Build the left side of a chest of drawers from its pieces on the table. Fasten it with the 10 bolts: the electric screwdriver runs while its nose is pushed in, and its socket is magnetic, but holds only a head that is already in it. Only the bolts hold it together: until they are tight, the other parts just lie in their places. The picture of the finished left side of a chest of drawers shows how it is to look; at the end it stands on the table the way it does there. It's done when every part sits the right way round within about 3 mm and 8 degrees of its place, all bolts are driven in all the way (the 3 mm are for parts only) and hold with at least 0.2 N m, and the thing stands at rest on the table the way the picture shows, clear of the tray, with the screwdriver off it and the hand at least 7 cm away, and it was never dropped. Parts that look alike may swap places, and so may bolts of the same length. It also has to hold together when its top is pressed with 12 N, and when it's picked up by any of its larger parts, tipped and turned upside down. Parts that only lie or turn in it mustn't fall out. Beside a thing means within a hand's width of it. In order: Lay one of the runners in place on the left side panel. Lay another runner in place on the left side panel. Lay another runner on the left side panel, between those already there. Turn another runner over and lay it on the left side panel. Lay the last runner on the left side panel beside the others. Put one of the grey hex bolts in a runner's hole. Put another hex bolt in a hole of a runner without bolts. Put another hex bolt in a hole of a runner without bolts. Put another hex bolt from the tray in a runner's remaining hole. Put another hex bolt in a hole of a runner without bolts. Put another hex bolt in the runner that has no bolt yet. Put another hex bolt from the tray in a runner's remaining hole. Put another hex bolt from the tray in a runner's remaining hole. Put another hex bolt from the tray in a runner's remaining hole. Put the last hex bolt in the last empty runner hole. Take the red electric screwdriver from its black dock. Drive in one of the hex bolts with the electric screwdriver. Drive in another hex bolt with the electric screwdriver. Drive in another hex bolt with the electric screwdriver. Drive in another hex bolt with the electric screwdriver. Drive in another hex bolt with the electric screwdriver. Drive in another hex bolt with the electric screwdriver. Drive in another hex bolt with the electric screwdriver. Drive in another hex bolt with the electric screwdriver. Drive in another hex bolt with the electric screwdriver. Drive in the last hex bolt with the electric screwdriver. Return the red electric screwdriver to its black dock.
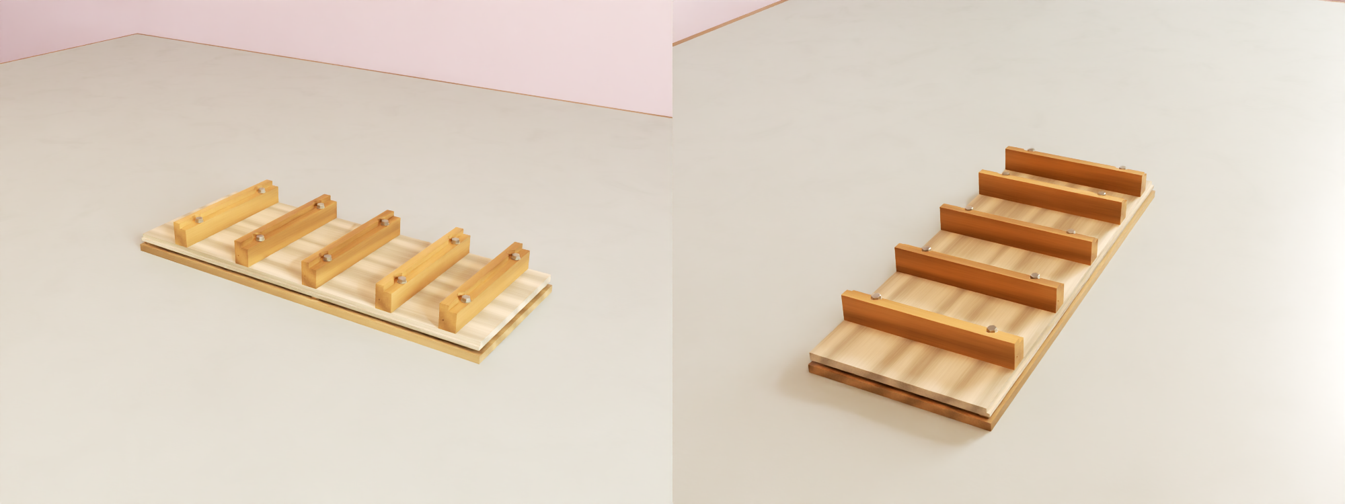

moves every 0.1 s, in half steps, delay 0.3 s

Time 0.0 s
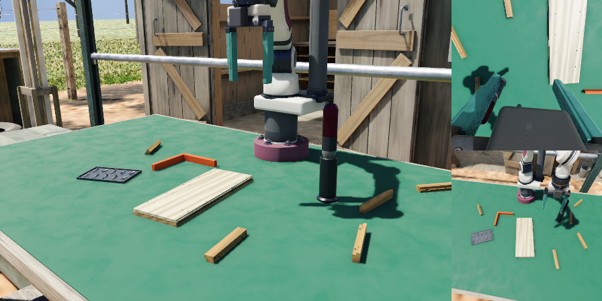C516 R516530481499600501426498567080

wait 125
R507510493500498500500
R522528477498494502500
R538548463495492503460
R548562453495490503460
R555568446495488503460
R557570442493486503500
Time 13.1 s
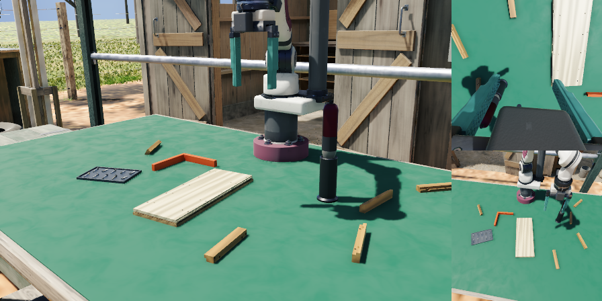C516 R518534478498600501424498565080

R557570442492486501462
R557572442492486501500
R557572442491486503500
R557570442491486503500
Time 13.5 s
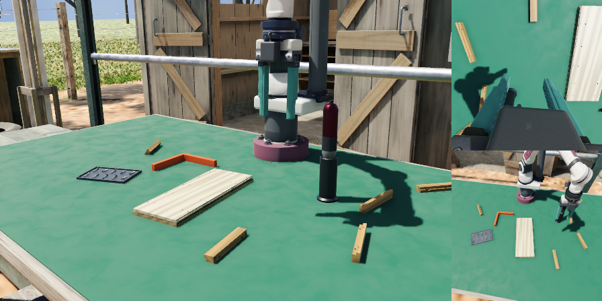C516 R529548467495600498419497558043

R557572442491488503500
R557572442493488503500
R557572444493486503500
R557572444492486501500
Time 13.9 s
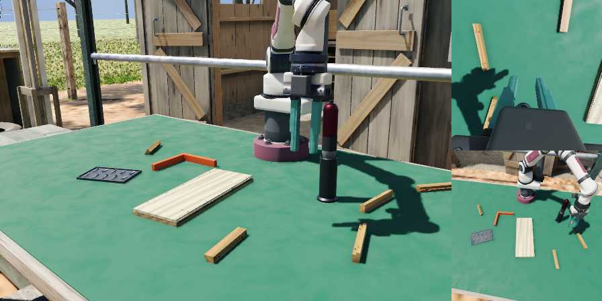C516 R540563455493600494413497550027

R557572444492486501500
R557570446492488501500
R547560455492490501500
R533542467494492501500
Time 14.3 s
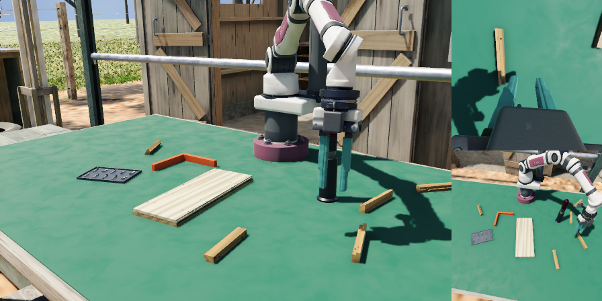C516 R552578444492599490409497542027

R522524477496494501500
hold
R503502496
hold
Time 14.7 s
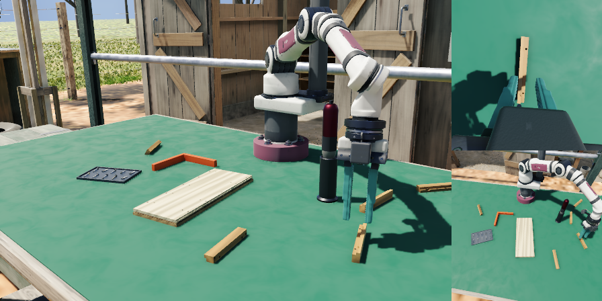C516 R560589436491599486407497536027

hold
hold
hold
hold
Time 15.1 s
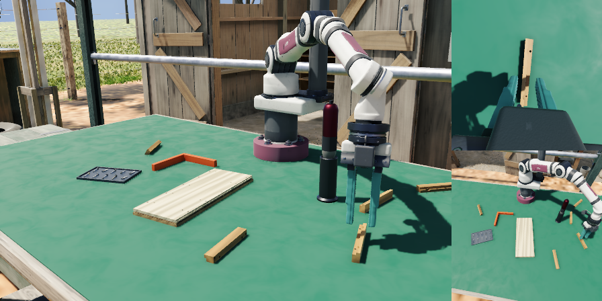C516 R561590435491599485407497536027

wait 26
R500506498
R498516498
R499524496
R499530496
R499528496
R498526498
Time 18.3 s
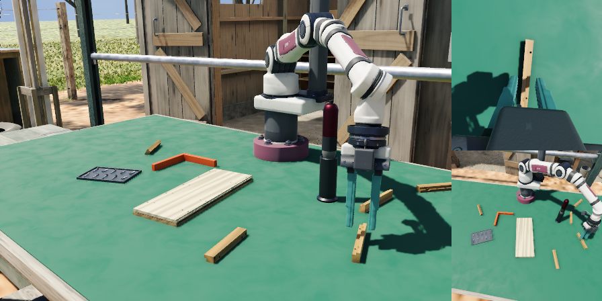C516 R561592435491599485407497536027

R498520498
R500514498
R500506498
R500502500
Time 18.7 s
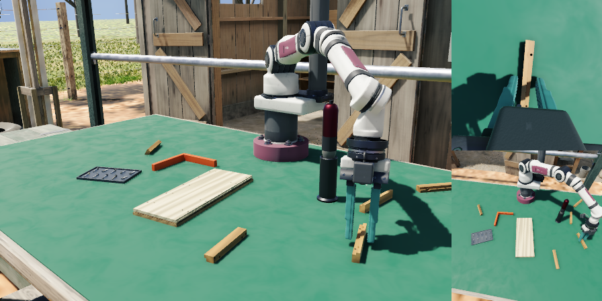C516 R560598434491599485407497536027

hold
R500500500500500500473
hold
hold
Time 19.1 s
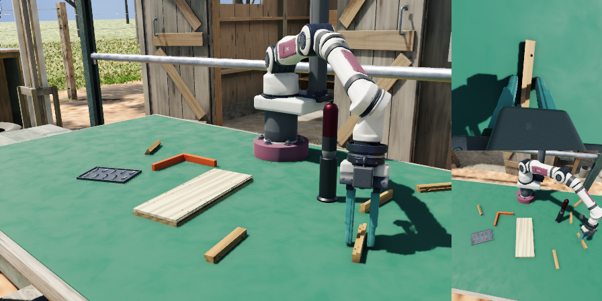C516 R560599434491599485407497536027

hold
hold
hold
hold
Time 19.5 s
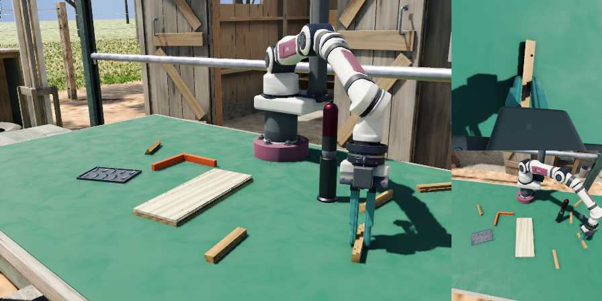C516 R560599434491599485407497536012

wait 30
R498494502
R491484505500504500500
R478474511500512500500
R458472524500522500500
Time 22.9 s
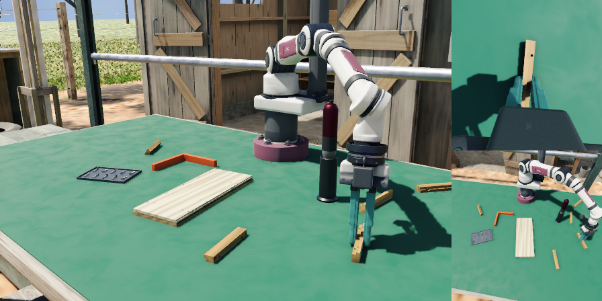C516 R560599434491599485407497536012

R442472534500530500500
R433476543502536500500
R430480546502540500500
R430484548502542500500
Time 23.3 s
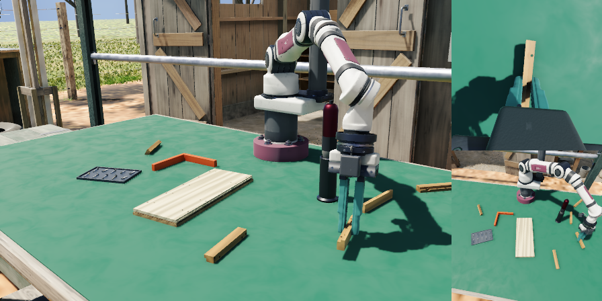C516 R554594437490598485411498546012

R430486550502540500500
R431488552502540502500
R433490555502540502500
R433492555502540500500
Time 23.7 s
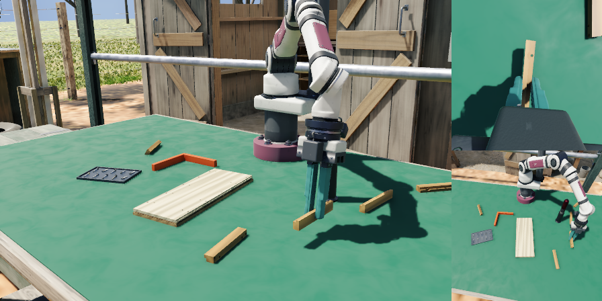C516 R541590446487599489427499569012

R435494555502540500500
R437494555504542501500
R439496556504542501500
R439498558502540500500
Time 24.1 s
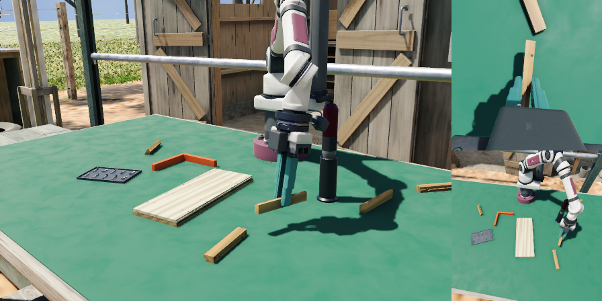C516 R528588456485599493449499586012

R441498558502540502500
R443500558502540502500
R445502558502540502500
R447502559502542500500
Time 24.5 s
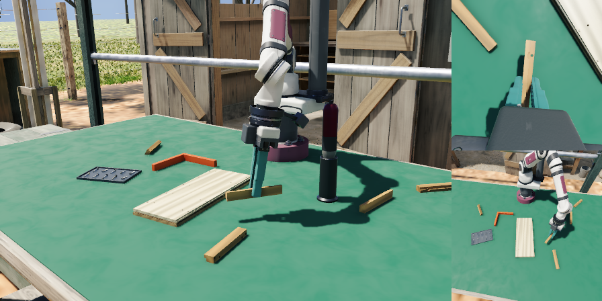C516 R516587467484599498476498597012

R447504559502542500500
R449508559502540500500
R452510562502540502500
R454512562502540502500
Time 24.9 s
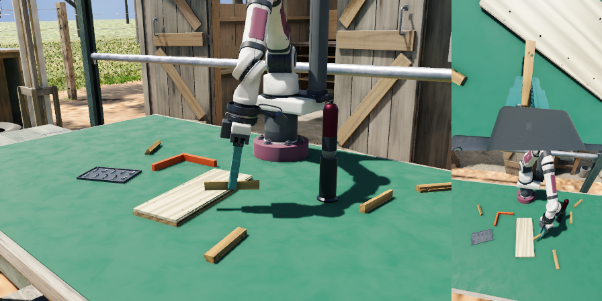C516 R505588478484599503505498600012

R457512558502540500500
R459516557502538500500
R466516550502534500500
R474514537500524502500
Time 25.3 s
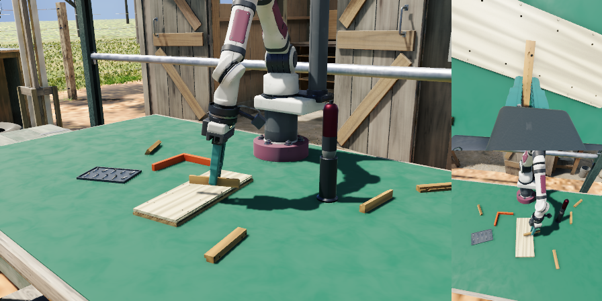C516 R495590489486599508533497595012

R485510522500514502500
R493504509
hold
hold
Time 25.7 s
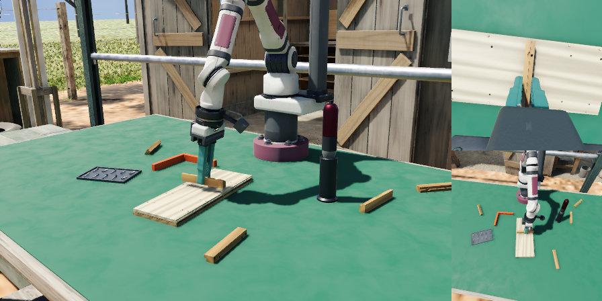C516 R488593498488599511552497585012

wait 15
R500502500
R500508498
R498510498
R498508498
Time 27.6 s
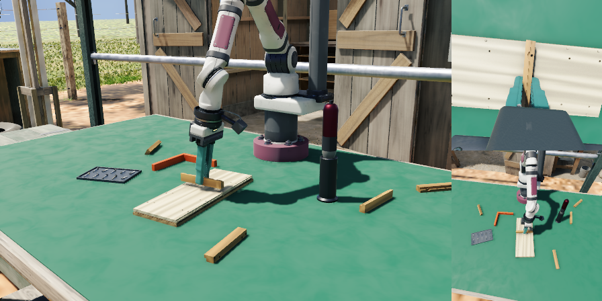C516 R488593498487599511553497585012

R500506500
R500504500
R500504500
hold
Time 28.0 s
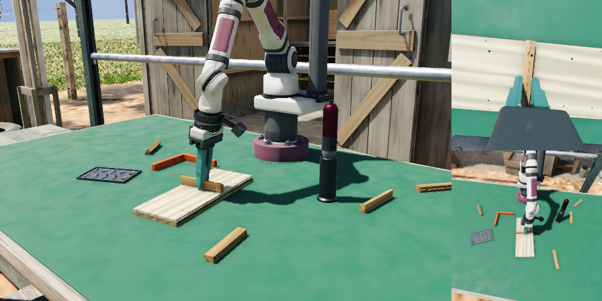C516 R487595498487599511553497585012

R500502500
R500502500
hold
hold
hold
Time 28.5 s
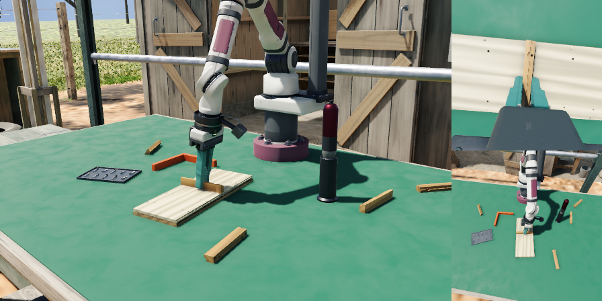C516 R487596498487599511553497585012

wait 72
R500502500500500498515
hold
R500494500500500500500
R500480500
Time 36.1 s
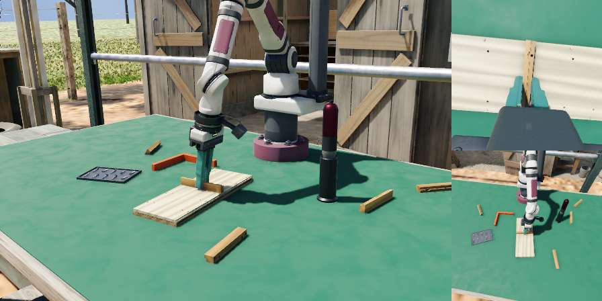C516 R487596498487599511553497585012

R501466494500496500500
R504460488500490502500
R508462477499482504500
R511472465499472504500
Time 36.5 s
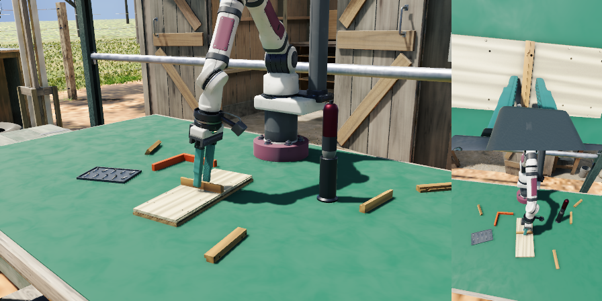C516 R487593498487599511553497585027

R512478457499466506506
R513484455499464506500
R515488454497462506500
R515490452497462506500
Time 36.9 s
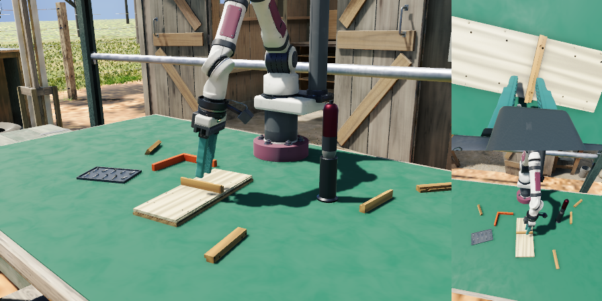C516 R489586493483598508539499592027

R515492452499462508500
R515494452499462508500
R515496454497462506500
R515496452497462506500
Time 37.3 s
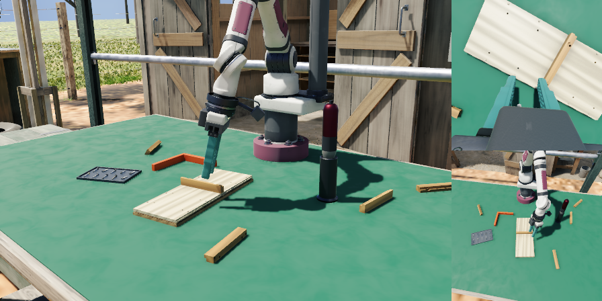C516 R492583484477597502512501599033

R518498450497462506500
R518500450497462506500
R517502452497462506500
R515504452497462506500
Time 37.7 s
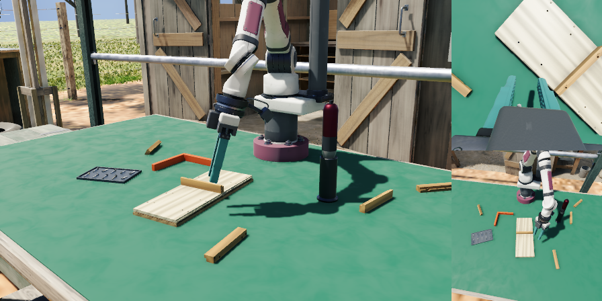C516 R495583475473596494485502599033

R515506452497462508500
R519508452497460508500
R519508452497462506500
R517510452499462506500
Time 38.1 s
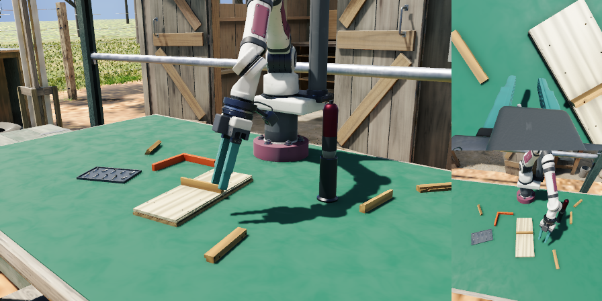C516 R498583465471595485459502591033

R517514452497462506500
R517516452497462506500
R517518454497462506500
R517520456497464506500
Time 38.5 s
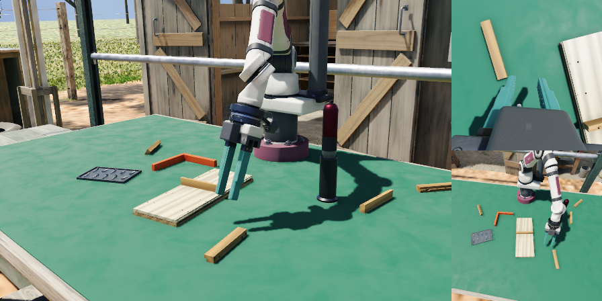C516 R502586456472593476435500576033

R516518464497470506500
R510514473497478504500
R506510485498488502500
hold
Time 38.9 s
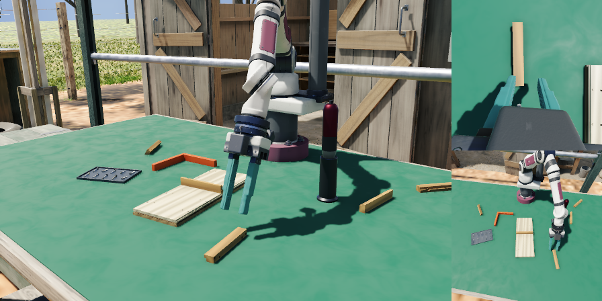C516 R504590447475591468418497557033

hold
hold
hold
hold
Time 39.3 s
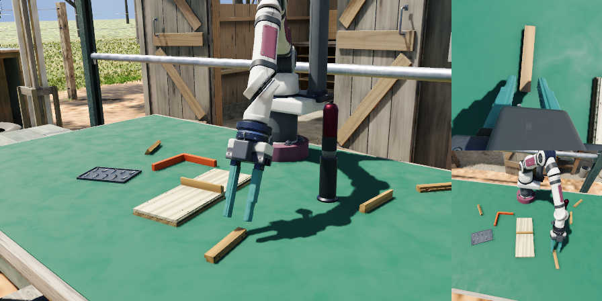C516 R505591444476591465414497550033

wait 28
R498506498
R497514495
R497522493
R497528491
R497528493
R497524493
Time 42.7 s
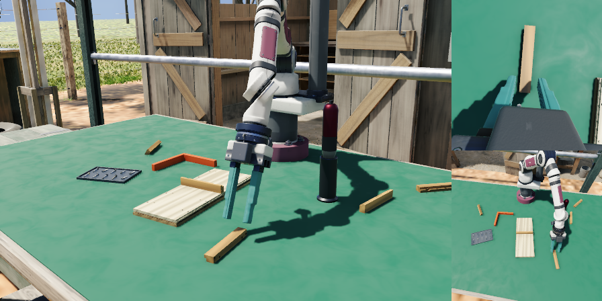C516 R505593444476591465414497550033

R497518495
R498510498
R500506498
hold
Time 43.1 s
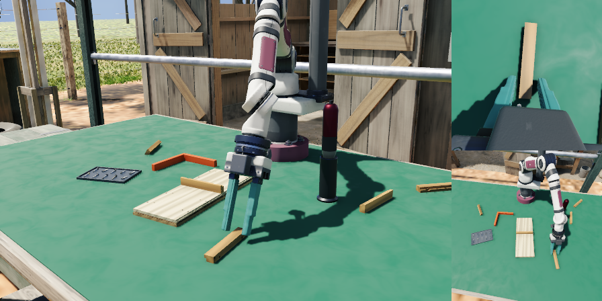C516 R504598442476591465414497550033

hold
R500498500500498500467
hold
hold
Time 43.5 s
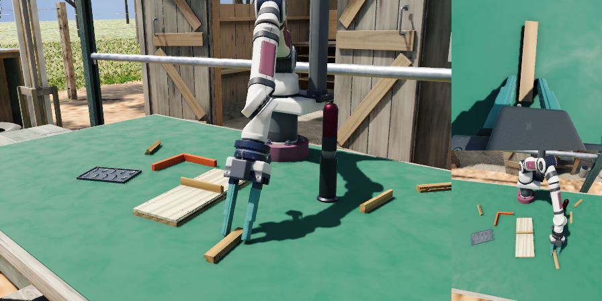C516 R504600442476591465414497550033

hold
hold
hold
hold
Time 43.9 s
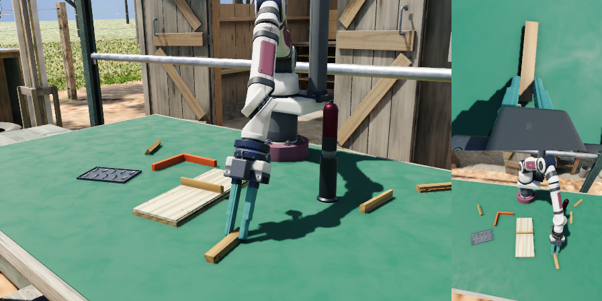C516 R504600442477591465413497550019

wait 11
R500494502502500500500
R501480506504502499500
R506466517511502496500
R511458534520500491500
R517456545526500486500
R522456554531500480500
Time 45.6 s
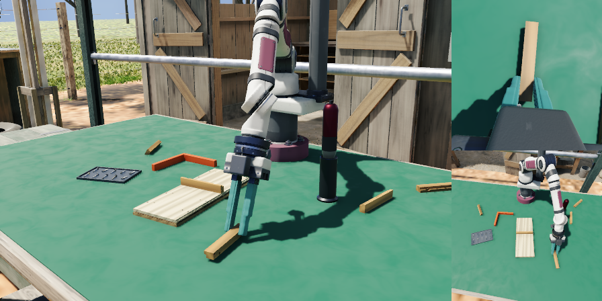C516 R504597443477592467414496550019

R526460558534498479500
R527464561536498479500
R528466559537500479500
R527468561537500479500
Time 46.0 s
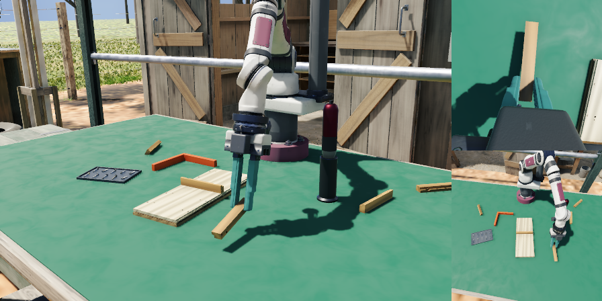C516 R508587453487598484413496549019

R525472562536500479500
R523476562536498479500
R523478562536498479500
R523480562537500479500
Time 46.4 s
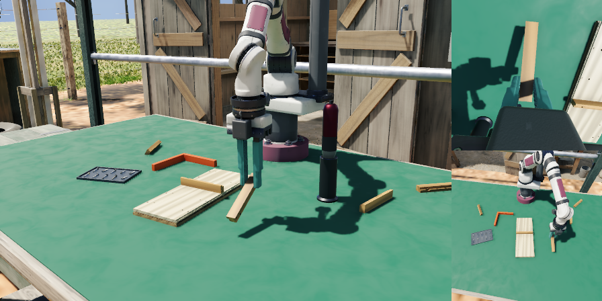C516 R514579466501600508412497548019

R523480560537500479500
R523482560536500479500
R521484562536500479500
R521488562537500479500
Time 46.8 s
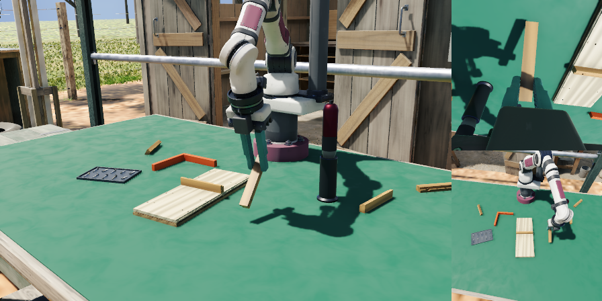C516 R519574479515594532411498546019

R521490560537498481500
R521492560535498481500
R519494560536500479500
R519498560536500479500
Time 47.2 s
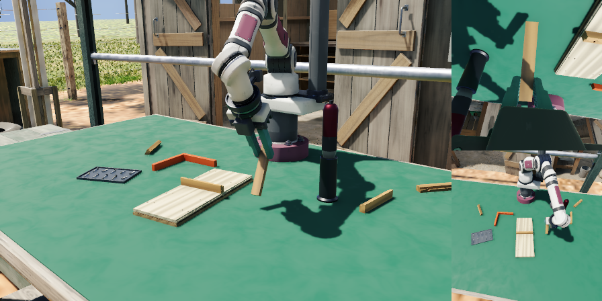C516 R524569491527580553411500546019

R518502557535500481500
R516508553533500481500
R516516545529500484500
R511522534520500489500
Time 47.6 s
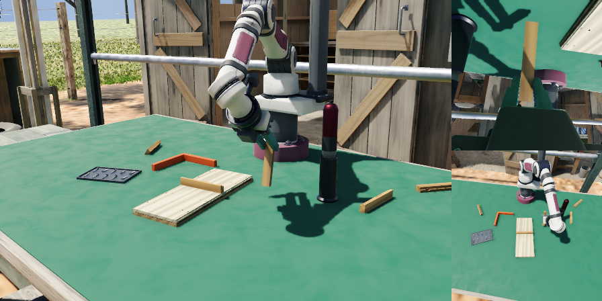C516 R528567503536561571411501545019

R505524519511500494500
R501520508
R500514502502498500500
R500508500
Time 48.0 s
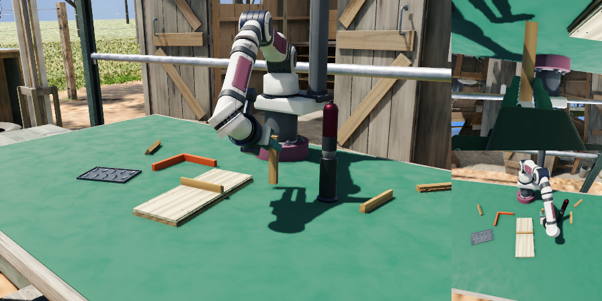C516 R530569511542543580411502545019

R500504498500500500500
hold
hold
hold
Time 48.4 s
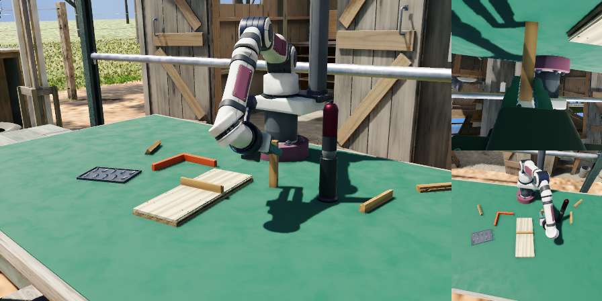C516 R530572512541542581411502545019

hold
hold
hold
hold
R500502500498500500525
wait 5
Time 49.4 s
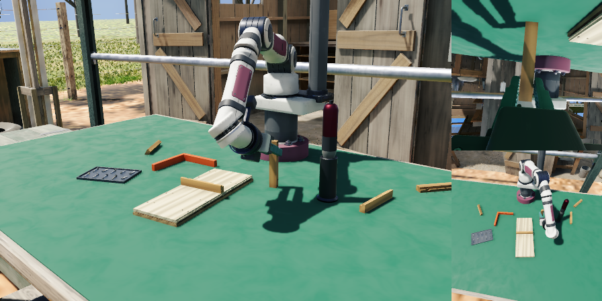C516 R530572512542542581411502545028

R500500500500504500500
R502502500502514498500
R502504500502522498500
R500504500505530497500
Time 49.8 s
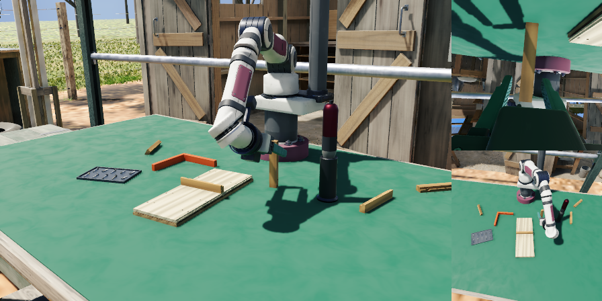C516 R530572512542542581411502545044

R500506500505534497500
R500506500505536497500
R500506500505536497500
R500506500505536495500
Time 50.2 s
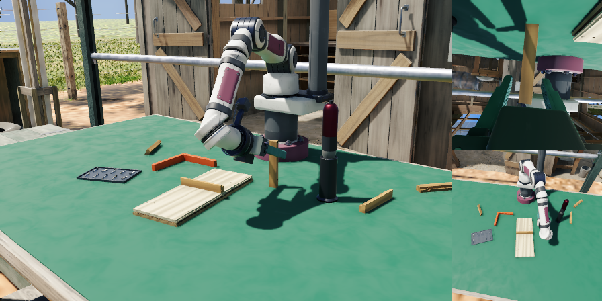C516 R531573512556539573420502560044

R502506500503536494500
R502506500503538494500
R500506500503538496500
R500506500503536496500
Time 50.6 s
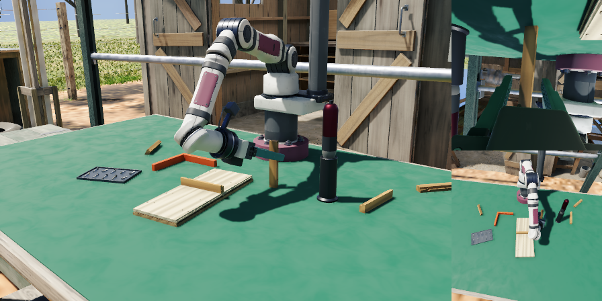C516 R532574511574535557438502579044

R500506500501536494500
R500506500501536494500
R500506500501536494500
R500504500501536494500
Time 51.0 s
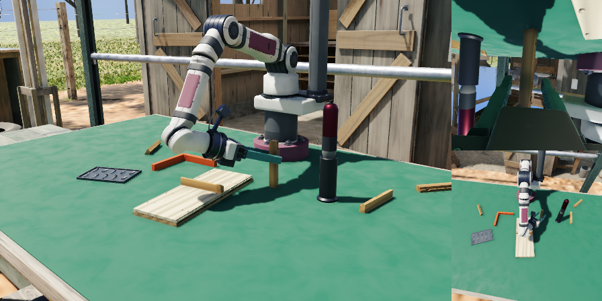C516 R533575510588531536462502592044

R502504500501536494500
R502506500501534494500
R500506498501534494488
R500506498501536494500
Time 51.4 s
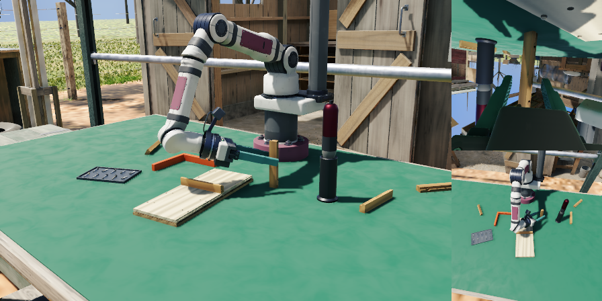C516 R533576509596526511488503599044

R500506498499536496500
R500506500499536496500
R500506500499536496500
R500506498499534494500
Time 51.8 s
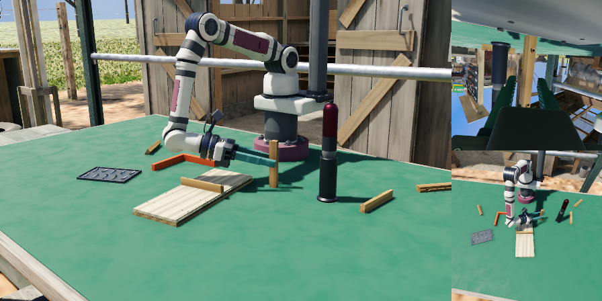C516 R534577508597522486514502599032

R500504498499528496500
R500502500498520498500
R500502500500512498500
hold
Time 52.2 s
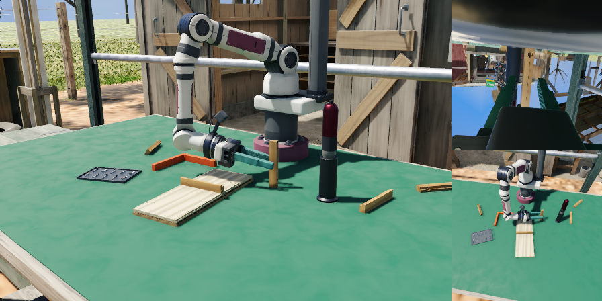C516 R533578506591518462538502592032

hold
hold
hold
hold
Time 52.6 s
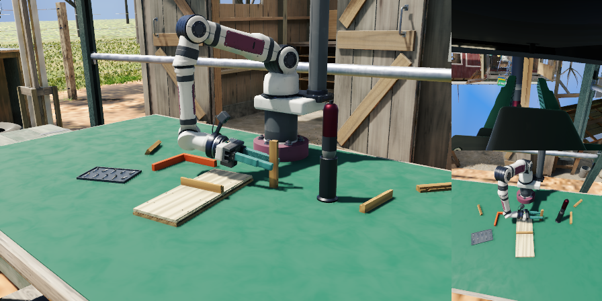C516 R533579506588517455545502589032

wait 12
R500500498
hold
hold
R500500500500500500468
hold
hold
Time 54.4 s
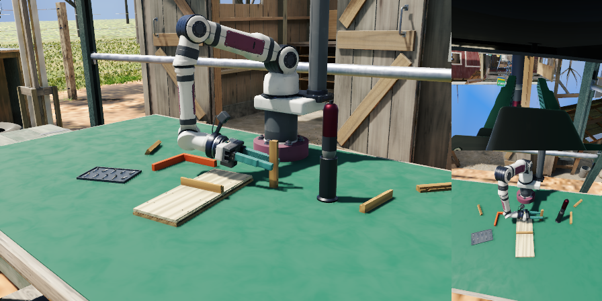C516 R533579506588517455545502589032

hold
hold
hold
hold
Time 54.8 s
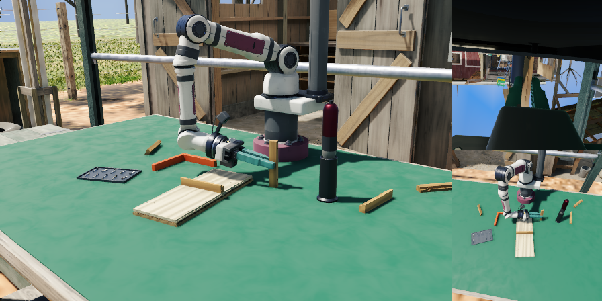C516 R533579506588517455545502589012

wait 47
R500498500
R496488497502500502500
R491476495503500507500
R480466487506500513500
R469462479511500520500
R459464474516500527500
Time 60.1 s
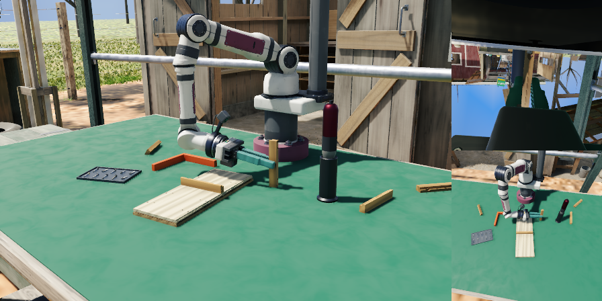C516 R533578506588518455545502589012

R454470471518502531500
R450478468519502533500
R450484470519502533500
R448490470519502533500
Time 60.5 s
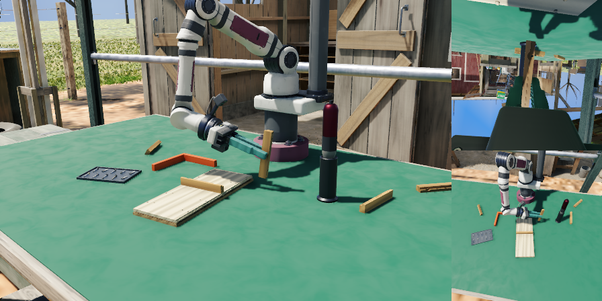C516 R527571502584534458545501589012

R446492470519502533500
R446496470519502533500
R446500470519502535500
R446504472519502535500
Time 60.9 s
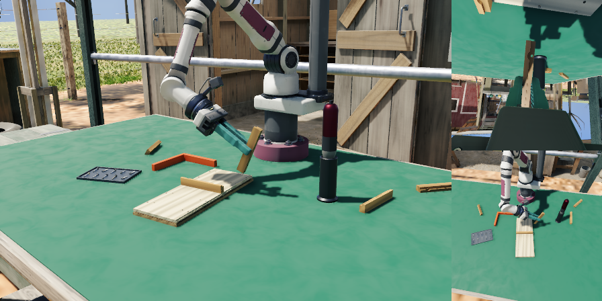C516 R517569495573558463546499589012

R444508471519502535500
R444512471519502535500
R444514469519502535500
R444518471519502535500
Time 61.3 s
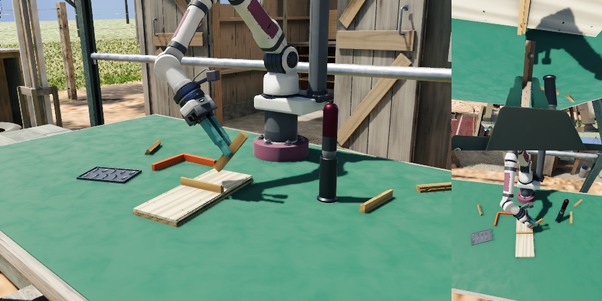C516 R506570489556578473547497588012

R443524473519502535500
R443528473519502535500
R444532471519502535500
R444538471519502535500
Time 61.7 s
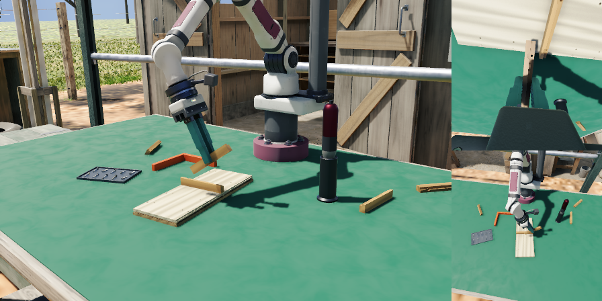C516 R494574482535592484549496587012

R444542471519500535500
R443544473519500533500
R447546476518500531500
R460542482512500526500
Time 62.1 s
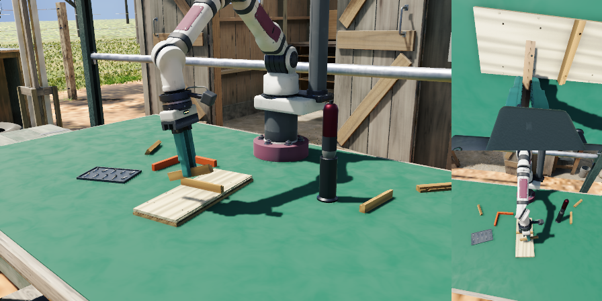C516 R482581477512599497551496586012

R475534490508500517500
R488520496505500509500
R496510499
hold
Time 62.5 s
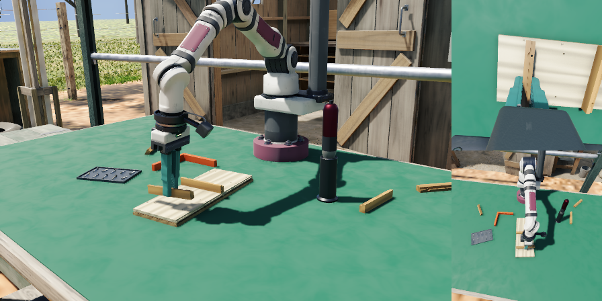C516 R471590472491599509552496585012

hold
hold
hold
hold
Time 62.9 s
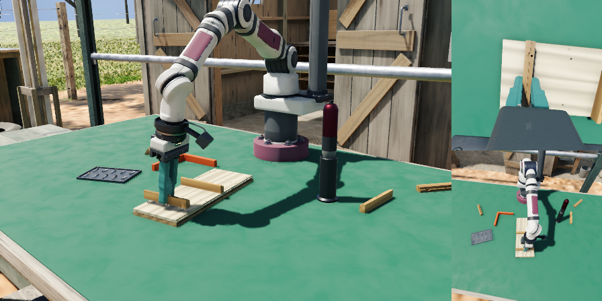C516 R470593471488599511552497585012

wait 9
R500506502
R502510502
R502510500
R500506498
R500504500
R500504500
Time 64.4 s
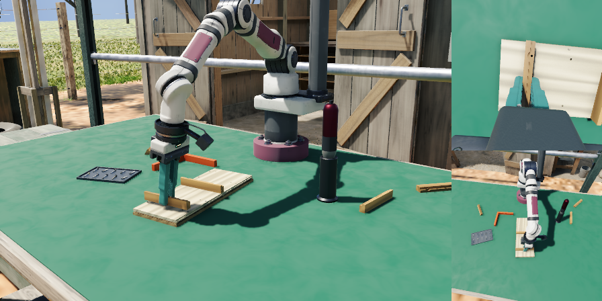C516 R470594472488599512552496585012

hold
R500502500
R500502500
R500504500
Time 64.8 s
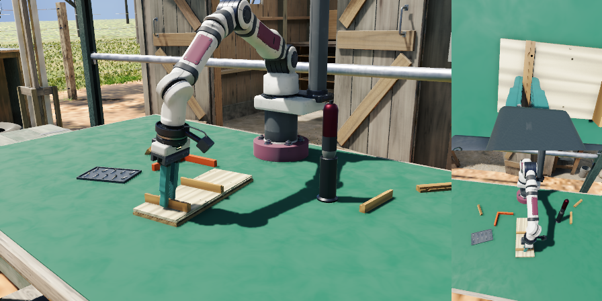C516 R470595471488599511552497585012

hold
hold
hold
hold
hold
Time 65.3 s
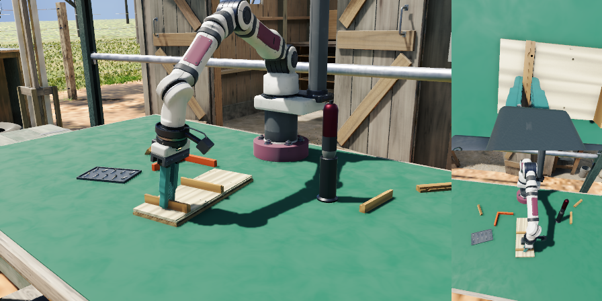C516 R470596471487599512552497585012

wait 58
R500502500498500500514
hold
hold
hold
R500496500
R500484500
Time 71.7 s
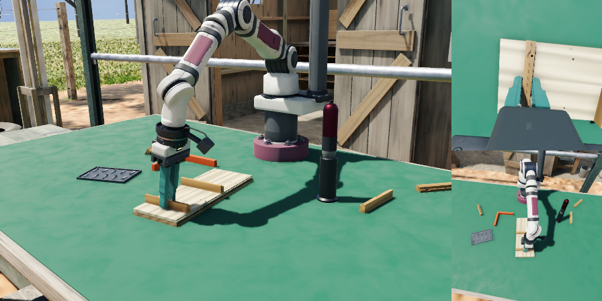C516 R470596471487599511552497585021

R502470498
R511452496500498498500
R524440489501498496507
R547436483499496494500
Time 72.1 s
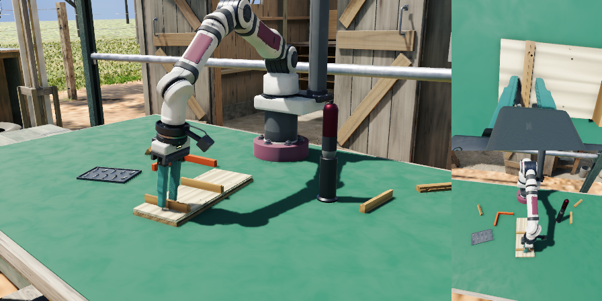C516 R470594471487599511552497585026

R568436478499494492500
R583438474500490490500
R591442473498490488500
R597448476498490488500
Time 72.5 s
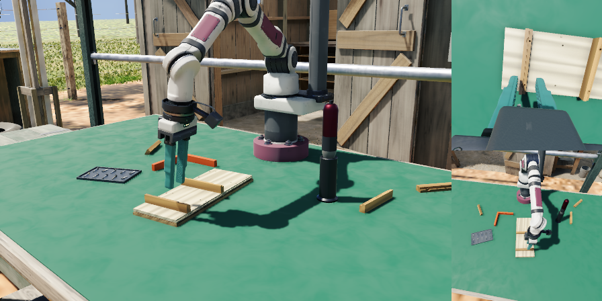C516 R477582469490599510550497587032

R600452479498490486500
R604456481498490486500
R605458485498490486500
R607460488498488486500
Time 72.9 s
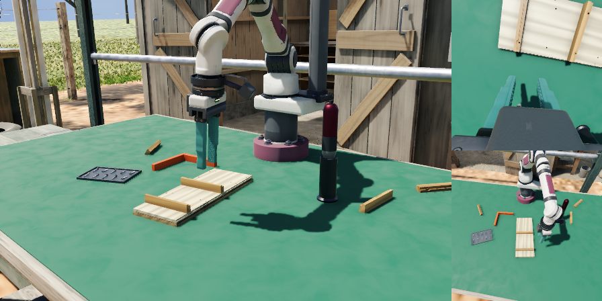C516 R496569464496600508543495590033

R607464490498488484500
R610468494496488483500
R613470499496488483500
R615474503496488483500
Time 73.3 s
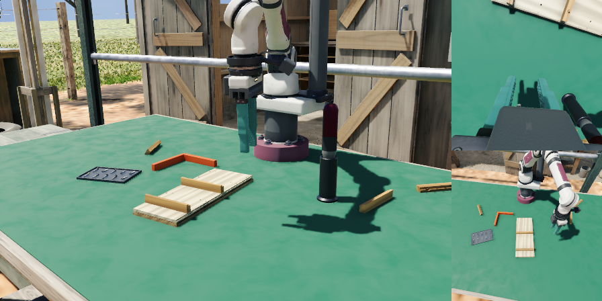C516 R518560461505600506535493593033

R612478507498488484500
R612484511496488483500
R613490515497486481500
R614496519497486481500
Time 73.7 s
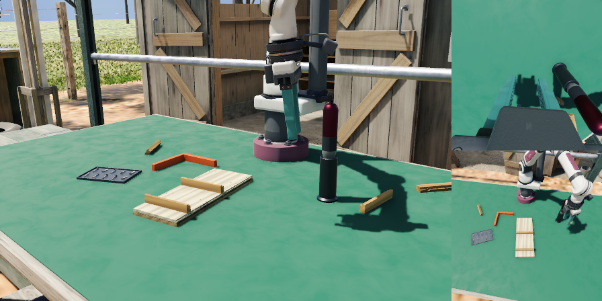C516 R541554461515599504526492596033

R614500523497486481500
R611508529497486481500
R608514534497486481500
R606520538497486481500
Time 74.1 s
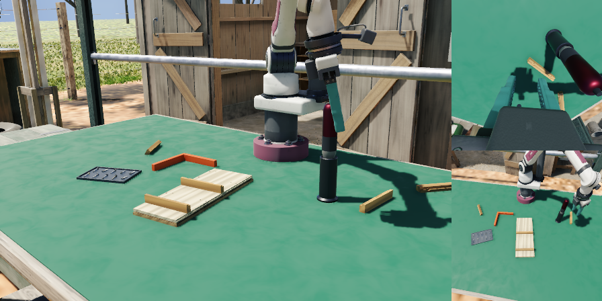C516 R565552465525597504516492598033

R603528542497486479500
R599538543497484479500
R594546546497484481500
R588554550497486481500
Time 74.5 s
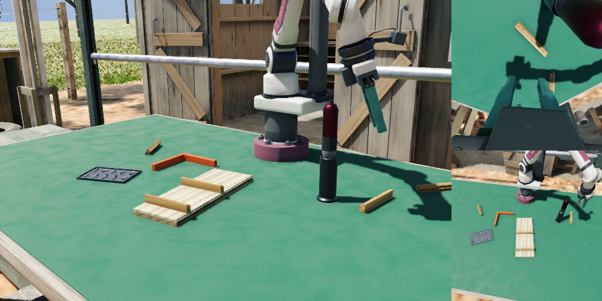C516 R587554473536593505505493600033

R581560551497488481500
R573568551497488481500
R565572550496488483500
R554576545498488486500
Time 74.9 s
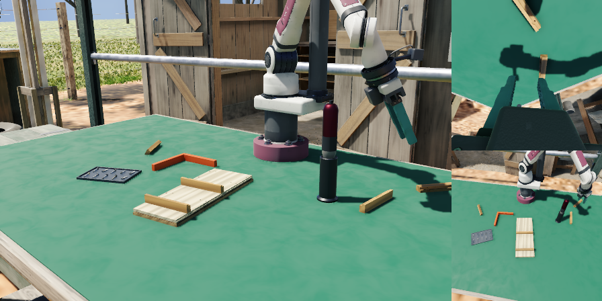C516 R606564483546588507494496600033

R543576537498490488500
R527564524
R514544514499498496500
R505522507
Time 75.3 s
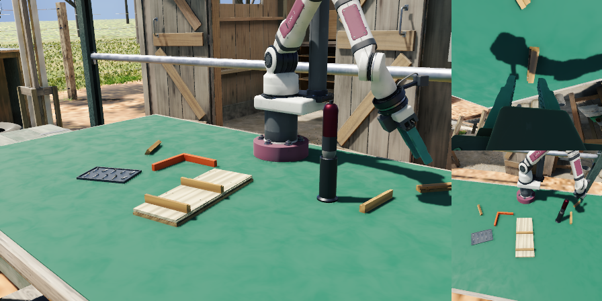C516 R618578493554583509485498599033

R502508502
hold
hold
hold
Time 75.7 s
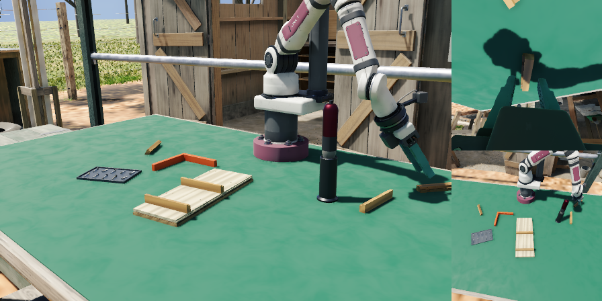C516 R621586496557582510483500599033

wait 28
R500502500
R504508501
R508516503
R510524503
R512526502
R510526501
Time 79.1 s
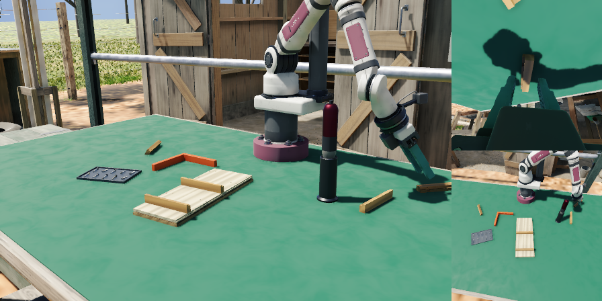C516 R621587496557582510483500599033

R508522501
R506516501
R504508501
hold
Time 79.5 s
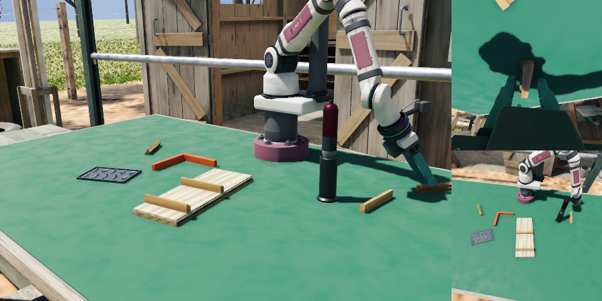C516 R624592497556582510483499599033

R500502500500498500500
hold
R500500500500500500467
hold
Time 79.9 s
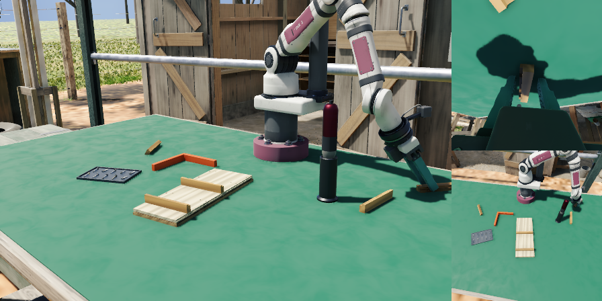C516 R624594497556582510483499599033

hold
hold
hold
hold
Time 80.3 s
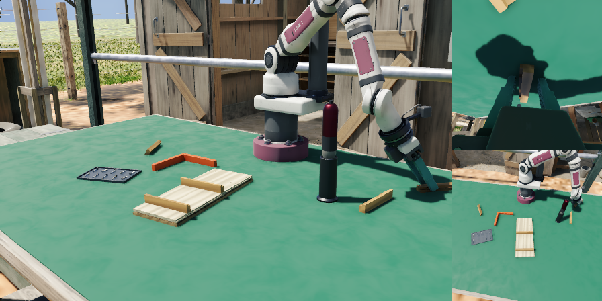C516 R624594497556582510483499599029

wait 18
R496488501
R491470503500500502500
R475452506501500508500
R458440512502502512500
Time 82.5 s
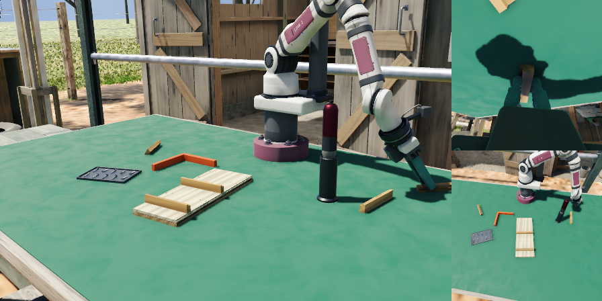C516 R624594497556582510483499599015

R438436521503504519500
R423438527502504525500
R413444529502502527500
R406450530504504529500
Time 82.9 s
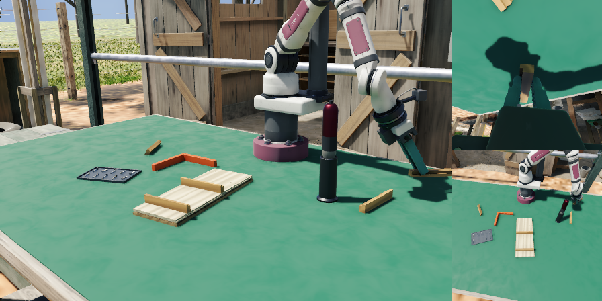C516 R618584499552585509485499599015

R402454530504504529500
R401458530504504529500
R399462529503504531500
R396466531503504531500
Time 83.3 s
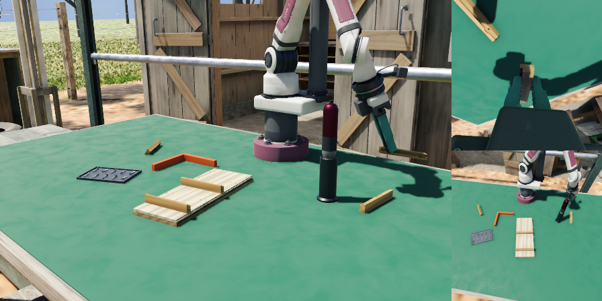C516 R600573504537593508488496599015

R394468531503504531500
R394468531503506531500
R392468530503506531500
R391470528503504533500
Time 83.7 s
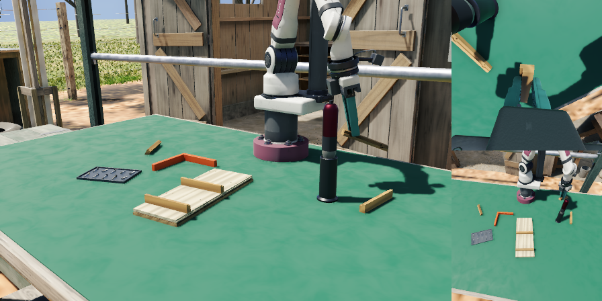C516 R579566511519598509492493599015

R389474528503504533500
R387476527503506533500
R387478527503506533500
R389480528503506533500
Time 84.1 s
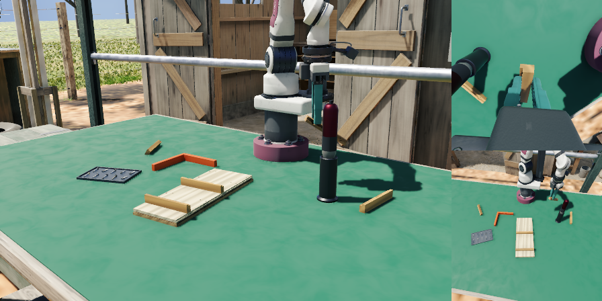C516 R557560516500600509498491600015

R389482526503506535500
R387484524503506535500
R386490521503506537500
R384494519503506537500
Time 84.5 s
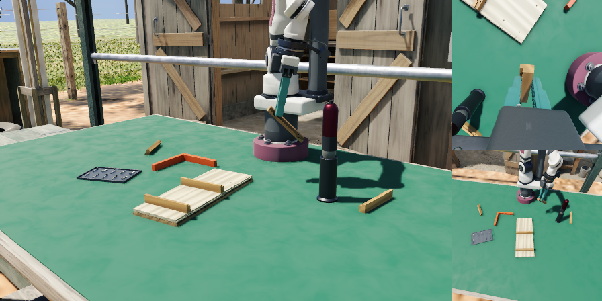C516 R533557522481598511504490599015

R384500517502506539500
R384506517504506539500
R389514514504506541500
R391520510502506541500
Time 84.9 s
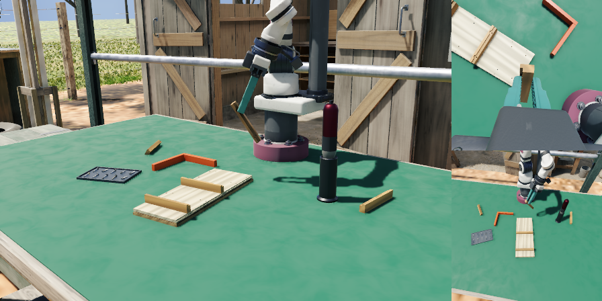C516 R509556526460590514511490599015

R398530505502506541500
R405540500502504539500
R420552494501502535500
R436562492500502528500
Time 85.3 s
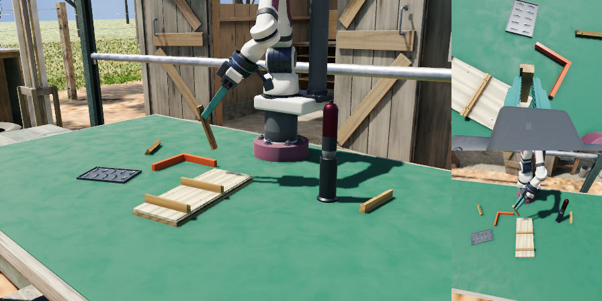C516 R485560529438576519519491598015

R458562494499500520500
R479556495498498512500
R490540497
R498524498500500502500
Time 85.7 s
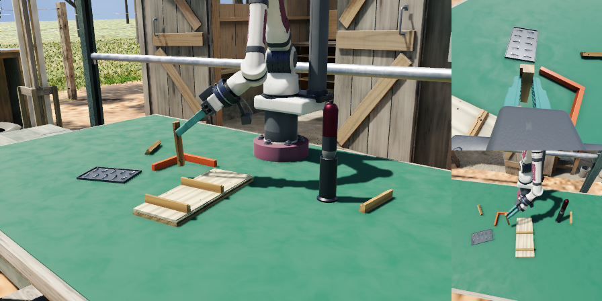C516 R468572529424561523524494597015

R500512500
R500506500
hold
hold
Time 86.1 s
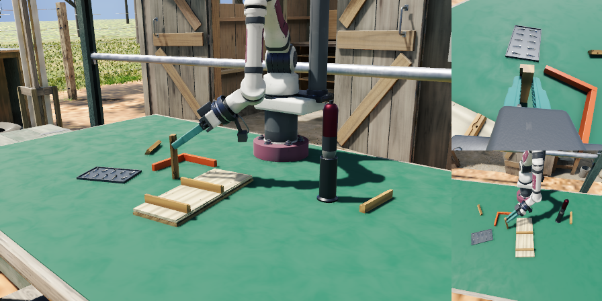C516 R466579528421557522524495597015

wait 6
R500504500498500498529
hold
R500502500500500500500
hold
hold
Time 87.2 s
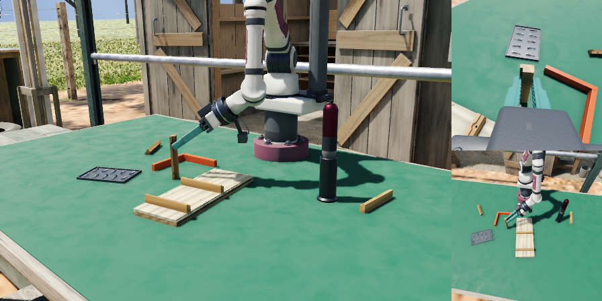C516 R466579528421558522524496597019

hold
R498500500500502500500
R498500502500514500500
R498502502500524498500
R498506500498532498500
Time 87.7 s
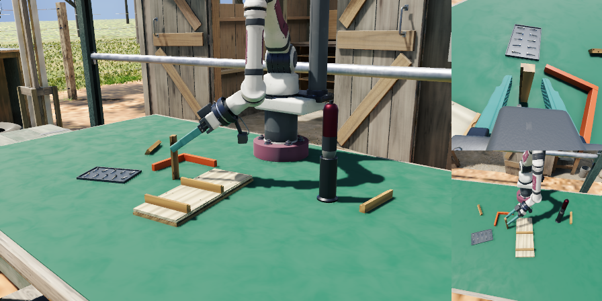C516 R466579528421558522524496597044

R498508500498538498500
R500508500498540498500
R500508500498540498500
R500506502498538498500
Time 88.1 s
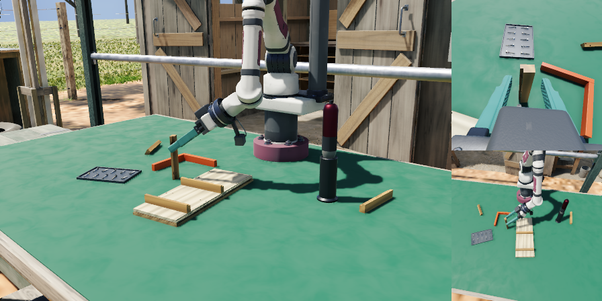C516 R466580528426558533538496592044

R498506502498538498500
R498506500498540500500
R500508500498540500500
R500508500498538500500
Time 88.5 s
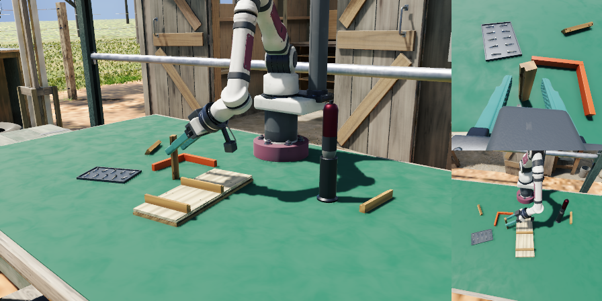C516 R466581528440560553563496577044

R498506500498538500500
R498506500498538500500
R498506502498538500500
R498506502498538500500
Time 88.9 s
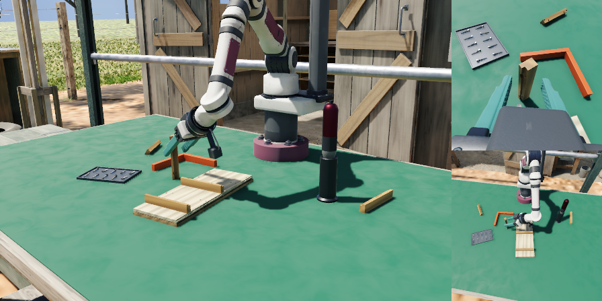C516 R466583528457561567582496556044

R498508500498540500488
R500508500498540500500
R500508502496538499500
R498506502496538499500
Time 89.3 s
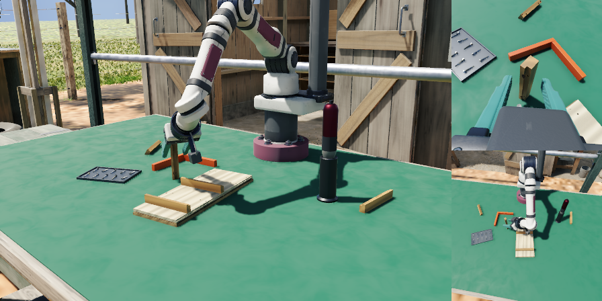C516 R466584528478562575595496531044

R498506500498538500500
R498508500498536502500
R500508502498532502500
R500504500498526500500
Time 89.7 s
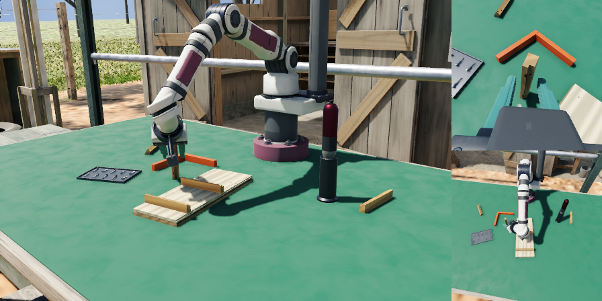C516 R465585527501564577600495503032

R500502500500516500500
hold
R500500500500502500500
hold
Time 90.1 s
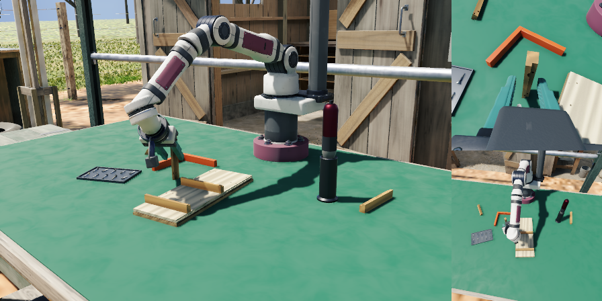C516 R465587527518565574598496480032

hold
hold
hold
hold
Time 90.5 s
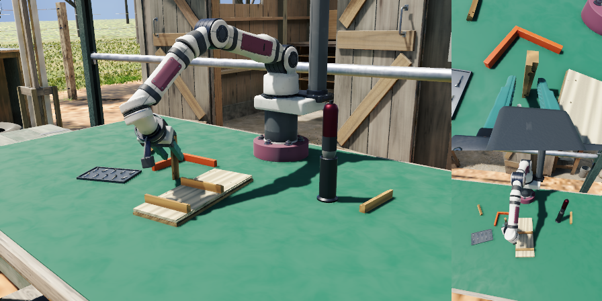C516 R465587527521564574597496476032

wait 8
R502500502
hold
R502500500
R502500500
R502500500500500500468
hold
hold
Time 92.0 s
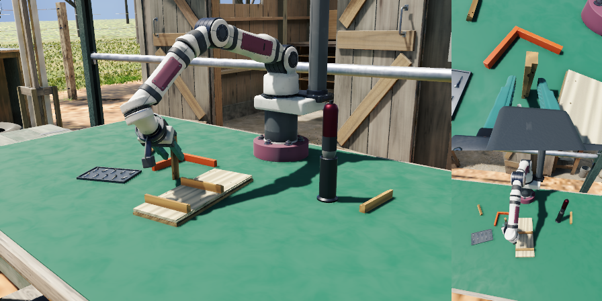C516 R465587527521564574597496476032

hold
hold
hold
hold
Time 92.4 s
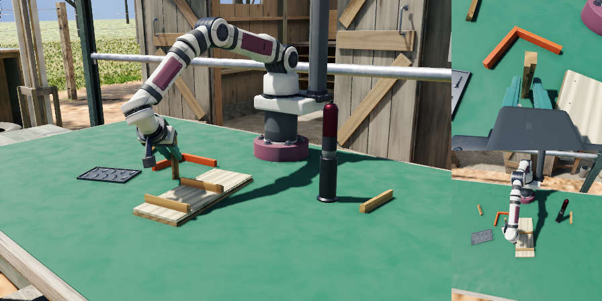C516 R466587527521564574597496476013

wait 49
R500492498498498500500
R499480496496496499500
R500468490488494496500
R502462484481490491500
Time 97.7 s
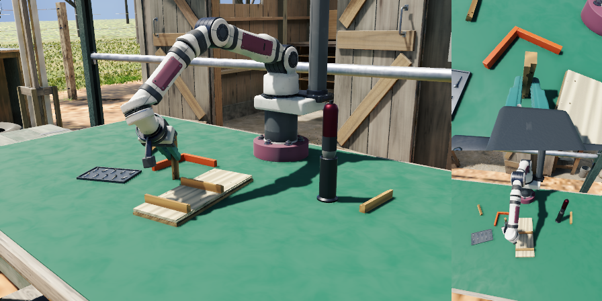C516 R466587527521564574597496477012

R505464479475484488500
R506470473472482488500
R506478471470482487500
R504482470468480487500
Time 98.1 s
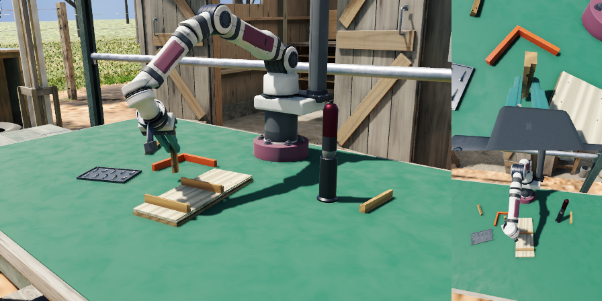C516 R466580524519571568598490484012

R504486470468480485500
R504488470468480485500
R507492469468482487500
R507494469468482487500
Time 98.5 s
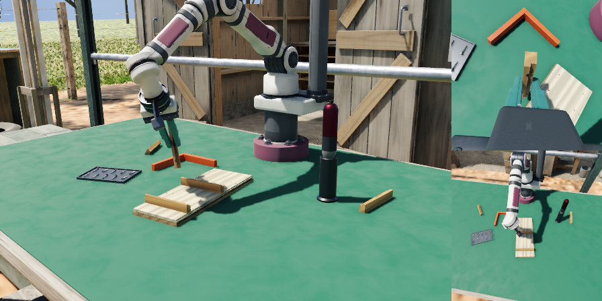C516 R468575517517583553598479501012

R507496469468480487500
R507498469468480487500
R507502469468480487500
R507504469468480487500
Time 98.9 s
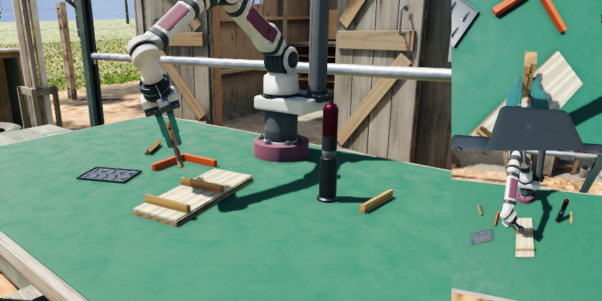C516 R470573510519592536594473520012

R509508469468482487500
R509510469466482487500
R509512469466480485500
R509514469468480487500
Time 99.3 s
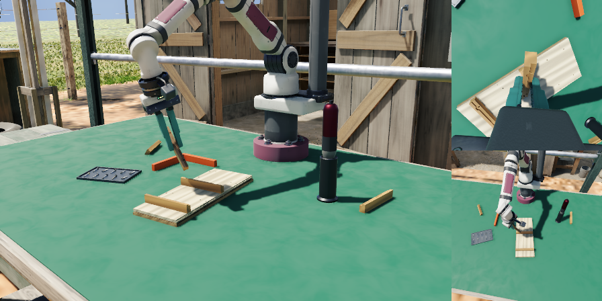C516 R472573503524596517587471540012

R509518469468480487500
R510520471468482487500
R510524471468482487500
R509526469468480487500
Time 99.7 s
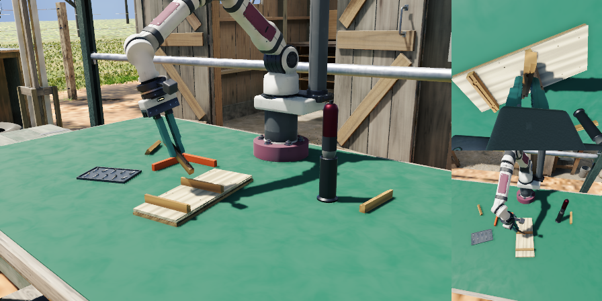C516 R475574497531595499577475558012

R509528469466480487500
R509532469466480487500
R508536471468482487500
R510540473470482487500
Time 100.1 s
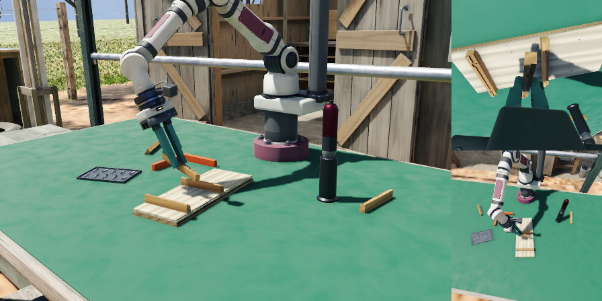C516 R477578490542589483566484574012

R509538479475486490500
R506530485483492493500
R503518492490496497500
R500508498
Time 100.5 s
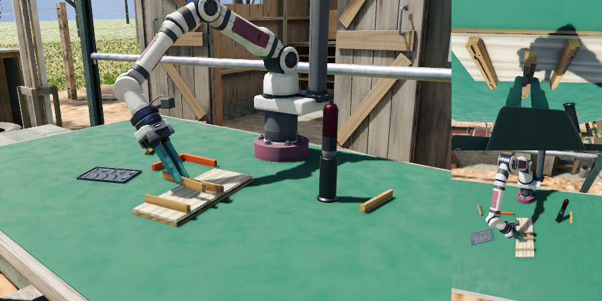C516 R479585485553580470554496584012

hold
hold
hold
hold
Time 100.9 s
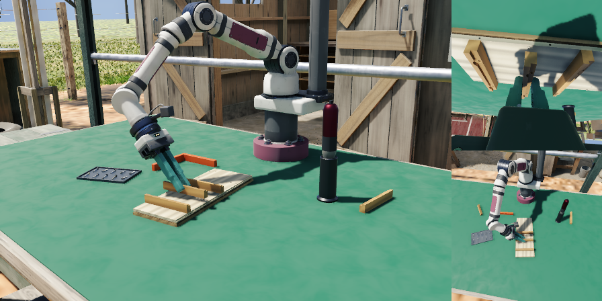C516 R480588484555577467552500586012

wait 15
R500502498
R502508498
R502510500
R500508502
R500504500
R500504500
R500504500
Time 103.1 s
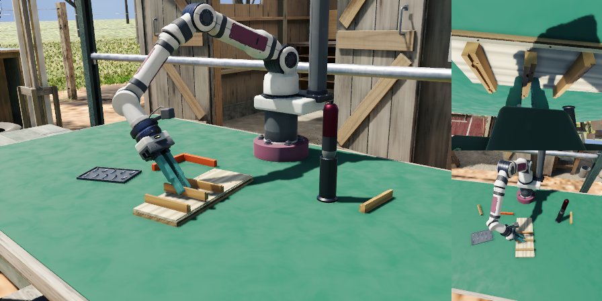C516 R480590484555577467552500586012

hold
R500502500
R500502500
hold
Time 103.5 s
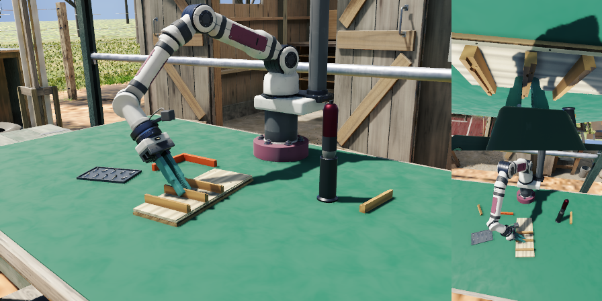C516 R480590484555577467552500586012

R500502500
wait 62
R500502500500500500514
hold
hold
R500500500
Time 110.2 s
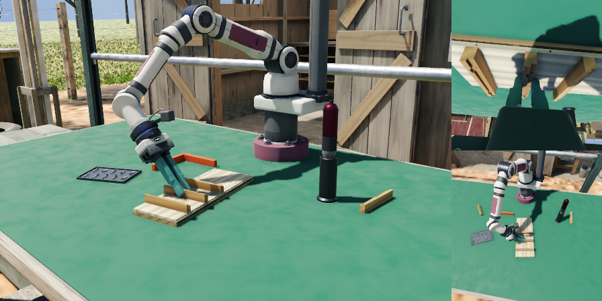C516 R480591484555576467552500586012

hold
R500488500
R500474500
R499462506498500500500
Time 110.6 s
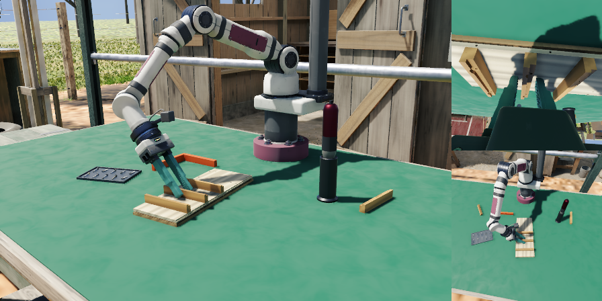C516 R480591484555576467552500586026

R496456516498502500500
R490462539496508499500
R484474564494516499494
R481488584490520497500
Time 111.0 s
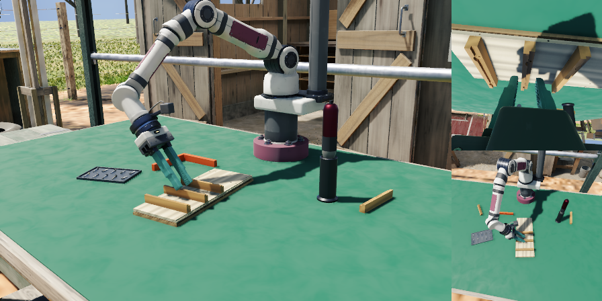C516 R480585485555576466552501585026

R478498596490522497500
R476504604490524499500
R476504606490524500500
R476504606490524500500
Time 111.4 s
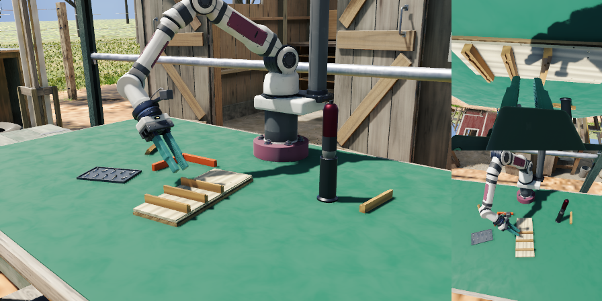C516 R476580498551574455562505578020

R474504607492524501500
R474506607491526503500
R474506607491526503500
R472506605491526503500
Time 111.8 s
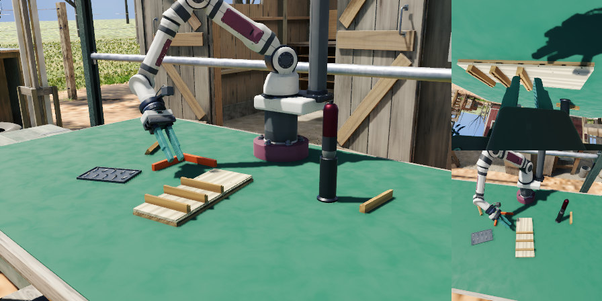C516 R470581519541570441575511565020

R470506605491526505500
R470506605491526507500
R470508607493526507500
R471508609493526507500
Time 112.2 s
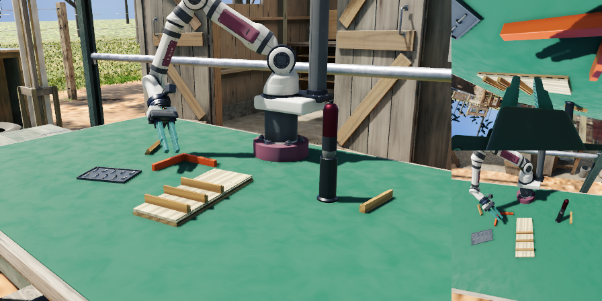C516 R464581541527565429586517548020

R473510609493528509500
R471508609495528509500
R471508609495528509500
R471510611494528511500
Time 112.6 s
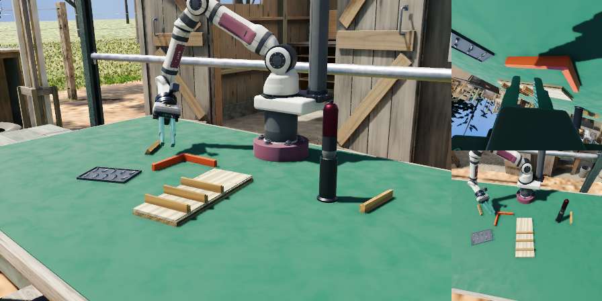C516 R457582563509561422592524530020

R469512611496530512500
R471512609496530512500
R474510605498528512500
R479510586499524510500
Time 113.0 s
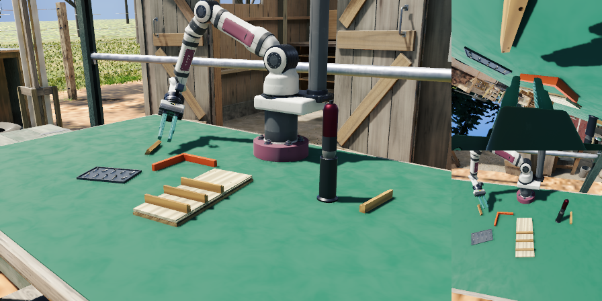C516 R451584585489557419594532510020

R485508560499518506500
R491504533501510504500
R496502514
hold
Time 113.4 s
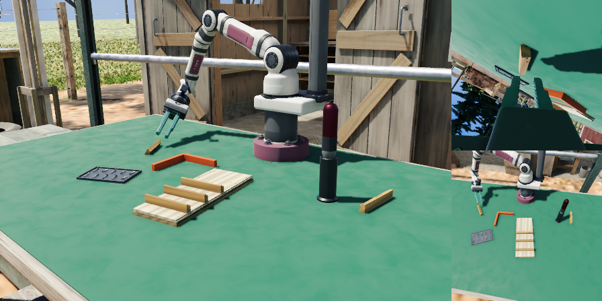C516 R445586604470553421592539492020

hold
hold
hold
hold
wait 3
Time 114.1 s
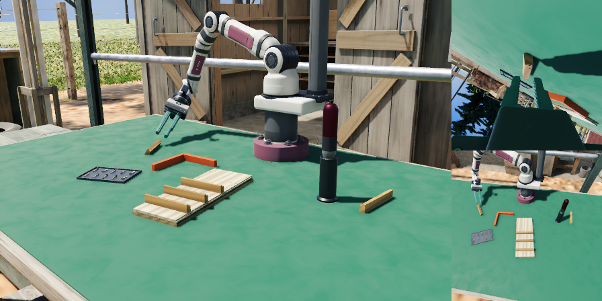C516 R444586607467554422591540490020

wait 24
R499504496
R495512491
R492518489
R490520486
R492518487
R492516489
R493512491
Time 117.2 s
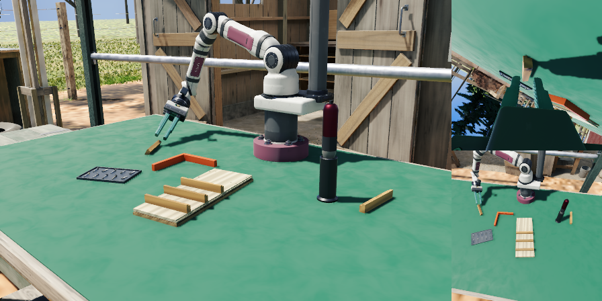C516 R443588606468554422591540490020

R495508495
R498504498
hold
R500500500
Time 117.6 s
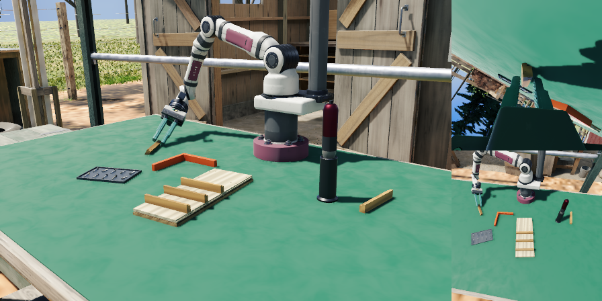C516 R441591603468554422591540490020

R500500500500500500480
hold
hold
hold
hold
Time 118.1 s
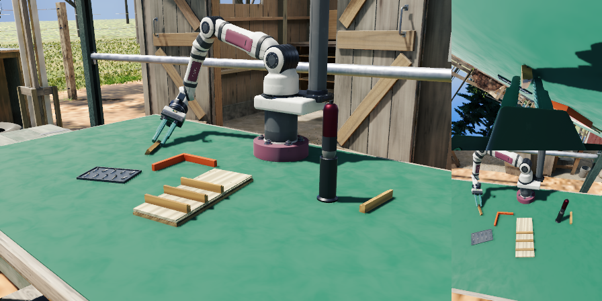C516 R441592603468554422591540490020

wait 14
R498492498
R495478491504498501500
R485462476512496502500
R474450458520494501500
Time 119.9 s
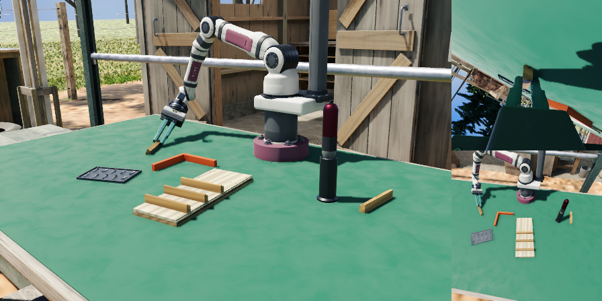C516 R441592603467554422591540490012

R467446438526492502500
R465446426530490504500
R466450416534488505500
R469456412536488505500
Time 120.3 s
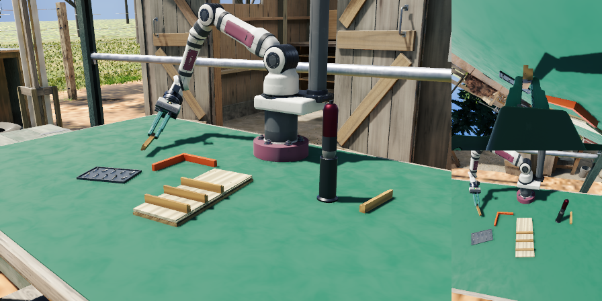C516 R437584596469562428591541497012

R471462409536490503500
R475464407536490503500
R480466404536488505500
R486472403536488505500
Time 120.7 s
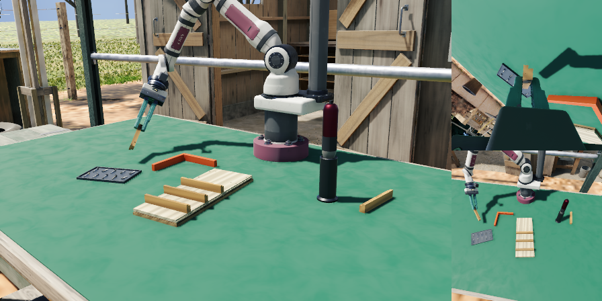C516 R431576579472577443589543514012

R490476403536488505500
R494478406536490505500
R498482407534490505500
R500486407532490505500
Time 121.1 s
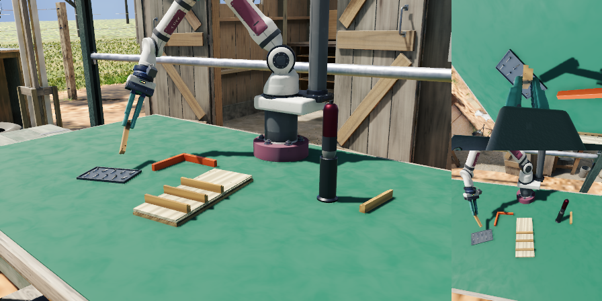C516 R428571559473589464586539532012

R504488408530490504500
R510490406532490505500
R517494403534490505500
R519496404536490505500
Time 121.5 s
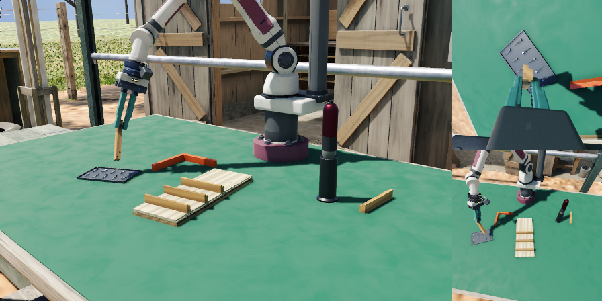C516 R428568540472595484582532548012

R522498404536490505500
R527502403535490507500
R535506404533490507500
R541510405534490505500
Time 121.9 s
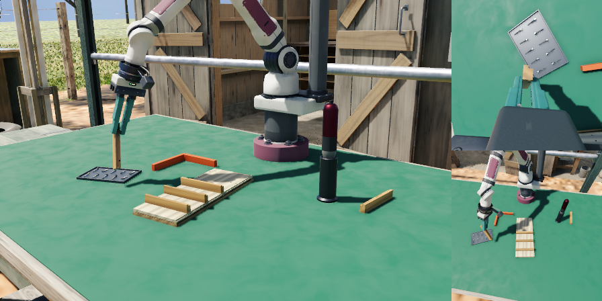C516 R431568521470595506577521560012

R544514410532490505500
R547520414532492505500
R543528430526492504500
R534534450518494503500
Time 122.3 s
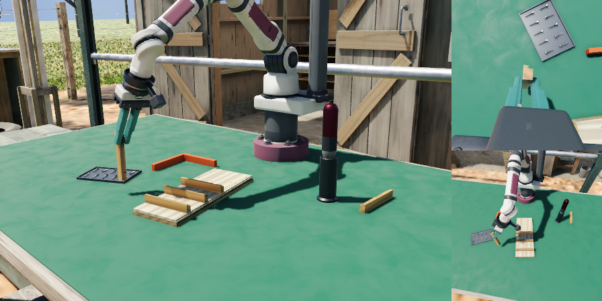C516 R439570502465589528572507569012

R518532472510496501500
R508524489
R500516498
hold
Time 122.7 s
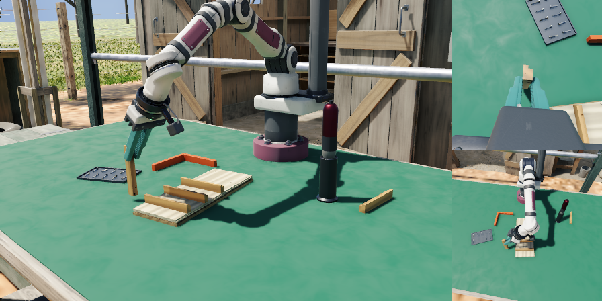C516 R447576490461582541569497573012

R498504502
hold
hold
hold
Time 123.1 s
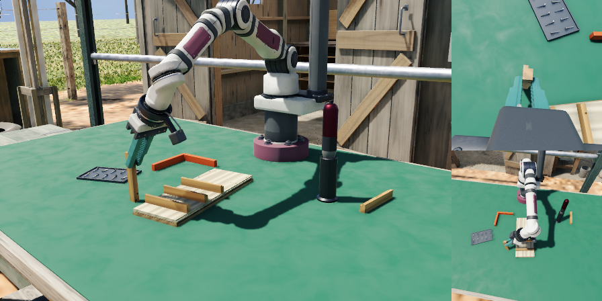C516 R448579489461582541568496573012

hold
hold
hold
hold
hold
R500502500500500500520
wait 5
R500500502497500495500
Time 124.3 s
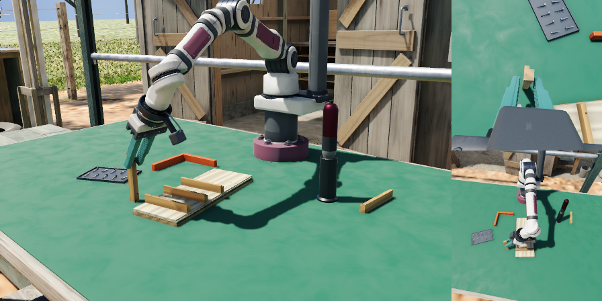C516 R448579489461582541568496573027

R500504502490500488500
R500506502483500481500
R500506502477500476500
R500508502474500472500
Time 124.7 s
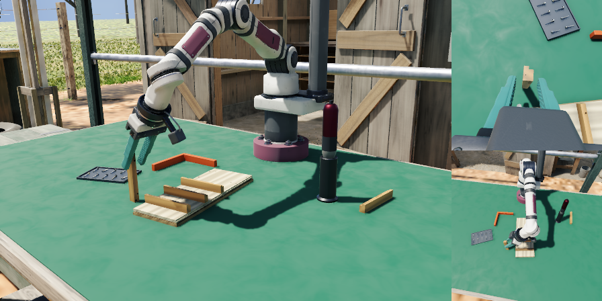C516 R448579490463584540568496573032

R500508502474500472500
R500506502474500472500
R500506502474500472500
R498508500474500472500
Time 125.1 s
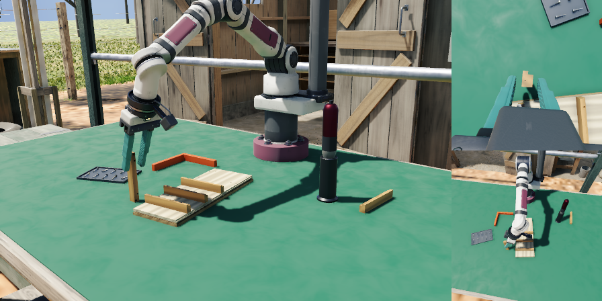C516 R448580489478594525567496574032

R498508500474500472500
R500506500474500472500
R500506500474500474500
R500506500474500474500
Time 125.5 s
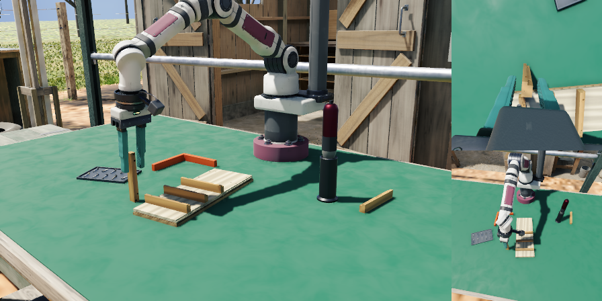C516 R449581488497600507567496574032

R500508502474500472500
R498508502474500472500
R498508500474502472500
R500508500474502472500
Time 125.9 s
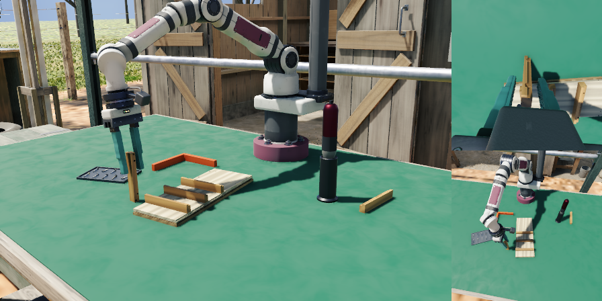C516 R449581488516598489566498575032

R500508500472500472500
R500508500472500473500
R498506500474500474500
R498506500474500474500
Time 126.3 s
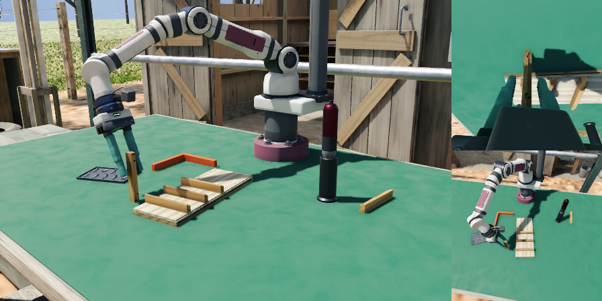C516 R449581488535589471566498575032

R498506500476500474500
R500506502479500479500
R500504502484502483500
R500502500491502491500
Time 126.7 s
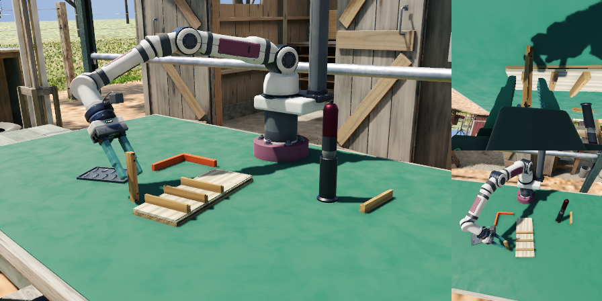C516 R449581488551574456566500575032

hold
hold
hold
hold
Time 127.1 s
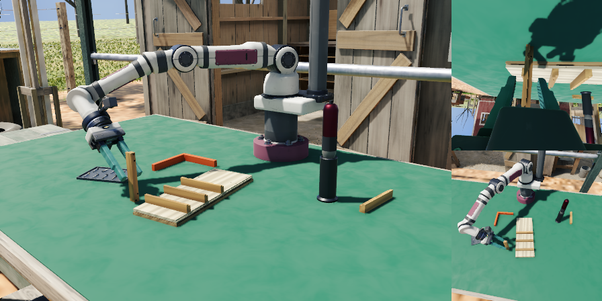C516 R448581488557564449566501575032

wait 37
R502500500
hold
hold
R500500502500500500468
hold
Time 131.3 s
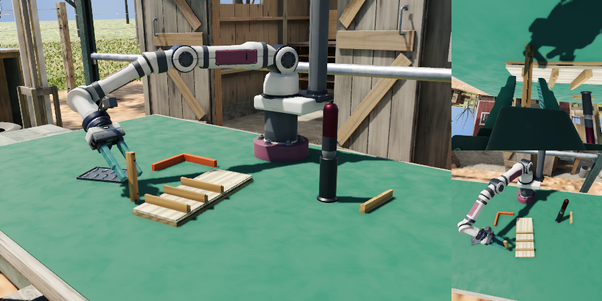C516 R449581488557564449566501575032

R500500500
hold
hold
hold
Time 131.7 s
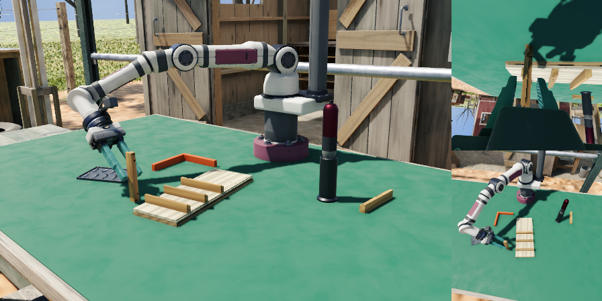C516 R449581488557564449566501575022

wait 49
R502492500
R502480500502500502500
R508472503505498507500
R515468506510498512500
R525468510516496517500
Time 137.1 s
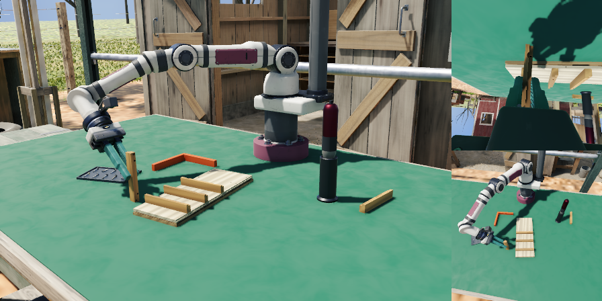C516 R449580488557564449566501575012

R534470513519496521500
R540476516522496526500
R542478518524494528500
R539482520524494528500
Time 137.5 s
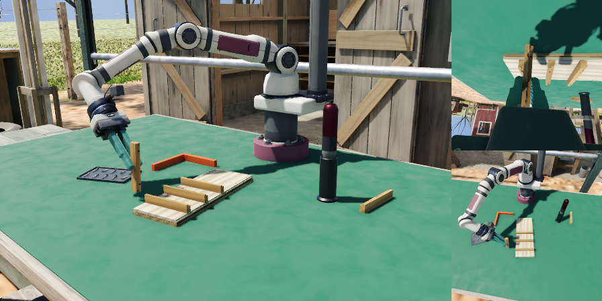C516 R452575489552571453566501575012

R539486520524496528500
R541490520526496528500
R542494518526496530500
R540496518526496530500
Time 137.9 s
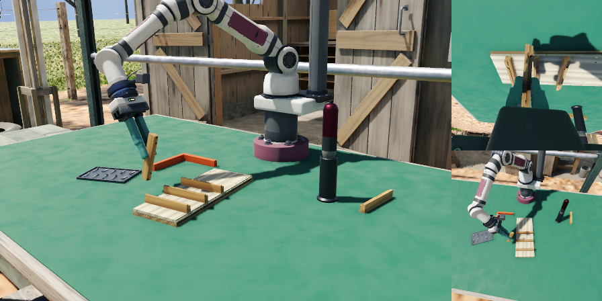C516 R460572493537587467563502577012

R540498518524496528500
R539502520524496528500
R537508520524496528500
R537510520524496528500
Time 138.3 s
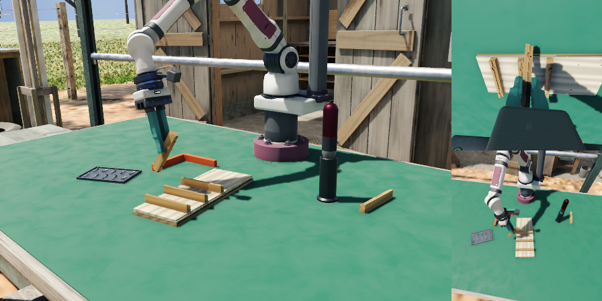C516 R468572497518597483561502579012

R538512518524496528500
R540516518524496528500
R538520518524496528500
R538524518524496530500
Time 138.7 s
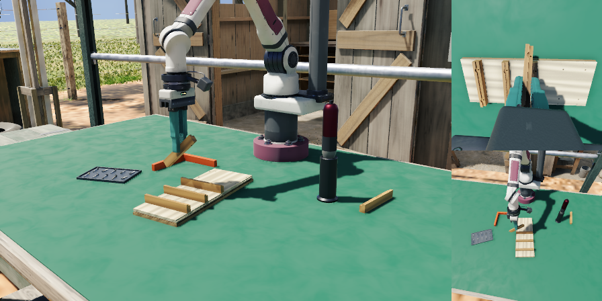C516 R476574502498600500559501581012

R538526516522498530500
R538528516522498530500
R536532514522496528500
R536538514522496528500
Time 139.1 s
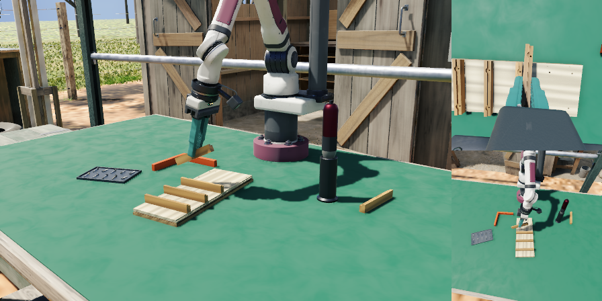C516 R484579507477596517556499583012

R534542513518498525500
R527536510513498520500
R519528507510498514500
R510516503
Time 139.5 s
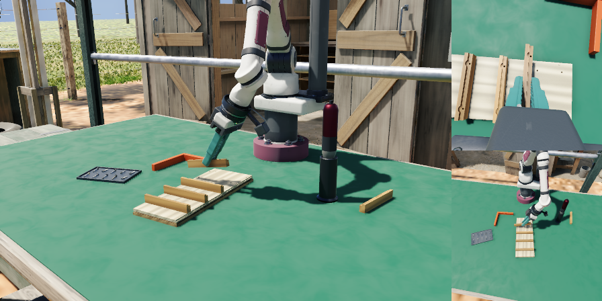C516 R491587510457585531554497584012

hold
R500502500500500500500
hold
R500500500
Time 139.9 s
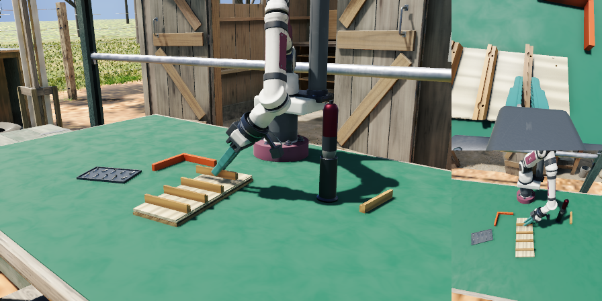C516 R494593513448577537554496584012

hold
hold
hold
hold
hold
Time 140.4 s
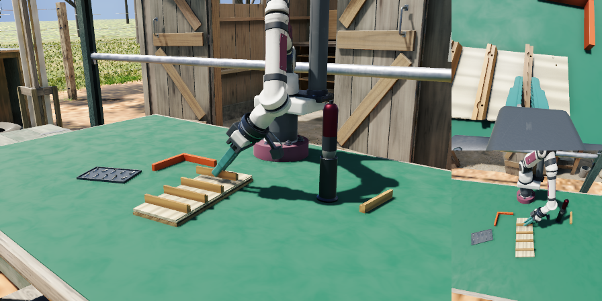C516 R494593513448577537554496584012

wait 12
R500506500
R498510500
R498510500
R500508500
hold
R500504500
hold
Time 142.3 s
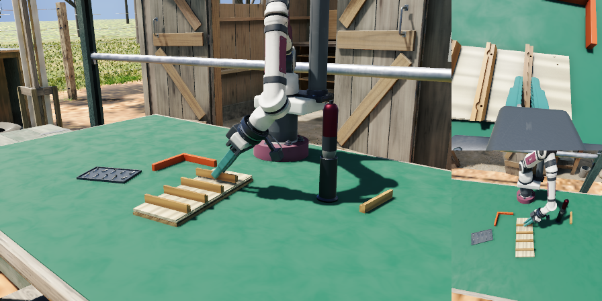C516 R494595513448577537554496584012

R500504500
hold
R500504500
hold
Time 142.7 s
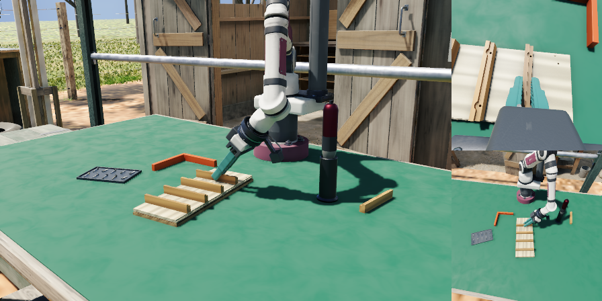C516 R494595513448577537554496584012

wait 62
R498502500500500500514
hold
hold
hold
hold
hold
hold
R500502500
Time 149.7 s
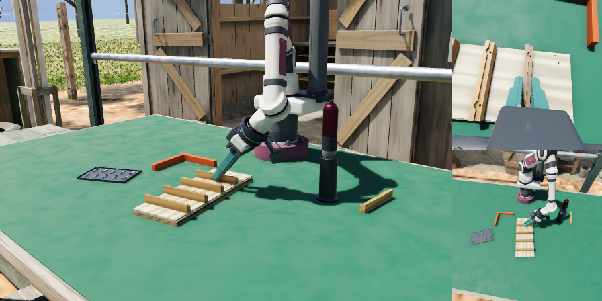C516 R494596513448577537554496584012

R500498500
R500486500
R500472498
R500462488500498498500
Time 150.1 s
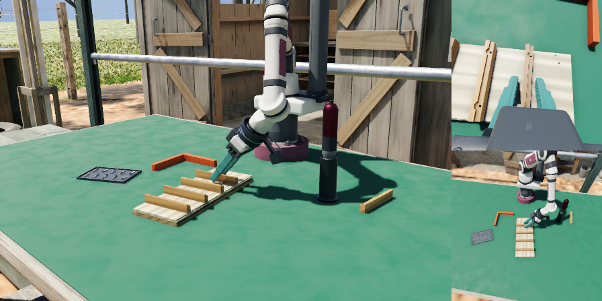C516 R494596513448577537554496584026

R500458472501494496500
R504462446501488492500
R511472425501480490504
R524480409502476486500
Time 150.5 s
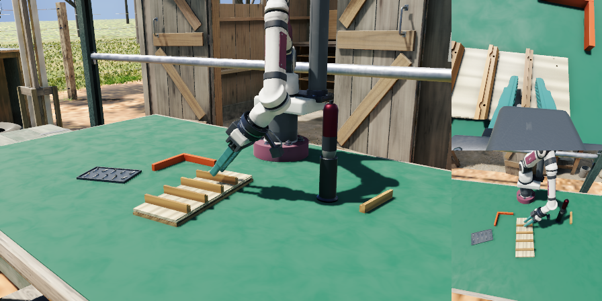C516 R494591511448577536553496585026

R537486404502472484500
R550490406501468482500
R562492412501468482500
R569494417501468480500
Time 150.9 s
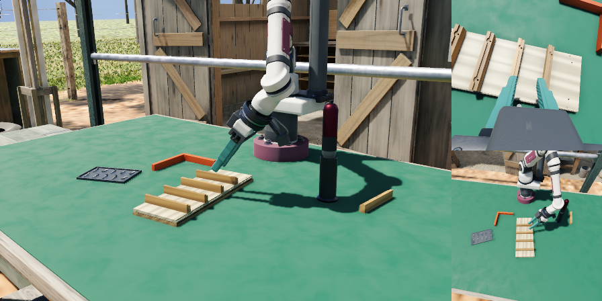C516 R497584497450581531542492590030

R576498422501468480503
R585500432499468480500
R594502441499468480500
R599504450501466480494
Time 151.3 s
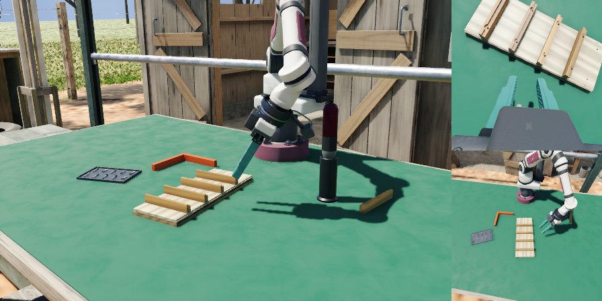C516 R510582479454586522520486597030

R599506458501466480500
R602508469501468478500
R605508477501468478500
R607510488501466478500
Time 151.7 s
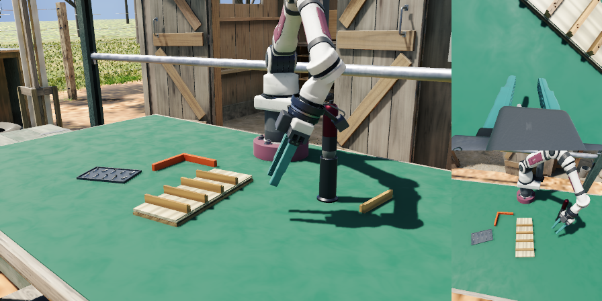C516 R529582467462592513495484599033

R607514498501466478500
R606516510501468478500
R602516519501468478500
R597518531501468478500
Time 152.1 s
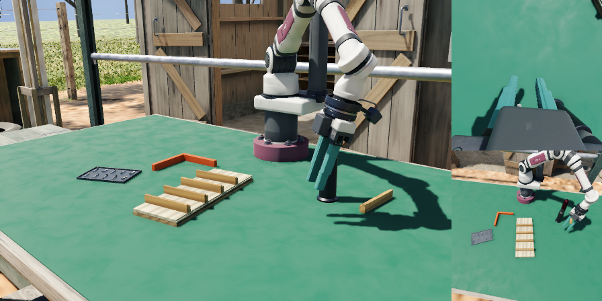C516 R550582463473596506470485594027

R591522542501468480500
R579524550503470480500
R563524554503474482500
R540520544502482486500
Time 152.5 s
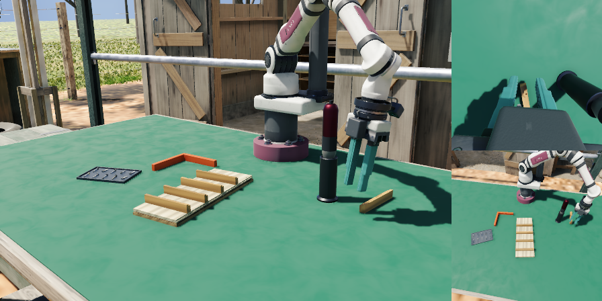C516 R571585467486599502447491584027

R523514534501490492500
R509508518501496496500
hold
hold
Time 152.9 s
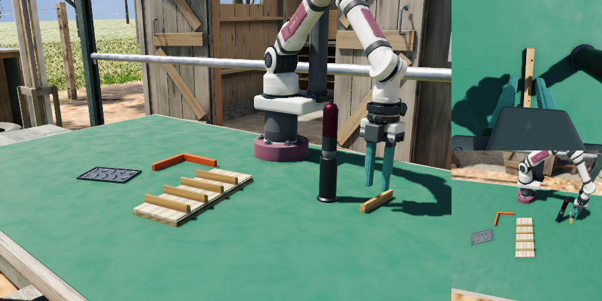C516 R584589477497600502432497573027

R500500502
hold
hold
hold
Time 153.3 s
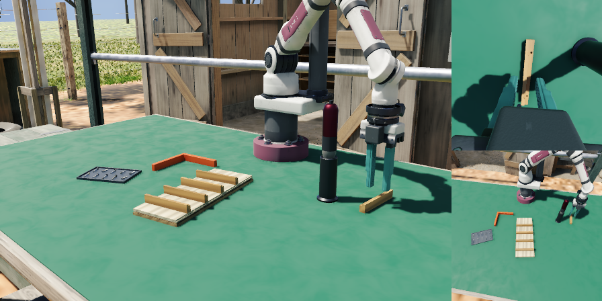C516 R585590480498600502431498572027

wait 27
R500508500
R500518500
R500526500
R500530500500498500500
R500528500
R500524500
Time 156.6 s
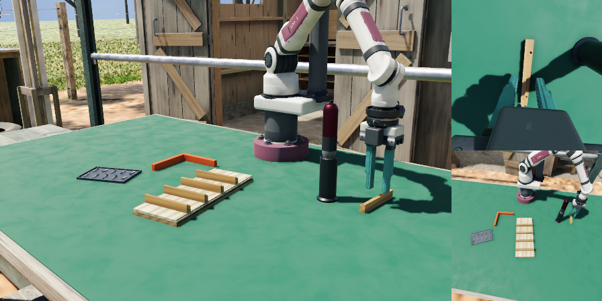C516 R585592480498600502431497572027

R500518500
R500510500
R500504500
hold
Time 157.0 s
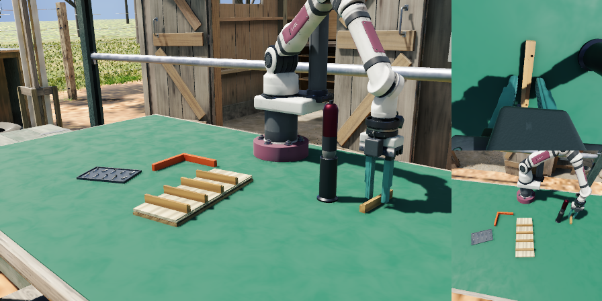C516 R585598480498600502430497571027

hold
R500500500500500498473
hold
R500500500500500500500
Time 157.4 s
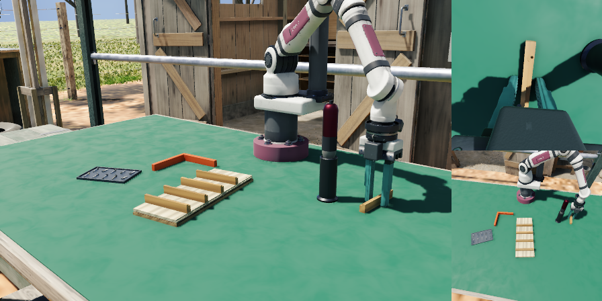C516 R585599480498600502430497571027

hold
hold
hold
hold
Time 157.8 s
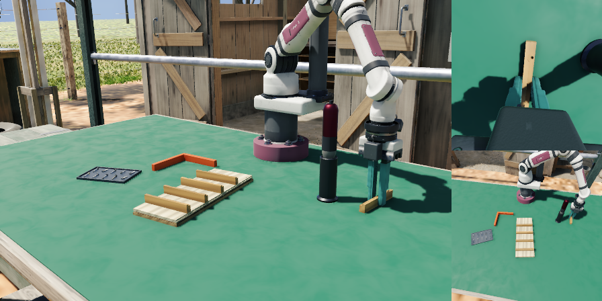C516 R585599480499600502430498571012

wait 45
R498498500
R499488496500502500500
R496472489
R488454474500506500500
R475440462500512500500
R458434453500520500500
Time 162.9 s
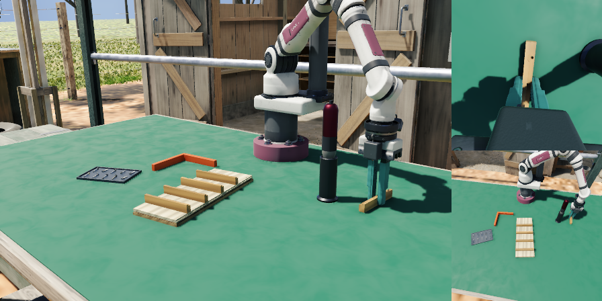C516 R585598480499600502430498572012

R441434451500524502500
R428438455500526502500
R419440462500528502500
R411446471500530502500
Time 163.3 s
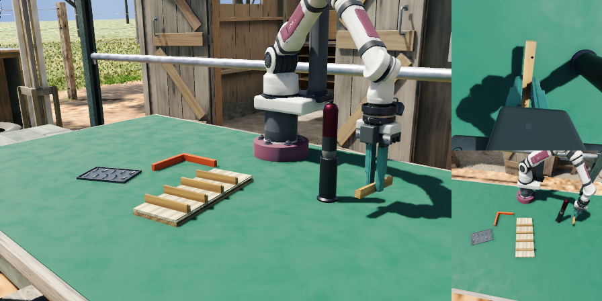C516 R580587472499600502437498577012

R404450481502530502500
R400458491500530502500
R397464499500532502500
R398472509500532502500
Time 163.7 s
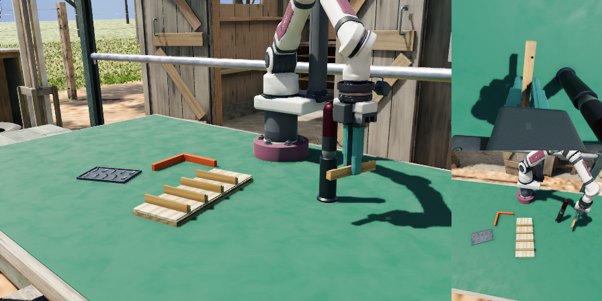C516 R564574464500600502453498588012

R398480521502532502500
R400488535502534502500
R402496546502534502500
R407504557502532502500
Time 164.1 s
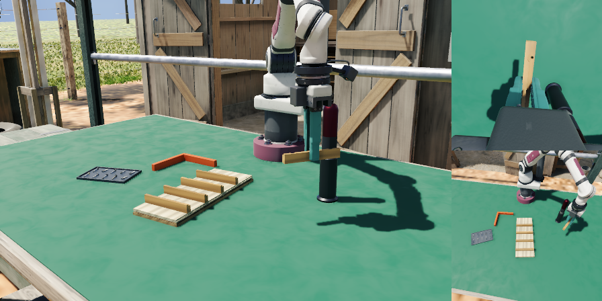C516 R544566462501600502474498597012

R414510564502532502500
R423518571502532500500
R432526579502532500500
R443534586502530502500
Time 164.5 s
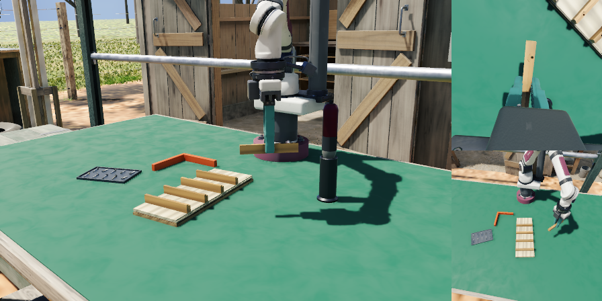C516 R524565470501600502497498600012

R452540590502530502500
R462544593502528502500
R472546595502528500500
R482550594502526500500
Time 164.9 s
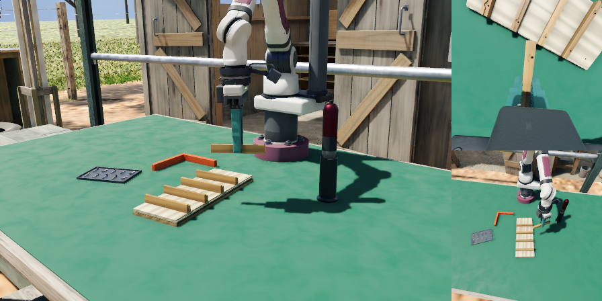C516 R509570485502600502520498598012

R490556596502524500500
R499558589502522500500
R508558582502518500500
R511548562502514502500
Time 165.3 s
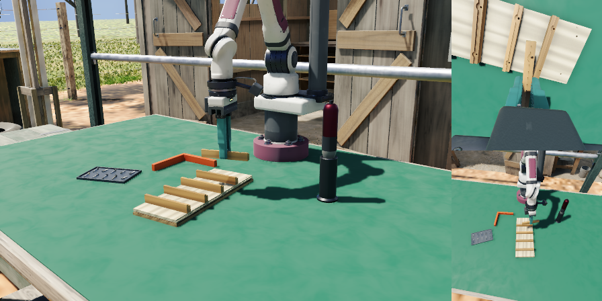C516 R502579503502600501539498592012

R512534542502508502500
R507518521502504500500
hold
hold
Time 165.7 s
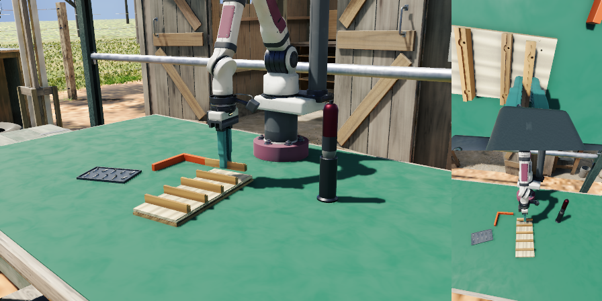C516 R503590519502600501551498586012

hold
hold
hold
hold
hold
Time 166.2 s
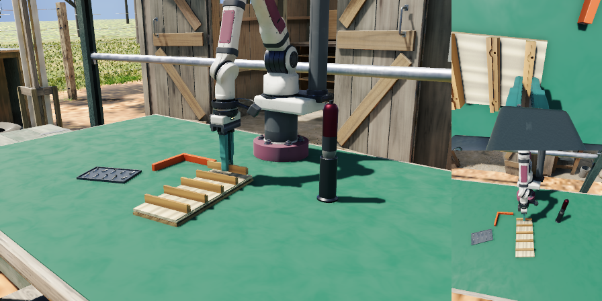C516 R503593521502600502552497585012

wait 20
R500504500
R500510500
R500512500
R500508500
R500504500
R500504500
hold
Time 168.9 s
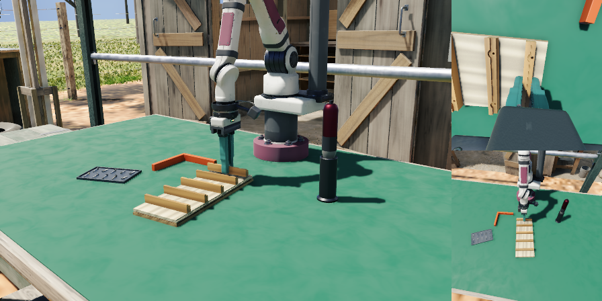C516 R503594522502600502552497585012

R500502500
R500502500
R500504500
hold
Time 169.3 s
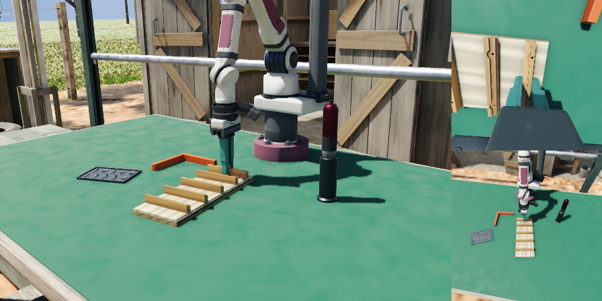C516 R503595521502600502552497585012

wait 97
R500504500500500500515
hold
hold
hold
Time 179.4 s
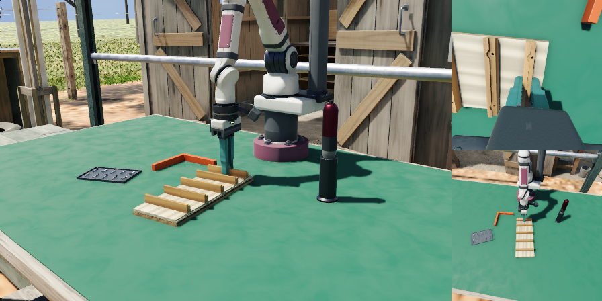C516 R503595521502600502552497585012

hold
hold
R500492500
R498478500
R493466495500502500500
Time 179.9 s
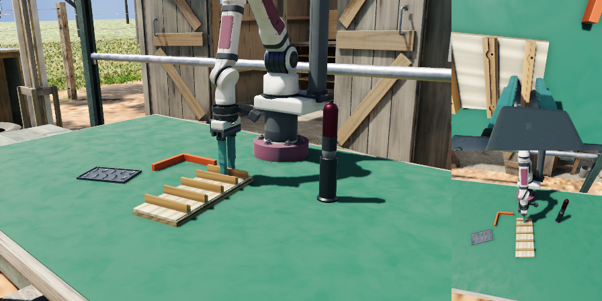C516 R503596521502600502552497585027

R481458489502508500500
R463458480506516499483
R439462473510526500500
R424470470512532502500
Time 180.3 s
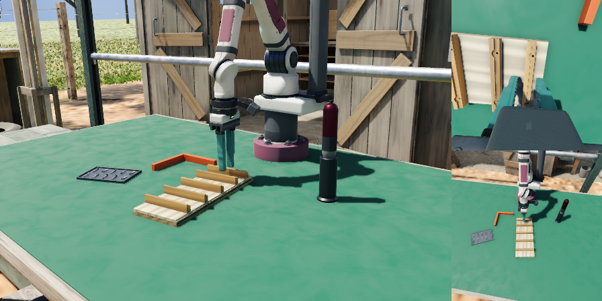C516 R503591521502600502553497585027

R415478473512536502500
R411482476512536502500
R408488480512536504500
R409492486512538504500
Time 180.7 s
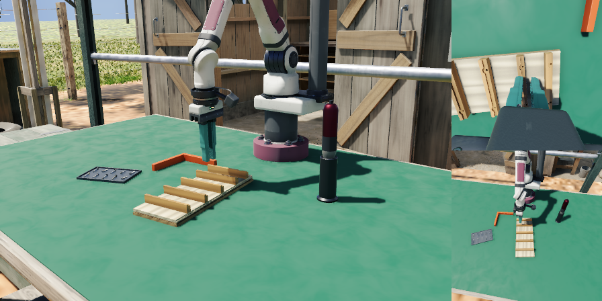C516 R490584515504600508568492573009

R410496495512538504500
R413500501514536504500
R418504506514536502500
R424508511512538502500
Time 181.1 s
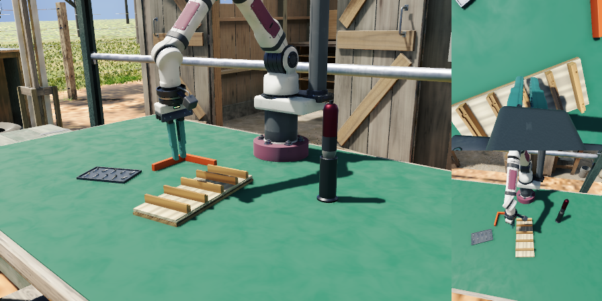C516 R470581511507599515585486551009

R427512517512538504500
R430516522512536504500
R434520524512536504500
R439524529512536502500
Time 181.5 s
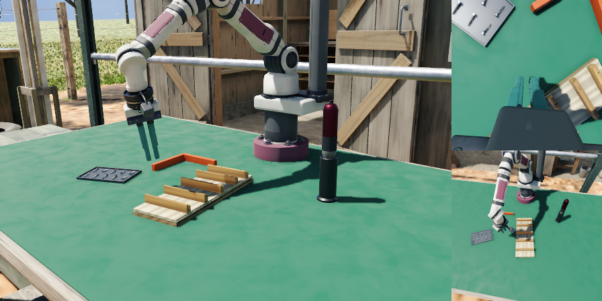C516 R453582512512597522595482526009

R445528532512536502500
R453534533512536504500
R460540535512534504500
R469540532510530501500
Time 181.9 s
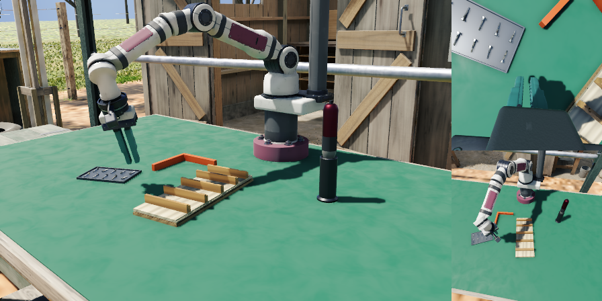C516 R439586517518595527598482499009

R481534521508520501500
R490522513506512503500
R495510505
hold
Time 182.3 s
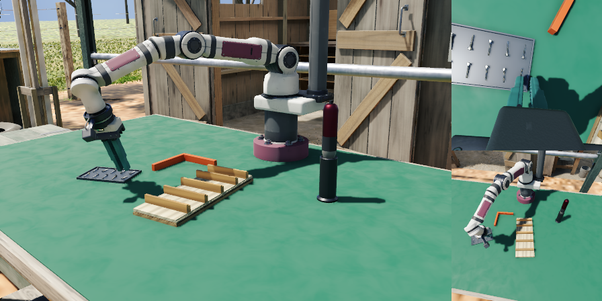C516 R431594524524593529595483475009

hold
R500500500
hold
hold
hold
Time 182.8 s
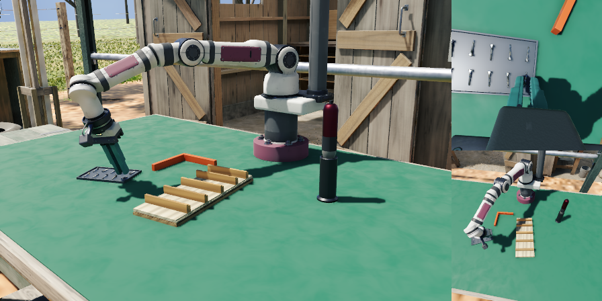C516 R430596525524592530595485472009

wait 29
R498506500500506500500
R498510500500510500500
R500512500
R500512500
R500510500
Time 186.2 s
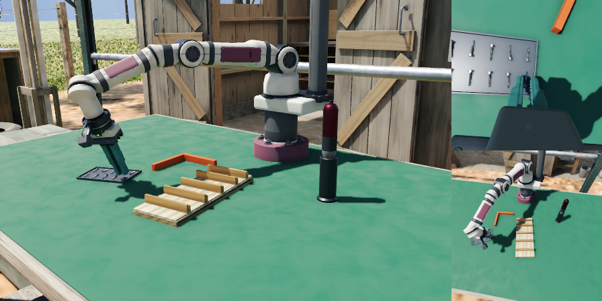C516 R430596525524592529594485469009

R500506500
R500504500
R500504500500500500491
R500502500
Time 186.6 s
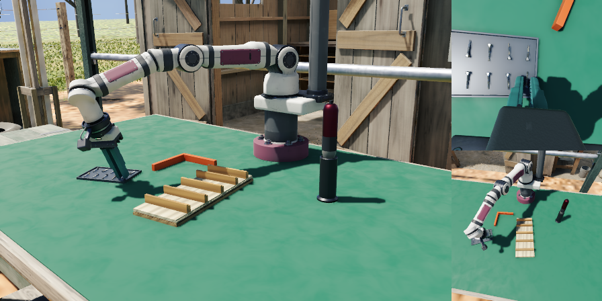C516 R430599525525592529593485468009

hold
hold
hold
hold
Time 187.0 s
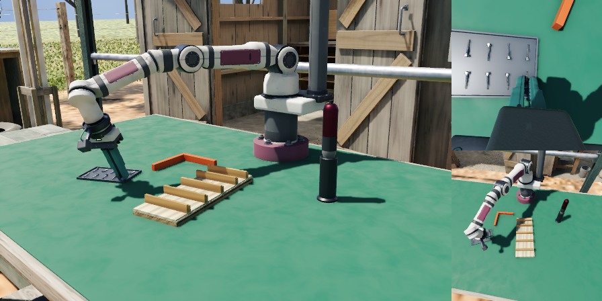C516 R430599525525592529593485468006

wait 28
R500498500
R500488498498500502500
R503480492492500501500
R510474485486498502500
R516474476479496505500
R523476469473496506500
R528478464467496507500
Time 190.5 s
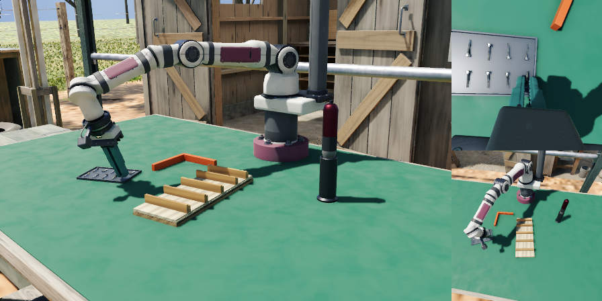C516 R430597524524593527594485468006

R532478462464498509500
R532480460462498508500
R534482461463496507500
R534482463463496507500
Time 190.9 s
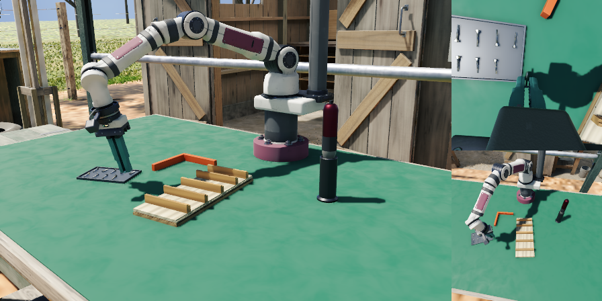C516 R435591518519598510595484474006

R534484463460496508500
R534486463460496508500
R534488465462496508500
R534490465462496508500
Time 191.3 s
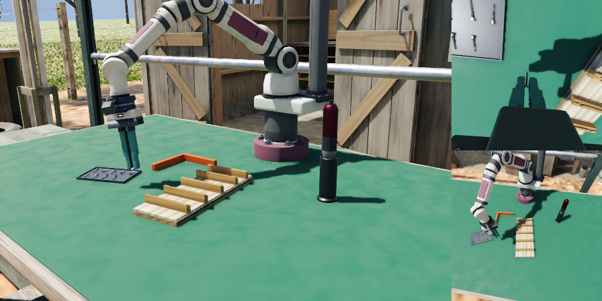C516 R441587509513598485597484480006

R535490467460496508500
R535490469462496508500
R533492471462496508500
R533496471465494507500
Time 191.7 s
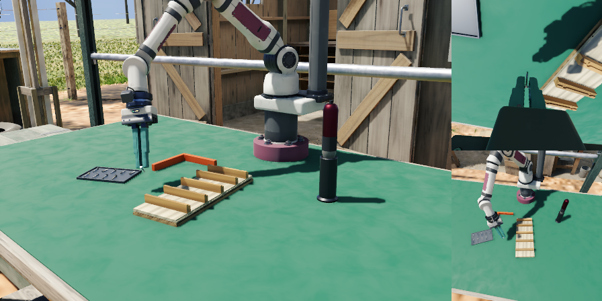C516 R448583502507591459598486486006

R532498473464494509500
R534498473462496508500
R534500475460498510500
R532502476462498510500
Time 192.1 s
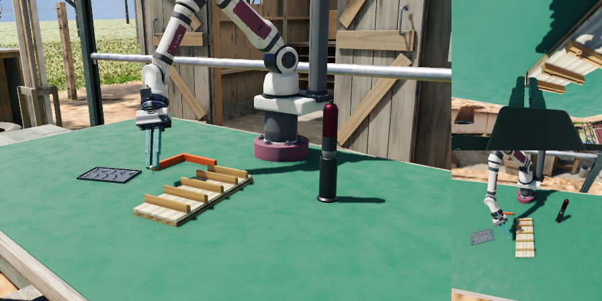C516 R456580496503578438599489491006

R530504478464498511500
R525508482468498509500
R518512489477498507500
R513514494485498504500
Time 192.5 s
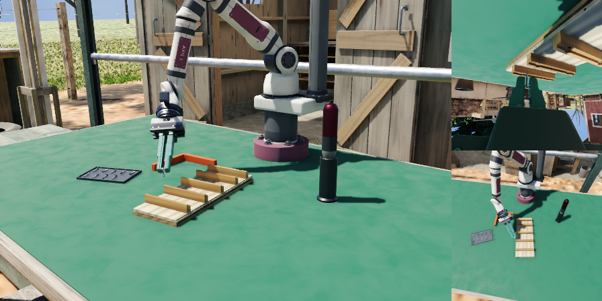C516 R463579491499560420600495495006

R507512497
R502508498498500502500
hold
hold
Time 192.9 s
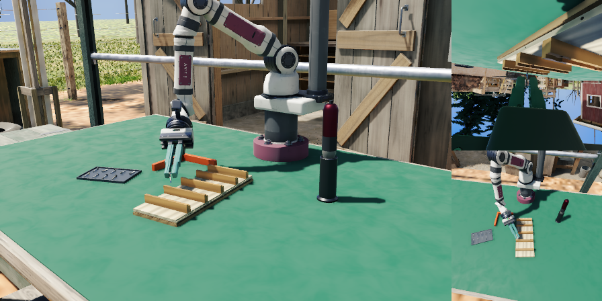C516 R467581488498545411600499497006

hold
hold
hold
hold
hold
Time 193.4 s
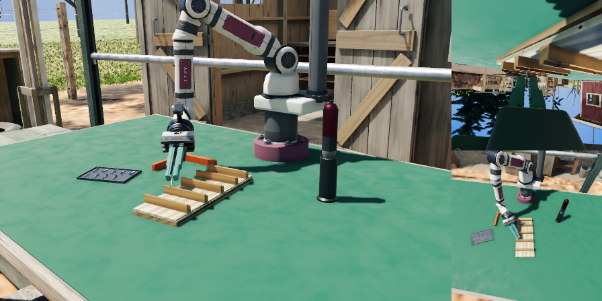C516 R468582488497544410600500497006

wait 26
R500502500
R500504502
R500506502
R500506500
hold
R500504500
hold
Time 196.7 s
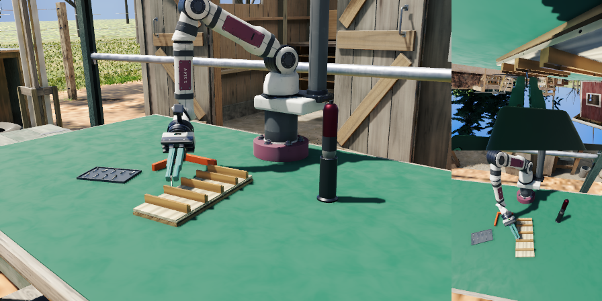C516 R468583488497544410600500497006

R500504500
hold
R500504500
hold
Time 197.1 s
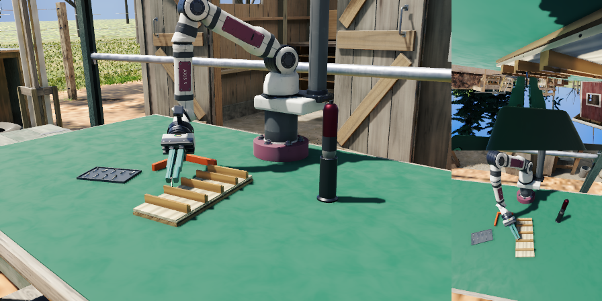C516 R468583488497544410600500497006

R500502500
R500502500
R500502500
hold
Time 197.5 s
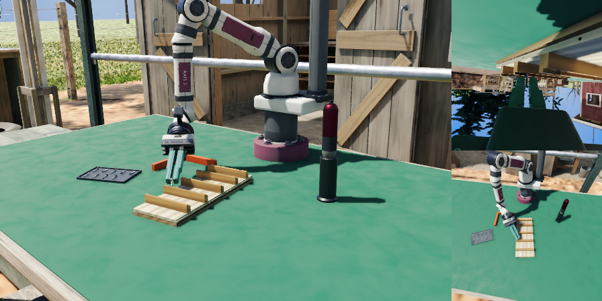C516 R468584488497544410600500497006

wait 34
R500502500
R500504500
R500506502500500500514
R500504502500500500504
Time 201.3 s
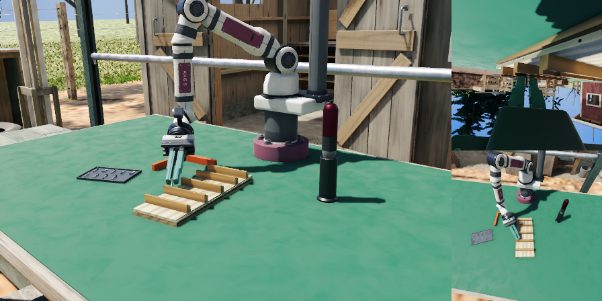C516 R468584488497544410600500497006

hold
hold
R500498498
R500492498
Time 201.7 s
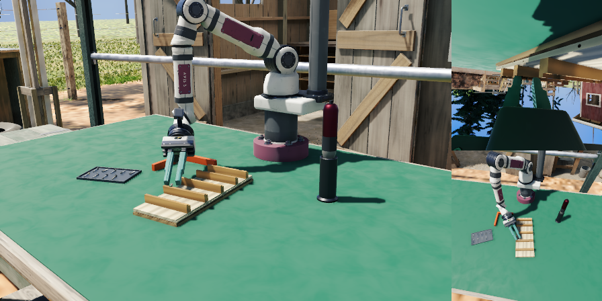C516 R468585489497544410600500497010

R501490496
R501494492
R500498490
R495500493
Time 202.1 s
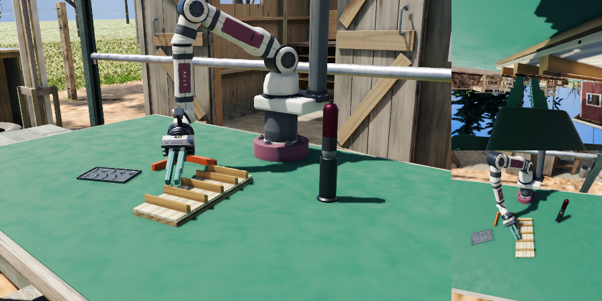C516 R468584488497544410600500497010

R494500499
R496500501
R500500500
R506500499
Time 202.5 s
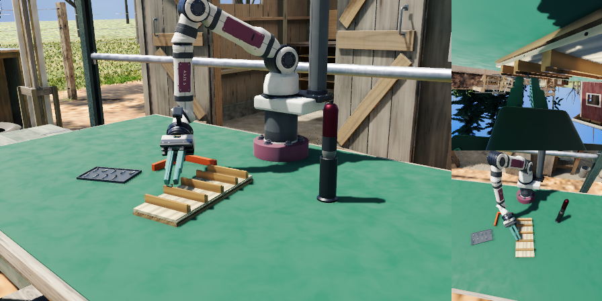C516 R467584487497544410600500497010

R512500500
hold
R502498500
R498498500
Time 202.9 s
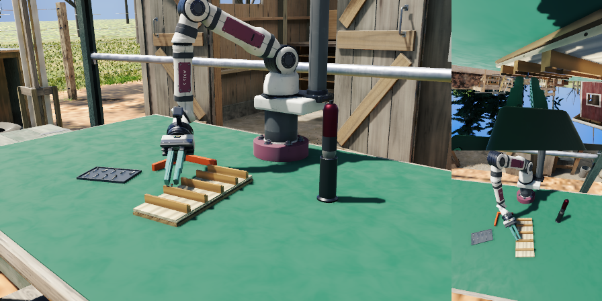C516 R468584487497544410600500497010

R494494501
R491484503502500498500
R487478504509500497500
R476476511517500496500
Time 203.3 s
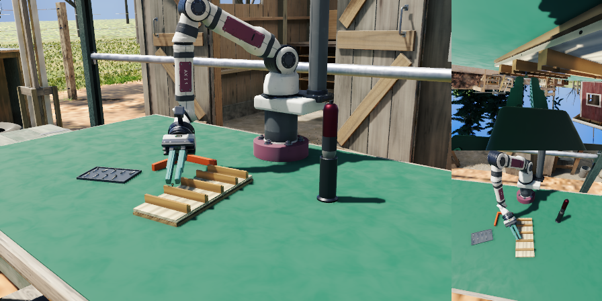C516 R468583487497544410600500497010

R463482519525502496504
R452488525533504493500
R445494532537504493500
R442498538537504493500
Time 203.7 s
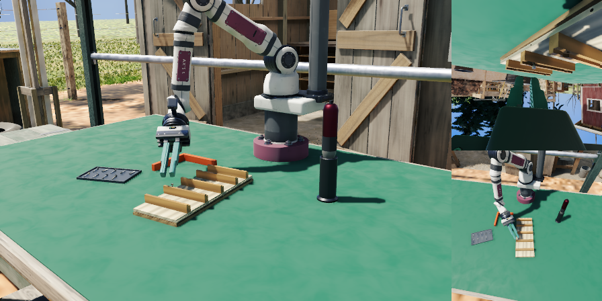C516 R464579488498551414600498497010

R441500540537506493500
R441502542539508496500
R443504544539506496500
R443508546537506493500
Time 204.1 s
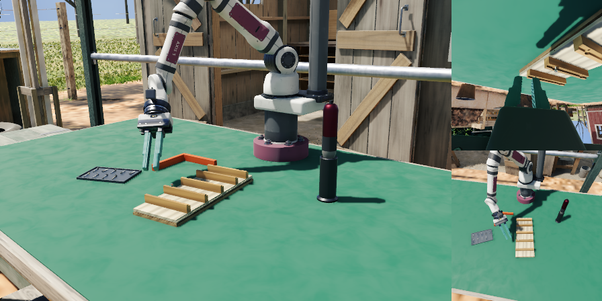C516 R453579495499571430600494493014

R444510550539506494500
R443512554539506496500
R445514556541506496500
R447518559541506494500
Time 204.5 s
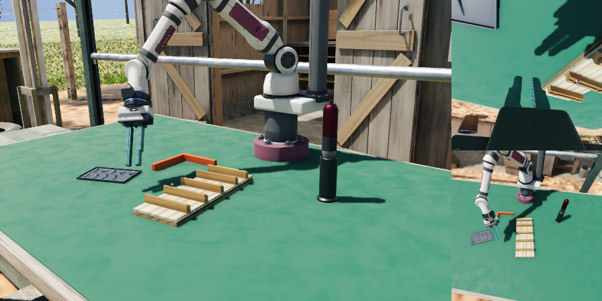C516 R440581504500587450599492487014

R448520561541506494500
R450520563539506494500
R452522566539508494500
R454524566541508494500
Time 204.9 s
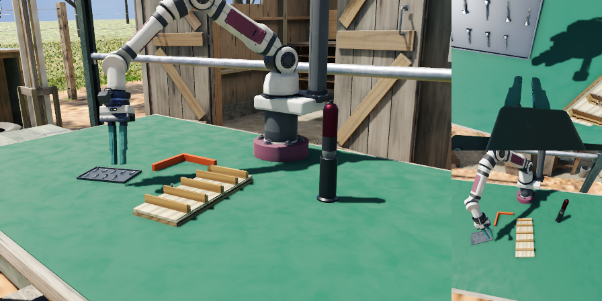C516 R428585516503597476598493482014

R456526566539506496500
R462528563535504495500
R470526554531504495500
R480520537523504497500
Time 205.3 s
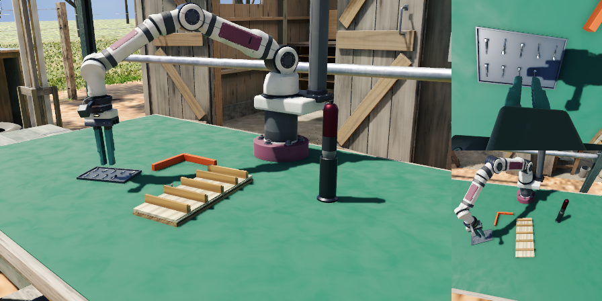C516 R418590530506600503597494475014

R491514523512502498500
R499510510506500499500
hold
hold
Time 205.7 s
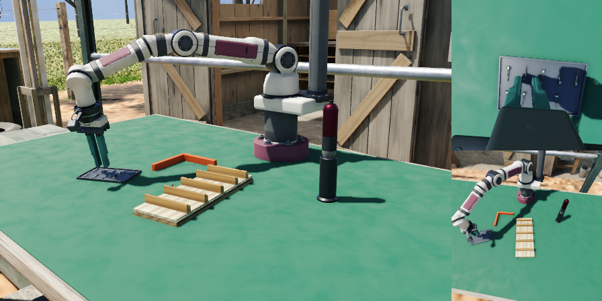C516 R412595540509597520596497472014

R500500500
hold
hold
hold
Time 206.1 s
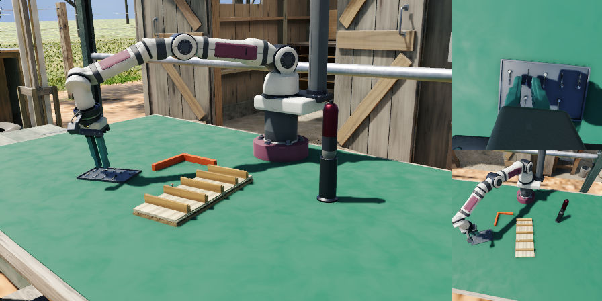C516 R412596541510597522596497472014

hold
hold
hold
hold
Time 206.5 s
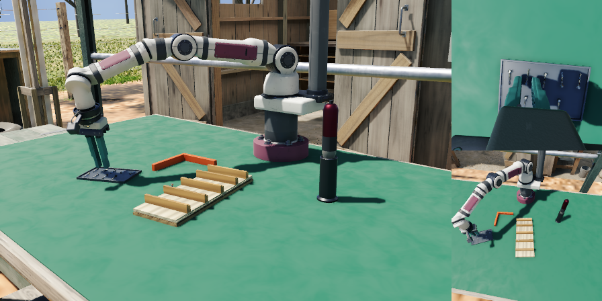C516 R412596541510597522596497472014

hold
hold
hold
hold
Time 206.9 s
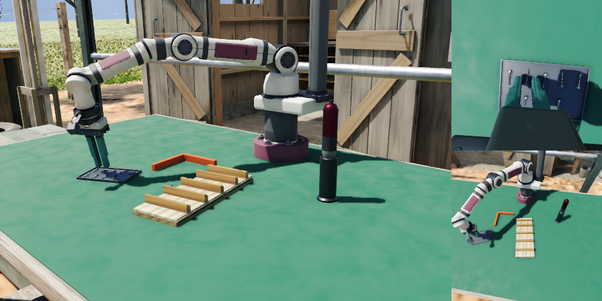C516 R412596541510597522596497472014

hold
hold
hold
hold
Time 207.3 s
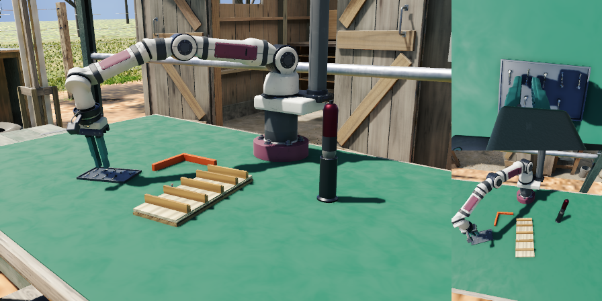C516 R412596541510597522596497472014

hold
hold
hold
hold
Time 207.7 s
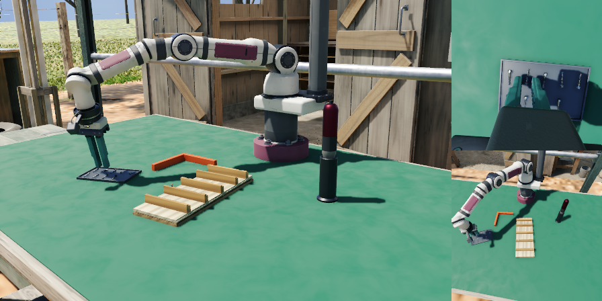C516 R412596541510597522596497472014

hold
hold
hold
hold
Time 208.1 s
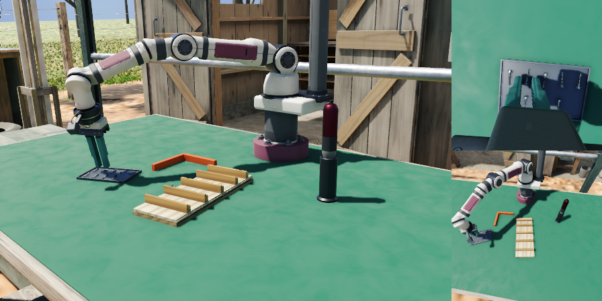C516 R412596541510597522596497472014

R500504500500506500500
R502510500500514500500
R500512500500512500500
R500512500500506500500
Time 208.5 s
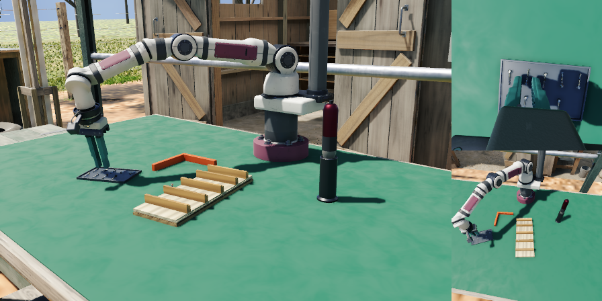C516 R412596541510597522596497471014

R498510500
R500508500
R500506500
hold
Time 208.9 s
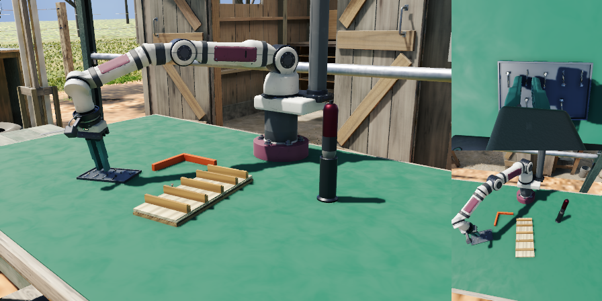C516 R412598541511597521594497465014

R500502500
R500502500500500500486
hold
hold
hold
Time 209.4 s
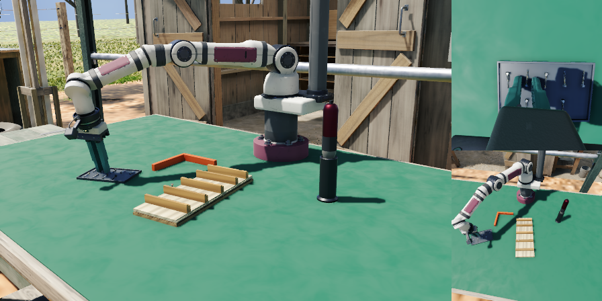C516 R412599541511597521594497465014

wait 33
R500498500
R502486498498498500500
R507474491492496499500
R517466480484492498500
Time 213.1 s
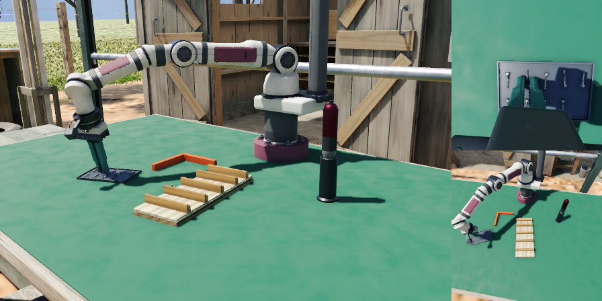C516 R412599541511597521594497465006

R527466470479488495500
R538472459471484494500
R547478455466482495500
R549480455464482495500
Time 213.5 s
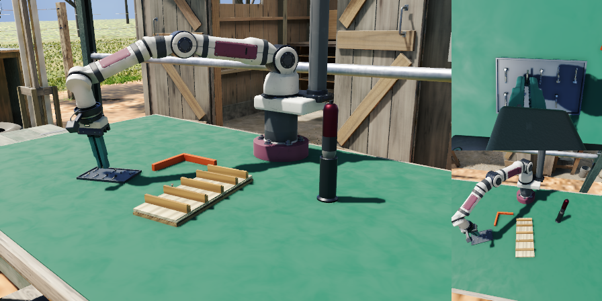C516 R413595539511598516595495468006

R549480455465482493500
R549482455465482493500
R551484457465482493500
R551486459463480492500
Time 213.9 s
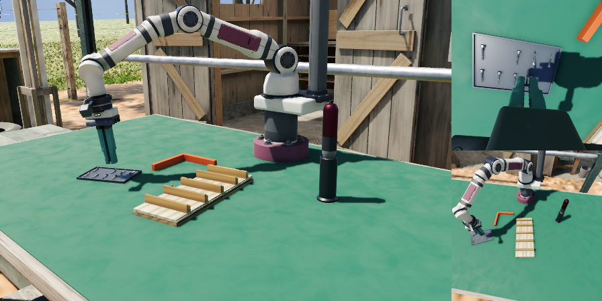C516 R423589529513599496597487482006

R550488461463480492500
R552488463462482494500
R554488466464482495500
R554490466464480495500
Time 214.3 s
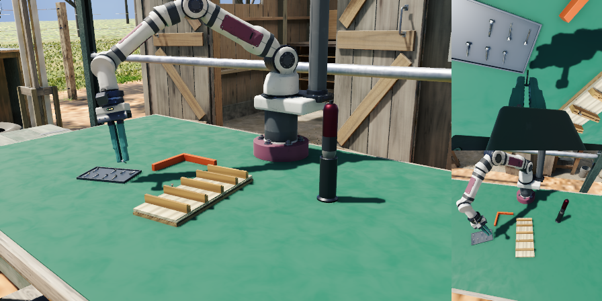C516 R434585520519595474598481499006

R553492468465480493500
R555494472463480492500
R553494474462480494500
R553494474462480494500
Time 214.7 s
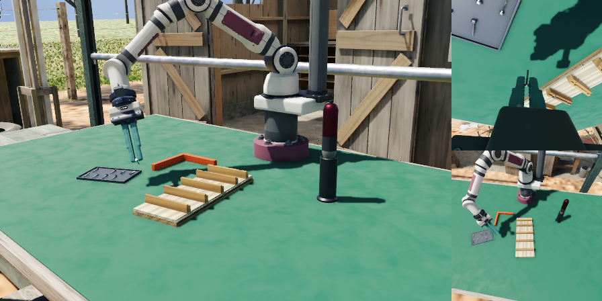C516 R445581513526585455596480517006

R552496475464482495500
R554498478464482495500
R554500480465480493500
R553500484465480493500
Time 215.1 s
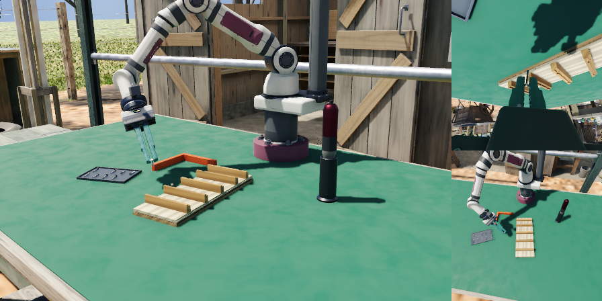C516 R457579507536571439592483535006

R553502486464480495500
R550506487464482495500
R546510491468484495500
R535514495476488496500
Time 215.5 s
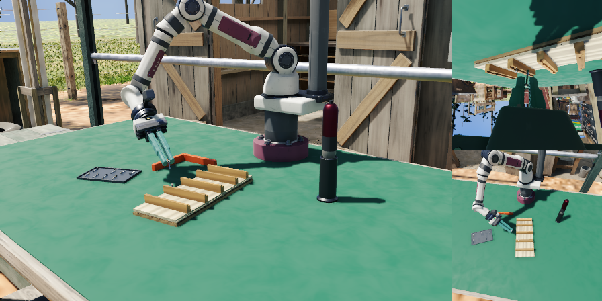C516 R468578504547553430586490550006

R523516497484492498500
R510514500
R504510501
hold
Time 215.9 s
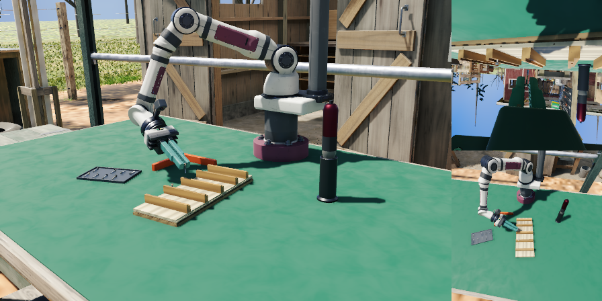C516 R478579502556536425580500560006

hold
hold
hold
hold
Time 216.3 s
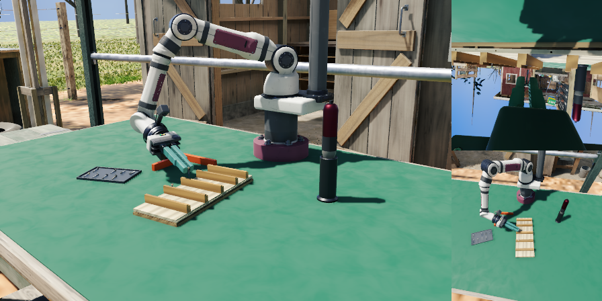C516 R479581503558533425579501562006

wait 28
R500502500
R500506498
R500506498
R500506500
hold
R500504500
hold
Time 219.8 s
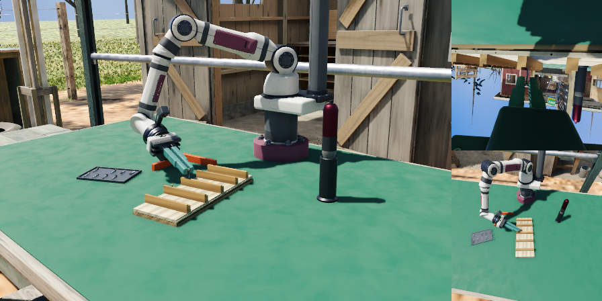C516 R479581502558533425579501562006

R500502500
R500502500
hold
R500502500
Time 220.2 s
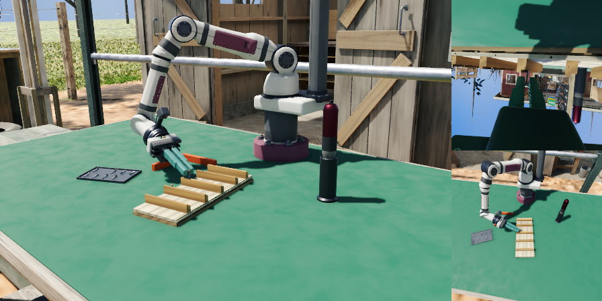C516 R479582502558533425579501562006

R500504500
hold
hold
hold
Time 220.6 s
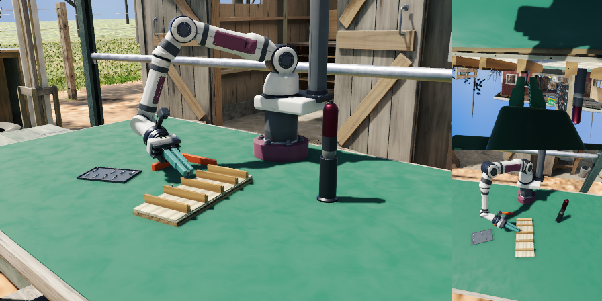C516 R479583502558533425579501562006

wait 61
R500502500500500500514
R500504500500500500504
hold
R500500500
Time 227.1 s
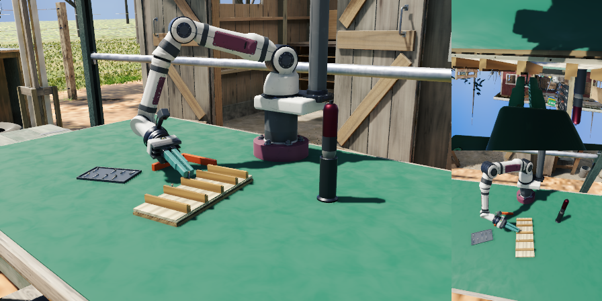C516 R479583502558533425579501562006

R500496500
R502496498
hold
R499500496
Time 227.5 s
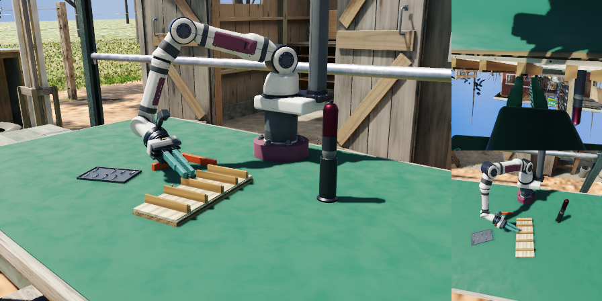C516 R479584502558533425579501562010

R497500495
R496500497
R496500499
R502500502
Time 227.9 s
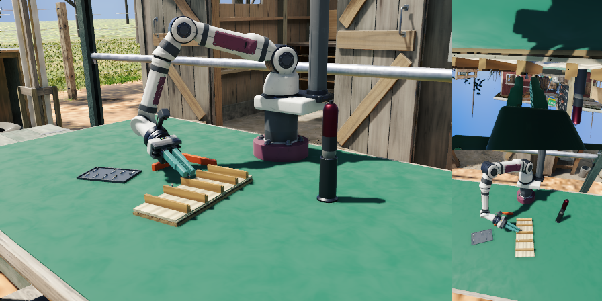C516 R479583502558533425579501562010

R507500505
R509500505
R506500503
R500498500
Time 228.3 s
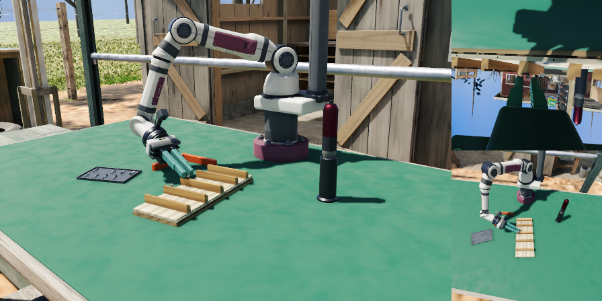C516 R479583502558533425579501562010

R496496497
R494490497
R494484499504500501500
R489482504510502501500
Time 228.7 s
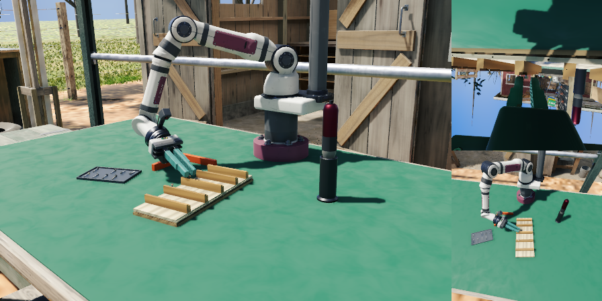C516 R480583502558533425579501562010

R485486508520506501500
R476494513528510502500
R469502516534510505500
R467506517536512505500
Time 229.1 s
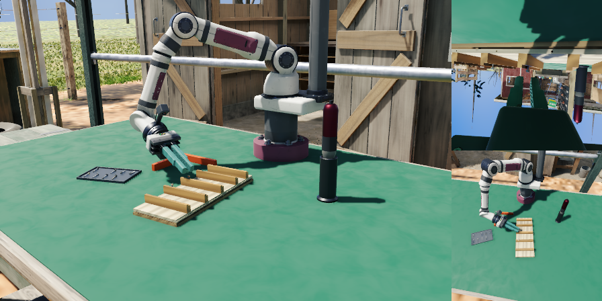C516 R479580502557536426579500561010

R467506519538512504500
R467506519538512504500
R467506519538512506500
R467508519538512506500
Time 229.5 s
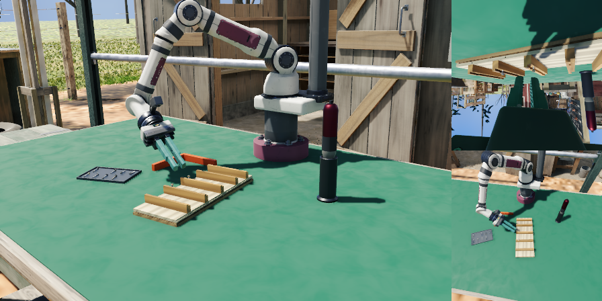C516 R473581505551553432584489554010

R466508521538512506500
R466506523538512506500
R468506526538512506500
R468508524538512504500
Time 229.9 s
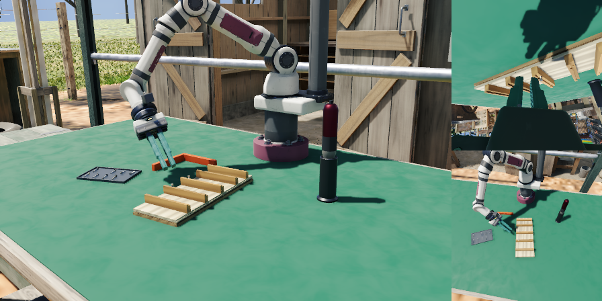C516 R465583508544571445588478542010

R466508523538514504500
R466508525538514506500
R468506526538512506500
R468508526538512506500
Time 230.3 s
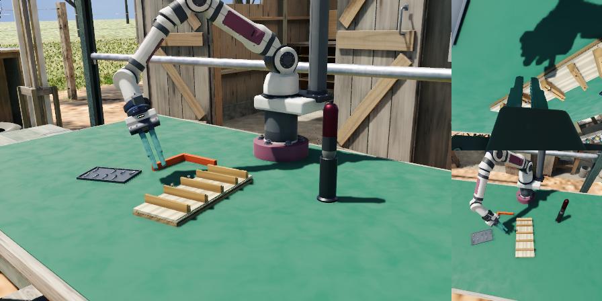C516 R458586513537585462592472527010

R470508526538512506500
R468508527538512506500
R467508529538512506500
R469508530538512506500
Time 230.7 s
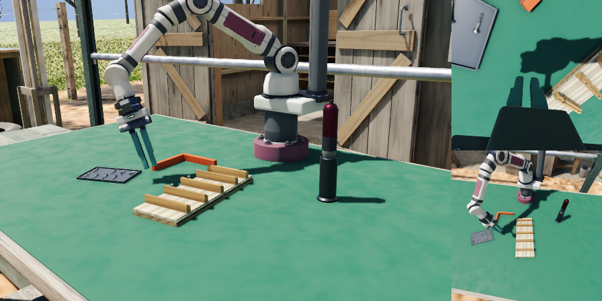C516 R451589518532593482595469510010

R469508530538512506500
R469510530538512504500
R471510530538512504500
R473508528536512505500
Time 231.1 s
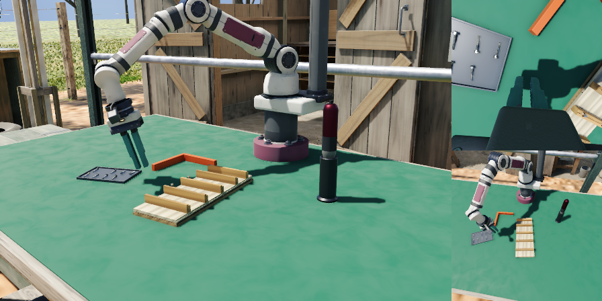C516 R444591525528596505596472494010

R474508526534512505500
R479508521530510504500
R486508514522506503500
R493504507512504502500
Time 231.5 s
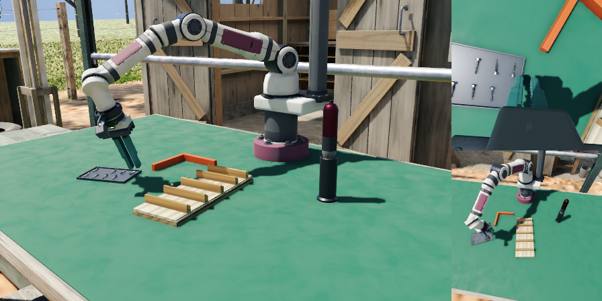C516 R437594532527592527595478479010

R497502504
hold
hold
hold
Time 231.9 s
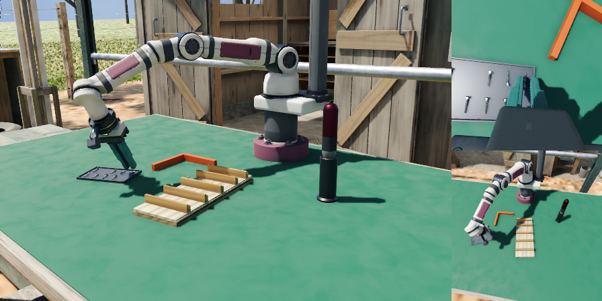C516 R434595536527588540594484471010

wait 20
R500506500500502500500
R500510500500506500500
R500512500
R500512500
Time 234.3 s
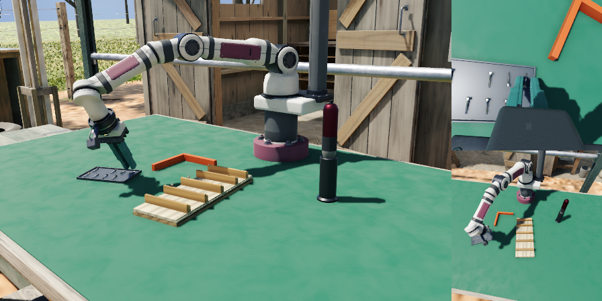C516 R434596536527587540594484471010

R500510498
R500508498
hold
R500504500
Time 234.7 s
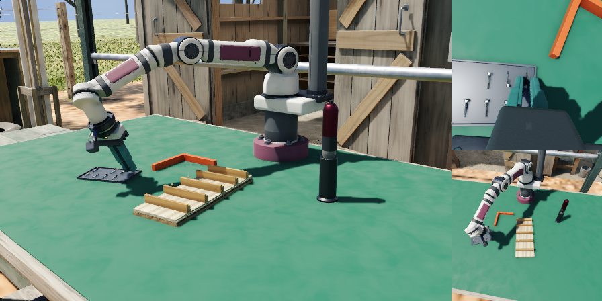C516 R434598536528587540593484468010

R500502502500500500490
hold
hold
hold
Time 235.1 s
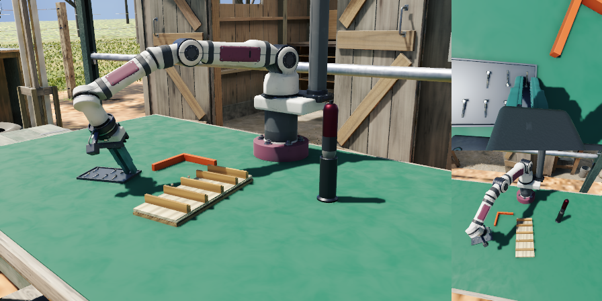C516 R434599535528587540593484468010

hold
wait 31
R500496498
R501484494498500502500
R504474486490498502500
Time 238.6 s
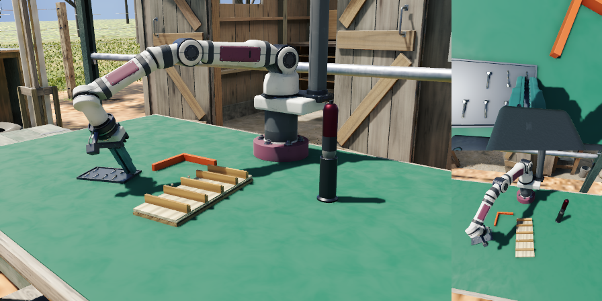C516 R434599536528587540593484468006

R508470475481496503500
R512474463473496502500
R515480454467494503500
R518484450465494505500
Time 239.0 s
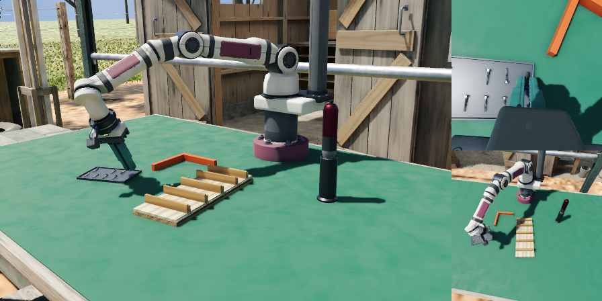C516 R434595534527590536594484470006

R520486448463494505500
R520488446461494504500
R520488444461494504500
R520488444461494504500
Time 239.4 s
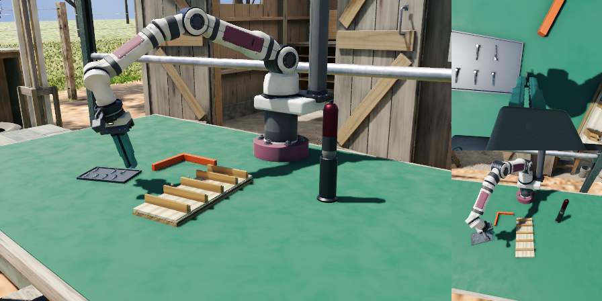C516 R437591523522596516596482478006

R522490447461494504500
R522492447461494504500
R522492447463494505500
R522490447463494505500
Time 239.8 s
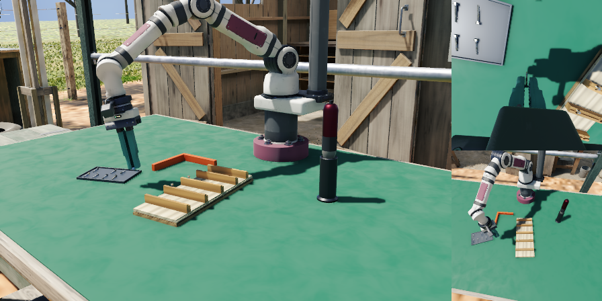C516 R442587511518598491597480487006

R524490447461494504500
R522492449461494504500
R522494449461492504500
R524494449461492504500
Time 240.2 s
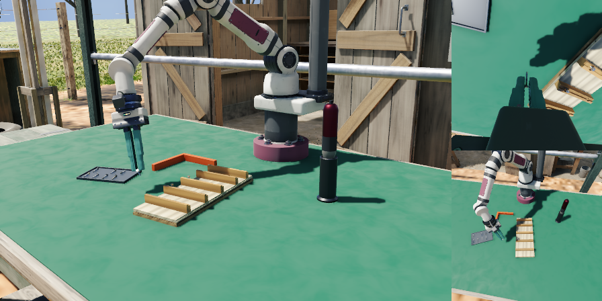C516 R446584500515593467598482496006

R526496451461494504500
R526496451461494504500
R526498451461494504500
R526500451463494507500
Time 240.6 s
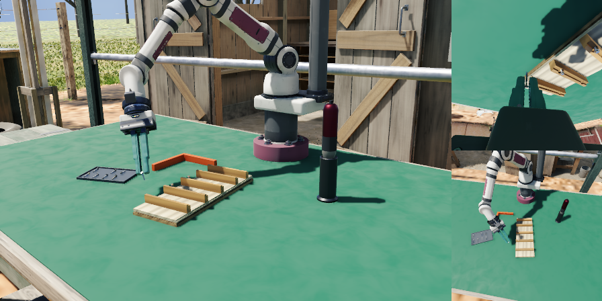C516 R452582489514582444599486505006

R525502455463494507500
R520506463469494505500
R512508473477496505500
R506510485486498502500
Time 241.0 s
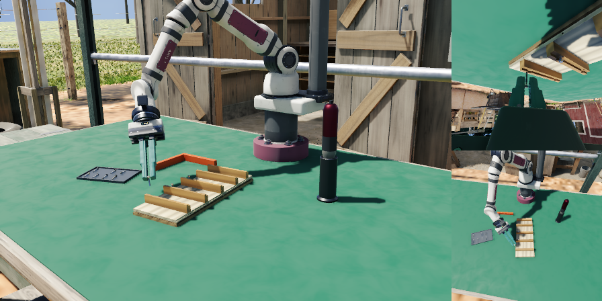C516 R457581480514566426599492512006

R503510492
hold
R500502500
hold
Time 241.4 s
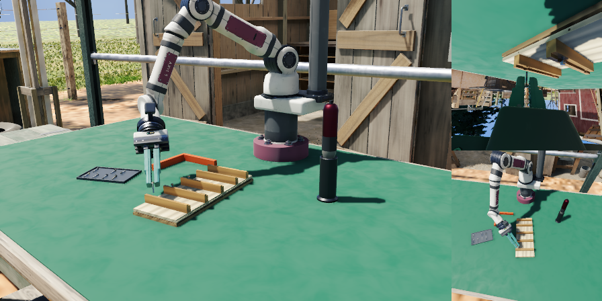C516 R460582475515555418599496515006

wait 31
R500504500
R500506500
R500506500
R500504500
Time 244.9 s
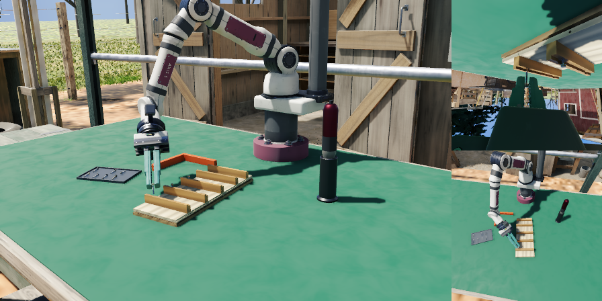C516 R460582475515555418599496515006

R500504500
R500504500
hold
R500502500
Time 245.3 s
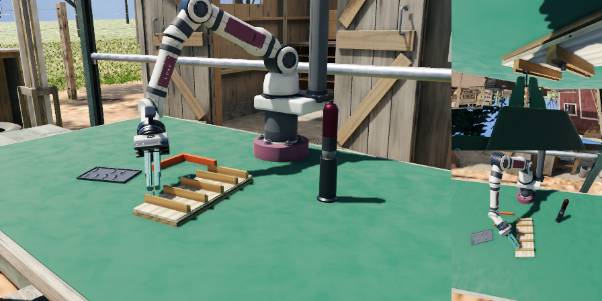C516 R460583475515555418599496515006

R500502500
R500502500
R500504500
hold
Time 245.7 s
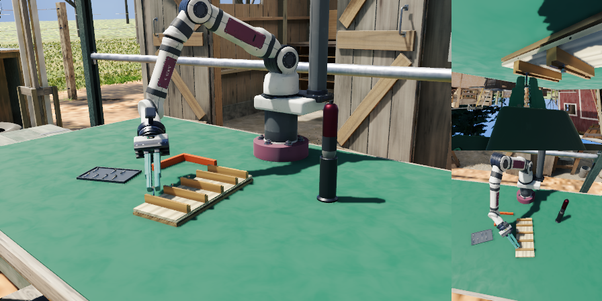C516 R460584475515555418599496515006

hold
hold
hold
hold
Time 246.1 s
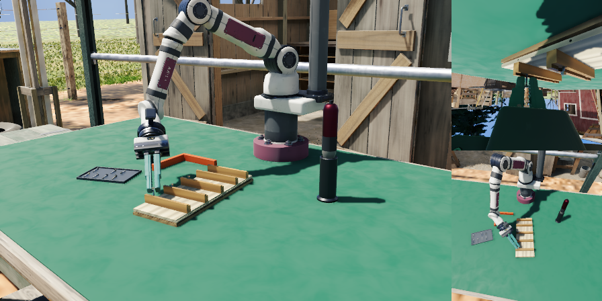C516 R460585475515555418599496515006

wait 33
R500502500
R500506500500500500514
R500504500500500502504
R500502500
hold
hold
hold
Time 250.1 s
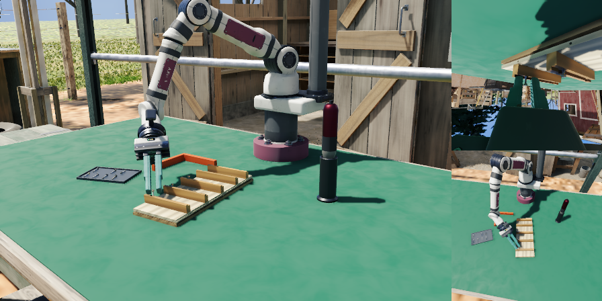C516 R460585475514555417599497515018

hold
R500496498
R501492496
R499492492
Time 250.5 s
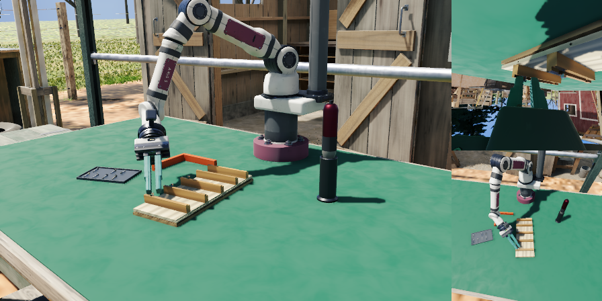C516 R460585475514555418599497515010

R500498490
R497500491
R497502495
R496500497
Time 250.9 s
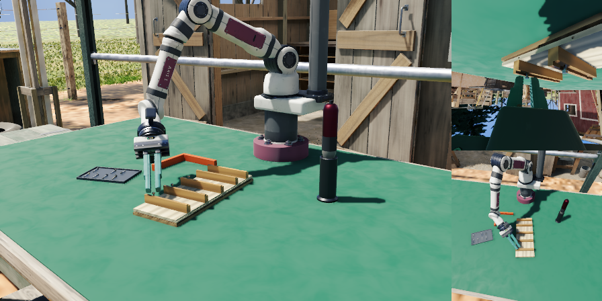C516 R460584474514555418599497515010

hold
R504498501
R510500501
R510500501
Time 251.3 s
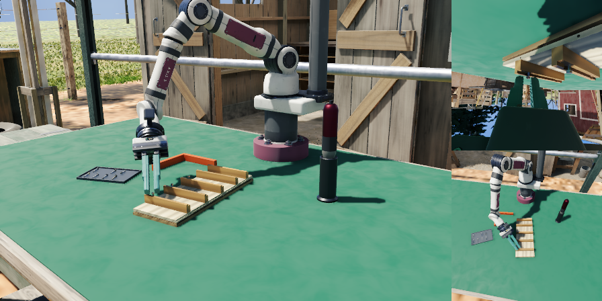C516 R459584473514555418599497515010

hold
R500498500
R494496499
R494490501502502498500
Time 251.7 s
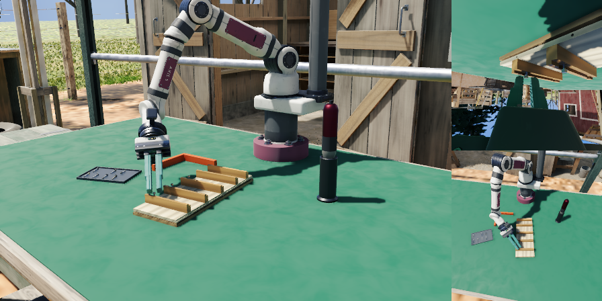C516 R461584473514555418599497515010

R493484505504502499500
R492484515512502500500
R484488524520504499500
R479496533529506498500
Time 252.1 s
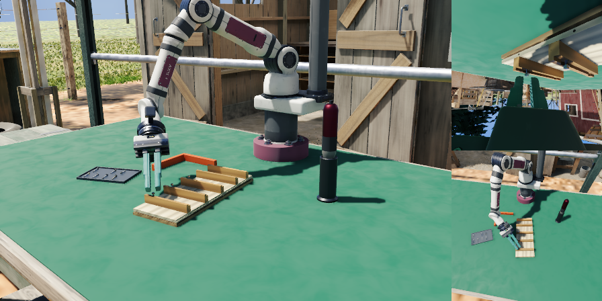C516 R460583473514555418599496514010

R472502540535506499500
R469506546538508500500
R469508548538508500500
R471508548538510500500
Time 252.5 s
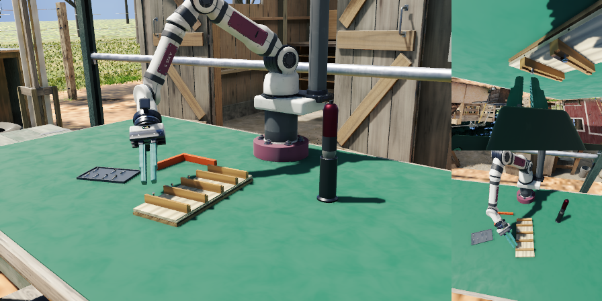C516 R456582479512567427599493510010

R471508546538510500500
R471508548540508500500
R470508550540508500500
R472508552540510500500
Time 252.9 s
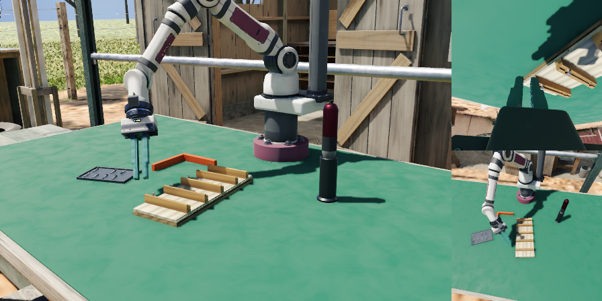C516 R449584488508584446600491502010

R472510552538510500500
R472510552540510500500
R472508552540508500500
R474508553540508500500
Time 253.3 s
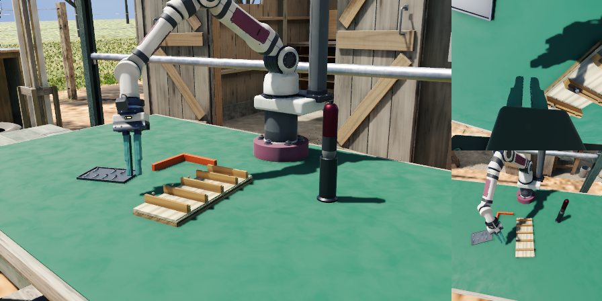C516 R443587498507595470599491494010

R474508555540510502500
R476508555540510502500
R478508555538508500500
R478510553538508500500
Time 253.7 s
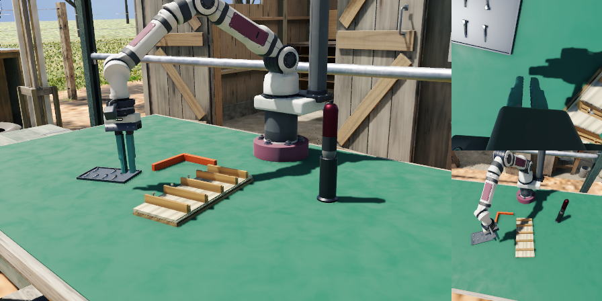C516 R437589510506600496599493485010

R478510553540510500500
R480508554540510500500
R480508552538508500500
R480510550538508500500
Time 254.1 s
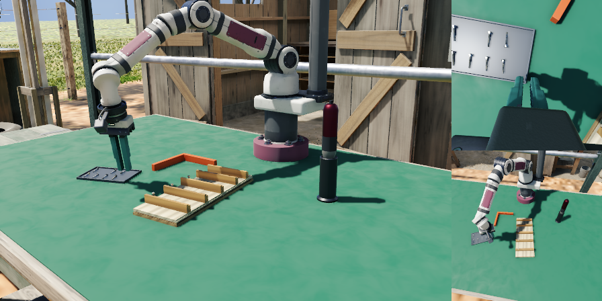C516 R432592522507597522598498478010

R483510546536508499500
R488510537528506500500
R494508525518504501500
R498506514510502500500
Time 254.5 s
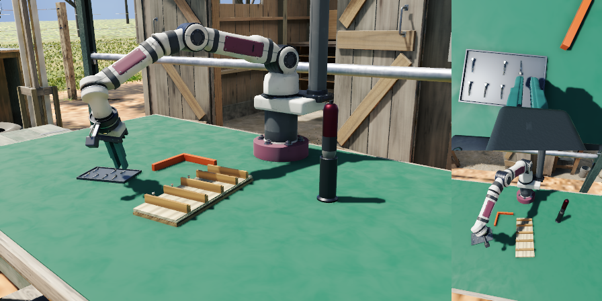C516 R427594533509588547596505472010

hold
R500502500502500500500
R500500500
hold
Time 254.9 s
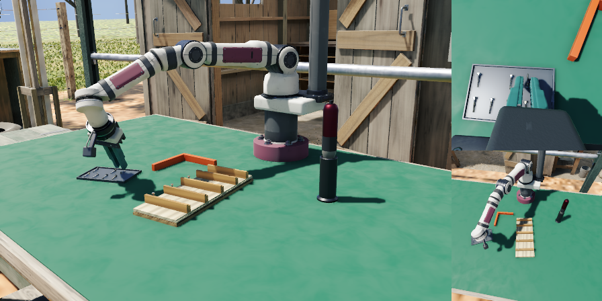C516 R426596538511582556595508470010

hold
hold
hold
hold
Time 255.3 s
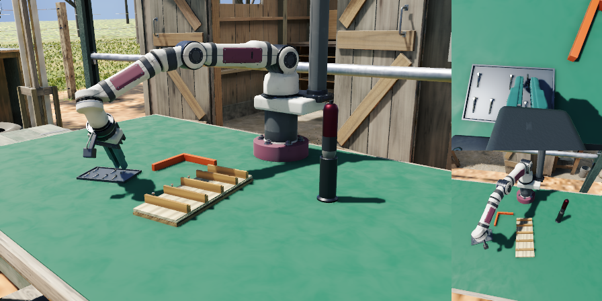C516 R426596538511582556595508470010

hold
hold
hold
hold
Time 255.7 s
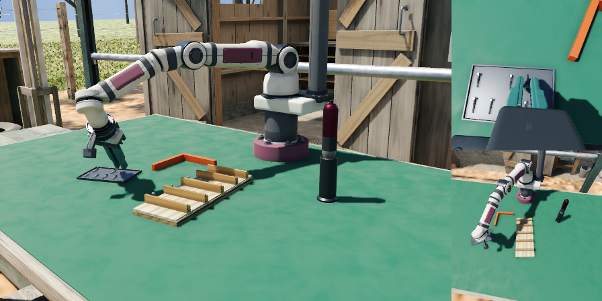C516 R426596538511582556595508470010

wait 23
R500506500500496500500
R500512500500492500500
R500512500
R500510500
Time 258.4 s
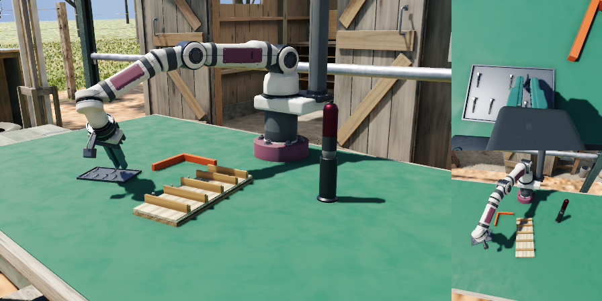C516 R426596538511582556595508470010

R500508500
R500506500
R500504500
R500504500
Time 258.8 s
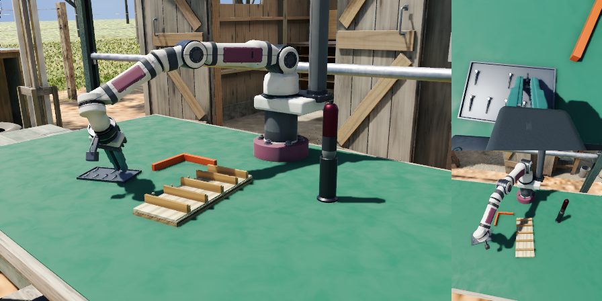C516 R426598539509582557596508474010

hold
hold
R500500500500500500490
hold
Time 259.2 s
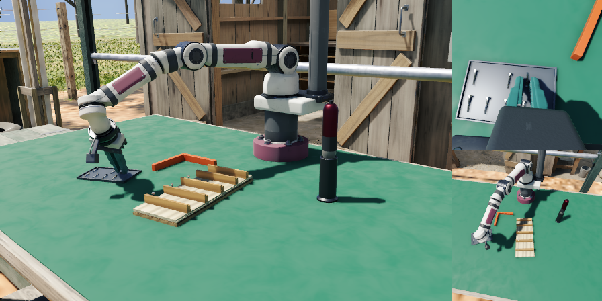C516 R426599539509582557596508474010

hold
hold
hold
hold
hold
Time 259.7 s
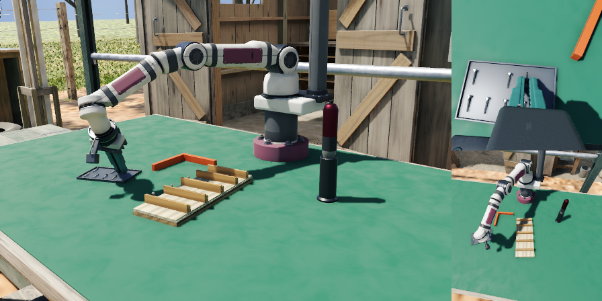C516 R426599539509582557596508474006

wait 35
R500494500
R501482496498498500500
R506470487492496501500
R518462472484496500500
R529460458476494498500
R536462447468492497500
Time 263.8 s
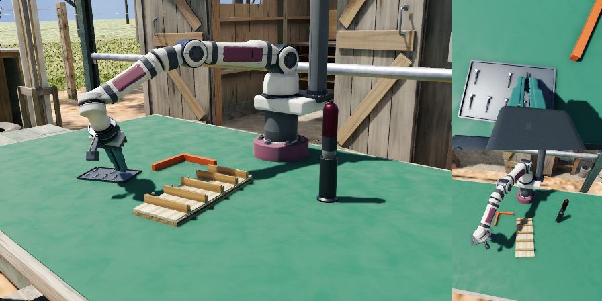C516 R426597538508583556596508475006

R541468439464492499500
R544474438462492498500
R544478436462490498500
R544480436462490498500
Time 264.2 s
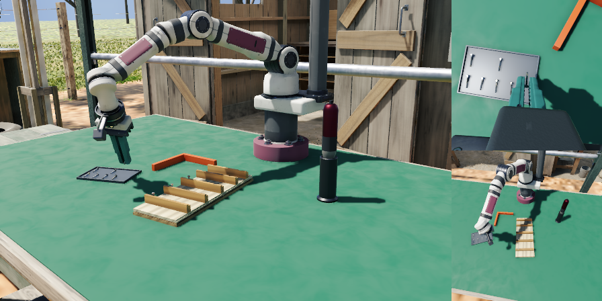C516 R432589528505591540598504479006

R544482436460490498500
R544484436460490498500
R546486436460490498500
R546488436460490498500
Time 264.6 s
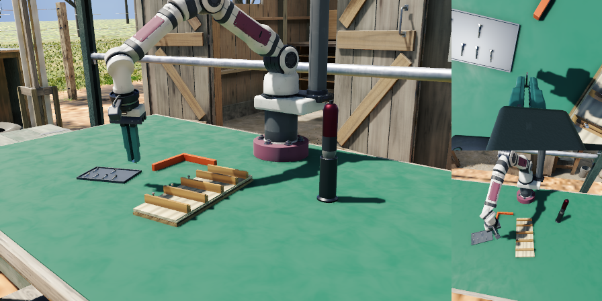C516 R442583514503599515599499485006

R544492434460490496500
R544494434460490496500
R544496436460490498500
R544498436460490498500
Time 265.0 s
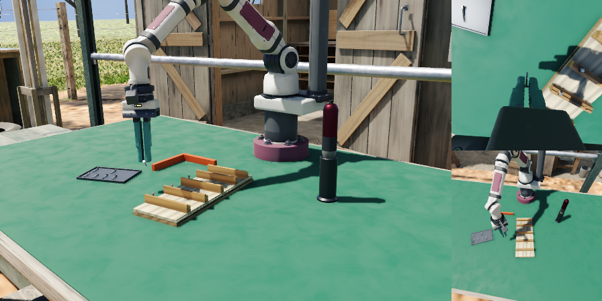C516 R451580500503599488600496492006

R544500434460490498500
R544502436460490498500
R544506438462490500500
R542508438462490500500
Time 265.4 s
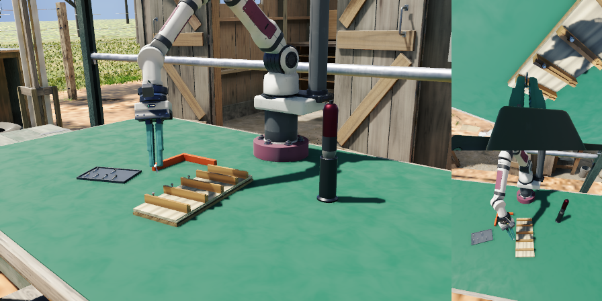C516 R461578486506592462600494501006

R542512438462490500500
R539514441462490500500
R532518448465492501500
R522522463473496502500
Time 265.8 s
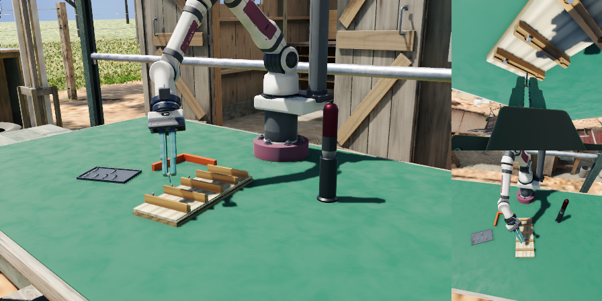C516 R470578474509580440599495509006

R514522476482498501500
R506516487
R503508494
hold
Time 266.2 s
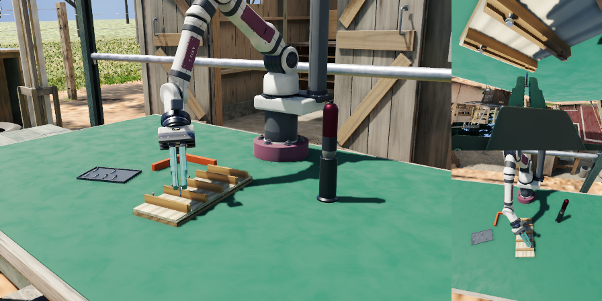C516 R476581465512566426599498514006

hold
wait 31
R498504500
R498506500
R500506500
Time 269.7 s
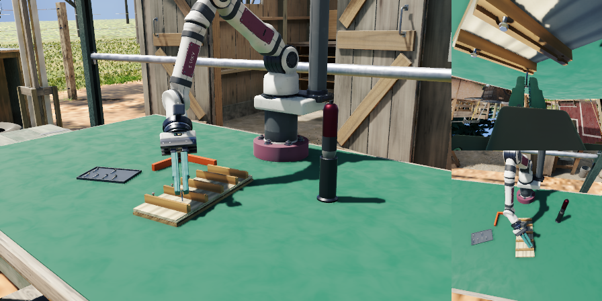C516 R477583464512564424599498514006

R500504500
R500504500
R500504500
hold
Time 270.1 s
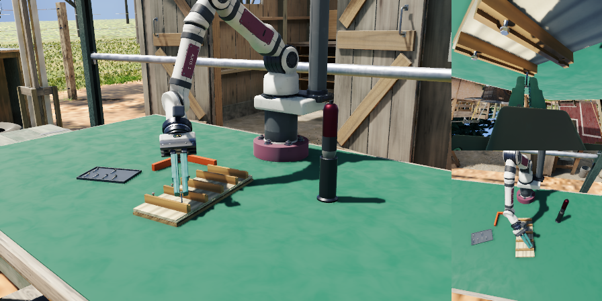C516 R477584464512564424599498514006

R500502500
R500502500
R500504500
hold
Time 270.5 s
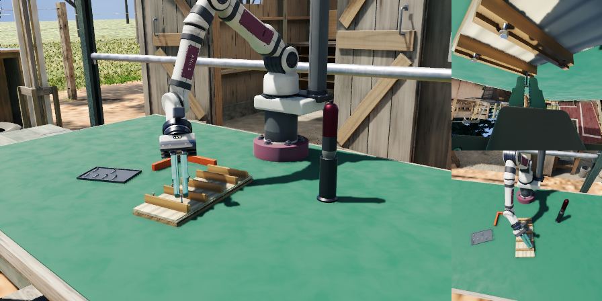C516 R477584464512564424599498514006

R500502500
R500502500
hold
hold
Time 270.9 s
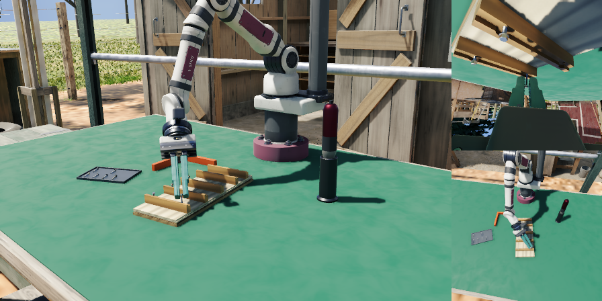C516 R477585464512564424599498514006

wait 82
R500502500
R502506500500500500514
R502506500500500500504
hold
R498498498
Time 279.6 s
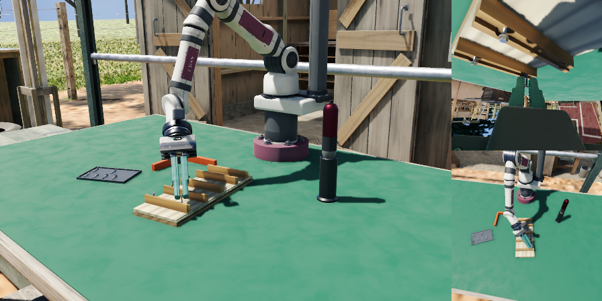C516 R477585464512564424599498514006

R501492496
R501494492
R500498488
R498500490
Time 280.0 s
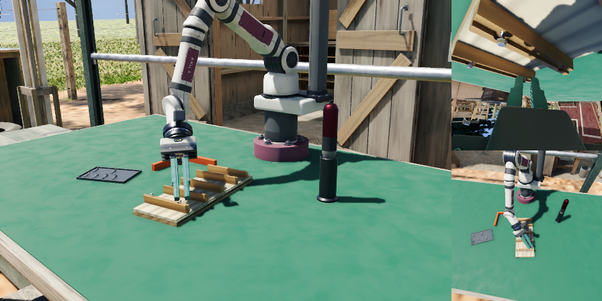C516 R477586464512564424599498514010

R495500495
R494500499
hold
R504500501
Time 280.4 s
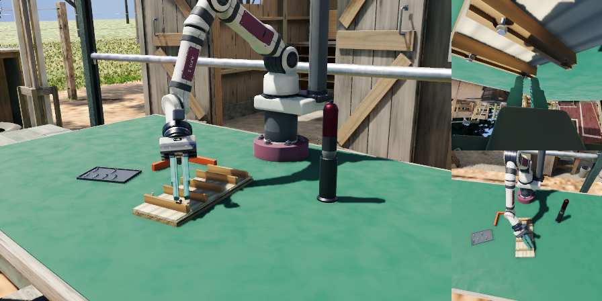C516 R477585462512564425599498514010

R512500502
R512500502
hold
R500498500
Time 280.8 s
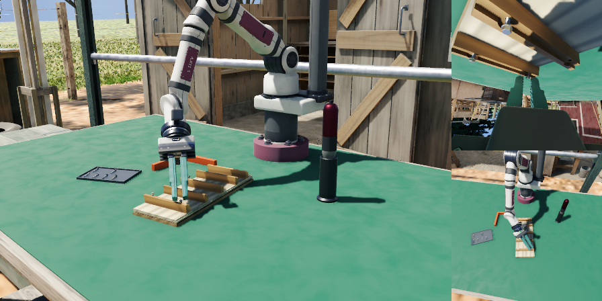C516 R476585462512564424599498514010

R496496499
R494488499500498502500
R493480503499496504500
R490478511501490508500
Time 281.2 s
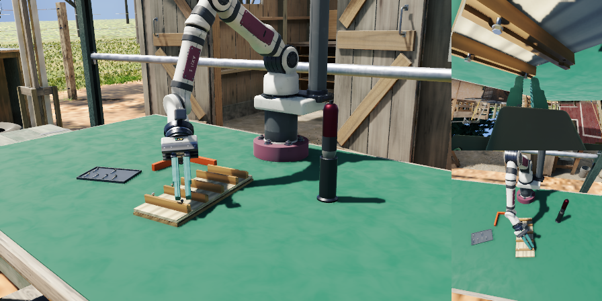C516 R478585462512564424599498514010

R485480518502484514500
R480484523501476520500
R479490529502472525500
R477494531502472527500
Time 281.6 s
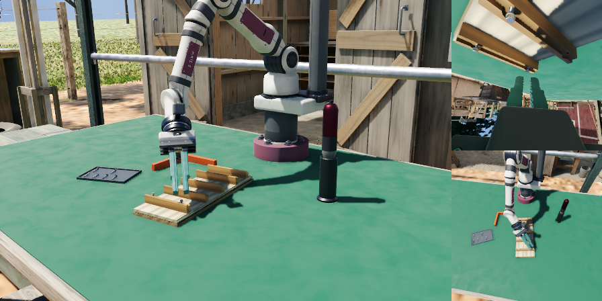C516 R476582463513565425598501518010

R477494531502472527504
R477496533502472527500
R477496533504472527500
R477498531504472527500
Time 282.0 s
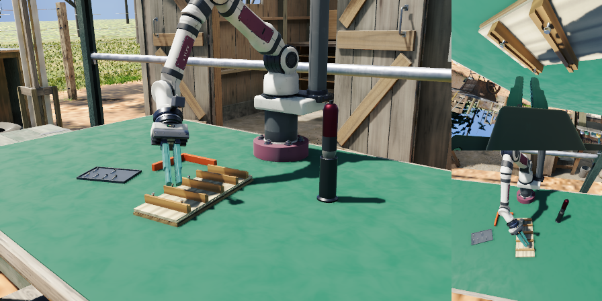C516 R473579469515568428592517535010

R475498531502472527500
R475498531502472525500
R475498531504472527500
R477500531504472527500
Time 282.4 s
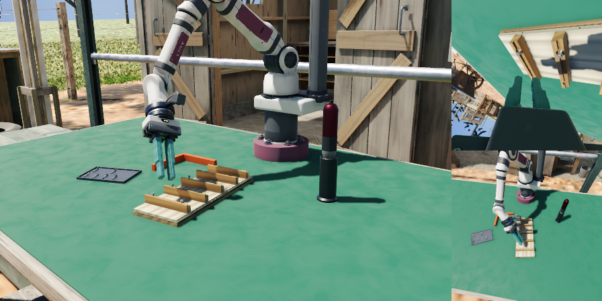C516 R469579476516572433578533553014

R477502531502472527500
R475502531502472527500
R475504531504472527500
R475504533504472527500
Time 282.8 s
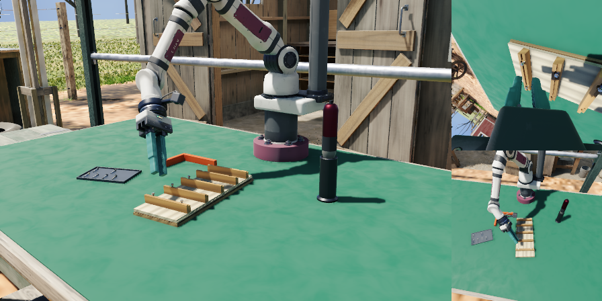C516 R465579483515576437558545568014

R475504531502472527500
R475504531502472527500
R475504531504472527500
R475504533504472527500
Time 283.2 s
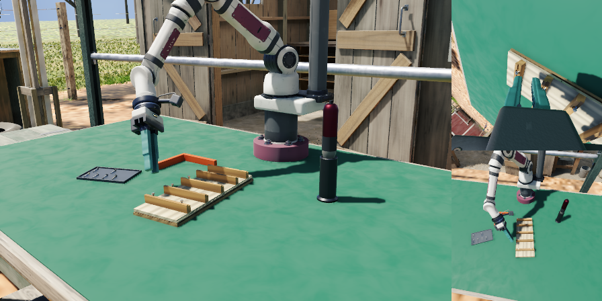C516 R460581490512580441533552579014

R475504533502472527500
R475506531502472525500
R475506531504472525500
R475508531504472527500
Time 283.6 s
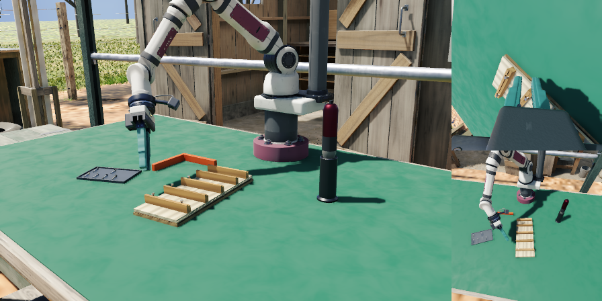C516 R455582498508583445506555583014

R473508530502472527500
R475508531502472527500
R475508531502472527500
R473508530502472527500
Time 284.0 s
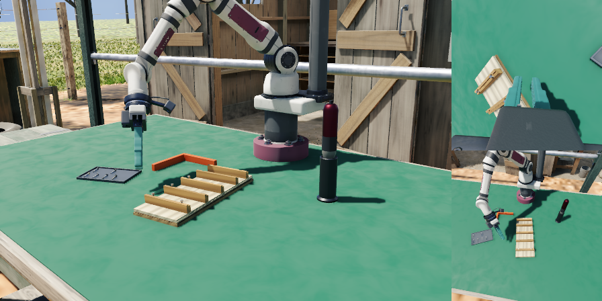C516 R449584505503585448478552583014

R473508528504472527500
R473510530504472529500
R473510528502472527500
R473512530502472527500
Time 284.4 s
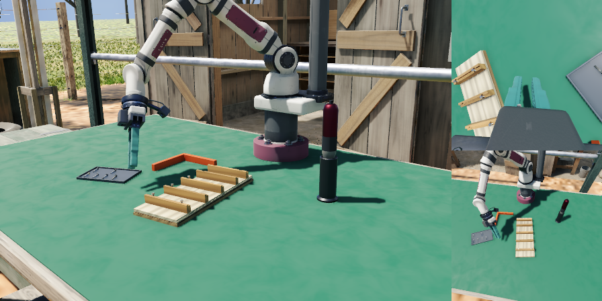C516 R443587512498586449453544576014

R473512530502472527500
R473512530502472527500
R473512528504472527500
R475514529504472529500
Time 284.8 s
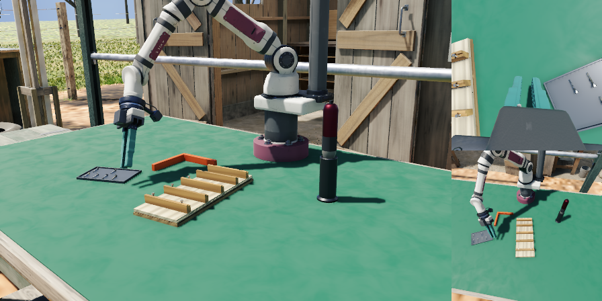C516 R437589519492586449430531564014

R473514528502472529500
R474514526502474527500
R476516525502476525500
R483514522501480518500
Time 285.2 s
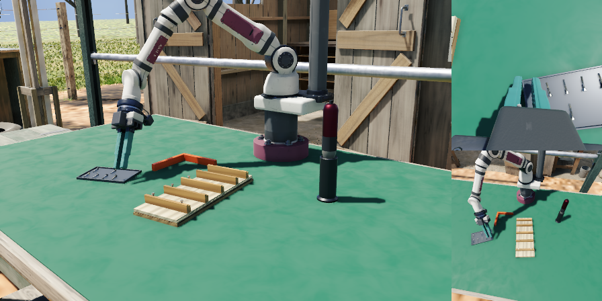C516 R430592526486585449414515549014

R487510516502486512500
R493506507501494508500
hold
R500500500500500500500
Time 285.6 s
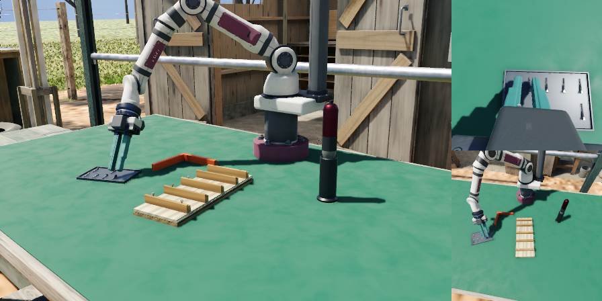C516 R424595531481582446405499533014

hold
hold
hold
hold
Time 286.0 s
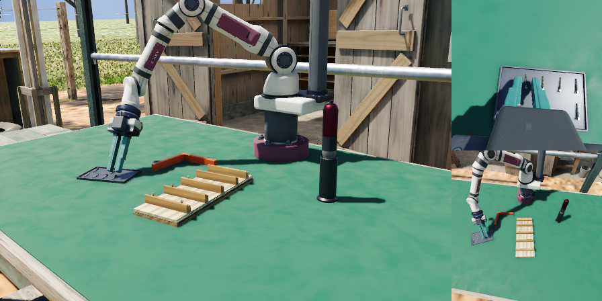C516 R423596532480582446405496530014

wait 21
R502506502500494500500
R504512503500490500500
R502512500500492500500
R500512500
R500508500
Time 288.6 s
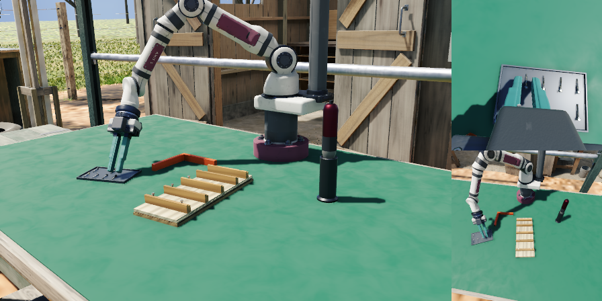C516 R423597532482582446404496527014

R500506500
R500504500
R500504500
hold
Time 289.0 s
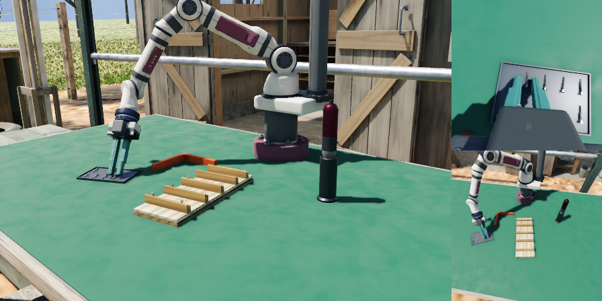C516 R424599532483582445403496525014

hold
hold
R500502500500500500486
hold
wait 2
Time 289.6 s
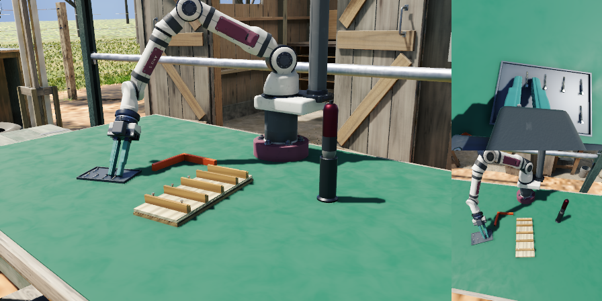C516 R424599532483582445403496525014

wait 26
R500500500
R504490499502500498500
R510476498505502497500
R525462496511504494500
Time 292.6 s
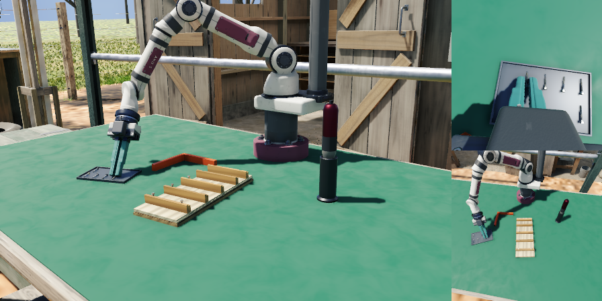C516 R424599532483582445403496525006

R541458494518506487500
R558462491525510482500
R568468490528512478500
R572472491530512476500
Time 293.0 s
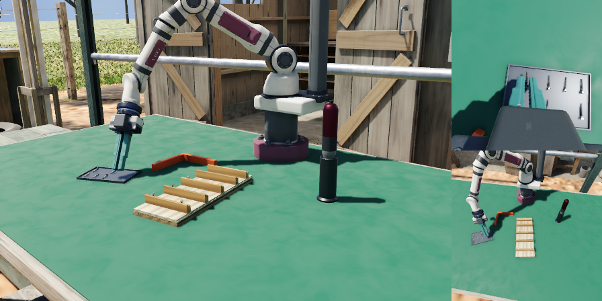C516 R427594532484585450404498527006

R572474493532512476500
R572478493534514479500
R572480493534514479500
R572482493532514478500
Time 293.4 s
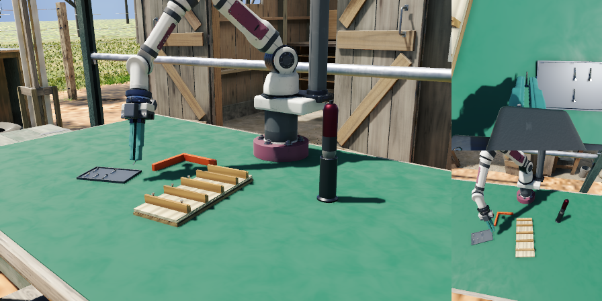C516 R442587531493595469407505535006

R572484493532514476500
R572488493532514476500
R572490493532514476500
R574494491532514478500
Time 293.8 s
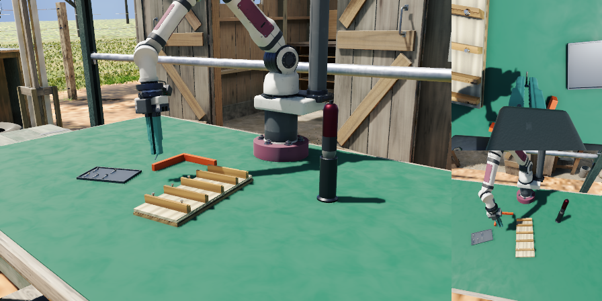C516 R458582530505599490412509546006

R574494489532514478500
R574496489532514476500
R575498487532514476500
R575502487532514478500
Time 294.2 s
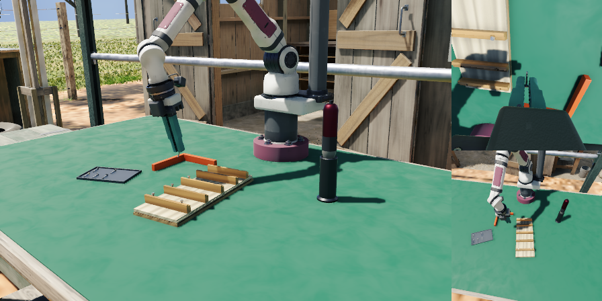C516 R473579528520597511418510557006

R577506487532514478500
R575508485530516476500
R575510485530516476500
R571516486530514478500
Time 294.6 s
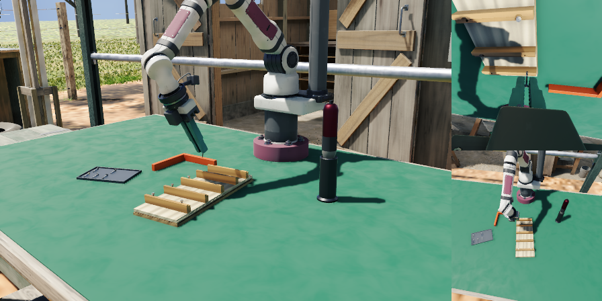C516 R489577526536588530426508566006

R569520488529514480500
R554522490523512483500
R539522494516508488500
R521518495507506493500
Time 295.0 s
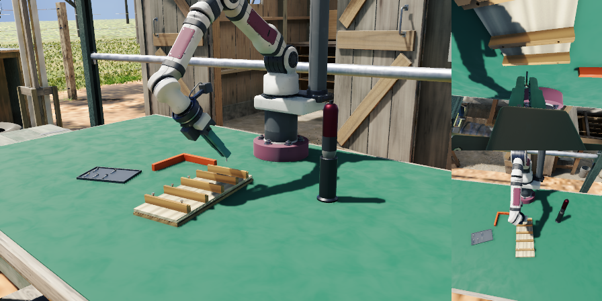C516 R505579523552573544433503575006

R509512497
R502506500
R500502500500500500500
hold
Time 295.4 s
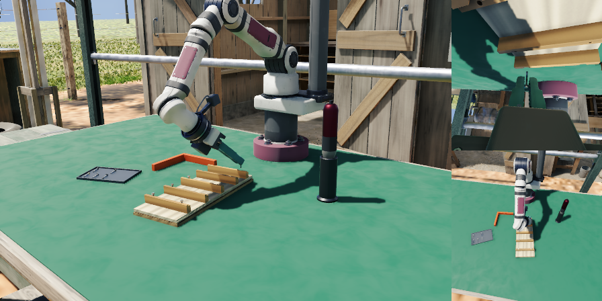C516 R512582521560565548438500578006

hold
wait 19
R500504500
R500506502
R500506502
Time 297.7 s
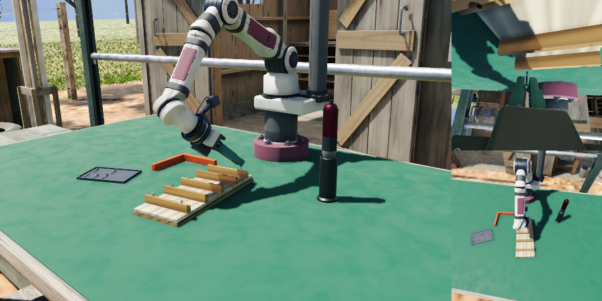C516 R512583521560565547438500578006

R500504500
R500504500
R500504500
hold
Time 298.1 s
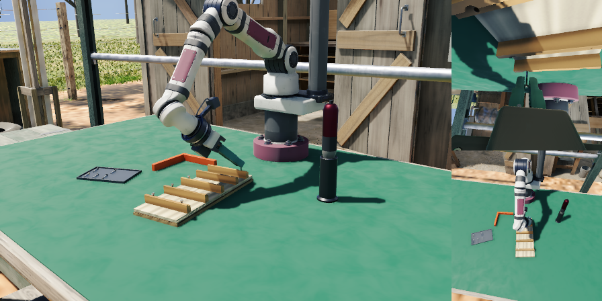C516 R512584521560565547438500578006

R500502500
hold
R500502500
R500502500
R500504500
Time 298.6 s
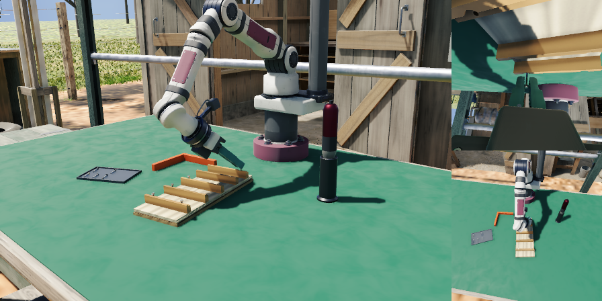C516 R512584521560565547438500578006

hold
hold
hold
hold
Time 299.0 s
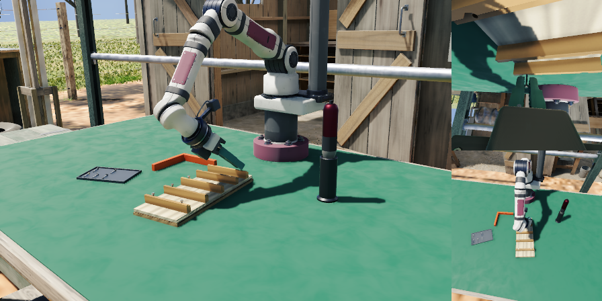C516 R512585521560565547438500578006

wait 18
R500502500
R500504500500500500514
R500504500500500500504
hold
R500498500
R502496500
R506496503
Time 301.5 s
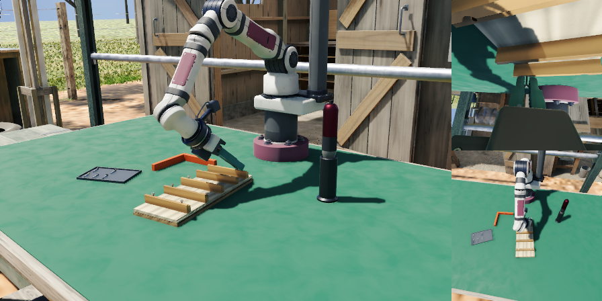C516 R512586521560565547438500578007

R509498505
R509500505
R508500499
hold
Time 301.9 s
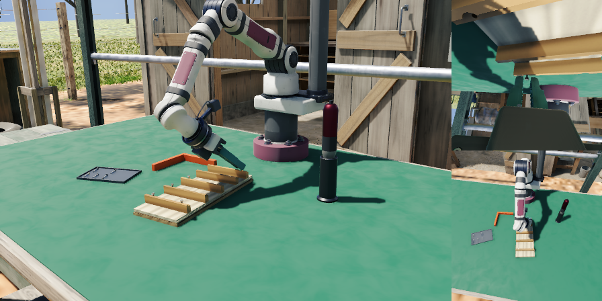C516 R512585521560565547438500578010

R503500496
R498500502
R495502507
R495500509
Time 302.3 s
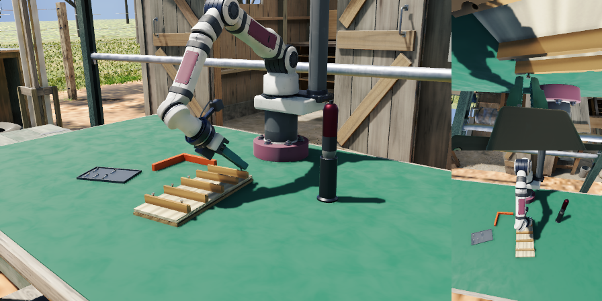C516 R514585522560565547438500578010

R497500506
R498498500
R503498496
R501490496500498502500
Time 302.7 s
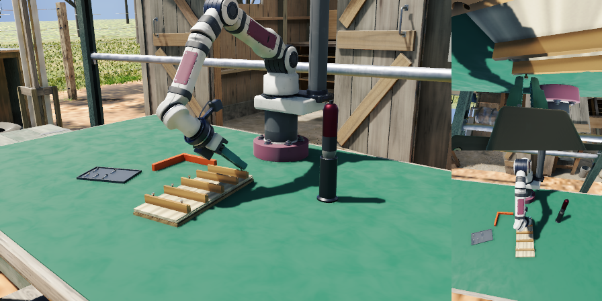C516 R513585523560565547438500578010

R492480499497498504500
R475476504491496507500
R454478509484494510504
R433484512478490515500
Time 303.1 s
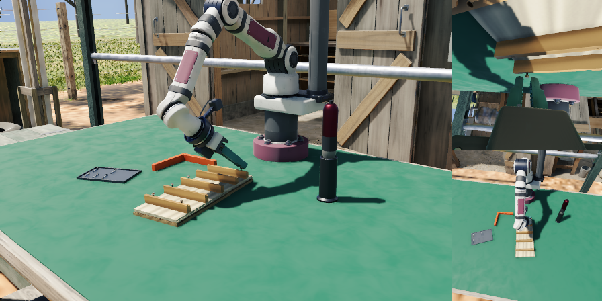C516 R513584522559565548438500578010

R421490514473488518500
R417496516470488522500
R413498515470486522500
R413498515470486524500
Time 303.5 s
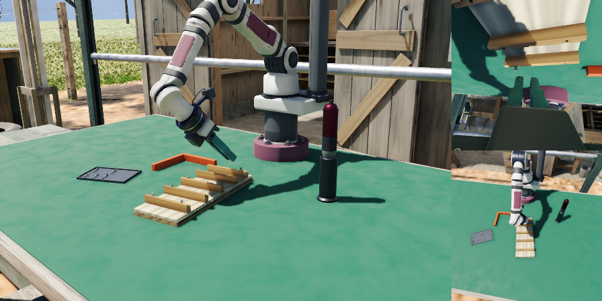C516 R504580524553574542434504575012

R411500515470486524500
R411502515470486524500
R413504513470486522500
R413508513470486524500
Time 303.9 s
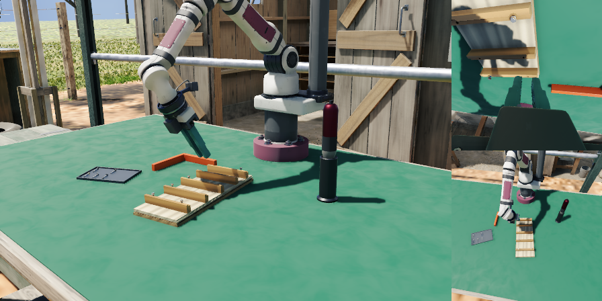C516 R486581527537588529427509568014

R411508511470486524500
R411508511468488524500
R411510511468488524500
R413512511468486524500
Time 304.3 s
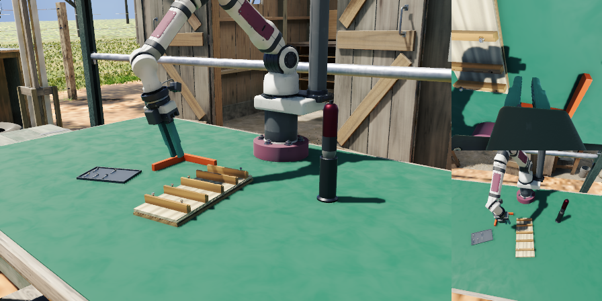C516 R468583530521597511420511559014

R413514513470486524500
R413516513470488524500
R413516513468488524500
R411516511468488524500
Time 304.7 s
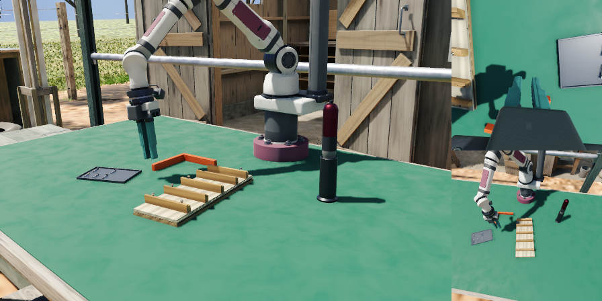C516 R449586532506599490413510548014

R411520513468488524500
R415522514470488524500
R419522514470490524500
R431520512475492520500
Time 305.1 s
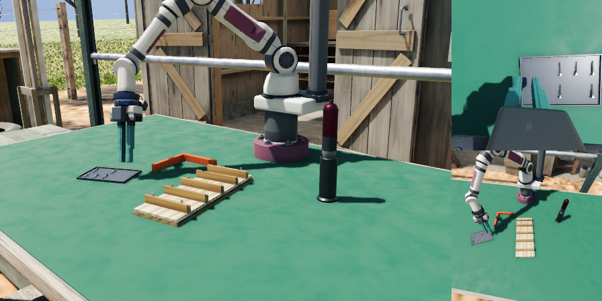C516 R430590534493595469408506539014

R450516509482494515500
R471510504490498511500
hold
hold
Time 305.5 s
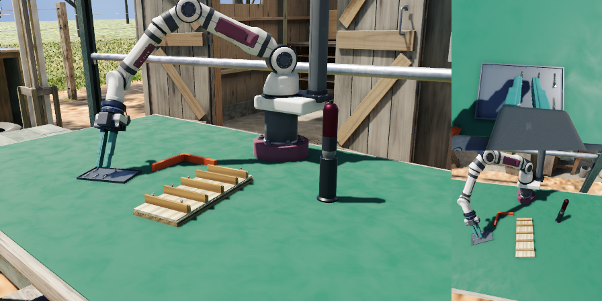C516 R414595536483585450405499531014

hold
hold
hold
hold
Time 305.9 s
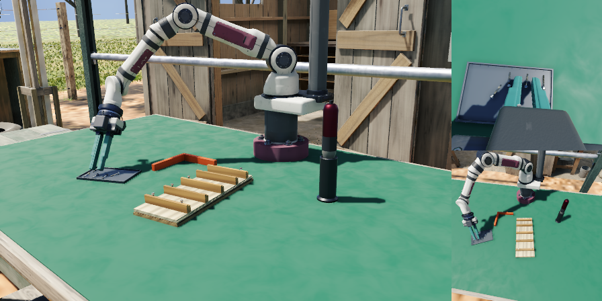C516 R410596537480582447405496530014

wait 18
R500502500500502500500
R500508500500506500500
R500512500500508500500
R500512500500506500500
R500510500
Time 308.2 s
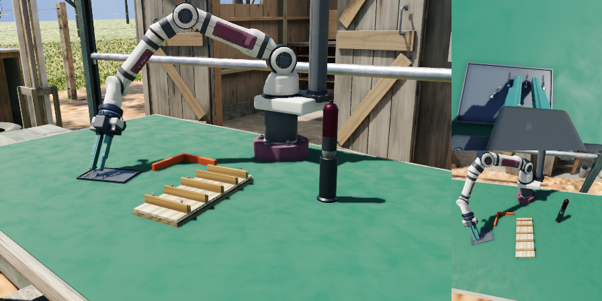C516 R410596537480582447405496530014

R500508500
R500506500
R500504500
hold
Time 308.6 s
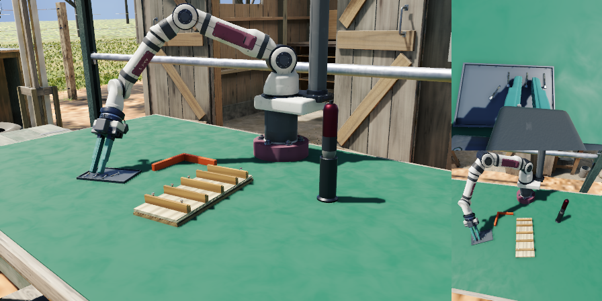C516 R410599537478582448406496534014

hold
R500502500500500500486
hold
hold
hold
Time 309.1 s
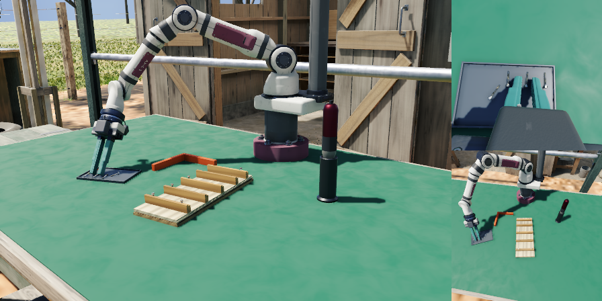C516 R410599537478582448406496534014

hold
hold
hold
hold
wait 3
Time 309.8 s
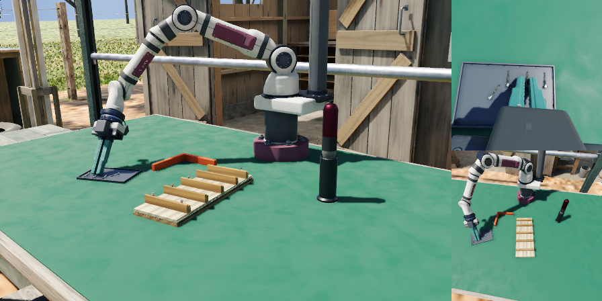C516 R410599537477582447406496534006

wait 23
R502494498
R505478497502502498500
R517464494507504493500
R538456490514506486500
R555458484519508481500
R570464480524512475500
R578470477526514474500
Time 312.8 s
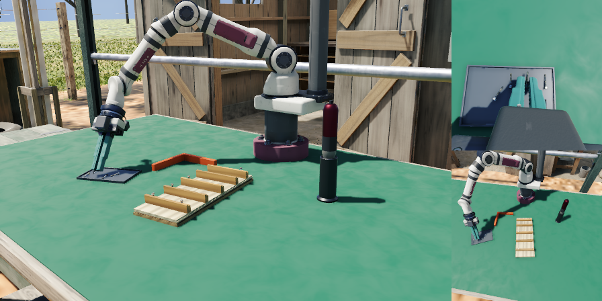C516 R412596536478584450407497536006

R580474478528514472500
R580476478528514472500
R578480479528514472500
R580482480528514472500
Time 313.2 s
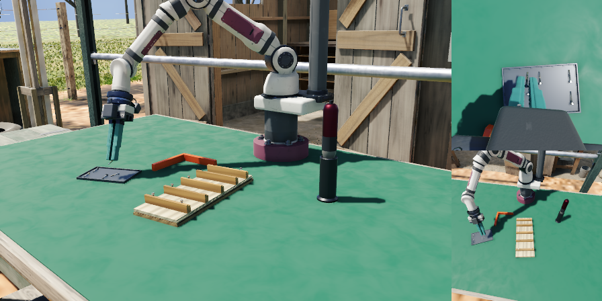C516 R426587533487593464410504544006

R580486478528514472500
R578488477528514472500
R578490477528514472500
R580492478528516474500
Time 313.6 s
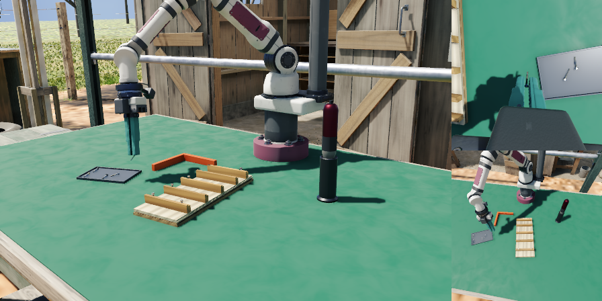C516 R443582529502599484417511554006

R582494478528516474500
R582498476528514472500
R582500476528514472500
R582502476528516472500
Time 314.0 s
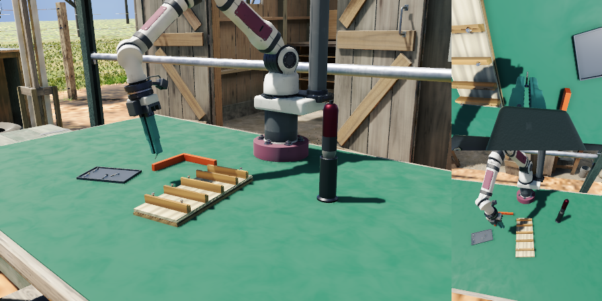C516 R460579524520598502425513565006

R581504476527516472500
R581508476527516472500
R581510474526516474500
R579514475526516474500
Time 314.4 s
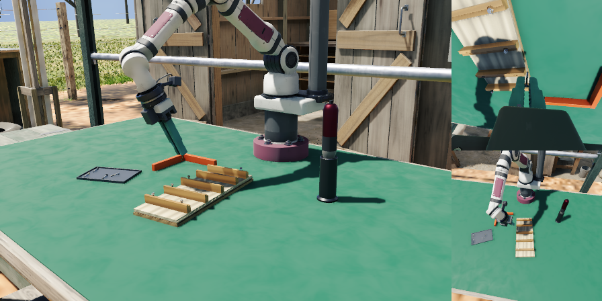C516 R477577520538590519435512575006

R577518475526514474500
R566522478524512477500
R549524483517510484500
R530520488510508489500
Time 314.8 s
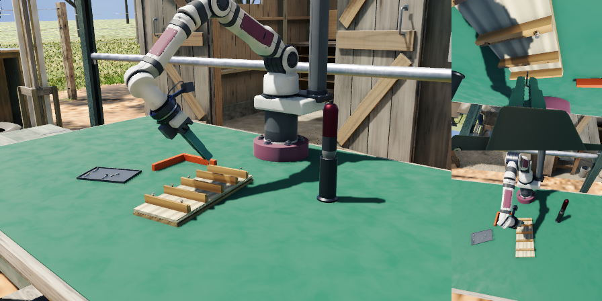C516 R494578514556577530445508583006

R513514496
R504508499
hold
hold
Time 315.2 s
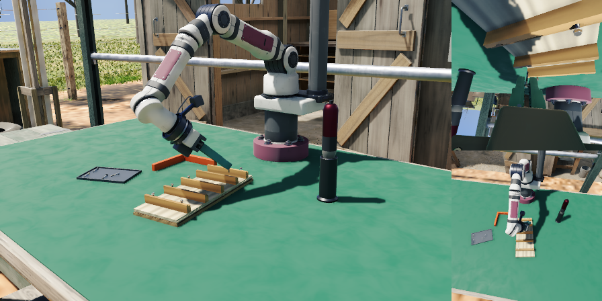C516 R505582510567565535452503588006

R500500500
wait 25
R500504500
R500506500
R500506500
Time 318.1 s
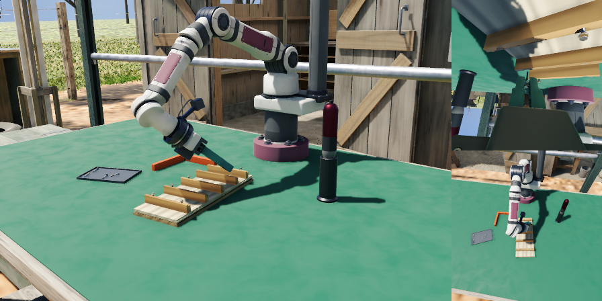C516 R506583510568565535452503588006

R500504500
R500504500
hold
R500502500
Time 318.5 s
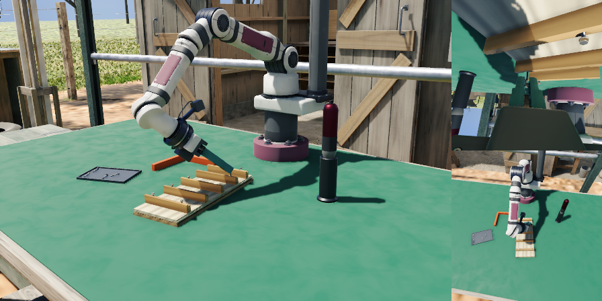C516 R506584510568564535452503588006

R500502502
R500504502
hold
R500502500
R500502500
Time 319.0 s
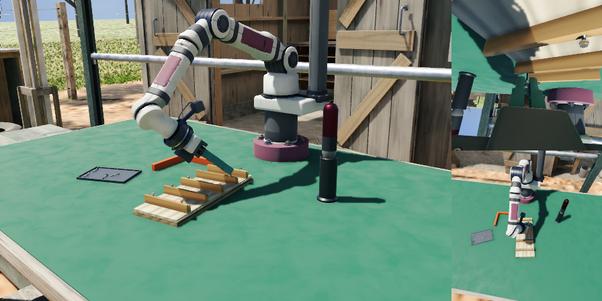C516 R506584510568564535452503588006

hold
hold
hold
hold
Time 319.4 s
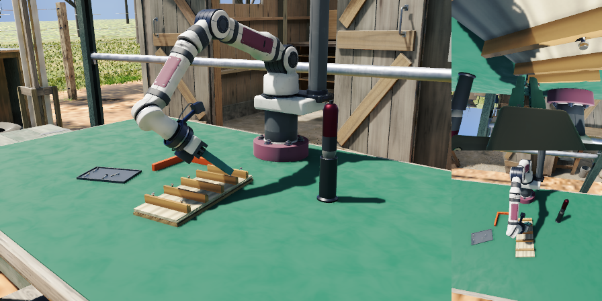C516 R506585510568564535452503588006

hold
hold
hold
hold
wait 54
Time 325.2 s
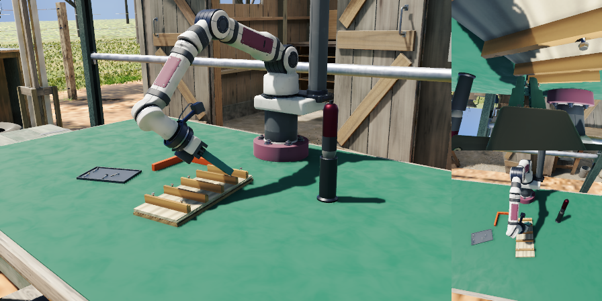C516 R506585510568565535452503588006

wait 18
R500502500
R500504500
R500504500500500500514
R500502500500500500504
R500498500
R502496500
R506496503
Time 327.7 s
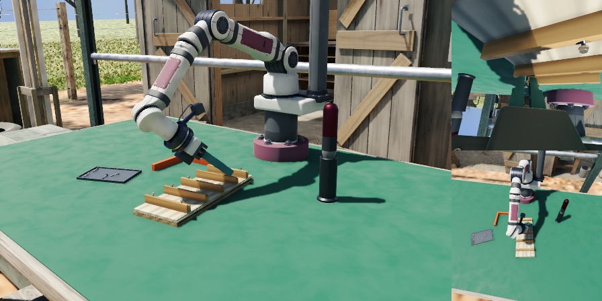C516 R506586510568564535452503588007

R510498503
R510500503
R506502499
R503500494
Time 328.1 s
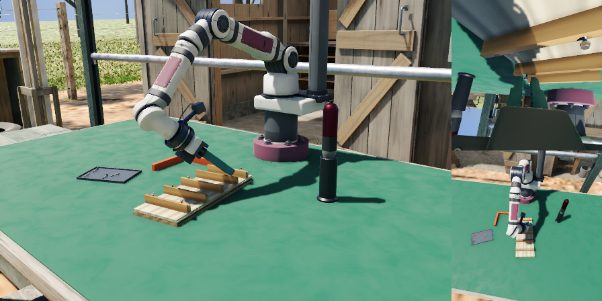C516 R506585511568565535452503588010

R503500496
R500500502
R497500508
R495500509
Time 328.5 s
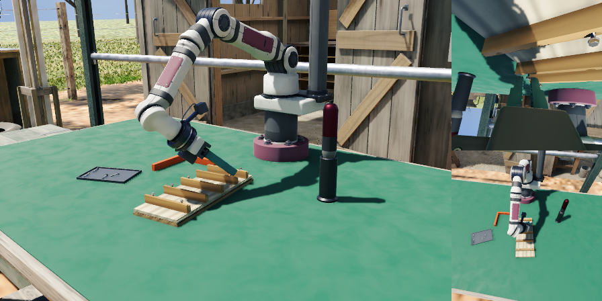C516 R507585510568564535452503588010

hold
R500498502
R502496498
R501490496
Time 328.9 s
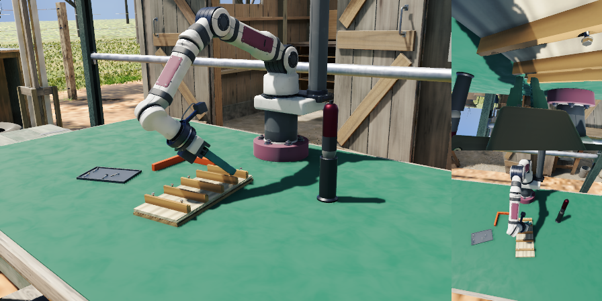C516 R507585512568565535452503588010

R494482499497500504500
R483478506495498509500
R468478513490496515500
R451482519485496522504
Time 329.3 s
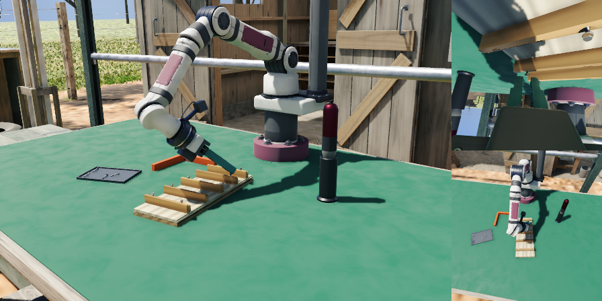C516 R507584511568565535452503588010

R436488523482496528500
R430494524481494532500
R427498526481494534500
R425500525479494533500
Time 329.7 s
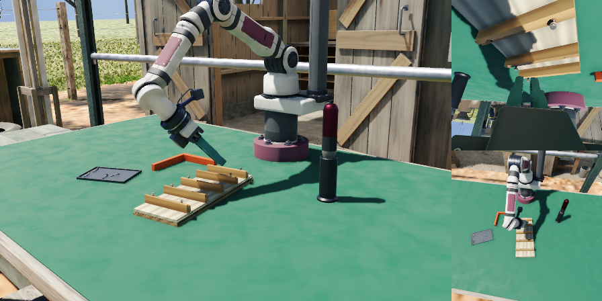C516 R499580514558576529450505587013

R425502525479494533500
R425502525479494533500
R425504525479494533500
R425506525481494535500
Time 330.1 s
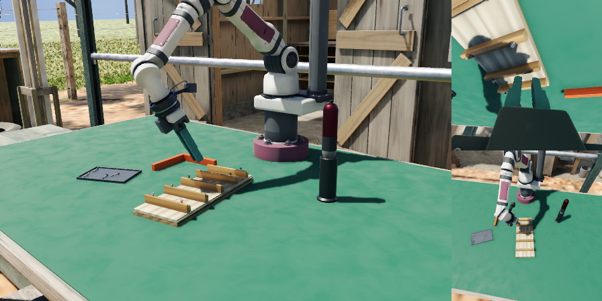C516 R484581520538590518446506584014

R425508525481494535500
R428510524479494533500
R426512523477494533500
R426514521477494533500
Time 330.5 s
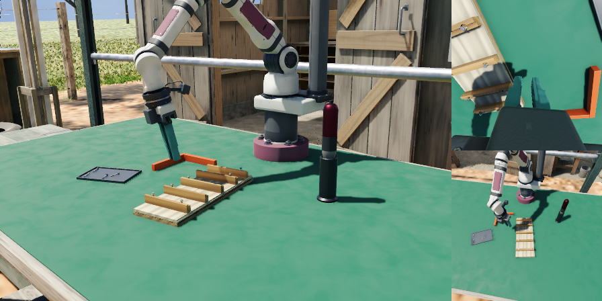C516 R468584525515599505442505581014

R426514519479494533500
R431514518479494533500
R437514517481496532500
R445512518484496526500
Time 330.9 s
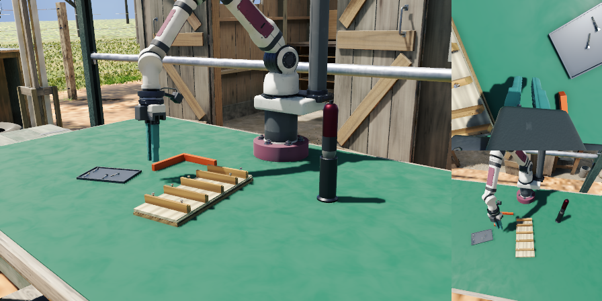C516 R452587529493599489437504578014

R455510517489498523500
R463510515489498519500
R470510512492498515500
R470508510492498513500
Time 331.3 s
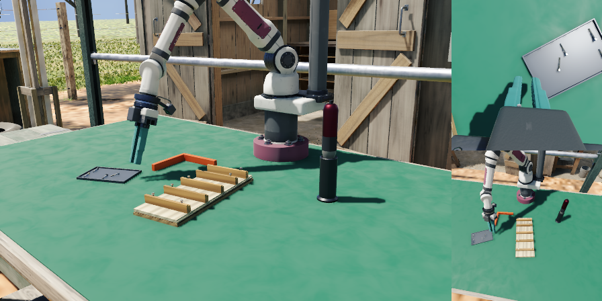C516 R439590532475594476434502575014

R470508510492498515500
R470508510492498515500
R468510509492498515500
R468510509492498515500
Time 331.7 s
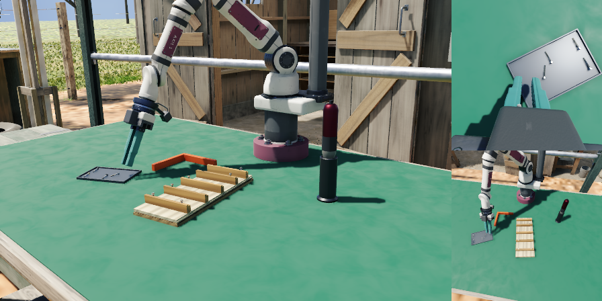C516 R432593535466589470433499575014

R473510508492500513500
R483506506497500510500
hold
R498500500
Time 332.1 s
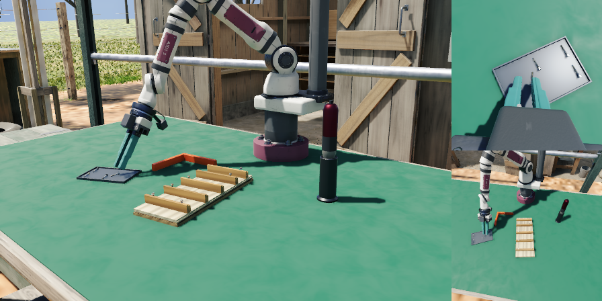C516 R426596537458584465433497574014

hold
hold
hold
hold
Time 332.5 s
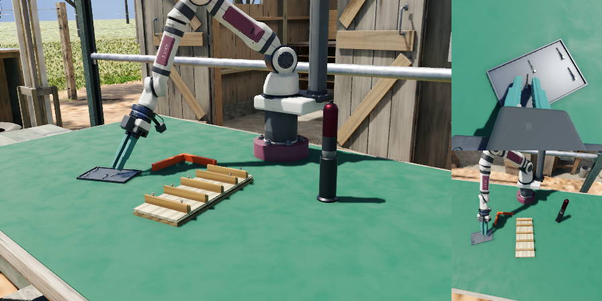C516 R424596537456582464433496574014

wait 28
R500506502
R500512502
R498514500
R498510500
R500508500
R500506500
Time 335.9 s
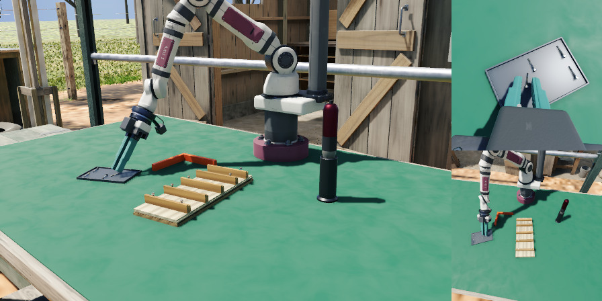C516 R424598537456582464433496574014

R500504500
R500502500
hold
hold
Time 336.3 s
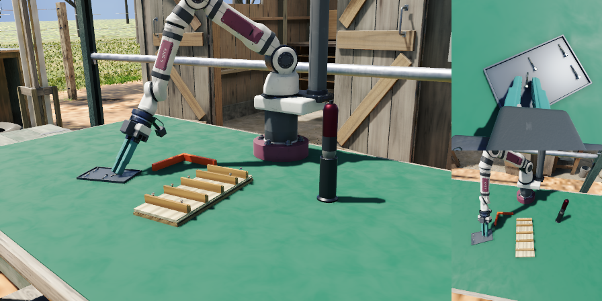C516 R424599537456582464433496574014

R500502500500500500486
hold
hold
hold
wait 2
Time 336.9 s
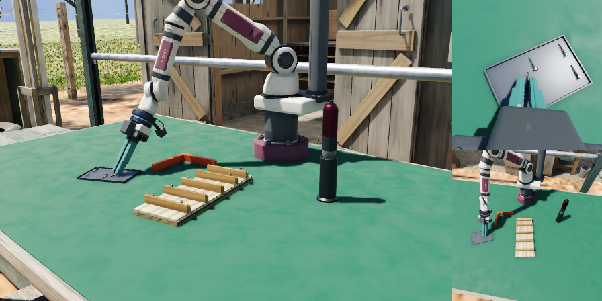C516 R424599537456582464433496574006

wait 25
R500496500
R503484496498502498500
R509472493497506493500
R518466487496512487500
R525468482493516481500
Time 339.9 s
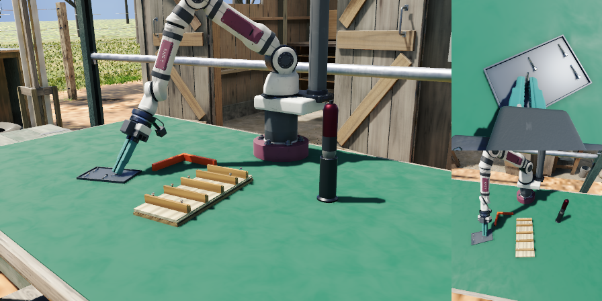C516 R424599537456582464433496574006

R528474478491520478500
R530478476491522476500
R532480476491524476500
R534484477490524474500
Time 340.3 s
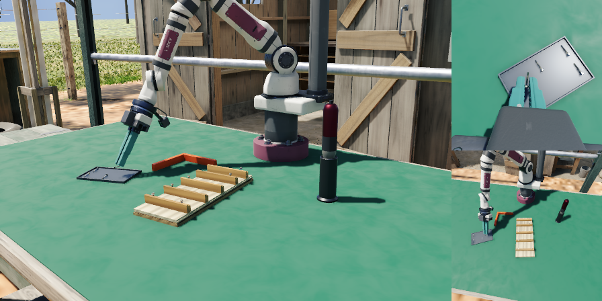C516 R428592534460585465440505580006

R534484473490526474500
R536484473490528472500
R537484471490528472500
R537488471490528470500
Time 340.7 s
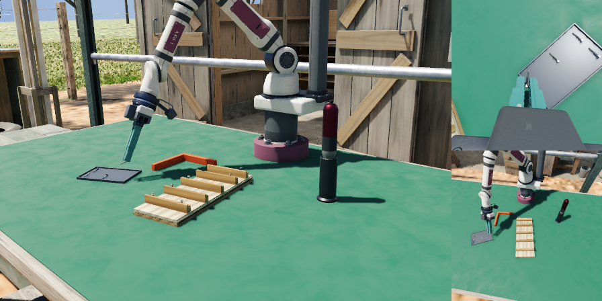C516 R436588528468588465457519588006

R537488471490528472500
R537488471488528472500
R537488469488528472500
R535488469488528472500
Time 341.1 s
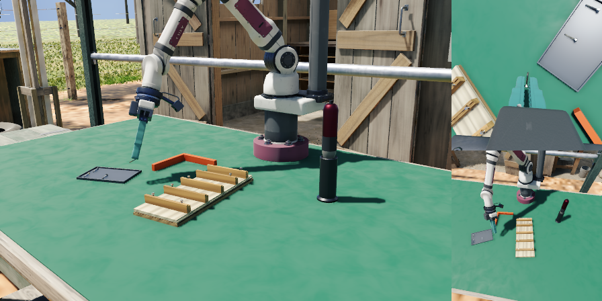C516 R444584522478591465480531593006

R535490469490528472500
R535492469490526472500
R535492469488526472500
R537494467488528472500
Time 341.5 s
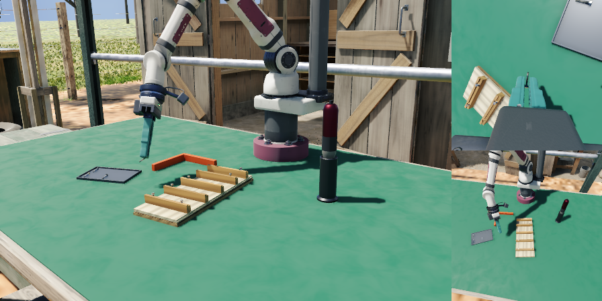C516 R452581514488591461507540591006

R537496467490528474500
R535496469490528474500
R535496469488526472500
R535498469488526472500
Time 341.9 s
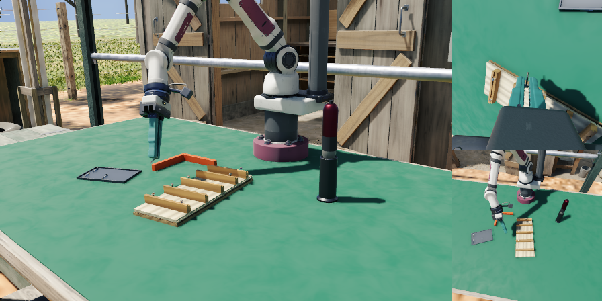C516 R460579507498589455533543584006

R535498467488528472500
R535498467488528474500
R535500469490526474500
R533502469490526474500
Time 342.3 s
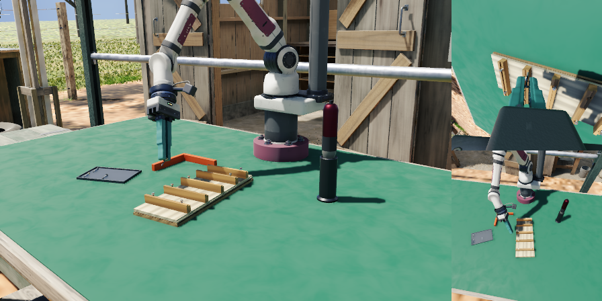C516 R467577499505586448556540572006

R533504467488528472500
R535506467488528472500
R533508469488528472500
R533508469490528474500
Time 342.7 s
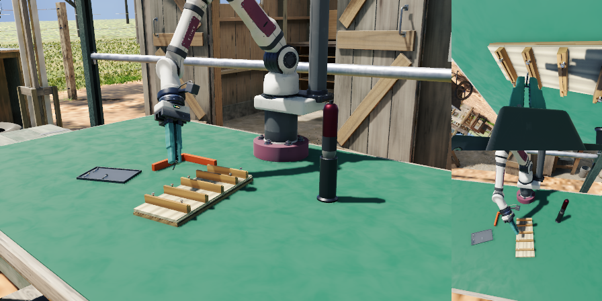C516 R473577492509580441576533556006

R533508469490526474500
R533512469490526474500
R531514468488526474500
R527518472489524476500
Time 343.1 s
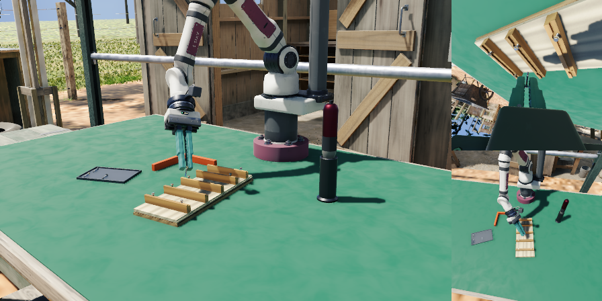C516 R480578485511573433591520537006

R519520481492518483500
R512520488496512489500
R507514495
R502508498
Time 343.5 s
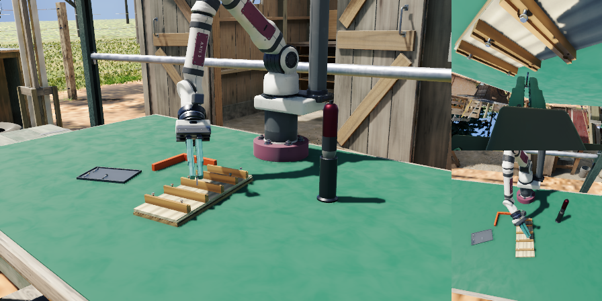C516 R485580478511566426598505519006

hold
hold
hold
hold
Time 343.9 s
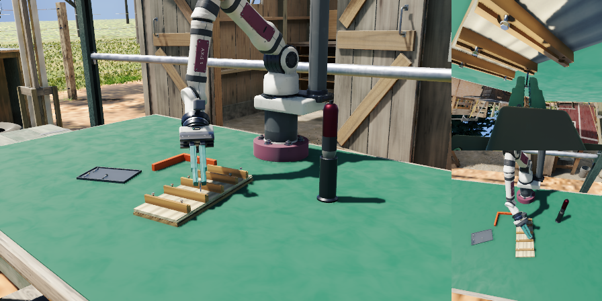C516 R486583477510565424599502515006

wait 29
R500502500
R500504500
R498504500
R500504500
R500504500
R500504500
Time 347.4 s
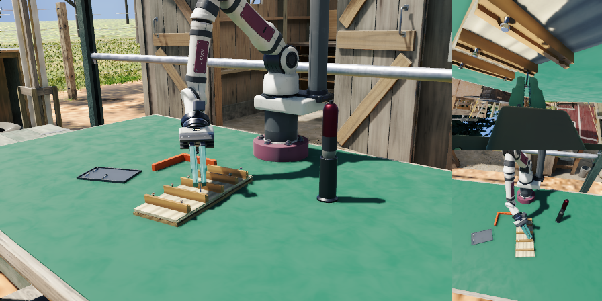C516 R486583477510565424599502515006

hold
R500502500
R500502500
R500502500
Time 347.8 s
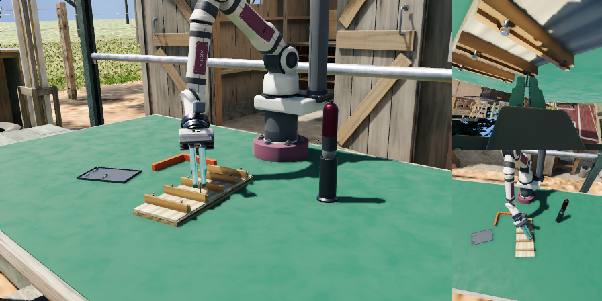C516 R486584477510565424599502515006

R500504500
hold
R500502500
hold
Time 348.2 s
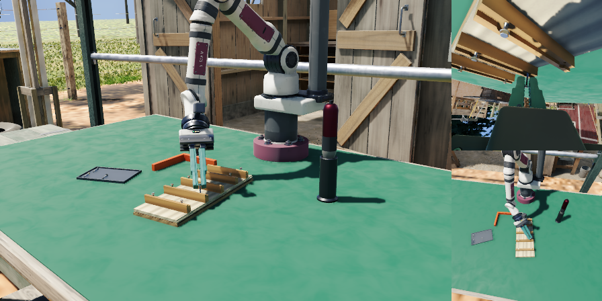C516 R486585477510565424599502515006

hold
hold
hold
hold
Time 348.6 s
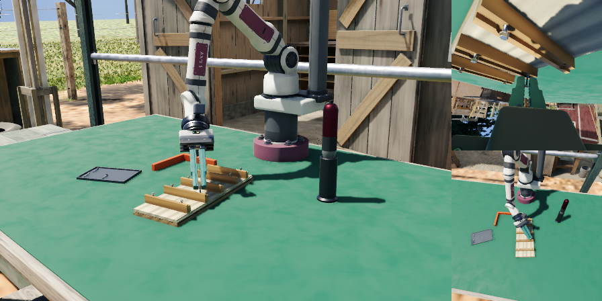C516 R486585477510565424599502515006

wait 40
R500504500
R500506500500500498514
R500506502500502500504
R500502502
R500498500500500500500
R501492496
R501492492
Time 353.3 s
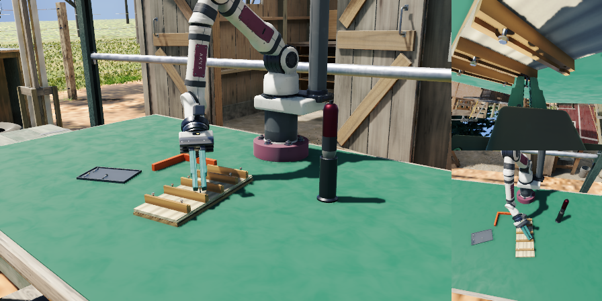C516 R486586477510565424599502515014

R502498488
R500502490
R495500495
hold
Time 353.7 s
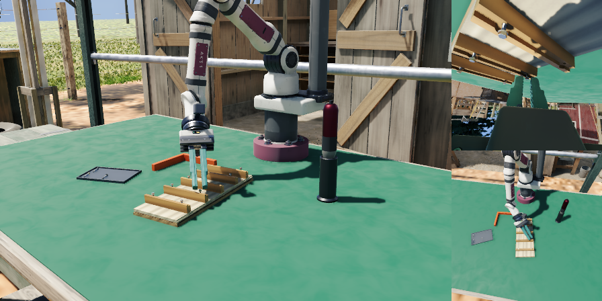C516 R486585476510565424599502515010

hold
R504500501
R510500501
R510500500
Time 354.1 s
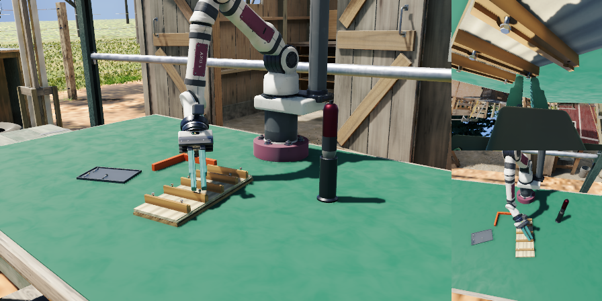C516 R485585475510565424599502515010

hold
R500498500
R496496501
R494488501500498502500
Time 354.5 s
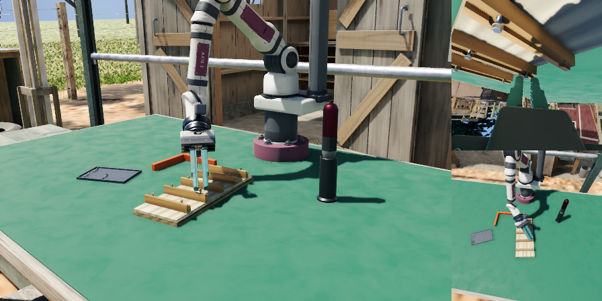C516 R486585475510565424599502515010

R493482503499496504500
R489478508501490508500
R483480516502484514500
R477484519503478521500
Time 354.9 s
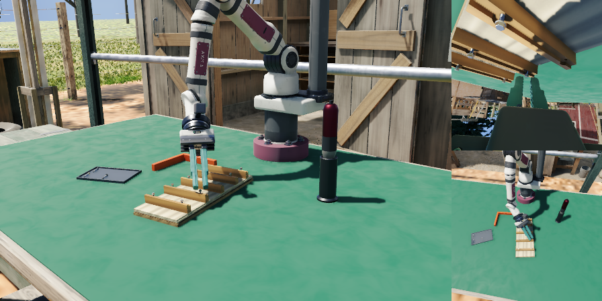C516 R486584475510565424599502515010

R472488522502474525500
R470492526502472527500
R468496526502472527504
R468498526504472527500
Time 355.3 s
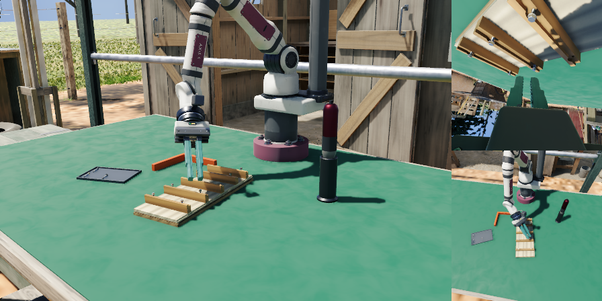C516 R483580478512566426596511526010

R468498526504472527500
R470496526504472527500
R470498526504472525500
R468498526502472525500
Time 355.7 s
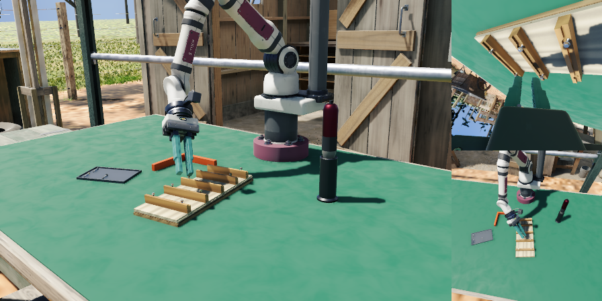C516 R478579484514570430585528545014

R468500527502472527500
R468500527504472527500
R468500527504474527500
R468500526502474527500
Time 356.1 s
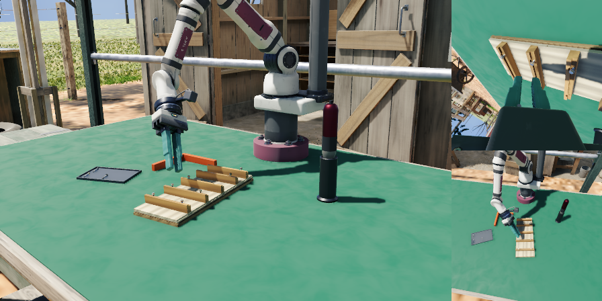C516 R472579490514574434567541561014

R468502526502472527500
R468504526504472527500
R468504526504472527500
R468502526504472527500
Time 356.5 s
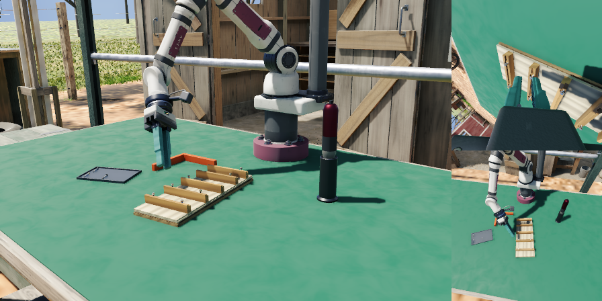C516 R466580496512578438545551573014

R468502526504472527500
R468504527502472527500
R466506525502474527500
R466506525504474527500
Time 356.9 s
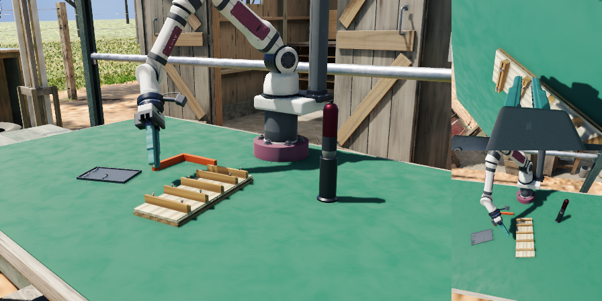C516 R459581502509581442518555581014

R466506525504472527500
R468508526504472527500
R468508526502472527500
R466508523502472527500
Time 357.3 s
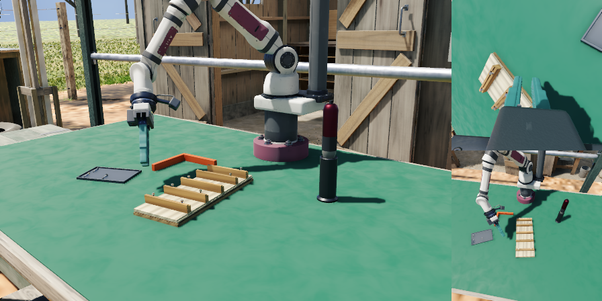C516 R452583509505584445491555583014

R466508525504472527500
R466508525504474527500
R468508526502474527500
R466510525502472527500
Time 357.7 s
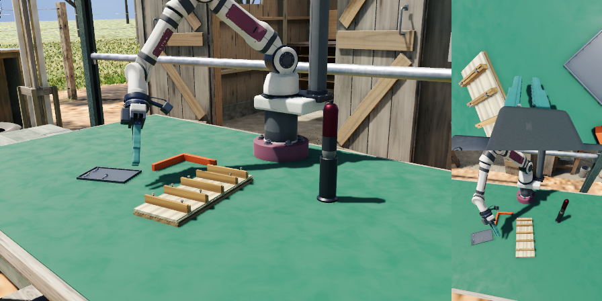C516 R445585515500585447464549579014

R466510525504472527500
R466510525504472527500
R466510525504474527500
R466512525502474527500
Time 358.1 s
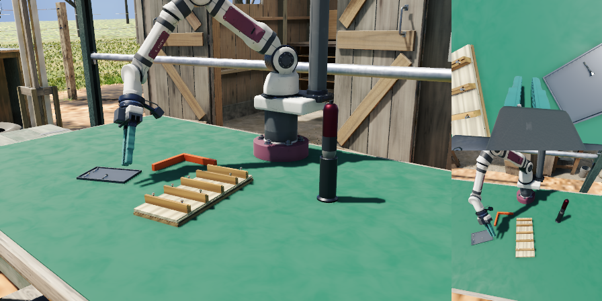C516 R437588521494585448440538570014

R466512525502472527500
R468514524502472527500
R468514524504472527500
R468516524504474527500
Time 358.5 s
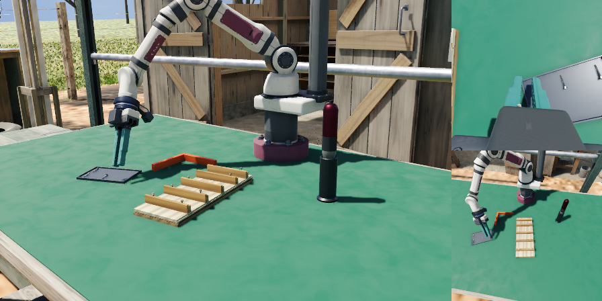C516 R429590527488585449421524557014

R468516522502476525500
R475514517501482518500
R484510512502488514500
R493506507501494508500
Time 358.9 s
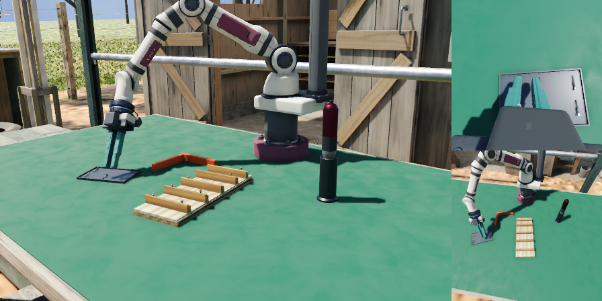C516 R421594532483584448408506540014

hold
hold
hold
hold
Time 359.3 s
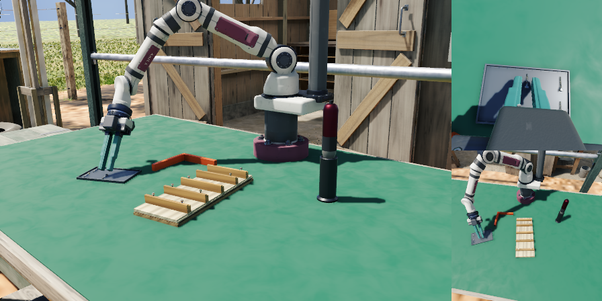C516 R417596535480582446405496530014

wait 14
R500502500
R498508500
R498512498
R500512498
R500510500
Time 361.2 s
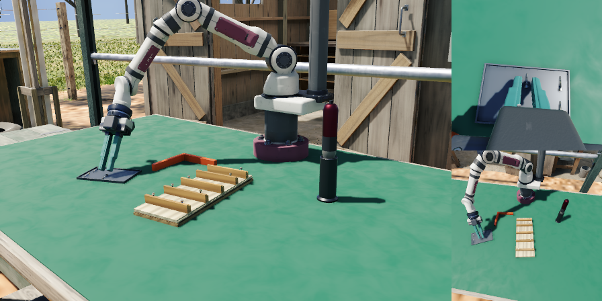C516 R417596535480582446405496530014

R500508502
R500506500
R500504500
hold
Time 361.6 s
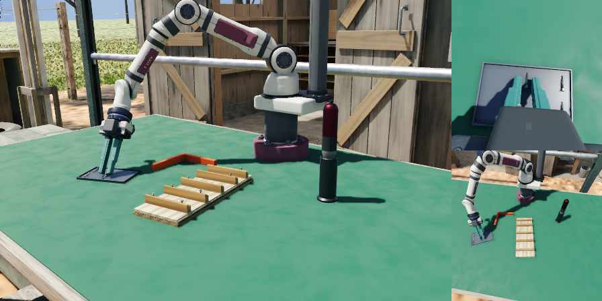C516 R417599535480582446405496530014

hold
R500500500500500500486
hold
hold
hold
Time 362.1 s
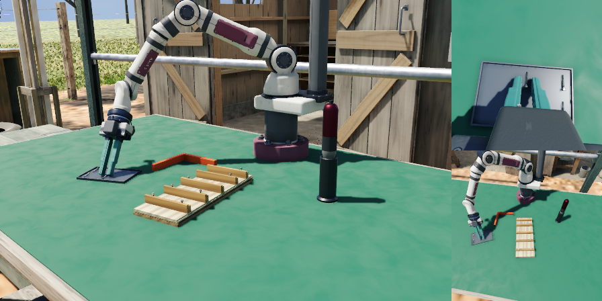C516 R417599535480582446405496530014

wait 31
R502494498
R505480497502500498500
R515466492507504493500
R530458486512508486500
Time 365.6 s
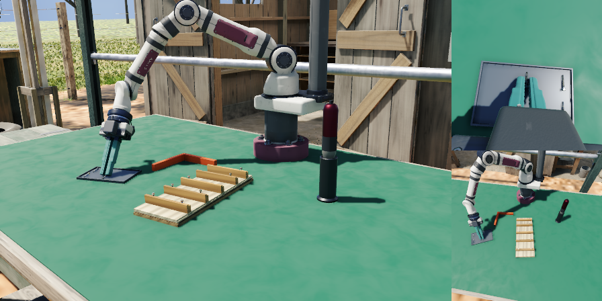C516 R417599535480582446405496530006

R546460479517512480500
R554468474522516477500
R559472470524516473500
R561476471527518472500
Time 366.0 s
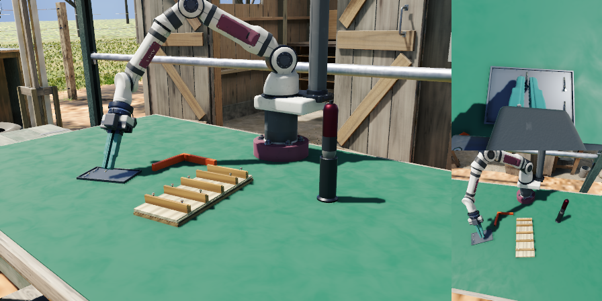C516 R420593533482585451406499533006

R559478470526518474500
R559480472526518476500
R559482472526518474500
R561486473526518474500
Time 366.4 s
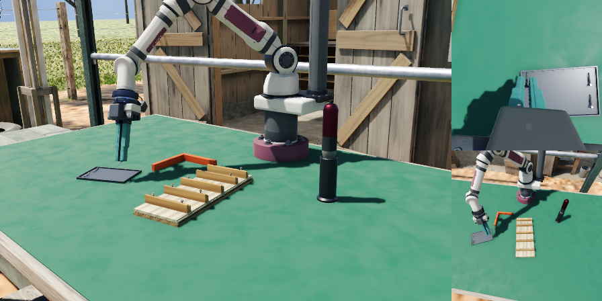C516 R433587528492594467411508545006

R561488473524518473500
R561488473524518473500
R561490471524518473500
R559492470526518474500
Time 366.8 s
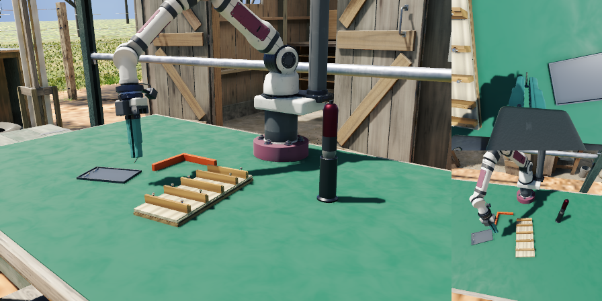C516 R446582523506599485420514558006

R561496469526520474500
R561498469524520475500
R561500469524518475500
R561500469524518473500
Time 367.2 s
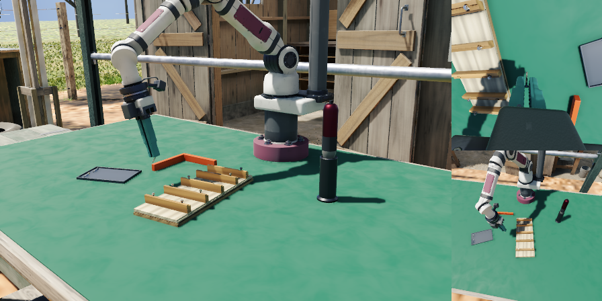C516 R459579517522597500431516570006

R561502469522518473500
R561506469522518475500
R562508467524518475500
R562512467524520475500
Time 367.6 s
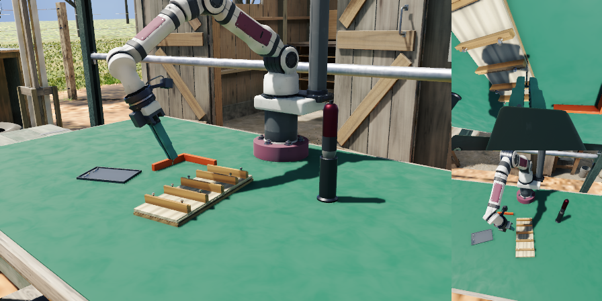C516 R472577510540591514443513581006

R562516467522520475500
R559520468522518475500
R549522473519516479500
R536522479514512486500
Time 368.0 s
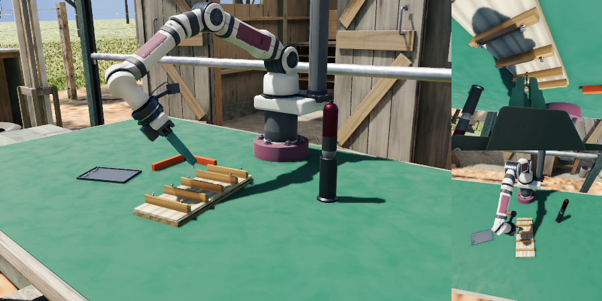C516 R486578503558579522456507590006

R520520489507508491500
R509514495
hold
hold
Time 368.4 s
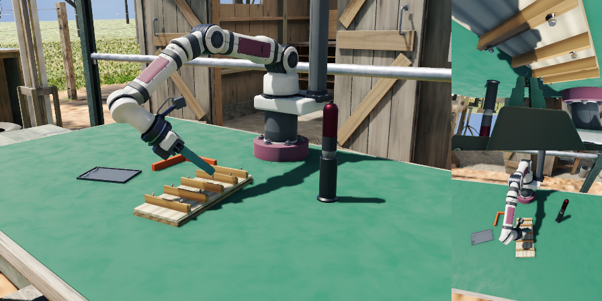C516 R496581497571566526467499594006

hold
hold
hold
hold
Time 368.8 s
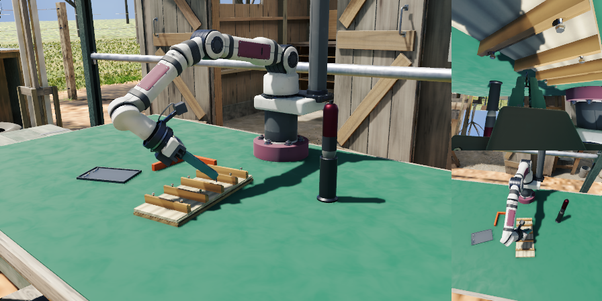C516 R497583496572564525468499595006

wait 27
R500502500
R500504498
R500506498
hold
R500504500
R500504500
R500504500
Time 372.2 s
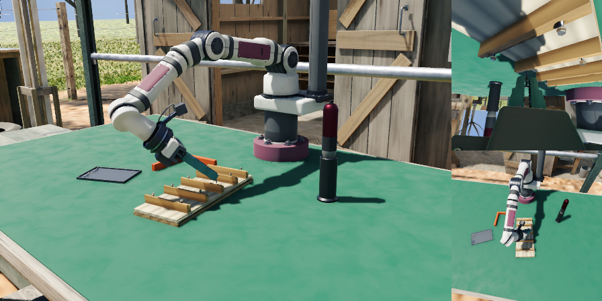C516 R497583496572564525468499595006

R500504500
hold
R500502500
R500502502
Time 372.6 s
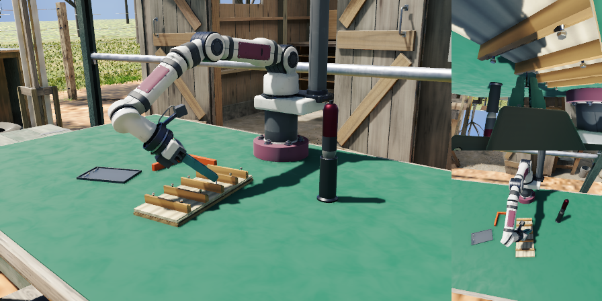C516 R497584496572564525468499595006

R500504502
hold
hold
hold
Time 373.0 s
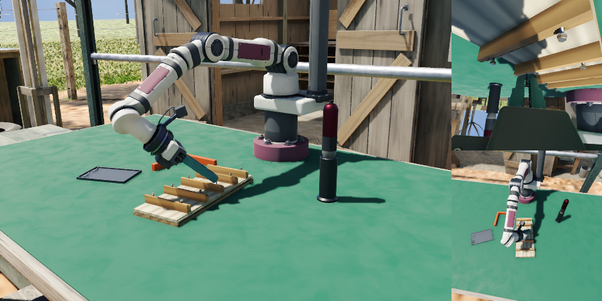C516 R497585496572564525468499595006

hold
hold
hold
hold
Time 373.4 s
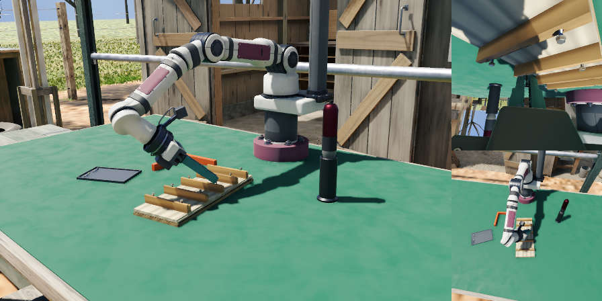C516 R497585496572564525468499595006

hold
hold
hold
hold
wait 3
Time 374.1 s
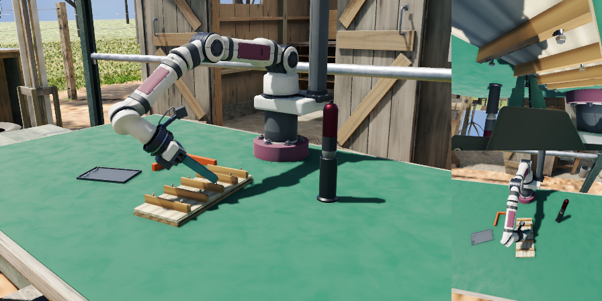C516 R497585496572564525468499595006

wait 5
R500502500
R500504500
R500504500500500500515
R500500500500500500504
hold
R502496500
R506496501
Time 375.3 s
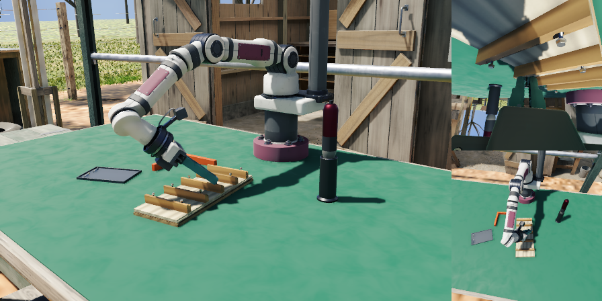C516 R497586496572564525468499595008

R510498501
R510500501
R507500497
R503500494
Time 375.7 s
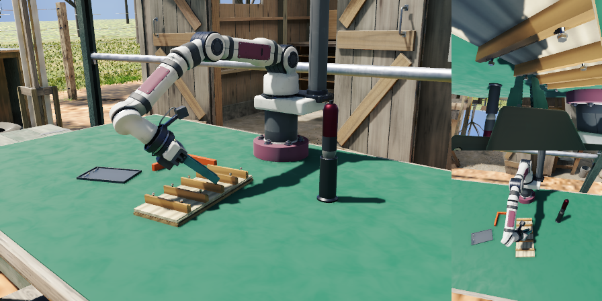C516 R498585496572564525468499595010

hold
R500500502
R499500508
R497500510
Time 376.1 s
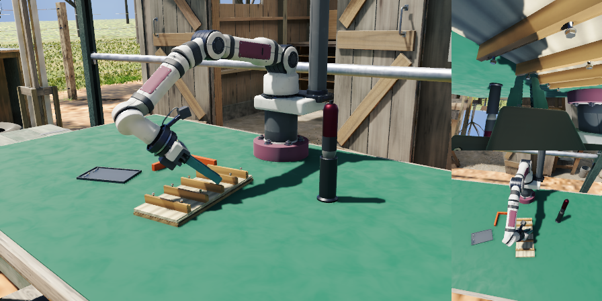C516 R499585496572564525468499595010

R497500508
R500498502
R501496496
R499492496
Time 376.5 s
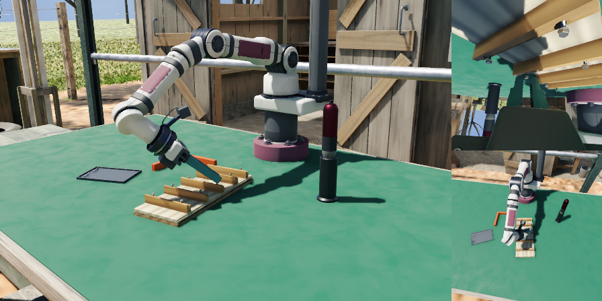C516 R499585497572564525469499595010

R496484499498498502500
R485478506495494507500
R466476509490490513500
R449480515485486516500
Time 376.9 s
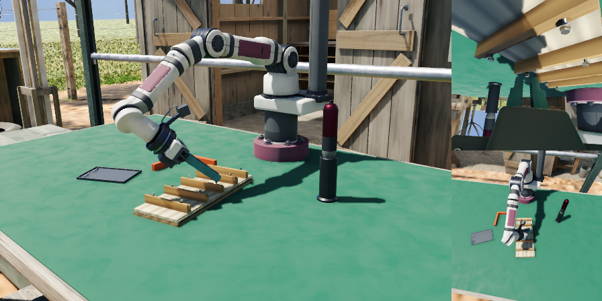C516 R499584497572565525468499595010

R438486519481484521500
R432492520480482523500
R430496522480480525500
R430498524480480525500
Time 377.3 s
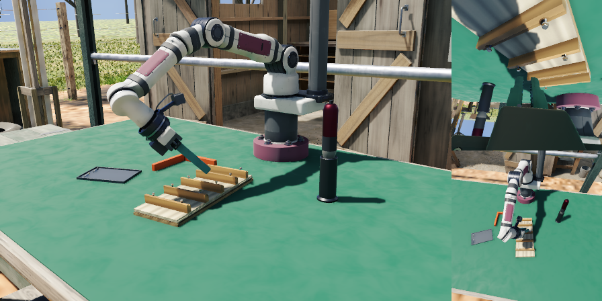C516 R491580500564573524461504592010

R430500524478482525500
R430500524478482525500
R429502526480480525500
R431502528480480527500
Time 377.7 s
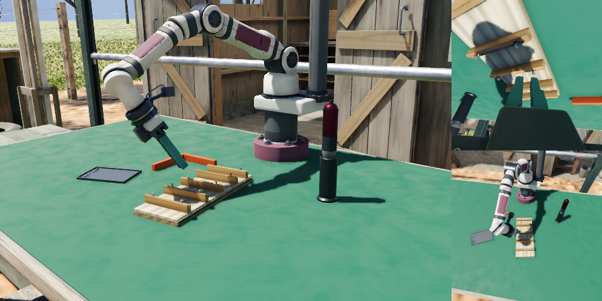C516 R476580505547586519448509585010

R431504530480480527500
R431506530478480525500
R429506528478480525500
R431508528478482525500
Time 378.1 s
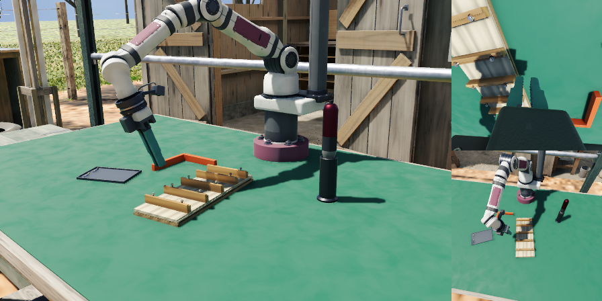C516 R461582511528595510435511575010

R431508530480482525500
R432508532480482527500
R432508532478480527500
R434510535478480525500
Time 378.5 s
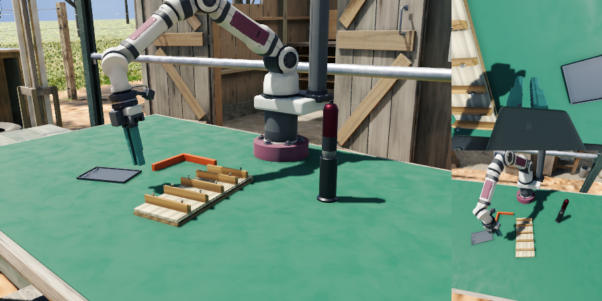C516 R446584517511599497424510564010

R434512535478482525500
R436514535478482525500
R436514537478482525500
R436516539478482525500
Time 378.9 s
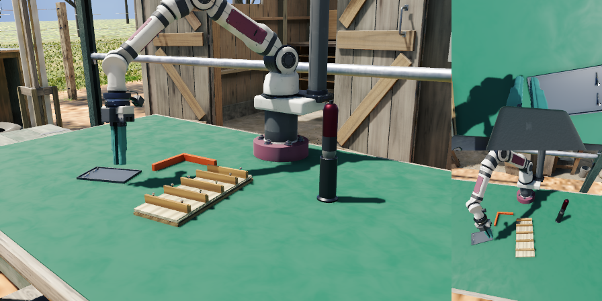C516 R431587523495598482415505552010

R433516541478482527500
R437518539478482527500
R441520540480484525500
R451520533483486522500
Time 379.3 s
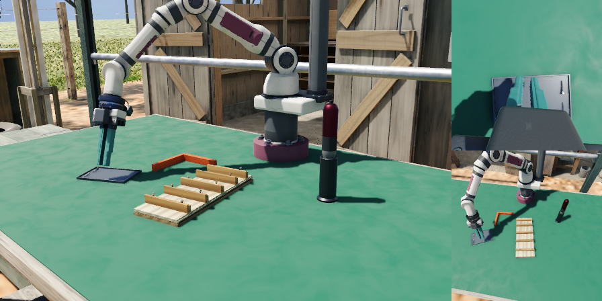C516 R416591531481592466408496540010

R466514523487490516500
R480508513493496509500
hold
R498502502500500502500
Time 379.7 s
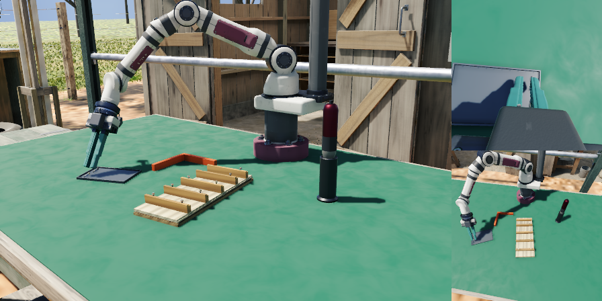C516 R404595538472583452406486530010

hold
hold
hold
hold
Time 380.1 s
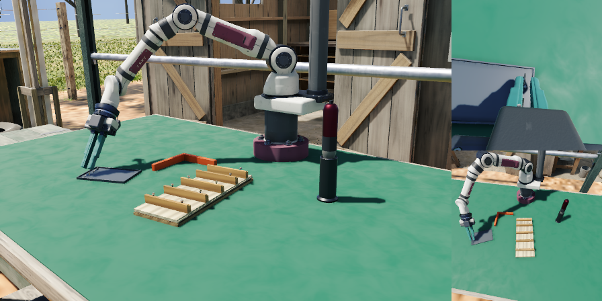C516 R402596539470581450406484530010

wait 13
R500506498
R501512496
R500514498
R502512500
R500508500
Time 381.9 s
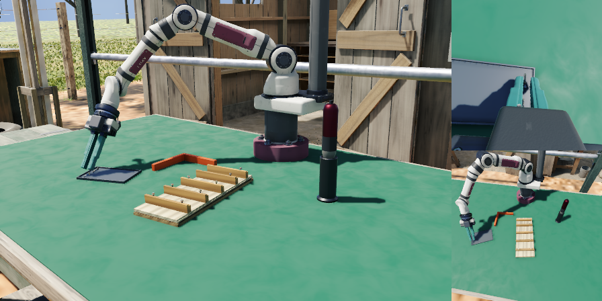C516 R402596539470581450406484530010

R500506500
hold
R500502500
hold
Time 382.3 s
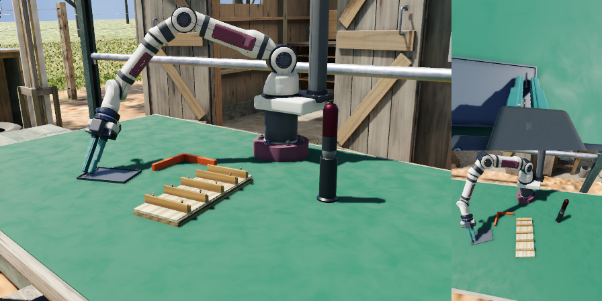C516 R402599539470581450406484530010

R500500500498500500490
hold
hold
hold
hold
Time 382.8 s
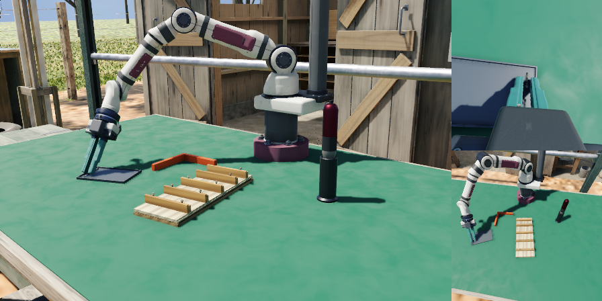C516 R402599539470581449406484530006

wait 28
R502488498502500498500
R509476497506498499500
R525466494512498498500
R544466490521496495500
R559470487529494492500
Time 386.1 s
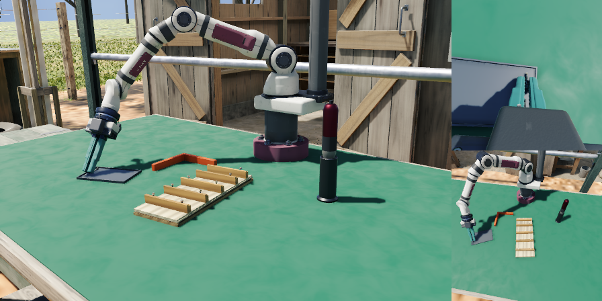C516 R403597539471582450406484530006

R569476484536492491500
R575480483538492492500
R575482483537494493500
R573486483537494493500
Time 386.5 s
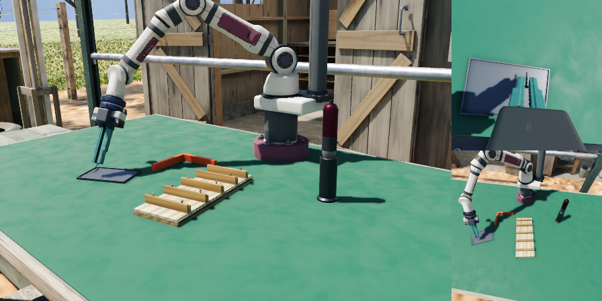C516 R412590537474589463405482524006

R571486482538494492500
R571488484538494492500
R573490485537494493500
R571490484537494493500
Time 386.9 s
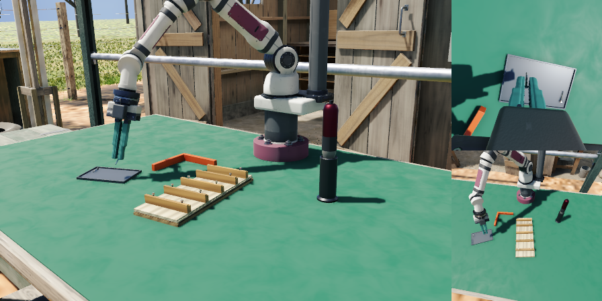C516 R428586535479597486403481515006

R571492486539494494500
R571492486539494494500
R571494484539494494500
R571496484537494493500
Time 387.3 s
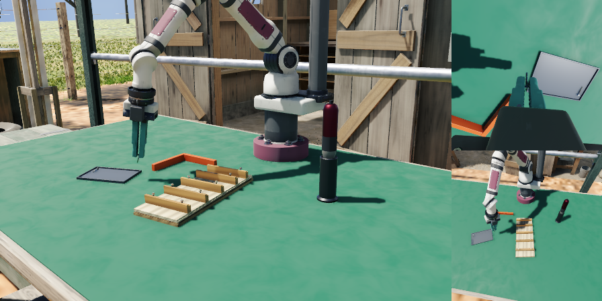C516 R442583532483598511402482506006

R573498485537496493500
R571500482538496492500
R571502482538496492500
R571502482537494493500
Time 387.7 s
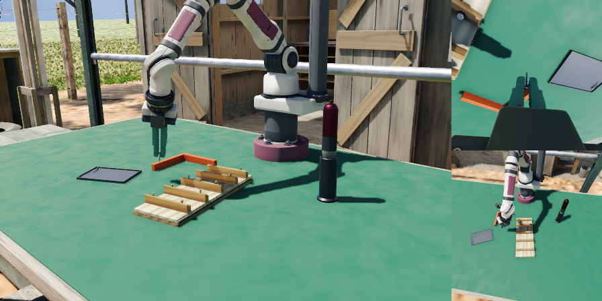C516 R457581529485592536401486497006

R571504482537494493500
R567508484535496493500
R563512485531496493500
R548516487525496496500
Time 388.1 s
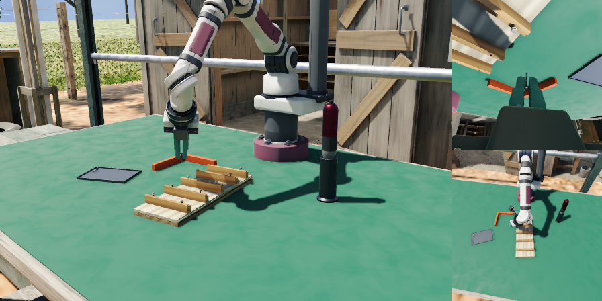C516 R472579526487580559401492489006

R534518491517498496500
R517516496509500497500
R506510499
hold
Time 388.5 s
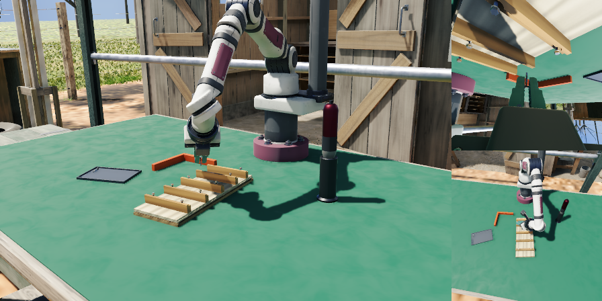C516 R483581523487566574401498485006

R500502500
hold
hold
hold
hold
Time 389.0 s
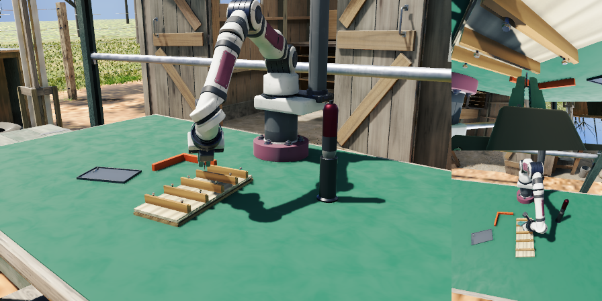C516 R484583523488565575401499485006

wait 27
R498502500
R498506500
R498506502
R498506500
hold
R500502500
R500502500
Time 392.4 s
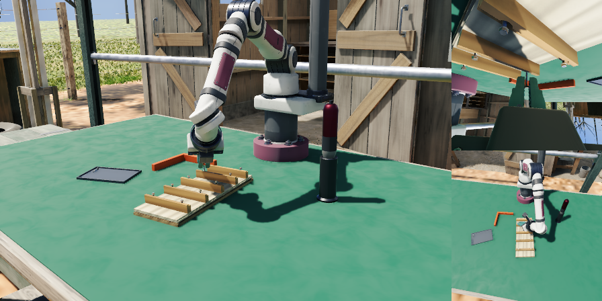C516 R484584523488564576401499485006

hold
R500502500
R500504500
R500504500
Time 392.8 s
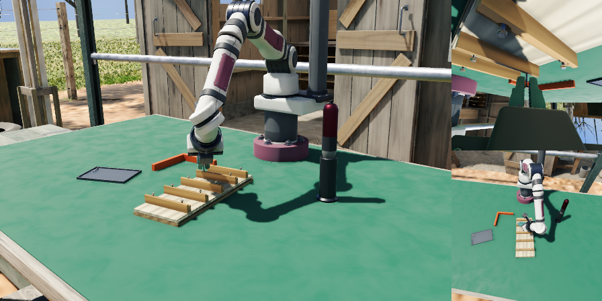C516 R484584523488565575401499485006

R500504500
hold
hold
hold
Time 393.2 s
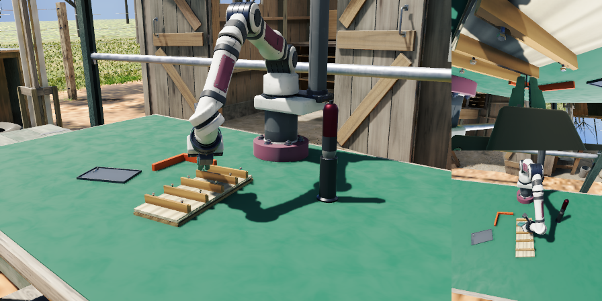C516 R484585523488565575401499485006

hold
hold
hold
hold
hold
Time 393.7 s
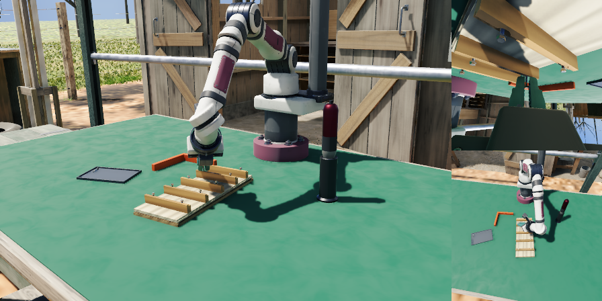C516 R484585523488565575401499485006

hold
hold
hold
hold
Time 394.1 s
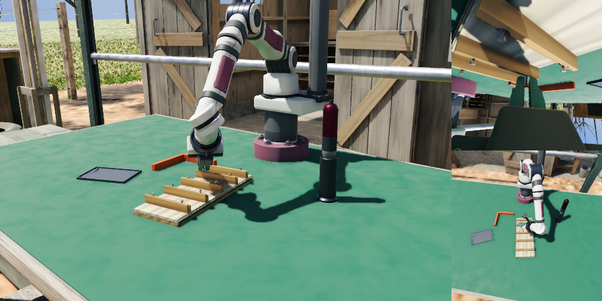C516 R484585523488565575401499485006

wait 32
R500502500500500500514
R500502500500500500504
hold
hold
hold
hold
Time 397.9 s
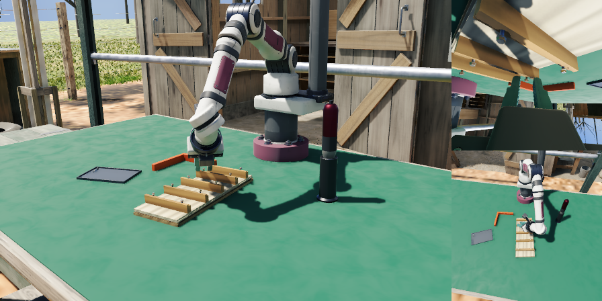C516 R484586523488565575401499485016

hold
R500498502
R499496504
R500496510
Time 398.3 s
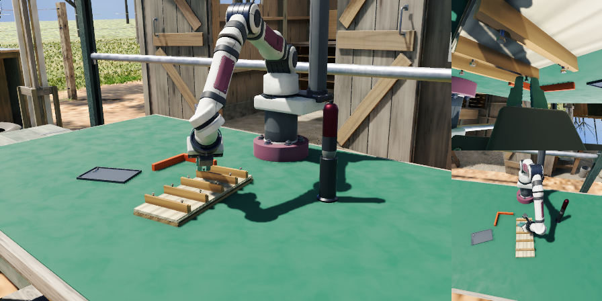C516 R484586523488565575401499485010

R500500514
R497500510
R493500503
hold
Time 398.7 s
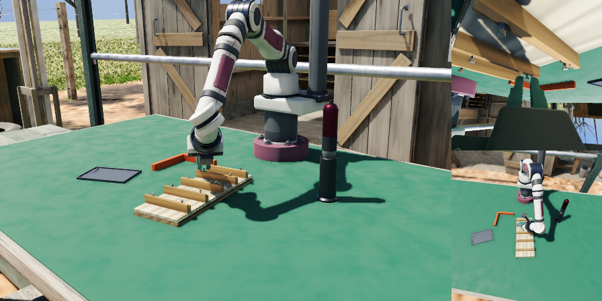C516 R484585524488565575401499485010

hold
R506500501
R512500502
R510500501
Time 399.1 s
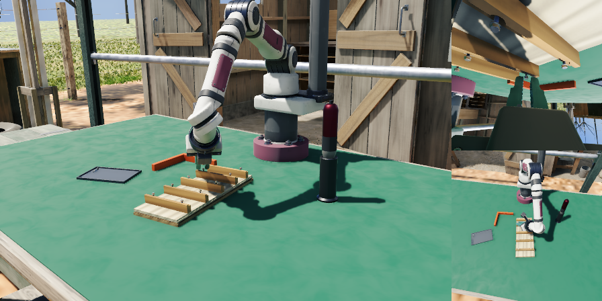C516 R483585525488565575401499485010

hold
R498498500
R492494499
R490486500498500502500
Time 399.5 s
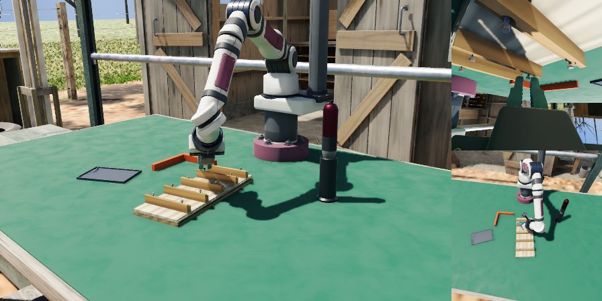C516 R485585525488565575401499485010

R488478502494500501500
R478472509488502502500
R463472515479504503500
R451478519471504504500
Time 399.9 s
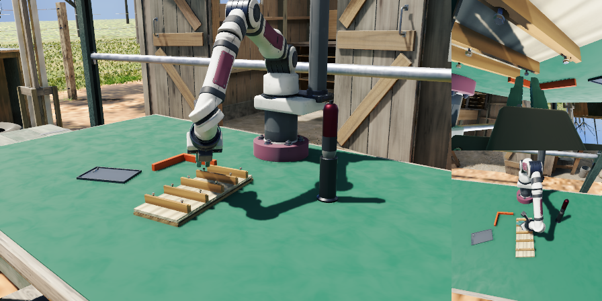C516 R483583525488565575401498485010

R444484522467504505500
R438488523465504505500
R438490521465504505500
R438492521465504507500
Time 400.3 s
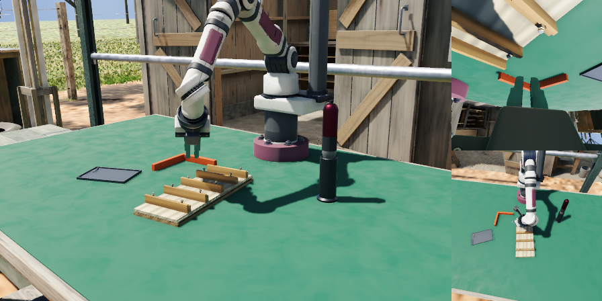C516 R475579528488577563401494489010

R438494521465504507500
R438496521465506507500
R438500519463506507500
R438502519463504507500
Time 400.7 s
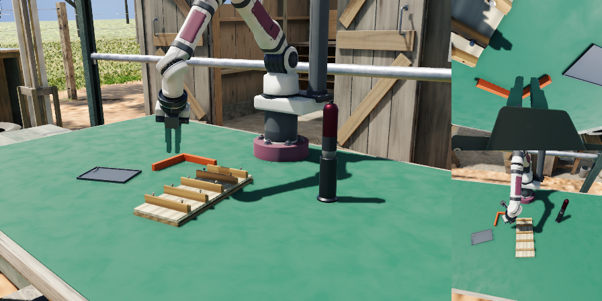C516 R462578533487590541401488494010

R440504519463504505500
R440506519465504505500
R440508519465504505500
R438512519463504507500
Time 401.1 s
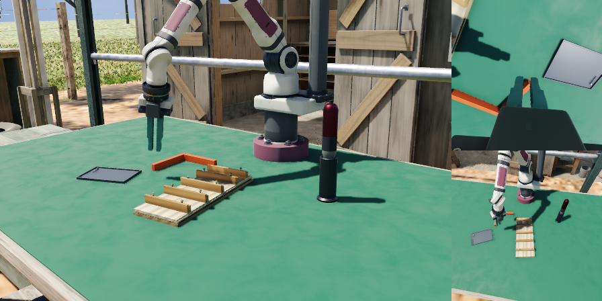C516 R450580537484597517401484502010

R438514521463506507500
R438514521465506507500
R438514521465504507500
R436518521465504507500
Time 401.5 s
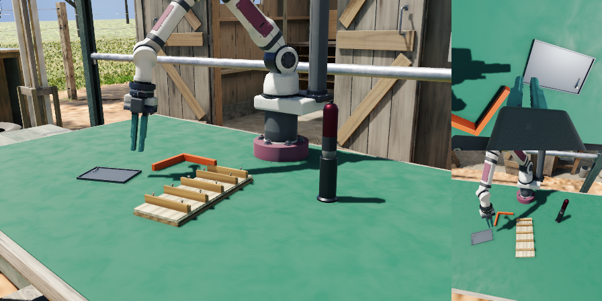C516 R437583540481598491402482510010

R436520521463506507500
R437522519463506507500
R435524517462506508500
R437526517464504509500
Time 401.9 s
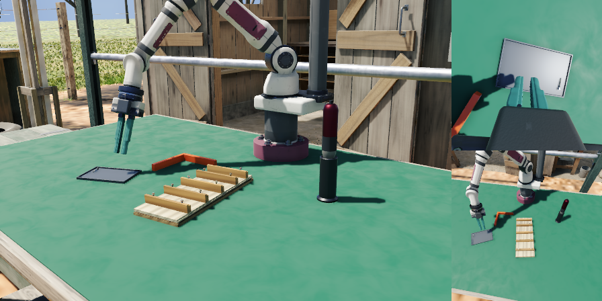C516 R424587544477592469403482519010

R443528518466504509500
R458524512474504508500
R473516508483504506500
R486508502491502503500
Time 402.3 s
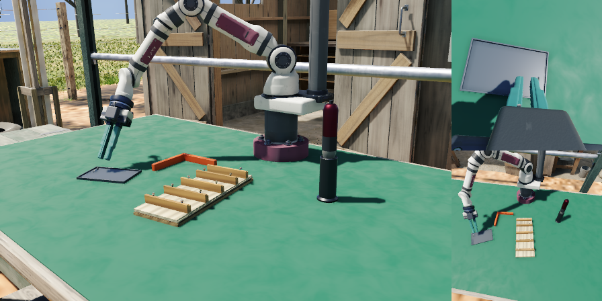C516 R411592548472581448405484527010

R494504499496500501500
hold
hold
hold
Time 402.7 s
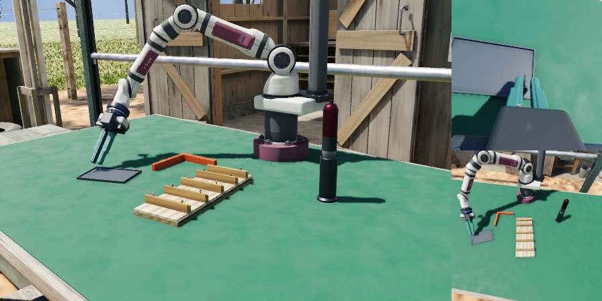C516 R405595549468574441406484530010

hold
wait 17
R502504498
R503510496
R501512496
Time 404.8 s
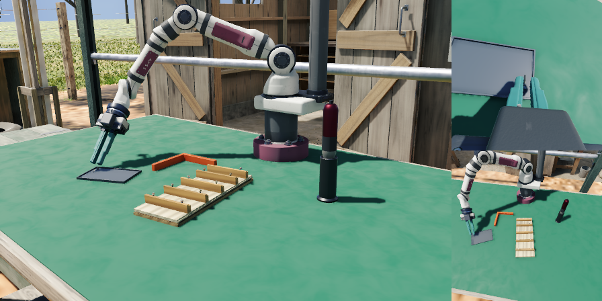C516 R405596549468574440406484530010

R498512500
R500510502
R500508502
hold
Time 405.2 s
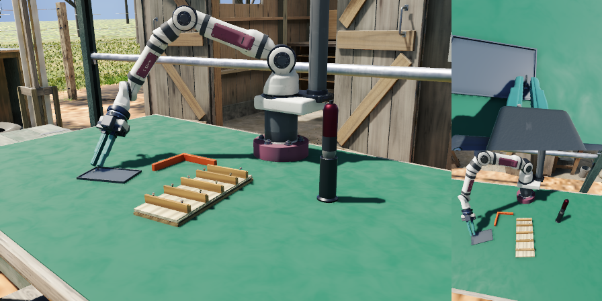C516 R406597548468574440406484530010

R500504500
R500502500500500500490
hold
hold
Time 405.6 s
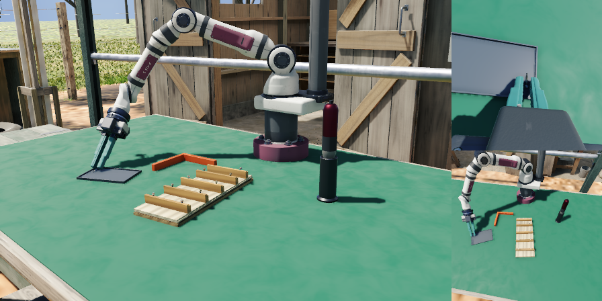C516 R405599549468574440406484530010

hold
hold
hold
hold
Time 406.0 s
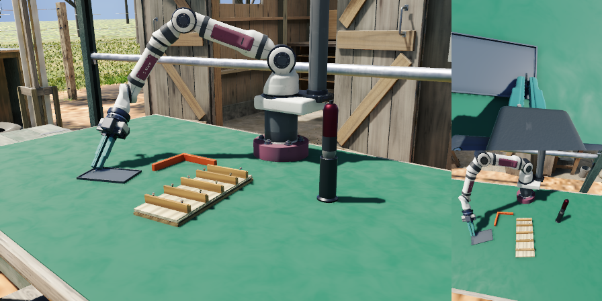C516 R405599549468573440406484530006

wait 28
R504492499502500498500
R509478497505502497500
R521468493511502494500
R538466490518504489500
R557470486525504483500
R571476484529506480500
R575482483531506480500
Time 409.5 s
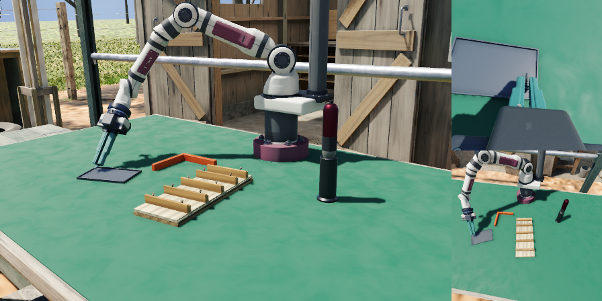C516 R408595548469576443406485531006

R575484483531506480500
R573486483534506479500
R573486485534508479500
R573488487533508481500
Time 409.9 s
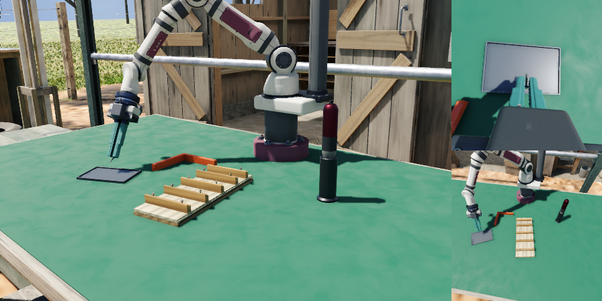C516 R421589546476589461406489533006

R573488485533508481500
R573490485533508481500
R573492487534508479500
R572492489533508481500
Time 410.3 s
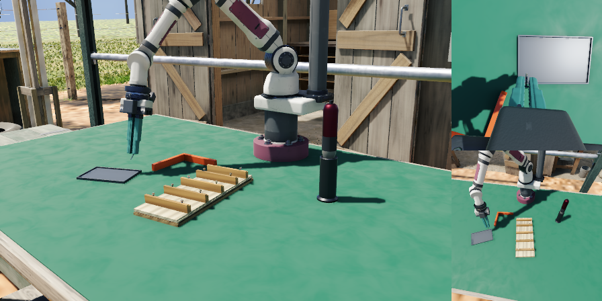C516 R437586543487598483407494536006

R572494489535508481500
R573496487535508481500
R573498483533508481500
R575500483533508481500
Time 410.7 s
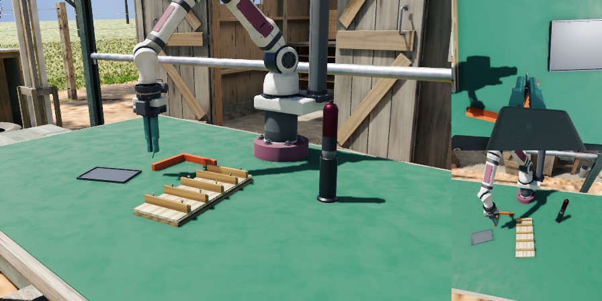C516 R453583541499600506408497540006

R575500483534510479500
R575502483534510479500
R575506483533508481500
R571510484531508480500
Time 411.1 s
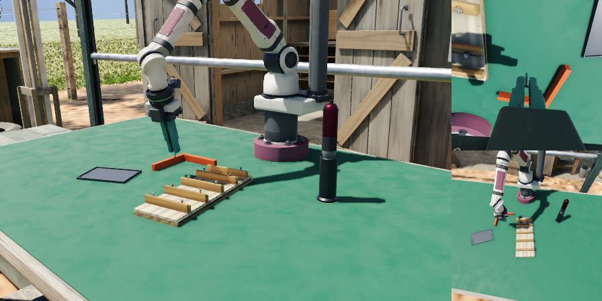C516 R468581538512595529410498544006

R569512484529508482500
R557512486524508485500
R540514490516506490500
R521514495509504493500
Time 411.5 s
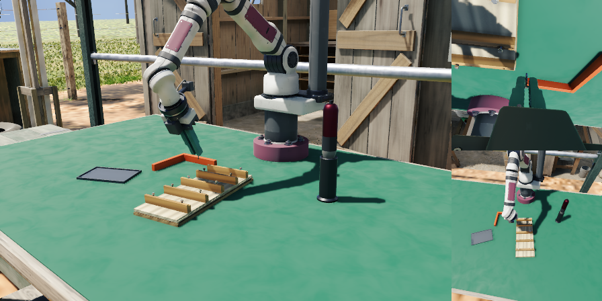C516 R484581535526583549413499549006

R509510497
hold
hold
hold
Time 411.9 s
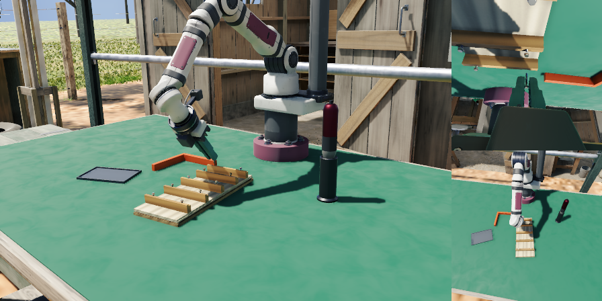C516 R493583533535573558415499552006

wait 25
R500502500
R500504500
R500504500
R500504500
R500504500
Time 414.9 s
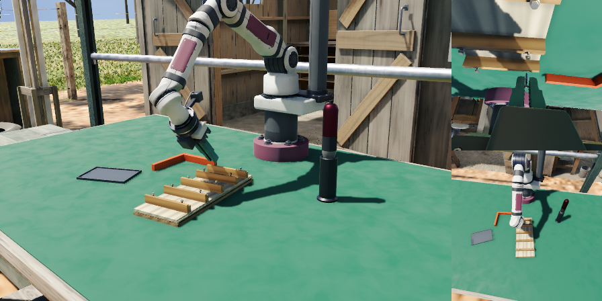C516 R493584533535573559415499552006

R500504500
hold
R500502498
R500502498
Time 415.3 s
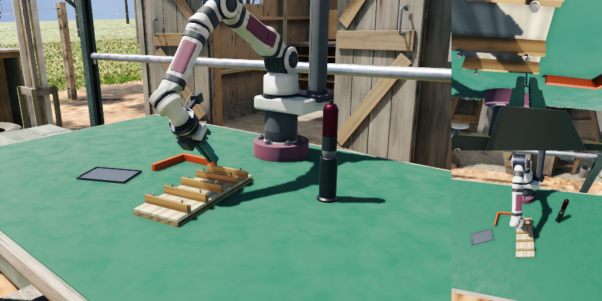C516 R493584533535573559415499552006

R500504500
hold
R500504500
hold
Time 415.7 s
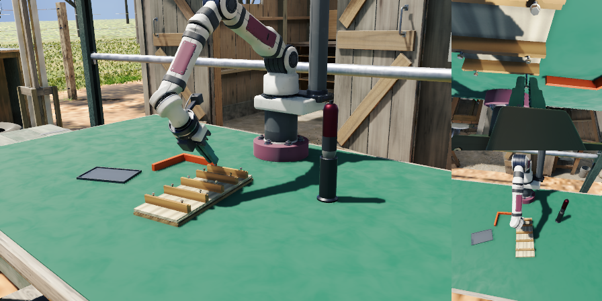C516 R493585533535573559415499552006

R500502500
hold
hold
hold
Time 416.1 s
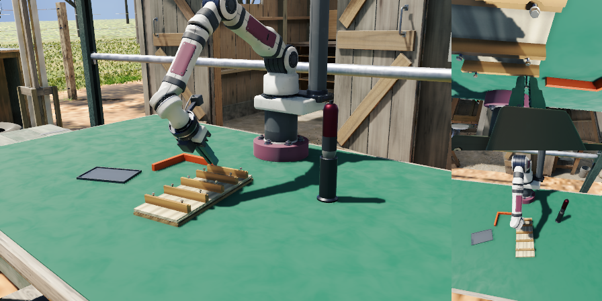C516 R493586533535573559415499552006

hold
hold
hold
hold
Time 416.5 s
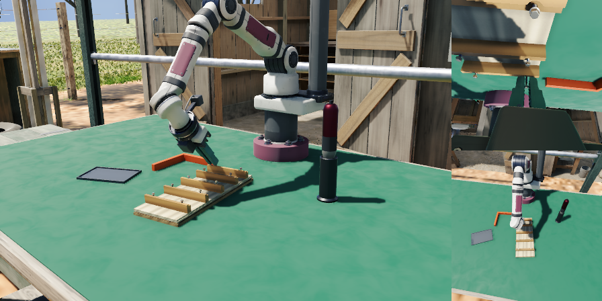C516 R493586533535573559415499552006

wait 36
R500502500
R500506500500500500514
R500506500500500500504
hold
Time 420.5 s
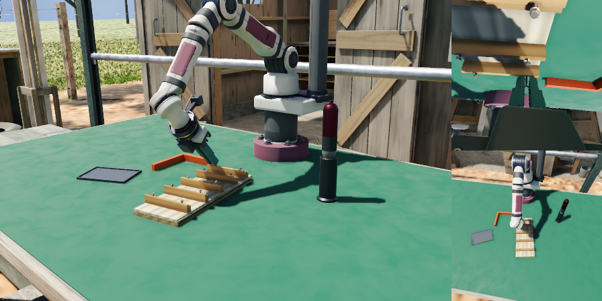C516 R493586533535573559415499552006

hold
hold
R502496502
R503494505
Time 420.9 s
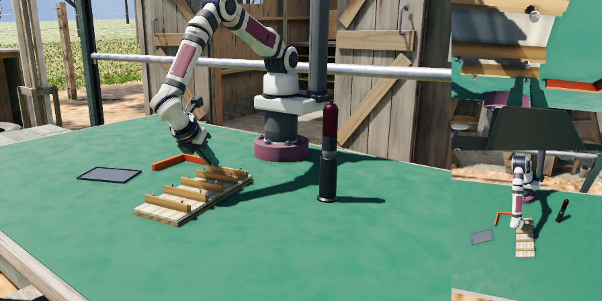C516 R493587533535573559415499552010

R507496509
R510500514
R509500509
R506500501
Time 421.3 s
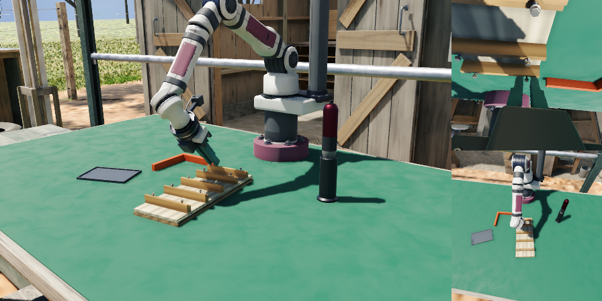C516 R494586533535573558415499552010

R505500497
R502500498
R497500504
R491500507
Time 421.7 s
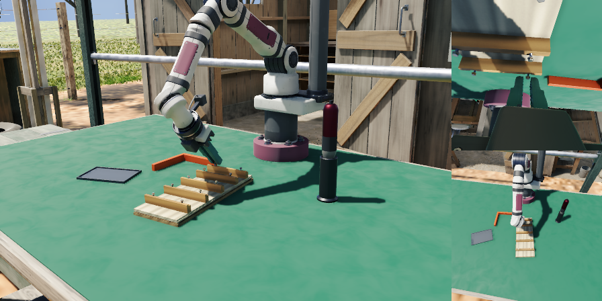C516 R495586535535573559415499552010

R491498505
hold
R500498500
R504496499
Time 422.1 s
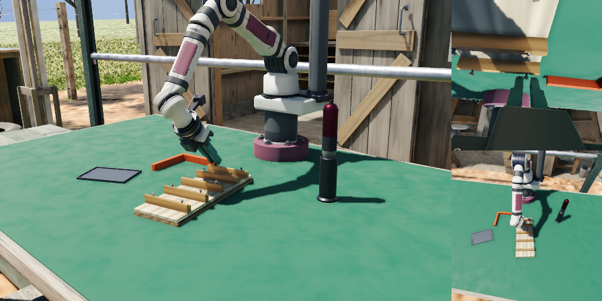C516 R494586535535573558415499552010

R509486495498498500500
R513474492496496501500
R531464484490490502500
R550460475483484504540
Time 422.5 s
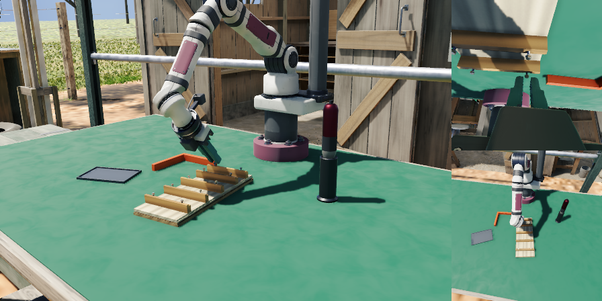C516 R495585535535573558415499552010

R568458466477480505540
R581458462473476504540
R585460458473474504534
R585462458473474504500
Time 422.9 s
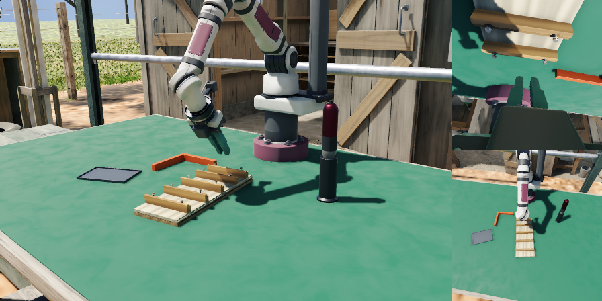C516 R502578531528579554410501544017

R585464458471476504500
R585466458471476504500
R585466456471474504500
R587468457471474504500
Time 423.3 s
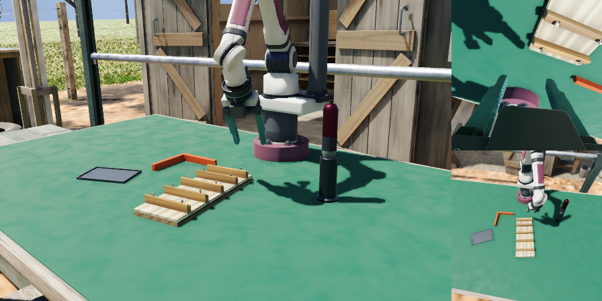C516 R518571523514590541404503526058

R589472457471474504500
R587474458471474504500
R585474460471476502500
R579478461473478502500
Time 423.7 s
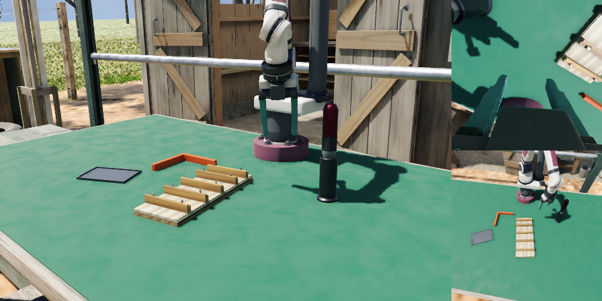C516 R535565514504597524400502507058

R563486469480482501500
R544492478486488500500
R524496489492494499500
hold
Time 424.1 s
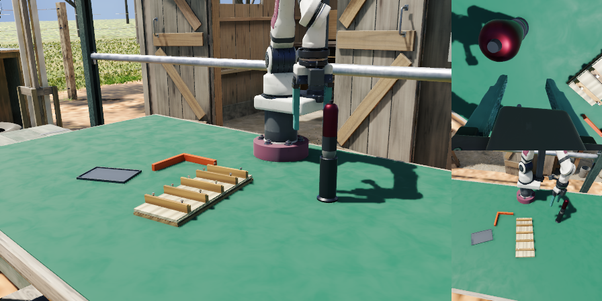C516 R551561506497600505401497490058

hold
hold
hold
hold
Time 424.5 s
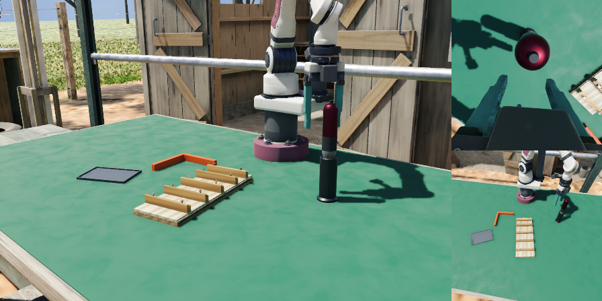C516 R555561504497600500401497486058

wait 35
R501502494
R502508484
R502516472
R504522462
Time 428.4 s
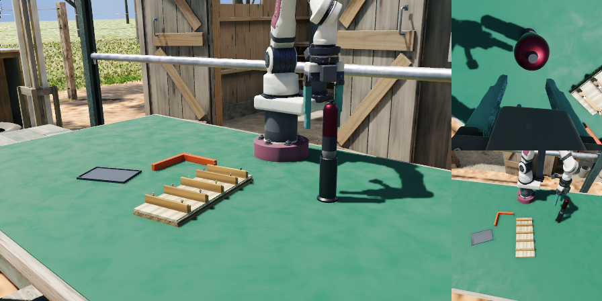C516 R555561504497600500401497486058

R504524458
R504524460
R505520466
R504516474
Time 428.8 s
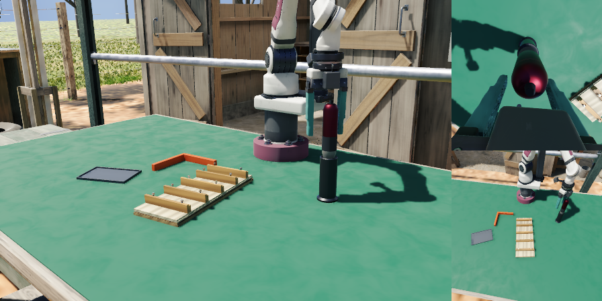C516 R556564497497600501401497486058

R502510484
hold
R500500498
hold
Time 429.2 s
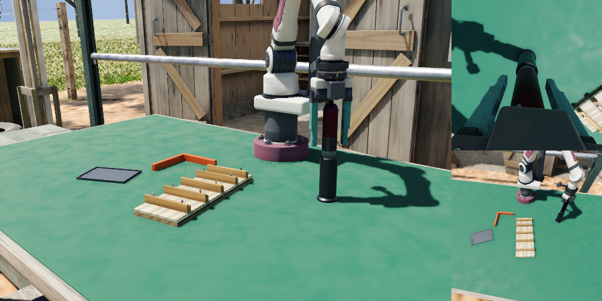C516 R556568491497600501401497486058

R500500500500500500460
R500500500500500500460
R500500500500500500460
R500500500500500500460
R500500500500500500490
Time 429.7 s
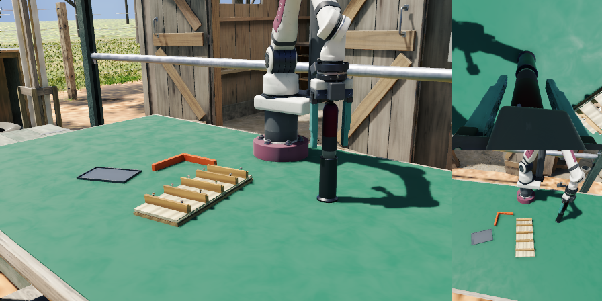C516 R556568491497600500401497486053

R500500500500500500490
R500500500500500500490
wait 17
R500498500
R500480500
R500454500
R500426498
R500414498
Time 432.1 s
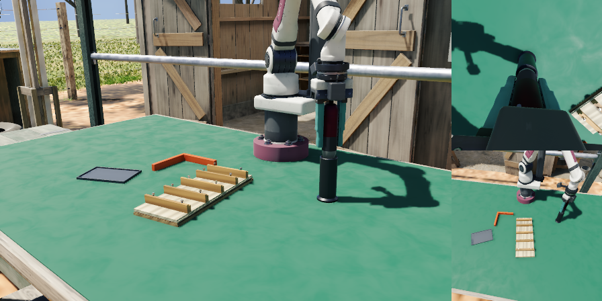C516 R556568491497600500401497486033

R498410498
R498410500
R488424496500502500500
R475442492500504500500
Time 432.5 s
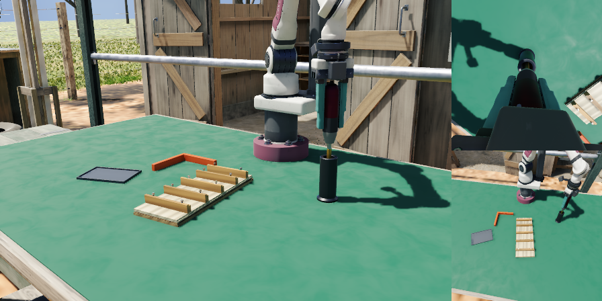C516 R556555491497600500401497486033

R451470489500506500500
R427496485500508500500
R410512480500510502500
R402518477500512502500
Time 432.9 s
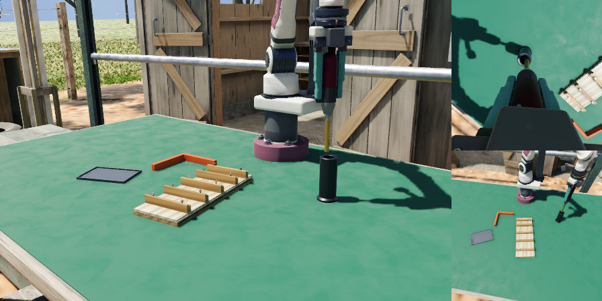C516 R554540490498600500401498487033

R400522477500512502500
R398524477500512502500
R398524477500512502500
R398524477500512502500
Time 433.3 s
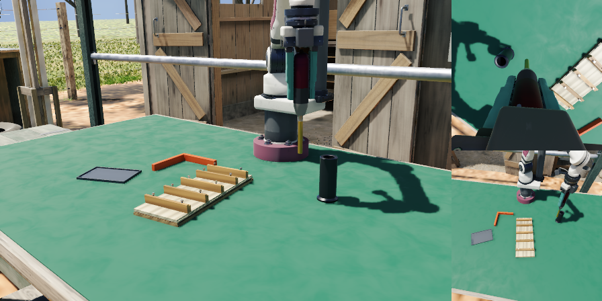C516 R537541486498600501400498494033

R396522476498512502500
R396522476497512504500
R396522476499512504500
R398524477500512502500
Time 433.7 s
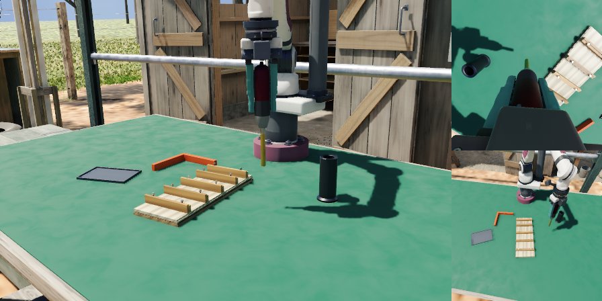C516 R517546481499600501400499502033

R400524477500512502500
R402524477498512502500
R416522481498510502500
R435520486498508502500
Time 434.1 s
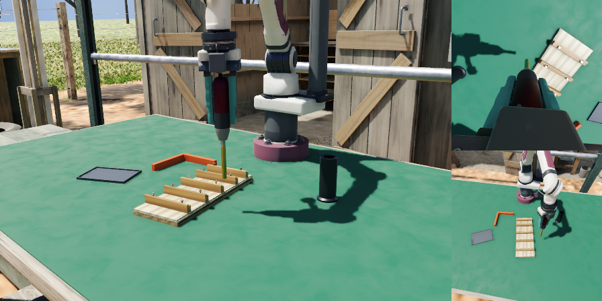C516 R496551477498600502401498511033

R461516490
R482512495500502502500
hold
R498500500
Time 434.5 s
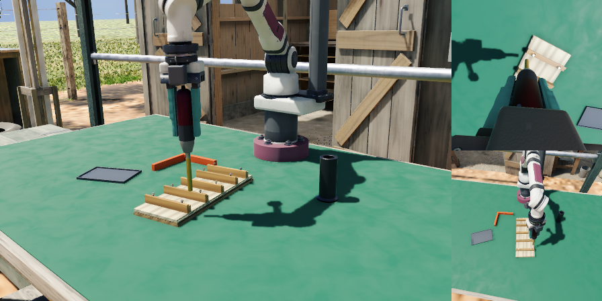C516 R479556473499600501402498518033

hold
hold
hold
hold
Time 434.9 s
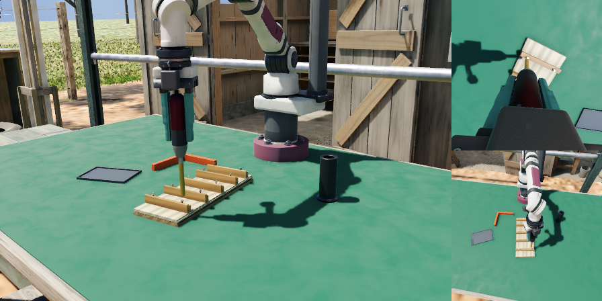C516 R477558472498600501402498519033

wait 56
R502498502
R510494516
R520488531
R529488547
R534492554500500500500
R529500547
R521506534
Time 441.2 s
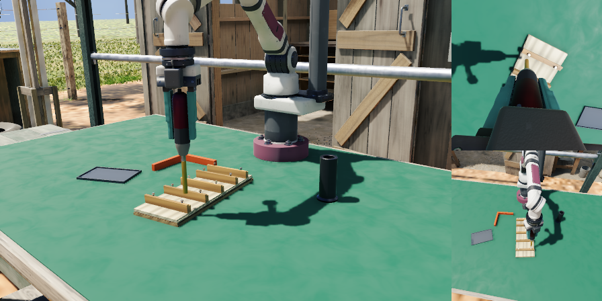C516 R479557475497600501402497519033

R513506518
R507504507500500500500
R502502502
hold
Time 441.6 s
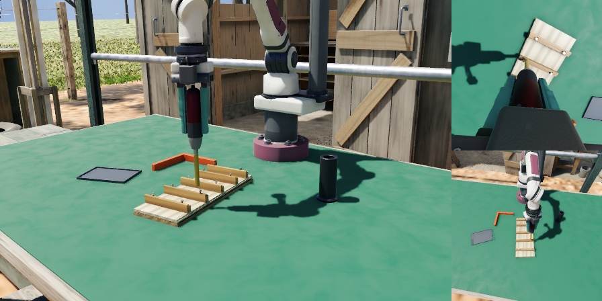C516 R484557484497600500402497519033

hold
hold
hold
hold
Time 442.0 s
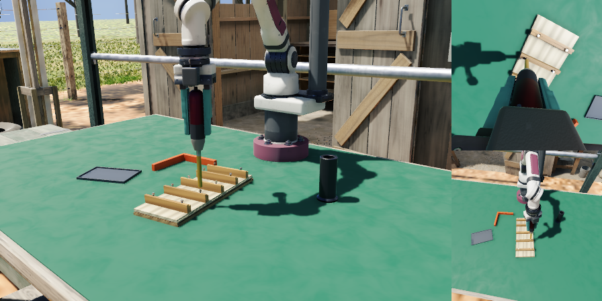C516 R485558485497600500402497519033

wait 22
R500500500
R500502500
R500504500
hold
R500504502
R500510502
R500514500
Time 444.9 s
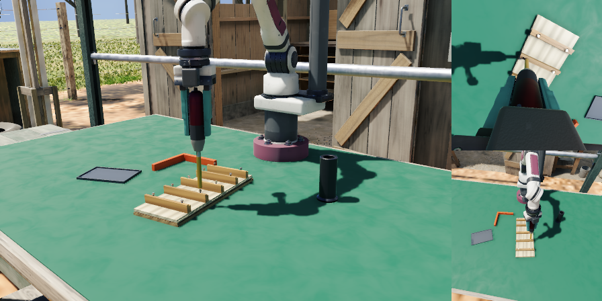C516 R485559485497600500402497519033

R500512500
hold
R500506500
hold
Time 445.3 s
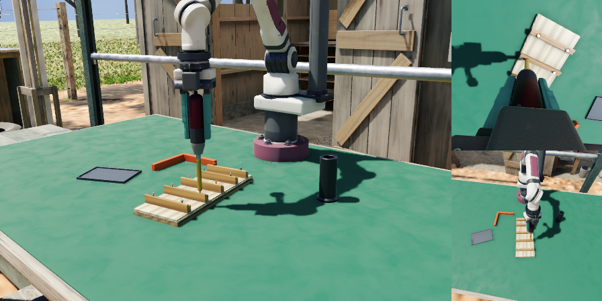C516 R485561486497600500402497519033

hold
R500506500
hold
hold
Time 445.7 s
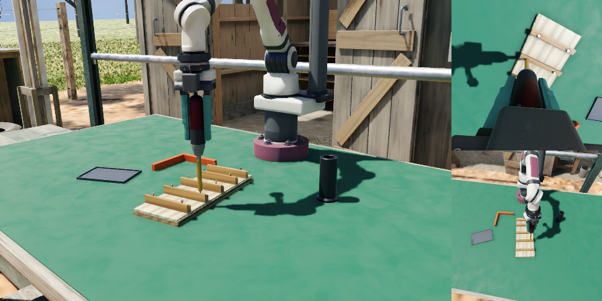C516 R485561486497600500402497519033

hold
hold
hold
hold
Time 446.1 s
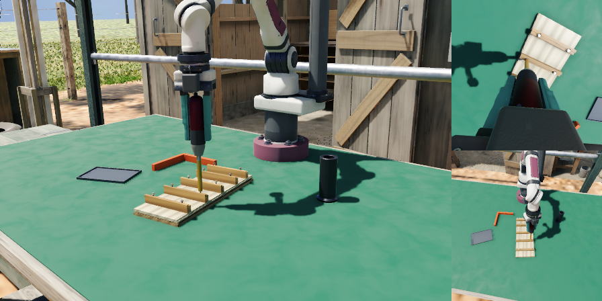C516 R485561486498600500402497519033

hold
hold
hold
R500506500
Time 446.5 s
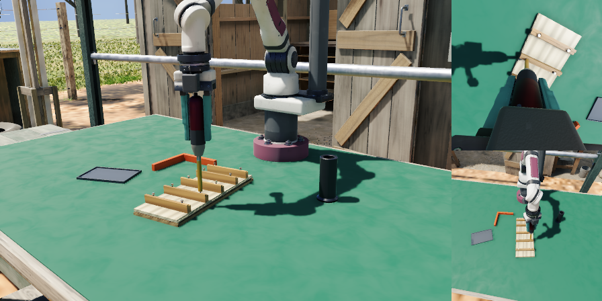C516 R485561486498600500402497519033

R500508500
R500508500
R500508500
hold
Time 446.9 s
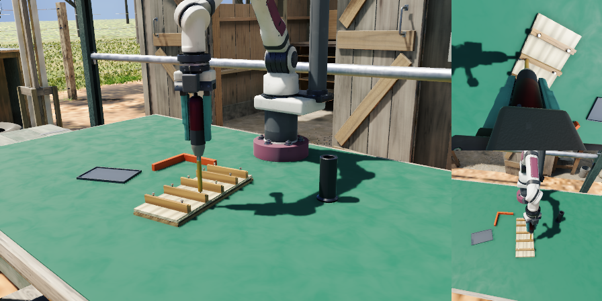C516 R485561486497600500402497519033

hold
hold
hold
hold
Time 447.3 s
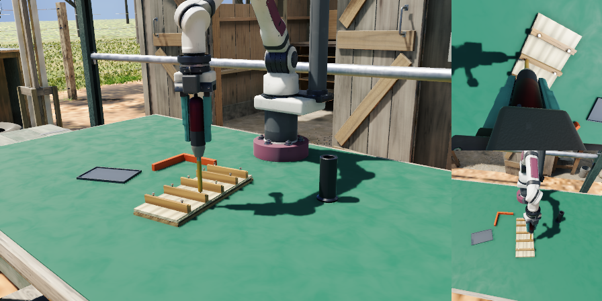C516 R485562486497600500402497519033

R500508500
hold
hold
hold
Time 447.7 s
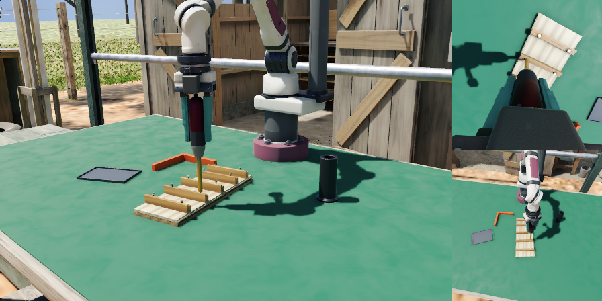C516 R485562486497600500402497519033

hold
hold
hold
R500508500
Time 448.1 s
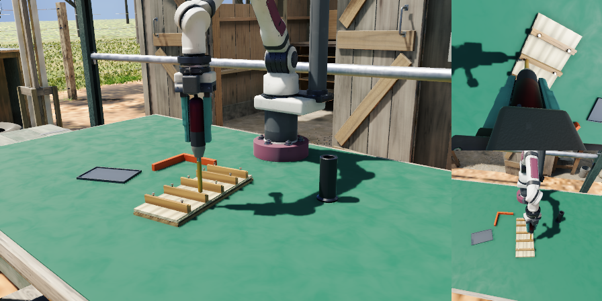C516 R485562486497600500402497519033

hold
hold
hold
hold
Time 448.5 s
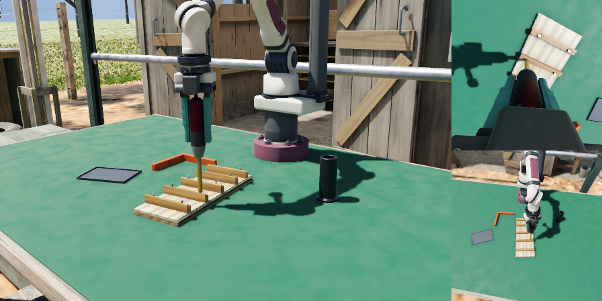C516 R485562486497600500402497519033

hold
hold
hold
hold
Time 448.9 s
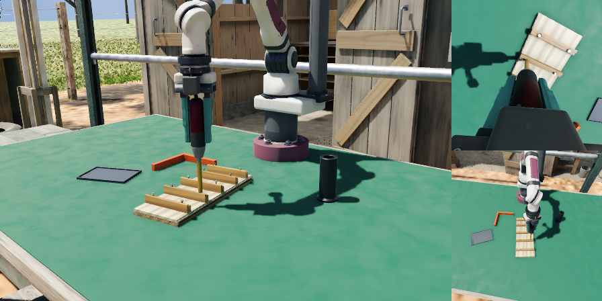C516 R485562486497600500402497519033

R500508500
hold
hold
hold
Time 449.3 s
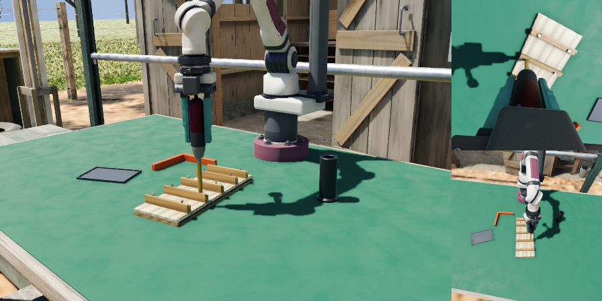C516 R485563486497600500402497519033

hold
hold
hold
hold
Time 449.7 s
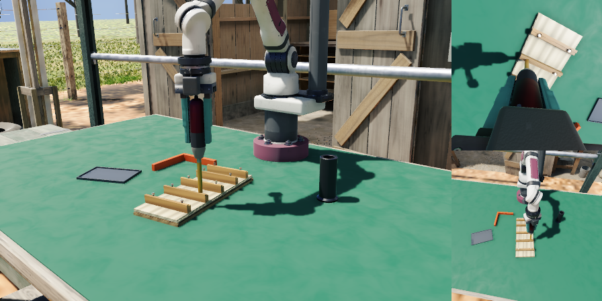C516 R485563486497600500402497519033

R500508500
hold
hold
hold
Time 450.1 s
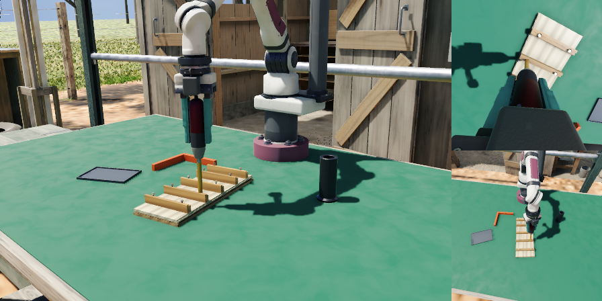C516 R485563486497600500402497519033

hold
R500508500
hold
hold
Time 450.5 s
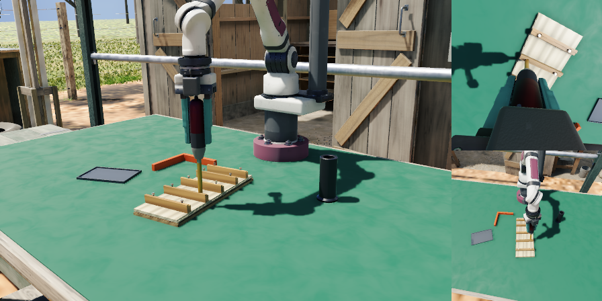C516 R485563486497600500402497519033

hold
hold
R500508500
hold
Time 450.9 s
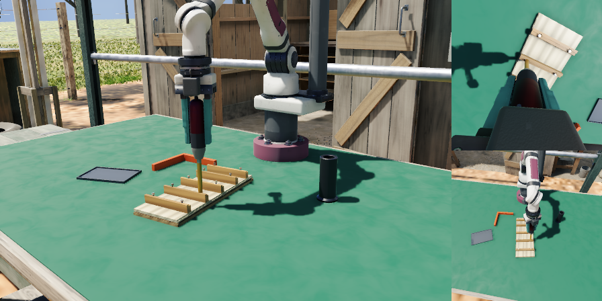C516 R485563486497600500402497519033

hold
hold
hold
hold
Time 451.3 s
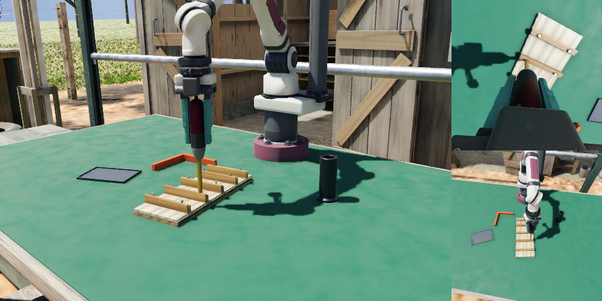C516 R485563486497600500402497519033

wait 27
R498504502
R493496505497500495500
R484492510493500491500
R471498518489500482500
R464504523484500473500
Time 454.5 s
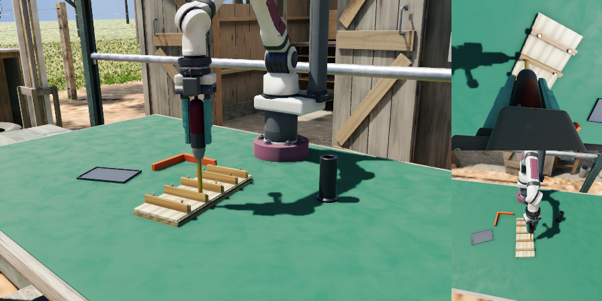C516 R485563486497600500402497519033

R462506527482500471500
R466508523484500473500
R470510522484500473500
R478506515487500476500
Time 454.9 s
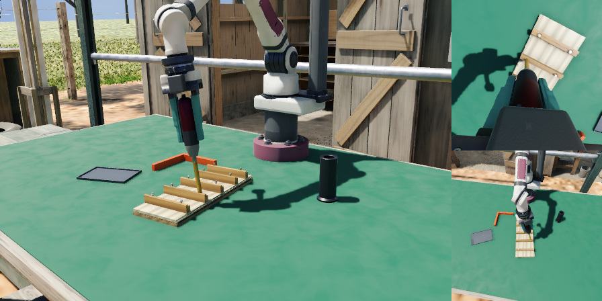C516 R481563488513599490403515518033

R489496506494500487500
R500486500
R500482500502500502500
R496478501505500509500
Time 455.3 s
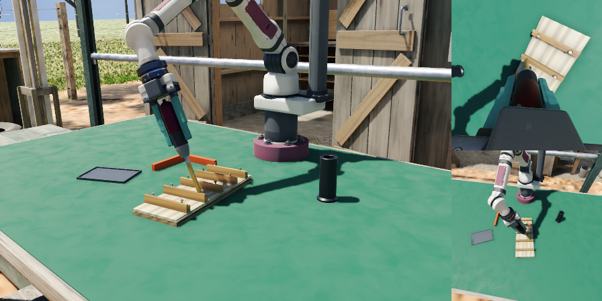C516 R475565492533592477408536515033

R491476505510500516500
R489478508515500520500
R486482510518500525500
R484484510520500529500
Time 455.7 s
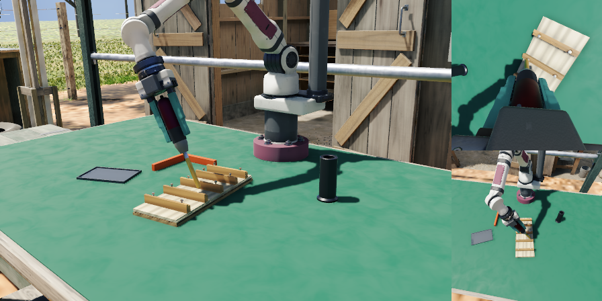C516 R475562492532592478408535515033

R482488509520500531500
R484494510516500529500
R487498506513500522500
R491500505510500514500
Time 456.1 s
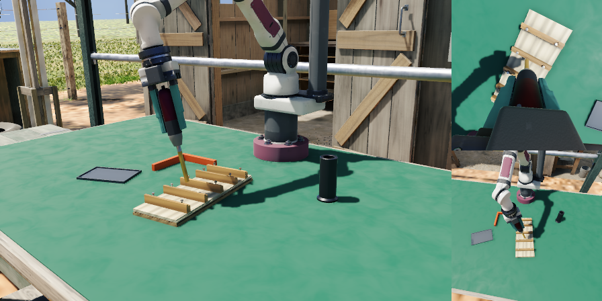C516 R472558494515598490403517518032

R496502501505500507500
hold
R500502500
hold
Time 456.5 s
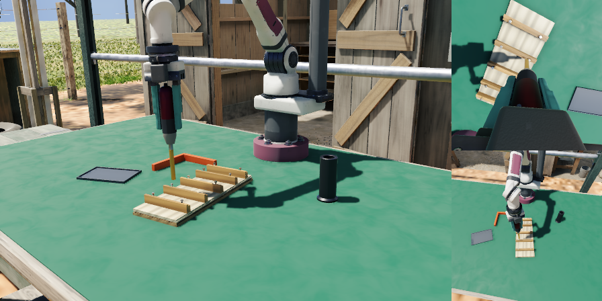C516 R468557496499600500402499519033

hold
hold
hold
hold
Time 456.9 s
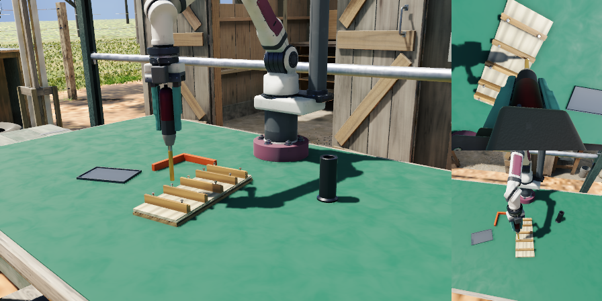C516 R468558496498600500402498519033

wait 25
R498500500
R496502499
R498504500
hold
R500502500
R500504500
R500512502
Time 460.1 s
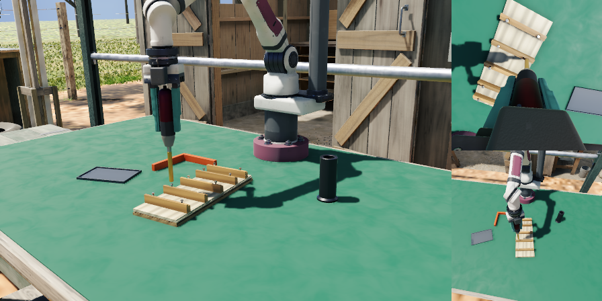C516 R468559496498600500402498519033

R500514502
R500510500
R500508500
R500508500
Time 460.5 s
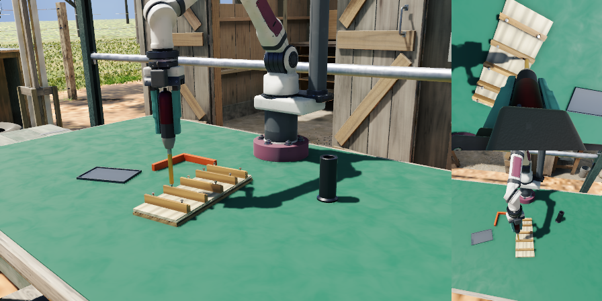C516 R468560496498600500402498519033

hold
R500508498
hold
R500506500
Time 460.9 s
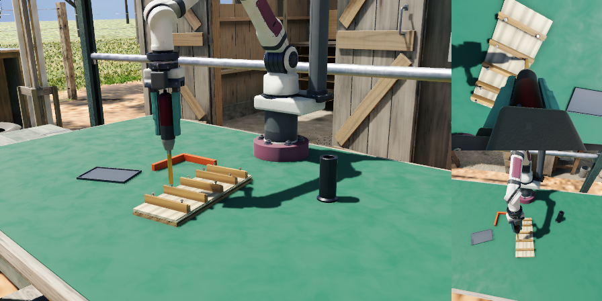C516 R468561497497600501402497519033

hold
hold
hold
hold
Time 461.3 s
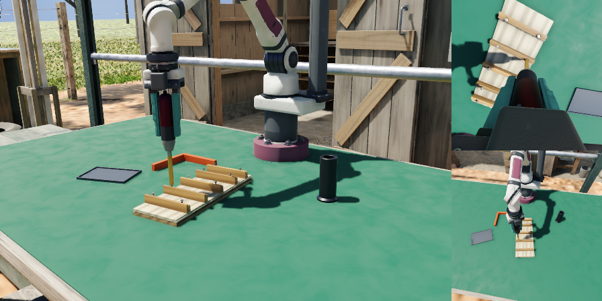C516 R468561496498600501402498519033

hold
hold
R500506498
R500508498
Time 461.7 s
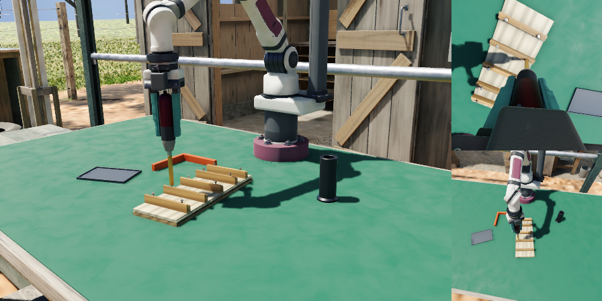C516 R468561496498600501402498519033

hold
R500508500
R500508500
hold
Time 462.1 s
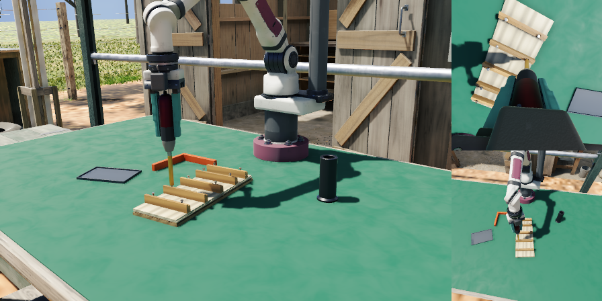C516 R468561496498600501402498519033

hold
hold
R500508500
hold
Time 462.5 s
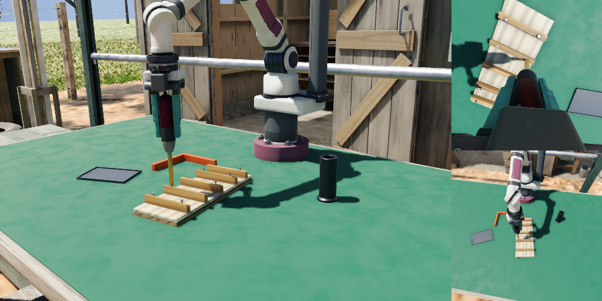C516 R468562496498600501402498519033

hold
hold
hold
hold
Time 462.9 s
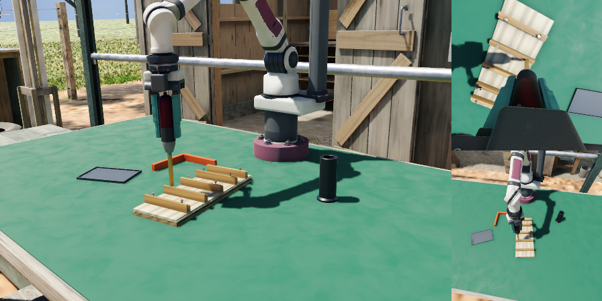C516 R468562496498600501402498519033

hold
hold
R500508500
hold
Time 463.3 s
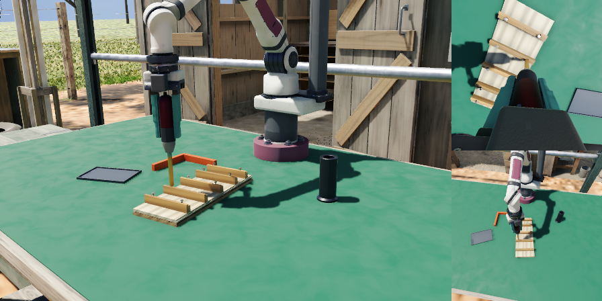C516 R468562496498600501402498519033

hold
hold
hold
R500508498
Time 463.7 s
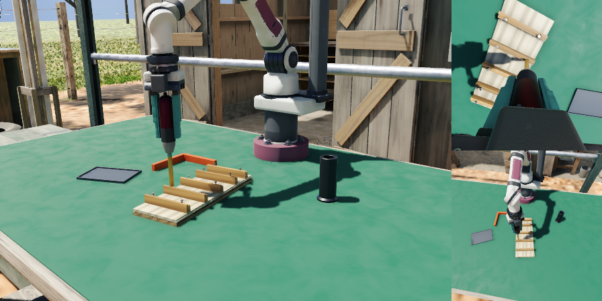C516 R468562496498600501402498519033

hold
hold
hold
R500508500
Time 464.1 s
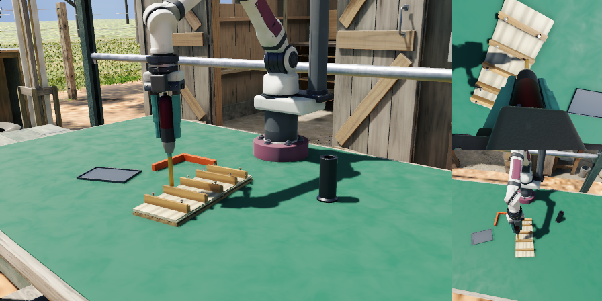C516 R468562496498600501402498519033

hold
hold
hold
hold
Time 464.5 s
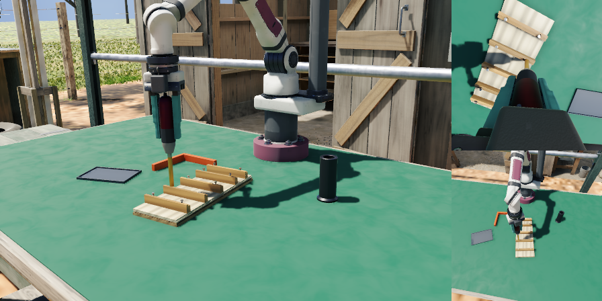C516 R468563496498600501402498519033

hold
hold
R500508500
hold
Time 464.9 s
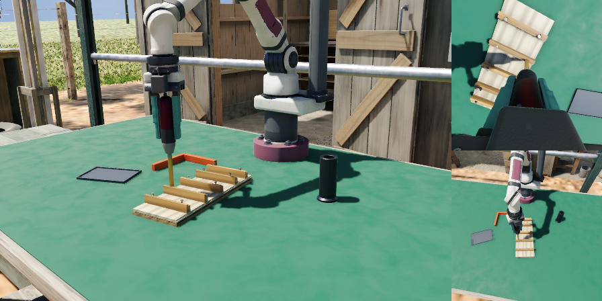C516 R468563496498600501402498519033

hold
hold
R500508500
hold
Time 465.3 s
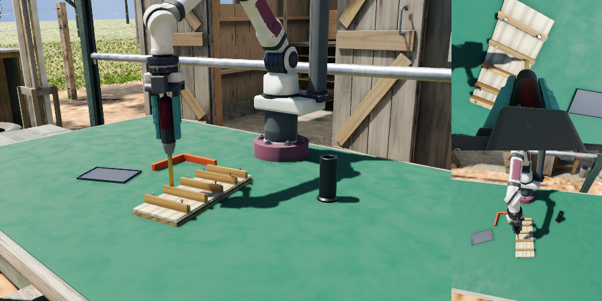C516 R468563496498600501402498519033

hold
hold
hold
R500508498
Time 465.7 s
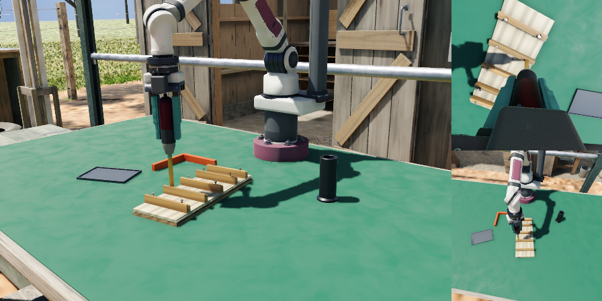C516 R468563496498600501402498519033

hold
hold
hold
hold
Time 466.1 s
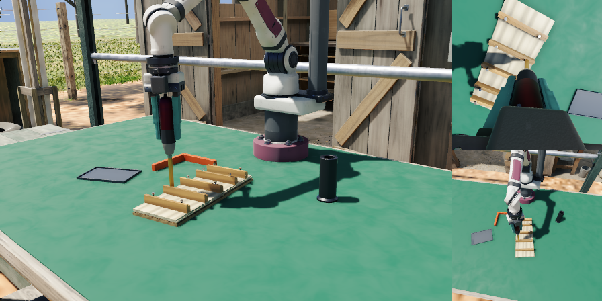C516 R468563496498600501402498518033

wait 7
R502506498
R507498497499500504500
R513492492503500509500
R527496482509500518500
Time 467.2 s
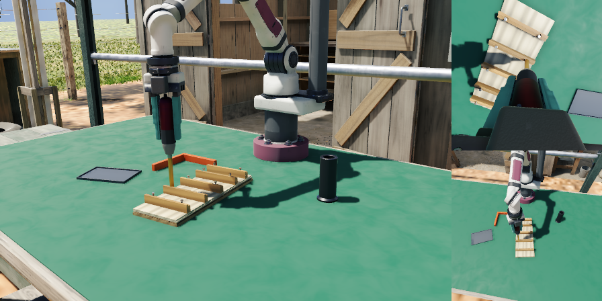C516 R468563496498600501402498519033

R536502475515500524500
R541504472516500527500
R536506475518500527500
R532510478518500527500
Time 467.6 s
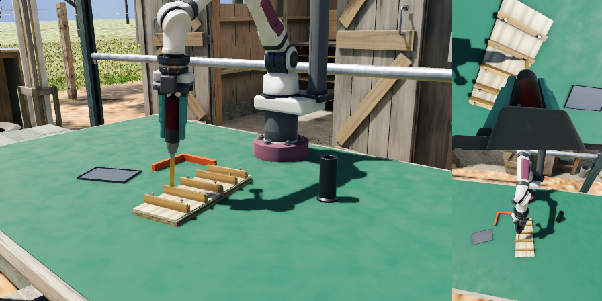C516 R471562494486599508403485519033

R525508483515500524500
R513498492508500513500
R500488498
R498482500498500498500
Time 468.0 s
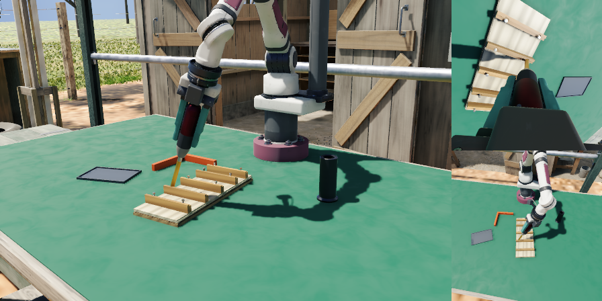C516 R477563490465591522409461515033

R502482500497500493500
R509480497492498487500
R513480494487500480500
R515484492484500473500
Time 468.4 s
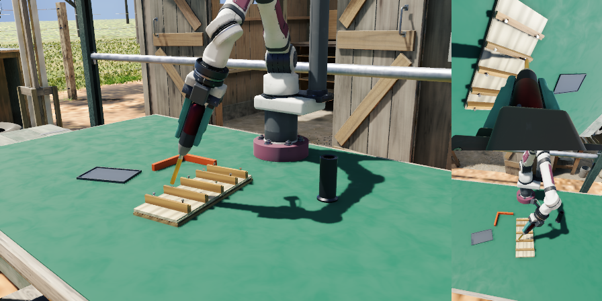C516 R478561490463590523410459514033

R518488491482500471500
R518492491480500471500
R516496490482500471500
R511502492485500478500
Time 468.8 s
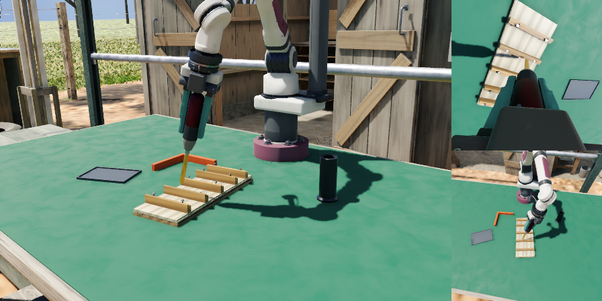C516 R481558488477596514405475517032

R509504493488500484500
R505504497
R502504498498500498500
R500502500
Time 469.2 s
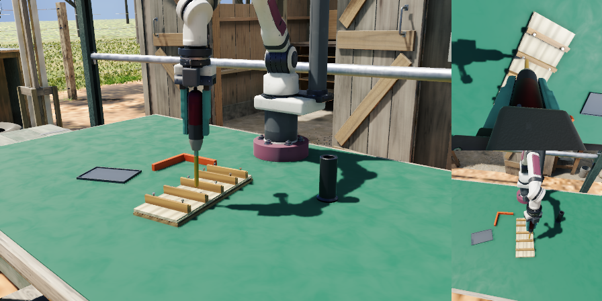C516 R484558486495600502402495519032

hold
hold
hold
hold
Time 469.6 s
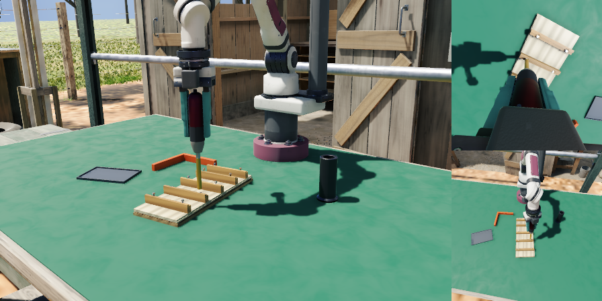C516 R485559485497600500402497519033

hold
hold
hold
hold
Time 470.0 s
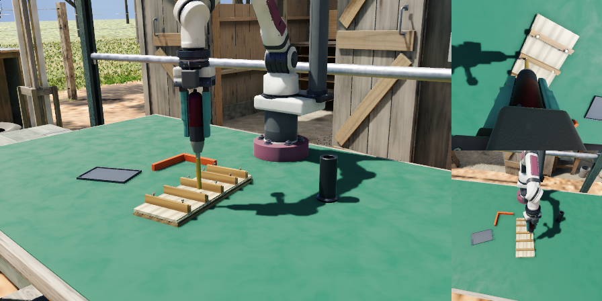C516 R485559485497600500402497519033

hold
hold
hold
hold
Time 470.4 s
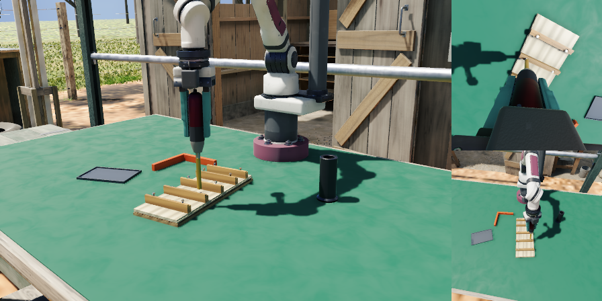C516 R485559486497600500402497519033

hold
hold
hold
hold
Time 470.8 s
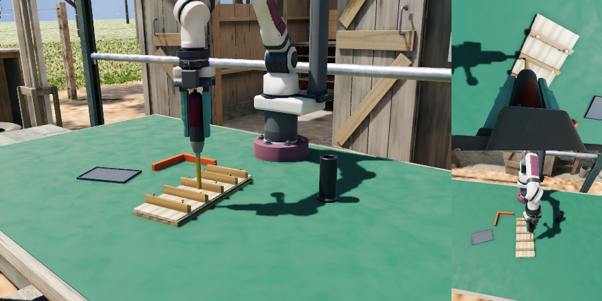C516 R485559486497600500402497519033

hold
hold
hold
hold
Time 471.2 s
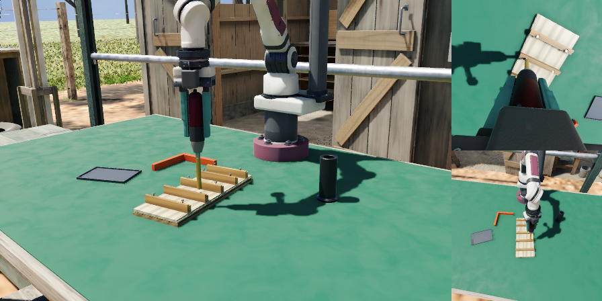C516 R485559486497600500402497519033

hold
hold
hold
hold
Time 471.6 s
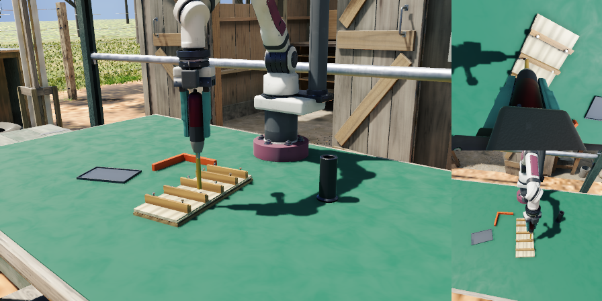C516 R485559486497600500402497519033

hold
R502500500
R502504498
R502504498
R500502498
R500502500
R500504500
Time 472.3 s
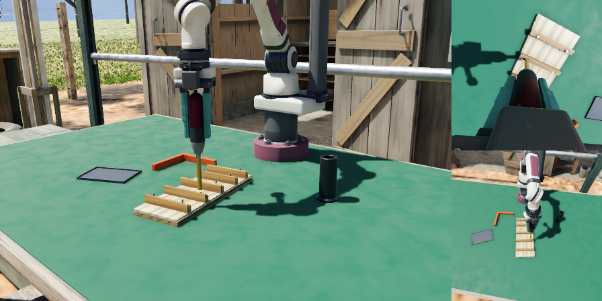C516 R485560485497600500402497519033

R500508500
R502510500
R502510500
R500510500
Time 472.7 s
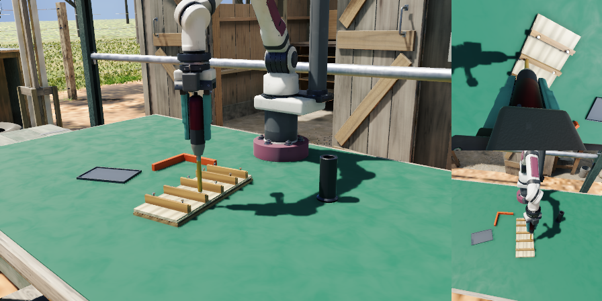C516 R485561485497600500402497519033

R500510500
R500508500
R500508500
hold
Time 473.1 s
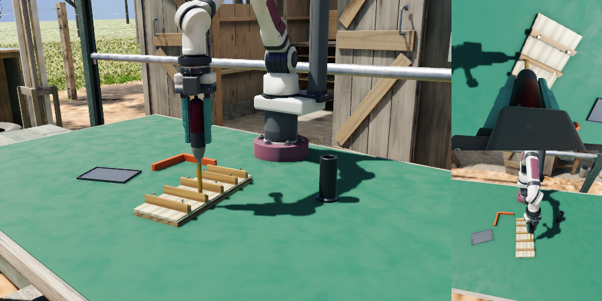C516 R485563485497600501402497519033

R500508500
hold
hold
hold
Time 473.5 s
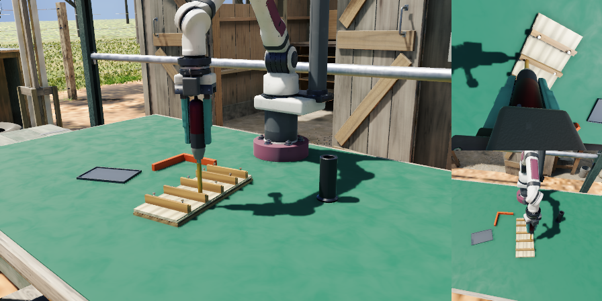C516 R485563485497600501402497519033

hold
hold
hold
hold
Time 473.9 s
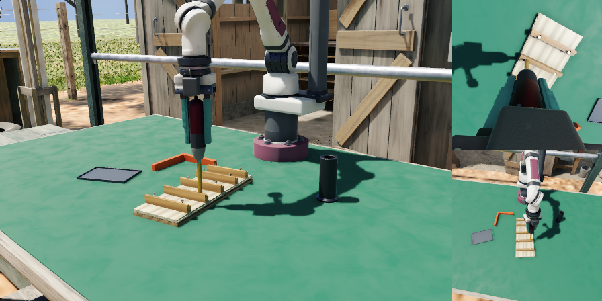C516 R485563485497600501402497519033

hold
hold
hold
hold
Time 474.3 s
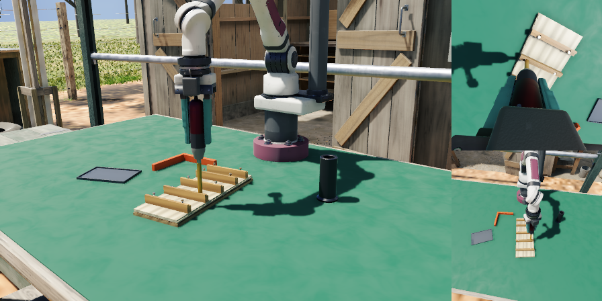C516 R485563485497600501402497519033

hold
hold
hold
hold
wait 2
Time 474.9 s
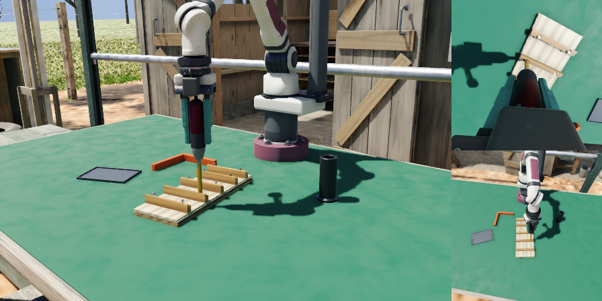C516 R485563485497600501402497519033

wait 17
R505500497500500502500
R511492492503500507500
R525494483508500515500
R536502477513500522500
R538506475516500527500
R538508475516500527500
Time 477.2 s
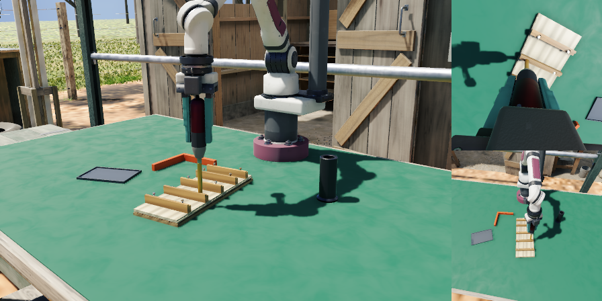C516 R486562485494600503402494519033

R534510479516500527500
R529510482516500527500
R516502490509500518500
R503492496
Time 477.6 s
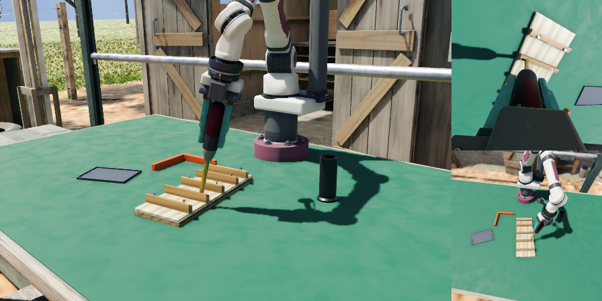C516 R492562481473595516406471517033

R492482499
R488476496497500495500
R479472493494500487500
R465470491489500480500
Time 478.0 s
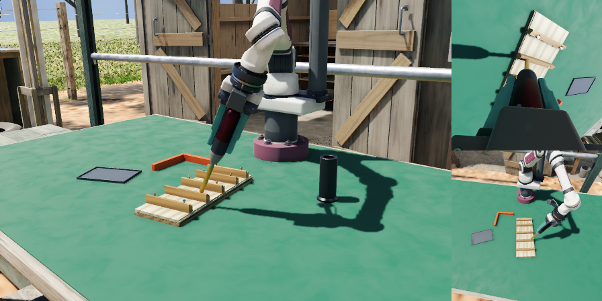C516 R496563479461589523411457514033

R453474487483500475500
R446480484482500473500
R446488482480500471500
R448496482480500473500
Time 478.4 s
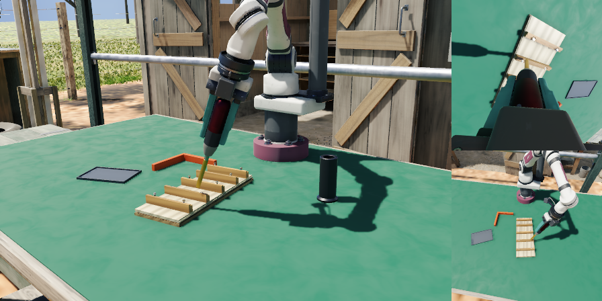C516 R491558477469593519407466516033

R456502485483500477500
R467508491488498484500
R481508495493498491500
R492506497
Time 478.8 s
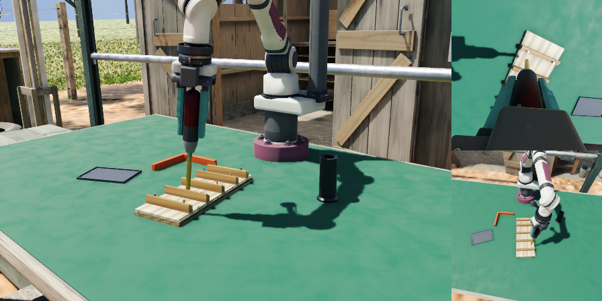C516 R481556473489599506403488519033

hold
hold
hold
hold
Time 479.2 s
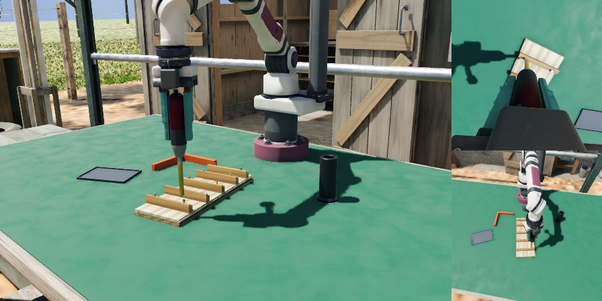C516 R476557472497600500402497518033

hold
hold
hold
hold
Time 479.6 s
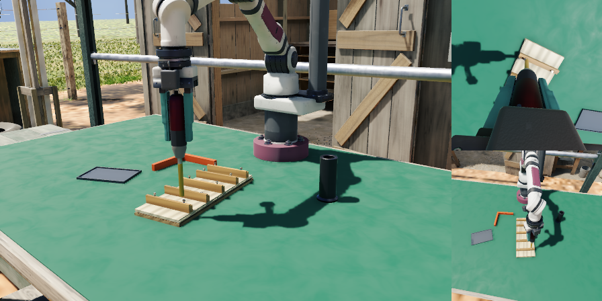C516 R476558472497600500402497518033

hold
hold
hold
hold
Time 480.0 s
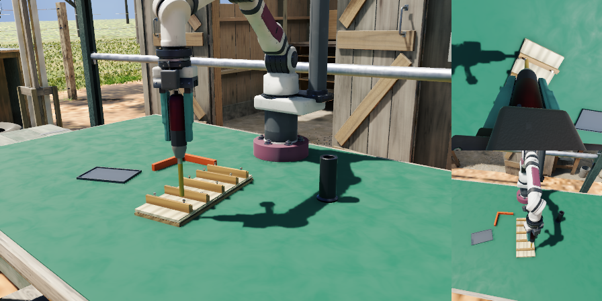C516 R476558472497600500402497519033

hold
hold
hold
hold
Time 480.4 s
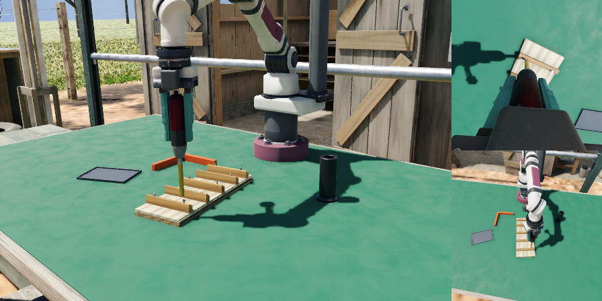C516 R476558472497600500402497519033

hold
hold
hold
hold
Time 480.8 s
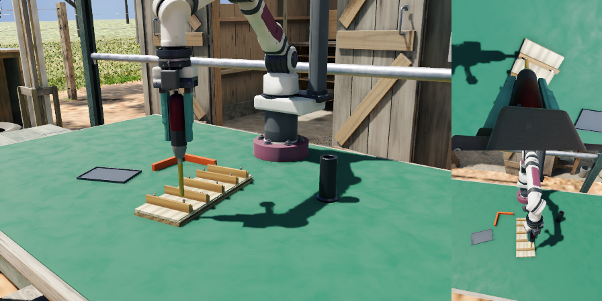C516 R476558472497600500402497519033

hold
hold
hold
hold
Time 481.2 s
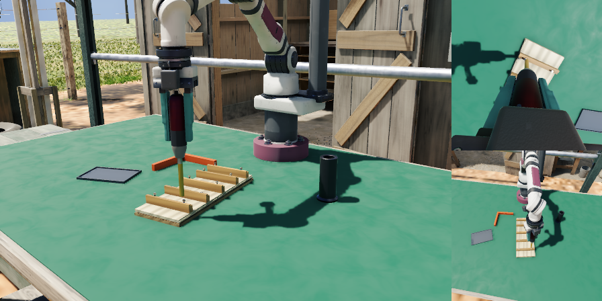C516 R476558472497600500402497519033

hold
hold
hold
hold
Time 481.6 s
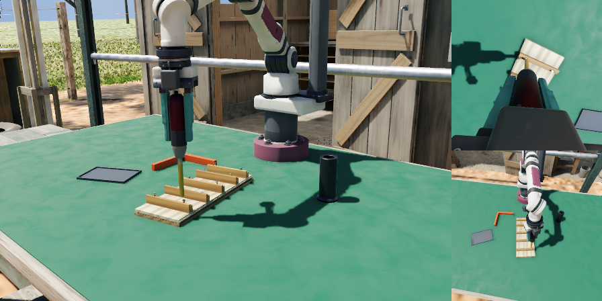C516 R476558472497600500402497519033

hold
hold
hold
R502500500
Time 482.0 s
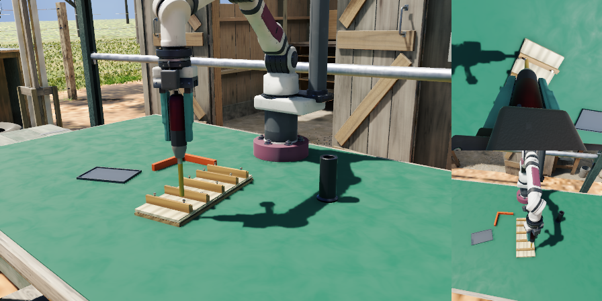C516 R476558472497600500402497519033

R506502499
R506504499
hold
R500502500
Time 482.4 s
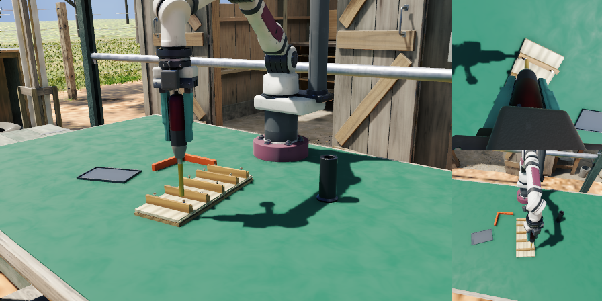C516 R477558472497600500402497519033

R500502500
R500508500
R500514500
R500514500
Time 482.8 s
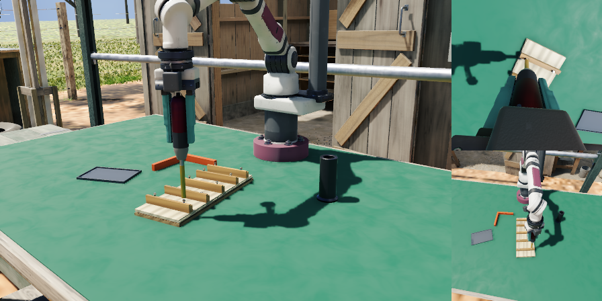C516 R477559472497600501402497518033

hold
R500508500
hold
R500506500498500500500
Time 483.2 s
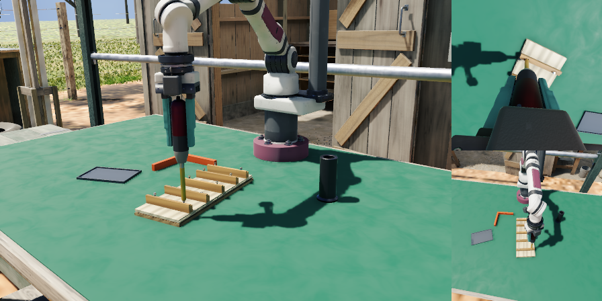C516 R477561472497600500402497519033

hold
hold
hold
hold
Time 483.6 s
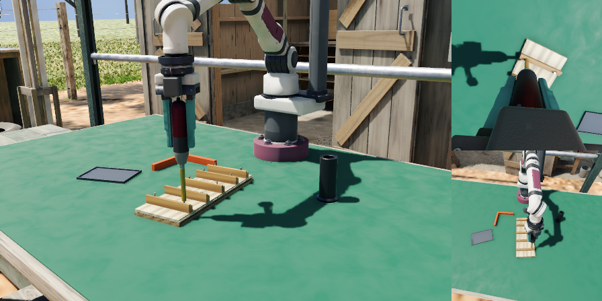C516 R477561472497600500402497519033

hold
hold
hold
hold
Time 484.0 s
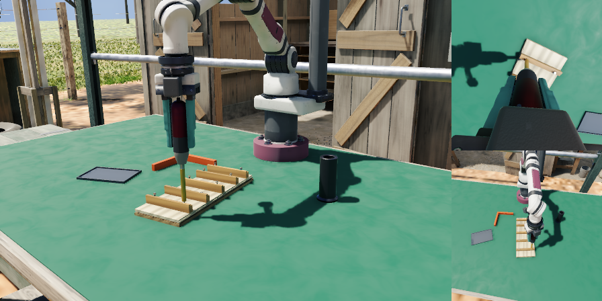C516 R477561472497600500402497519033

hold
hold
R500506498
hold
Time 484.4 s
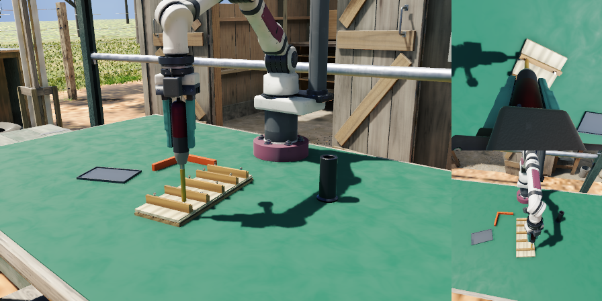C516 R477561472497600500402497519033

R500508498
hold
hold
R500506500
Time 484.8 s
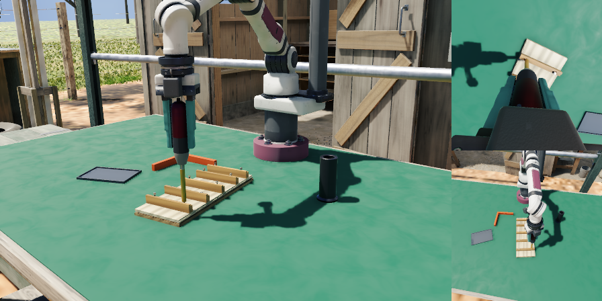C516 R477561472497600501402497519033

hold
hold
R500506498
hold
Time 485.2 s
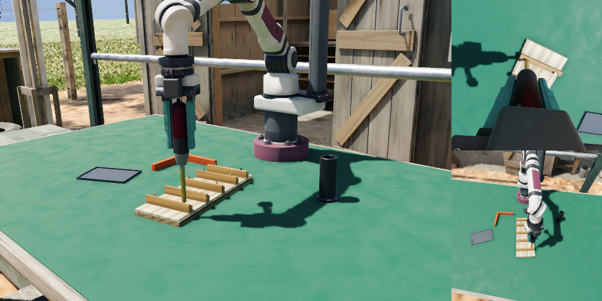C516 R477562472497600501402497519033

hold
R500506500
R500508500
hold
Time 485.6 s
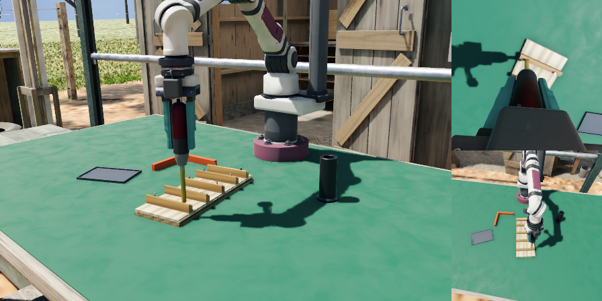C516 R477562472497600501402497519033

hold
hold
hold
hold
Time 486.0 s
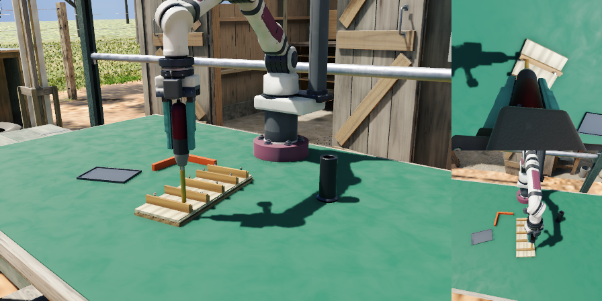C516 R477562472497600500402497519033

hold
hold
R500508500
hold
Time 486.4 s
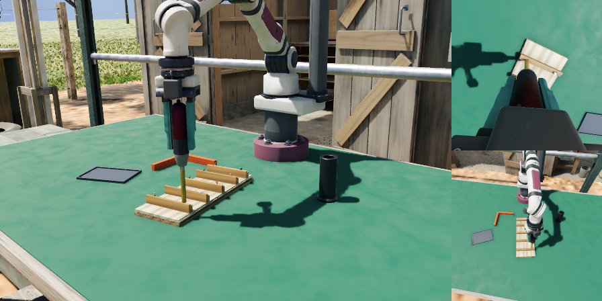C516 R477562472497600500402497519033

hold
hold
hold
hold
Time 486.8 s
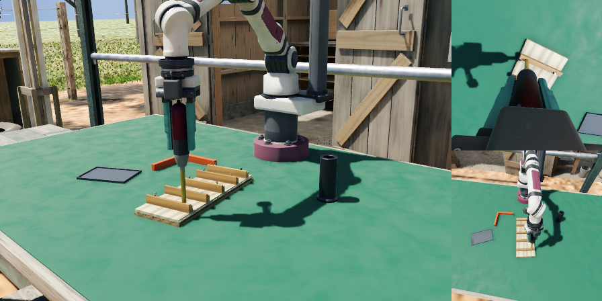C516 R477562472497600500402497519033

hold
hold
R500508500
hold
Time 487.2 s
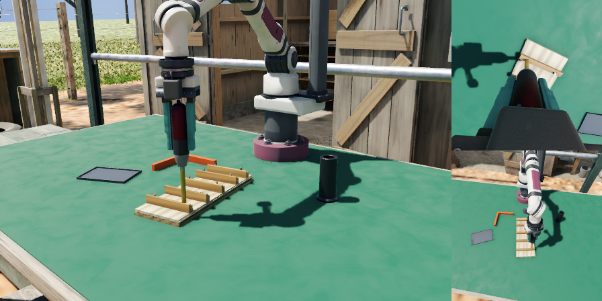C516 R477562472497600500402497519033

hold
hold
hold
R500508498
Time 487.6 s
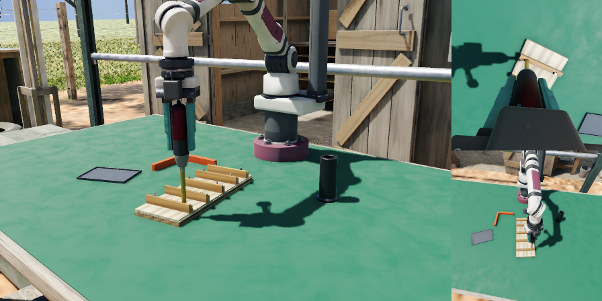C516 R477563472497600500402497519033

hold
hold
hold
R500506500
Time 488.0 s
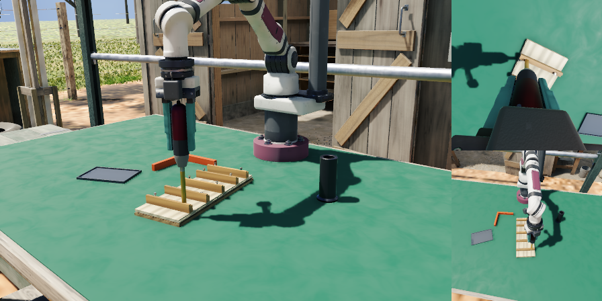C516 R477563472497600500402497519033

hold
hold
hold
R500508500
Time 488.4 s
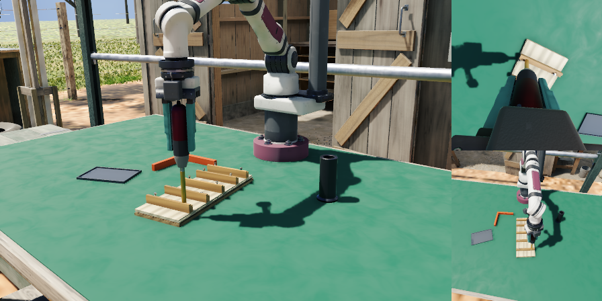C516 R477563472497600500402497519033

hold
hold
hold
hold
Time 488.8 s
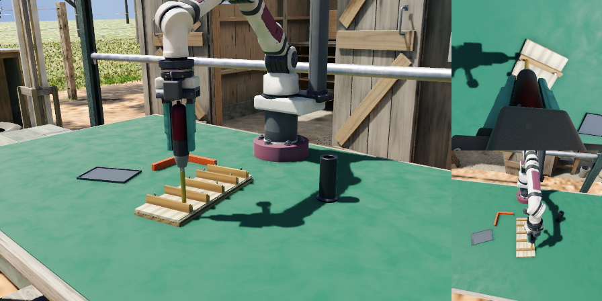C516 R477563472497600500402497519033

hold
hold
hold
hold
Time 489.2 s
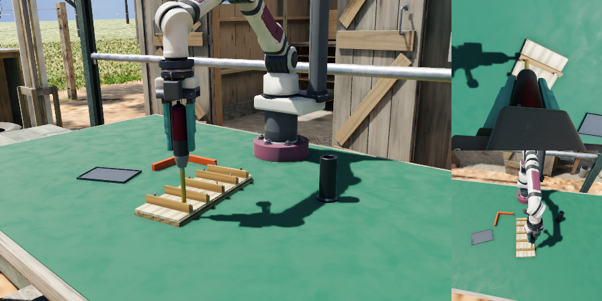C516 R477563472497600500402497519033

hold
hold
hold
hold
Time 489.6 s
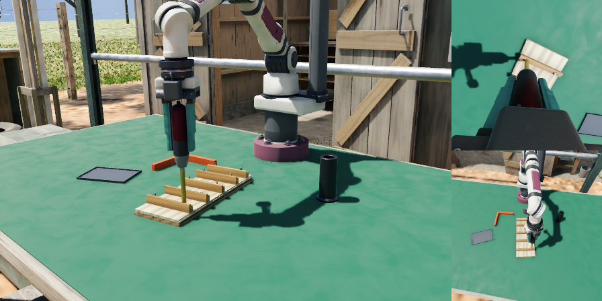C516 R477563472497600500402497519033

hold
hold
hold
hold
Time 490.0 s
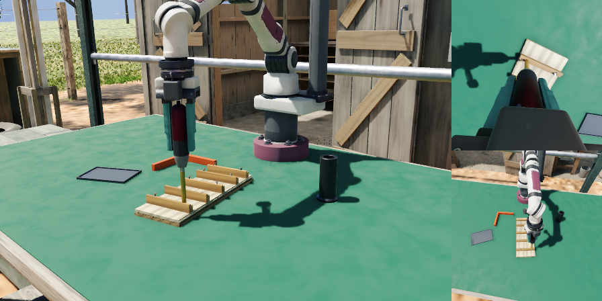C516 R477563472497600500402497519033

hold
hold
hold
hold
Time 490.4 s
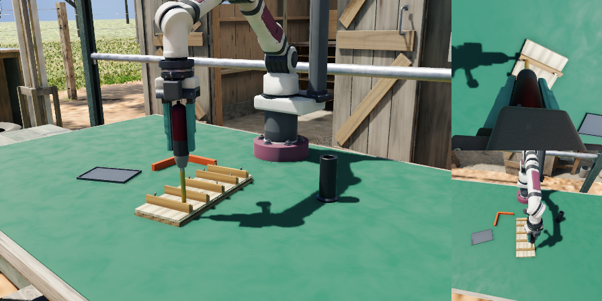C516 R477563472497600500402497519033

hold
hold
hold
hold
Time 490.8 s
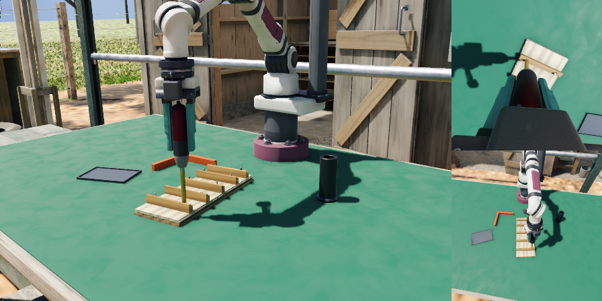C516 R477563472497600500402497519033

hold
hold
hold
hold
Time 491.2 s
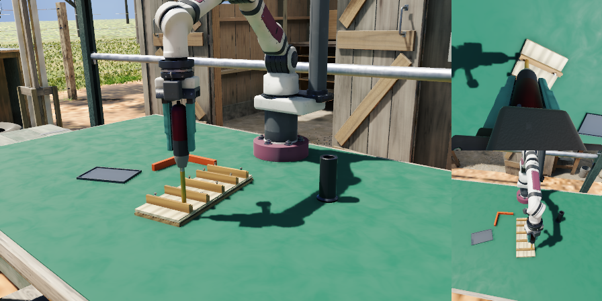C516 R477563472497600500402497519033

hold
hold
hold
hold
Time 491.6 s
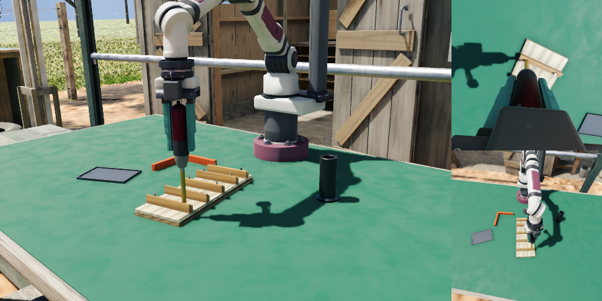C516 R477563472497600500402497519033

hold
hold
hold
R500506500
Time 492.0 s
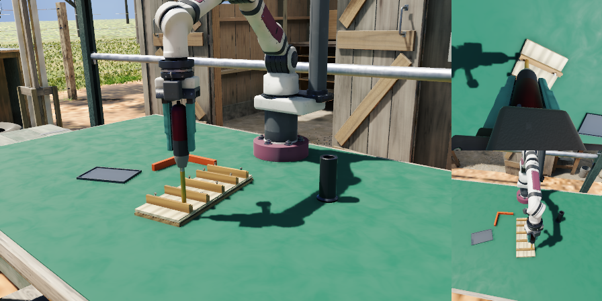C516 R477563472497600500402497519033

R493498503498500498500
R487492508495500491500
R473496518489500482500
R464502525483500475500
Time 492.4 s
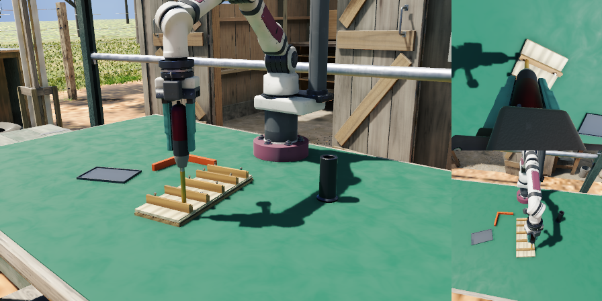C516 R477563472497600500402497519033

R460506526482500471500
R464510523484500469500
R469510520484500471500
R476508515485500476500
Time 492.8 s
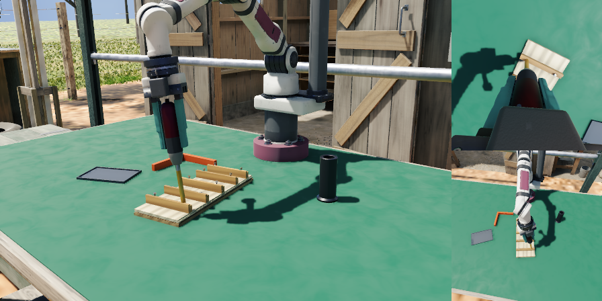C516 R473562474511599491402512518033

R489498508490500484500
R500488502
R502484500502500500500
R500482502505500505500
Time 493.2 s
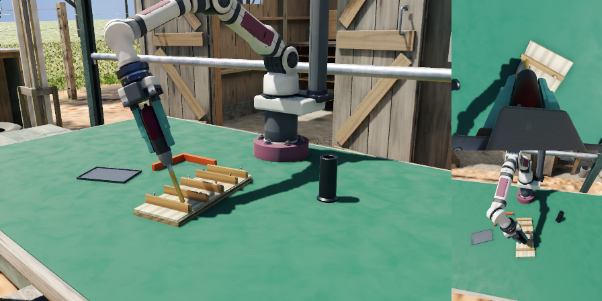C516 R467565478532592478408536515033

R495482505508500513500
R493482509513500522500
R488484512516500527500
R484484512518500529500
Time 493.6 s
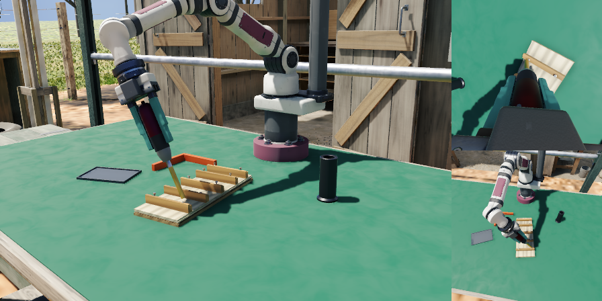C516 R467562478533592478408537515033

R482486511520500529500
R483486508518500529500
R483490506515500524500
R488496502510500516500
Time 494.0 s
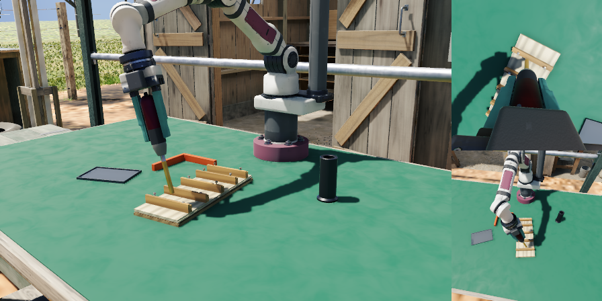C516 R464559481516598488403518518032

R492500501505500509500
R496502501
hold
hold
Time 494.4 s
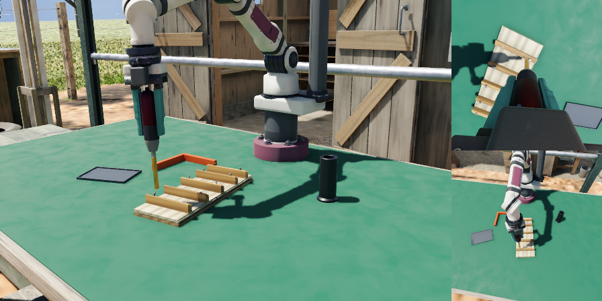C516 R461557482499600499402499519033

hold
hold
hold
hold
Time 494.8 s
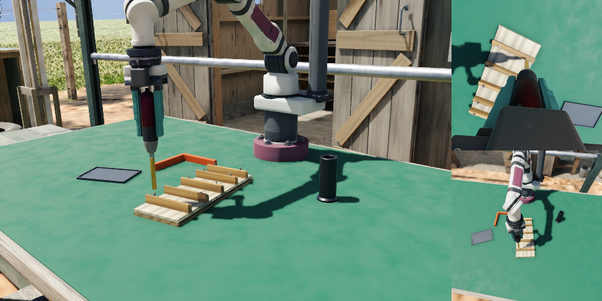C516 R460558483497600500402498519033

hold
hold
hold
hold
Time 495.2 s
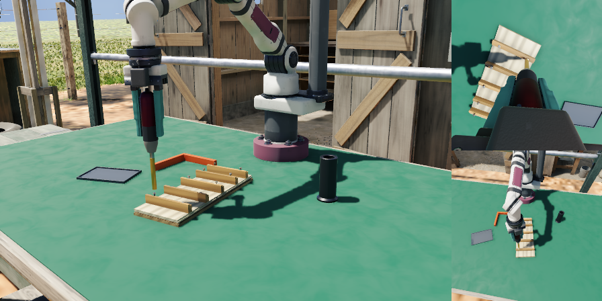C516 R460558483498600500402498519033

hold
hold
hold
hold
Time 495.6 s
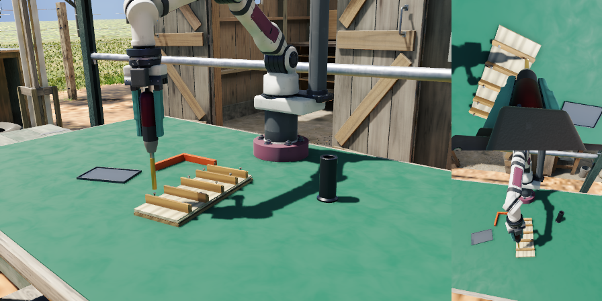C516 R460558483498600500402498519033

hold
hold
hold
hold
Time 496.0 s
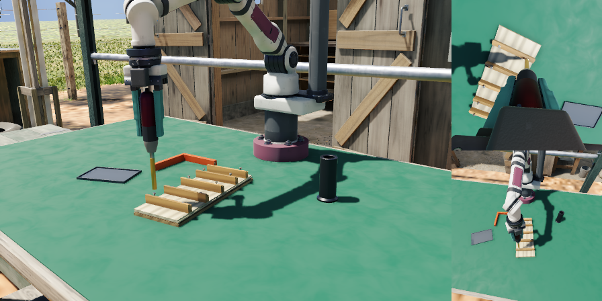C516 R460558483498600500402498519033

hold
hold
hold
hold
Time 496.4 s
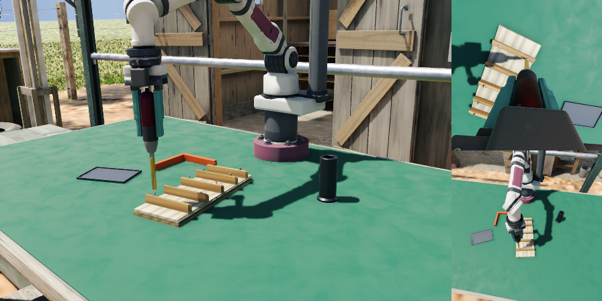C516 R460558483498600500402498519033

hold
hold
hold
R500500500
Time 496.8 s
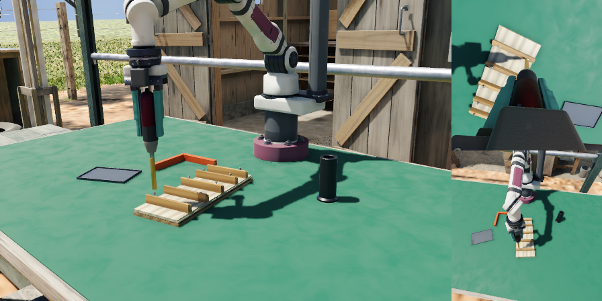C516 R460558483498600500402498519033

R498502500
R498504502
hold
R500502500
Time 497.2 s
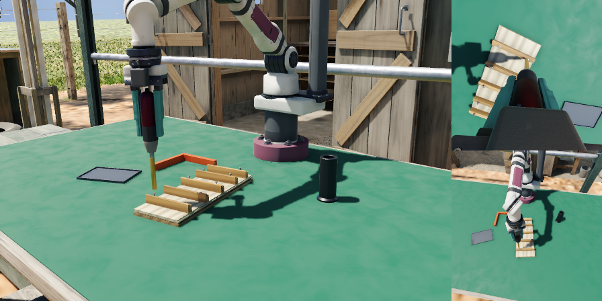C516 R460558483498600500402498519033

hold
R500506500
R500512500
R500514500
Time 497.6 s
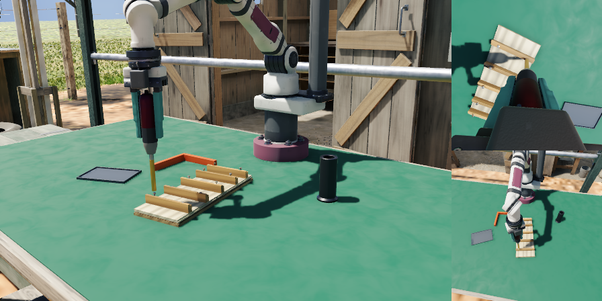C516 R460559483498600500402498519033

R500510500
R500508500
R502508500
R502510500
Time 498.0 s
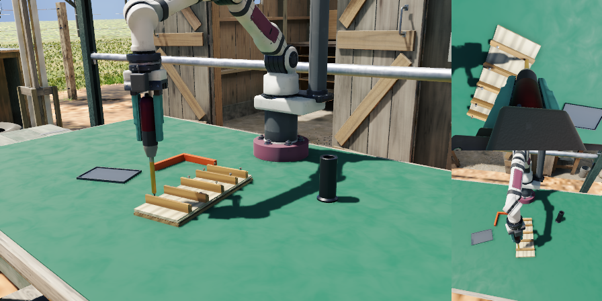C516 R460560483497600500402497519033

hold
R500508500500500500500
hold
hold
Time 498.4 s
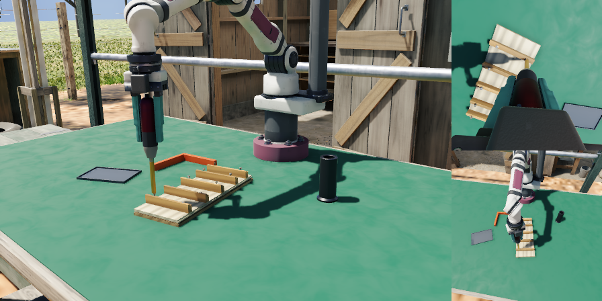C516 R460561483497600500402497519033

hold
hold
hold
hold
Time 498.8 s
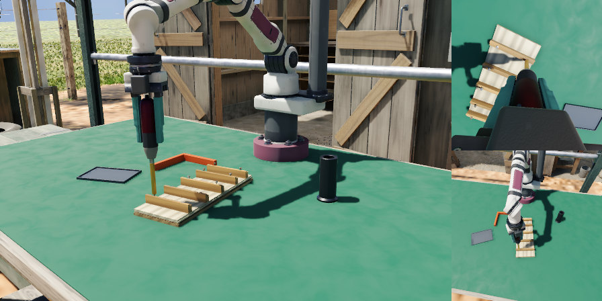C516 R460561483497600500402497519033

hold
R500506500
R500508500
hold
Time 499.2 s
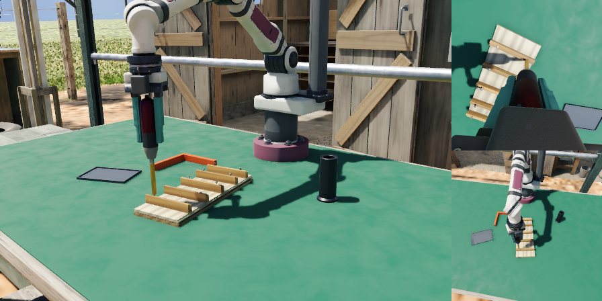C516 R460561483497600500402497519033

R500508502
R500508502
hold
hold
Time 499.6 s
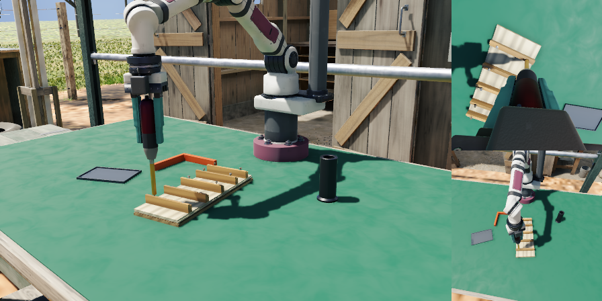C516 R460561483497600500402497519033

R500508500
hold
hold
hold
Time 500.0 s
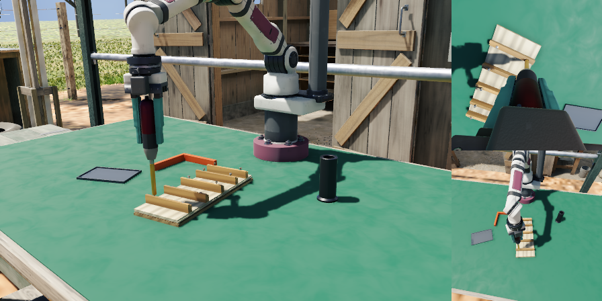C516 R460562483497600500402497519033

hold
hold
hold
R500508500
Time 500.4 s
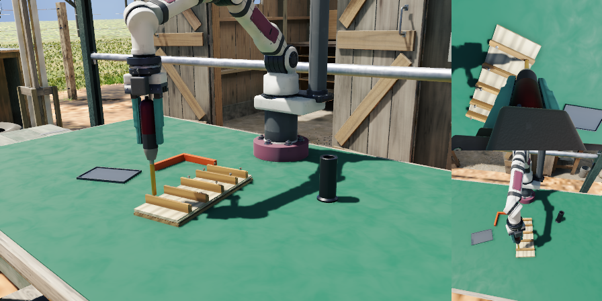C516 R460562483497600500402497519033

hold
hold
R500508502
hold
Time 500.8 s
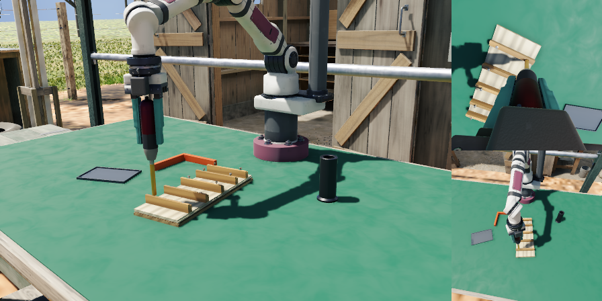C516 R460562483497600500402497519033

hold
hold
R500508500
hold
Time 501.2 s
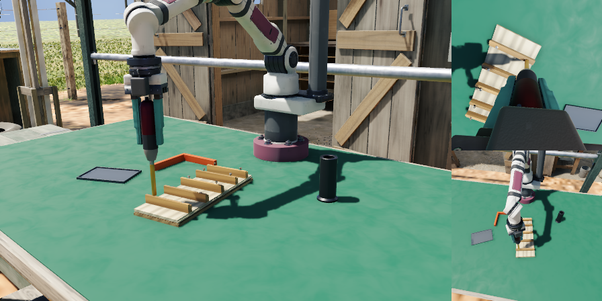C516 R460562483497600500402498519033

hold
hold
R500508500
hold
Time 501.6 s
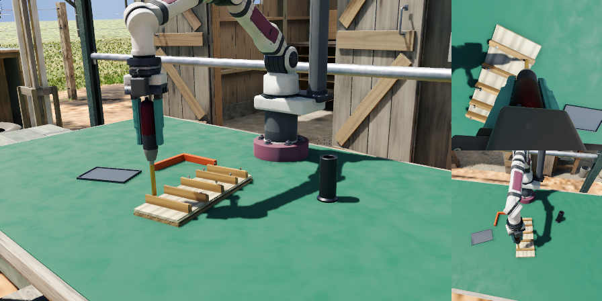C516 R460562483497600500402498519033

hold
R500508502
hold
hold
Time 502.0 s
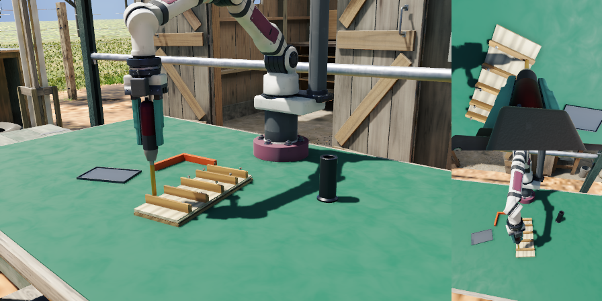C516 R460562483497600500402497519033

hold
R500508500
hold
hold
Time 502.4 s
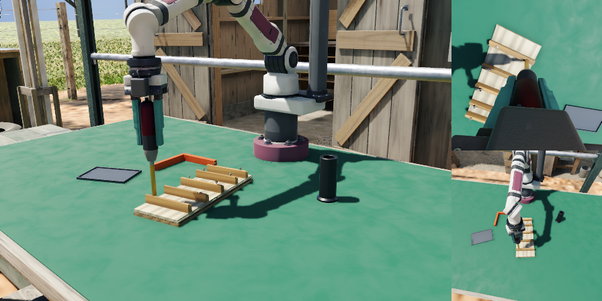C516 R460562483498600500402498519033

hold
R500508502
hold
hold
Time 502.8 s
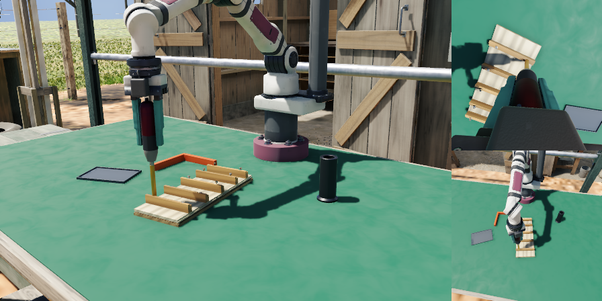C516 R460563483497600500402498519033

R500508500
hold
hold
hold
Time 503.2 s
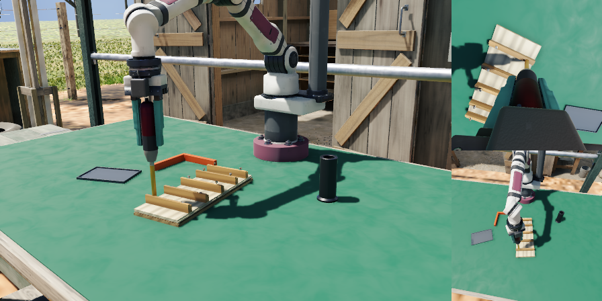C516 R460563483498600500402498519033

hold
hold
hold
hold
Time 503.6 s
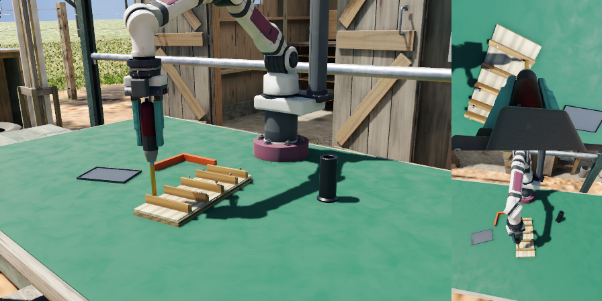C516 R460563483497600500402497518033

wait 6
R506500499502500502500
R513492494503500507500
R524494485510500516500
R536502477517502523500
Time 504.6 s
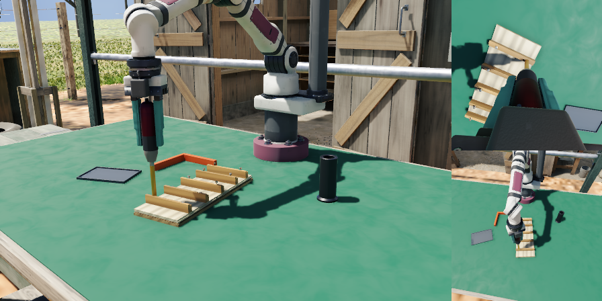C516 R460563483497600500402498519033

R540504476518500529500
R538508477518500529500
R534510479518500527500
R527508482517500525500
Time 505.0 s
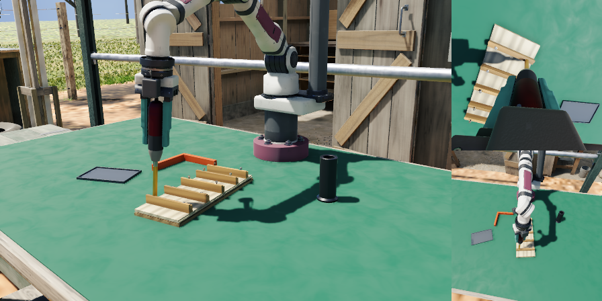C516 R463562480485599508403484518033

R516500490510500516500
R505490497503500507500
R500482500498500500500
R502480498497500495500
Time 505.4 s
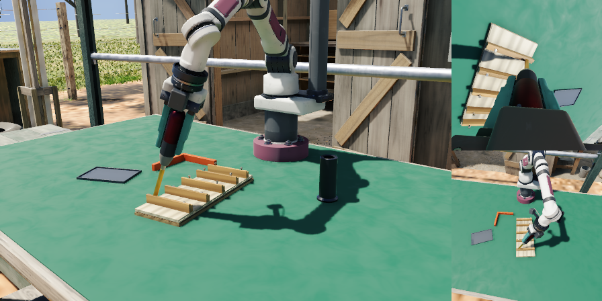C516 R470563477463590522409460514032

R507480497494500487500
R509480493489500480500
R513482492483500475500
R516486490482500471500
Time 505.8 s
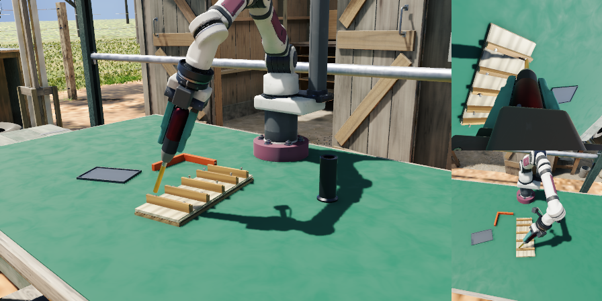C516 R471560476462590522410459514033

R516492490482500469500
R516496490480500471500
R513500492483500475500
R509504493489500482500
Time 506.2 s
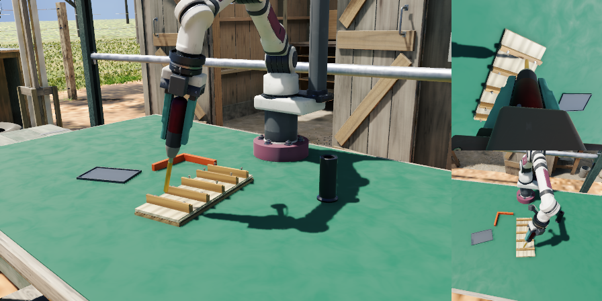C516 R473558474478597512404476517032

R505506495494500489500
hold
R500502500
hold
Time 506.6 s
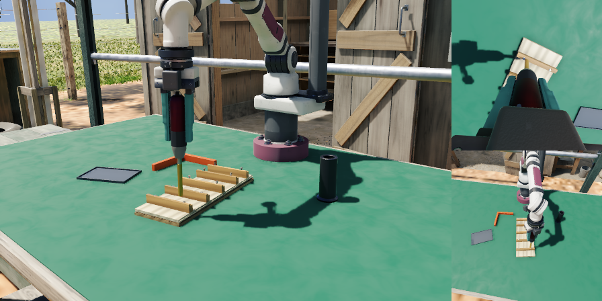C516 R476558472496600501402495519033

hold
hold
hold
hold
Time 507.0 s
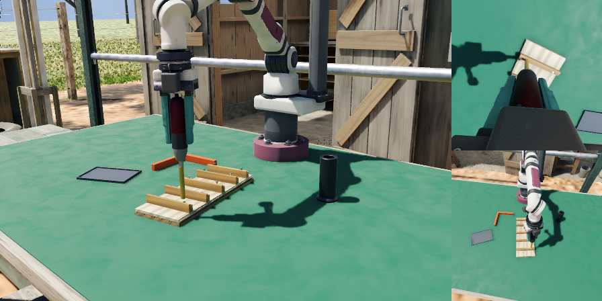C516 R477559472498600500402498519033

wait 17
R502502500
R504504501
R502504500
R500502500
R500502500
R500504500
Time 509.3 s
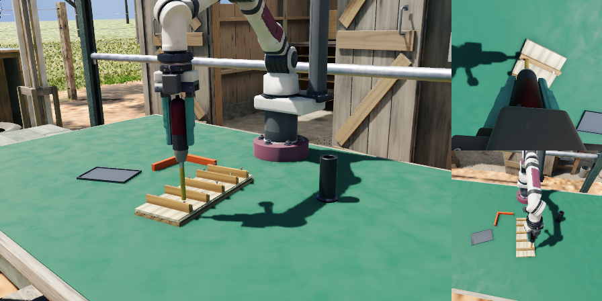C516 R477560472497600500402498519033

R500508500
R500512500
R500510500
R500510500
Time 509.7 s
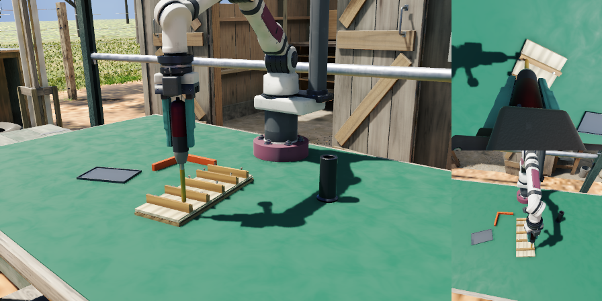C516 R477561472498600500402498519033

R500510500
hold
R500508500
R500508500
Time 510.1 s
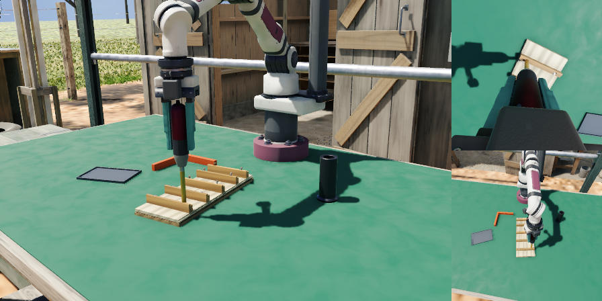C516 R477563472498600500402498518033

hold
R500508500
hold
hold
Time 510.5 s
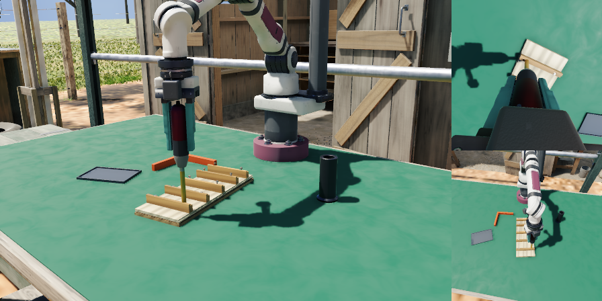C516 R477563472498600500402498519033

hold
hold
hold
hold
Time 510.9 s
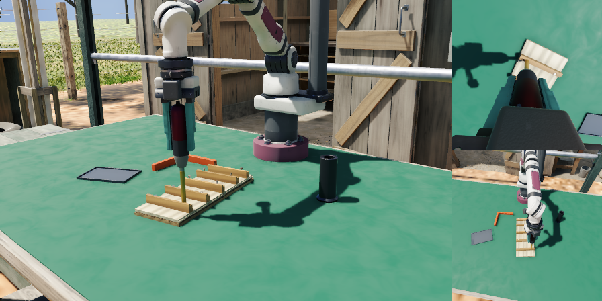C516 R477563472498600500402498519033

hold
hold
hold
hold
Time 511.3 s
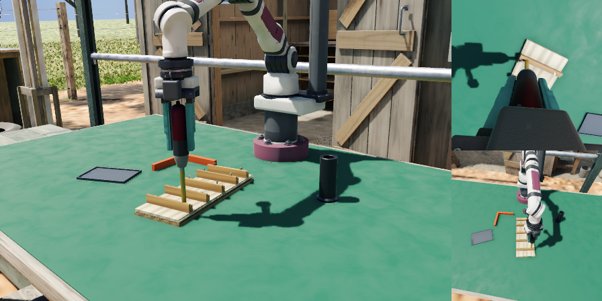C516 R477563472498600500402498519033

hold
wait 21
R502506502498500502500
R505496507495500503500
R510492516491500507500
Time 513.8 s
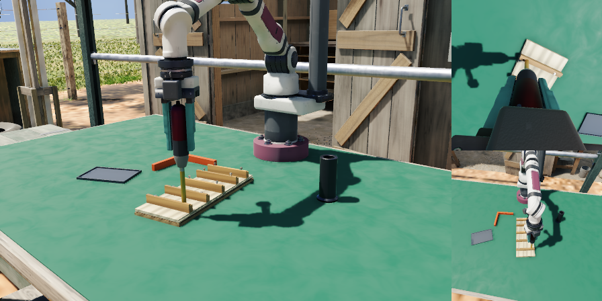C516 R477563472498600500402498519033

R518498527482500511500
R523504538475500517500
R526508540473498516500
R524510540478498515500
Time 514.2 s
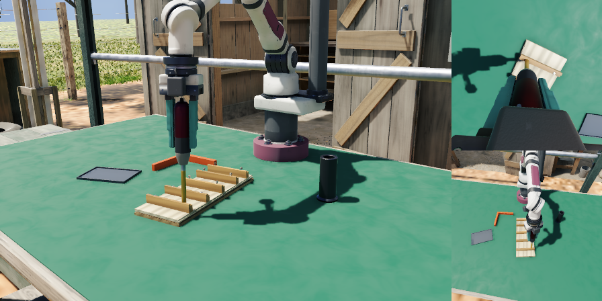C516 R478562474493600493402494519032

R521512536480498515500
R517508525482500513500
R508498511493500507500
R500486500502500500500
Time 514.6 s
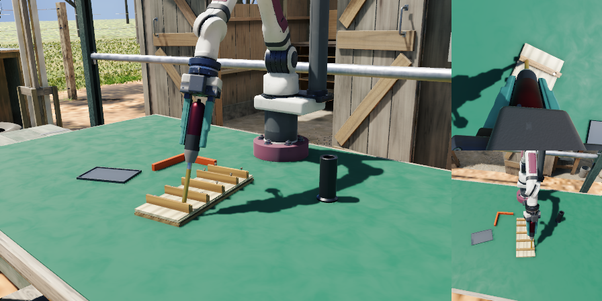C516 R482565480478593469404485522032

R502478502505500497500
R506474511507500495500
R513472522515500492500
R518474531520500487500
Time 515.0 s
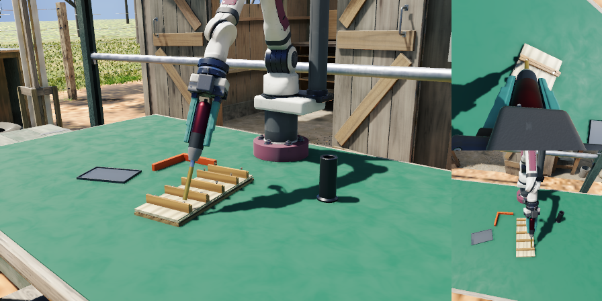C516 R483564482475590464404482523033

R525476538525500483500
R528482543529500482500
R528488545531500482500
R524498540529500482500
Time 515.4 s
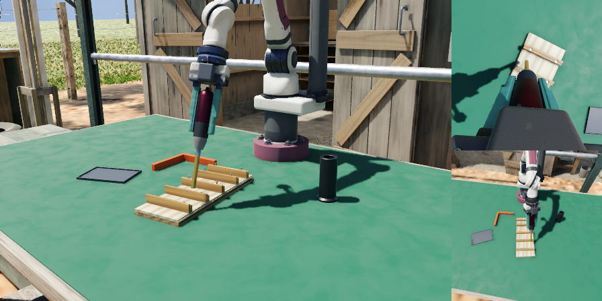C516 R487558488482595474403487521033

R520504531522500485500
R513508520516500490500
R506508511
R501506504502500498500
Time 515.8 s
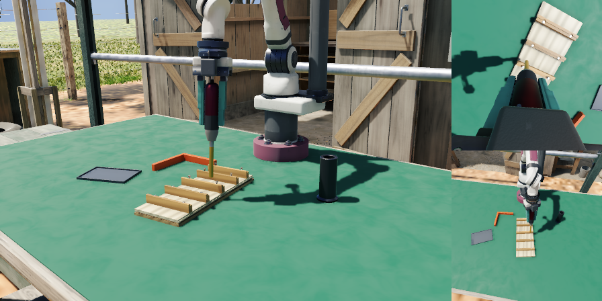C516 R493556497494600495402495519033

hold
hold
hold
hold
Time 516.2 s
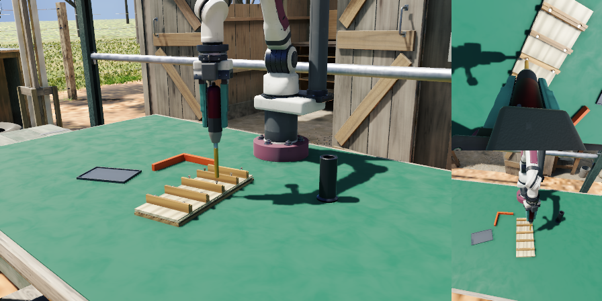C516 R494558499497600499402497519033

hold
hold
hold
hold
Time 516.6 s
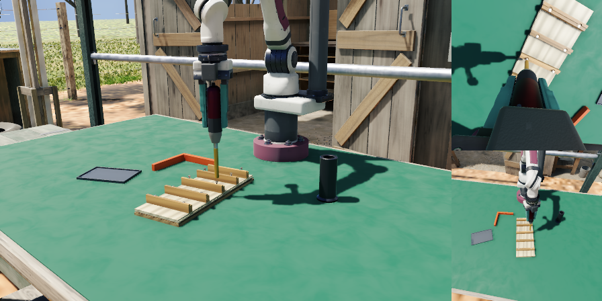C516 R494558499497600499402497519033

hold
hold
hold
hold
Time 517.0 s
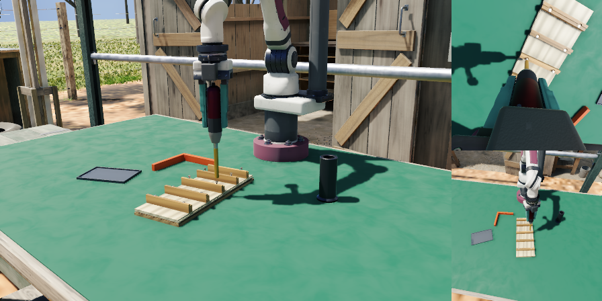C516 R494558499497600499402497519033

hold
hold
hold
hold
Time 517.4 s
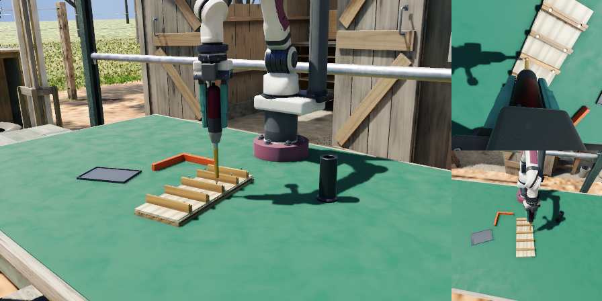C516 R494558499497600499402497519033

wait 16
R500498498
R499500494
R499504494
hold
R500502500
R500502500
R500506500
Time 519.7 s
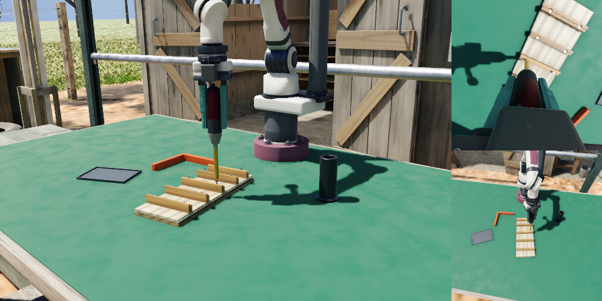C516 R494558498497600500402497519033

R500512500
R500514500
hold
R500508500
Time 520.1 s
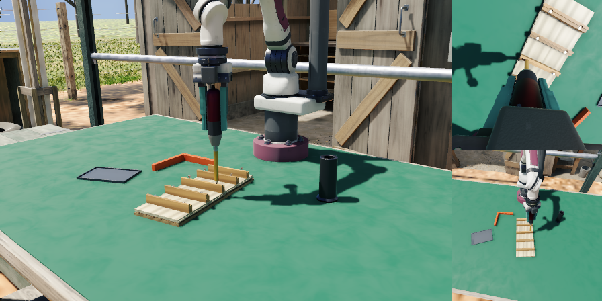C516 R494559498497600499402497519033

R502508500
hold
R500508498
hold
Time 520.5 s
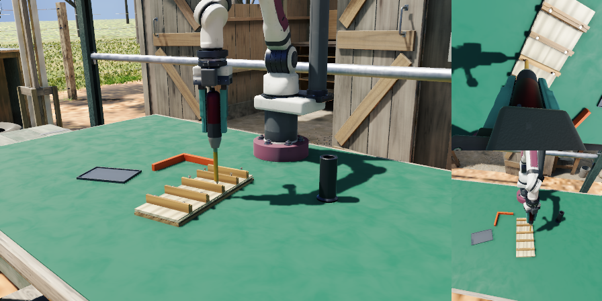C516 R494560498497600500402497519033

hold
R500506500
hold
hold
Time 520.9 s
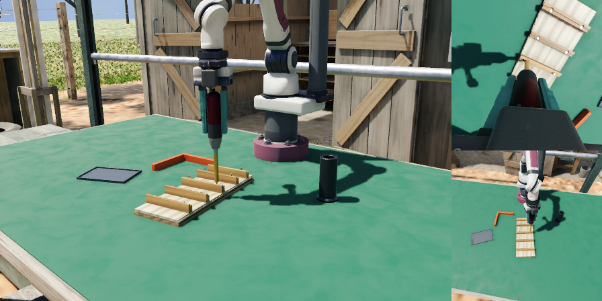C516 R494561498497600500402497519033

hold
hold
hold
hold
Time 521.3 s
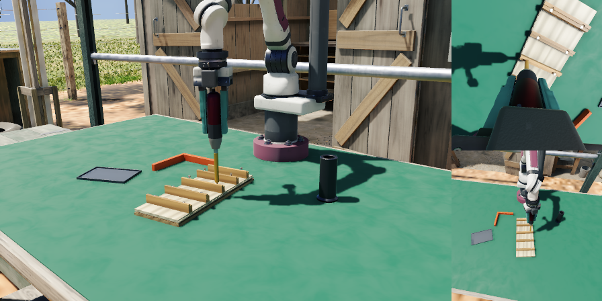C516 R494561498497600500402497519033

R500506500
R500508500
R500508500
R500508500
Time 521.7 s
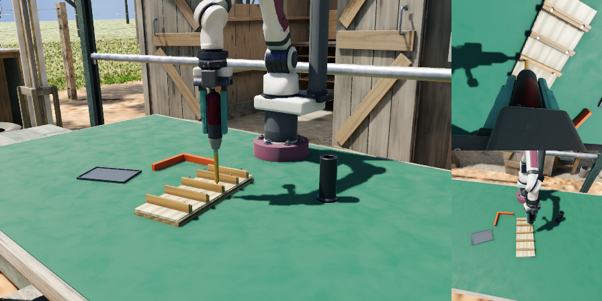C516 R494561498497600500402497519033

R500508500
R500508500
R500508500
hold
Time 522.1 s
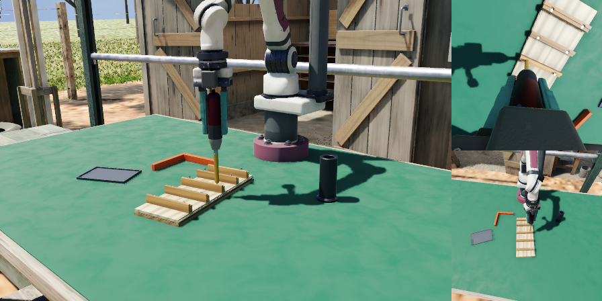C516 R494561498497600500402497519033

hold
hold
hold
R500508500
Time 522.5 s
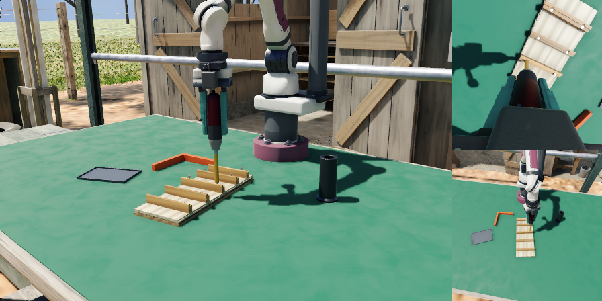C516 R494562498497600500402497519033

hold
hold
hold
hold
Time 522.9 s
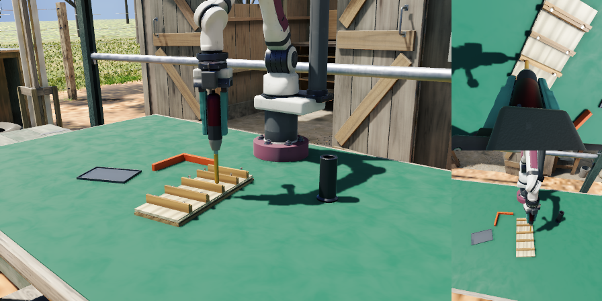C516 R494562498497600500402497519033

hold
R500508500
hold
hold
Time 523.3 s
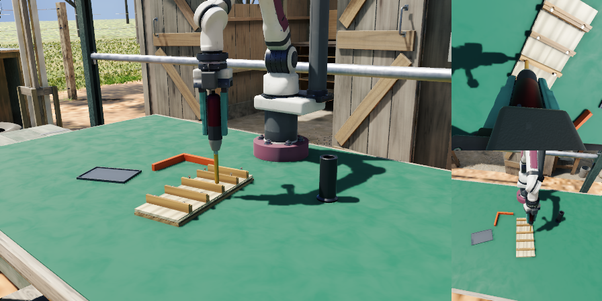C516 R494562498497600500402497519033

hold
R500508500
hold
hold
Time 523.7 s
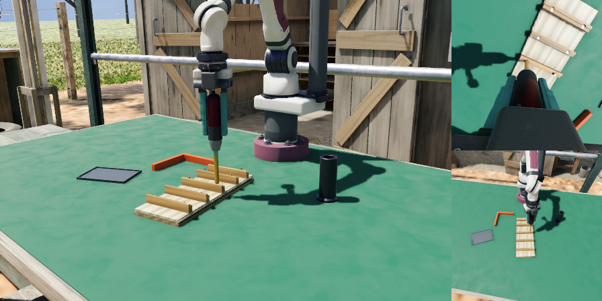C516 R494562498497600500402497519033

hold
R500508500
hold
hold
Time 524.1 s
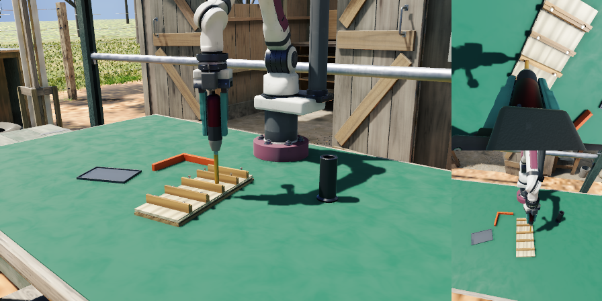C516 R494562498497600500402497519033

hold
R500508500
hold
hold
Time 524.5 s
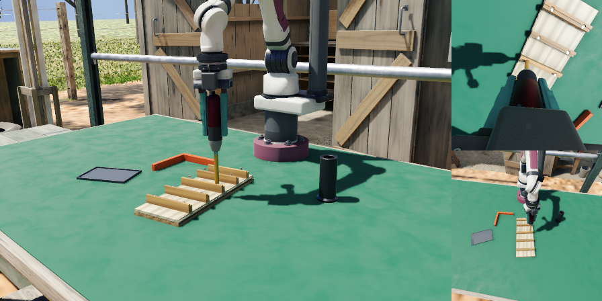C516 R494562498497600500402497519033

hold
R500508500
hold
hold
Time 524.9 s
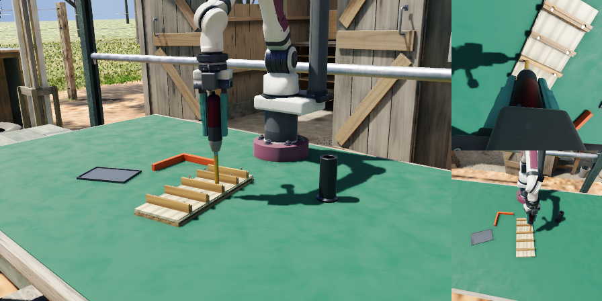C516 R494562498497600500402497519033

R500508500
hold
hold
R500508500
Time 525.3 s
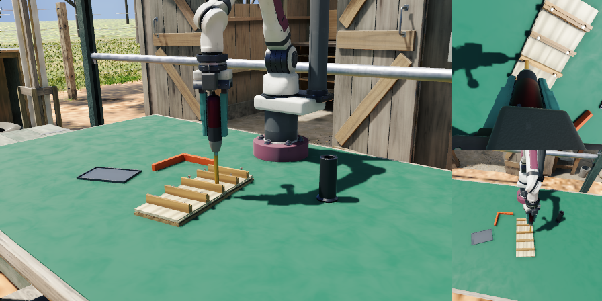C516 R494563498497600500402497519033

hold
hold
R500510500
R500510500500500500500
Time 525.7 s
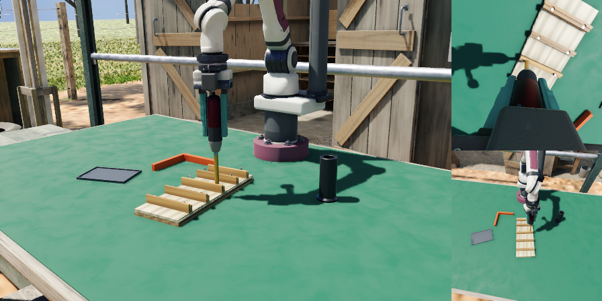C516 R494563498497600500402498519033

hold
hold
hold
hold
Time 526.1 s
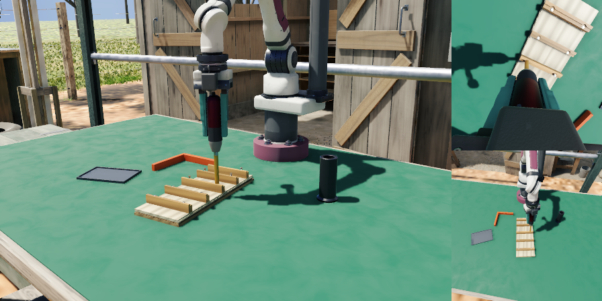C516 R494563498497600500402497519033

hold
hold
hold
hold
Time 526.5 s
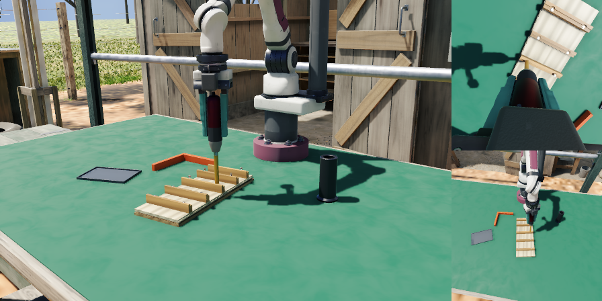C516 R494563498497600500402498519033

hold
hold
R497504504498500500500
R493494507497500495500
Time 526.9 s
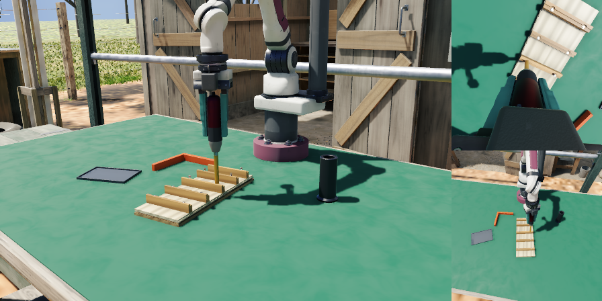C516 R494563498497600500402498519033

R480492513492500489500
R468500522487500478500
R460504524484500473500
R462510525484502473500
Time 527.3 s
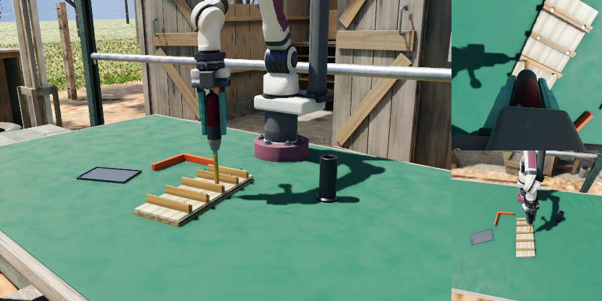C516 R493562499501600497402501519033

R466510523484502473500
R471510520484500473500
R482504513489500482500
R493494503493500491500
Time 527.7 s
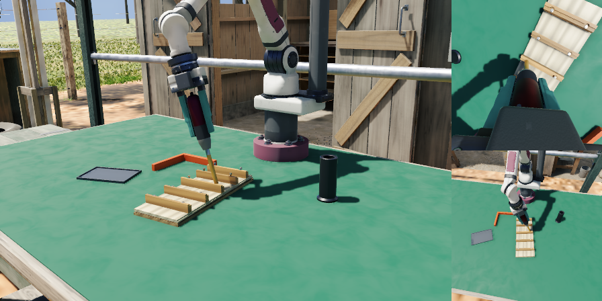C516 R487563503523596483405526517033

R500484500500500500500
R500480500503500505500
R497478504507500509500
R491478507510500516500
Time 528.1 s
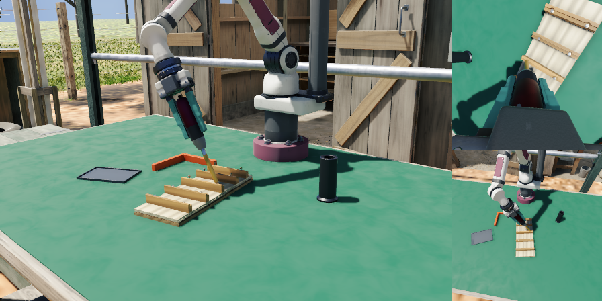C516 R484564505534591476409538514033

R486478510515500522500
R484482512518500529500
R484488512518500531500
R484490512518500531500
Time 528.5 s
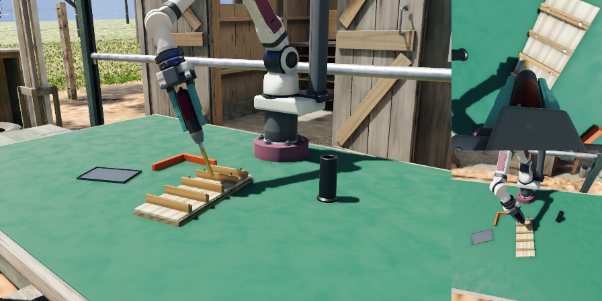C516 R483559506526595481406529517033

R486492510516500527500
R489498506511500520500
R493502503506500511500
R496504501
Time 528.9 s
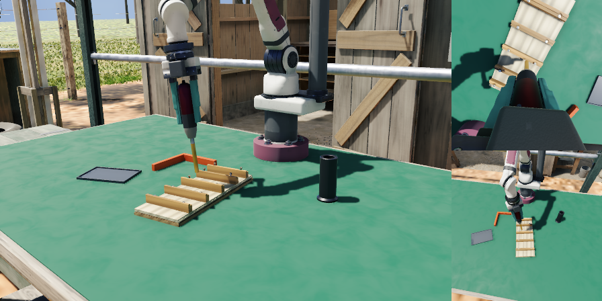C516 R479557509505600494402506519033

hold
R500500500500500502500
hold
R500498498500500500500
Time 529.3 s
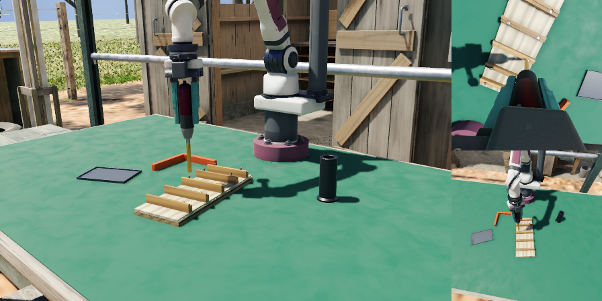C516 R477558510498600498402498519033

hold
hold
hold
hold
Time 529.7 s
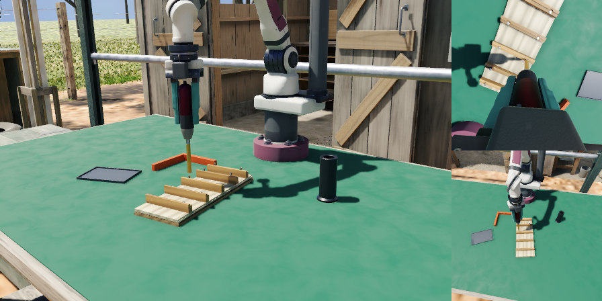C516 R477558510497600498402497519033

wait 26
R498500502
R498502502
R498504500
hold
R500502500
R500504500
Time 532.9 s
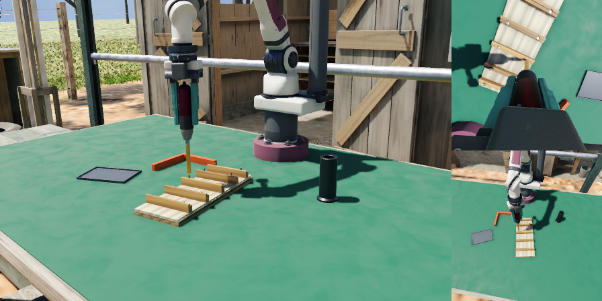C516 R477558510497600498402498519033

R502510500
R502514500
R500512500
hold
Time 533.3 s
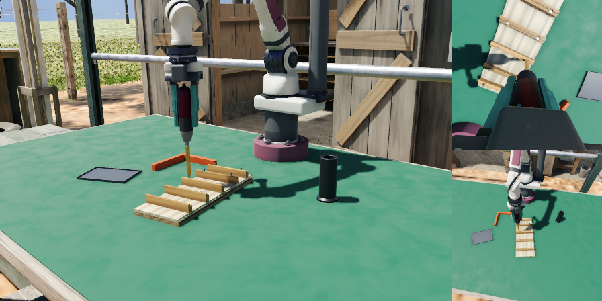C516 R477559510497600498402497519033

R500506500
hold
R500506500
R500506500
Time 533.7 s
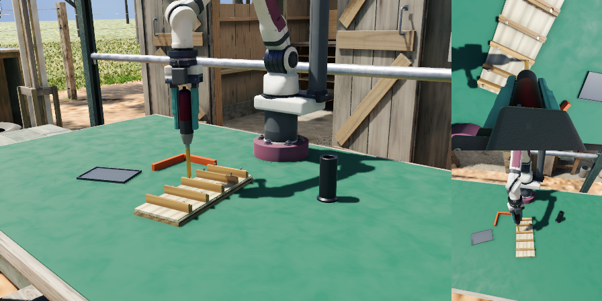C516 R477561510497600499402497519033

hold
hold
hold
hold
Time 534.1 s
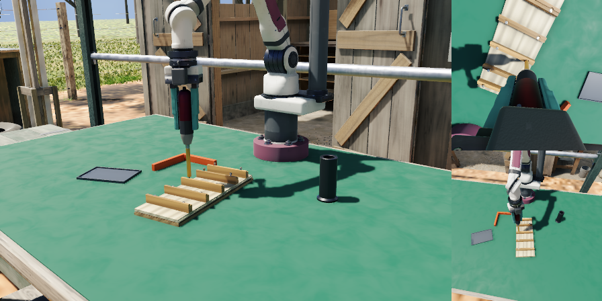C516 R477561510497600499402498519033

hold
hold
hold
R500506500
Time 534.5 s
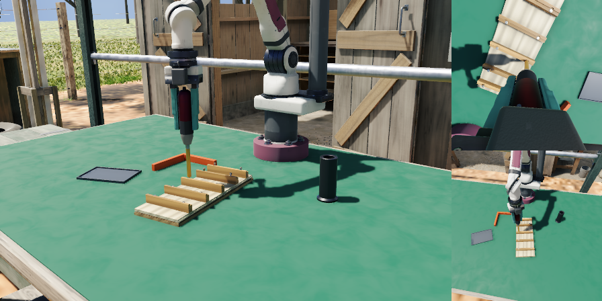C516 R477561510497600499402498519033

R500508500
R500508500
R500508500
hold
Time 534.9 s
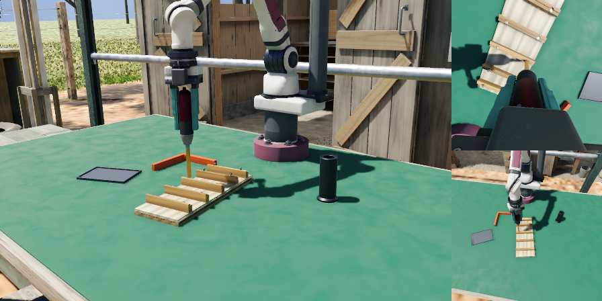C516 R477561510497600499402498519033

hold
R500508500
hold
hold
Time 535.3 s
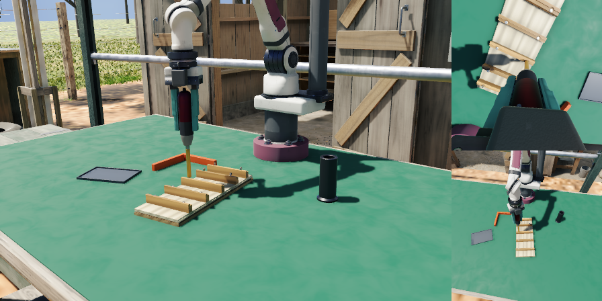C516 R477562510497600499402498519033

hold
hold
hold
hold
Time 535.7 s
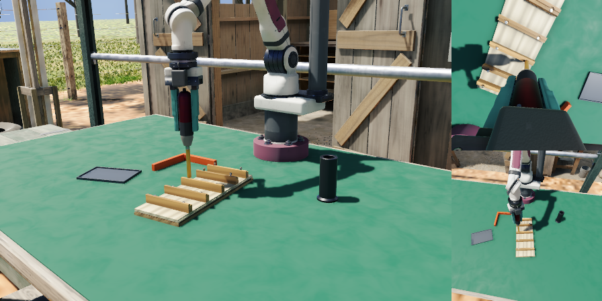C516 R477562510497600499402498519033

R500508500
hold
hold
hold
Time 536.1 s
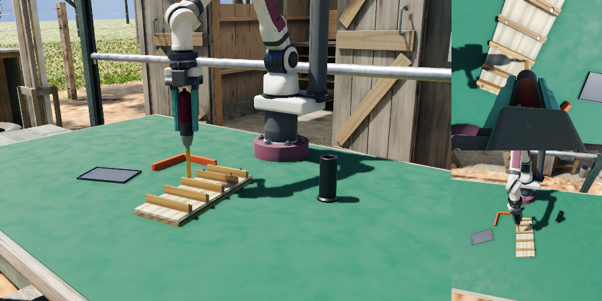C516 R477562510497600499402498519033

hold
hold
R500508500
hold
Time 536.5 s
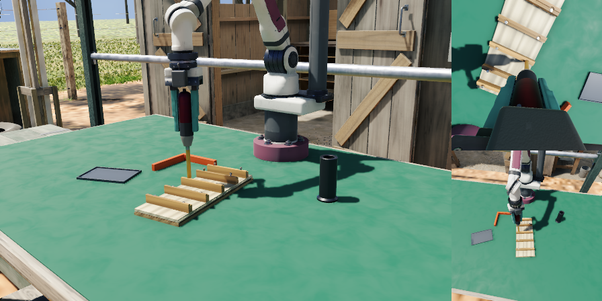C516 R477562510497600499402498519033

hold
hold
hold
hold
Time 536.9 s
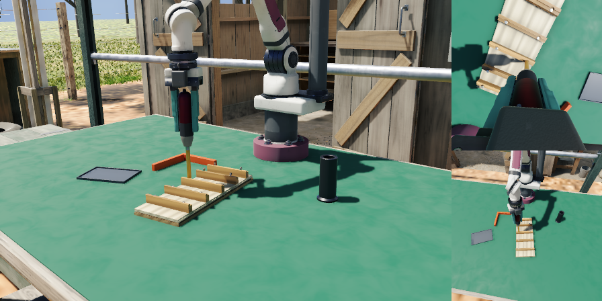C516 R477562510497600499402498519033

R500508500
hold
hold
hold
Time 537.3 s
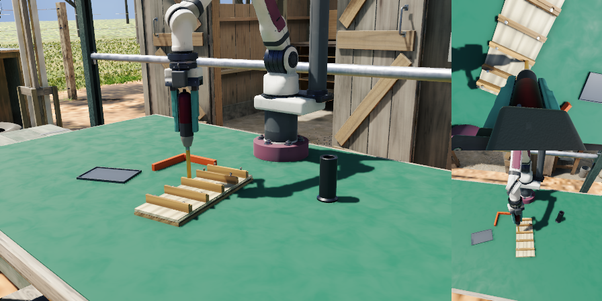C516 R477562510497600499402498519033

hold
hold
hold
R500508500
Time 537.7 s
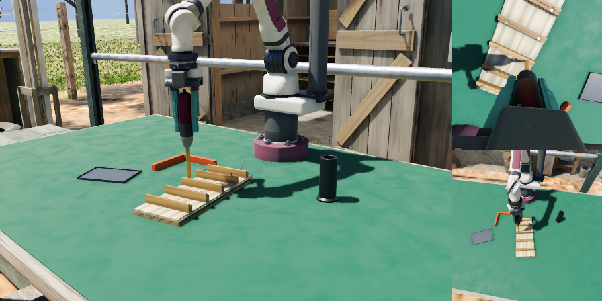C516 R477562510497600499402498519033

hold
hold
hold
hold
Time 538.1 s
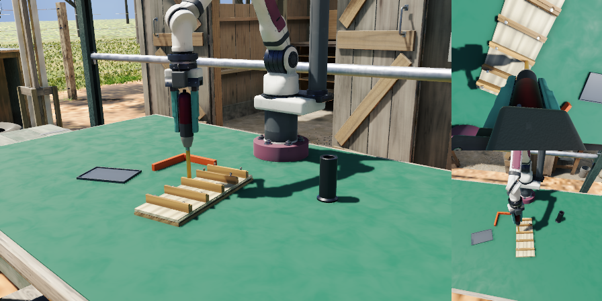C516 R477563510497600499402498519033

R500508500
hold
hold
R500498500
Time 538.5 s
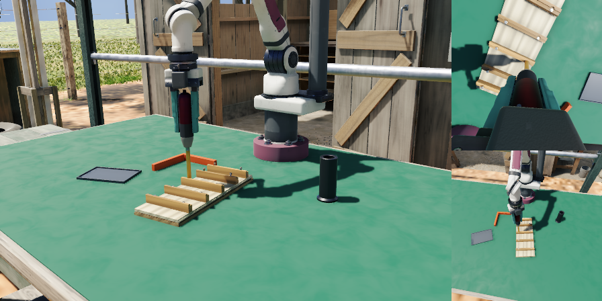C516 R477563510497600499402498519033

hold
hold
hold
hold
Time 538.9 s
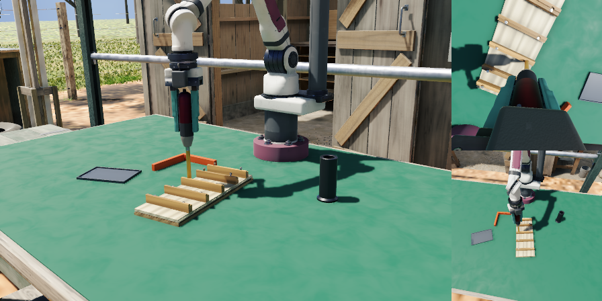C516 R477562510497600499402497519033

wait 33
R500504500
R500506500
R500508500
R500508500
R500508500
R500510500
hold
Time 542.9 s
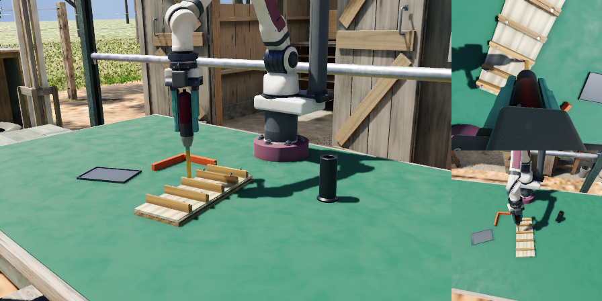C516 R477562510497600499402497518033

R500510500
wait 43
R507504497500500502500
R513498492503500507500
R525498483508500515500
R536504477513500522500
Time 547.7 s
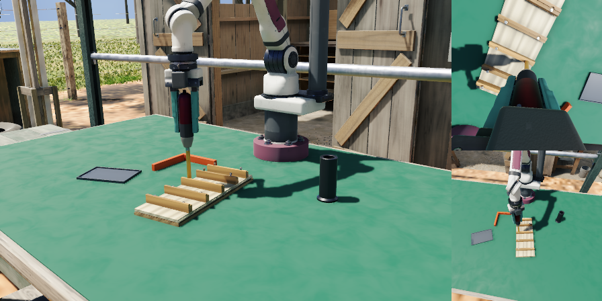C516 R477563510497600499402498519033

R538510473514498526500
R538514475514498526500
R534514477513498524500
R529514482513500522500
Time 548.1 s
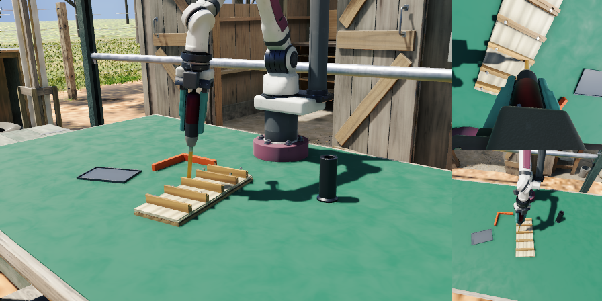C516 R481562507483598508403482519033

R518504489506500511500
R507494497
R500486500
R502480498497500495500
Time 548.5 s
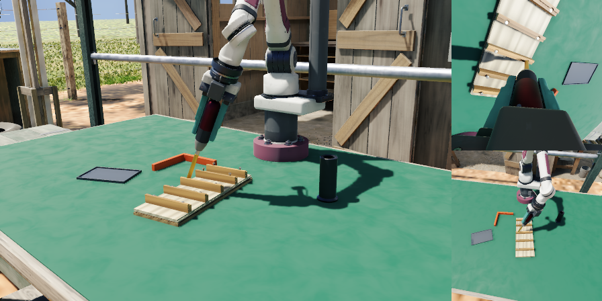C516 R486563503461590521410458514033

R507478497494500489500
R511480496489500480500
R513484494484500473500
R515488492482500471500
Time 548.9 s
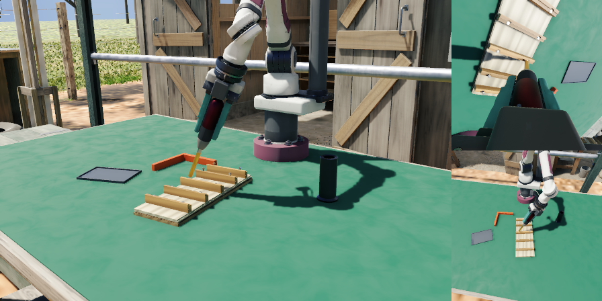C516 R488561503462590520410459514033

R518492491482500471500
R518496491482500471500
R513500492483500475500
R509504493489500482500
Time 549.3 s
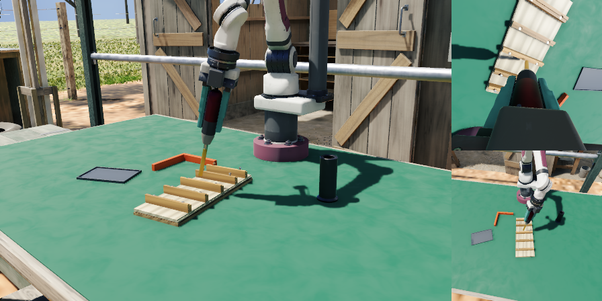C516 R491559501478597510404476517033

R505504497493500491500
R502504498
hold
hold
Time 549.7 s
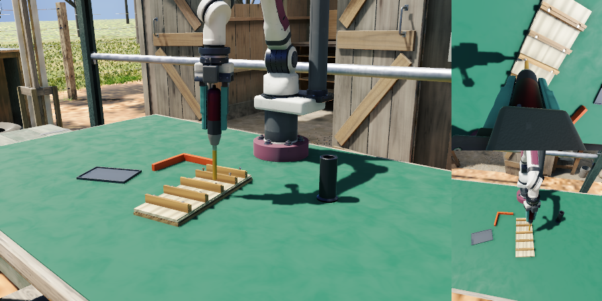C516 R494559499495600499402495519033

hold
hold
hold
hold
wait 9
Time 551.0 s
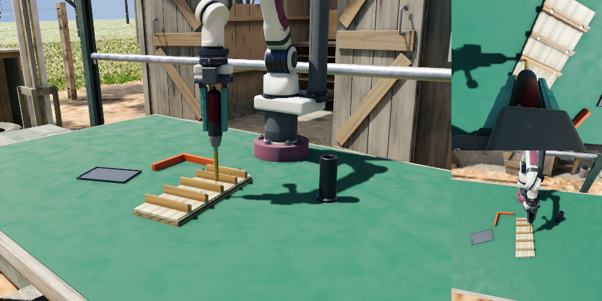C516 R494560499496600498402497519033

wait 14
R498498500
hold
R498498502
R498500502
R498502500
R500502500
R500506500
R500510500
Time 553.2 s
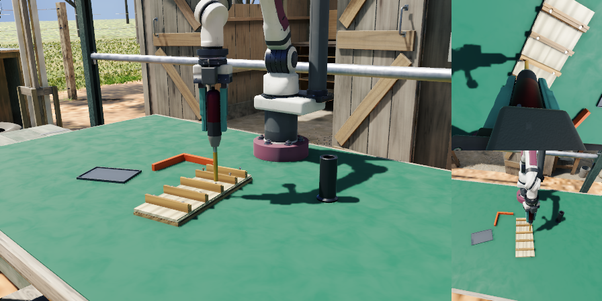C516 R494560499496600498402497519033

R500512500
R500512500
R500512500
R500512500
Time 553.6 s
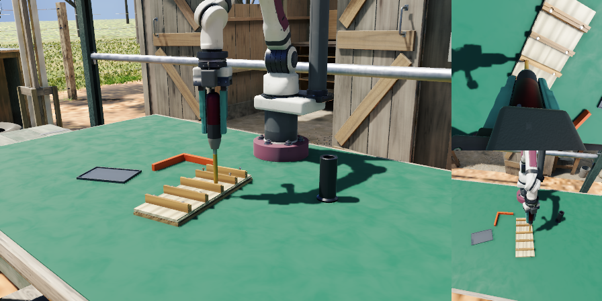C516 R494561499497600498402497519033

hold
R500508500
hold
R502510500
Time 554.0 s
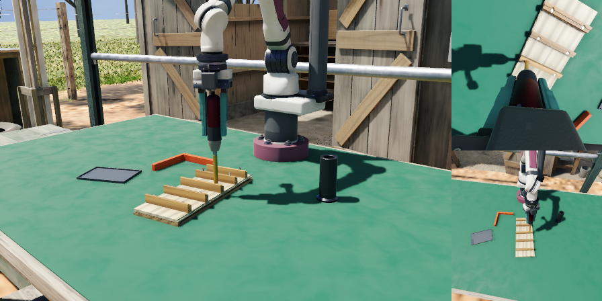C516 R494563499497600498402497518033

hold
hold
R500510500498500498500
hold
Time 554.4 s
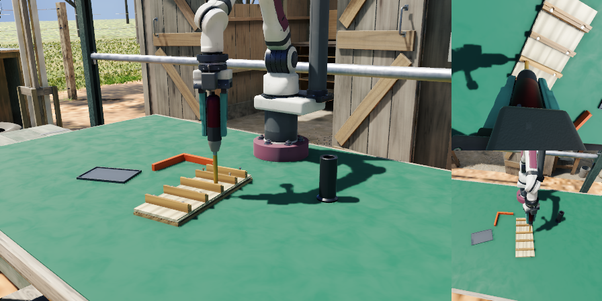C516 R494563499496600498402497519033

hold
hold
hold
hold
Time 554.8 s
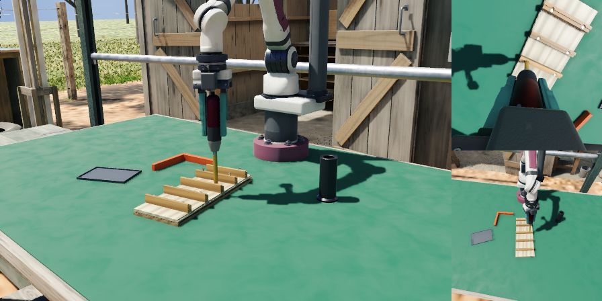C516 R494563499497600498402497519033

hold
R502510500
R508502503498500502500
R516494504497500506500
R529494506495500518500
R541504508494500527500
R545506509494500529500
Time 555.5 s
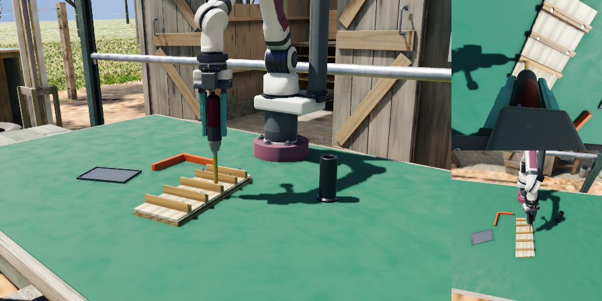C516 R494563499496600498402496519033

R543510510494500527500
R539510510494500527500
R533510507494500527500
R519502505498500516500
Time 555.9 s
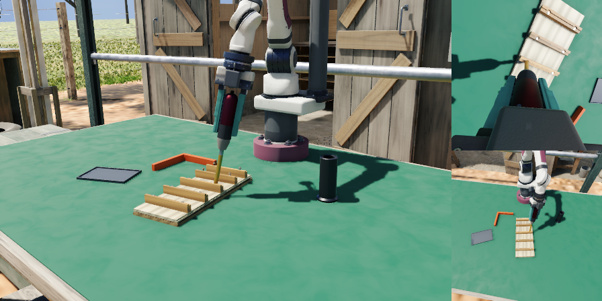C516 R500563500473596493405475520033

R506492503500500502500
R496484501501500496500
R495480505501500494500
R494478515504502488500
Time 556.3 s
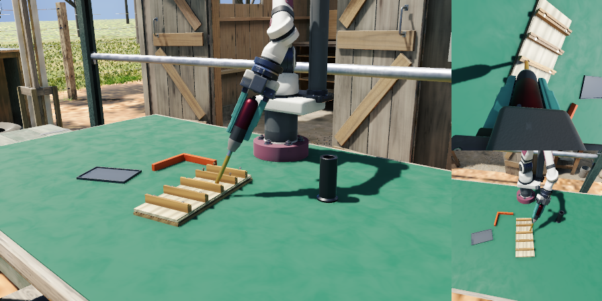C516 R506564502455588488412458521033

R491478523507502479500
R488480527508502471500
R488482528509500467500
R490486529507500467500
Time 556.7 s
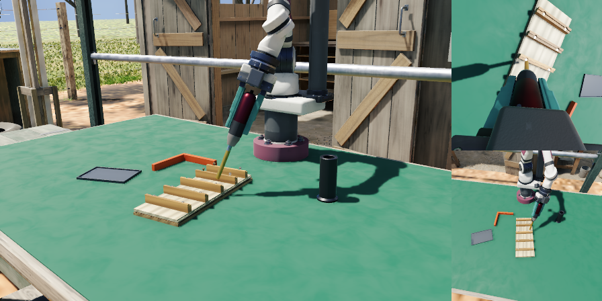C516 R505561503460591490410462521033

R490490527507500467500
R491496521506498473500
R494502515503498478500
R497506510502500488500
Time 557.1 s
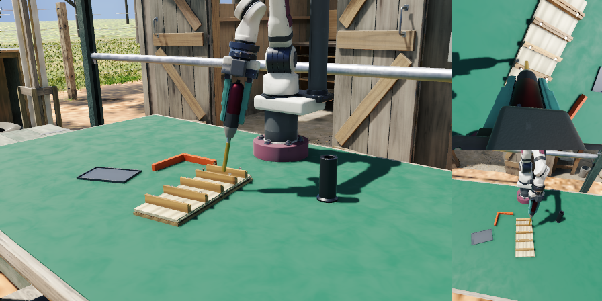C516 R503557509481598495404483520032

R497504504
R500502502
hold
hold
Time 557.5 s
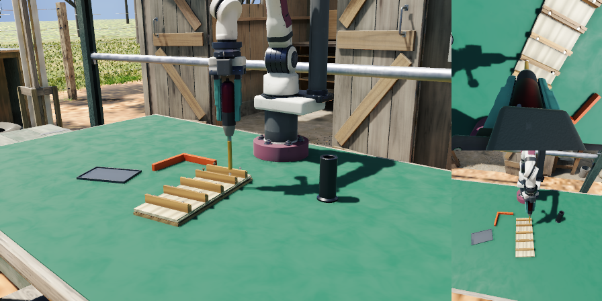C516 R502557513498600497402498519033

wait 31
R498498498
R499500496
R499502496
R499502496
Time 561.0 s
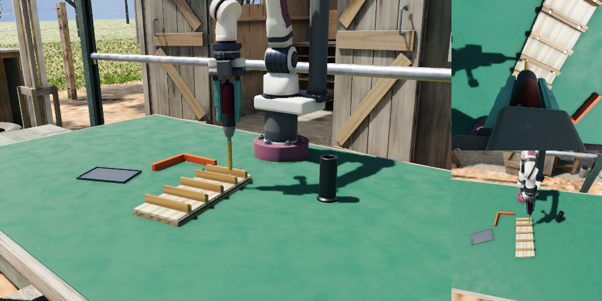C516 R502558513497600498402498519033

R498502498
R500502500
R500504500
R500510500
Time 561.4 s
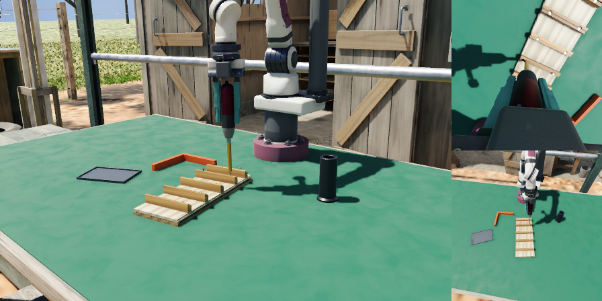C516 R502558512497600498402498519033

R500514500
R502512502
R502510502
R502508500
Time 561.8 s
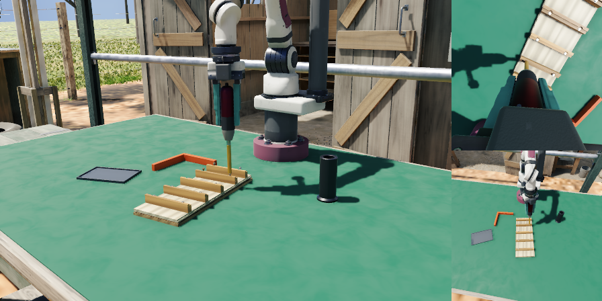C516 R502560512497600498402498519033

R502510498
hold
hold
hold
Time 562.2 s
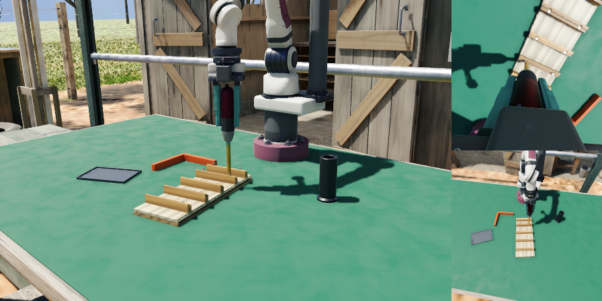C516 R502560512497600499402497519033

hold
hold
hold
R500508500
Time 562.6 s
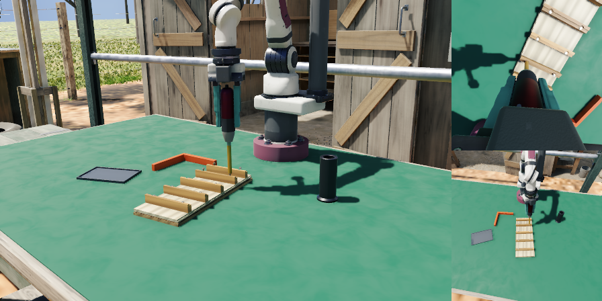C516 R502561512498600498402498519033

hold
hold
hold
hold
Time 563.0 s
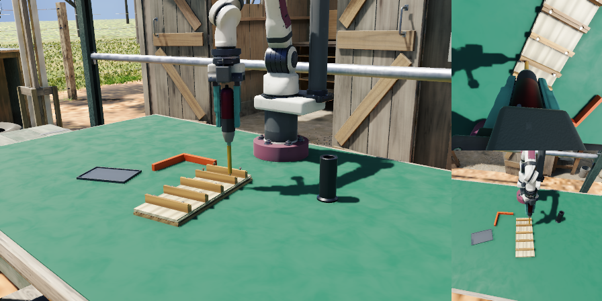C516 R502561512498600498402498519033

R500508500
R500508502
R500508502
hold
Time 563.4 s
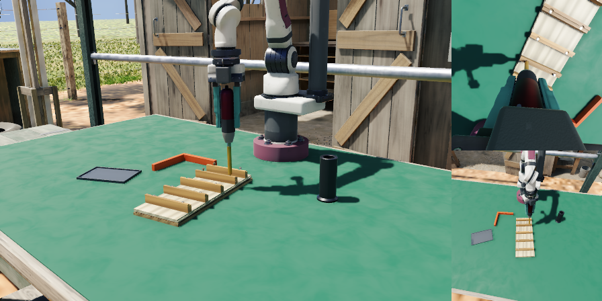C516 R502561512498600498402498519033

R500508500
hold
hold
hold
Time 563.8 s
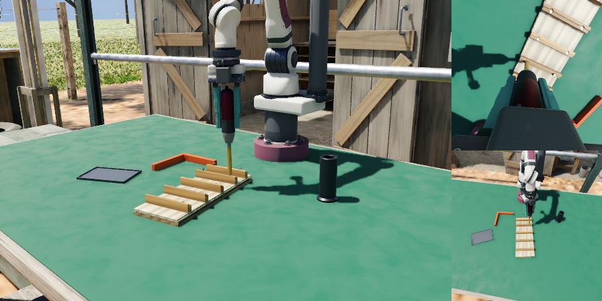C516 R502561512498600498402498519033

hold
hold
R500508502
hold
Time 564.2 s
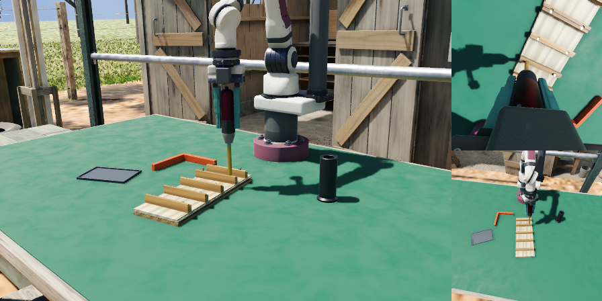C516 R502561512498600498402498519033

hold
hold
hold
R500508500
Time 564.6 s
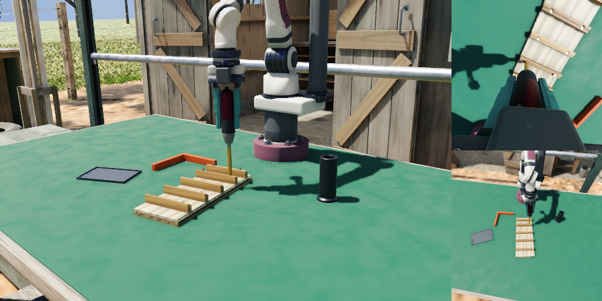C516 R502562512498600498402498519033

hold
hold
hold
hold
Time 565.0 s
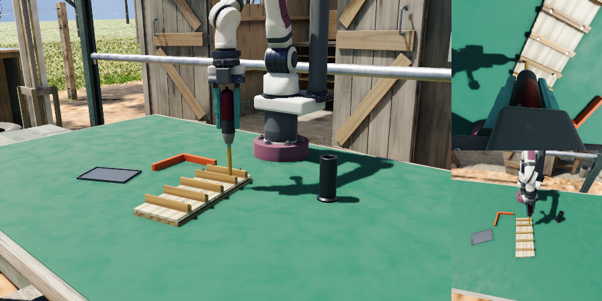C516 R502562512498600498402498519033

hold
hold
R500508500
hold
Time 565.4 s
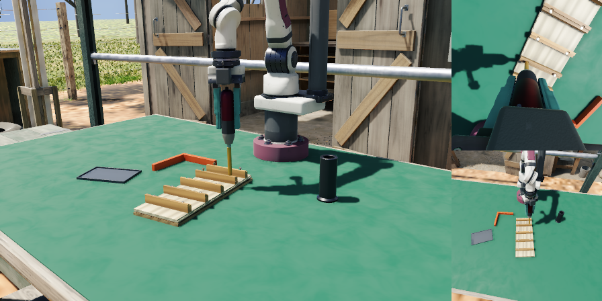C516 R502562512498600498402498519033

hold
hold
hold
hold
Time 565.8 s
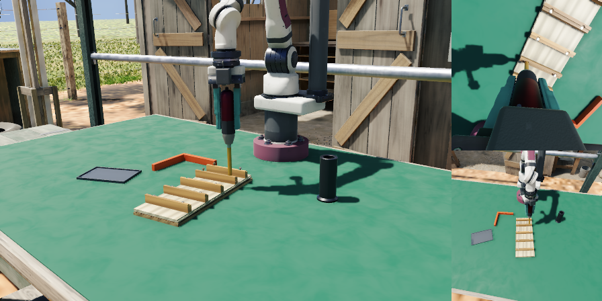C516 R502562512498600498402498519033

hold
hold
hold
hold
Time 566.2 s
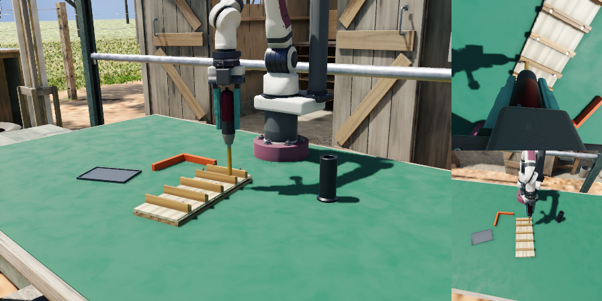C516 R502562512498600498402498519033

R500508500
hold
hold
hold
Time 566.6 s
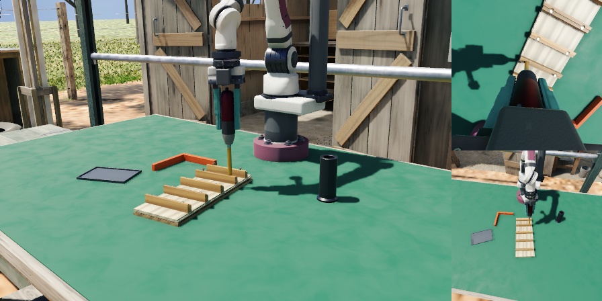C516 R502562512498600498402498519033

hold
R500508502
hold
hold
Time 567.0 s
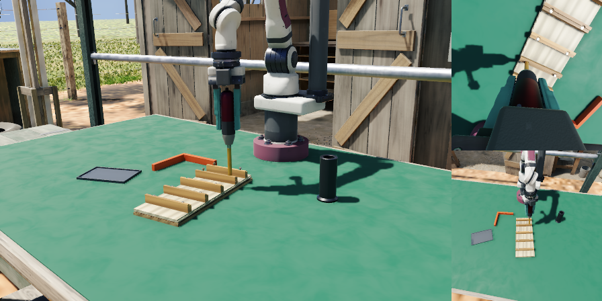C516 R502562512498600498402498519033

hold
hold
hold
R500508500
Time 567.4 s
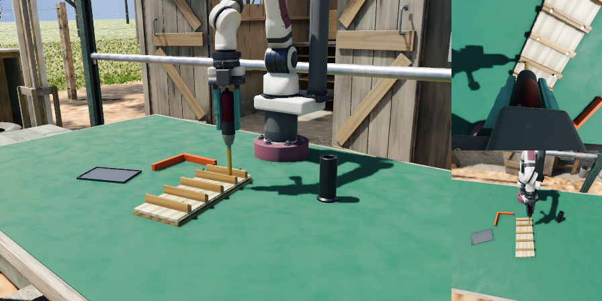C516 R502563512498600498402498519033

hold
hold
hold
hold
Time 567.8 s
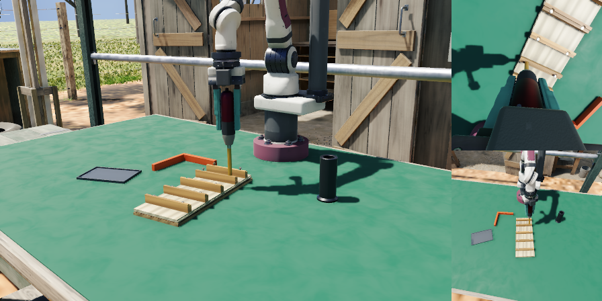C516 R502563512498600498402498519033

hold
hold
hold
hold
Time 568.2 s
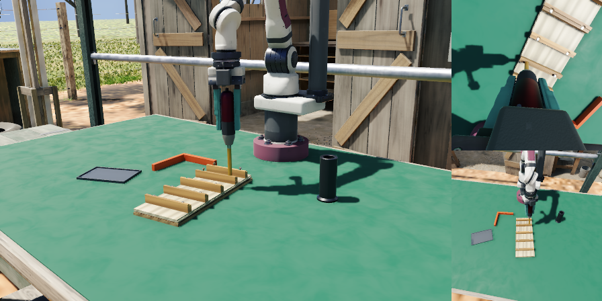C516 R502563512498600498402498519033

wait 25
R497504504498500500500
R491496507496500497500
R482492511493500491500
R471500520489500480500
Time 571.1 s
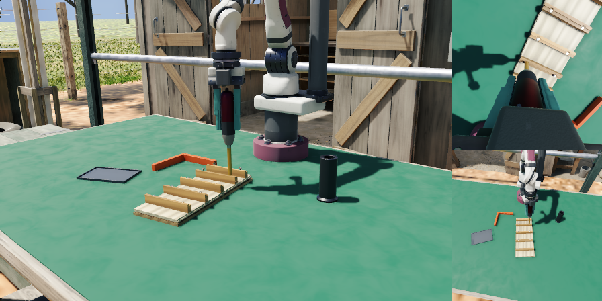C516 R502563512498600498402498519033

R462506525484500473500
R462508527484500473500
R464510523483500475500
R469510520483500475500
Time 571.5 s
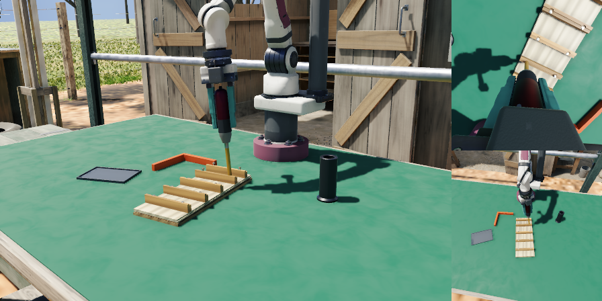C516 R499562514508599491402510519033

R478506513487502480500
R493496505493500491500
R500486500
R500480500502500502500
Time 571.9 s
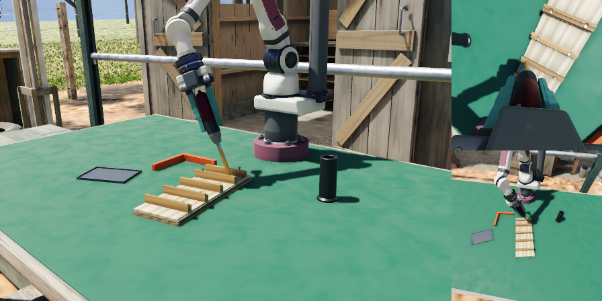C516 R492564518530593477407534515033

R496478501505500507500
R493478505510500516500
R489478508515500522500
R488480510518500527500
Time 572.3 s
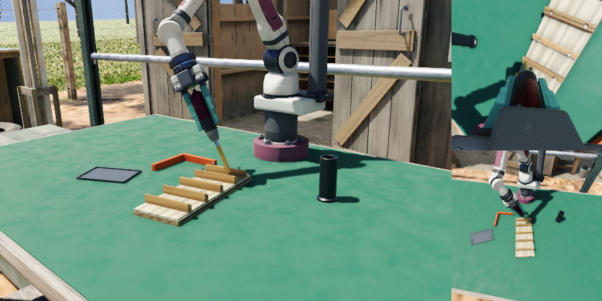C516 R491562519533591475408538515033

R486484512518500529500
R484488512518500531500
R484494510516500527500
R487498506513500522500
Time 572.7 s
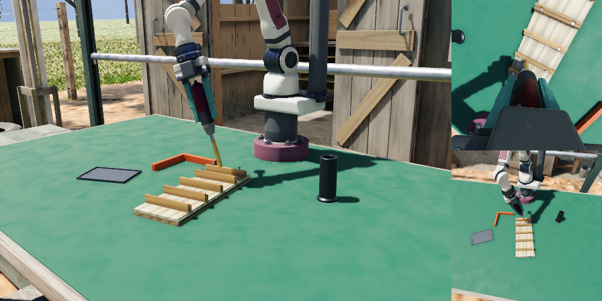C516 R489558521519597484404522518032

R493502503508500513500
R496504501503500507500
R498504500
hold
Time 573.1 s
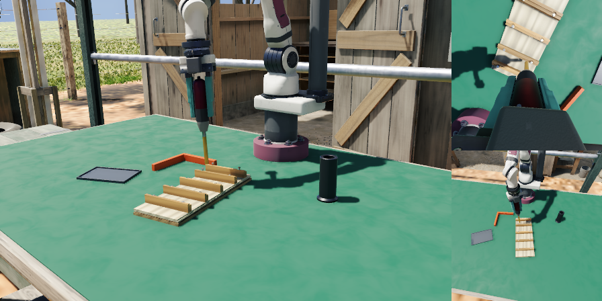C516 R485557523500600495402501519032

hold
hold
hold
hold
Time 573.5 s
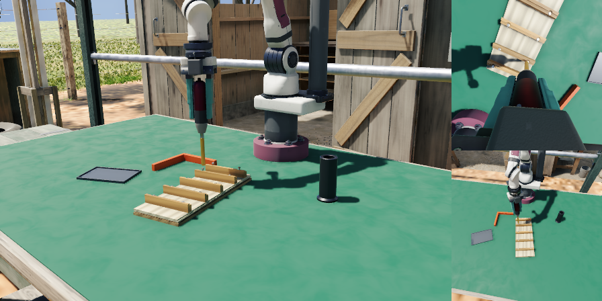C516 R485557523497600497402498519033

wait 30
R498502502
R496504501
R496506501
R498504500
R500502500
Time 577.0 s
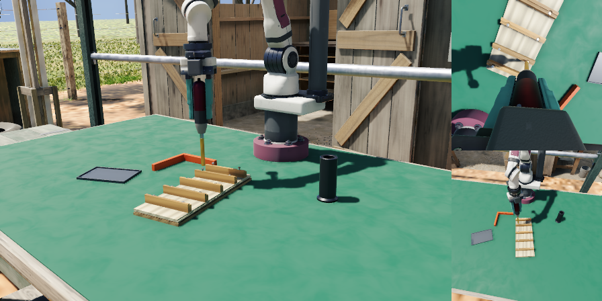C516 R485558523497600497402498519033

R500502500
R500508500
R500514500
R500514500
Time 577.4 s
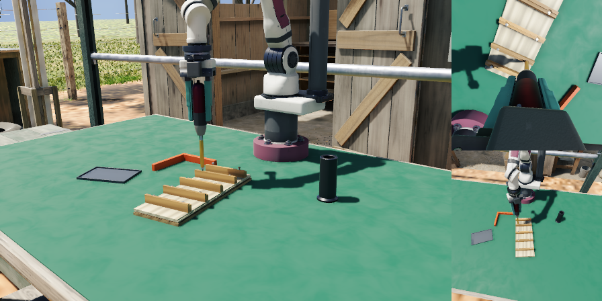C516 R484559523497600497402498519033

R502512500
R502510500
hold
hold
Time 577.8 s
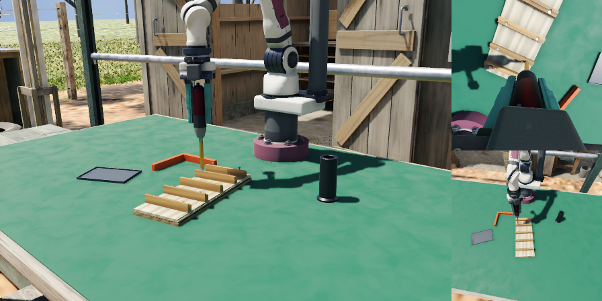C516 R484560524497600497402498519033

R500510500
hold
hold
hold
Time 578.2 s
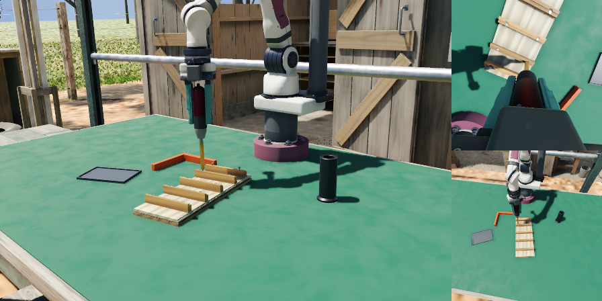C516 R484561523497600497402498519033

hold
hold
hold
hold
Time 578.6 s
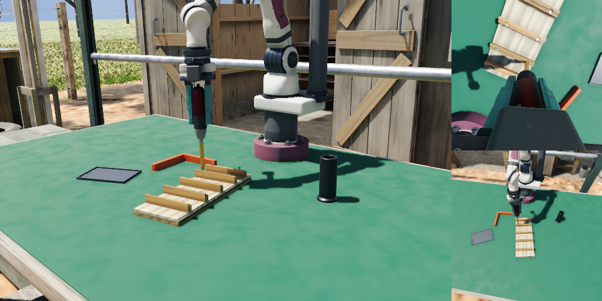C516 R484561523497600497402498519033

R500506500
R500508500
R500510500
hold
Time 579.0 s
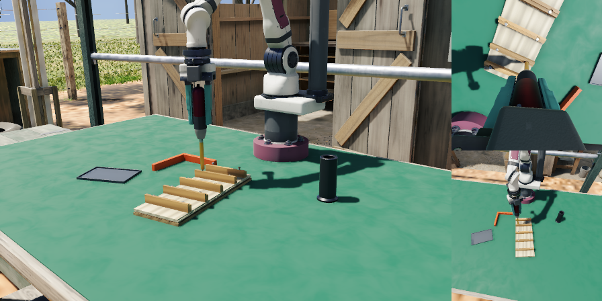C516 R484561523497600497402498519033

R500510500
hold
hold
R500510500
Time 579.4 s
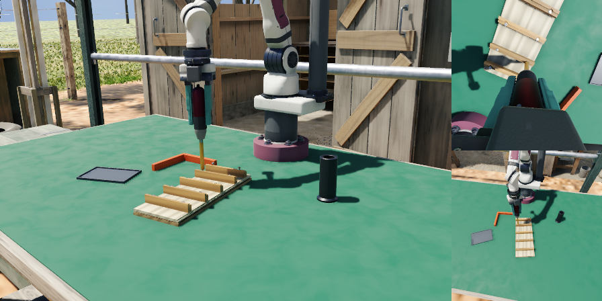C516 R484561523498600497402498519033

hold
R502510500
hold
hold
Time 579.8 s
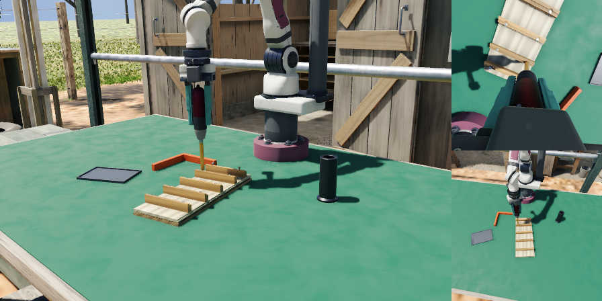C516 R484562523498600497402498519033

R500510500
hold
R500510500
hold
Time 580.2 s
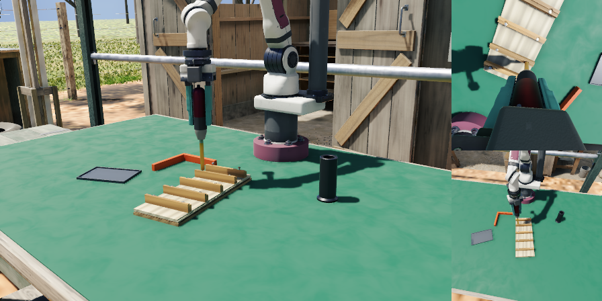C516 R484562523497600497402498519033

hold
R500510500
hold
R500510500
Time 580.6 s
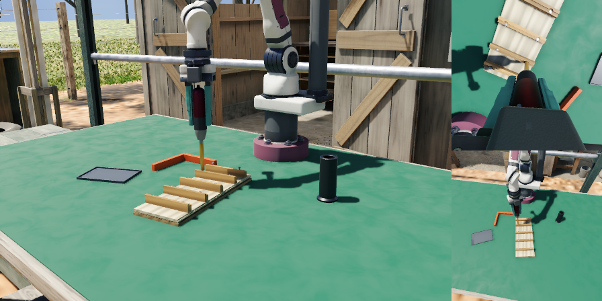C516 R484562523497600497402498519033

hold
hold
R500510500
hold
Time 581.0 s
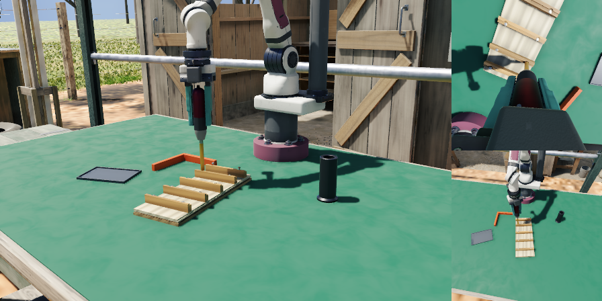C516 R484562523498600497402498519033

hold
R502510500
hold
R500510500
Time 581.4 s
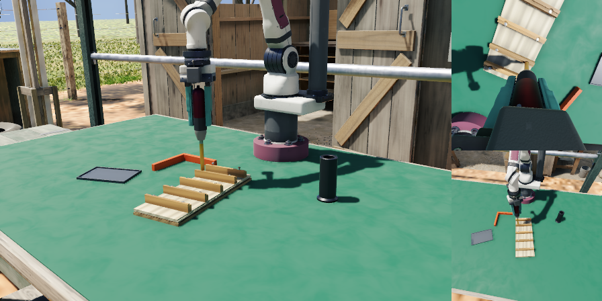C516 R484562523498600497402498519033

R500510500
hold
hold
R500510500
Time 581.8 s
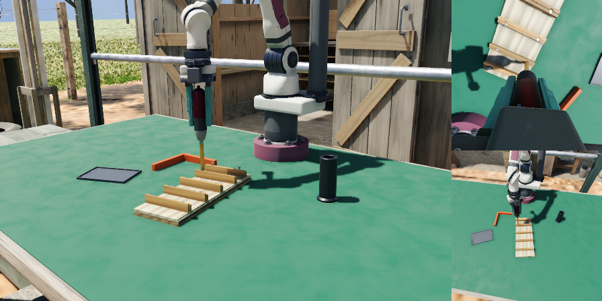C516 R484562523497600497402498519033

hold
R500510500
hold
R500510500
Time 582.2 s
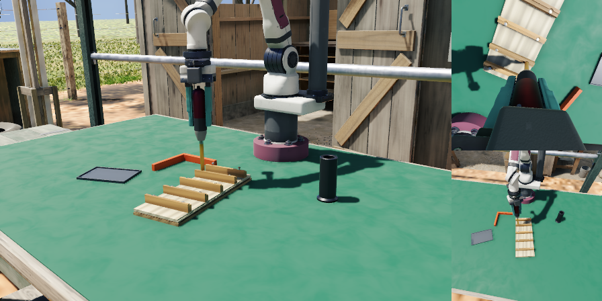C516 R484562523497600497402498519033

hold
R500510500
hold
R500510500
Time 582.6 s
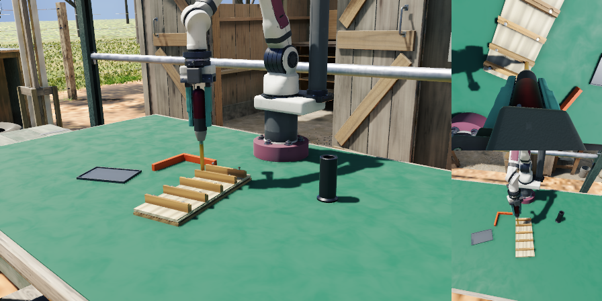C516 R484562523497600497402498519033

hold
hold
hold
R500510500
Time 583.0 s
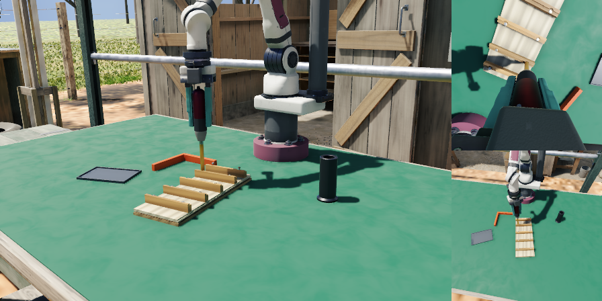C516 R484563523497600497402498519033

hold
hold
hold
hold
hold
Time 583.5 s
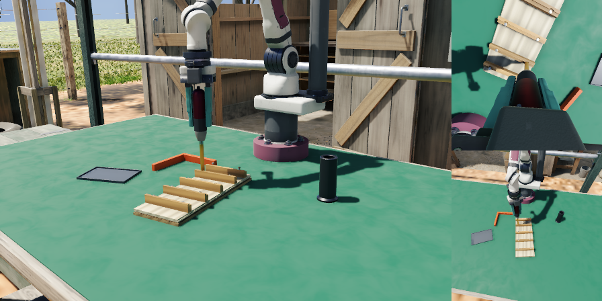C516 R484563523497600497402498519033

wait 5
R504506499500500502500
R509496495501500506500
R520494487508500513500
R533500481513500522500
R540506476516498527500
R540508476517500525500
R536510477515500524500
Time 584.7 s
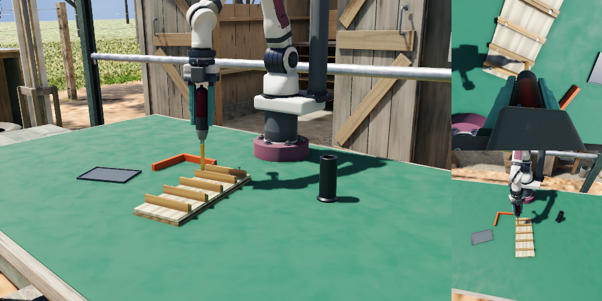C516 R486561522491600501402491519033

R529510480514500526500
R518504487509498520500
R505494495503500509500
R498486500
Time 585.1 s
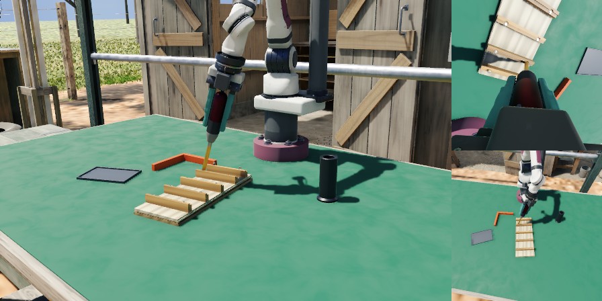C516 R493562518468594515407466516033

R500480500499500496500
R506480499496500489500
R510480498491500482500
R515484494485500476500
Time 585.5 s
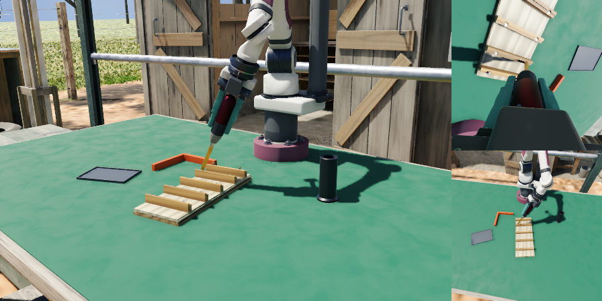C516 R494562517460590519411457514033

R517486492482500471500
R518490491482500471500
R518494491482500471500
R513502492484500473500
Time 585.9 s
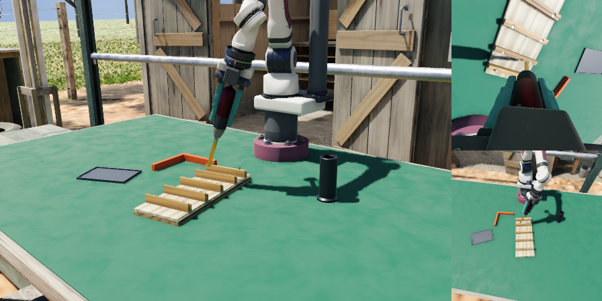C516 R497558516471595513406469516032

R509504493487500480500
R507504495492500489500
R504504499497500495500
hold
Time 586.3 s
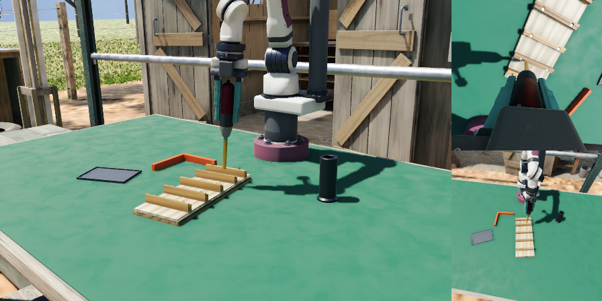C516 R501558514491600500402491519033

R500500500
hold
hold
hold
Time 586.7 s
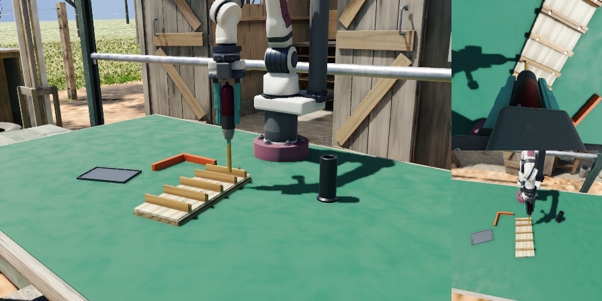C516 R502559513497600496402498519033

hold
hold
hold
hold
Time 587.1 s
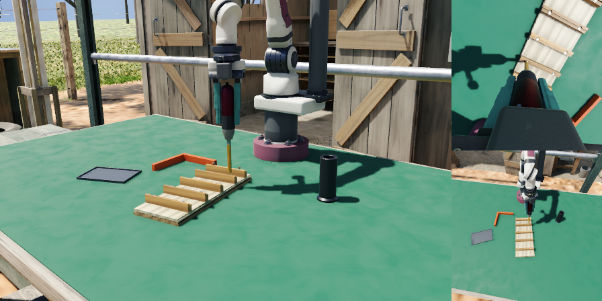C516 R502559513497600497402497519033

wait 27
R500500500
R500502500
R500504500
hold
R500502500
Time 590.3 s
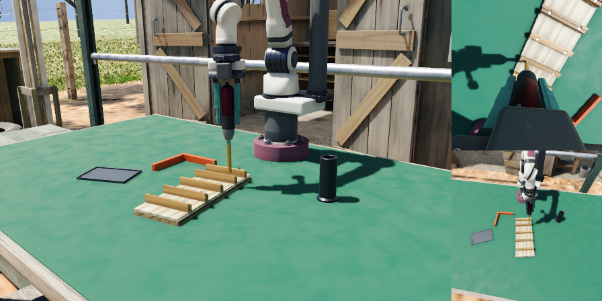C516 R502559513497600497402497519033

R500504500
R500510500
R500512500
R500510500
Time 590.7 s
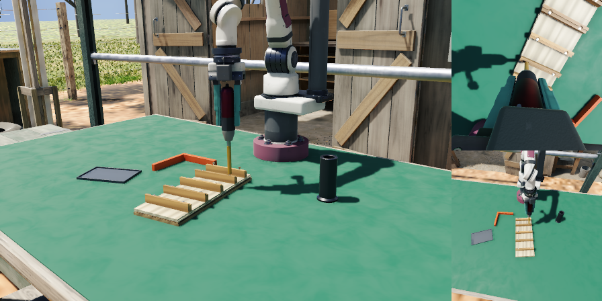C516 R502560513497600497402497519033

R500510500
R500510500
R500510500
hold
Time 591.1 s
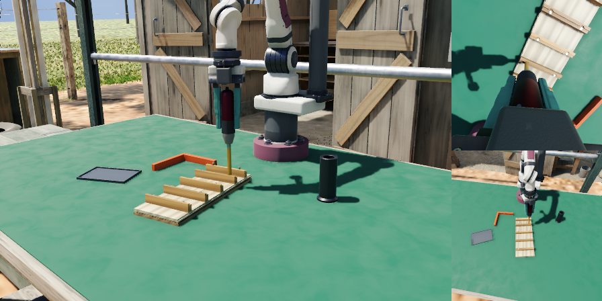C516 R502562513497600497402497519033

hold
R500510500
hold
hold
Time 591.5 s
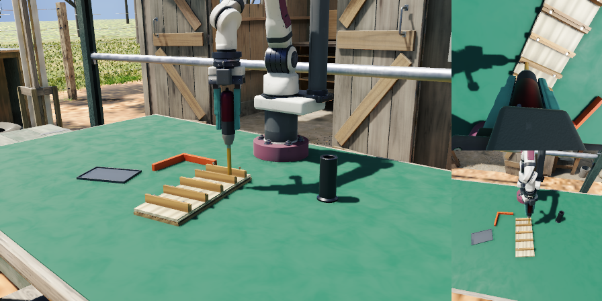C516 R502562513497600497402497519033

hold
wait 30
R506504503498500502500
R512496504497500506500
R523494508496500514500
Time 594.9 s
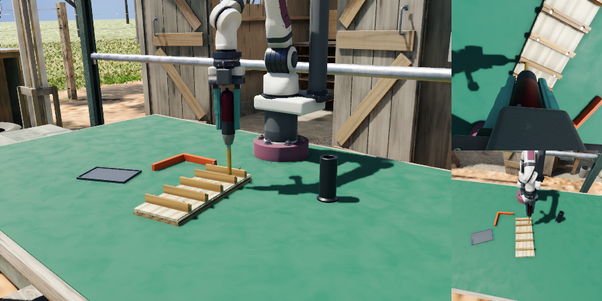C516 R502562513497600497402497519033

R539500510494500523500
R545504511493500531500
R545508511496500528500
R541510510494500525500
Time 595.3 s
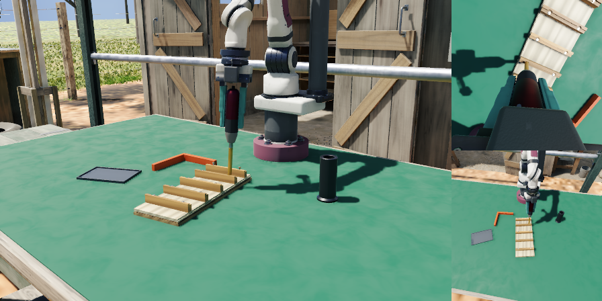C516 R504562514487599494403488520033

R535510509492500527500
R524504504495500519500
R508496499497502510500
R498486502
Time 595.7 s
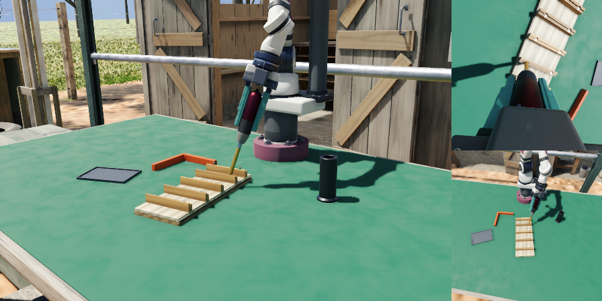C516 R512563516461591488409464521033

R493480505500500498500
R493478509505500491500
R490478515507502481500
R485480518508502475500
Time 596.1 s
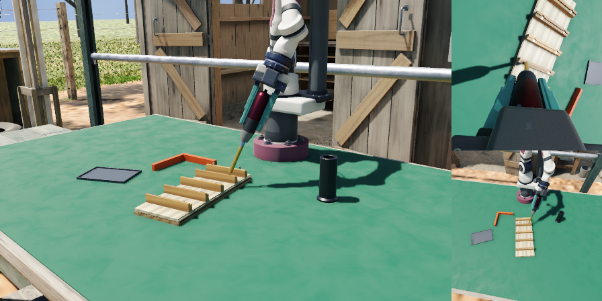C516 R513562516455588486412459522033

R483482520508500471500
R483486520509500469500
R483490520509500467500
R487494516506498471500
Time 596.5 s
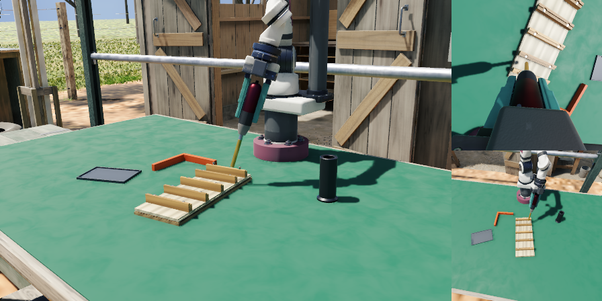C516 R511558519469595491406472521032

R490500513504498476500
R493504507502500484500
R495506503501500492500
hold
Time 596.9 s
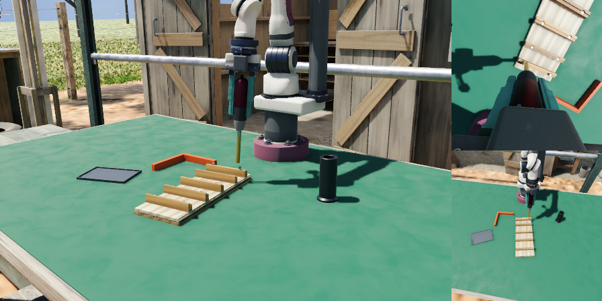C516 R509556523491600495402492519033

hold
hold
hold
hold
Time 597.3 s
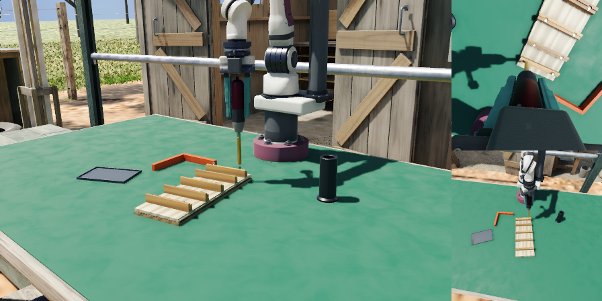C516 R508557524497600496402498519033

hold
hold
hold
hold
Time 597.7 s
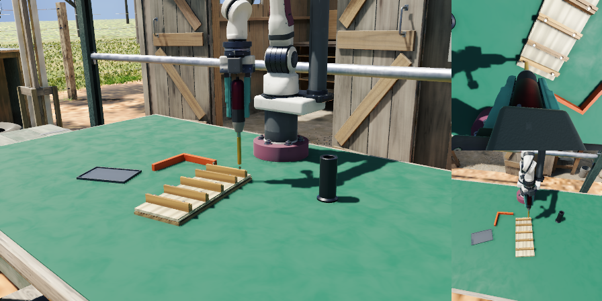C516 R508557524497600496402498519033

hold
hold
hold
hold
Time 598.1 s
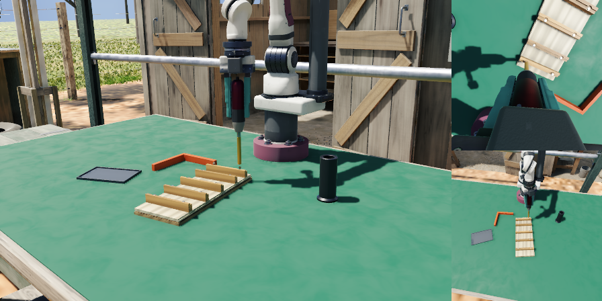C516 R508557524497600496402497519033

hold
hold
hold
hold
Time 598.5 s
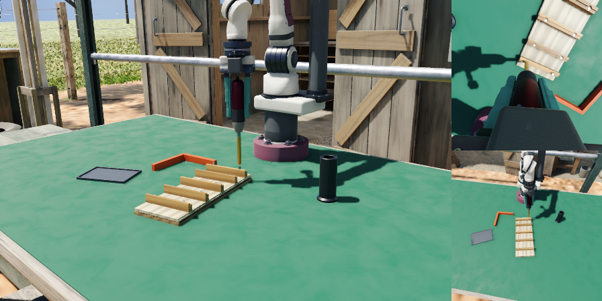C516 R508557524497600496402497519033

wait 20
R502500500
R502502500
R500504500
R500504500
R500502500
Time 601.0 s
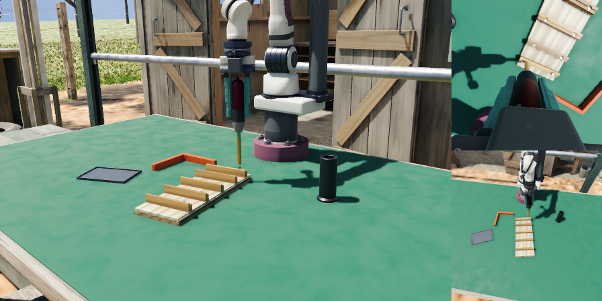C516 R508558524497600496402497519033

R500502500
R500506500
R500514500
R500514500
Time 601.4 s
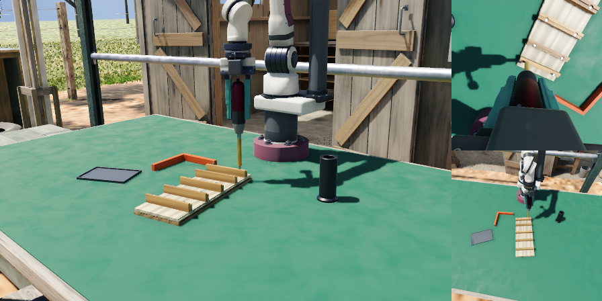C516 R508559524497600496402497519033

R500508500
R500506500
R500506500
hold
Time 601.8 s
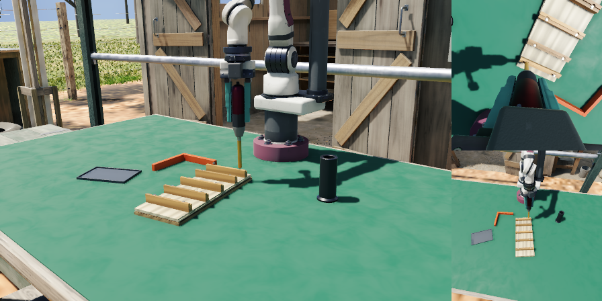C516 R508561524497600496402498519033

R500506500
hold
hold
hold
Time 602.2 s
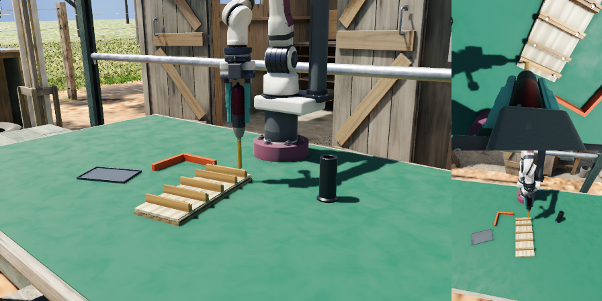C516 R508561524497600496402498519033

hold
hold
hold
hold
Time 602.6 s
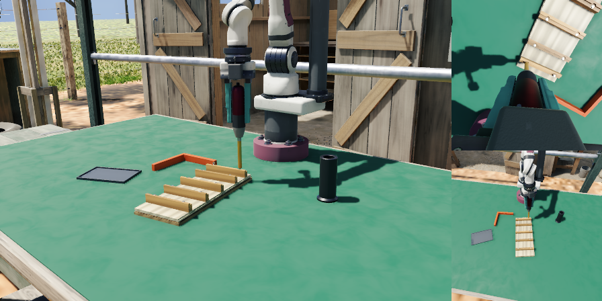C516 R508561524497600496402498519033

hold
hold
hold
R500506500
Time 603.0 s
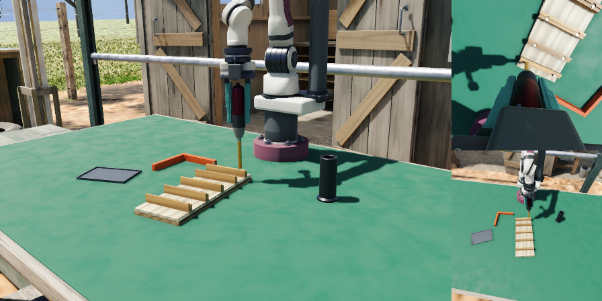C516 R508561524497600496402498519033

R500508500
R500508500
R500508500
hold
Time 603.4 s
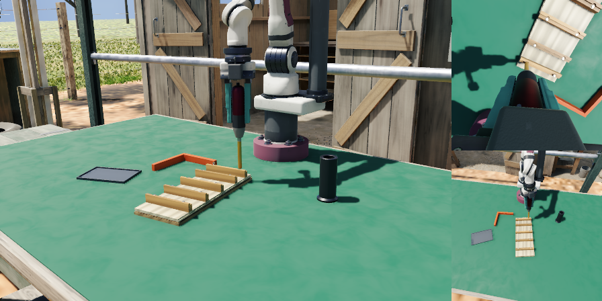C516 R508561524497600496402498519033

hold
hold
R500508500
hold
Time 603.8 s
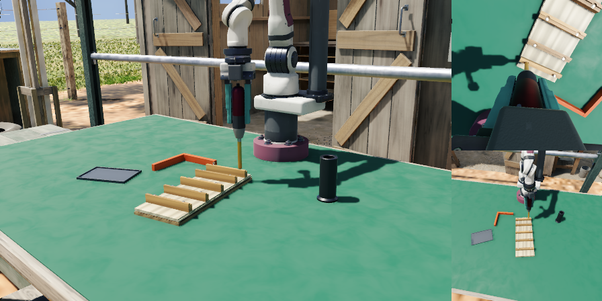C516 R508561524497600496402498519033

hold
hold
hold
R500508502
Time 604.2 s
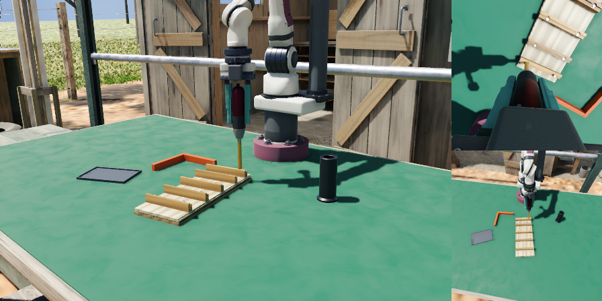C516 R508562524497600496402498519033

hold
hold
hold
R502508500
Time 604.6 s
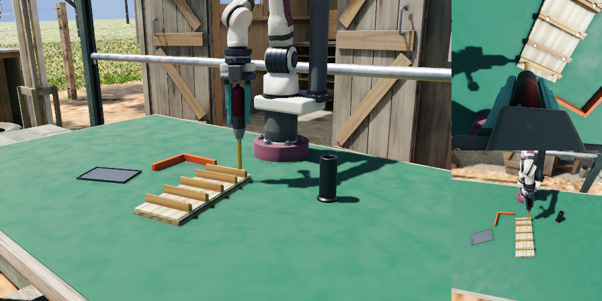C516 R508562524497600496402498519033

hold
hold
hold
hold
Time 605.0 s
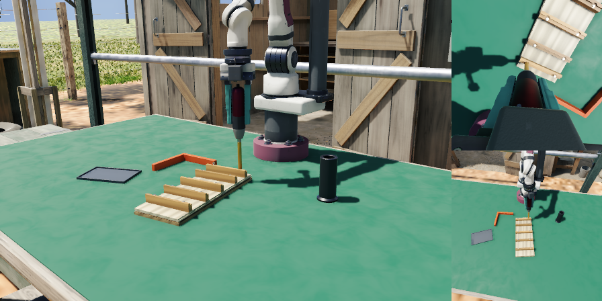C516 R508562524497600496402497519033

hold
R500508500
hold
hold
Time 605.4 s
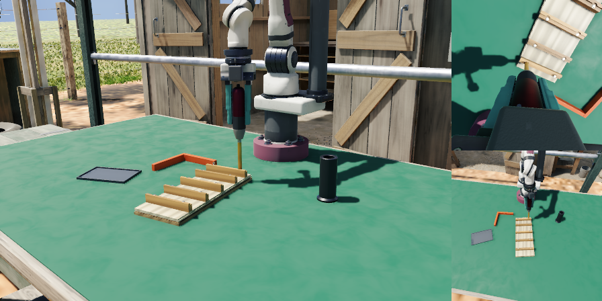C516 R508562524496600496402497519033

hold
hold
hold
R500508500
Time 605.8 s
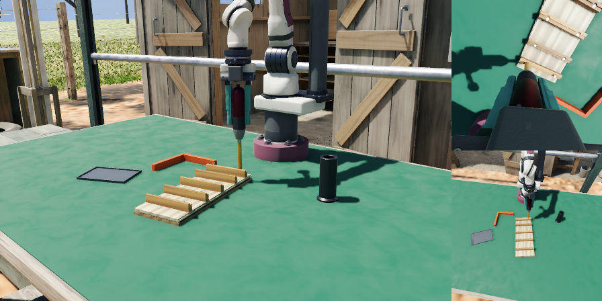C516 R508562524497600496402497519033

hold
hold
hold
hold
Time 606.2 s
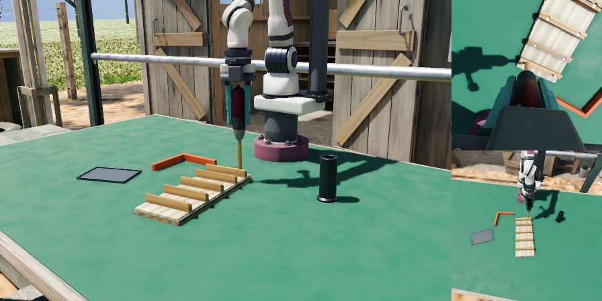C516 R508562524497600496402497519033

hold
R500508502
hold
hold
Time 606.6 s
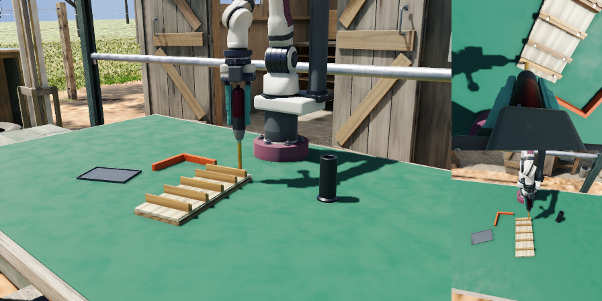C516 R508562524497600496402497519033

R500508500
hold
hold
hold
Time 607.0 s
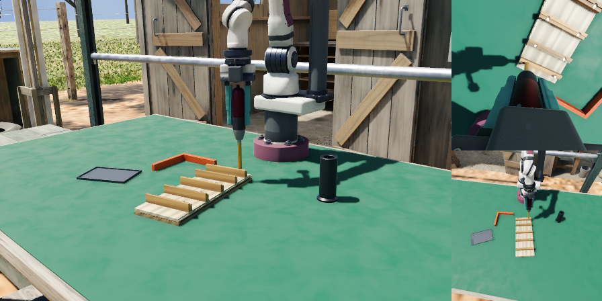C516 R508562524497600496402498519033

hold
hold
hold
R500510500
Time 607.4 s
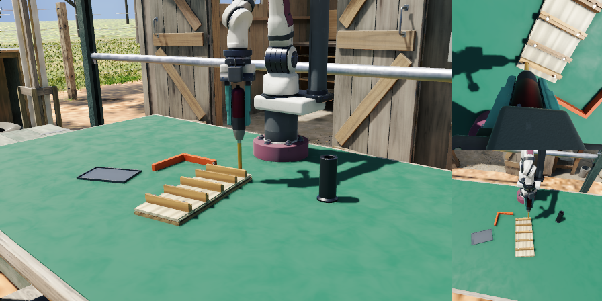C516 R508562524497600496402498519033

hold
hold
hold
hold
hold
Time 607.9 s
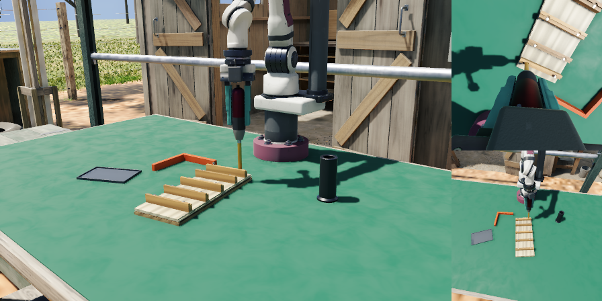C516 R508562524497600496402498519033

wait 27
R497504504498500498500
R493496507497500495500
R482494515494500489500
R468502524487500478500
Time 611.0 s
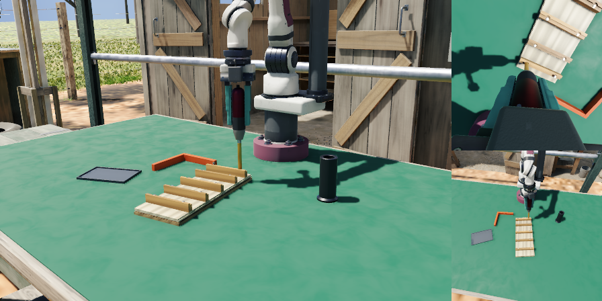C516 R508562524497600496402498519033

R460508526484500471500
R460510526486500474500
R464510523485500476500
R469512520485502476500
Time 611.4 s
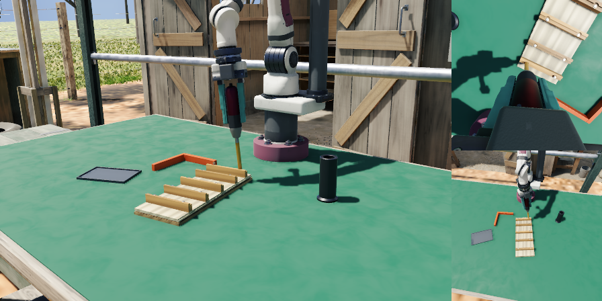C516 R505562526509599488402511518033

R480504511489500482500
R495496503495500493500
R502484500500500500500
R500480502503500505500
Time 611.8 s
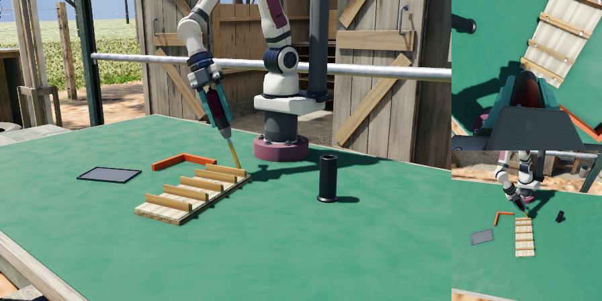C516 R499564530531592475408535516033

R495478503507500509500
R493478505512500516500
R489478508515500522500
R484480510518500529500
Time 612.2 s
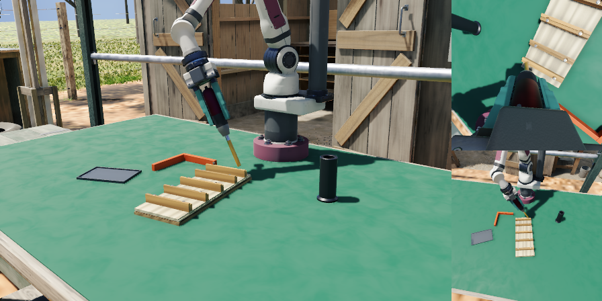C516 R498562530532591474408537515033

R484486512518500531500
R484490510518500529500
R487496508515500524500
R489498504511500520500
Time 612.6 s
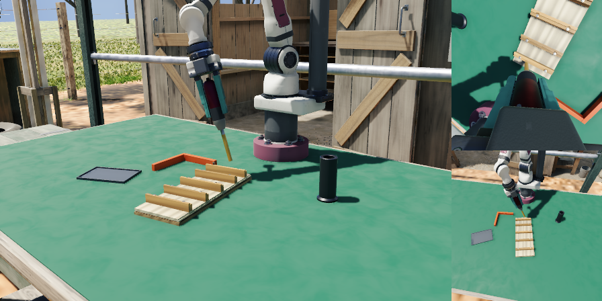C516 R495558532518597484404520518033

R491502503506500513500
R496502501
hold
R500500500
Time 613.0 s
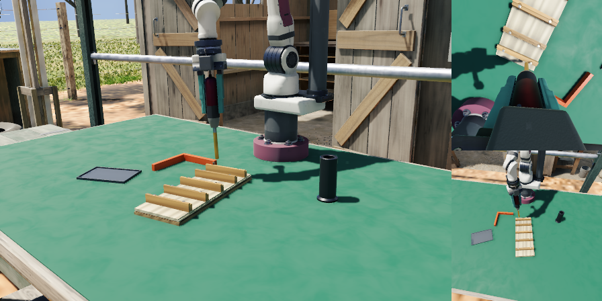C516 R492557534499600495402500519033

hold
hold
hold
hold
hold
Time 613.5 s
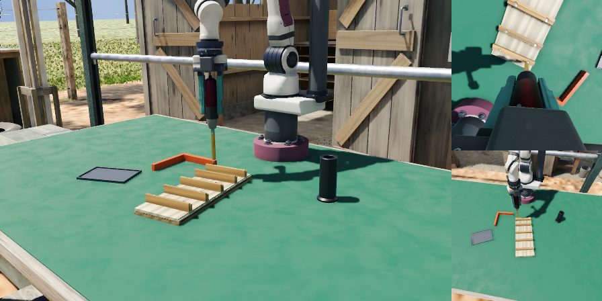C516 R491557534497600495402498519033

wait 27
R498502500
R496504499
R498504500
R500504500
hold
R500504500
R500510500
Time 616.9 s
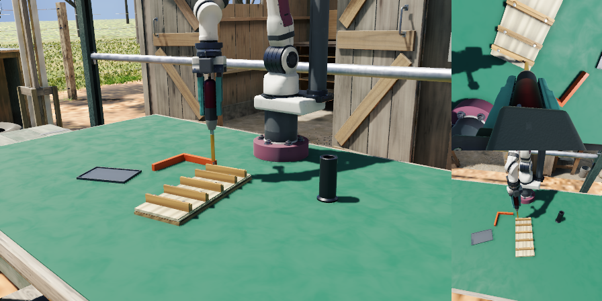C516 R491558534497600495402498519033

R500514500
R500512500
R500510500
R502510500500500500500
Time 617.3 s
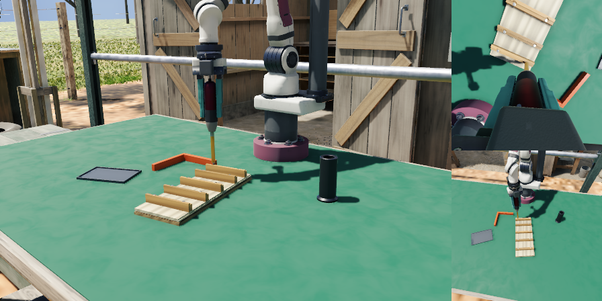C516 R491560534497600496402498519033

hold
hold
R500510500
hold
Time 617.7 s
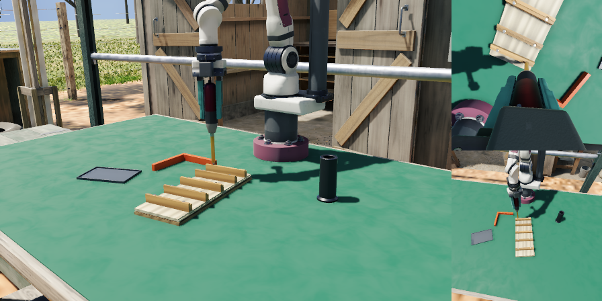C516 R491560534497600496402498519033

hold
hold
hold
hold
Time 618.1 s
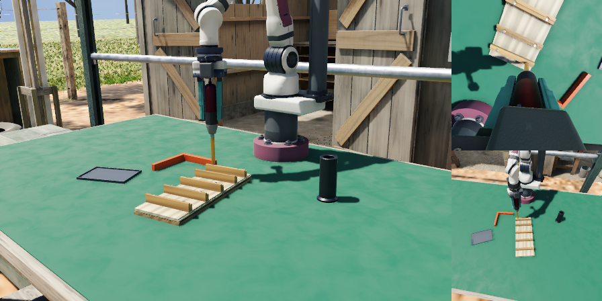C516 R491561534497600496402498519033

hold
hold
R500506500
R500508500
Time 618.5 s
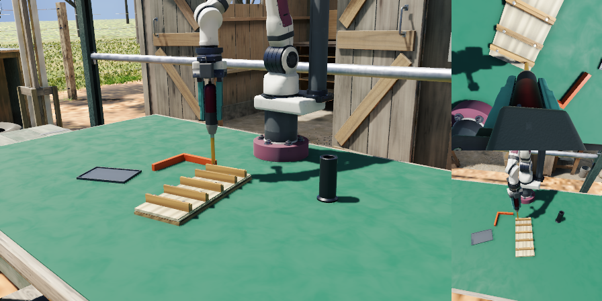C516 R491561534497600496402498519033

R500510500
hold
hold
hold
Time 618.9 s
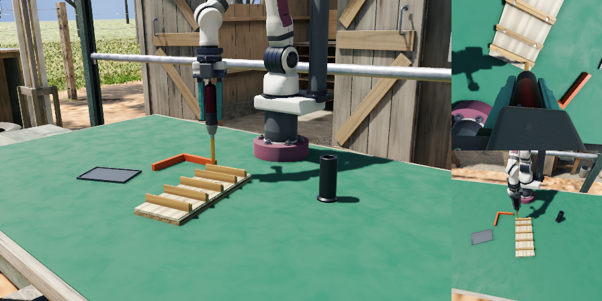C516 R491561534497600496402498519033

hold
hold
hold
hold
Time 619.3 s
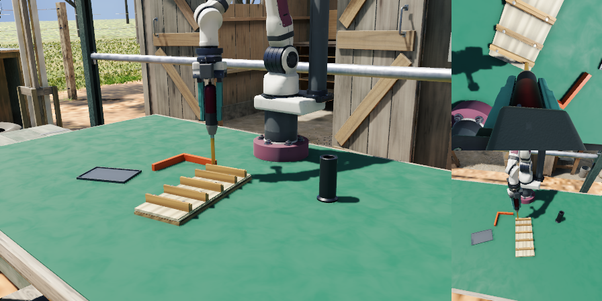C516 R491561534497600496402498519033

R500508500
hold
R500508500
hold
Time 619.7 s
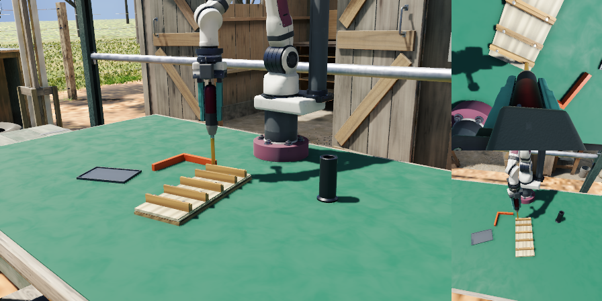C516 R491561534497600496402498519033

R500510500
hold
hold
hold
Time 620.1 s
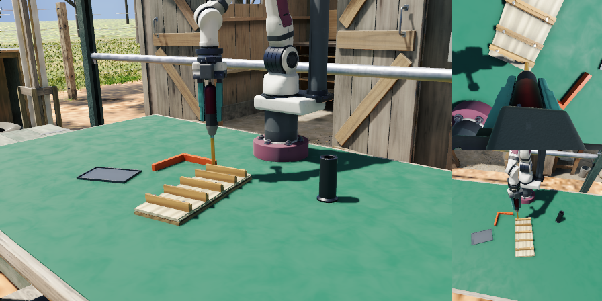C516 R491562534497600496402498519033

hold
hold
hold
hold
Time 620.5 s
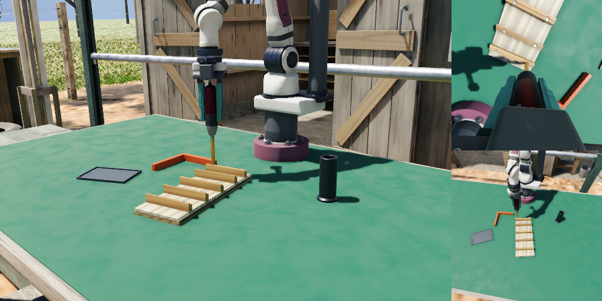C516 R491562534497600496402498519033

hold
hold
R500510500
hold
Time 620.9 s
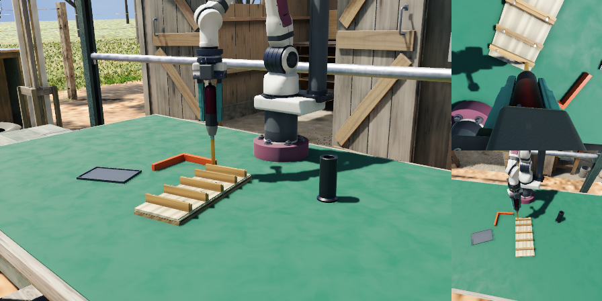C516 R491562534497600496402498519033

hold
hold
hold
hold
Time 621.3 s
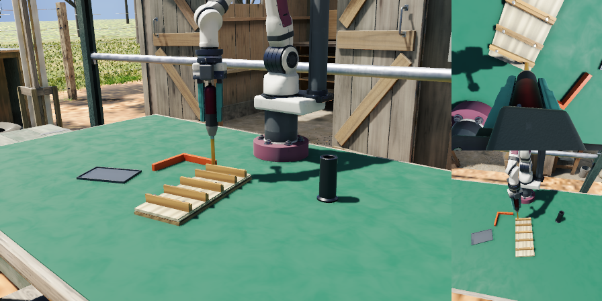C516 R491562534497600496402498519033

hold
R500510500
hold
hold
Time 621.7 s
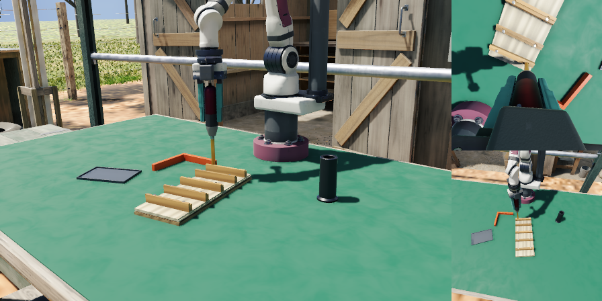C516 R491562534497600496402498519033

hold
hold
R500510502
hold
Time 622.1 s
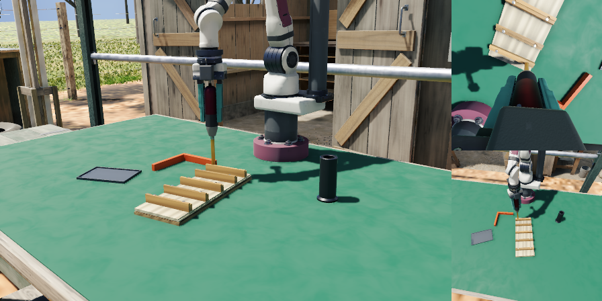C516 R491562534497600496402498519033

hold
hold
hold
hold
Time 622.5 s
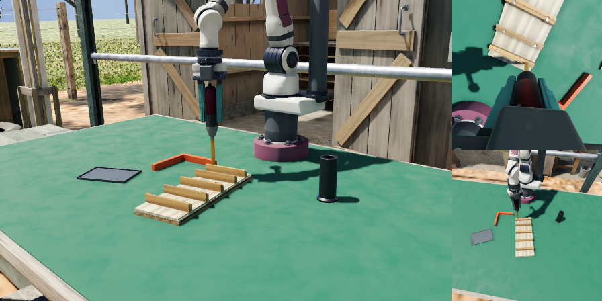C516 R491562534497600496402498518033

R500510500
hold
hold
hold
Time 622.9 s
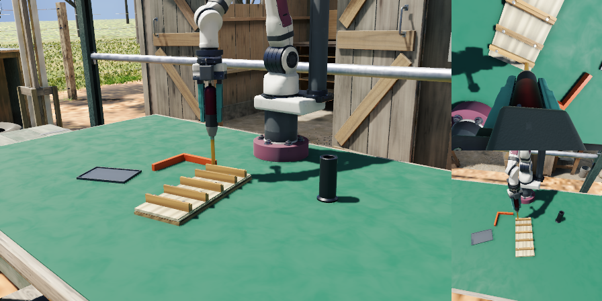C516 R491562534497600496402498519033

hold
hold
hold
hold
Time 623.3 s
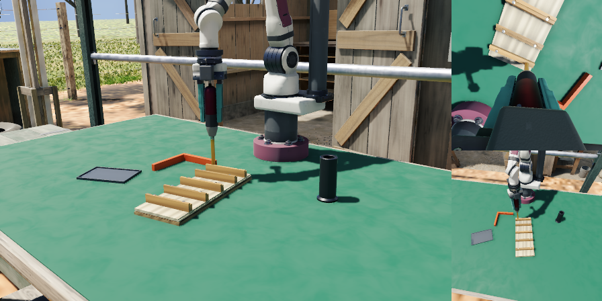C516 R491562534497600496402498519033

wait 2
R502508500
R507500497501500504500
R515494492505500509500
R527498484509500518500
R536506477515500524500
R540508476516500527500
R538510475515498524500
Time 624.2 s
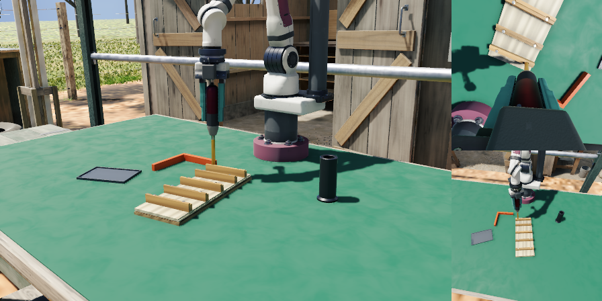C516 R492561534493600498402493519033

R534512479515498524500
R527510482513500524500
R514500490506500513500
R502488498
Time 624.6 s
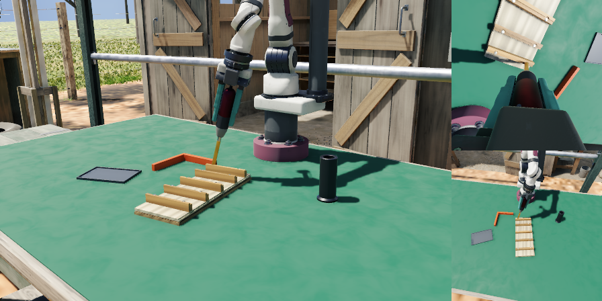C516 R498562530471595512406469516033

R498482502498500498500
R502480500497500493500
R509480497494500487500
R513480496489500478500
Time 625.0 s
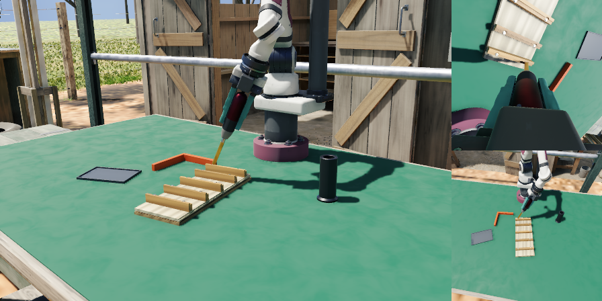C516 R501562528460590518411457514033

R515484494484500473500
R517488492482500471500
R518492491482500471500
R516496488482500471500
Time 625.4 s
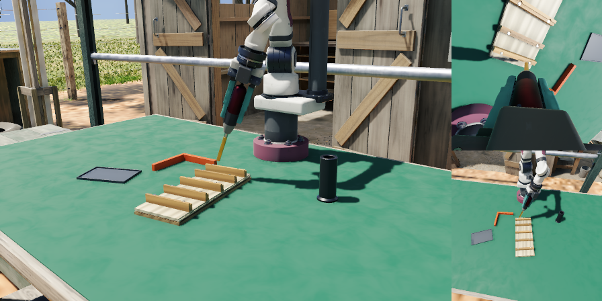C516 R503558528469594514407467516033

R512502490485500478500
R509504493490500484500
R503504496495500493500
R502504498
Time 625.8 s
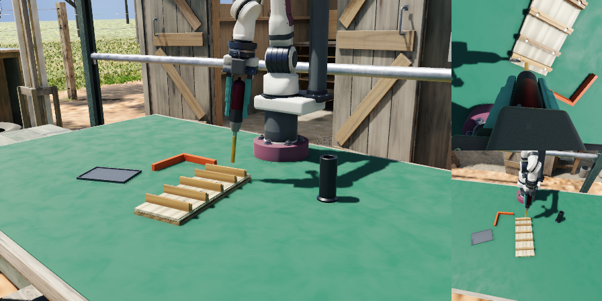C516 R507557525489599501402489519033

hold
hold
hold
hold
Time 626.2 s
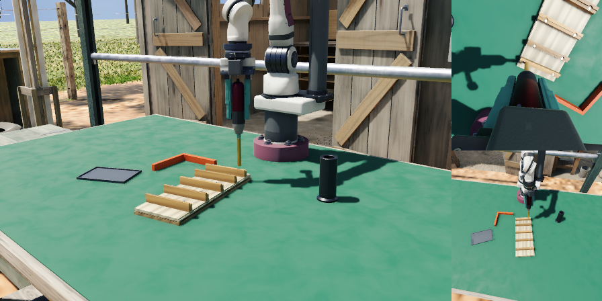C516 R508559524496600496402497519033

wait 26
R500502502
hold
R500504502
R500502500
R500502500500500498500
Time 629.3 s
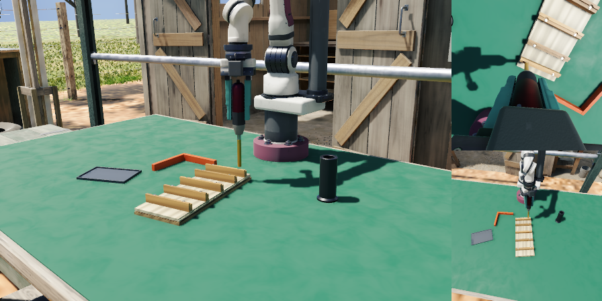C516 R508559524496600496402497519033

R500506500
R500510500
R500512500
R500514500
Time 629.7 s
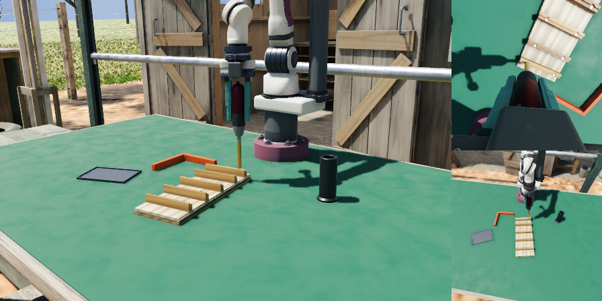C516 R508560524497600496402498519033

R500512500
R502512502
hold
hold
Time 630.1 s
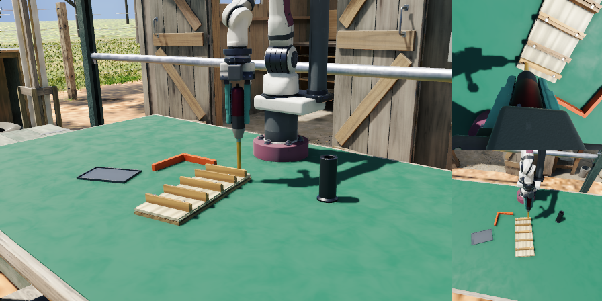C516 R508562524496600496402497519032

R502510500
R502510500500500500500
R502510502
hold
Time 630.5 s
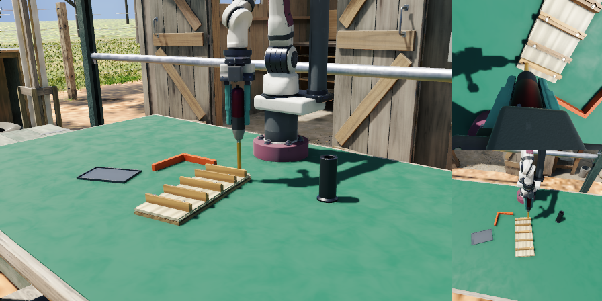C516 R508562524496600496402497519033

hold
hold
hold
hold
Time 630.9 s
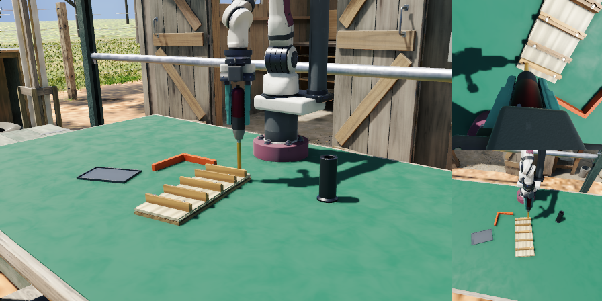C516 R508562524496600495402497519033

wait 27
R504504499502500500500
R511496496504500503500
R522494487508500511500
R535502481513500520500
R542506476517500525500
R542510476515500524500
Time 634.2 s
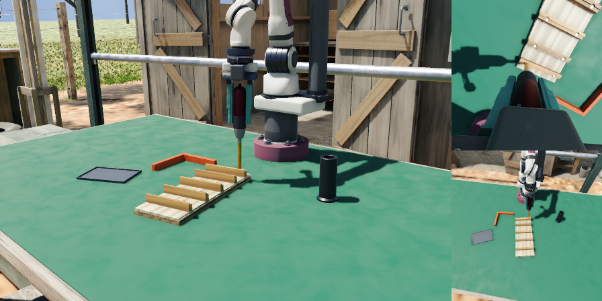C516 R509561524493600498402493519033

R538512477515500524500
R531514480515498524500
R520508487512498516500
R507496495505500507500
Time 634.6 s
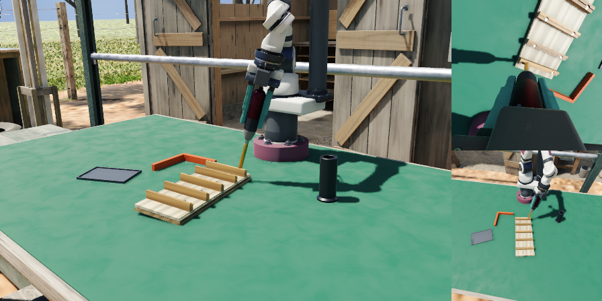C516 R516562520469594512407468517033

R502482498
R507472495498500498500
R521462483497498493500
R537450471494496489500
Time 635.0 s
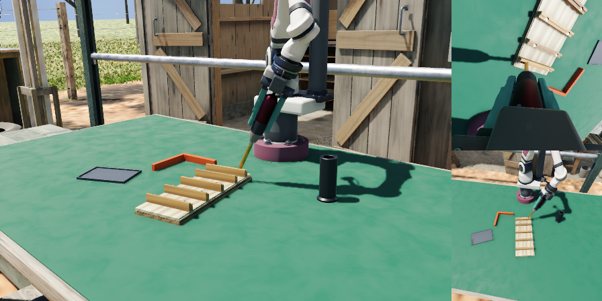C516 R519562518459589518411457514033

R555444460491494482500
R568442454489492478500
R575446447489490476500
R579450443487490476500
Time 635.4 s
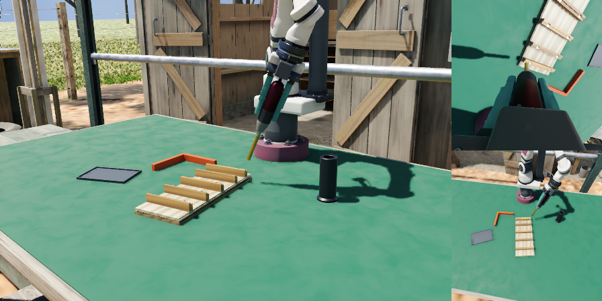C516 R525553513464592514408462513033

R584458440486490474500
R586464438486490474500
R579476445487490476500
R565490455489492478500
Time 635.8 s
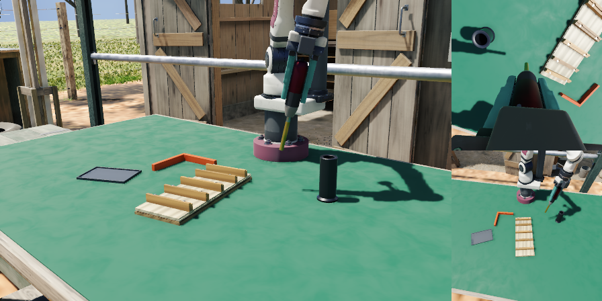C516 R540543502479598505403479509033

R543508470492494485500
R523524483495498491500
R509538495
R500542498
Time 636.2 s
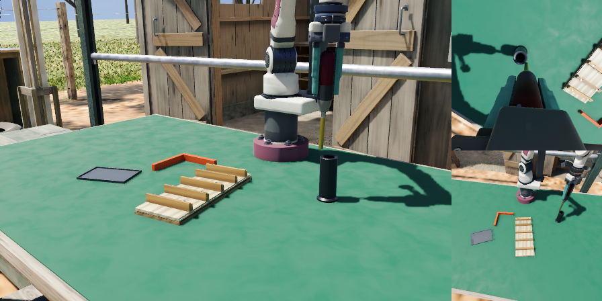C516 R555540492495600496400495504033

R498548500
R500554500
R500556500
R500556502500498500500
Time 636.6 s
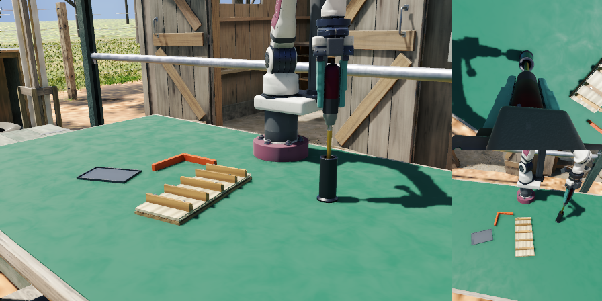C516 R557548490497600495400497504033

R500546502
R500530500
R500516500
hold
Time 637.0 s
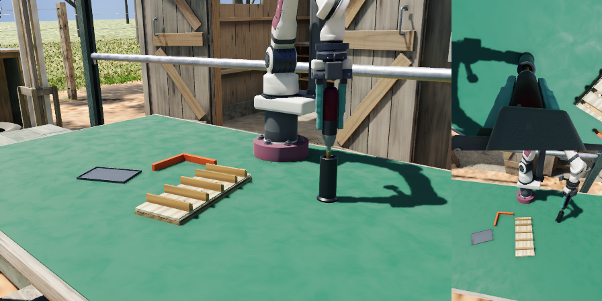C516 R557560490497600495400497503033

hold
hold
hold
hold
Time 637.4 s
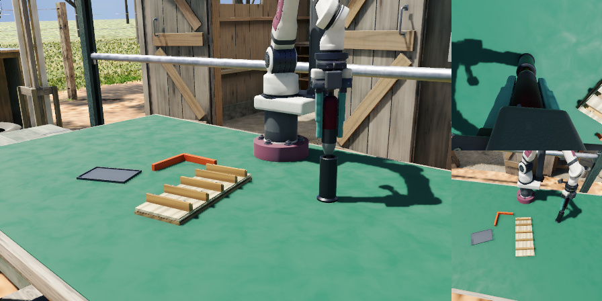C516 R557563490497600495400497503033

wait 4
R500500500
R502504498
R502506498
R500506500
R500506502
R500506500
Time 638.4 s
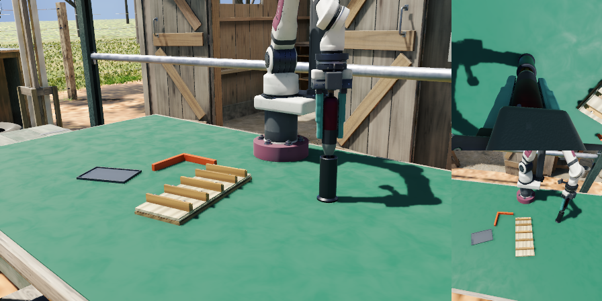C516 R557564490497600495400497503033

R500506500
R500508500
R500506500
R500506500
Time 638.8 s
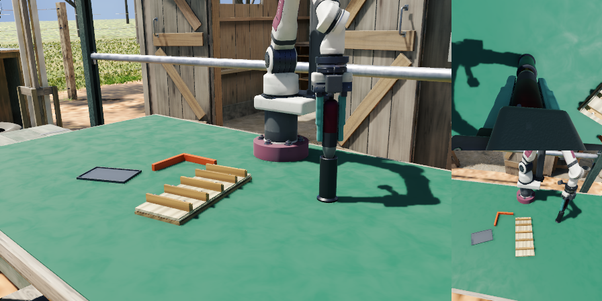C516 R557566490497600495400497503033

R500504502
hold
hold
R500502502
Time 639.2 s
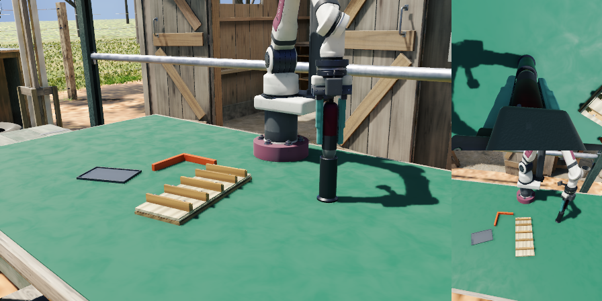C516 R557567490497600494400497503033

hold
hold
hold
hold
R499500504502500500525
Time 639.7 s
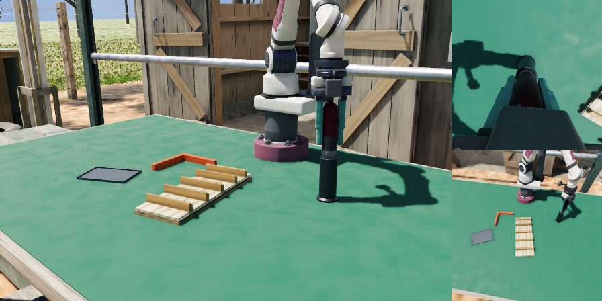C516 R557567490497600494400497503033

hold
hold
R500500500
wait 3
R500494510
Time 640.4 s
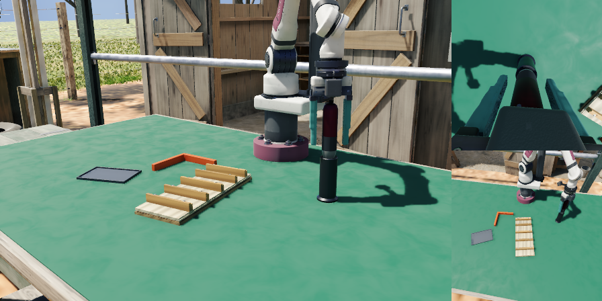C516 R557567490497600495400497503058

R503482523
R503472537
R503466545
R503466547
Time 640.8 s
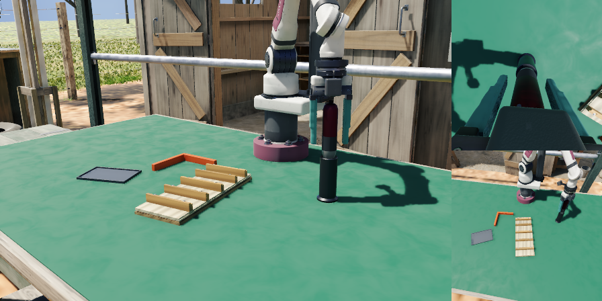C516 R557567491497600495400497503058

R503468547
R503474537
R502482525
R502490514
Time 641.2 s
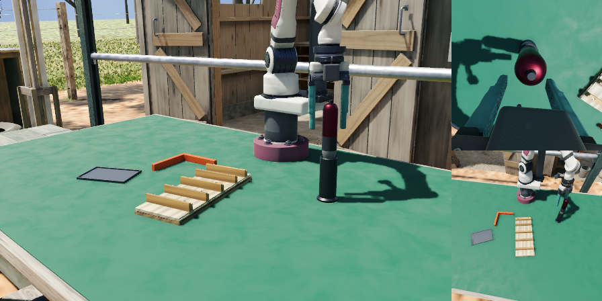C516 R558560500497600494400497503058

hold
hold
hold
hold
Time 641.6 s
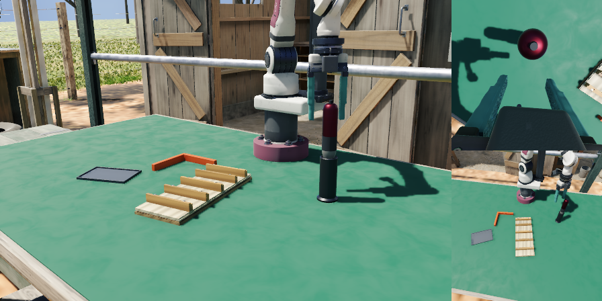C516 R558556505497600495400497503058

hold
hold
hold
hold
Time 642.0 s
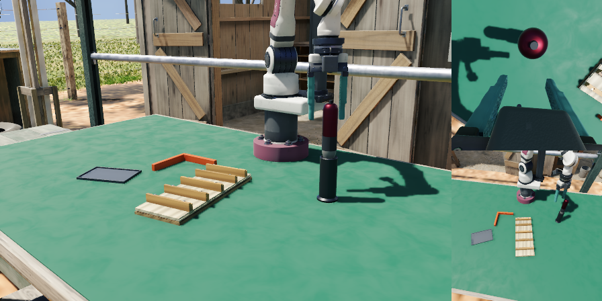C516 R558556505497600495400497503058

hold
hold
hold
hold
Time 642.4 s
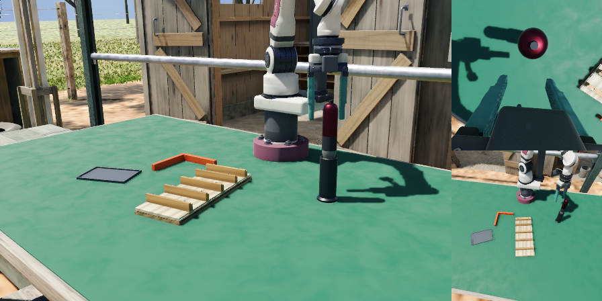C516 R558556505497600495400497503058

done
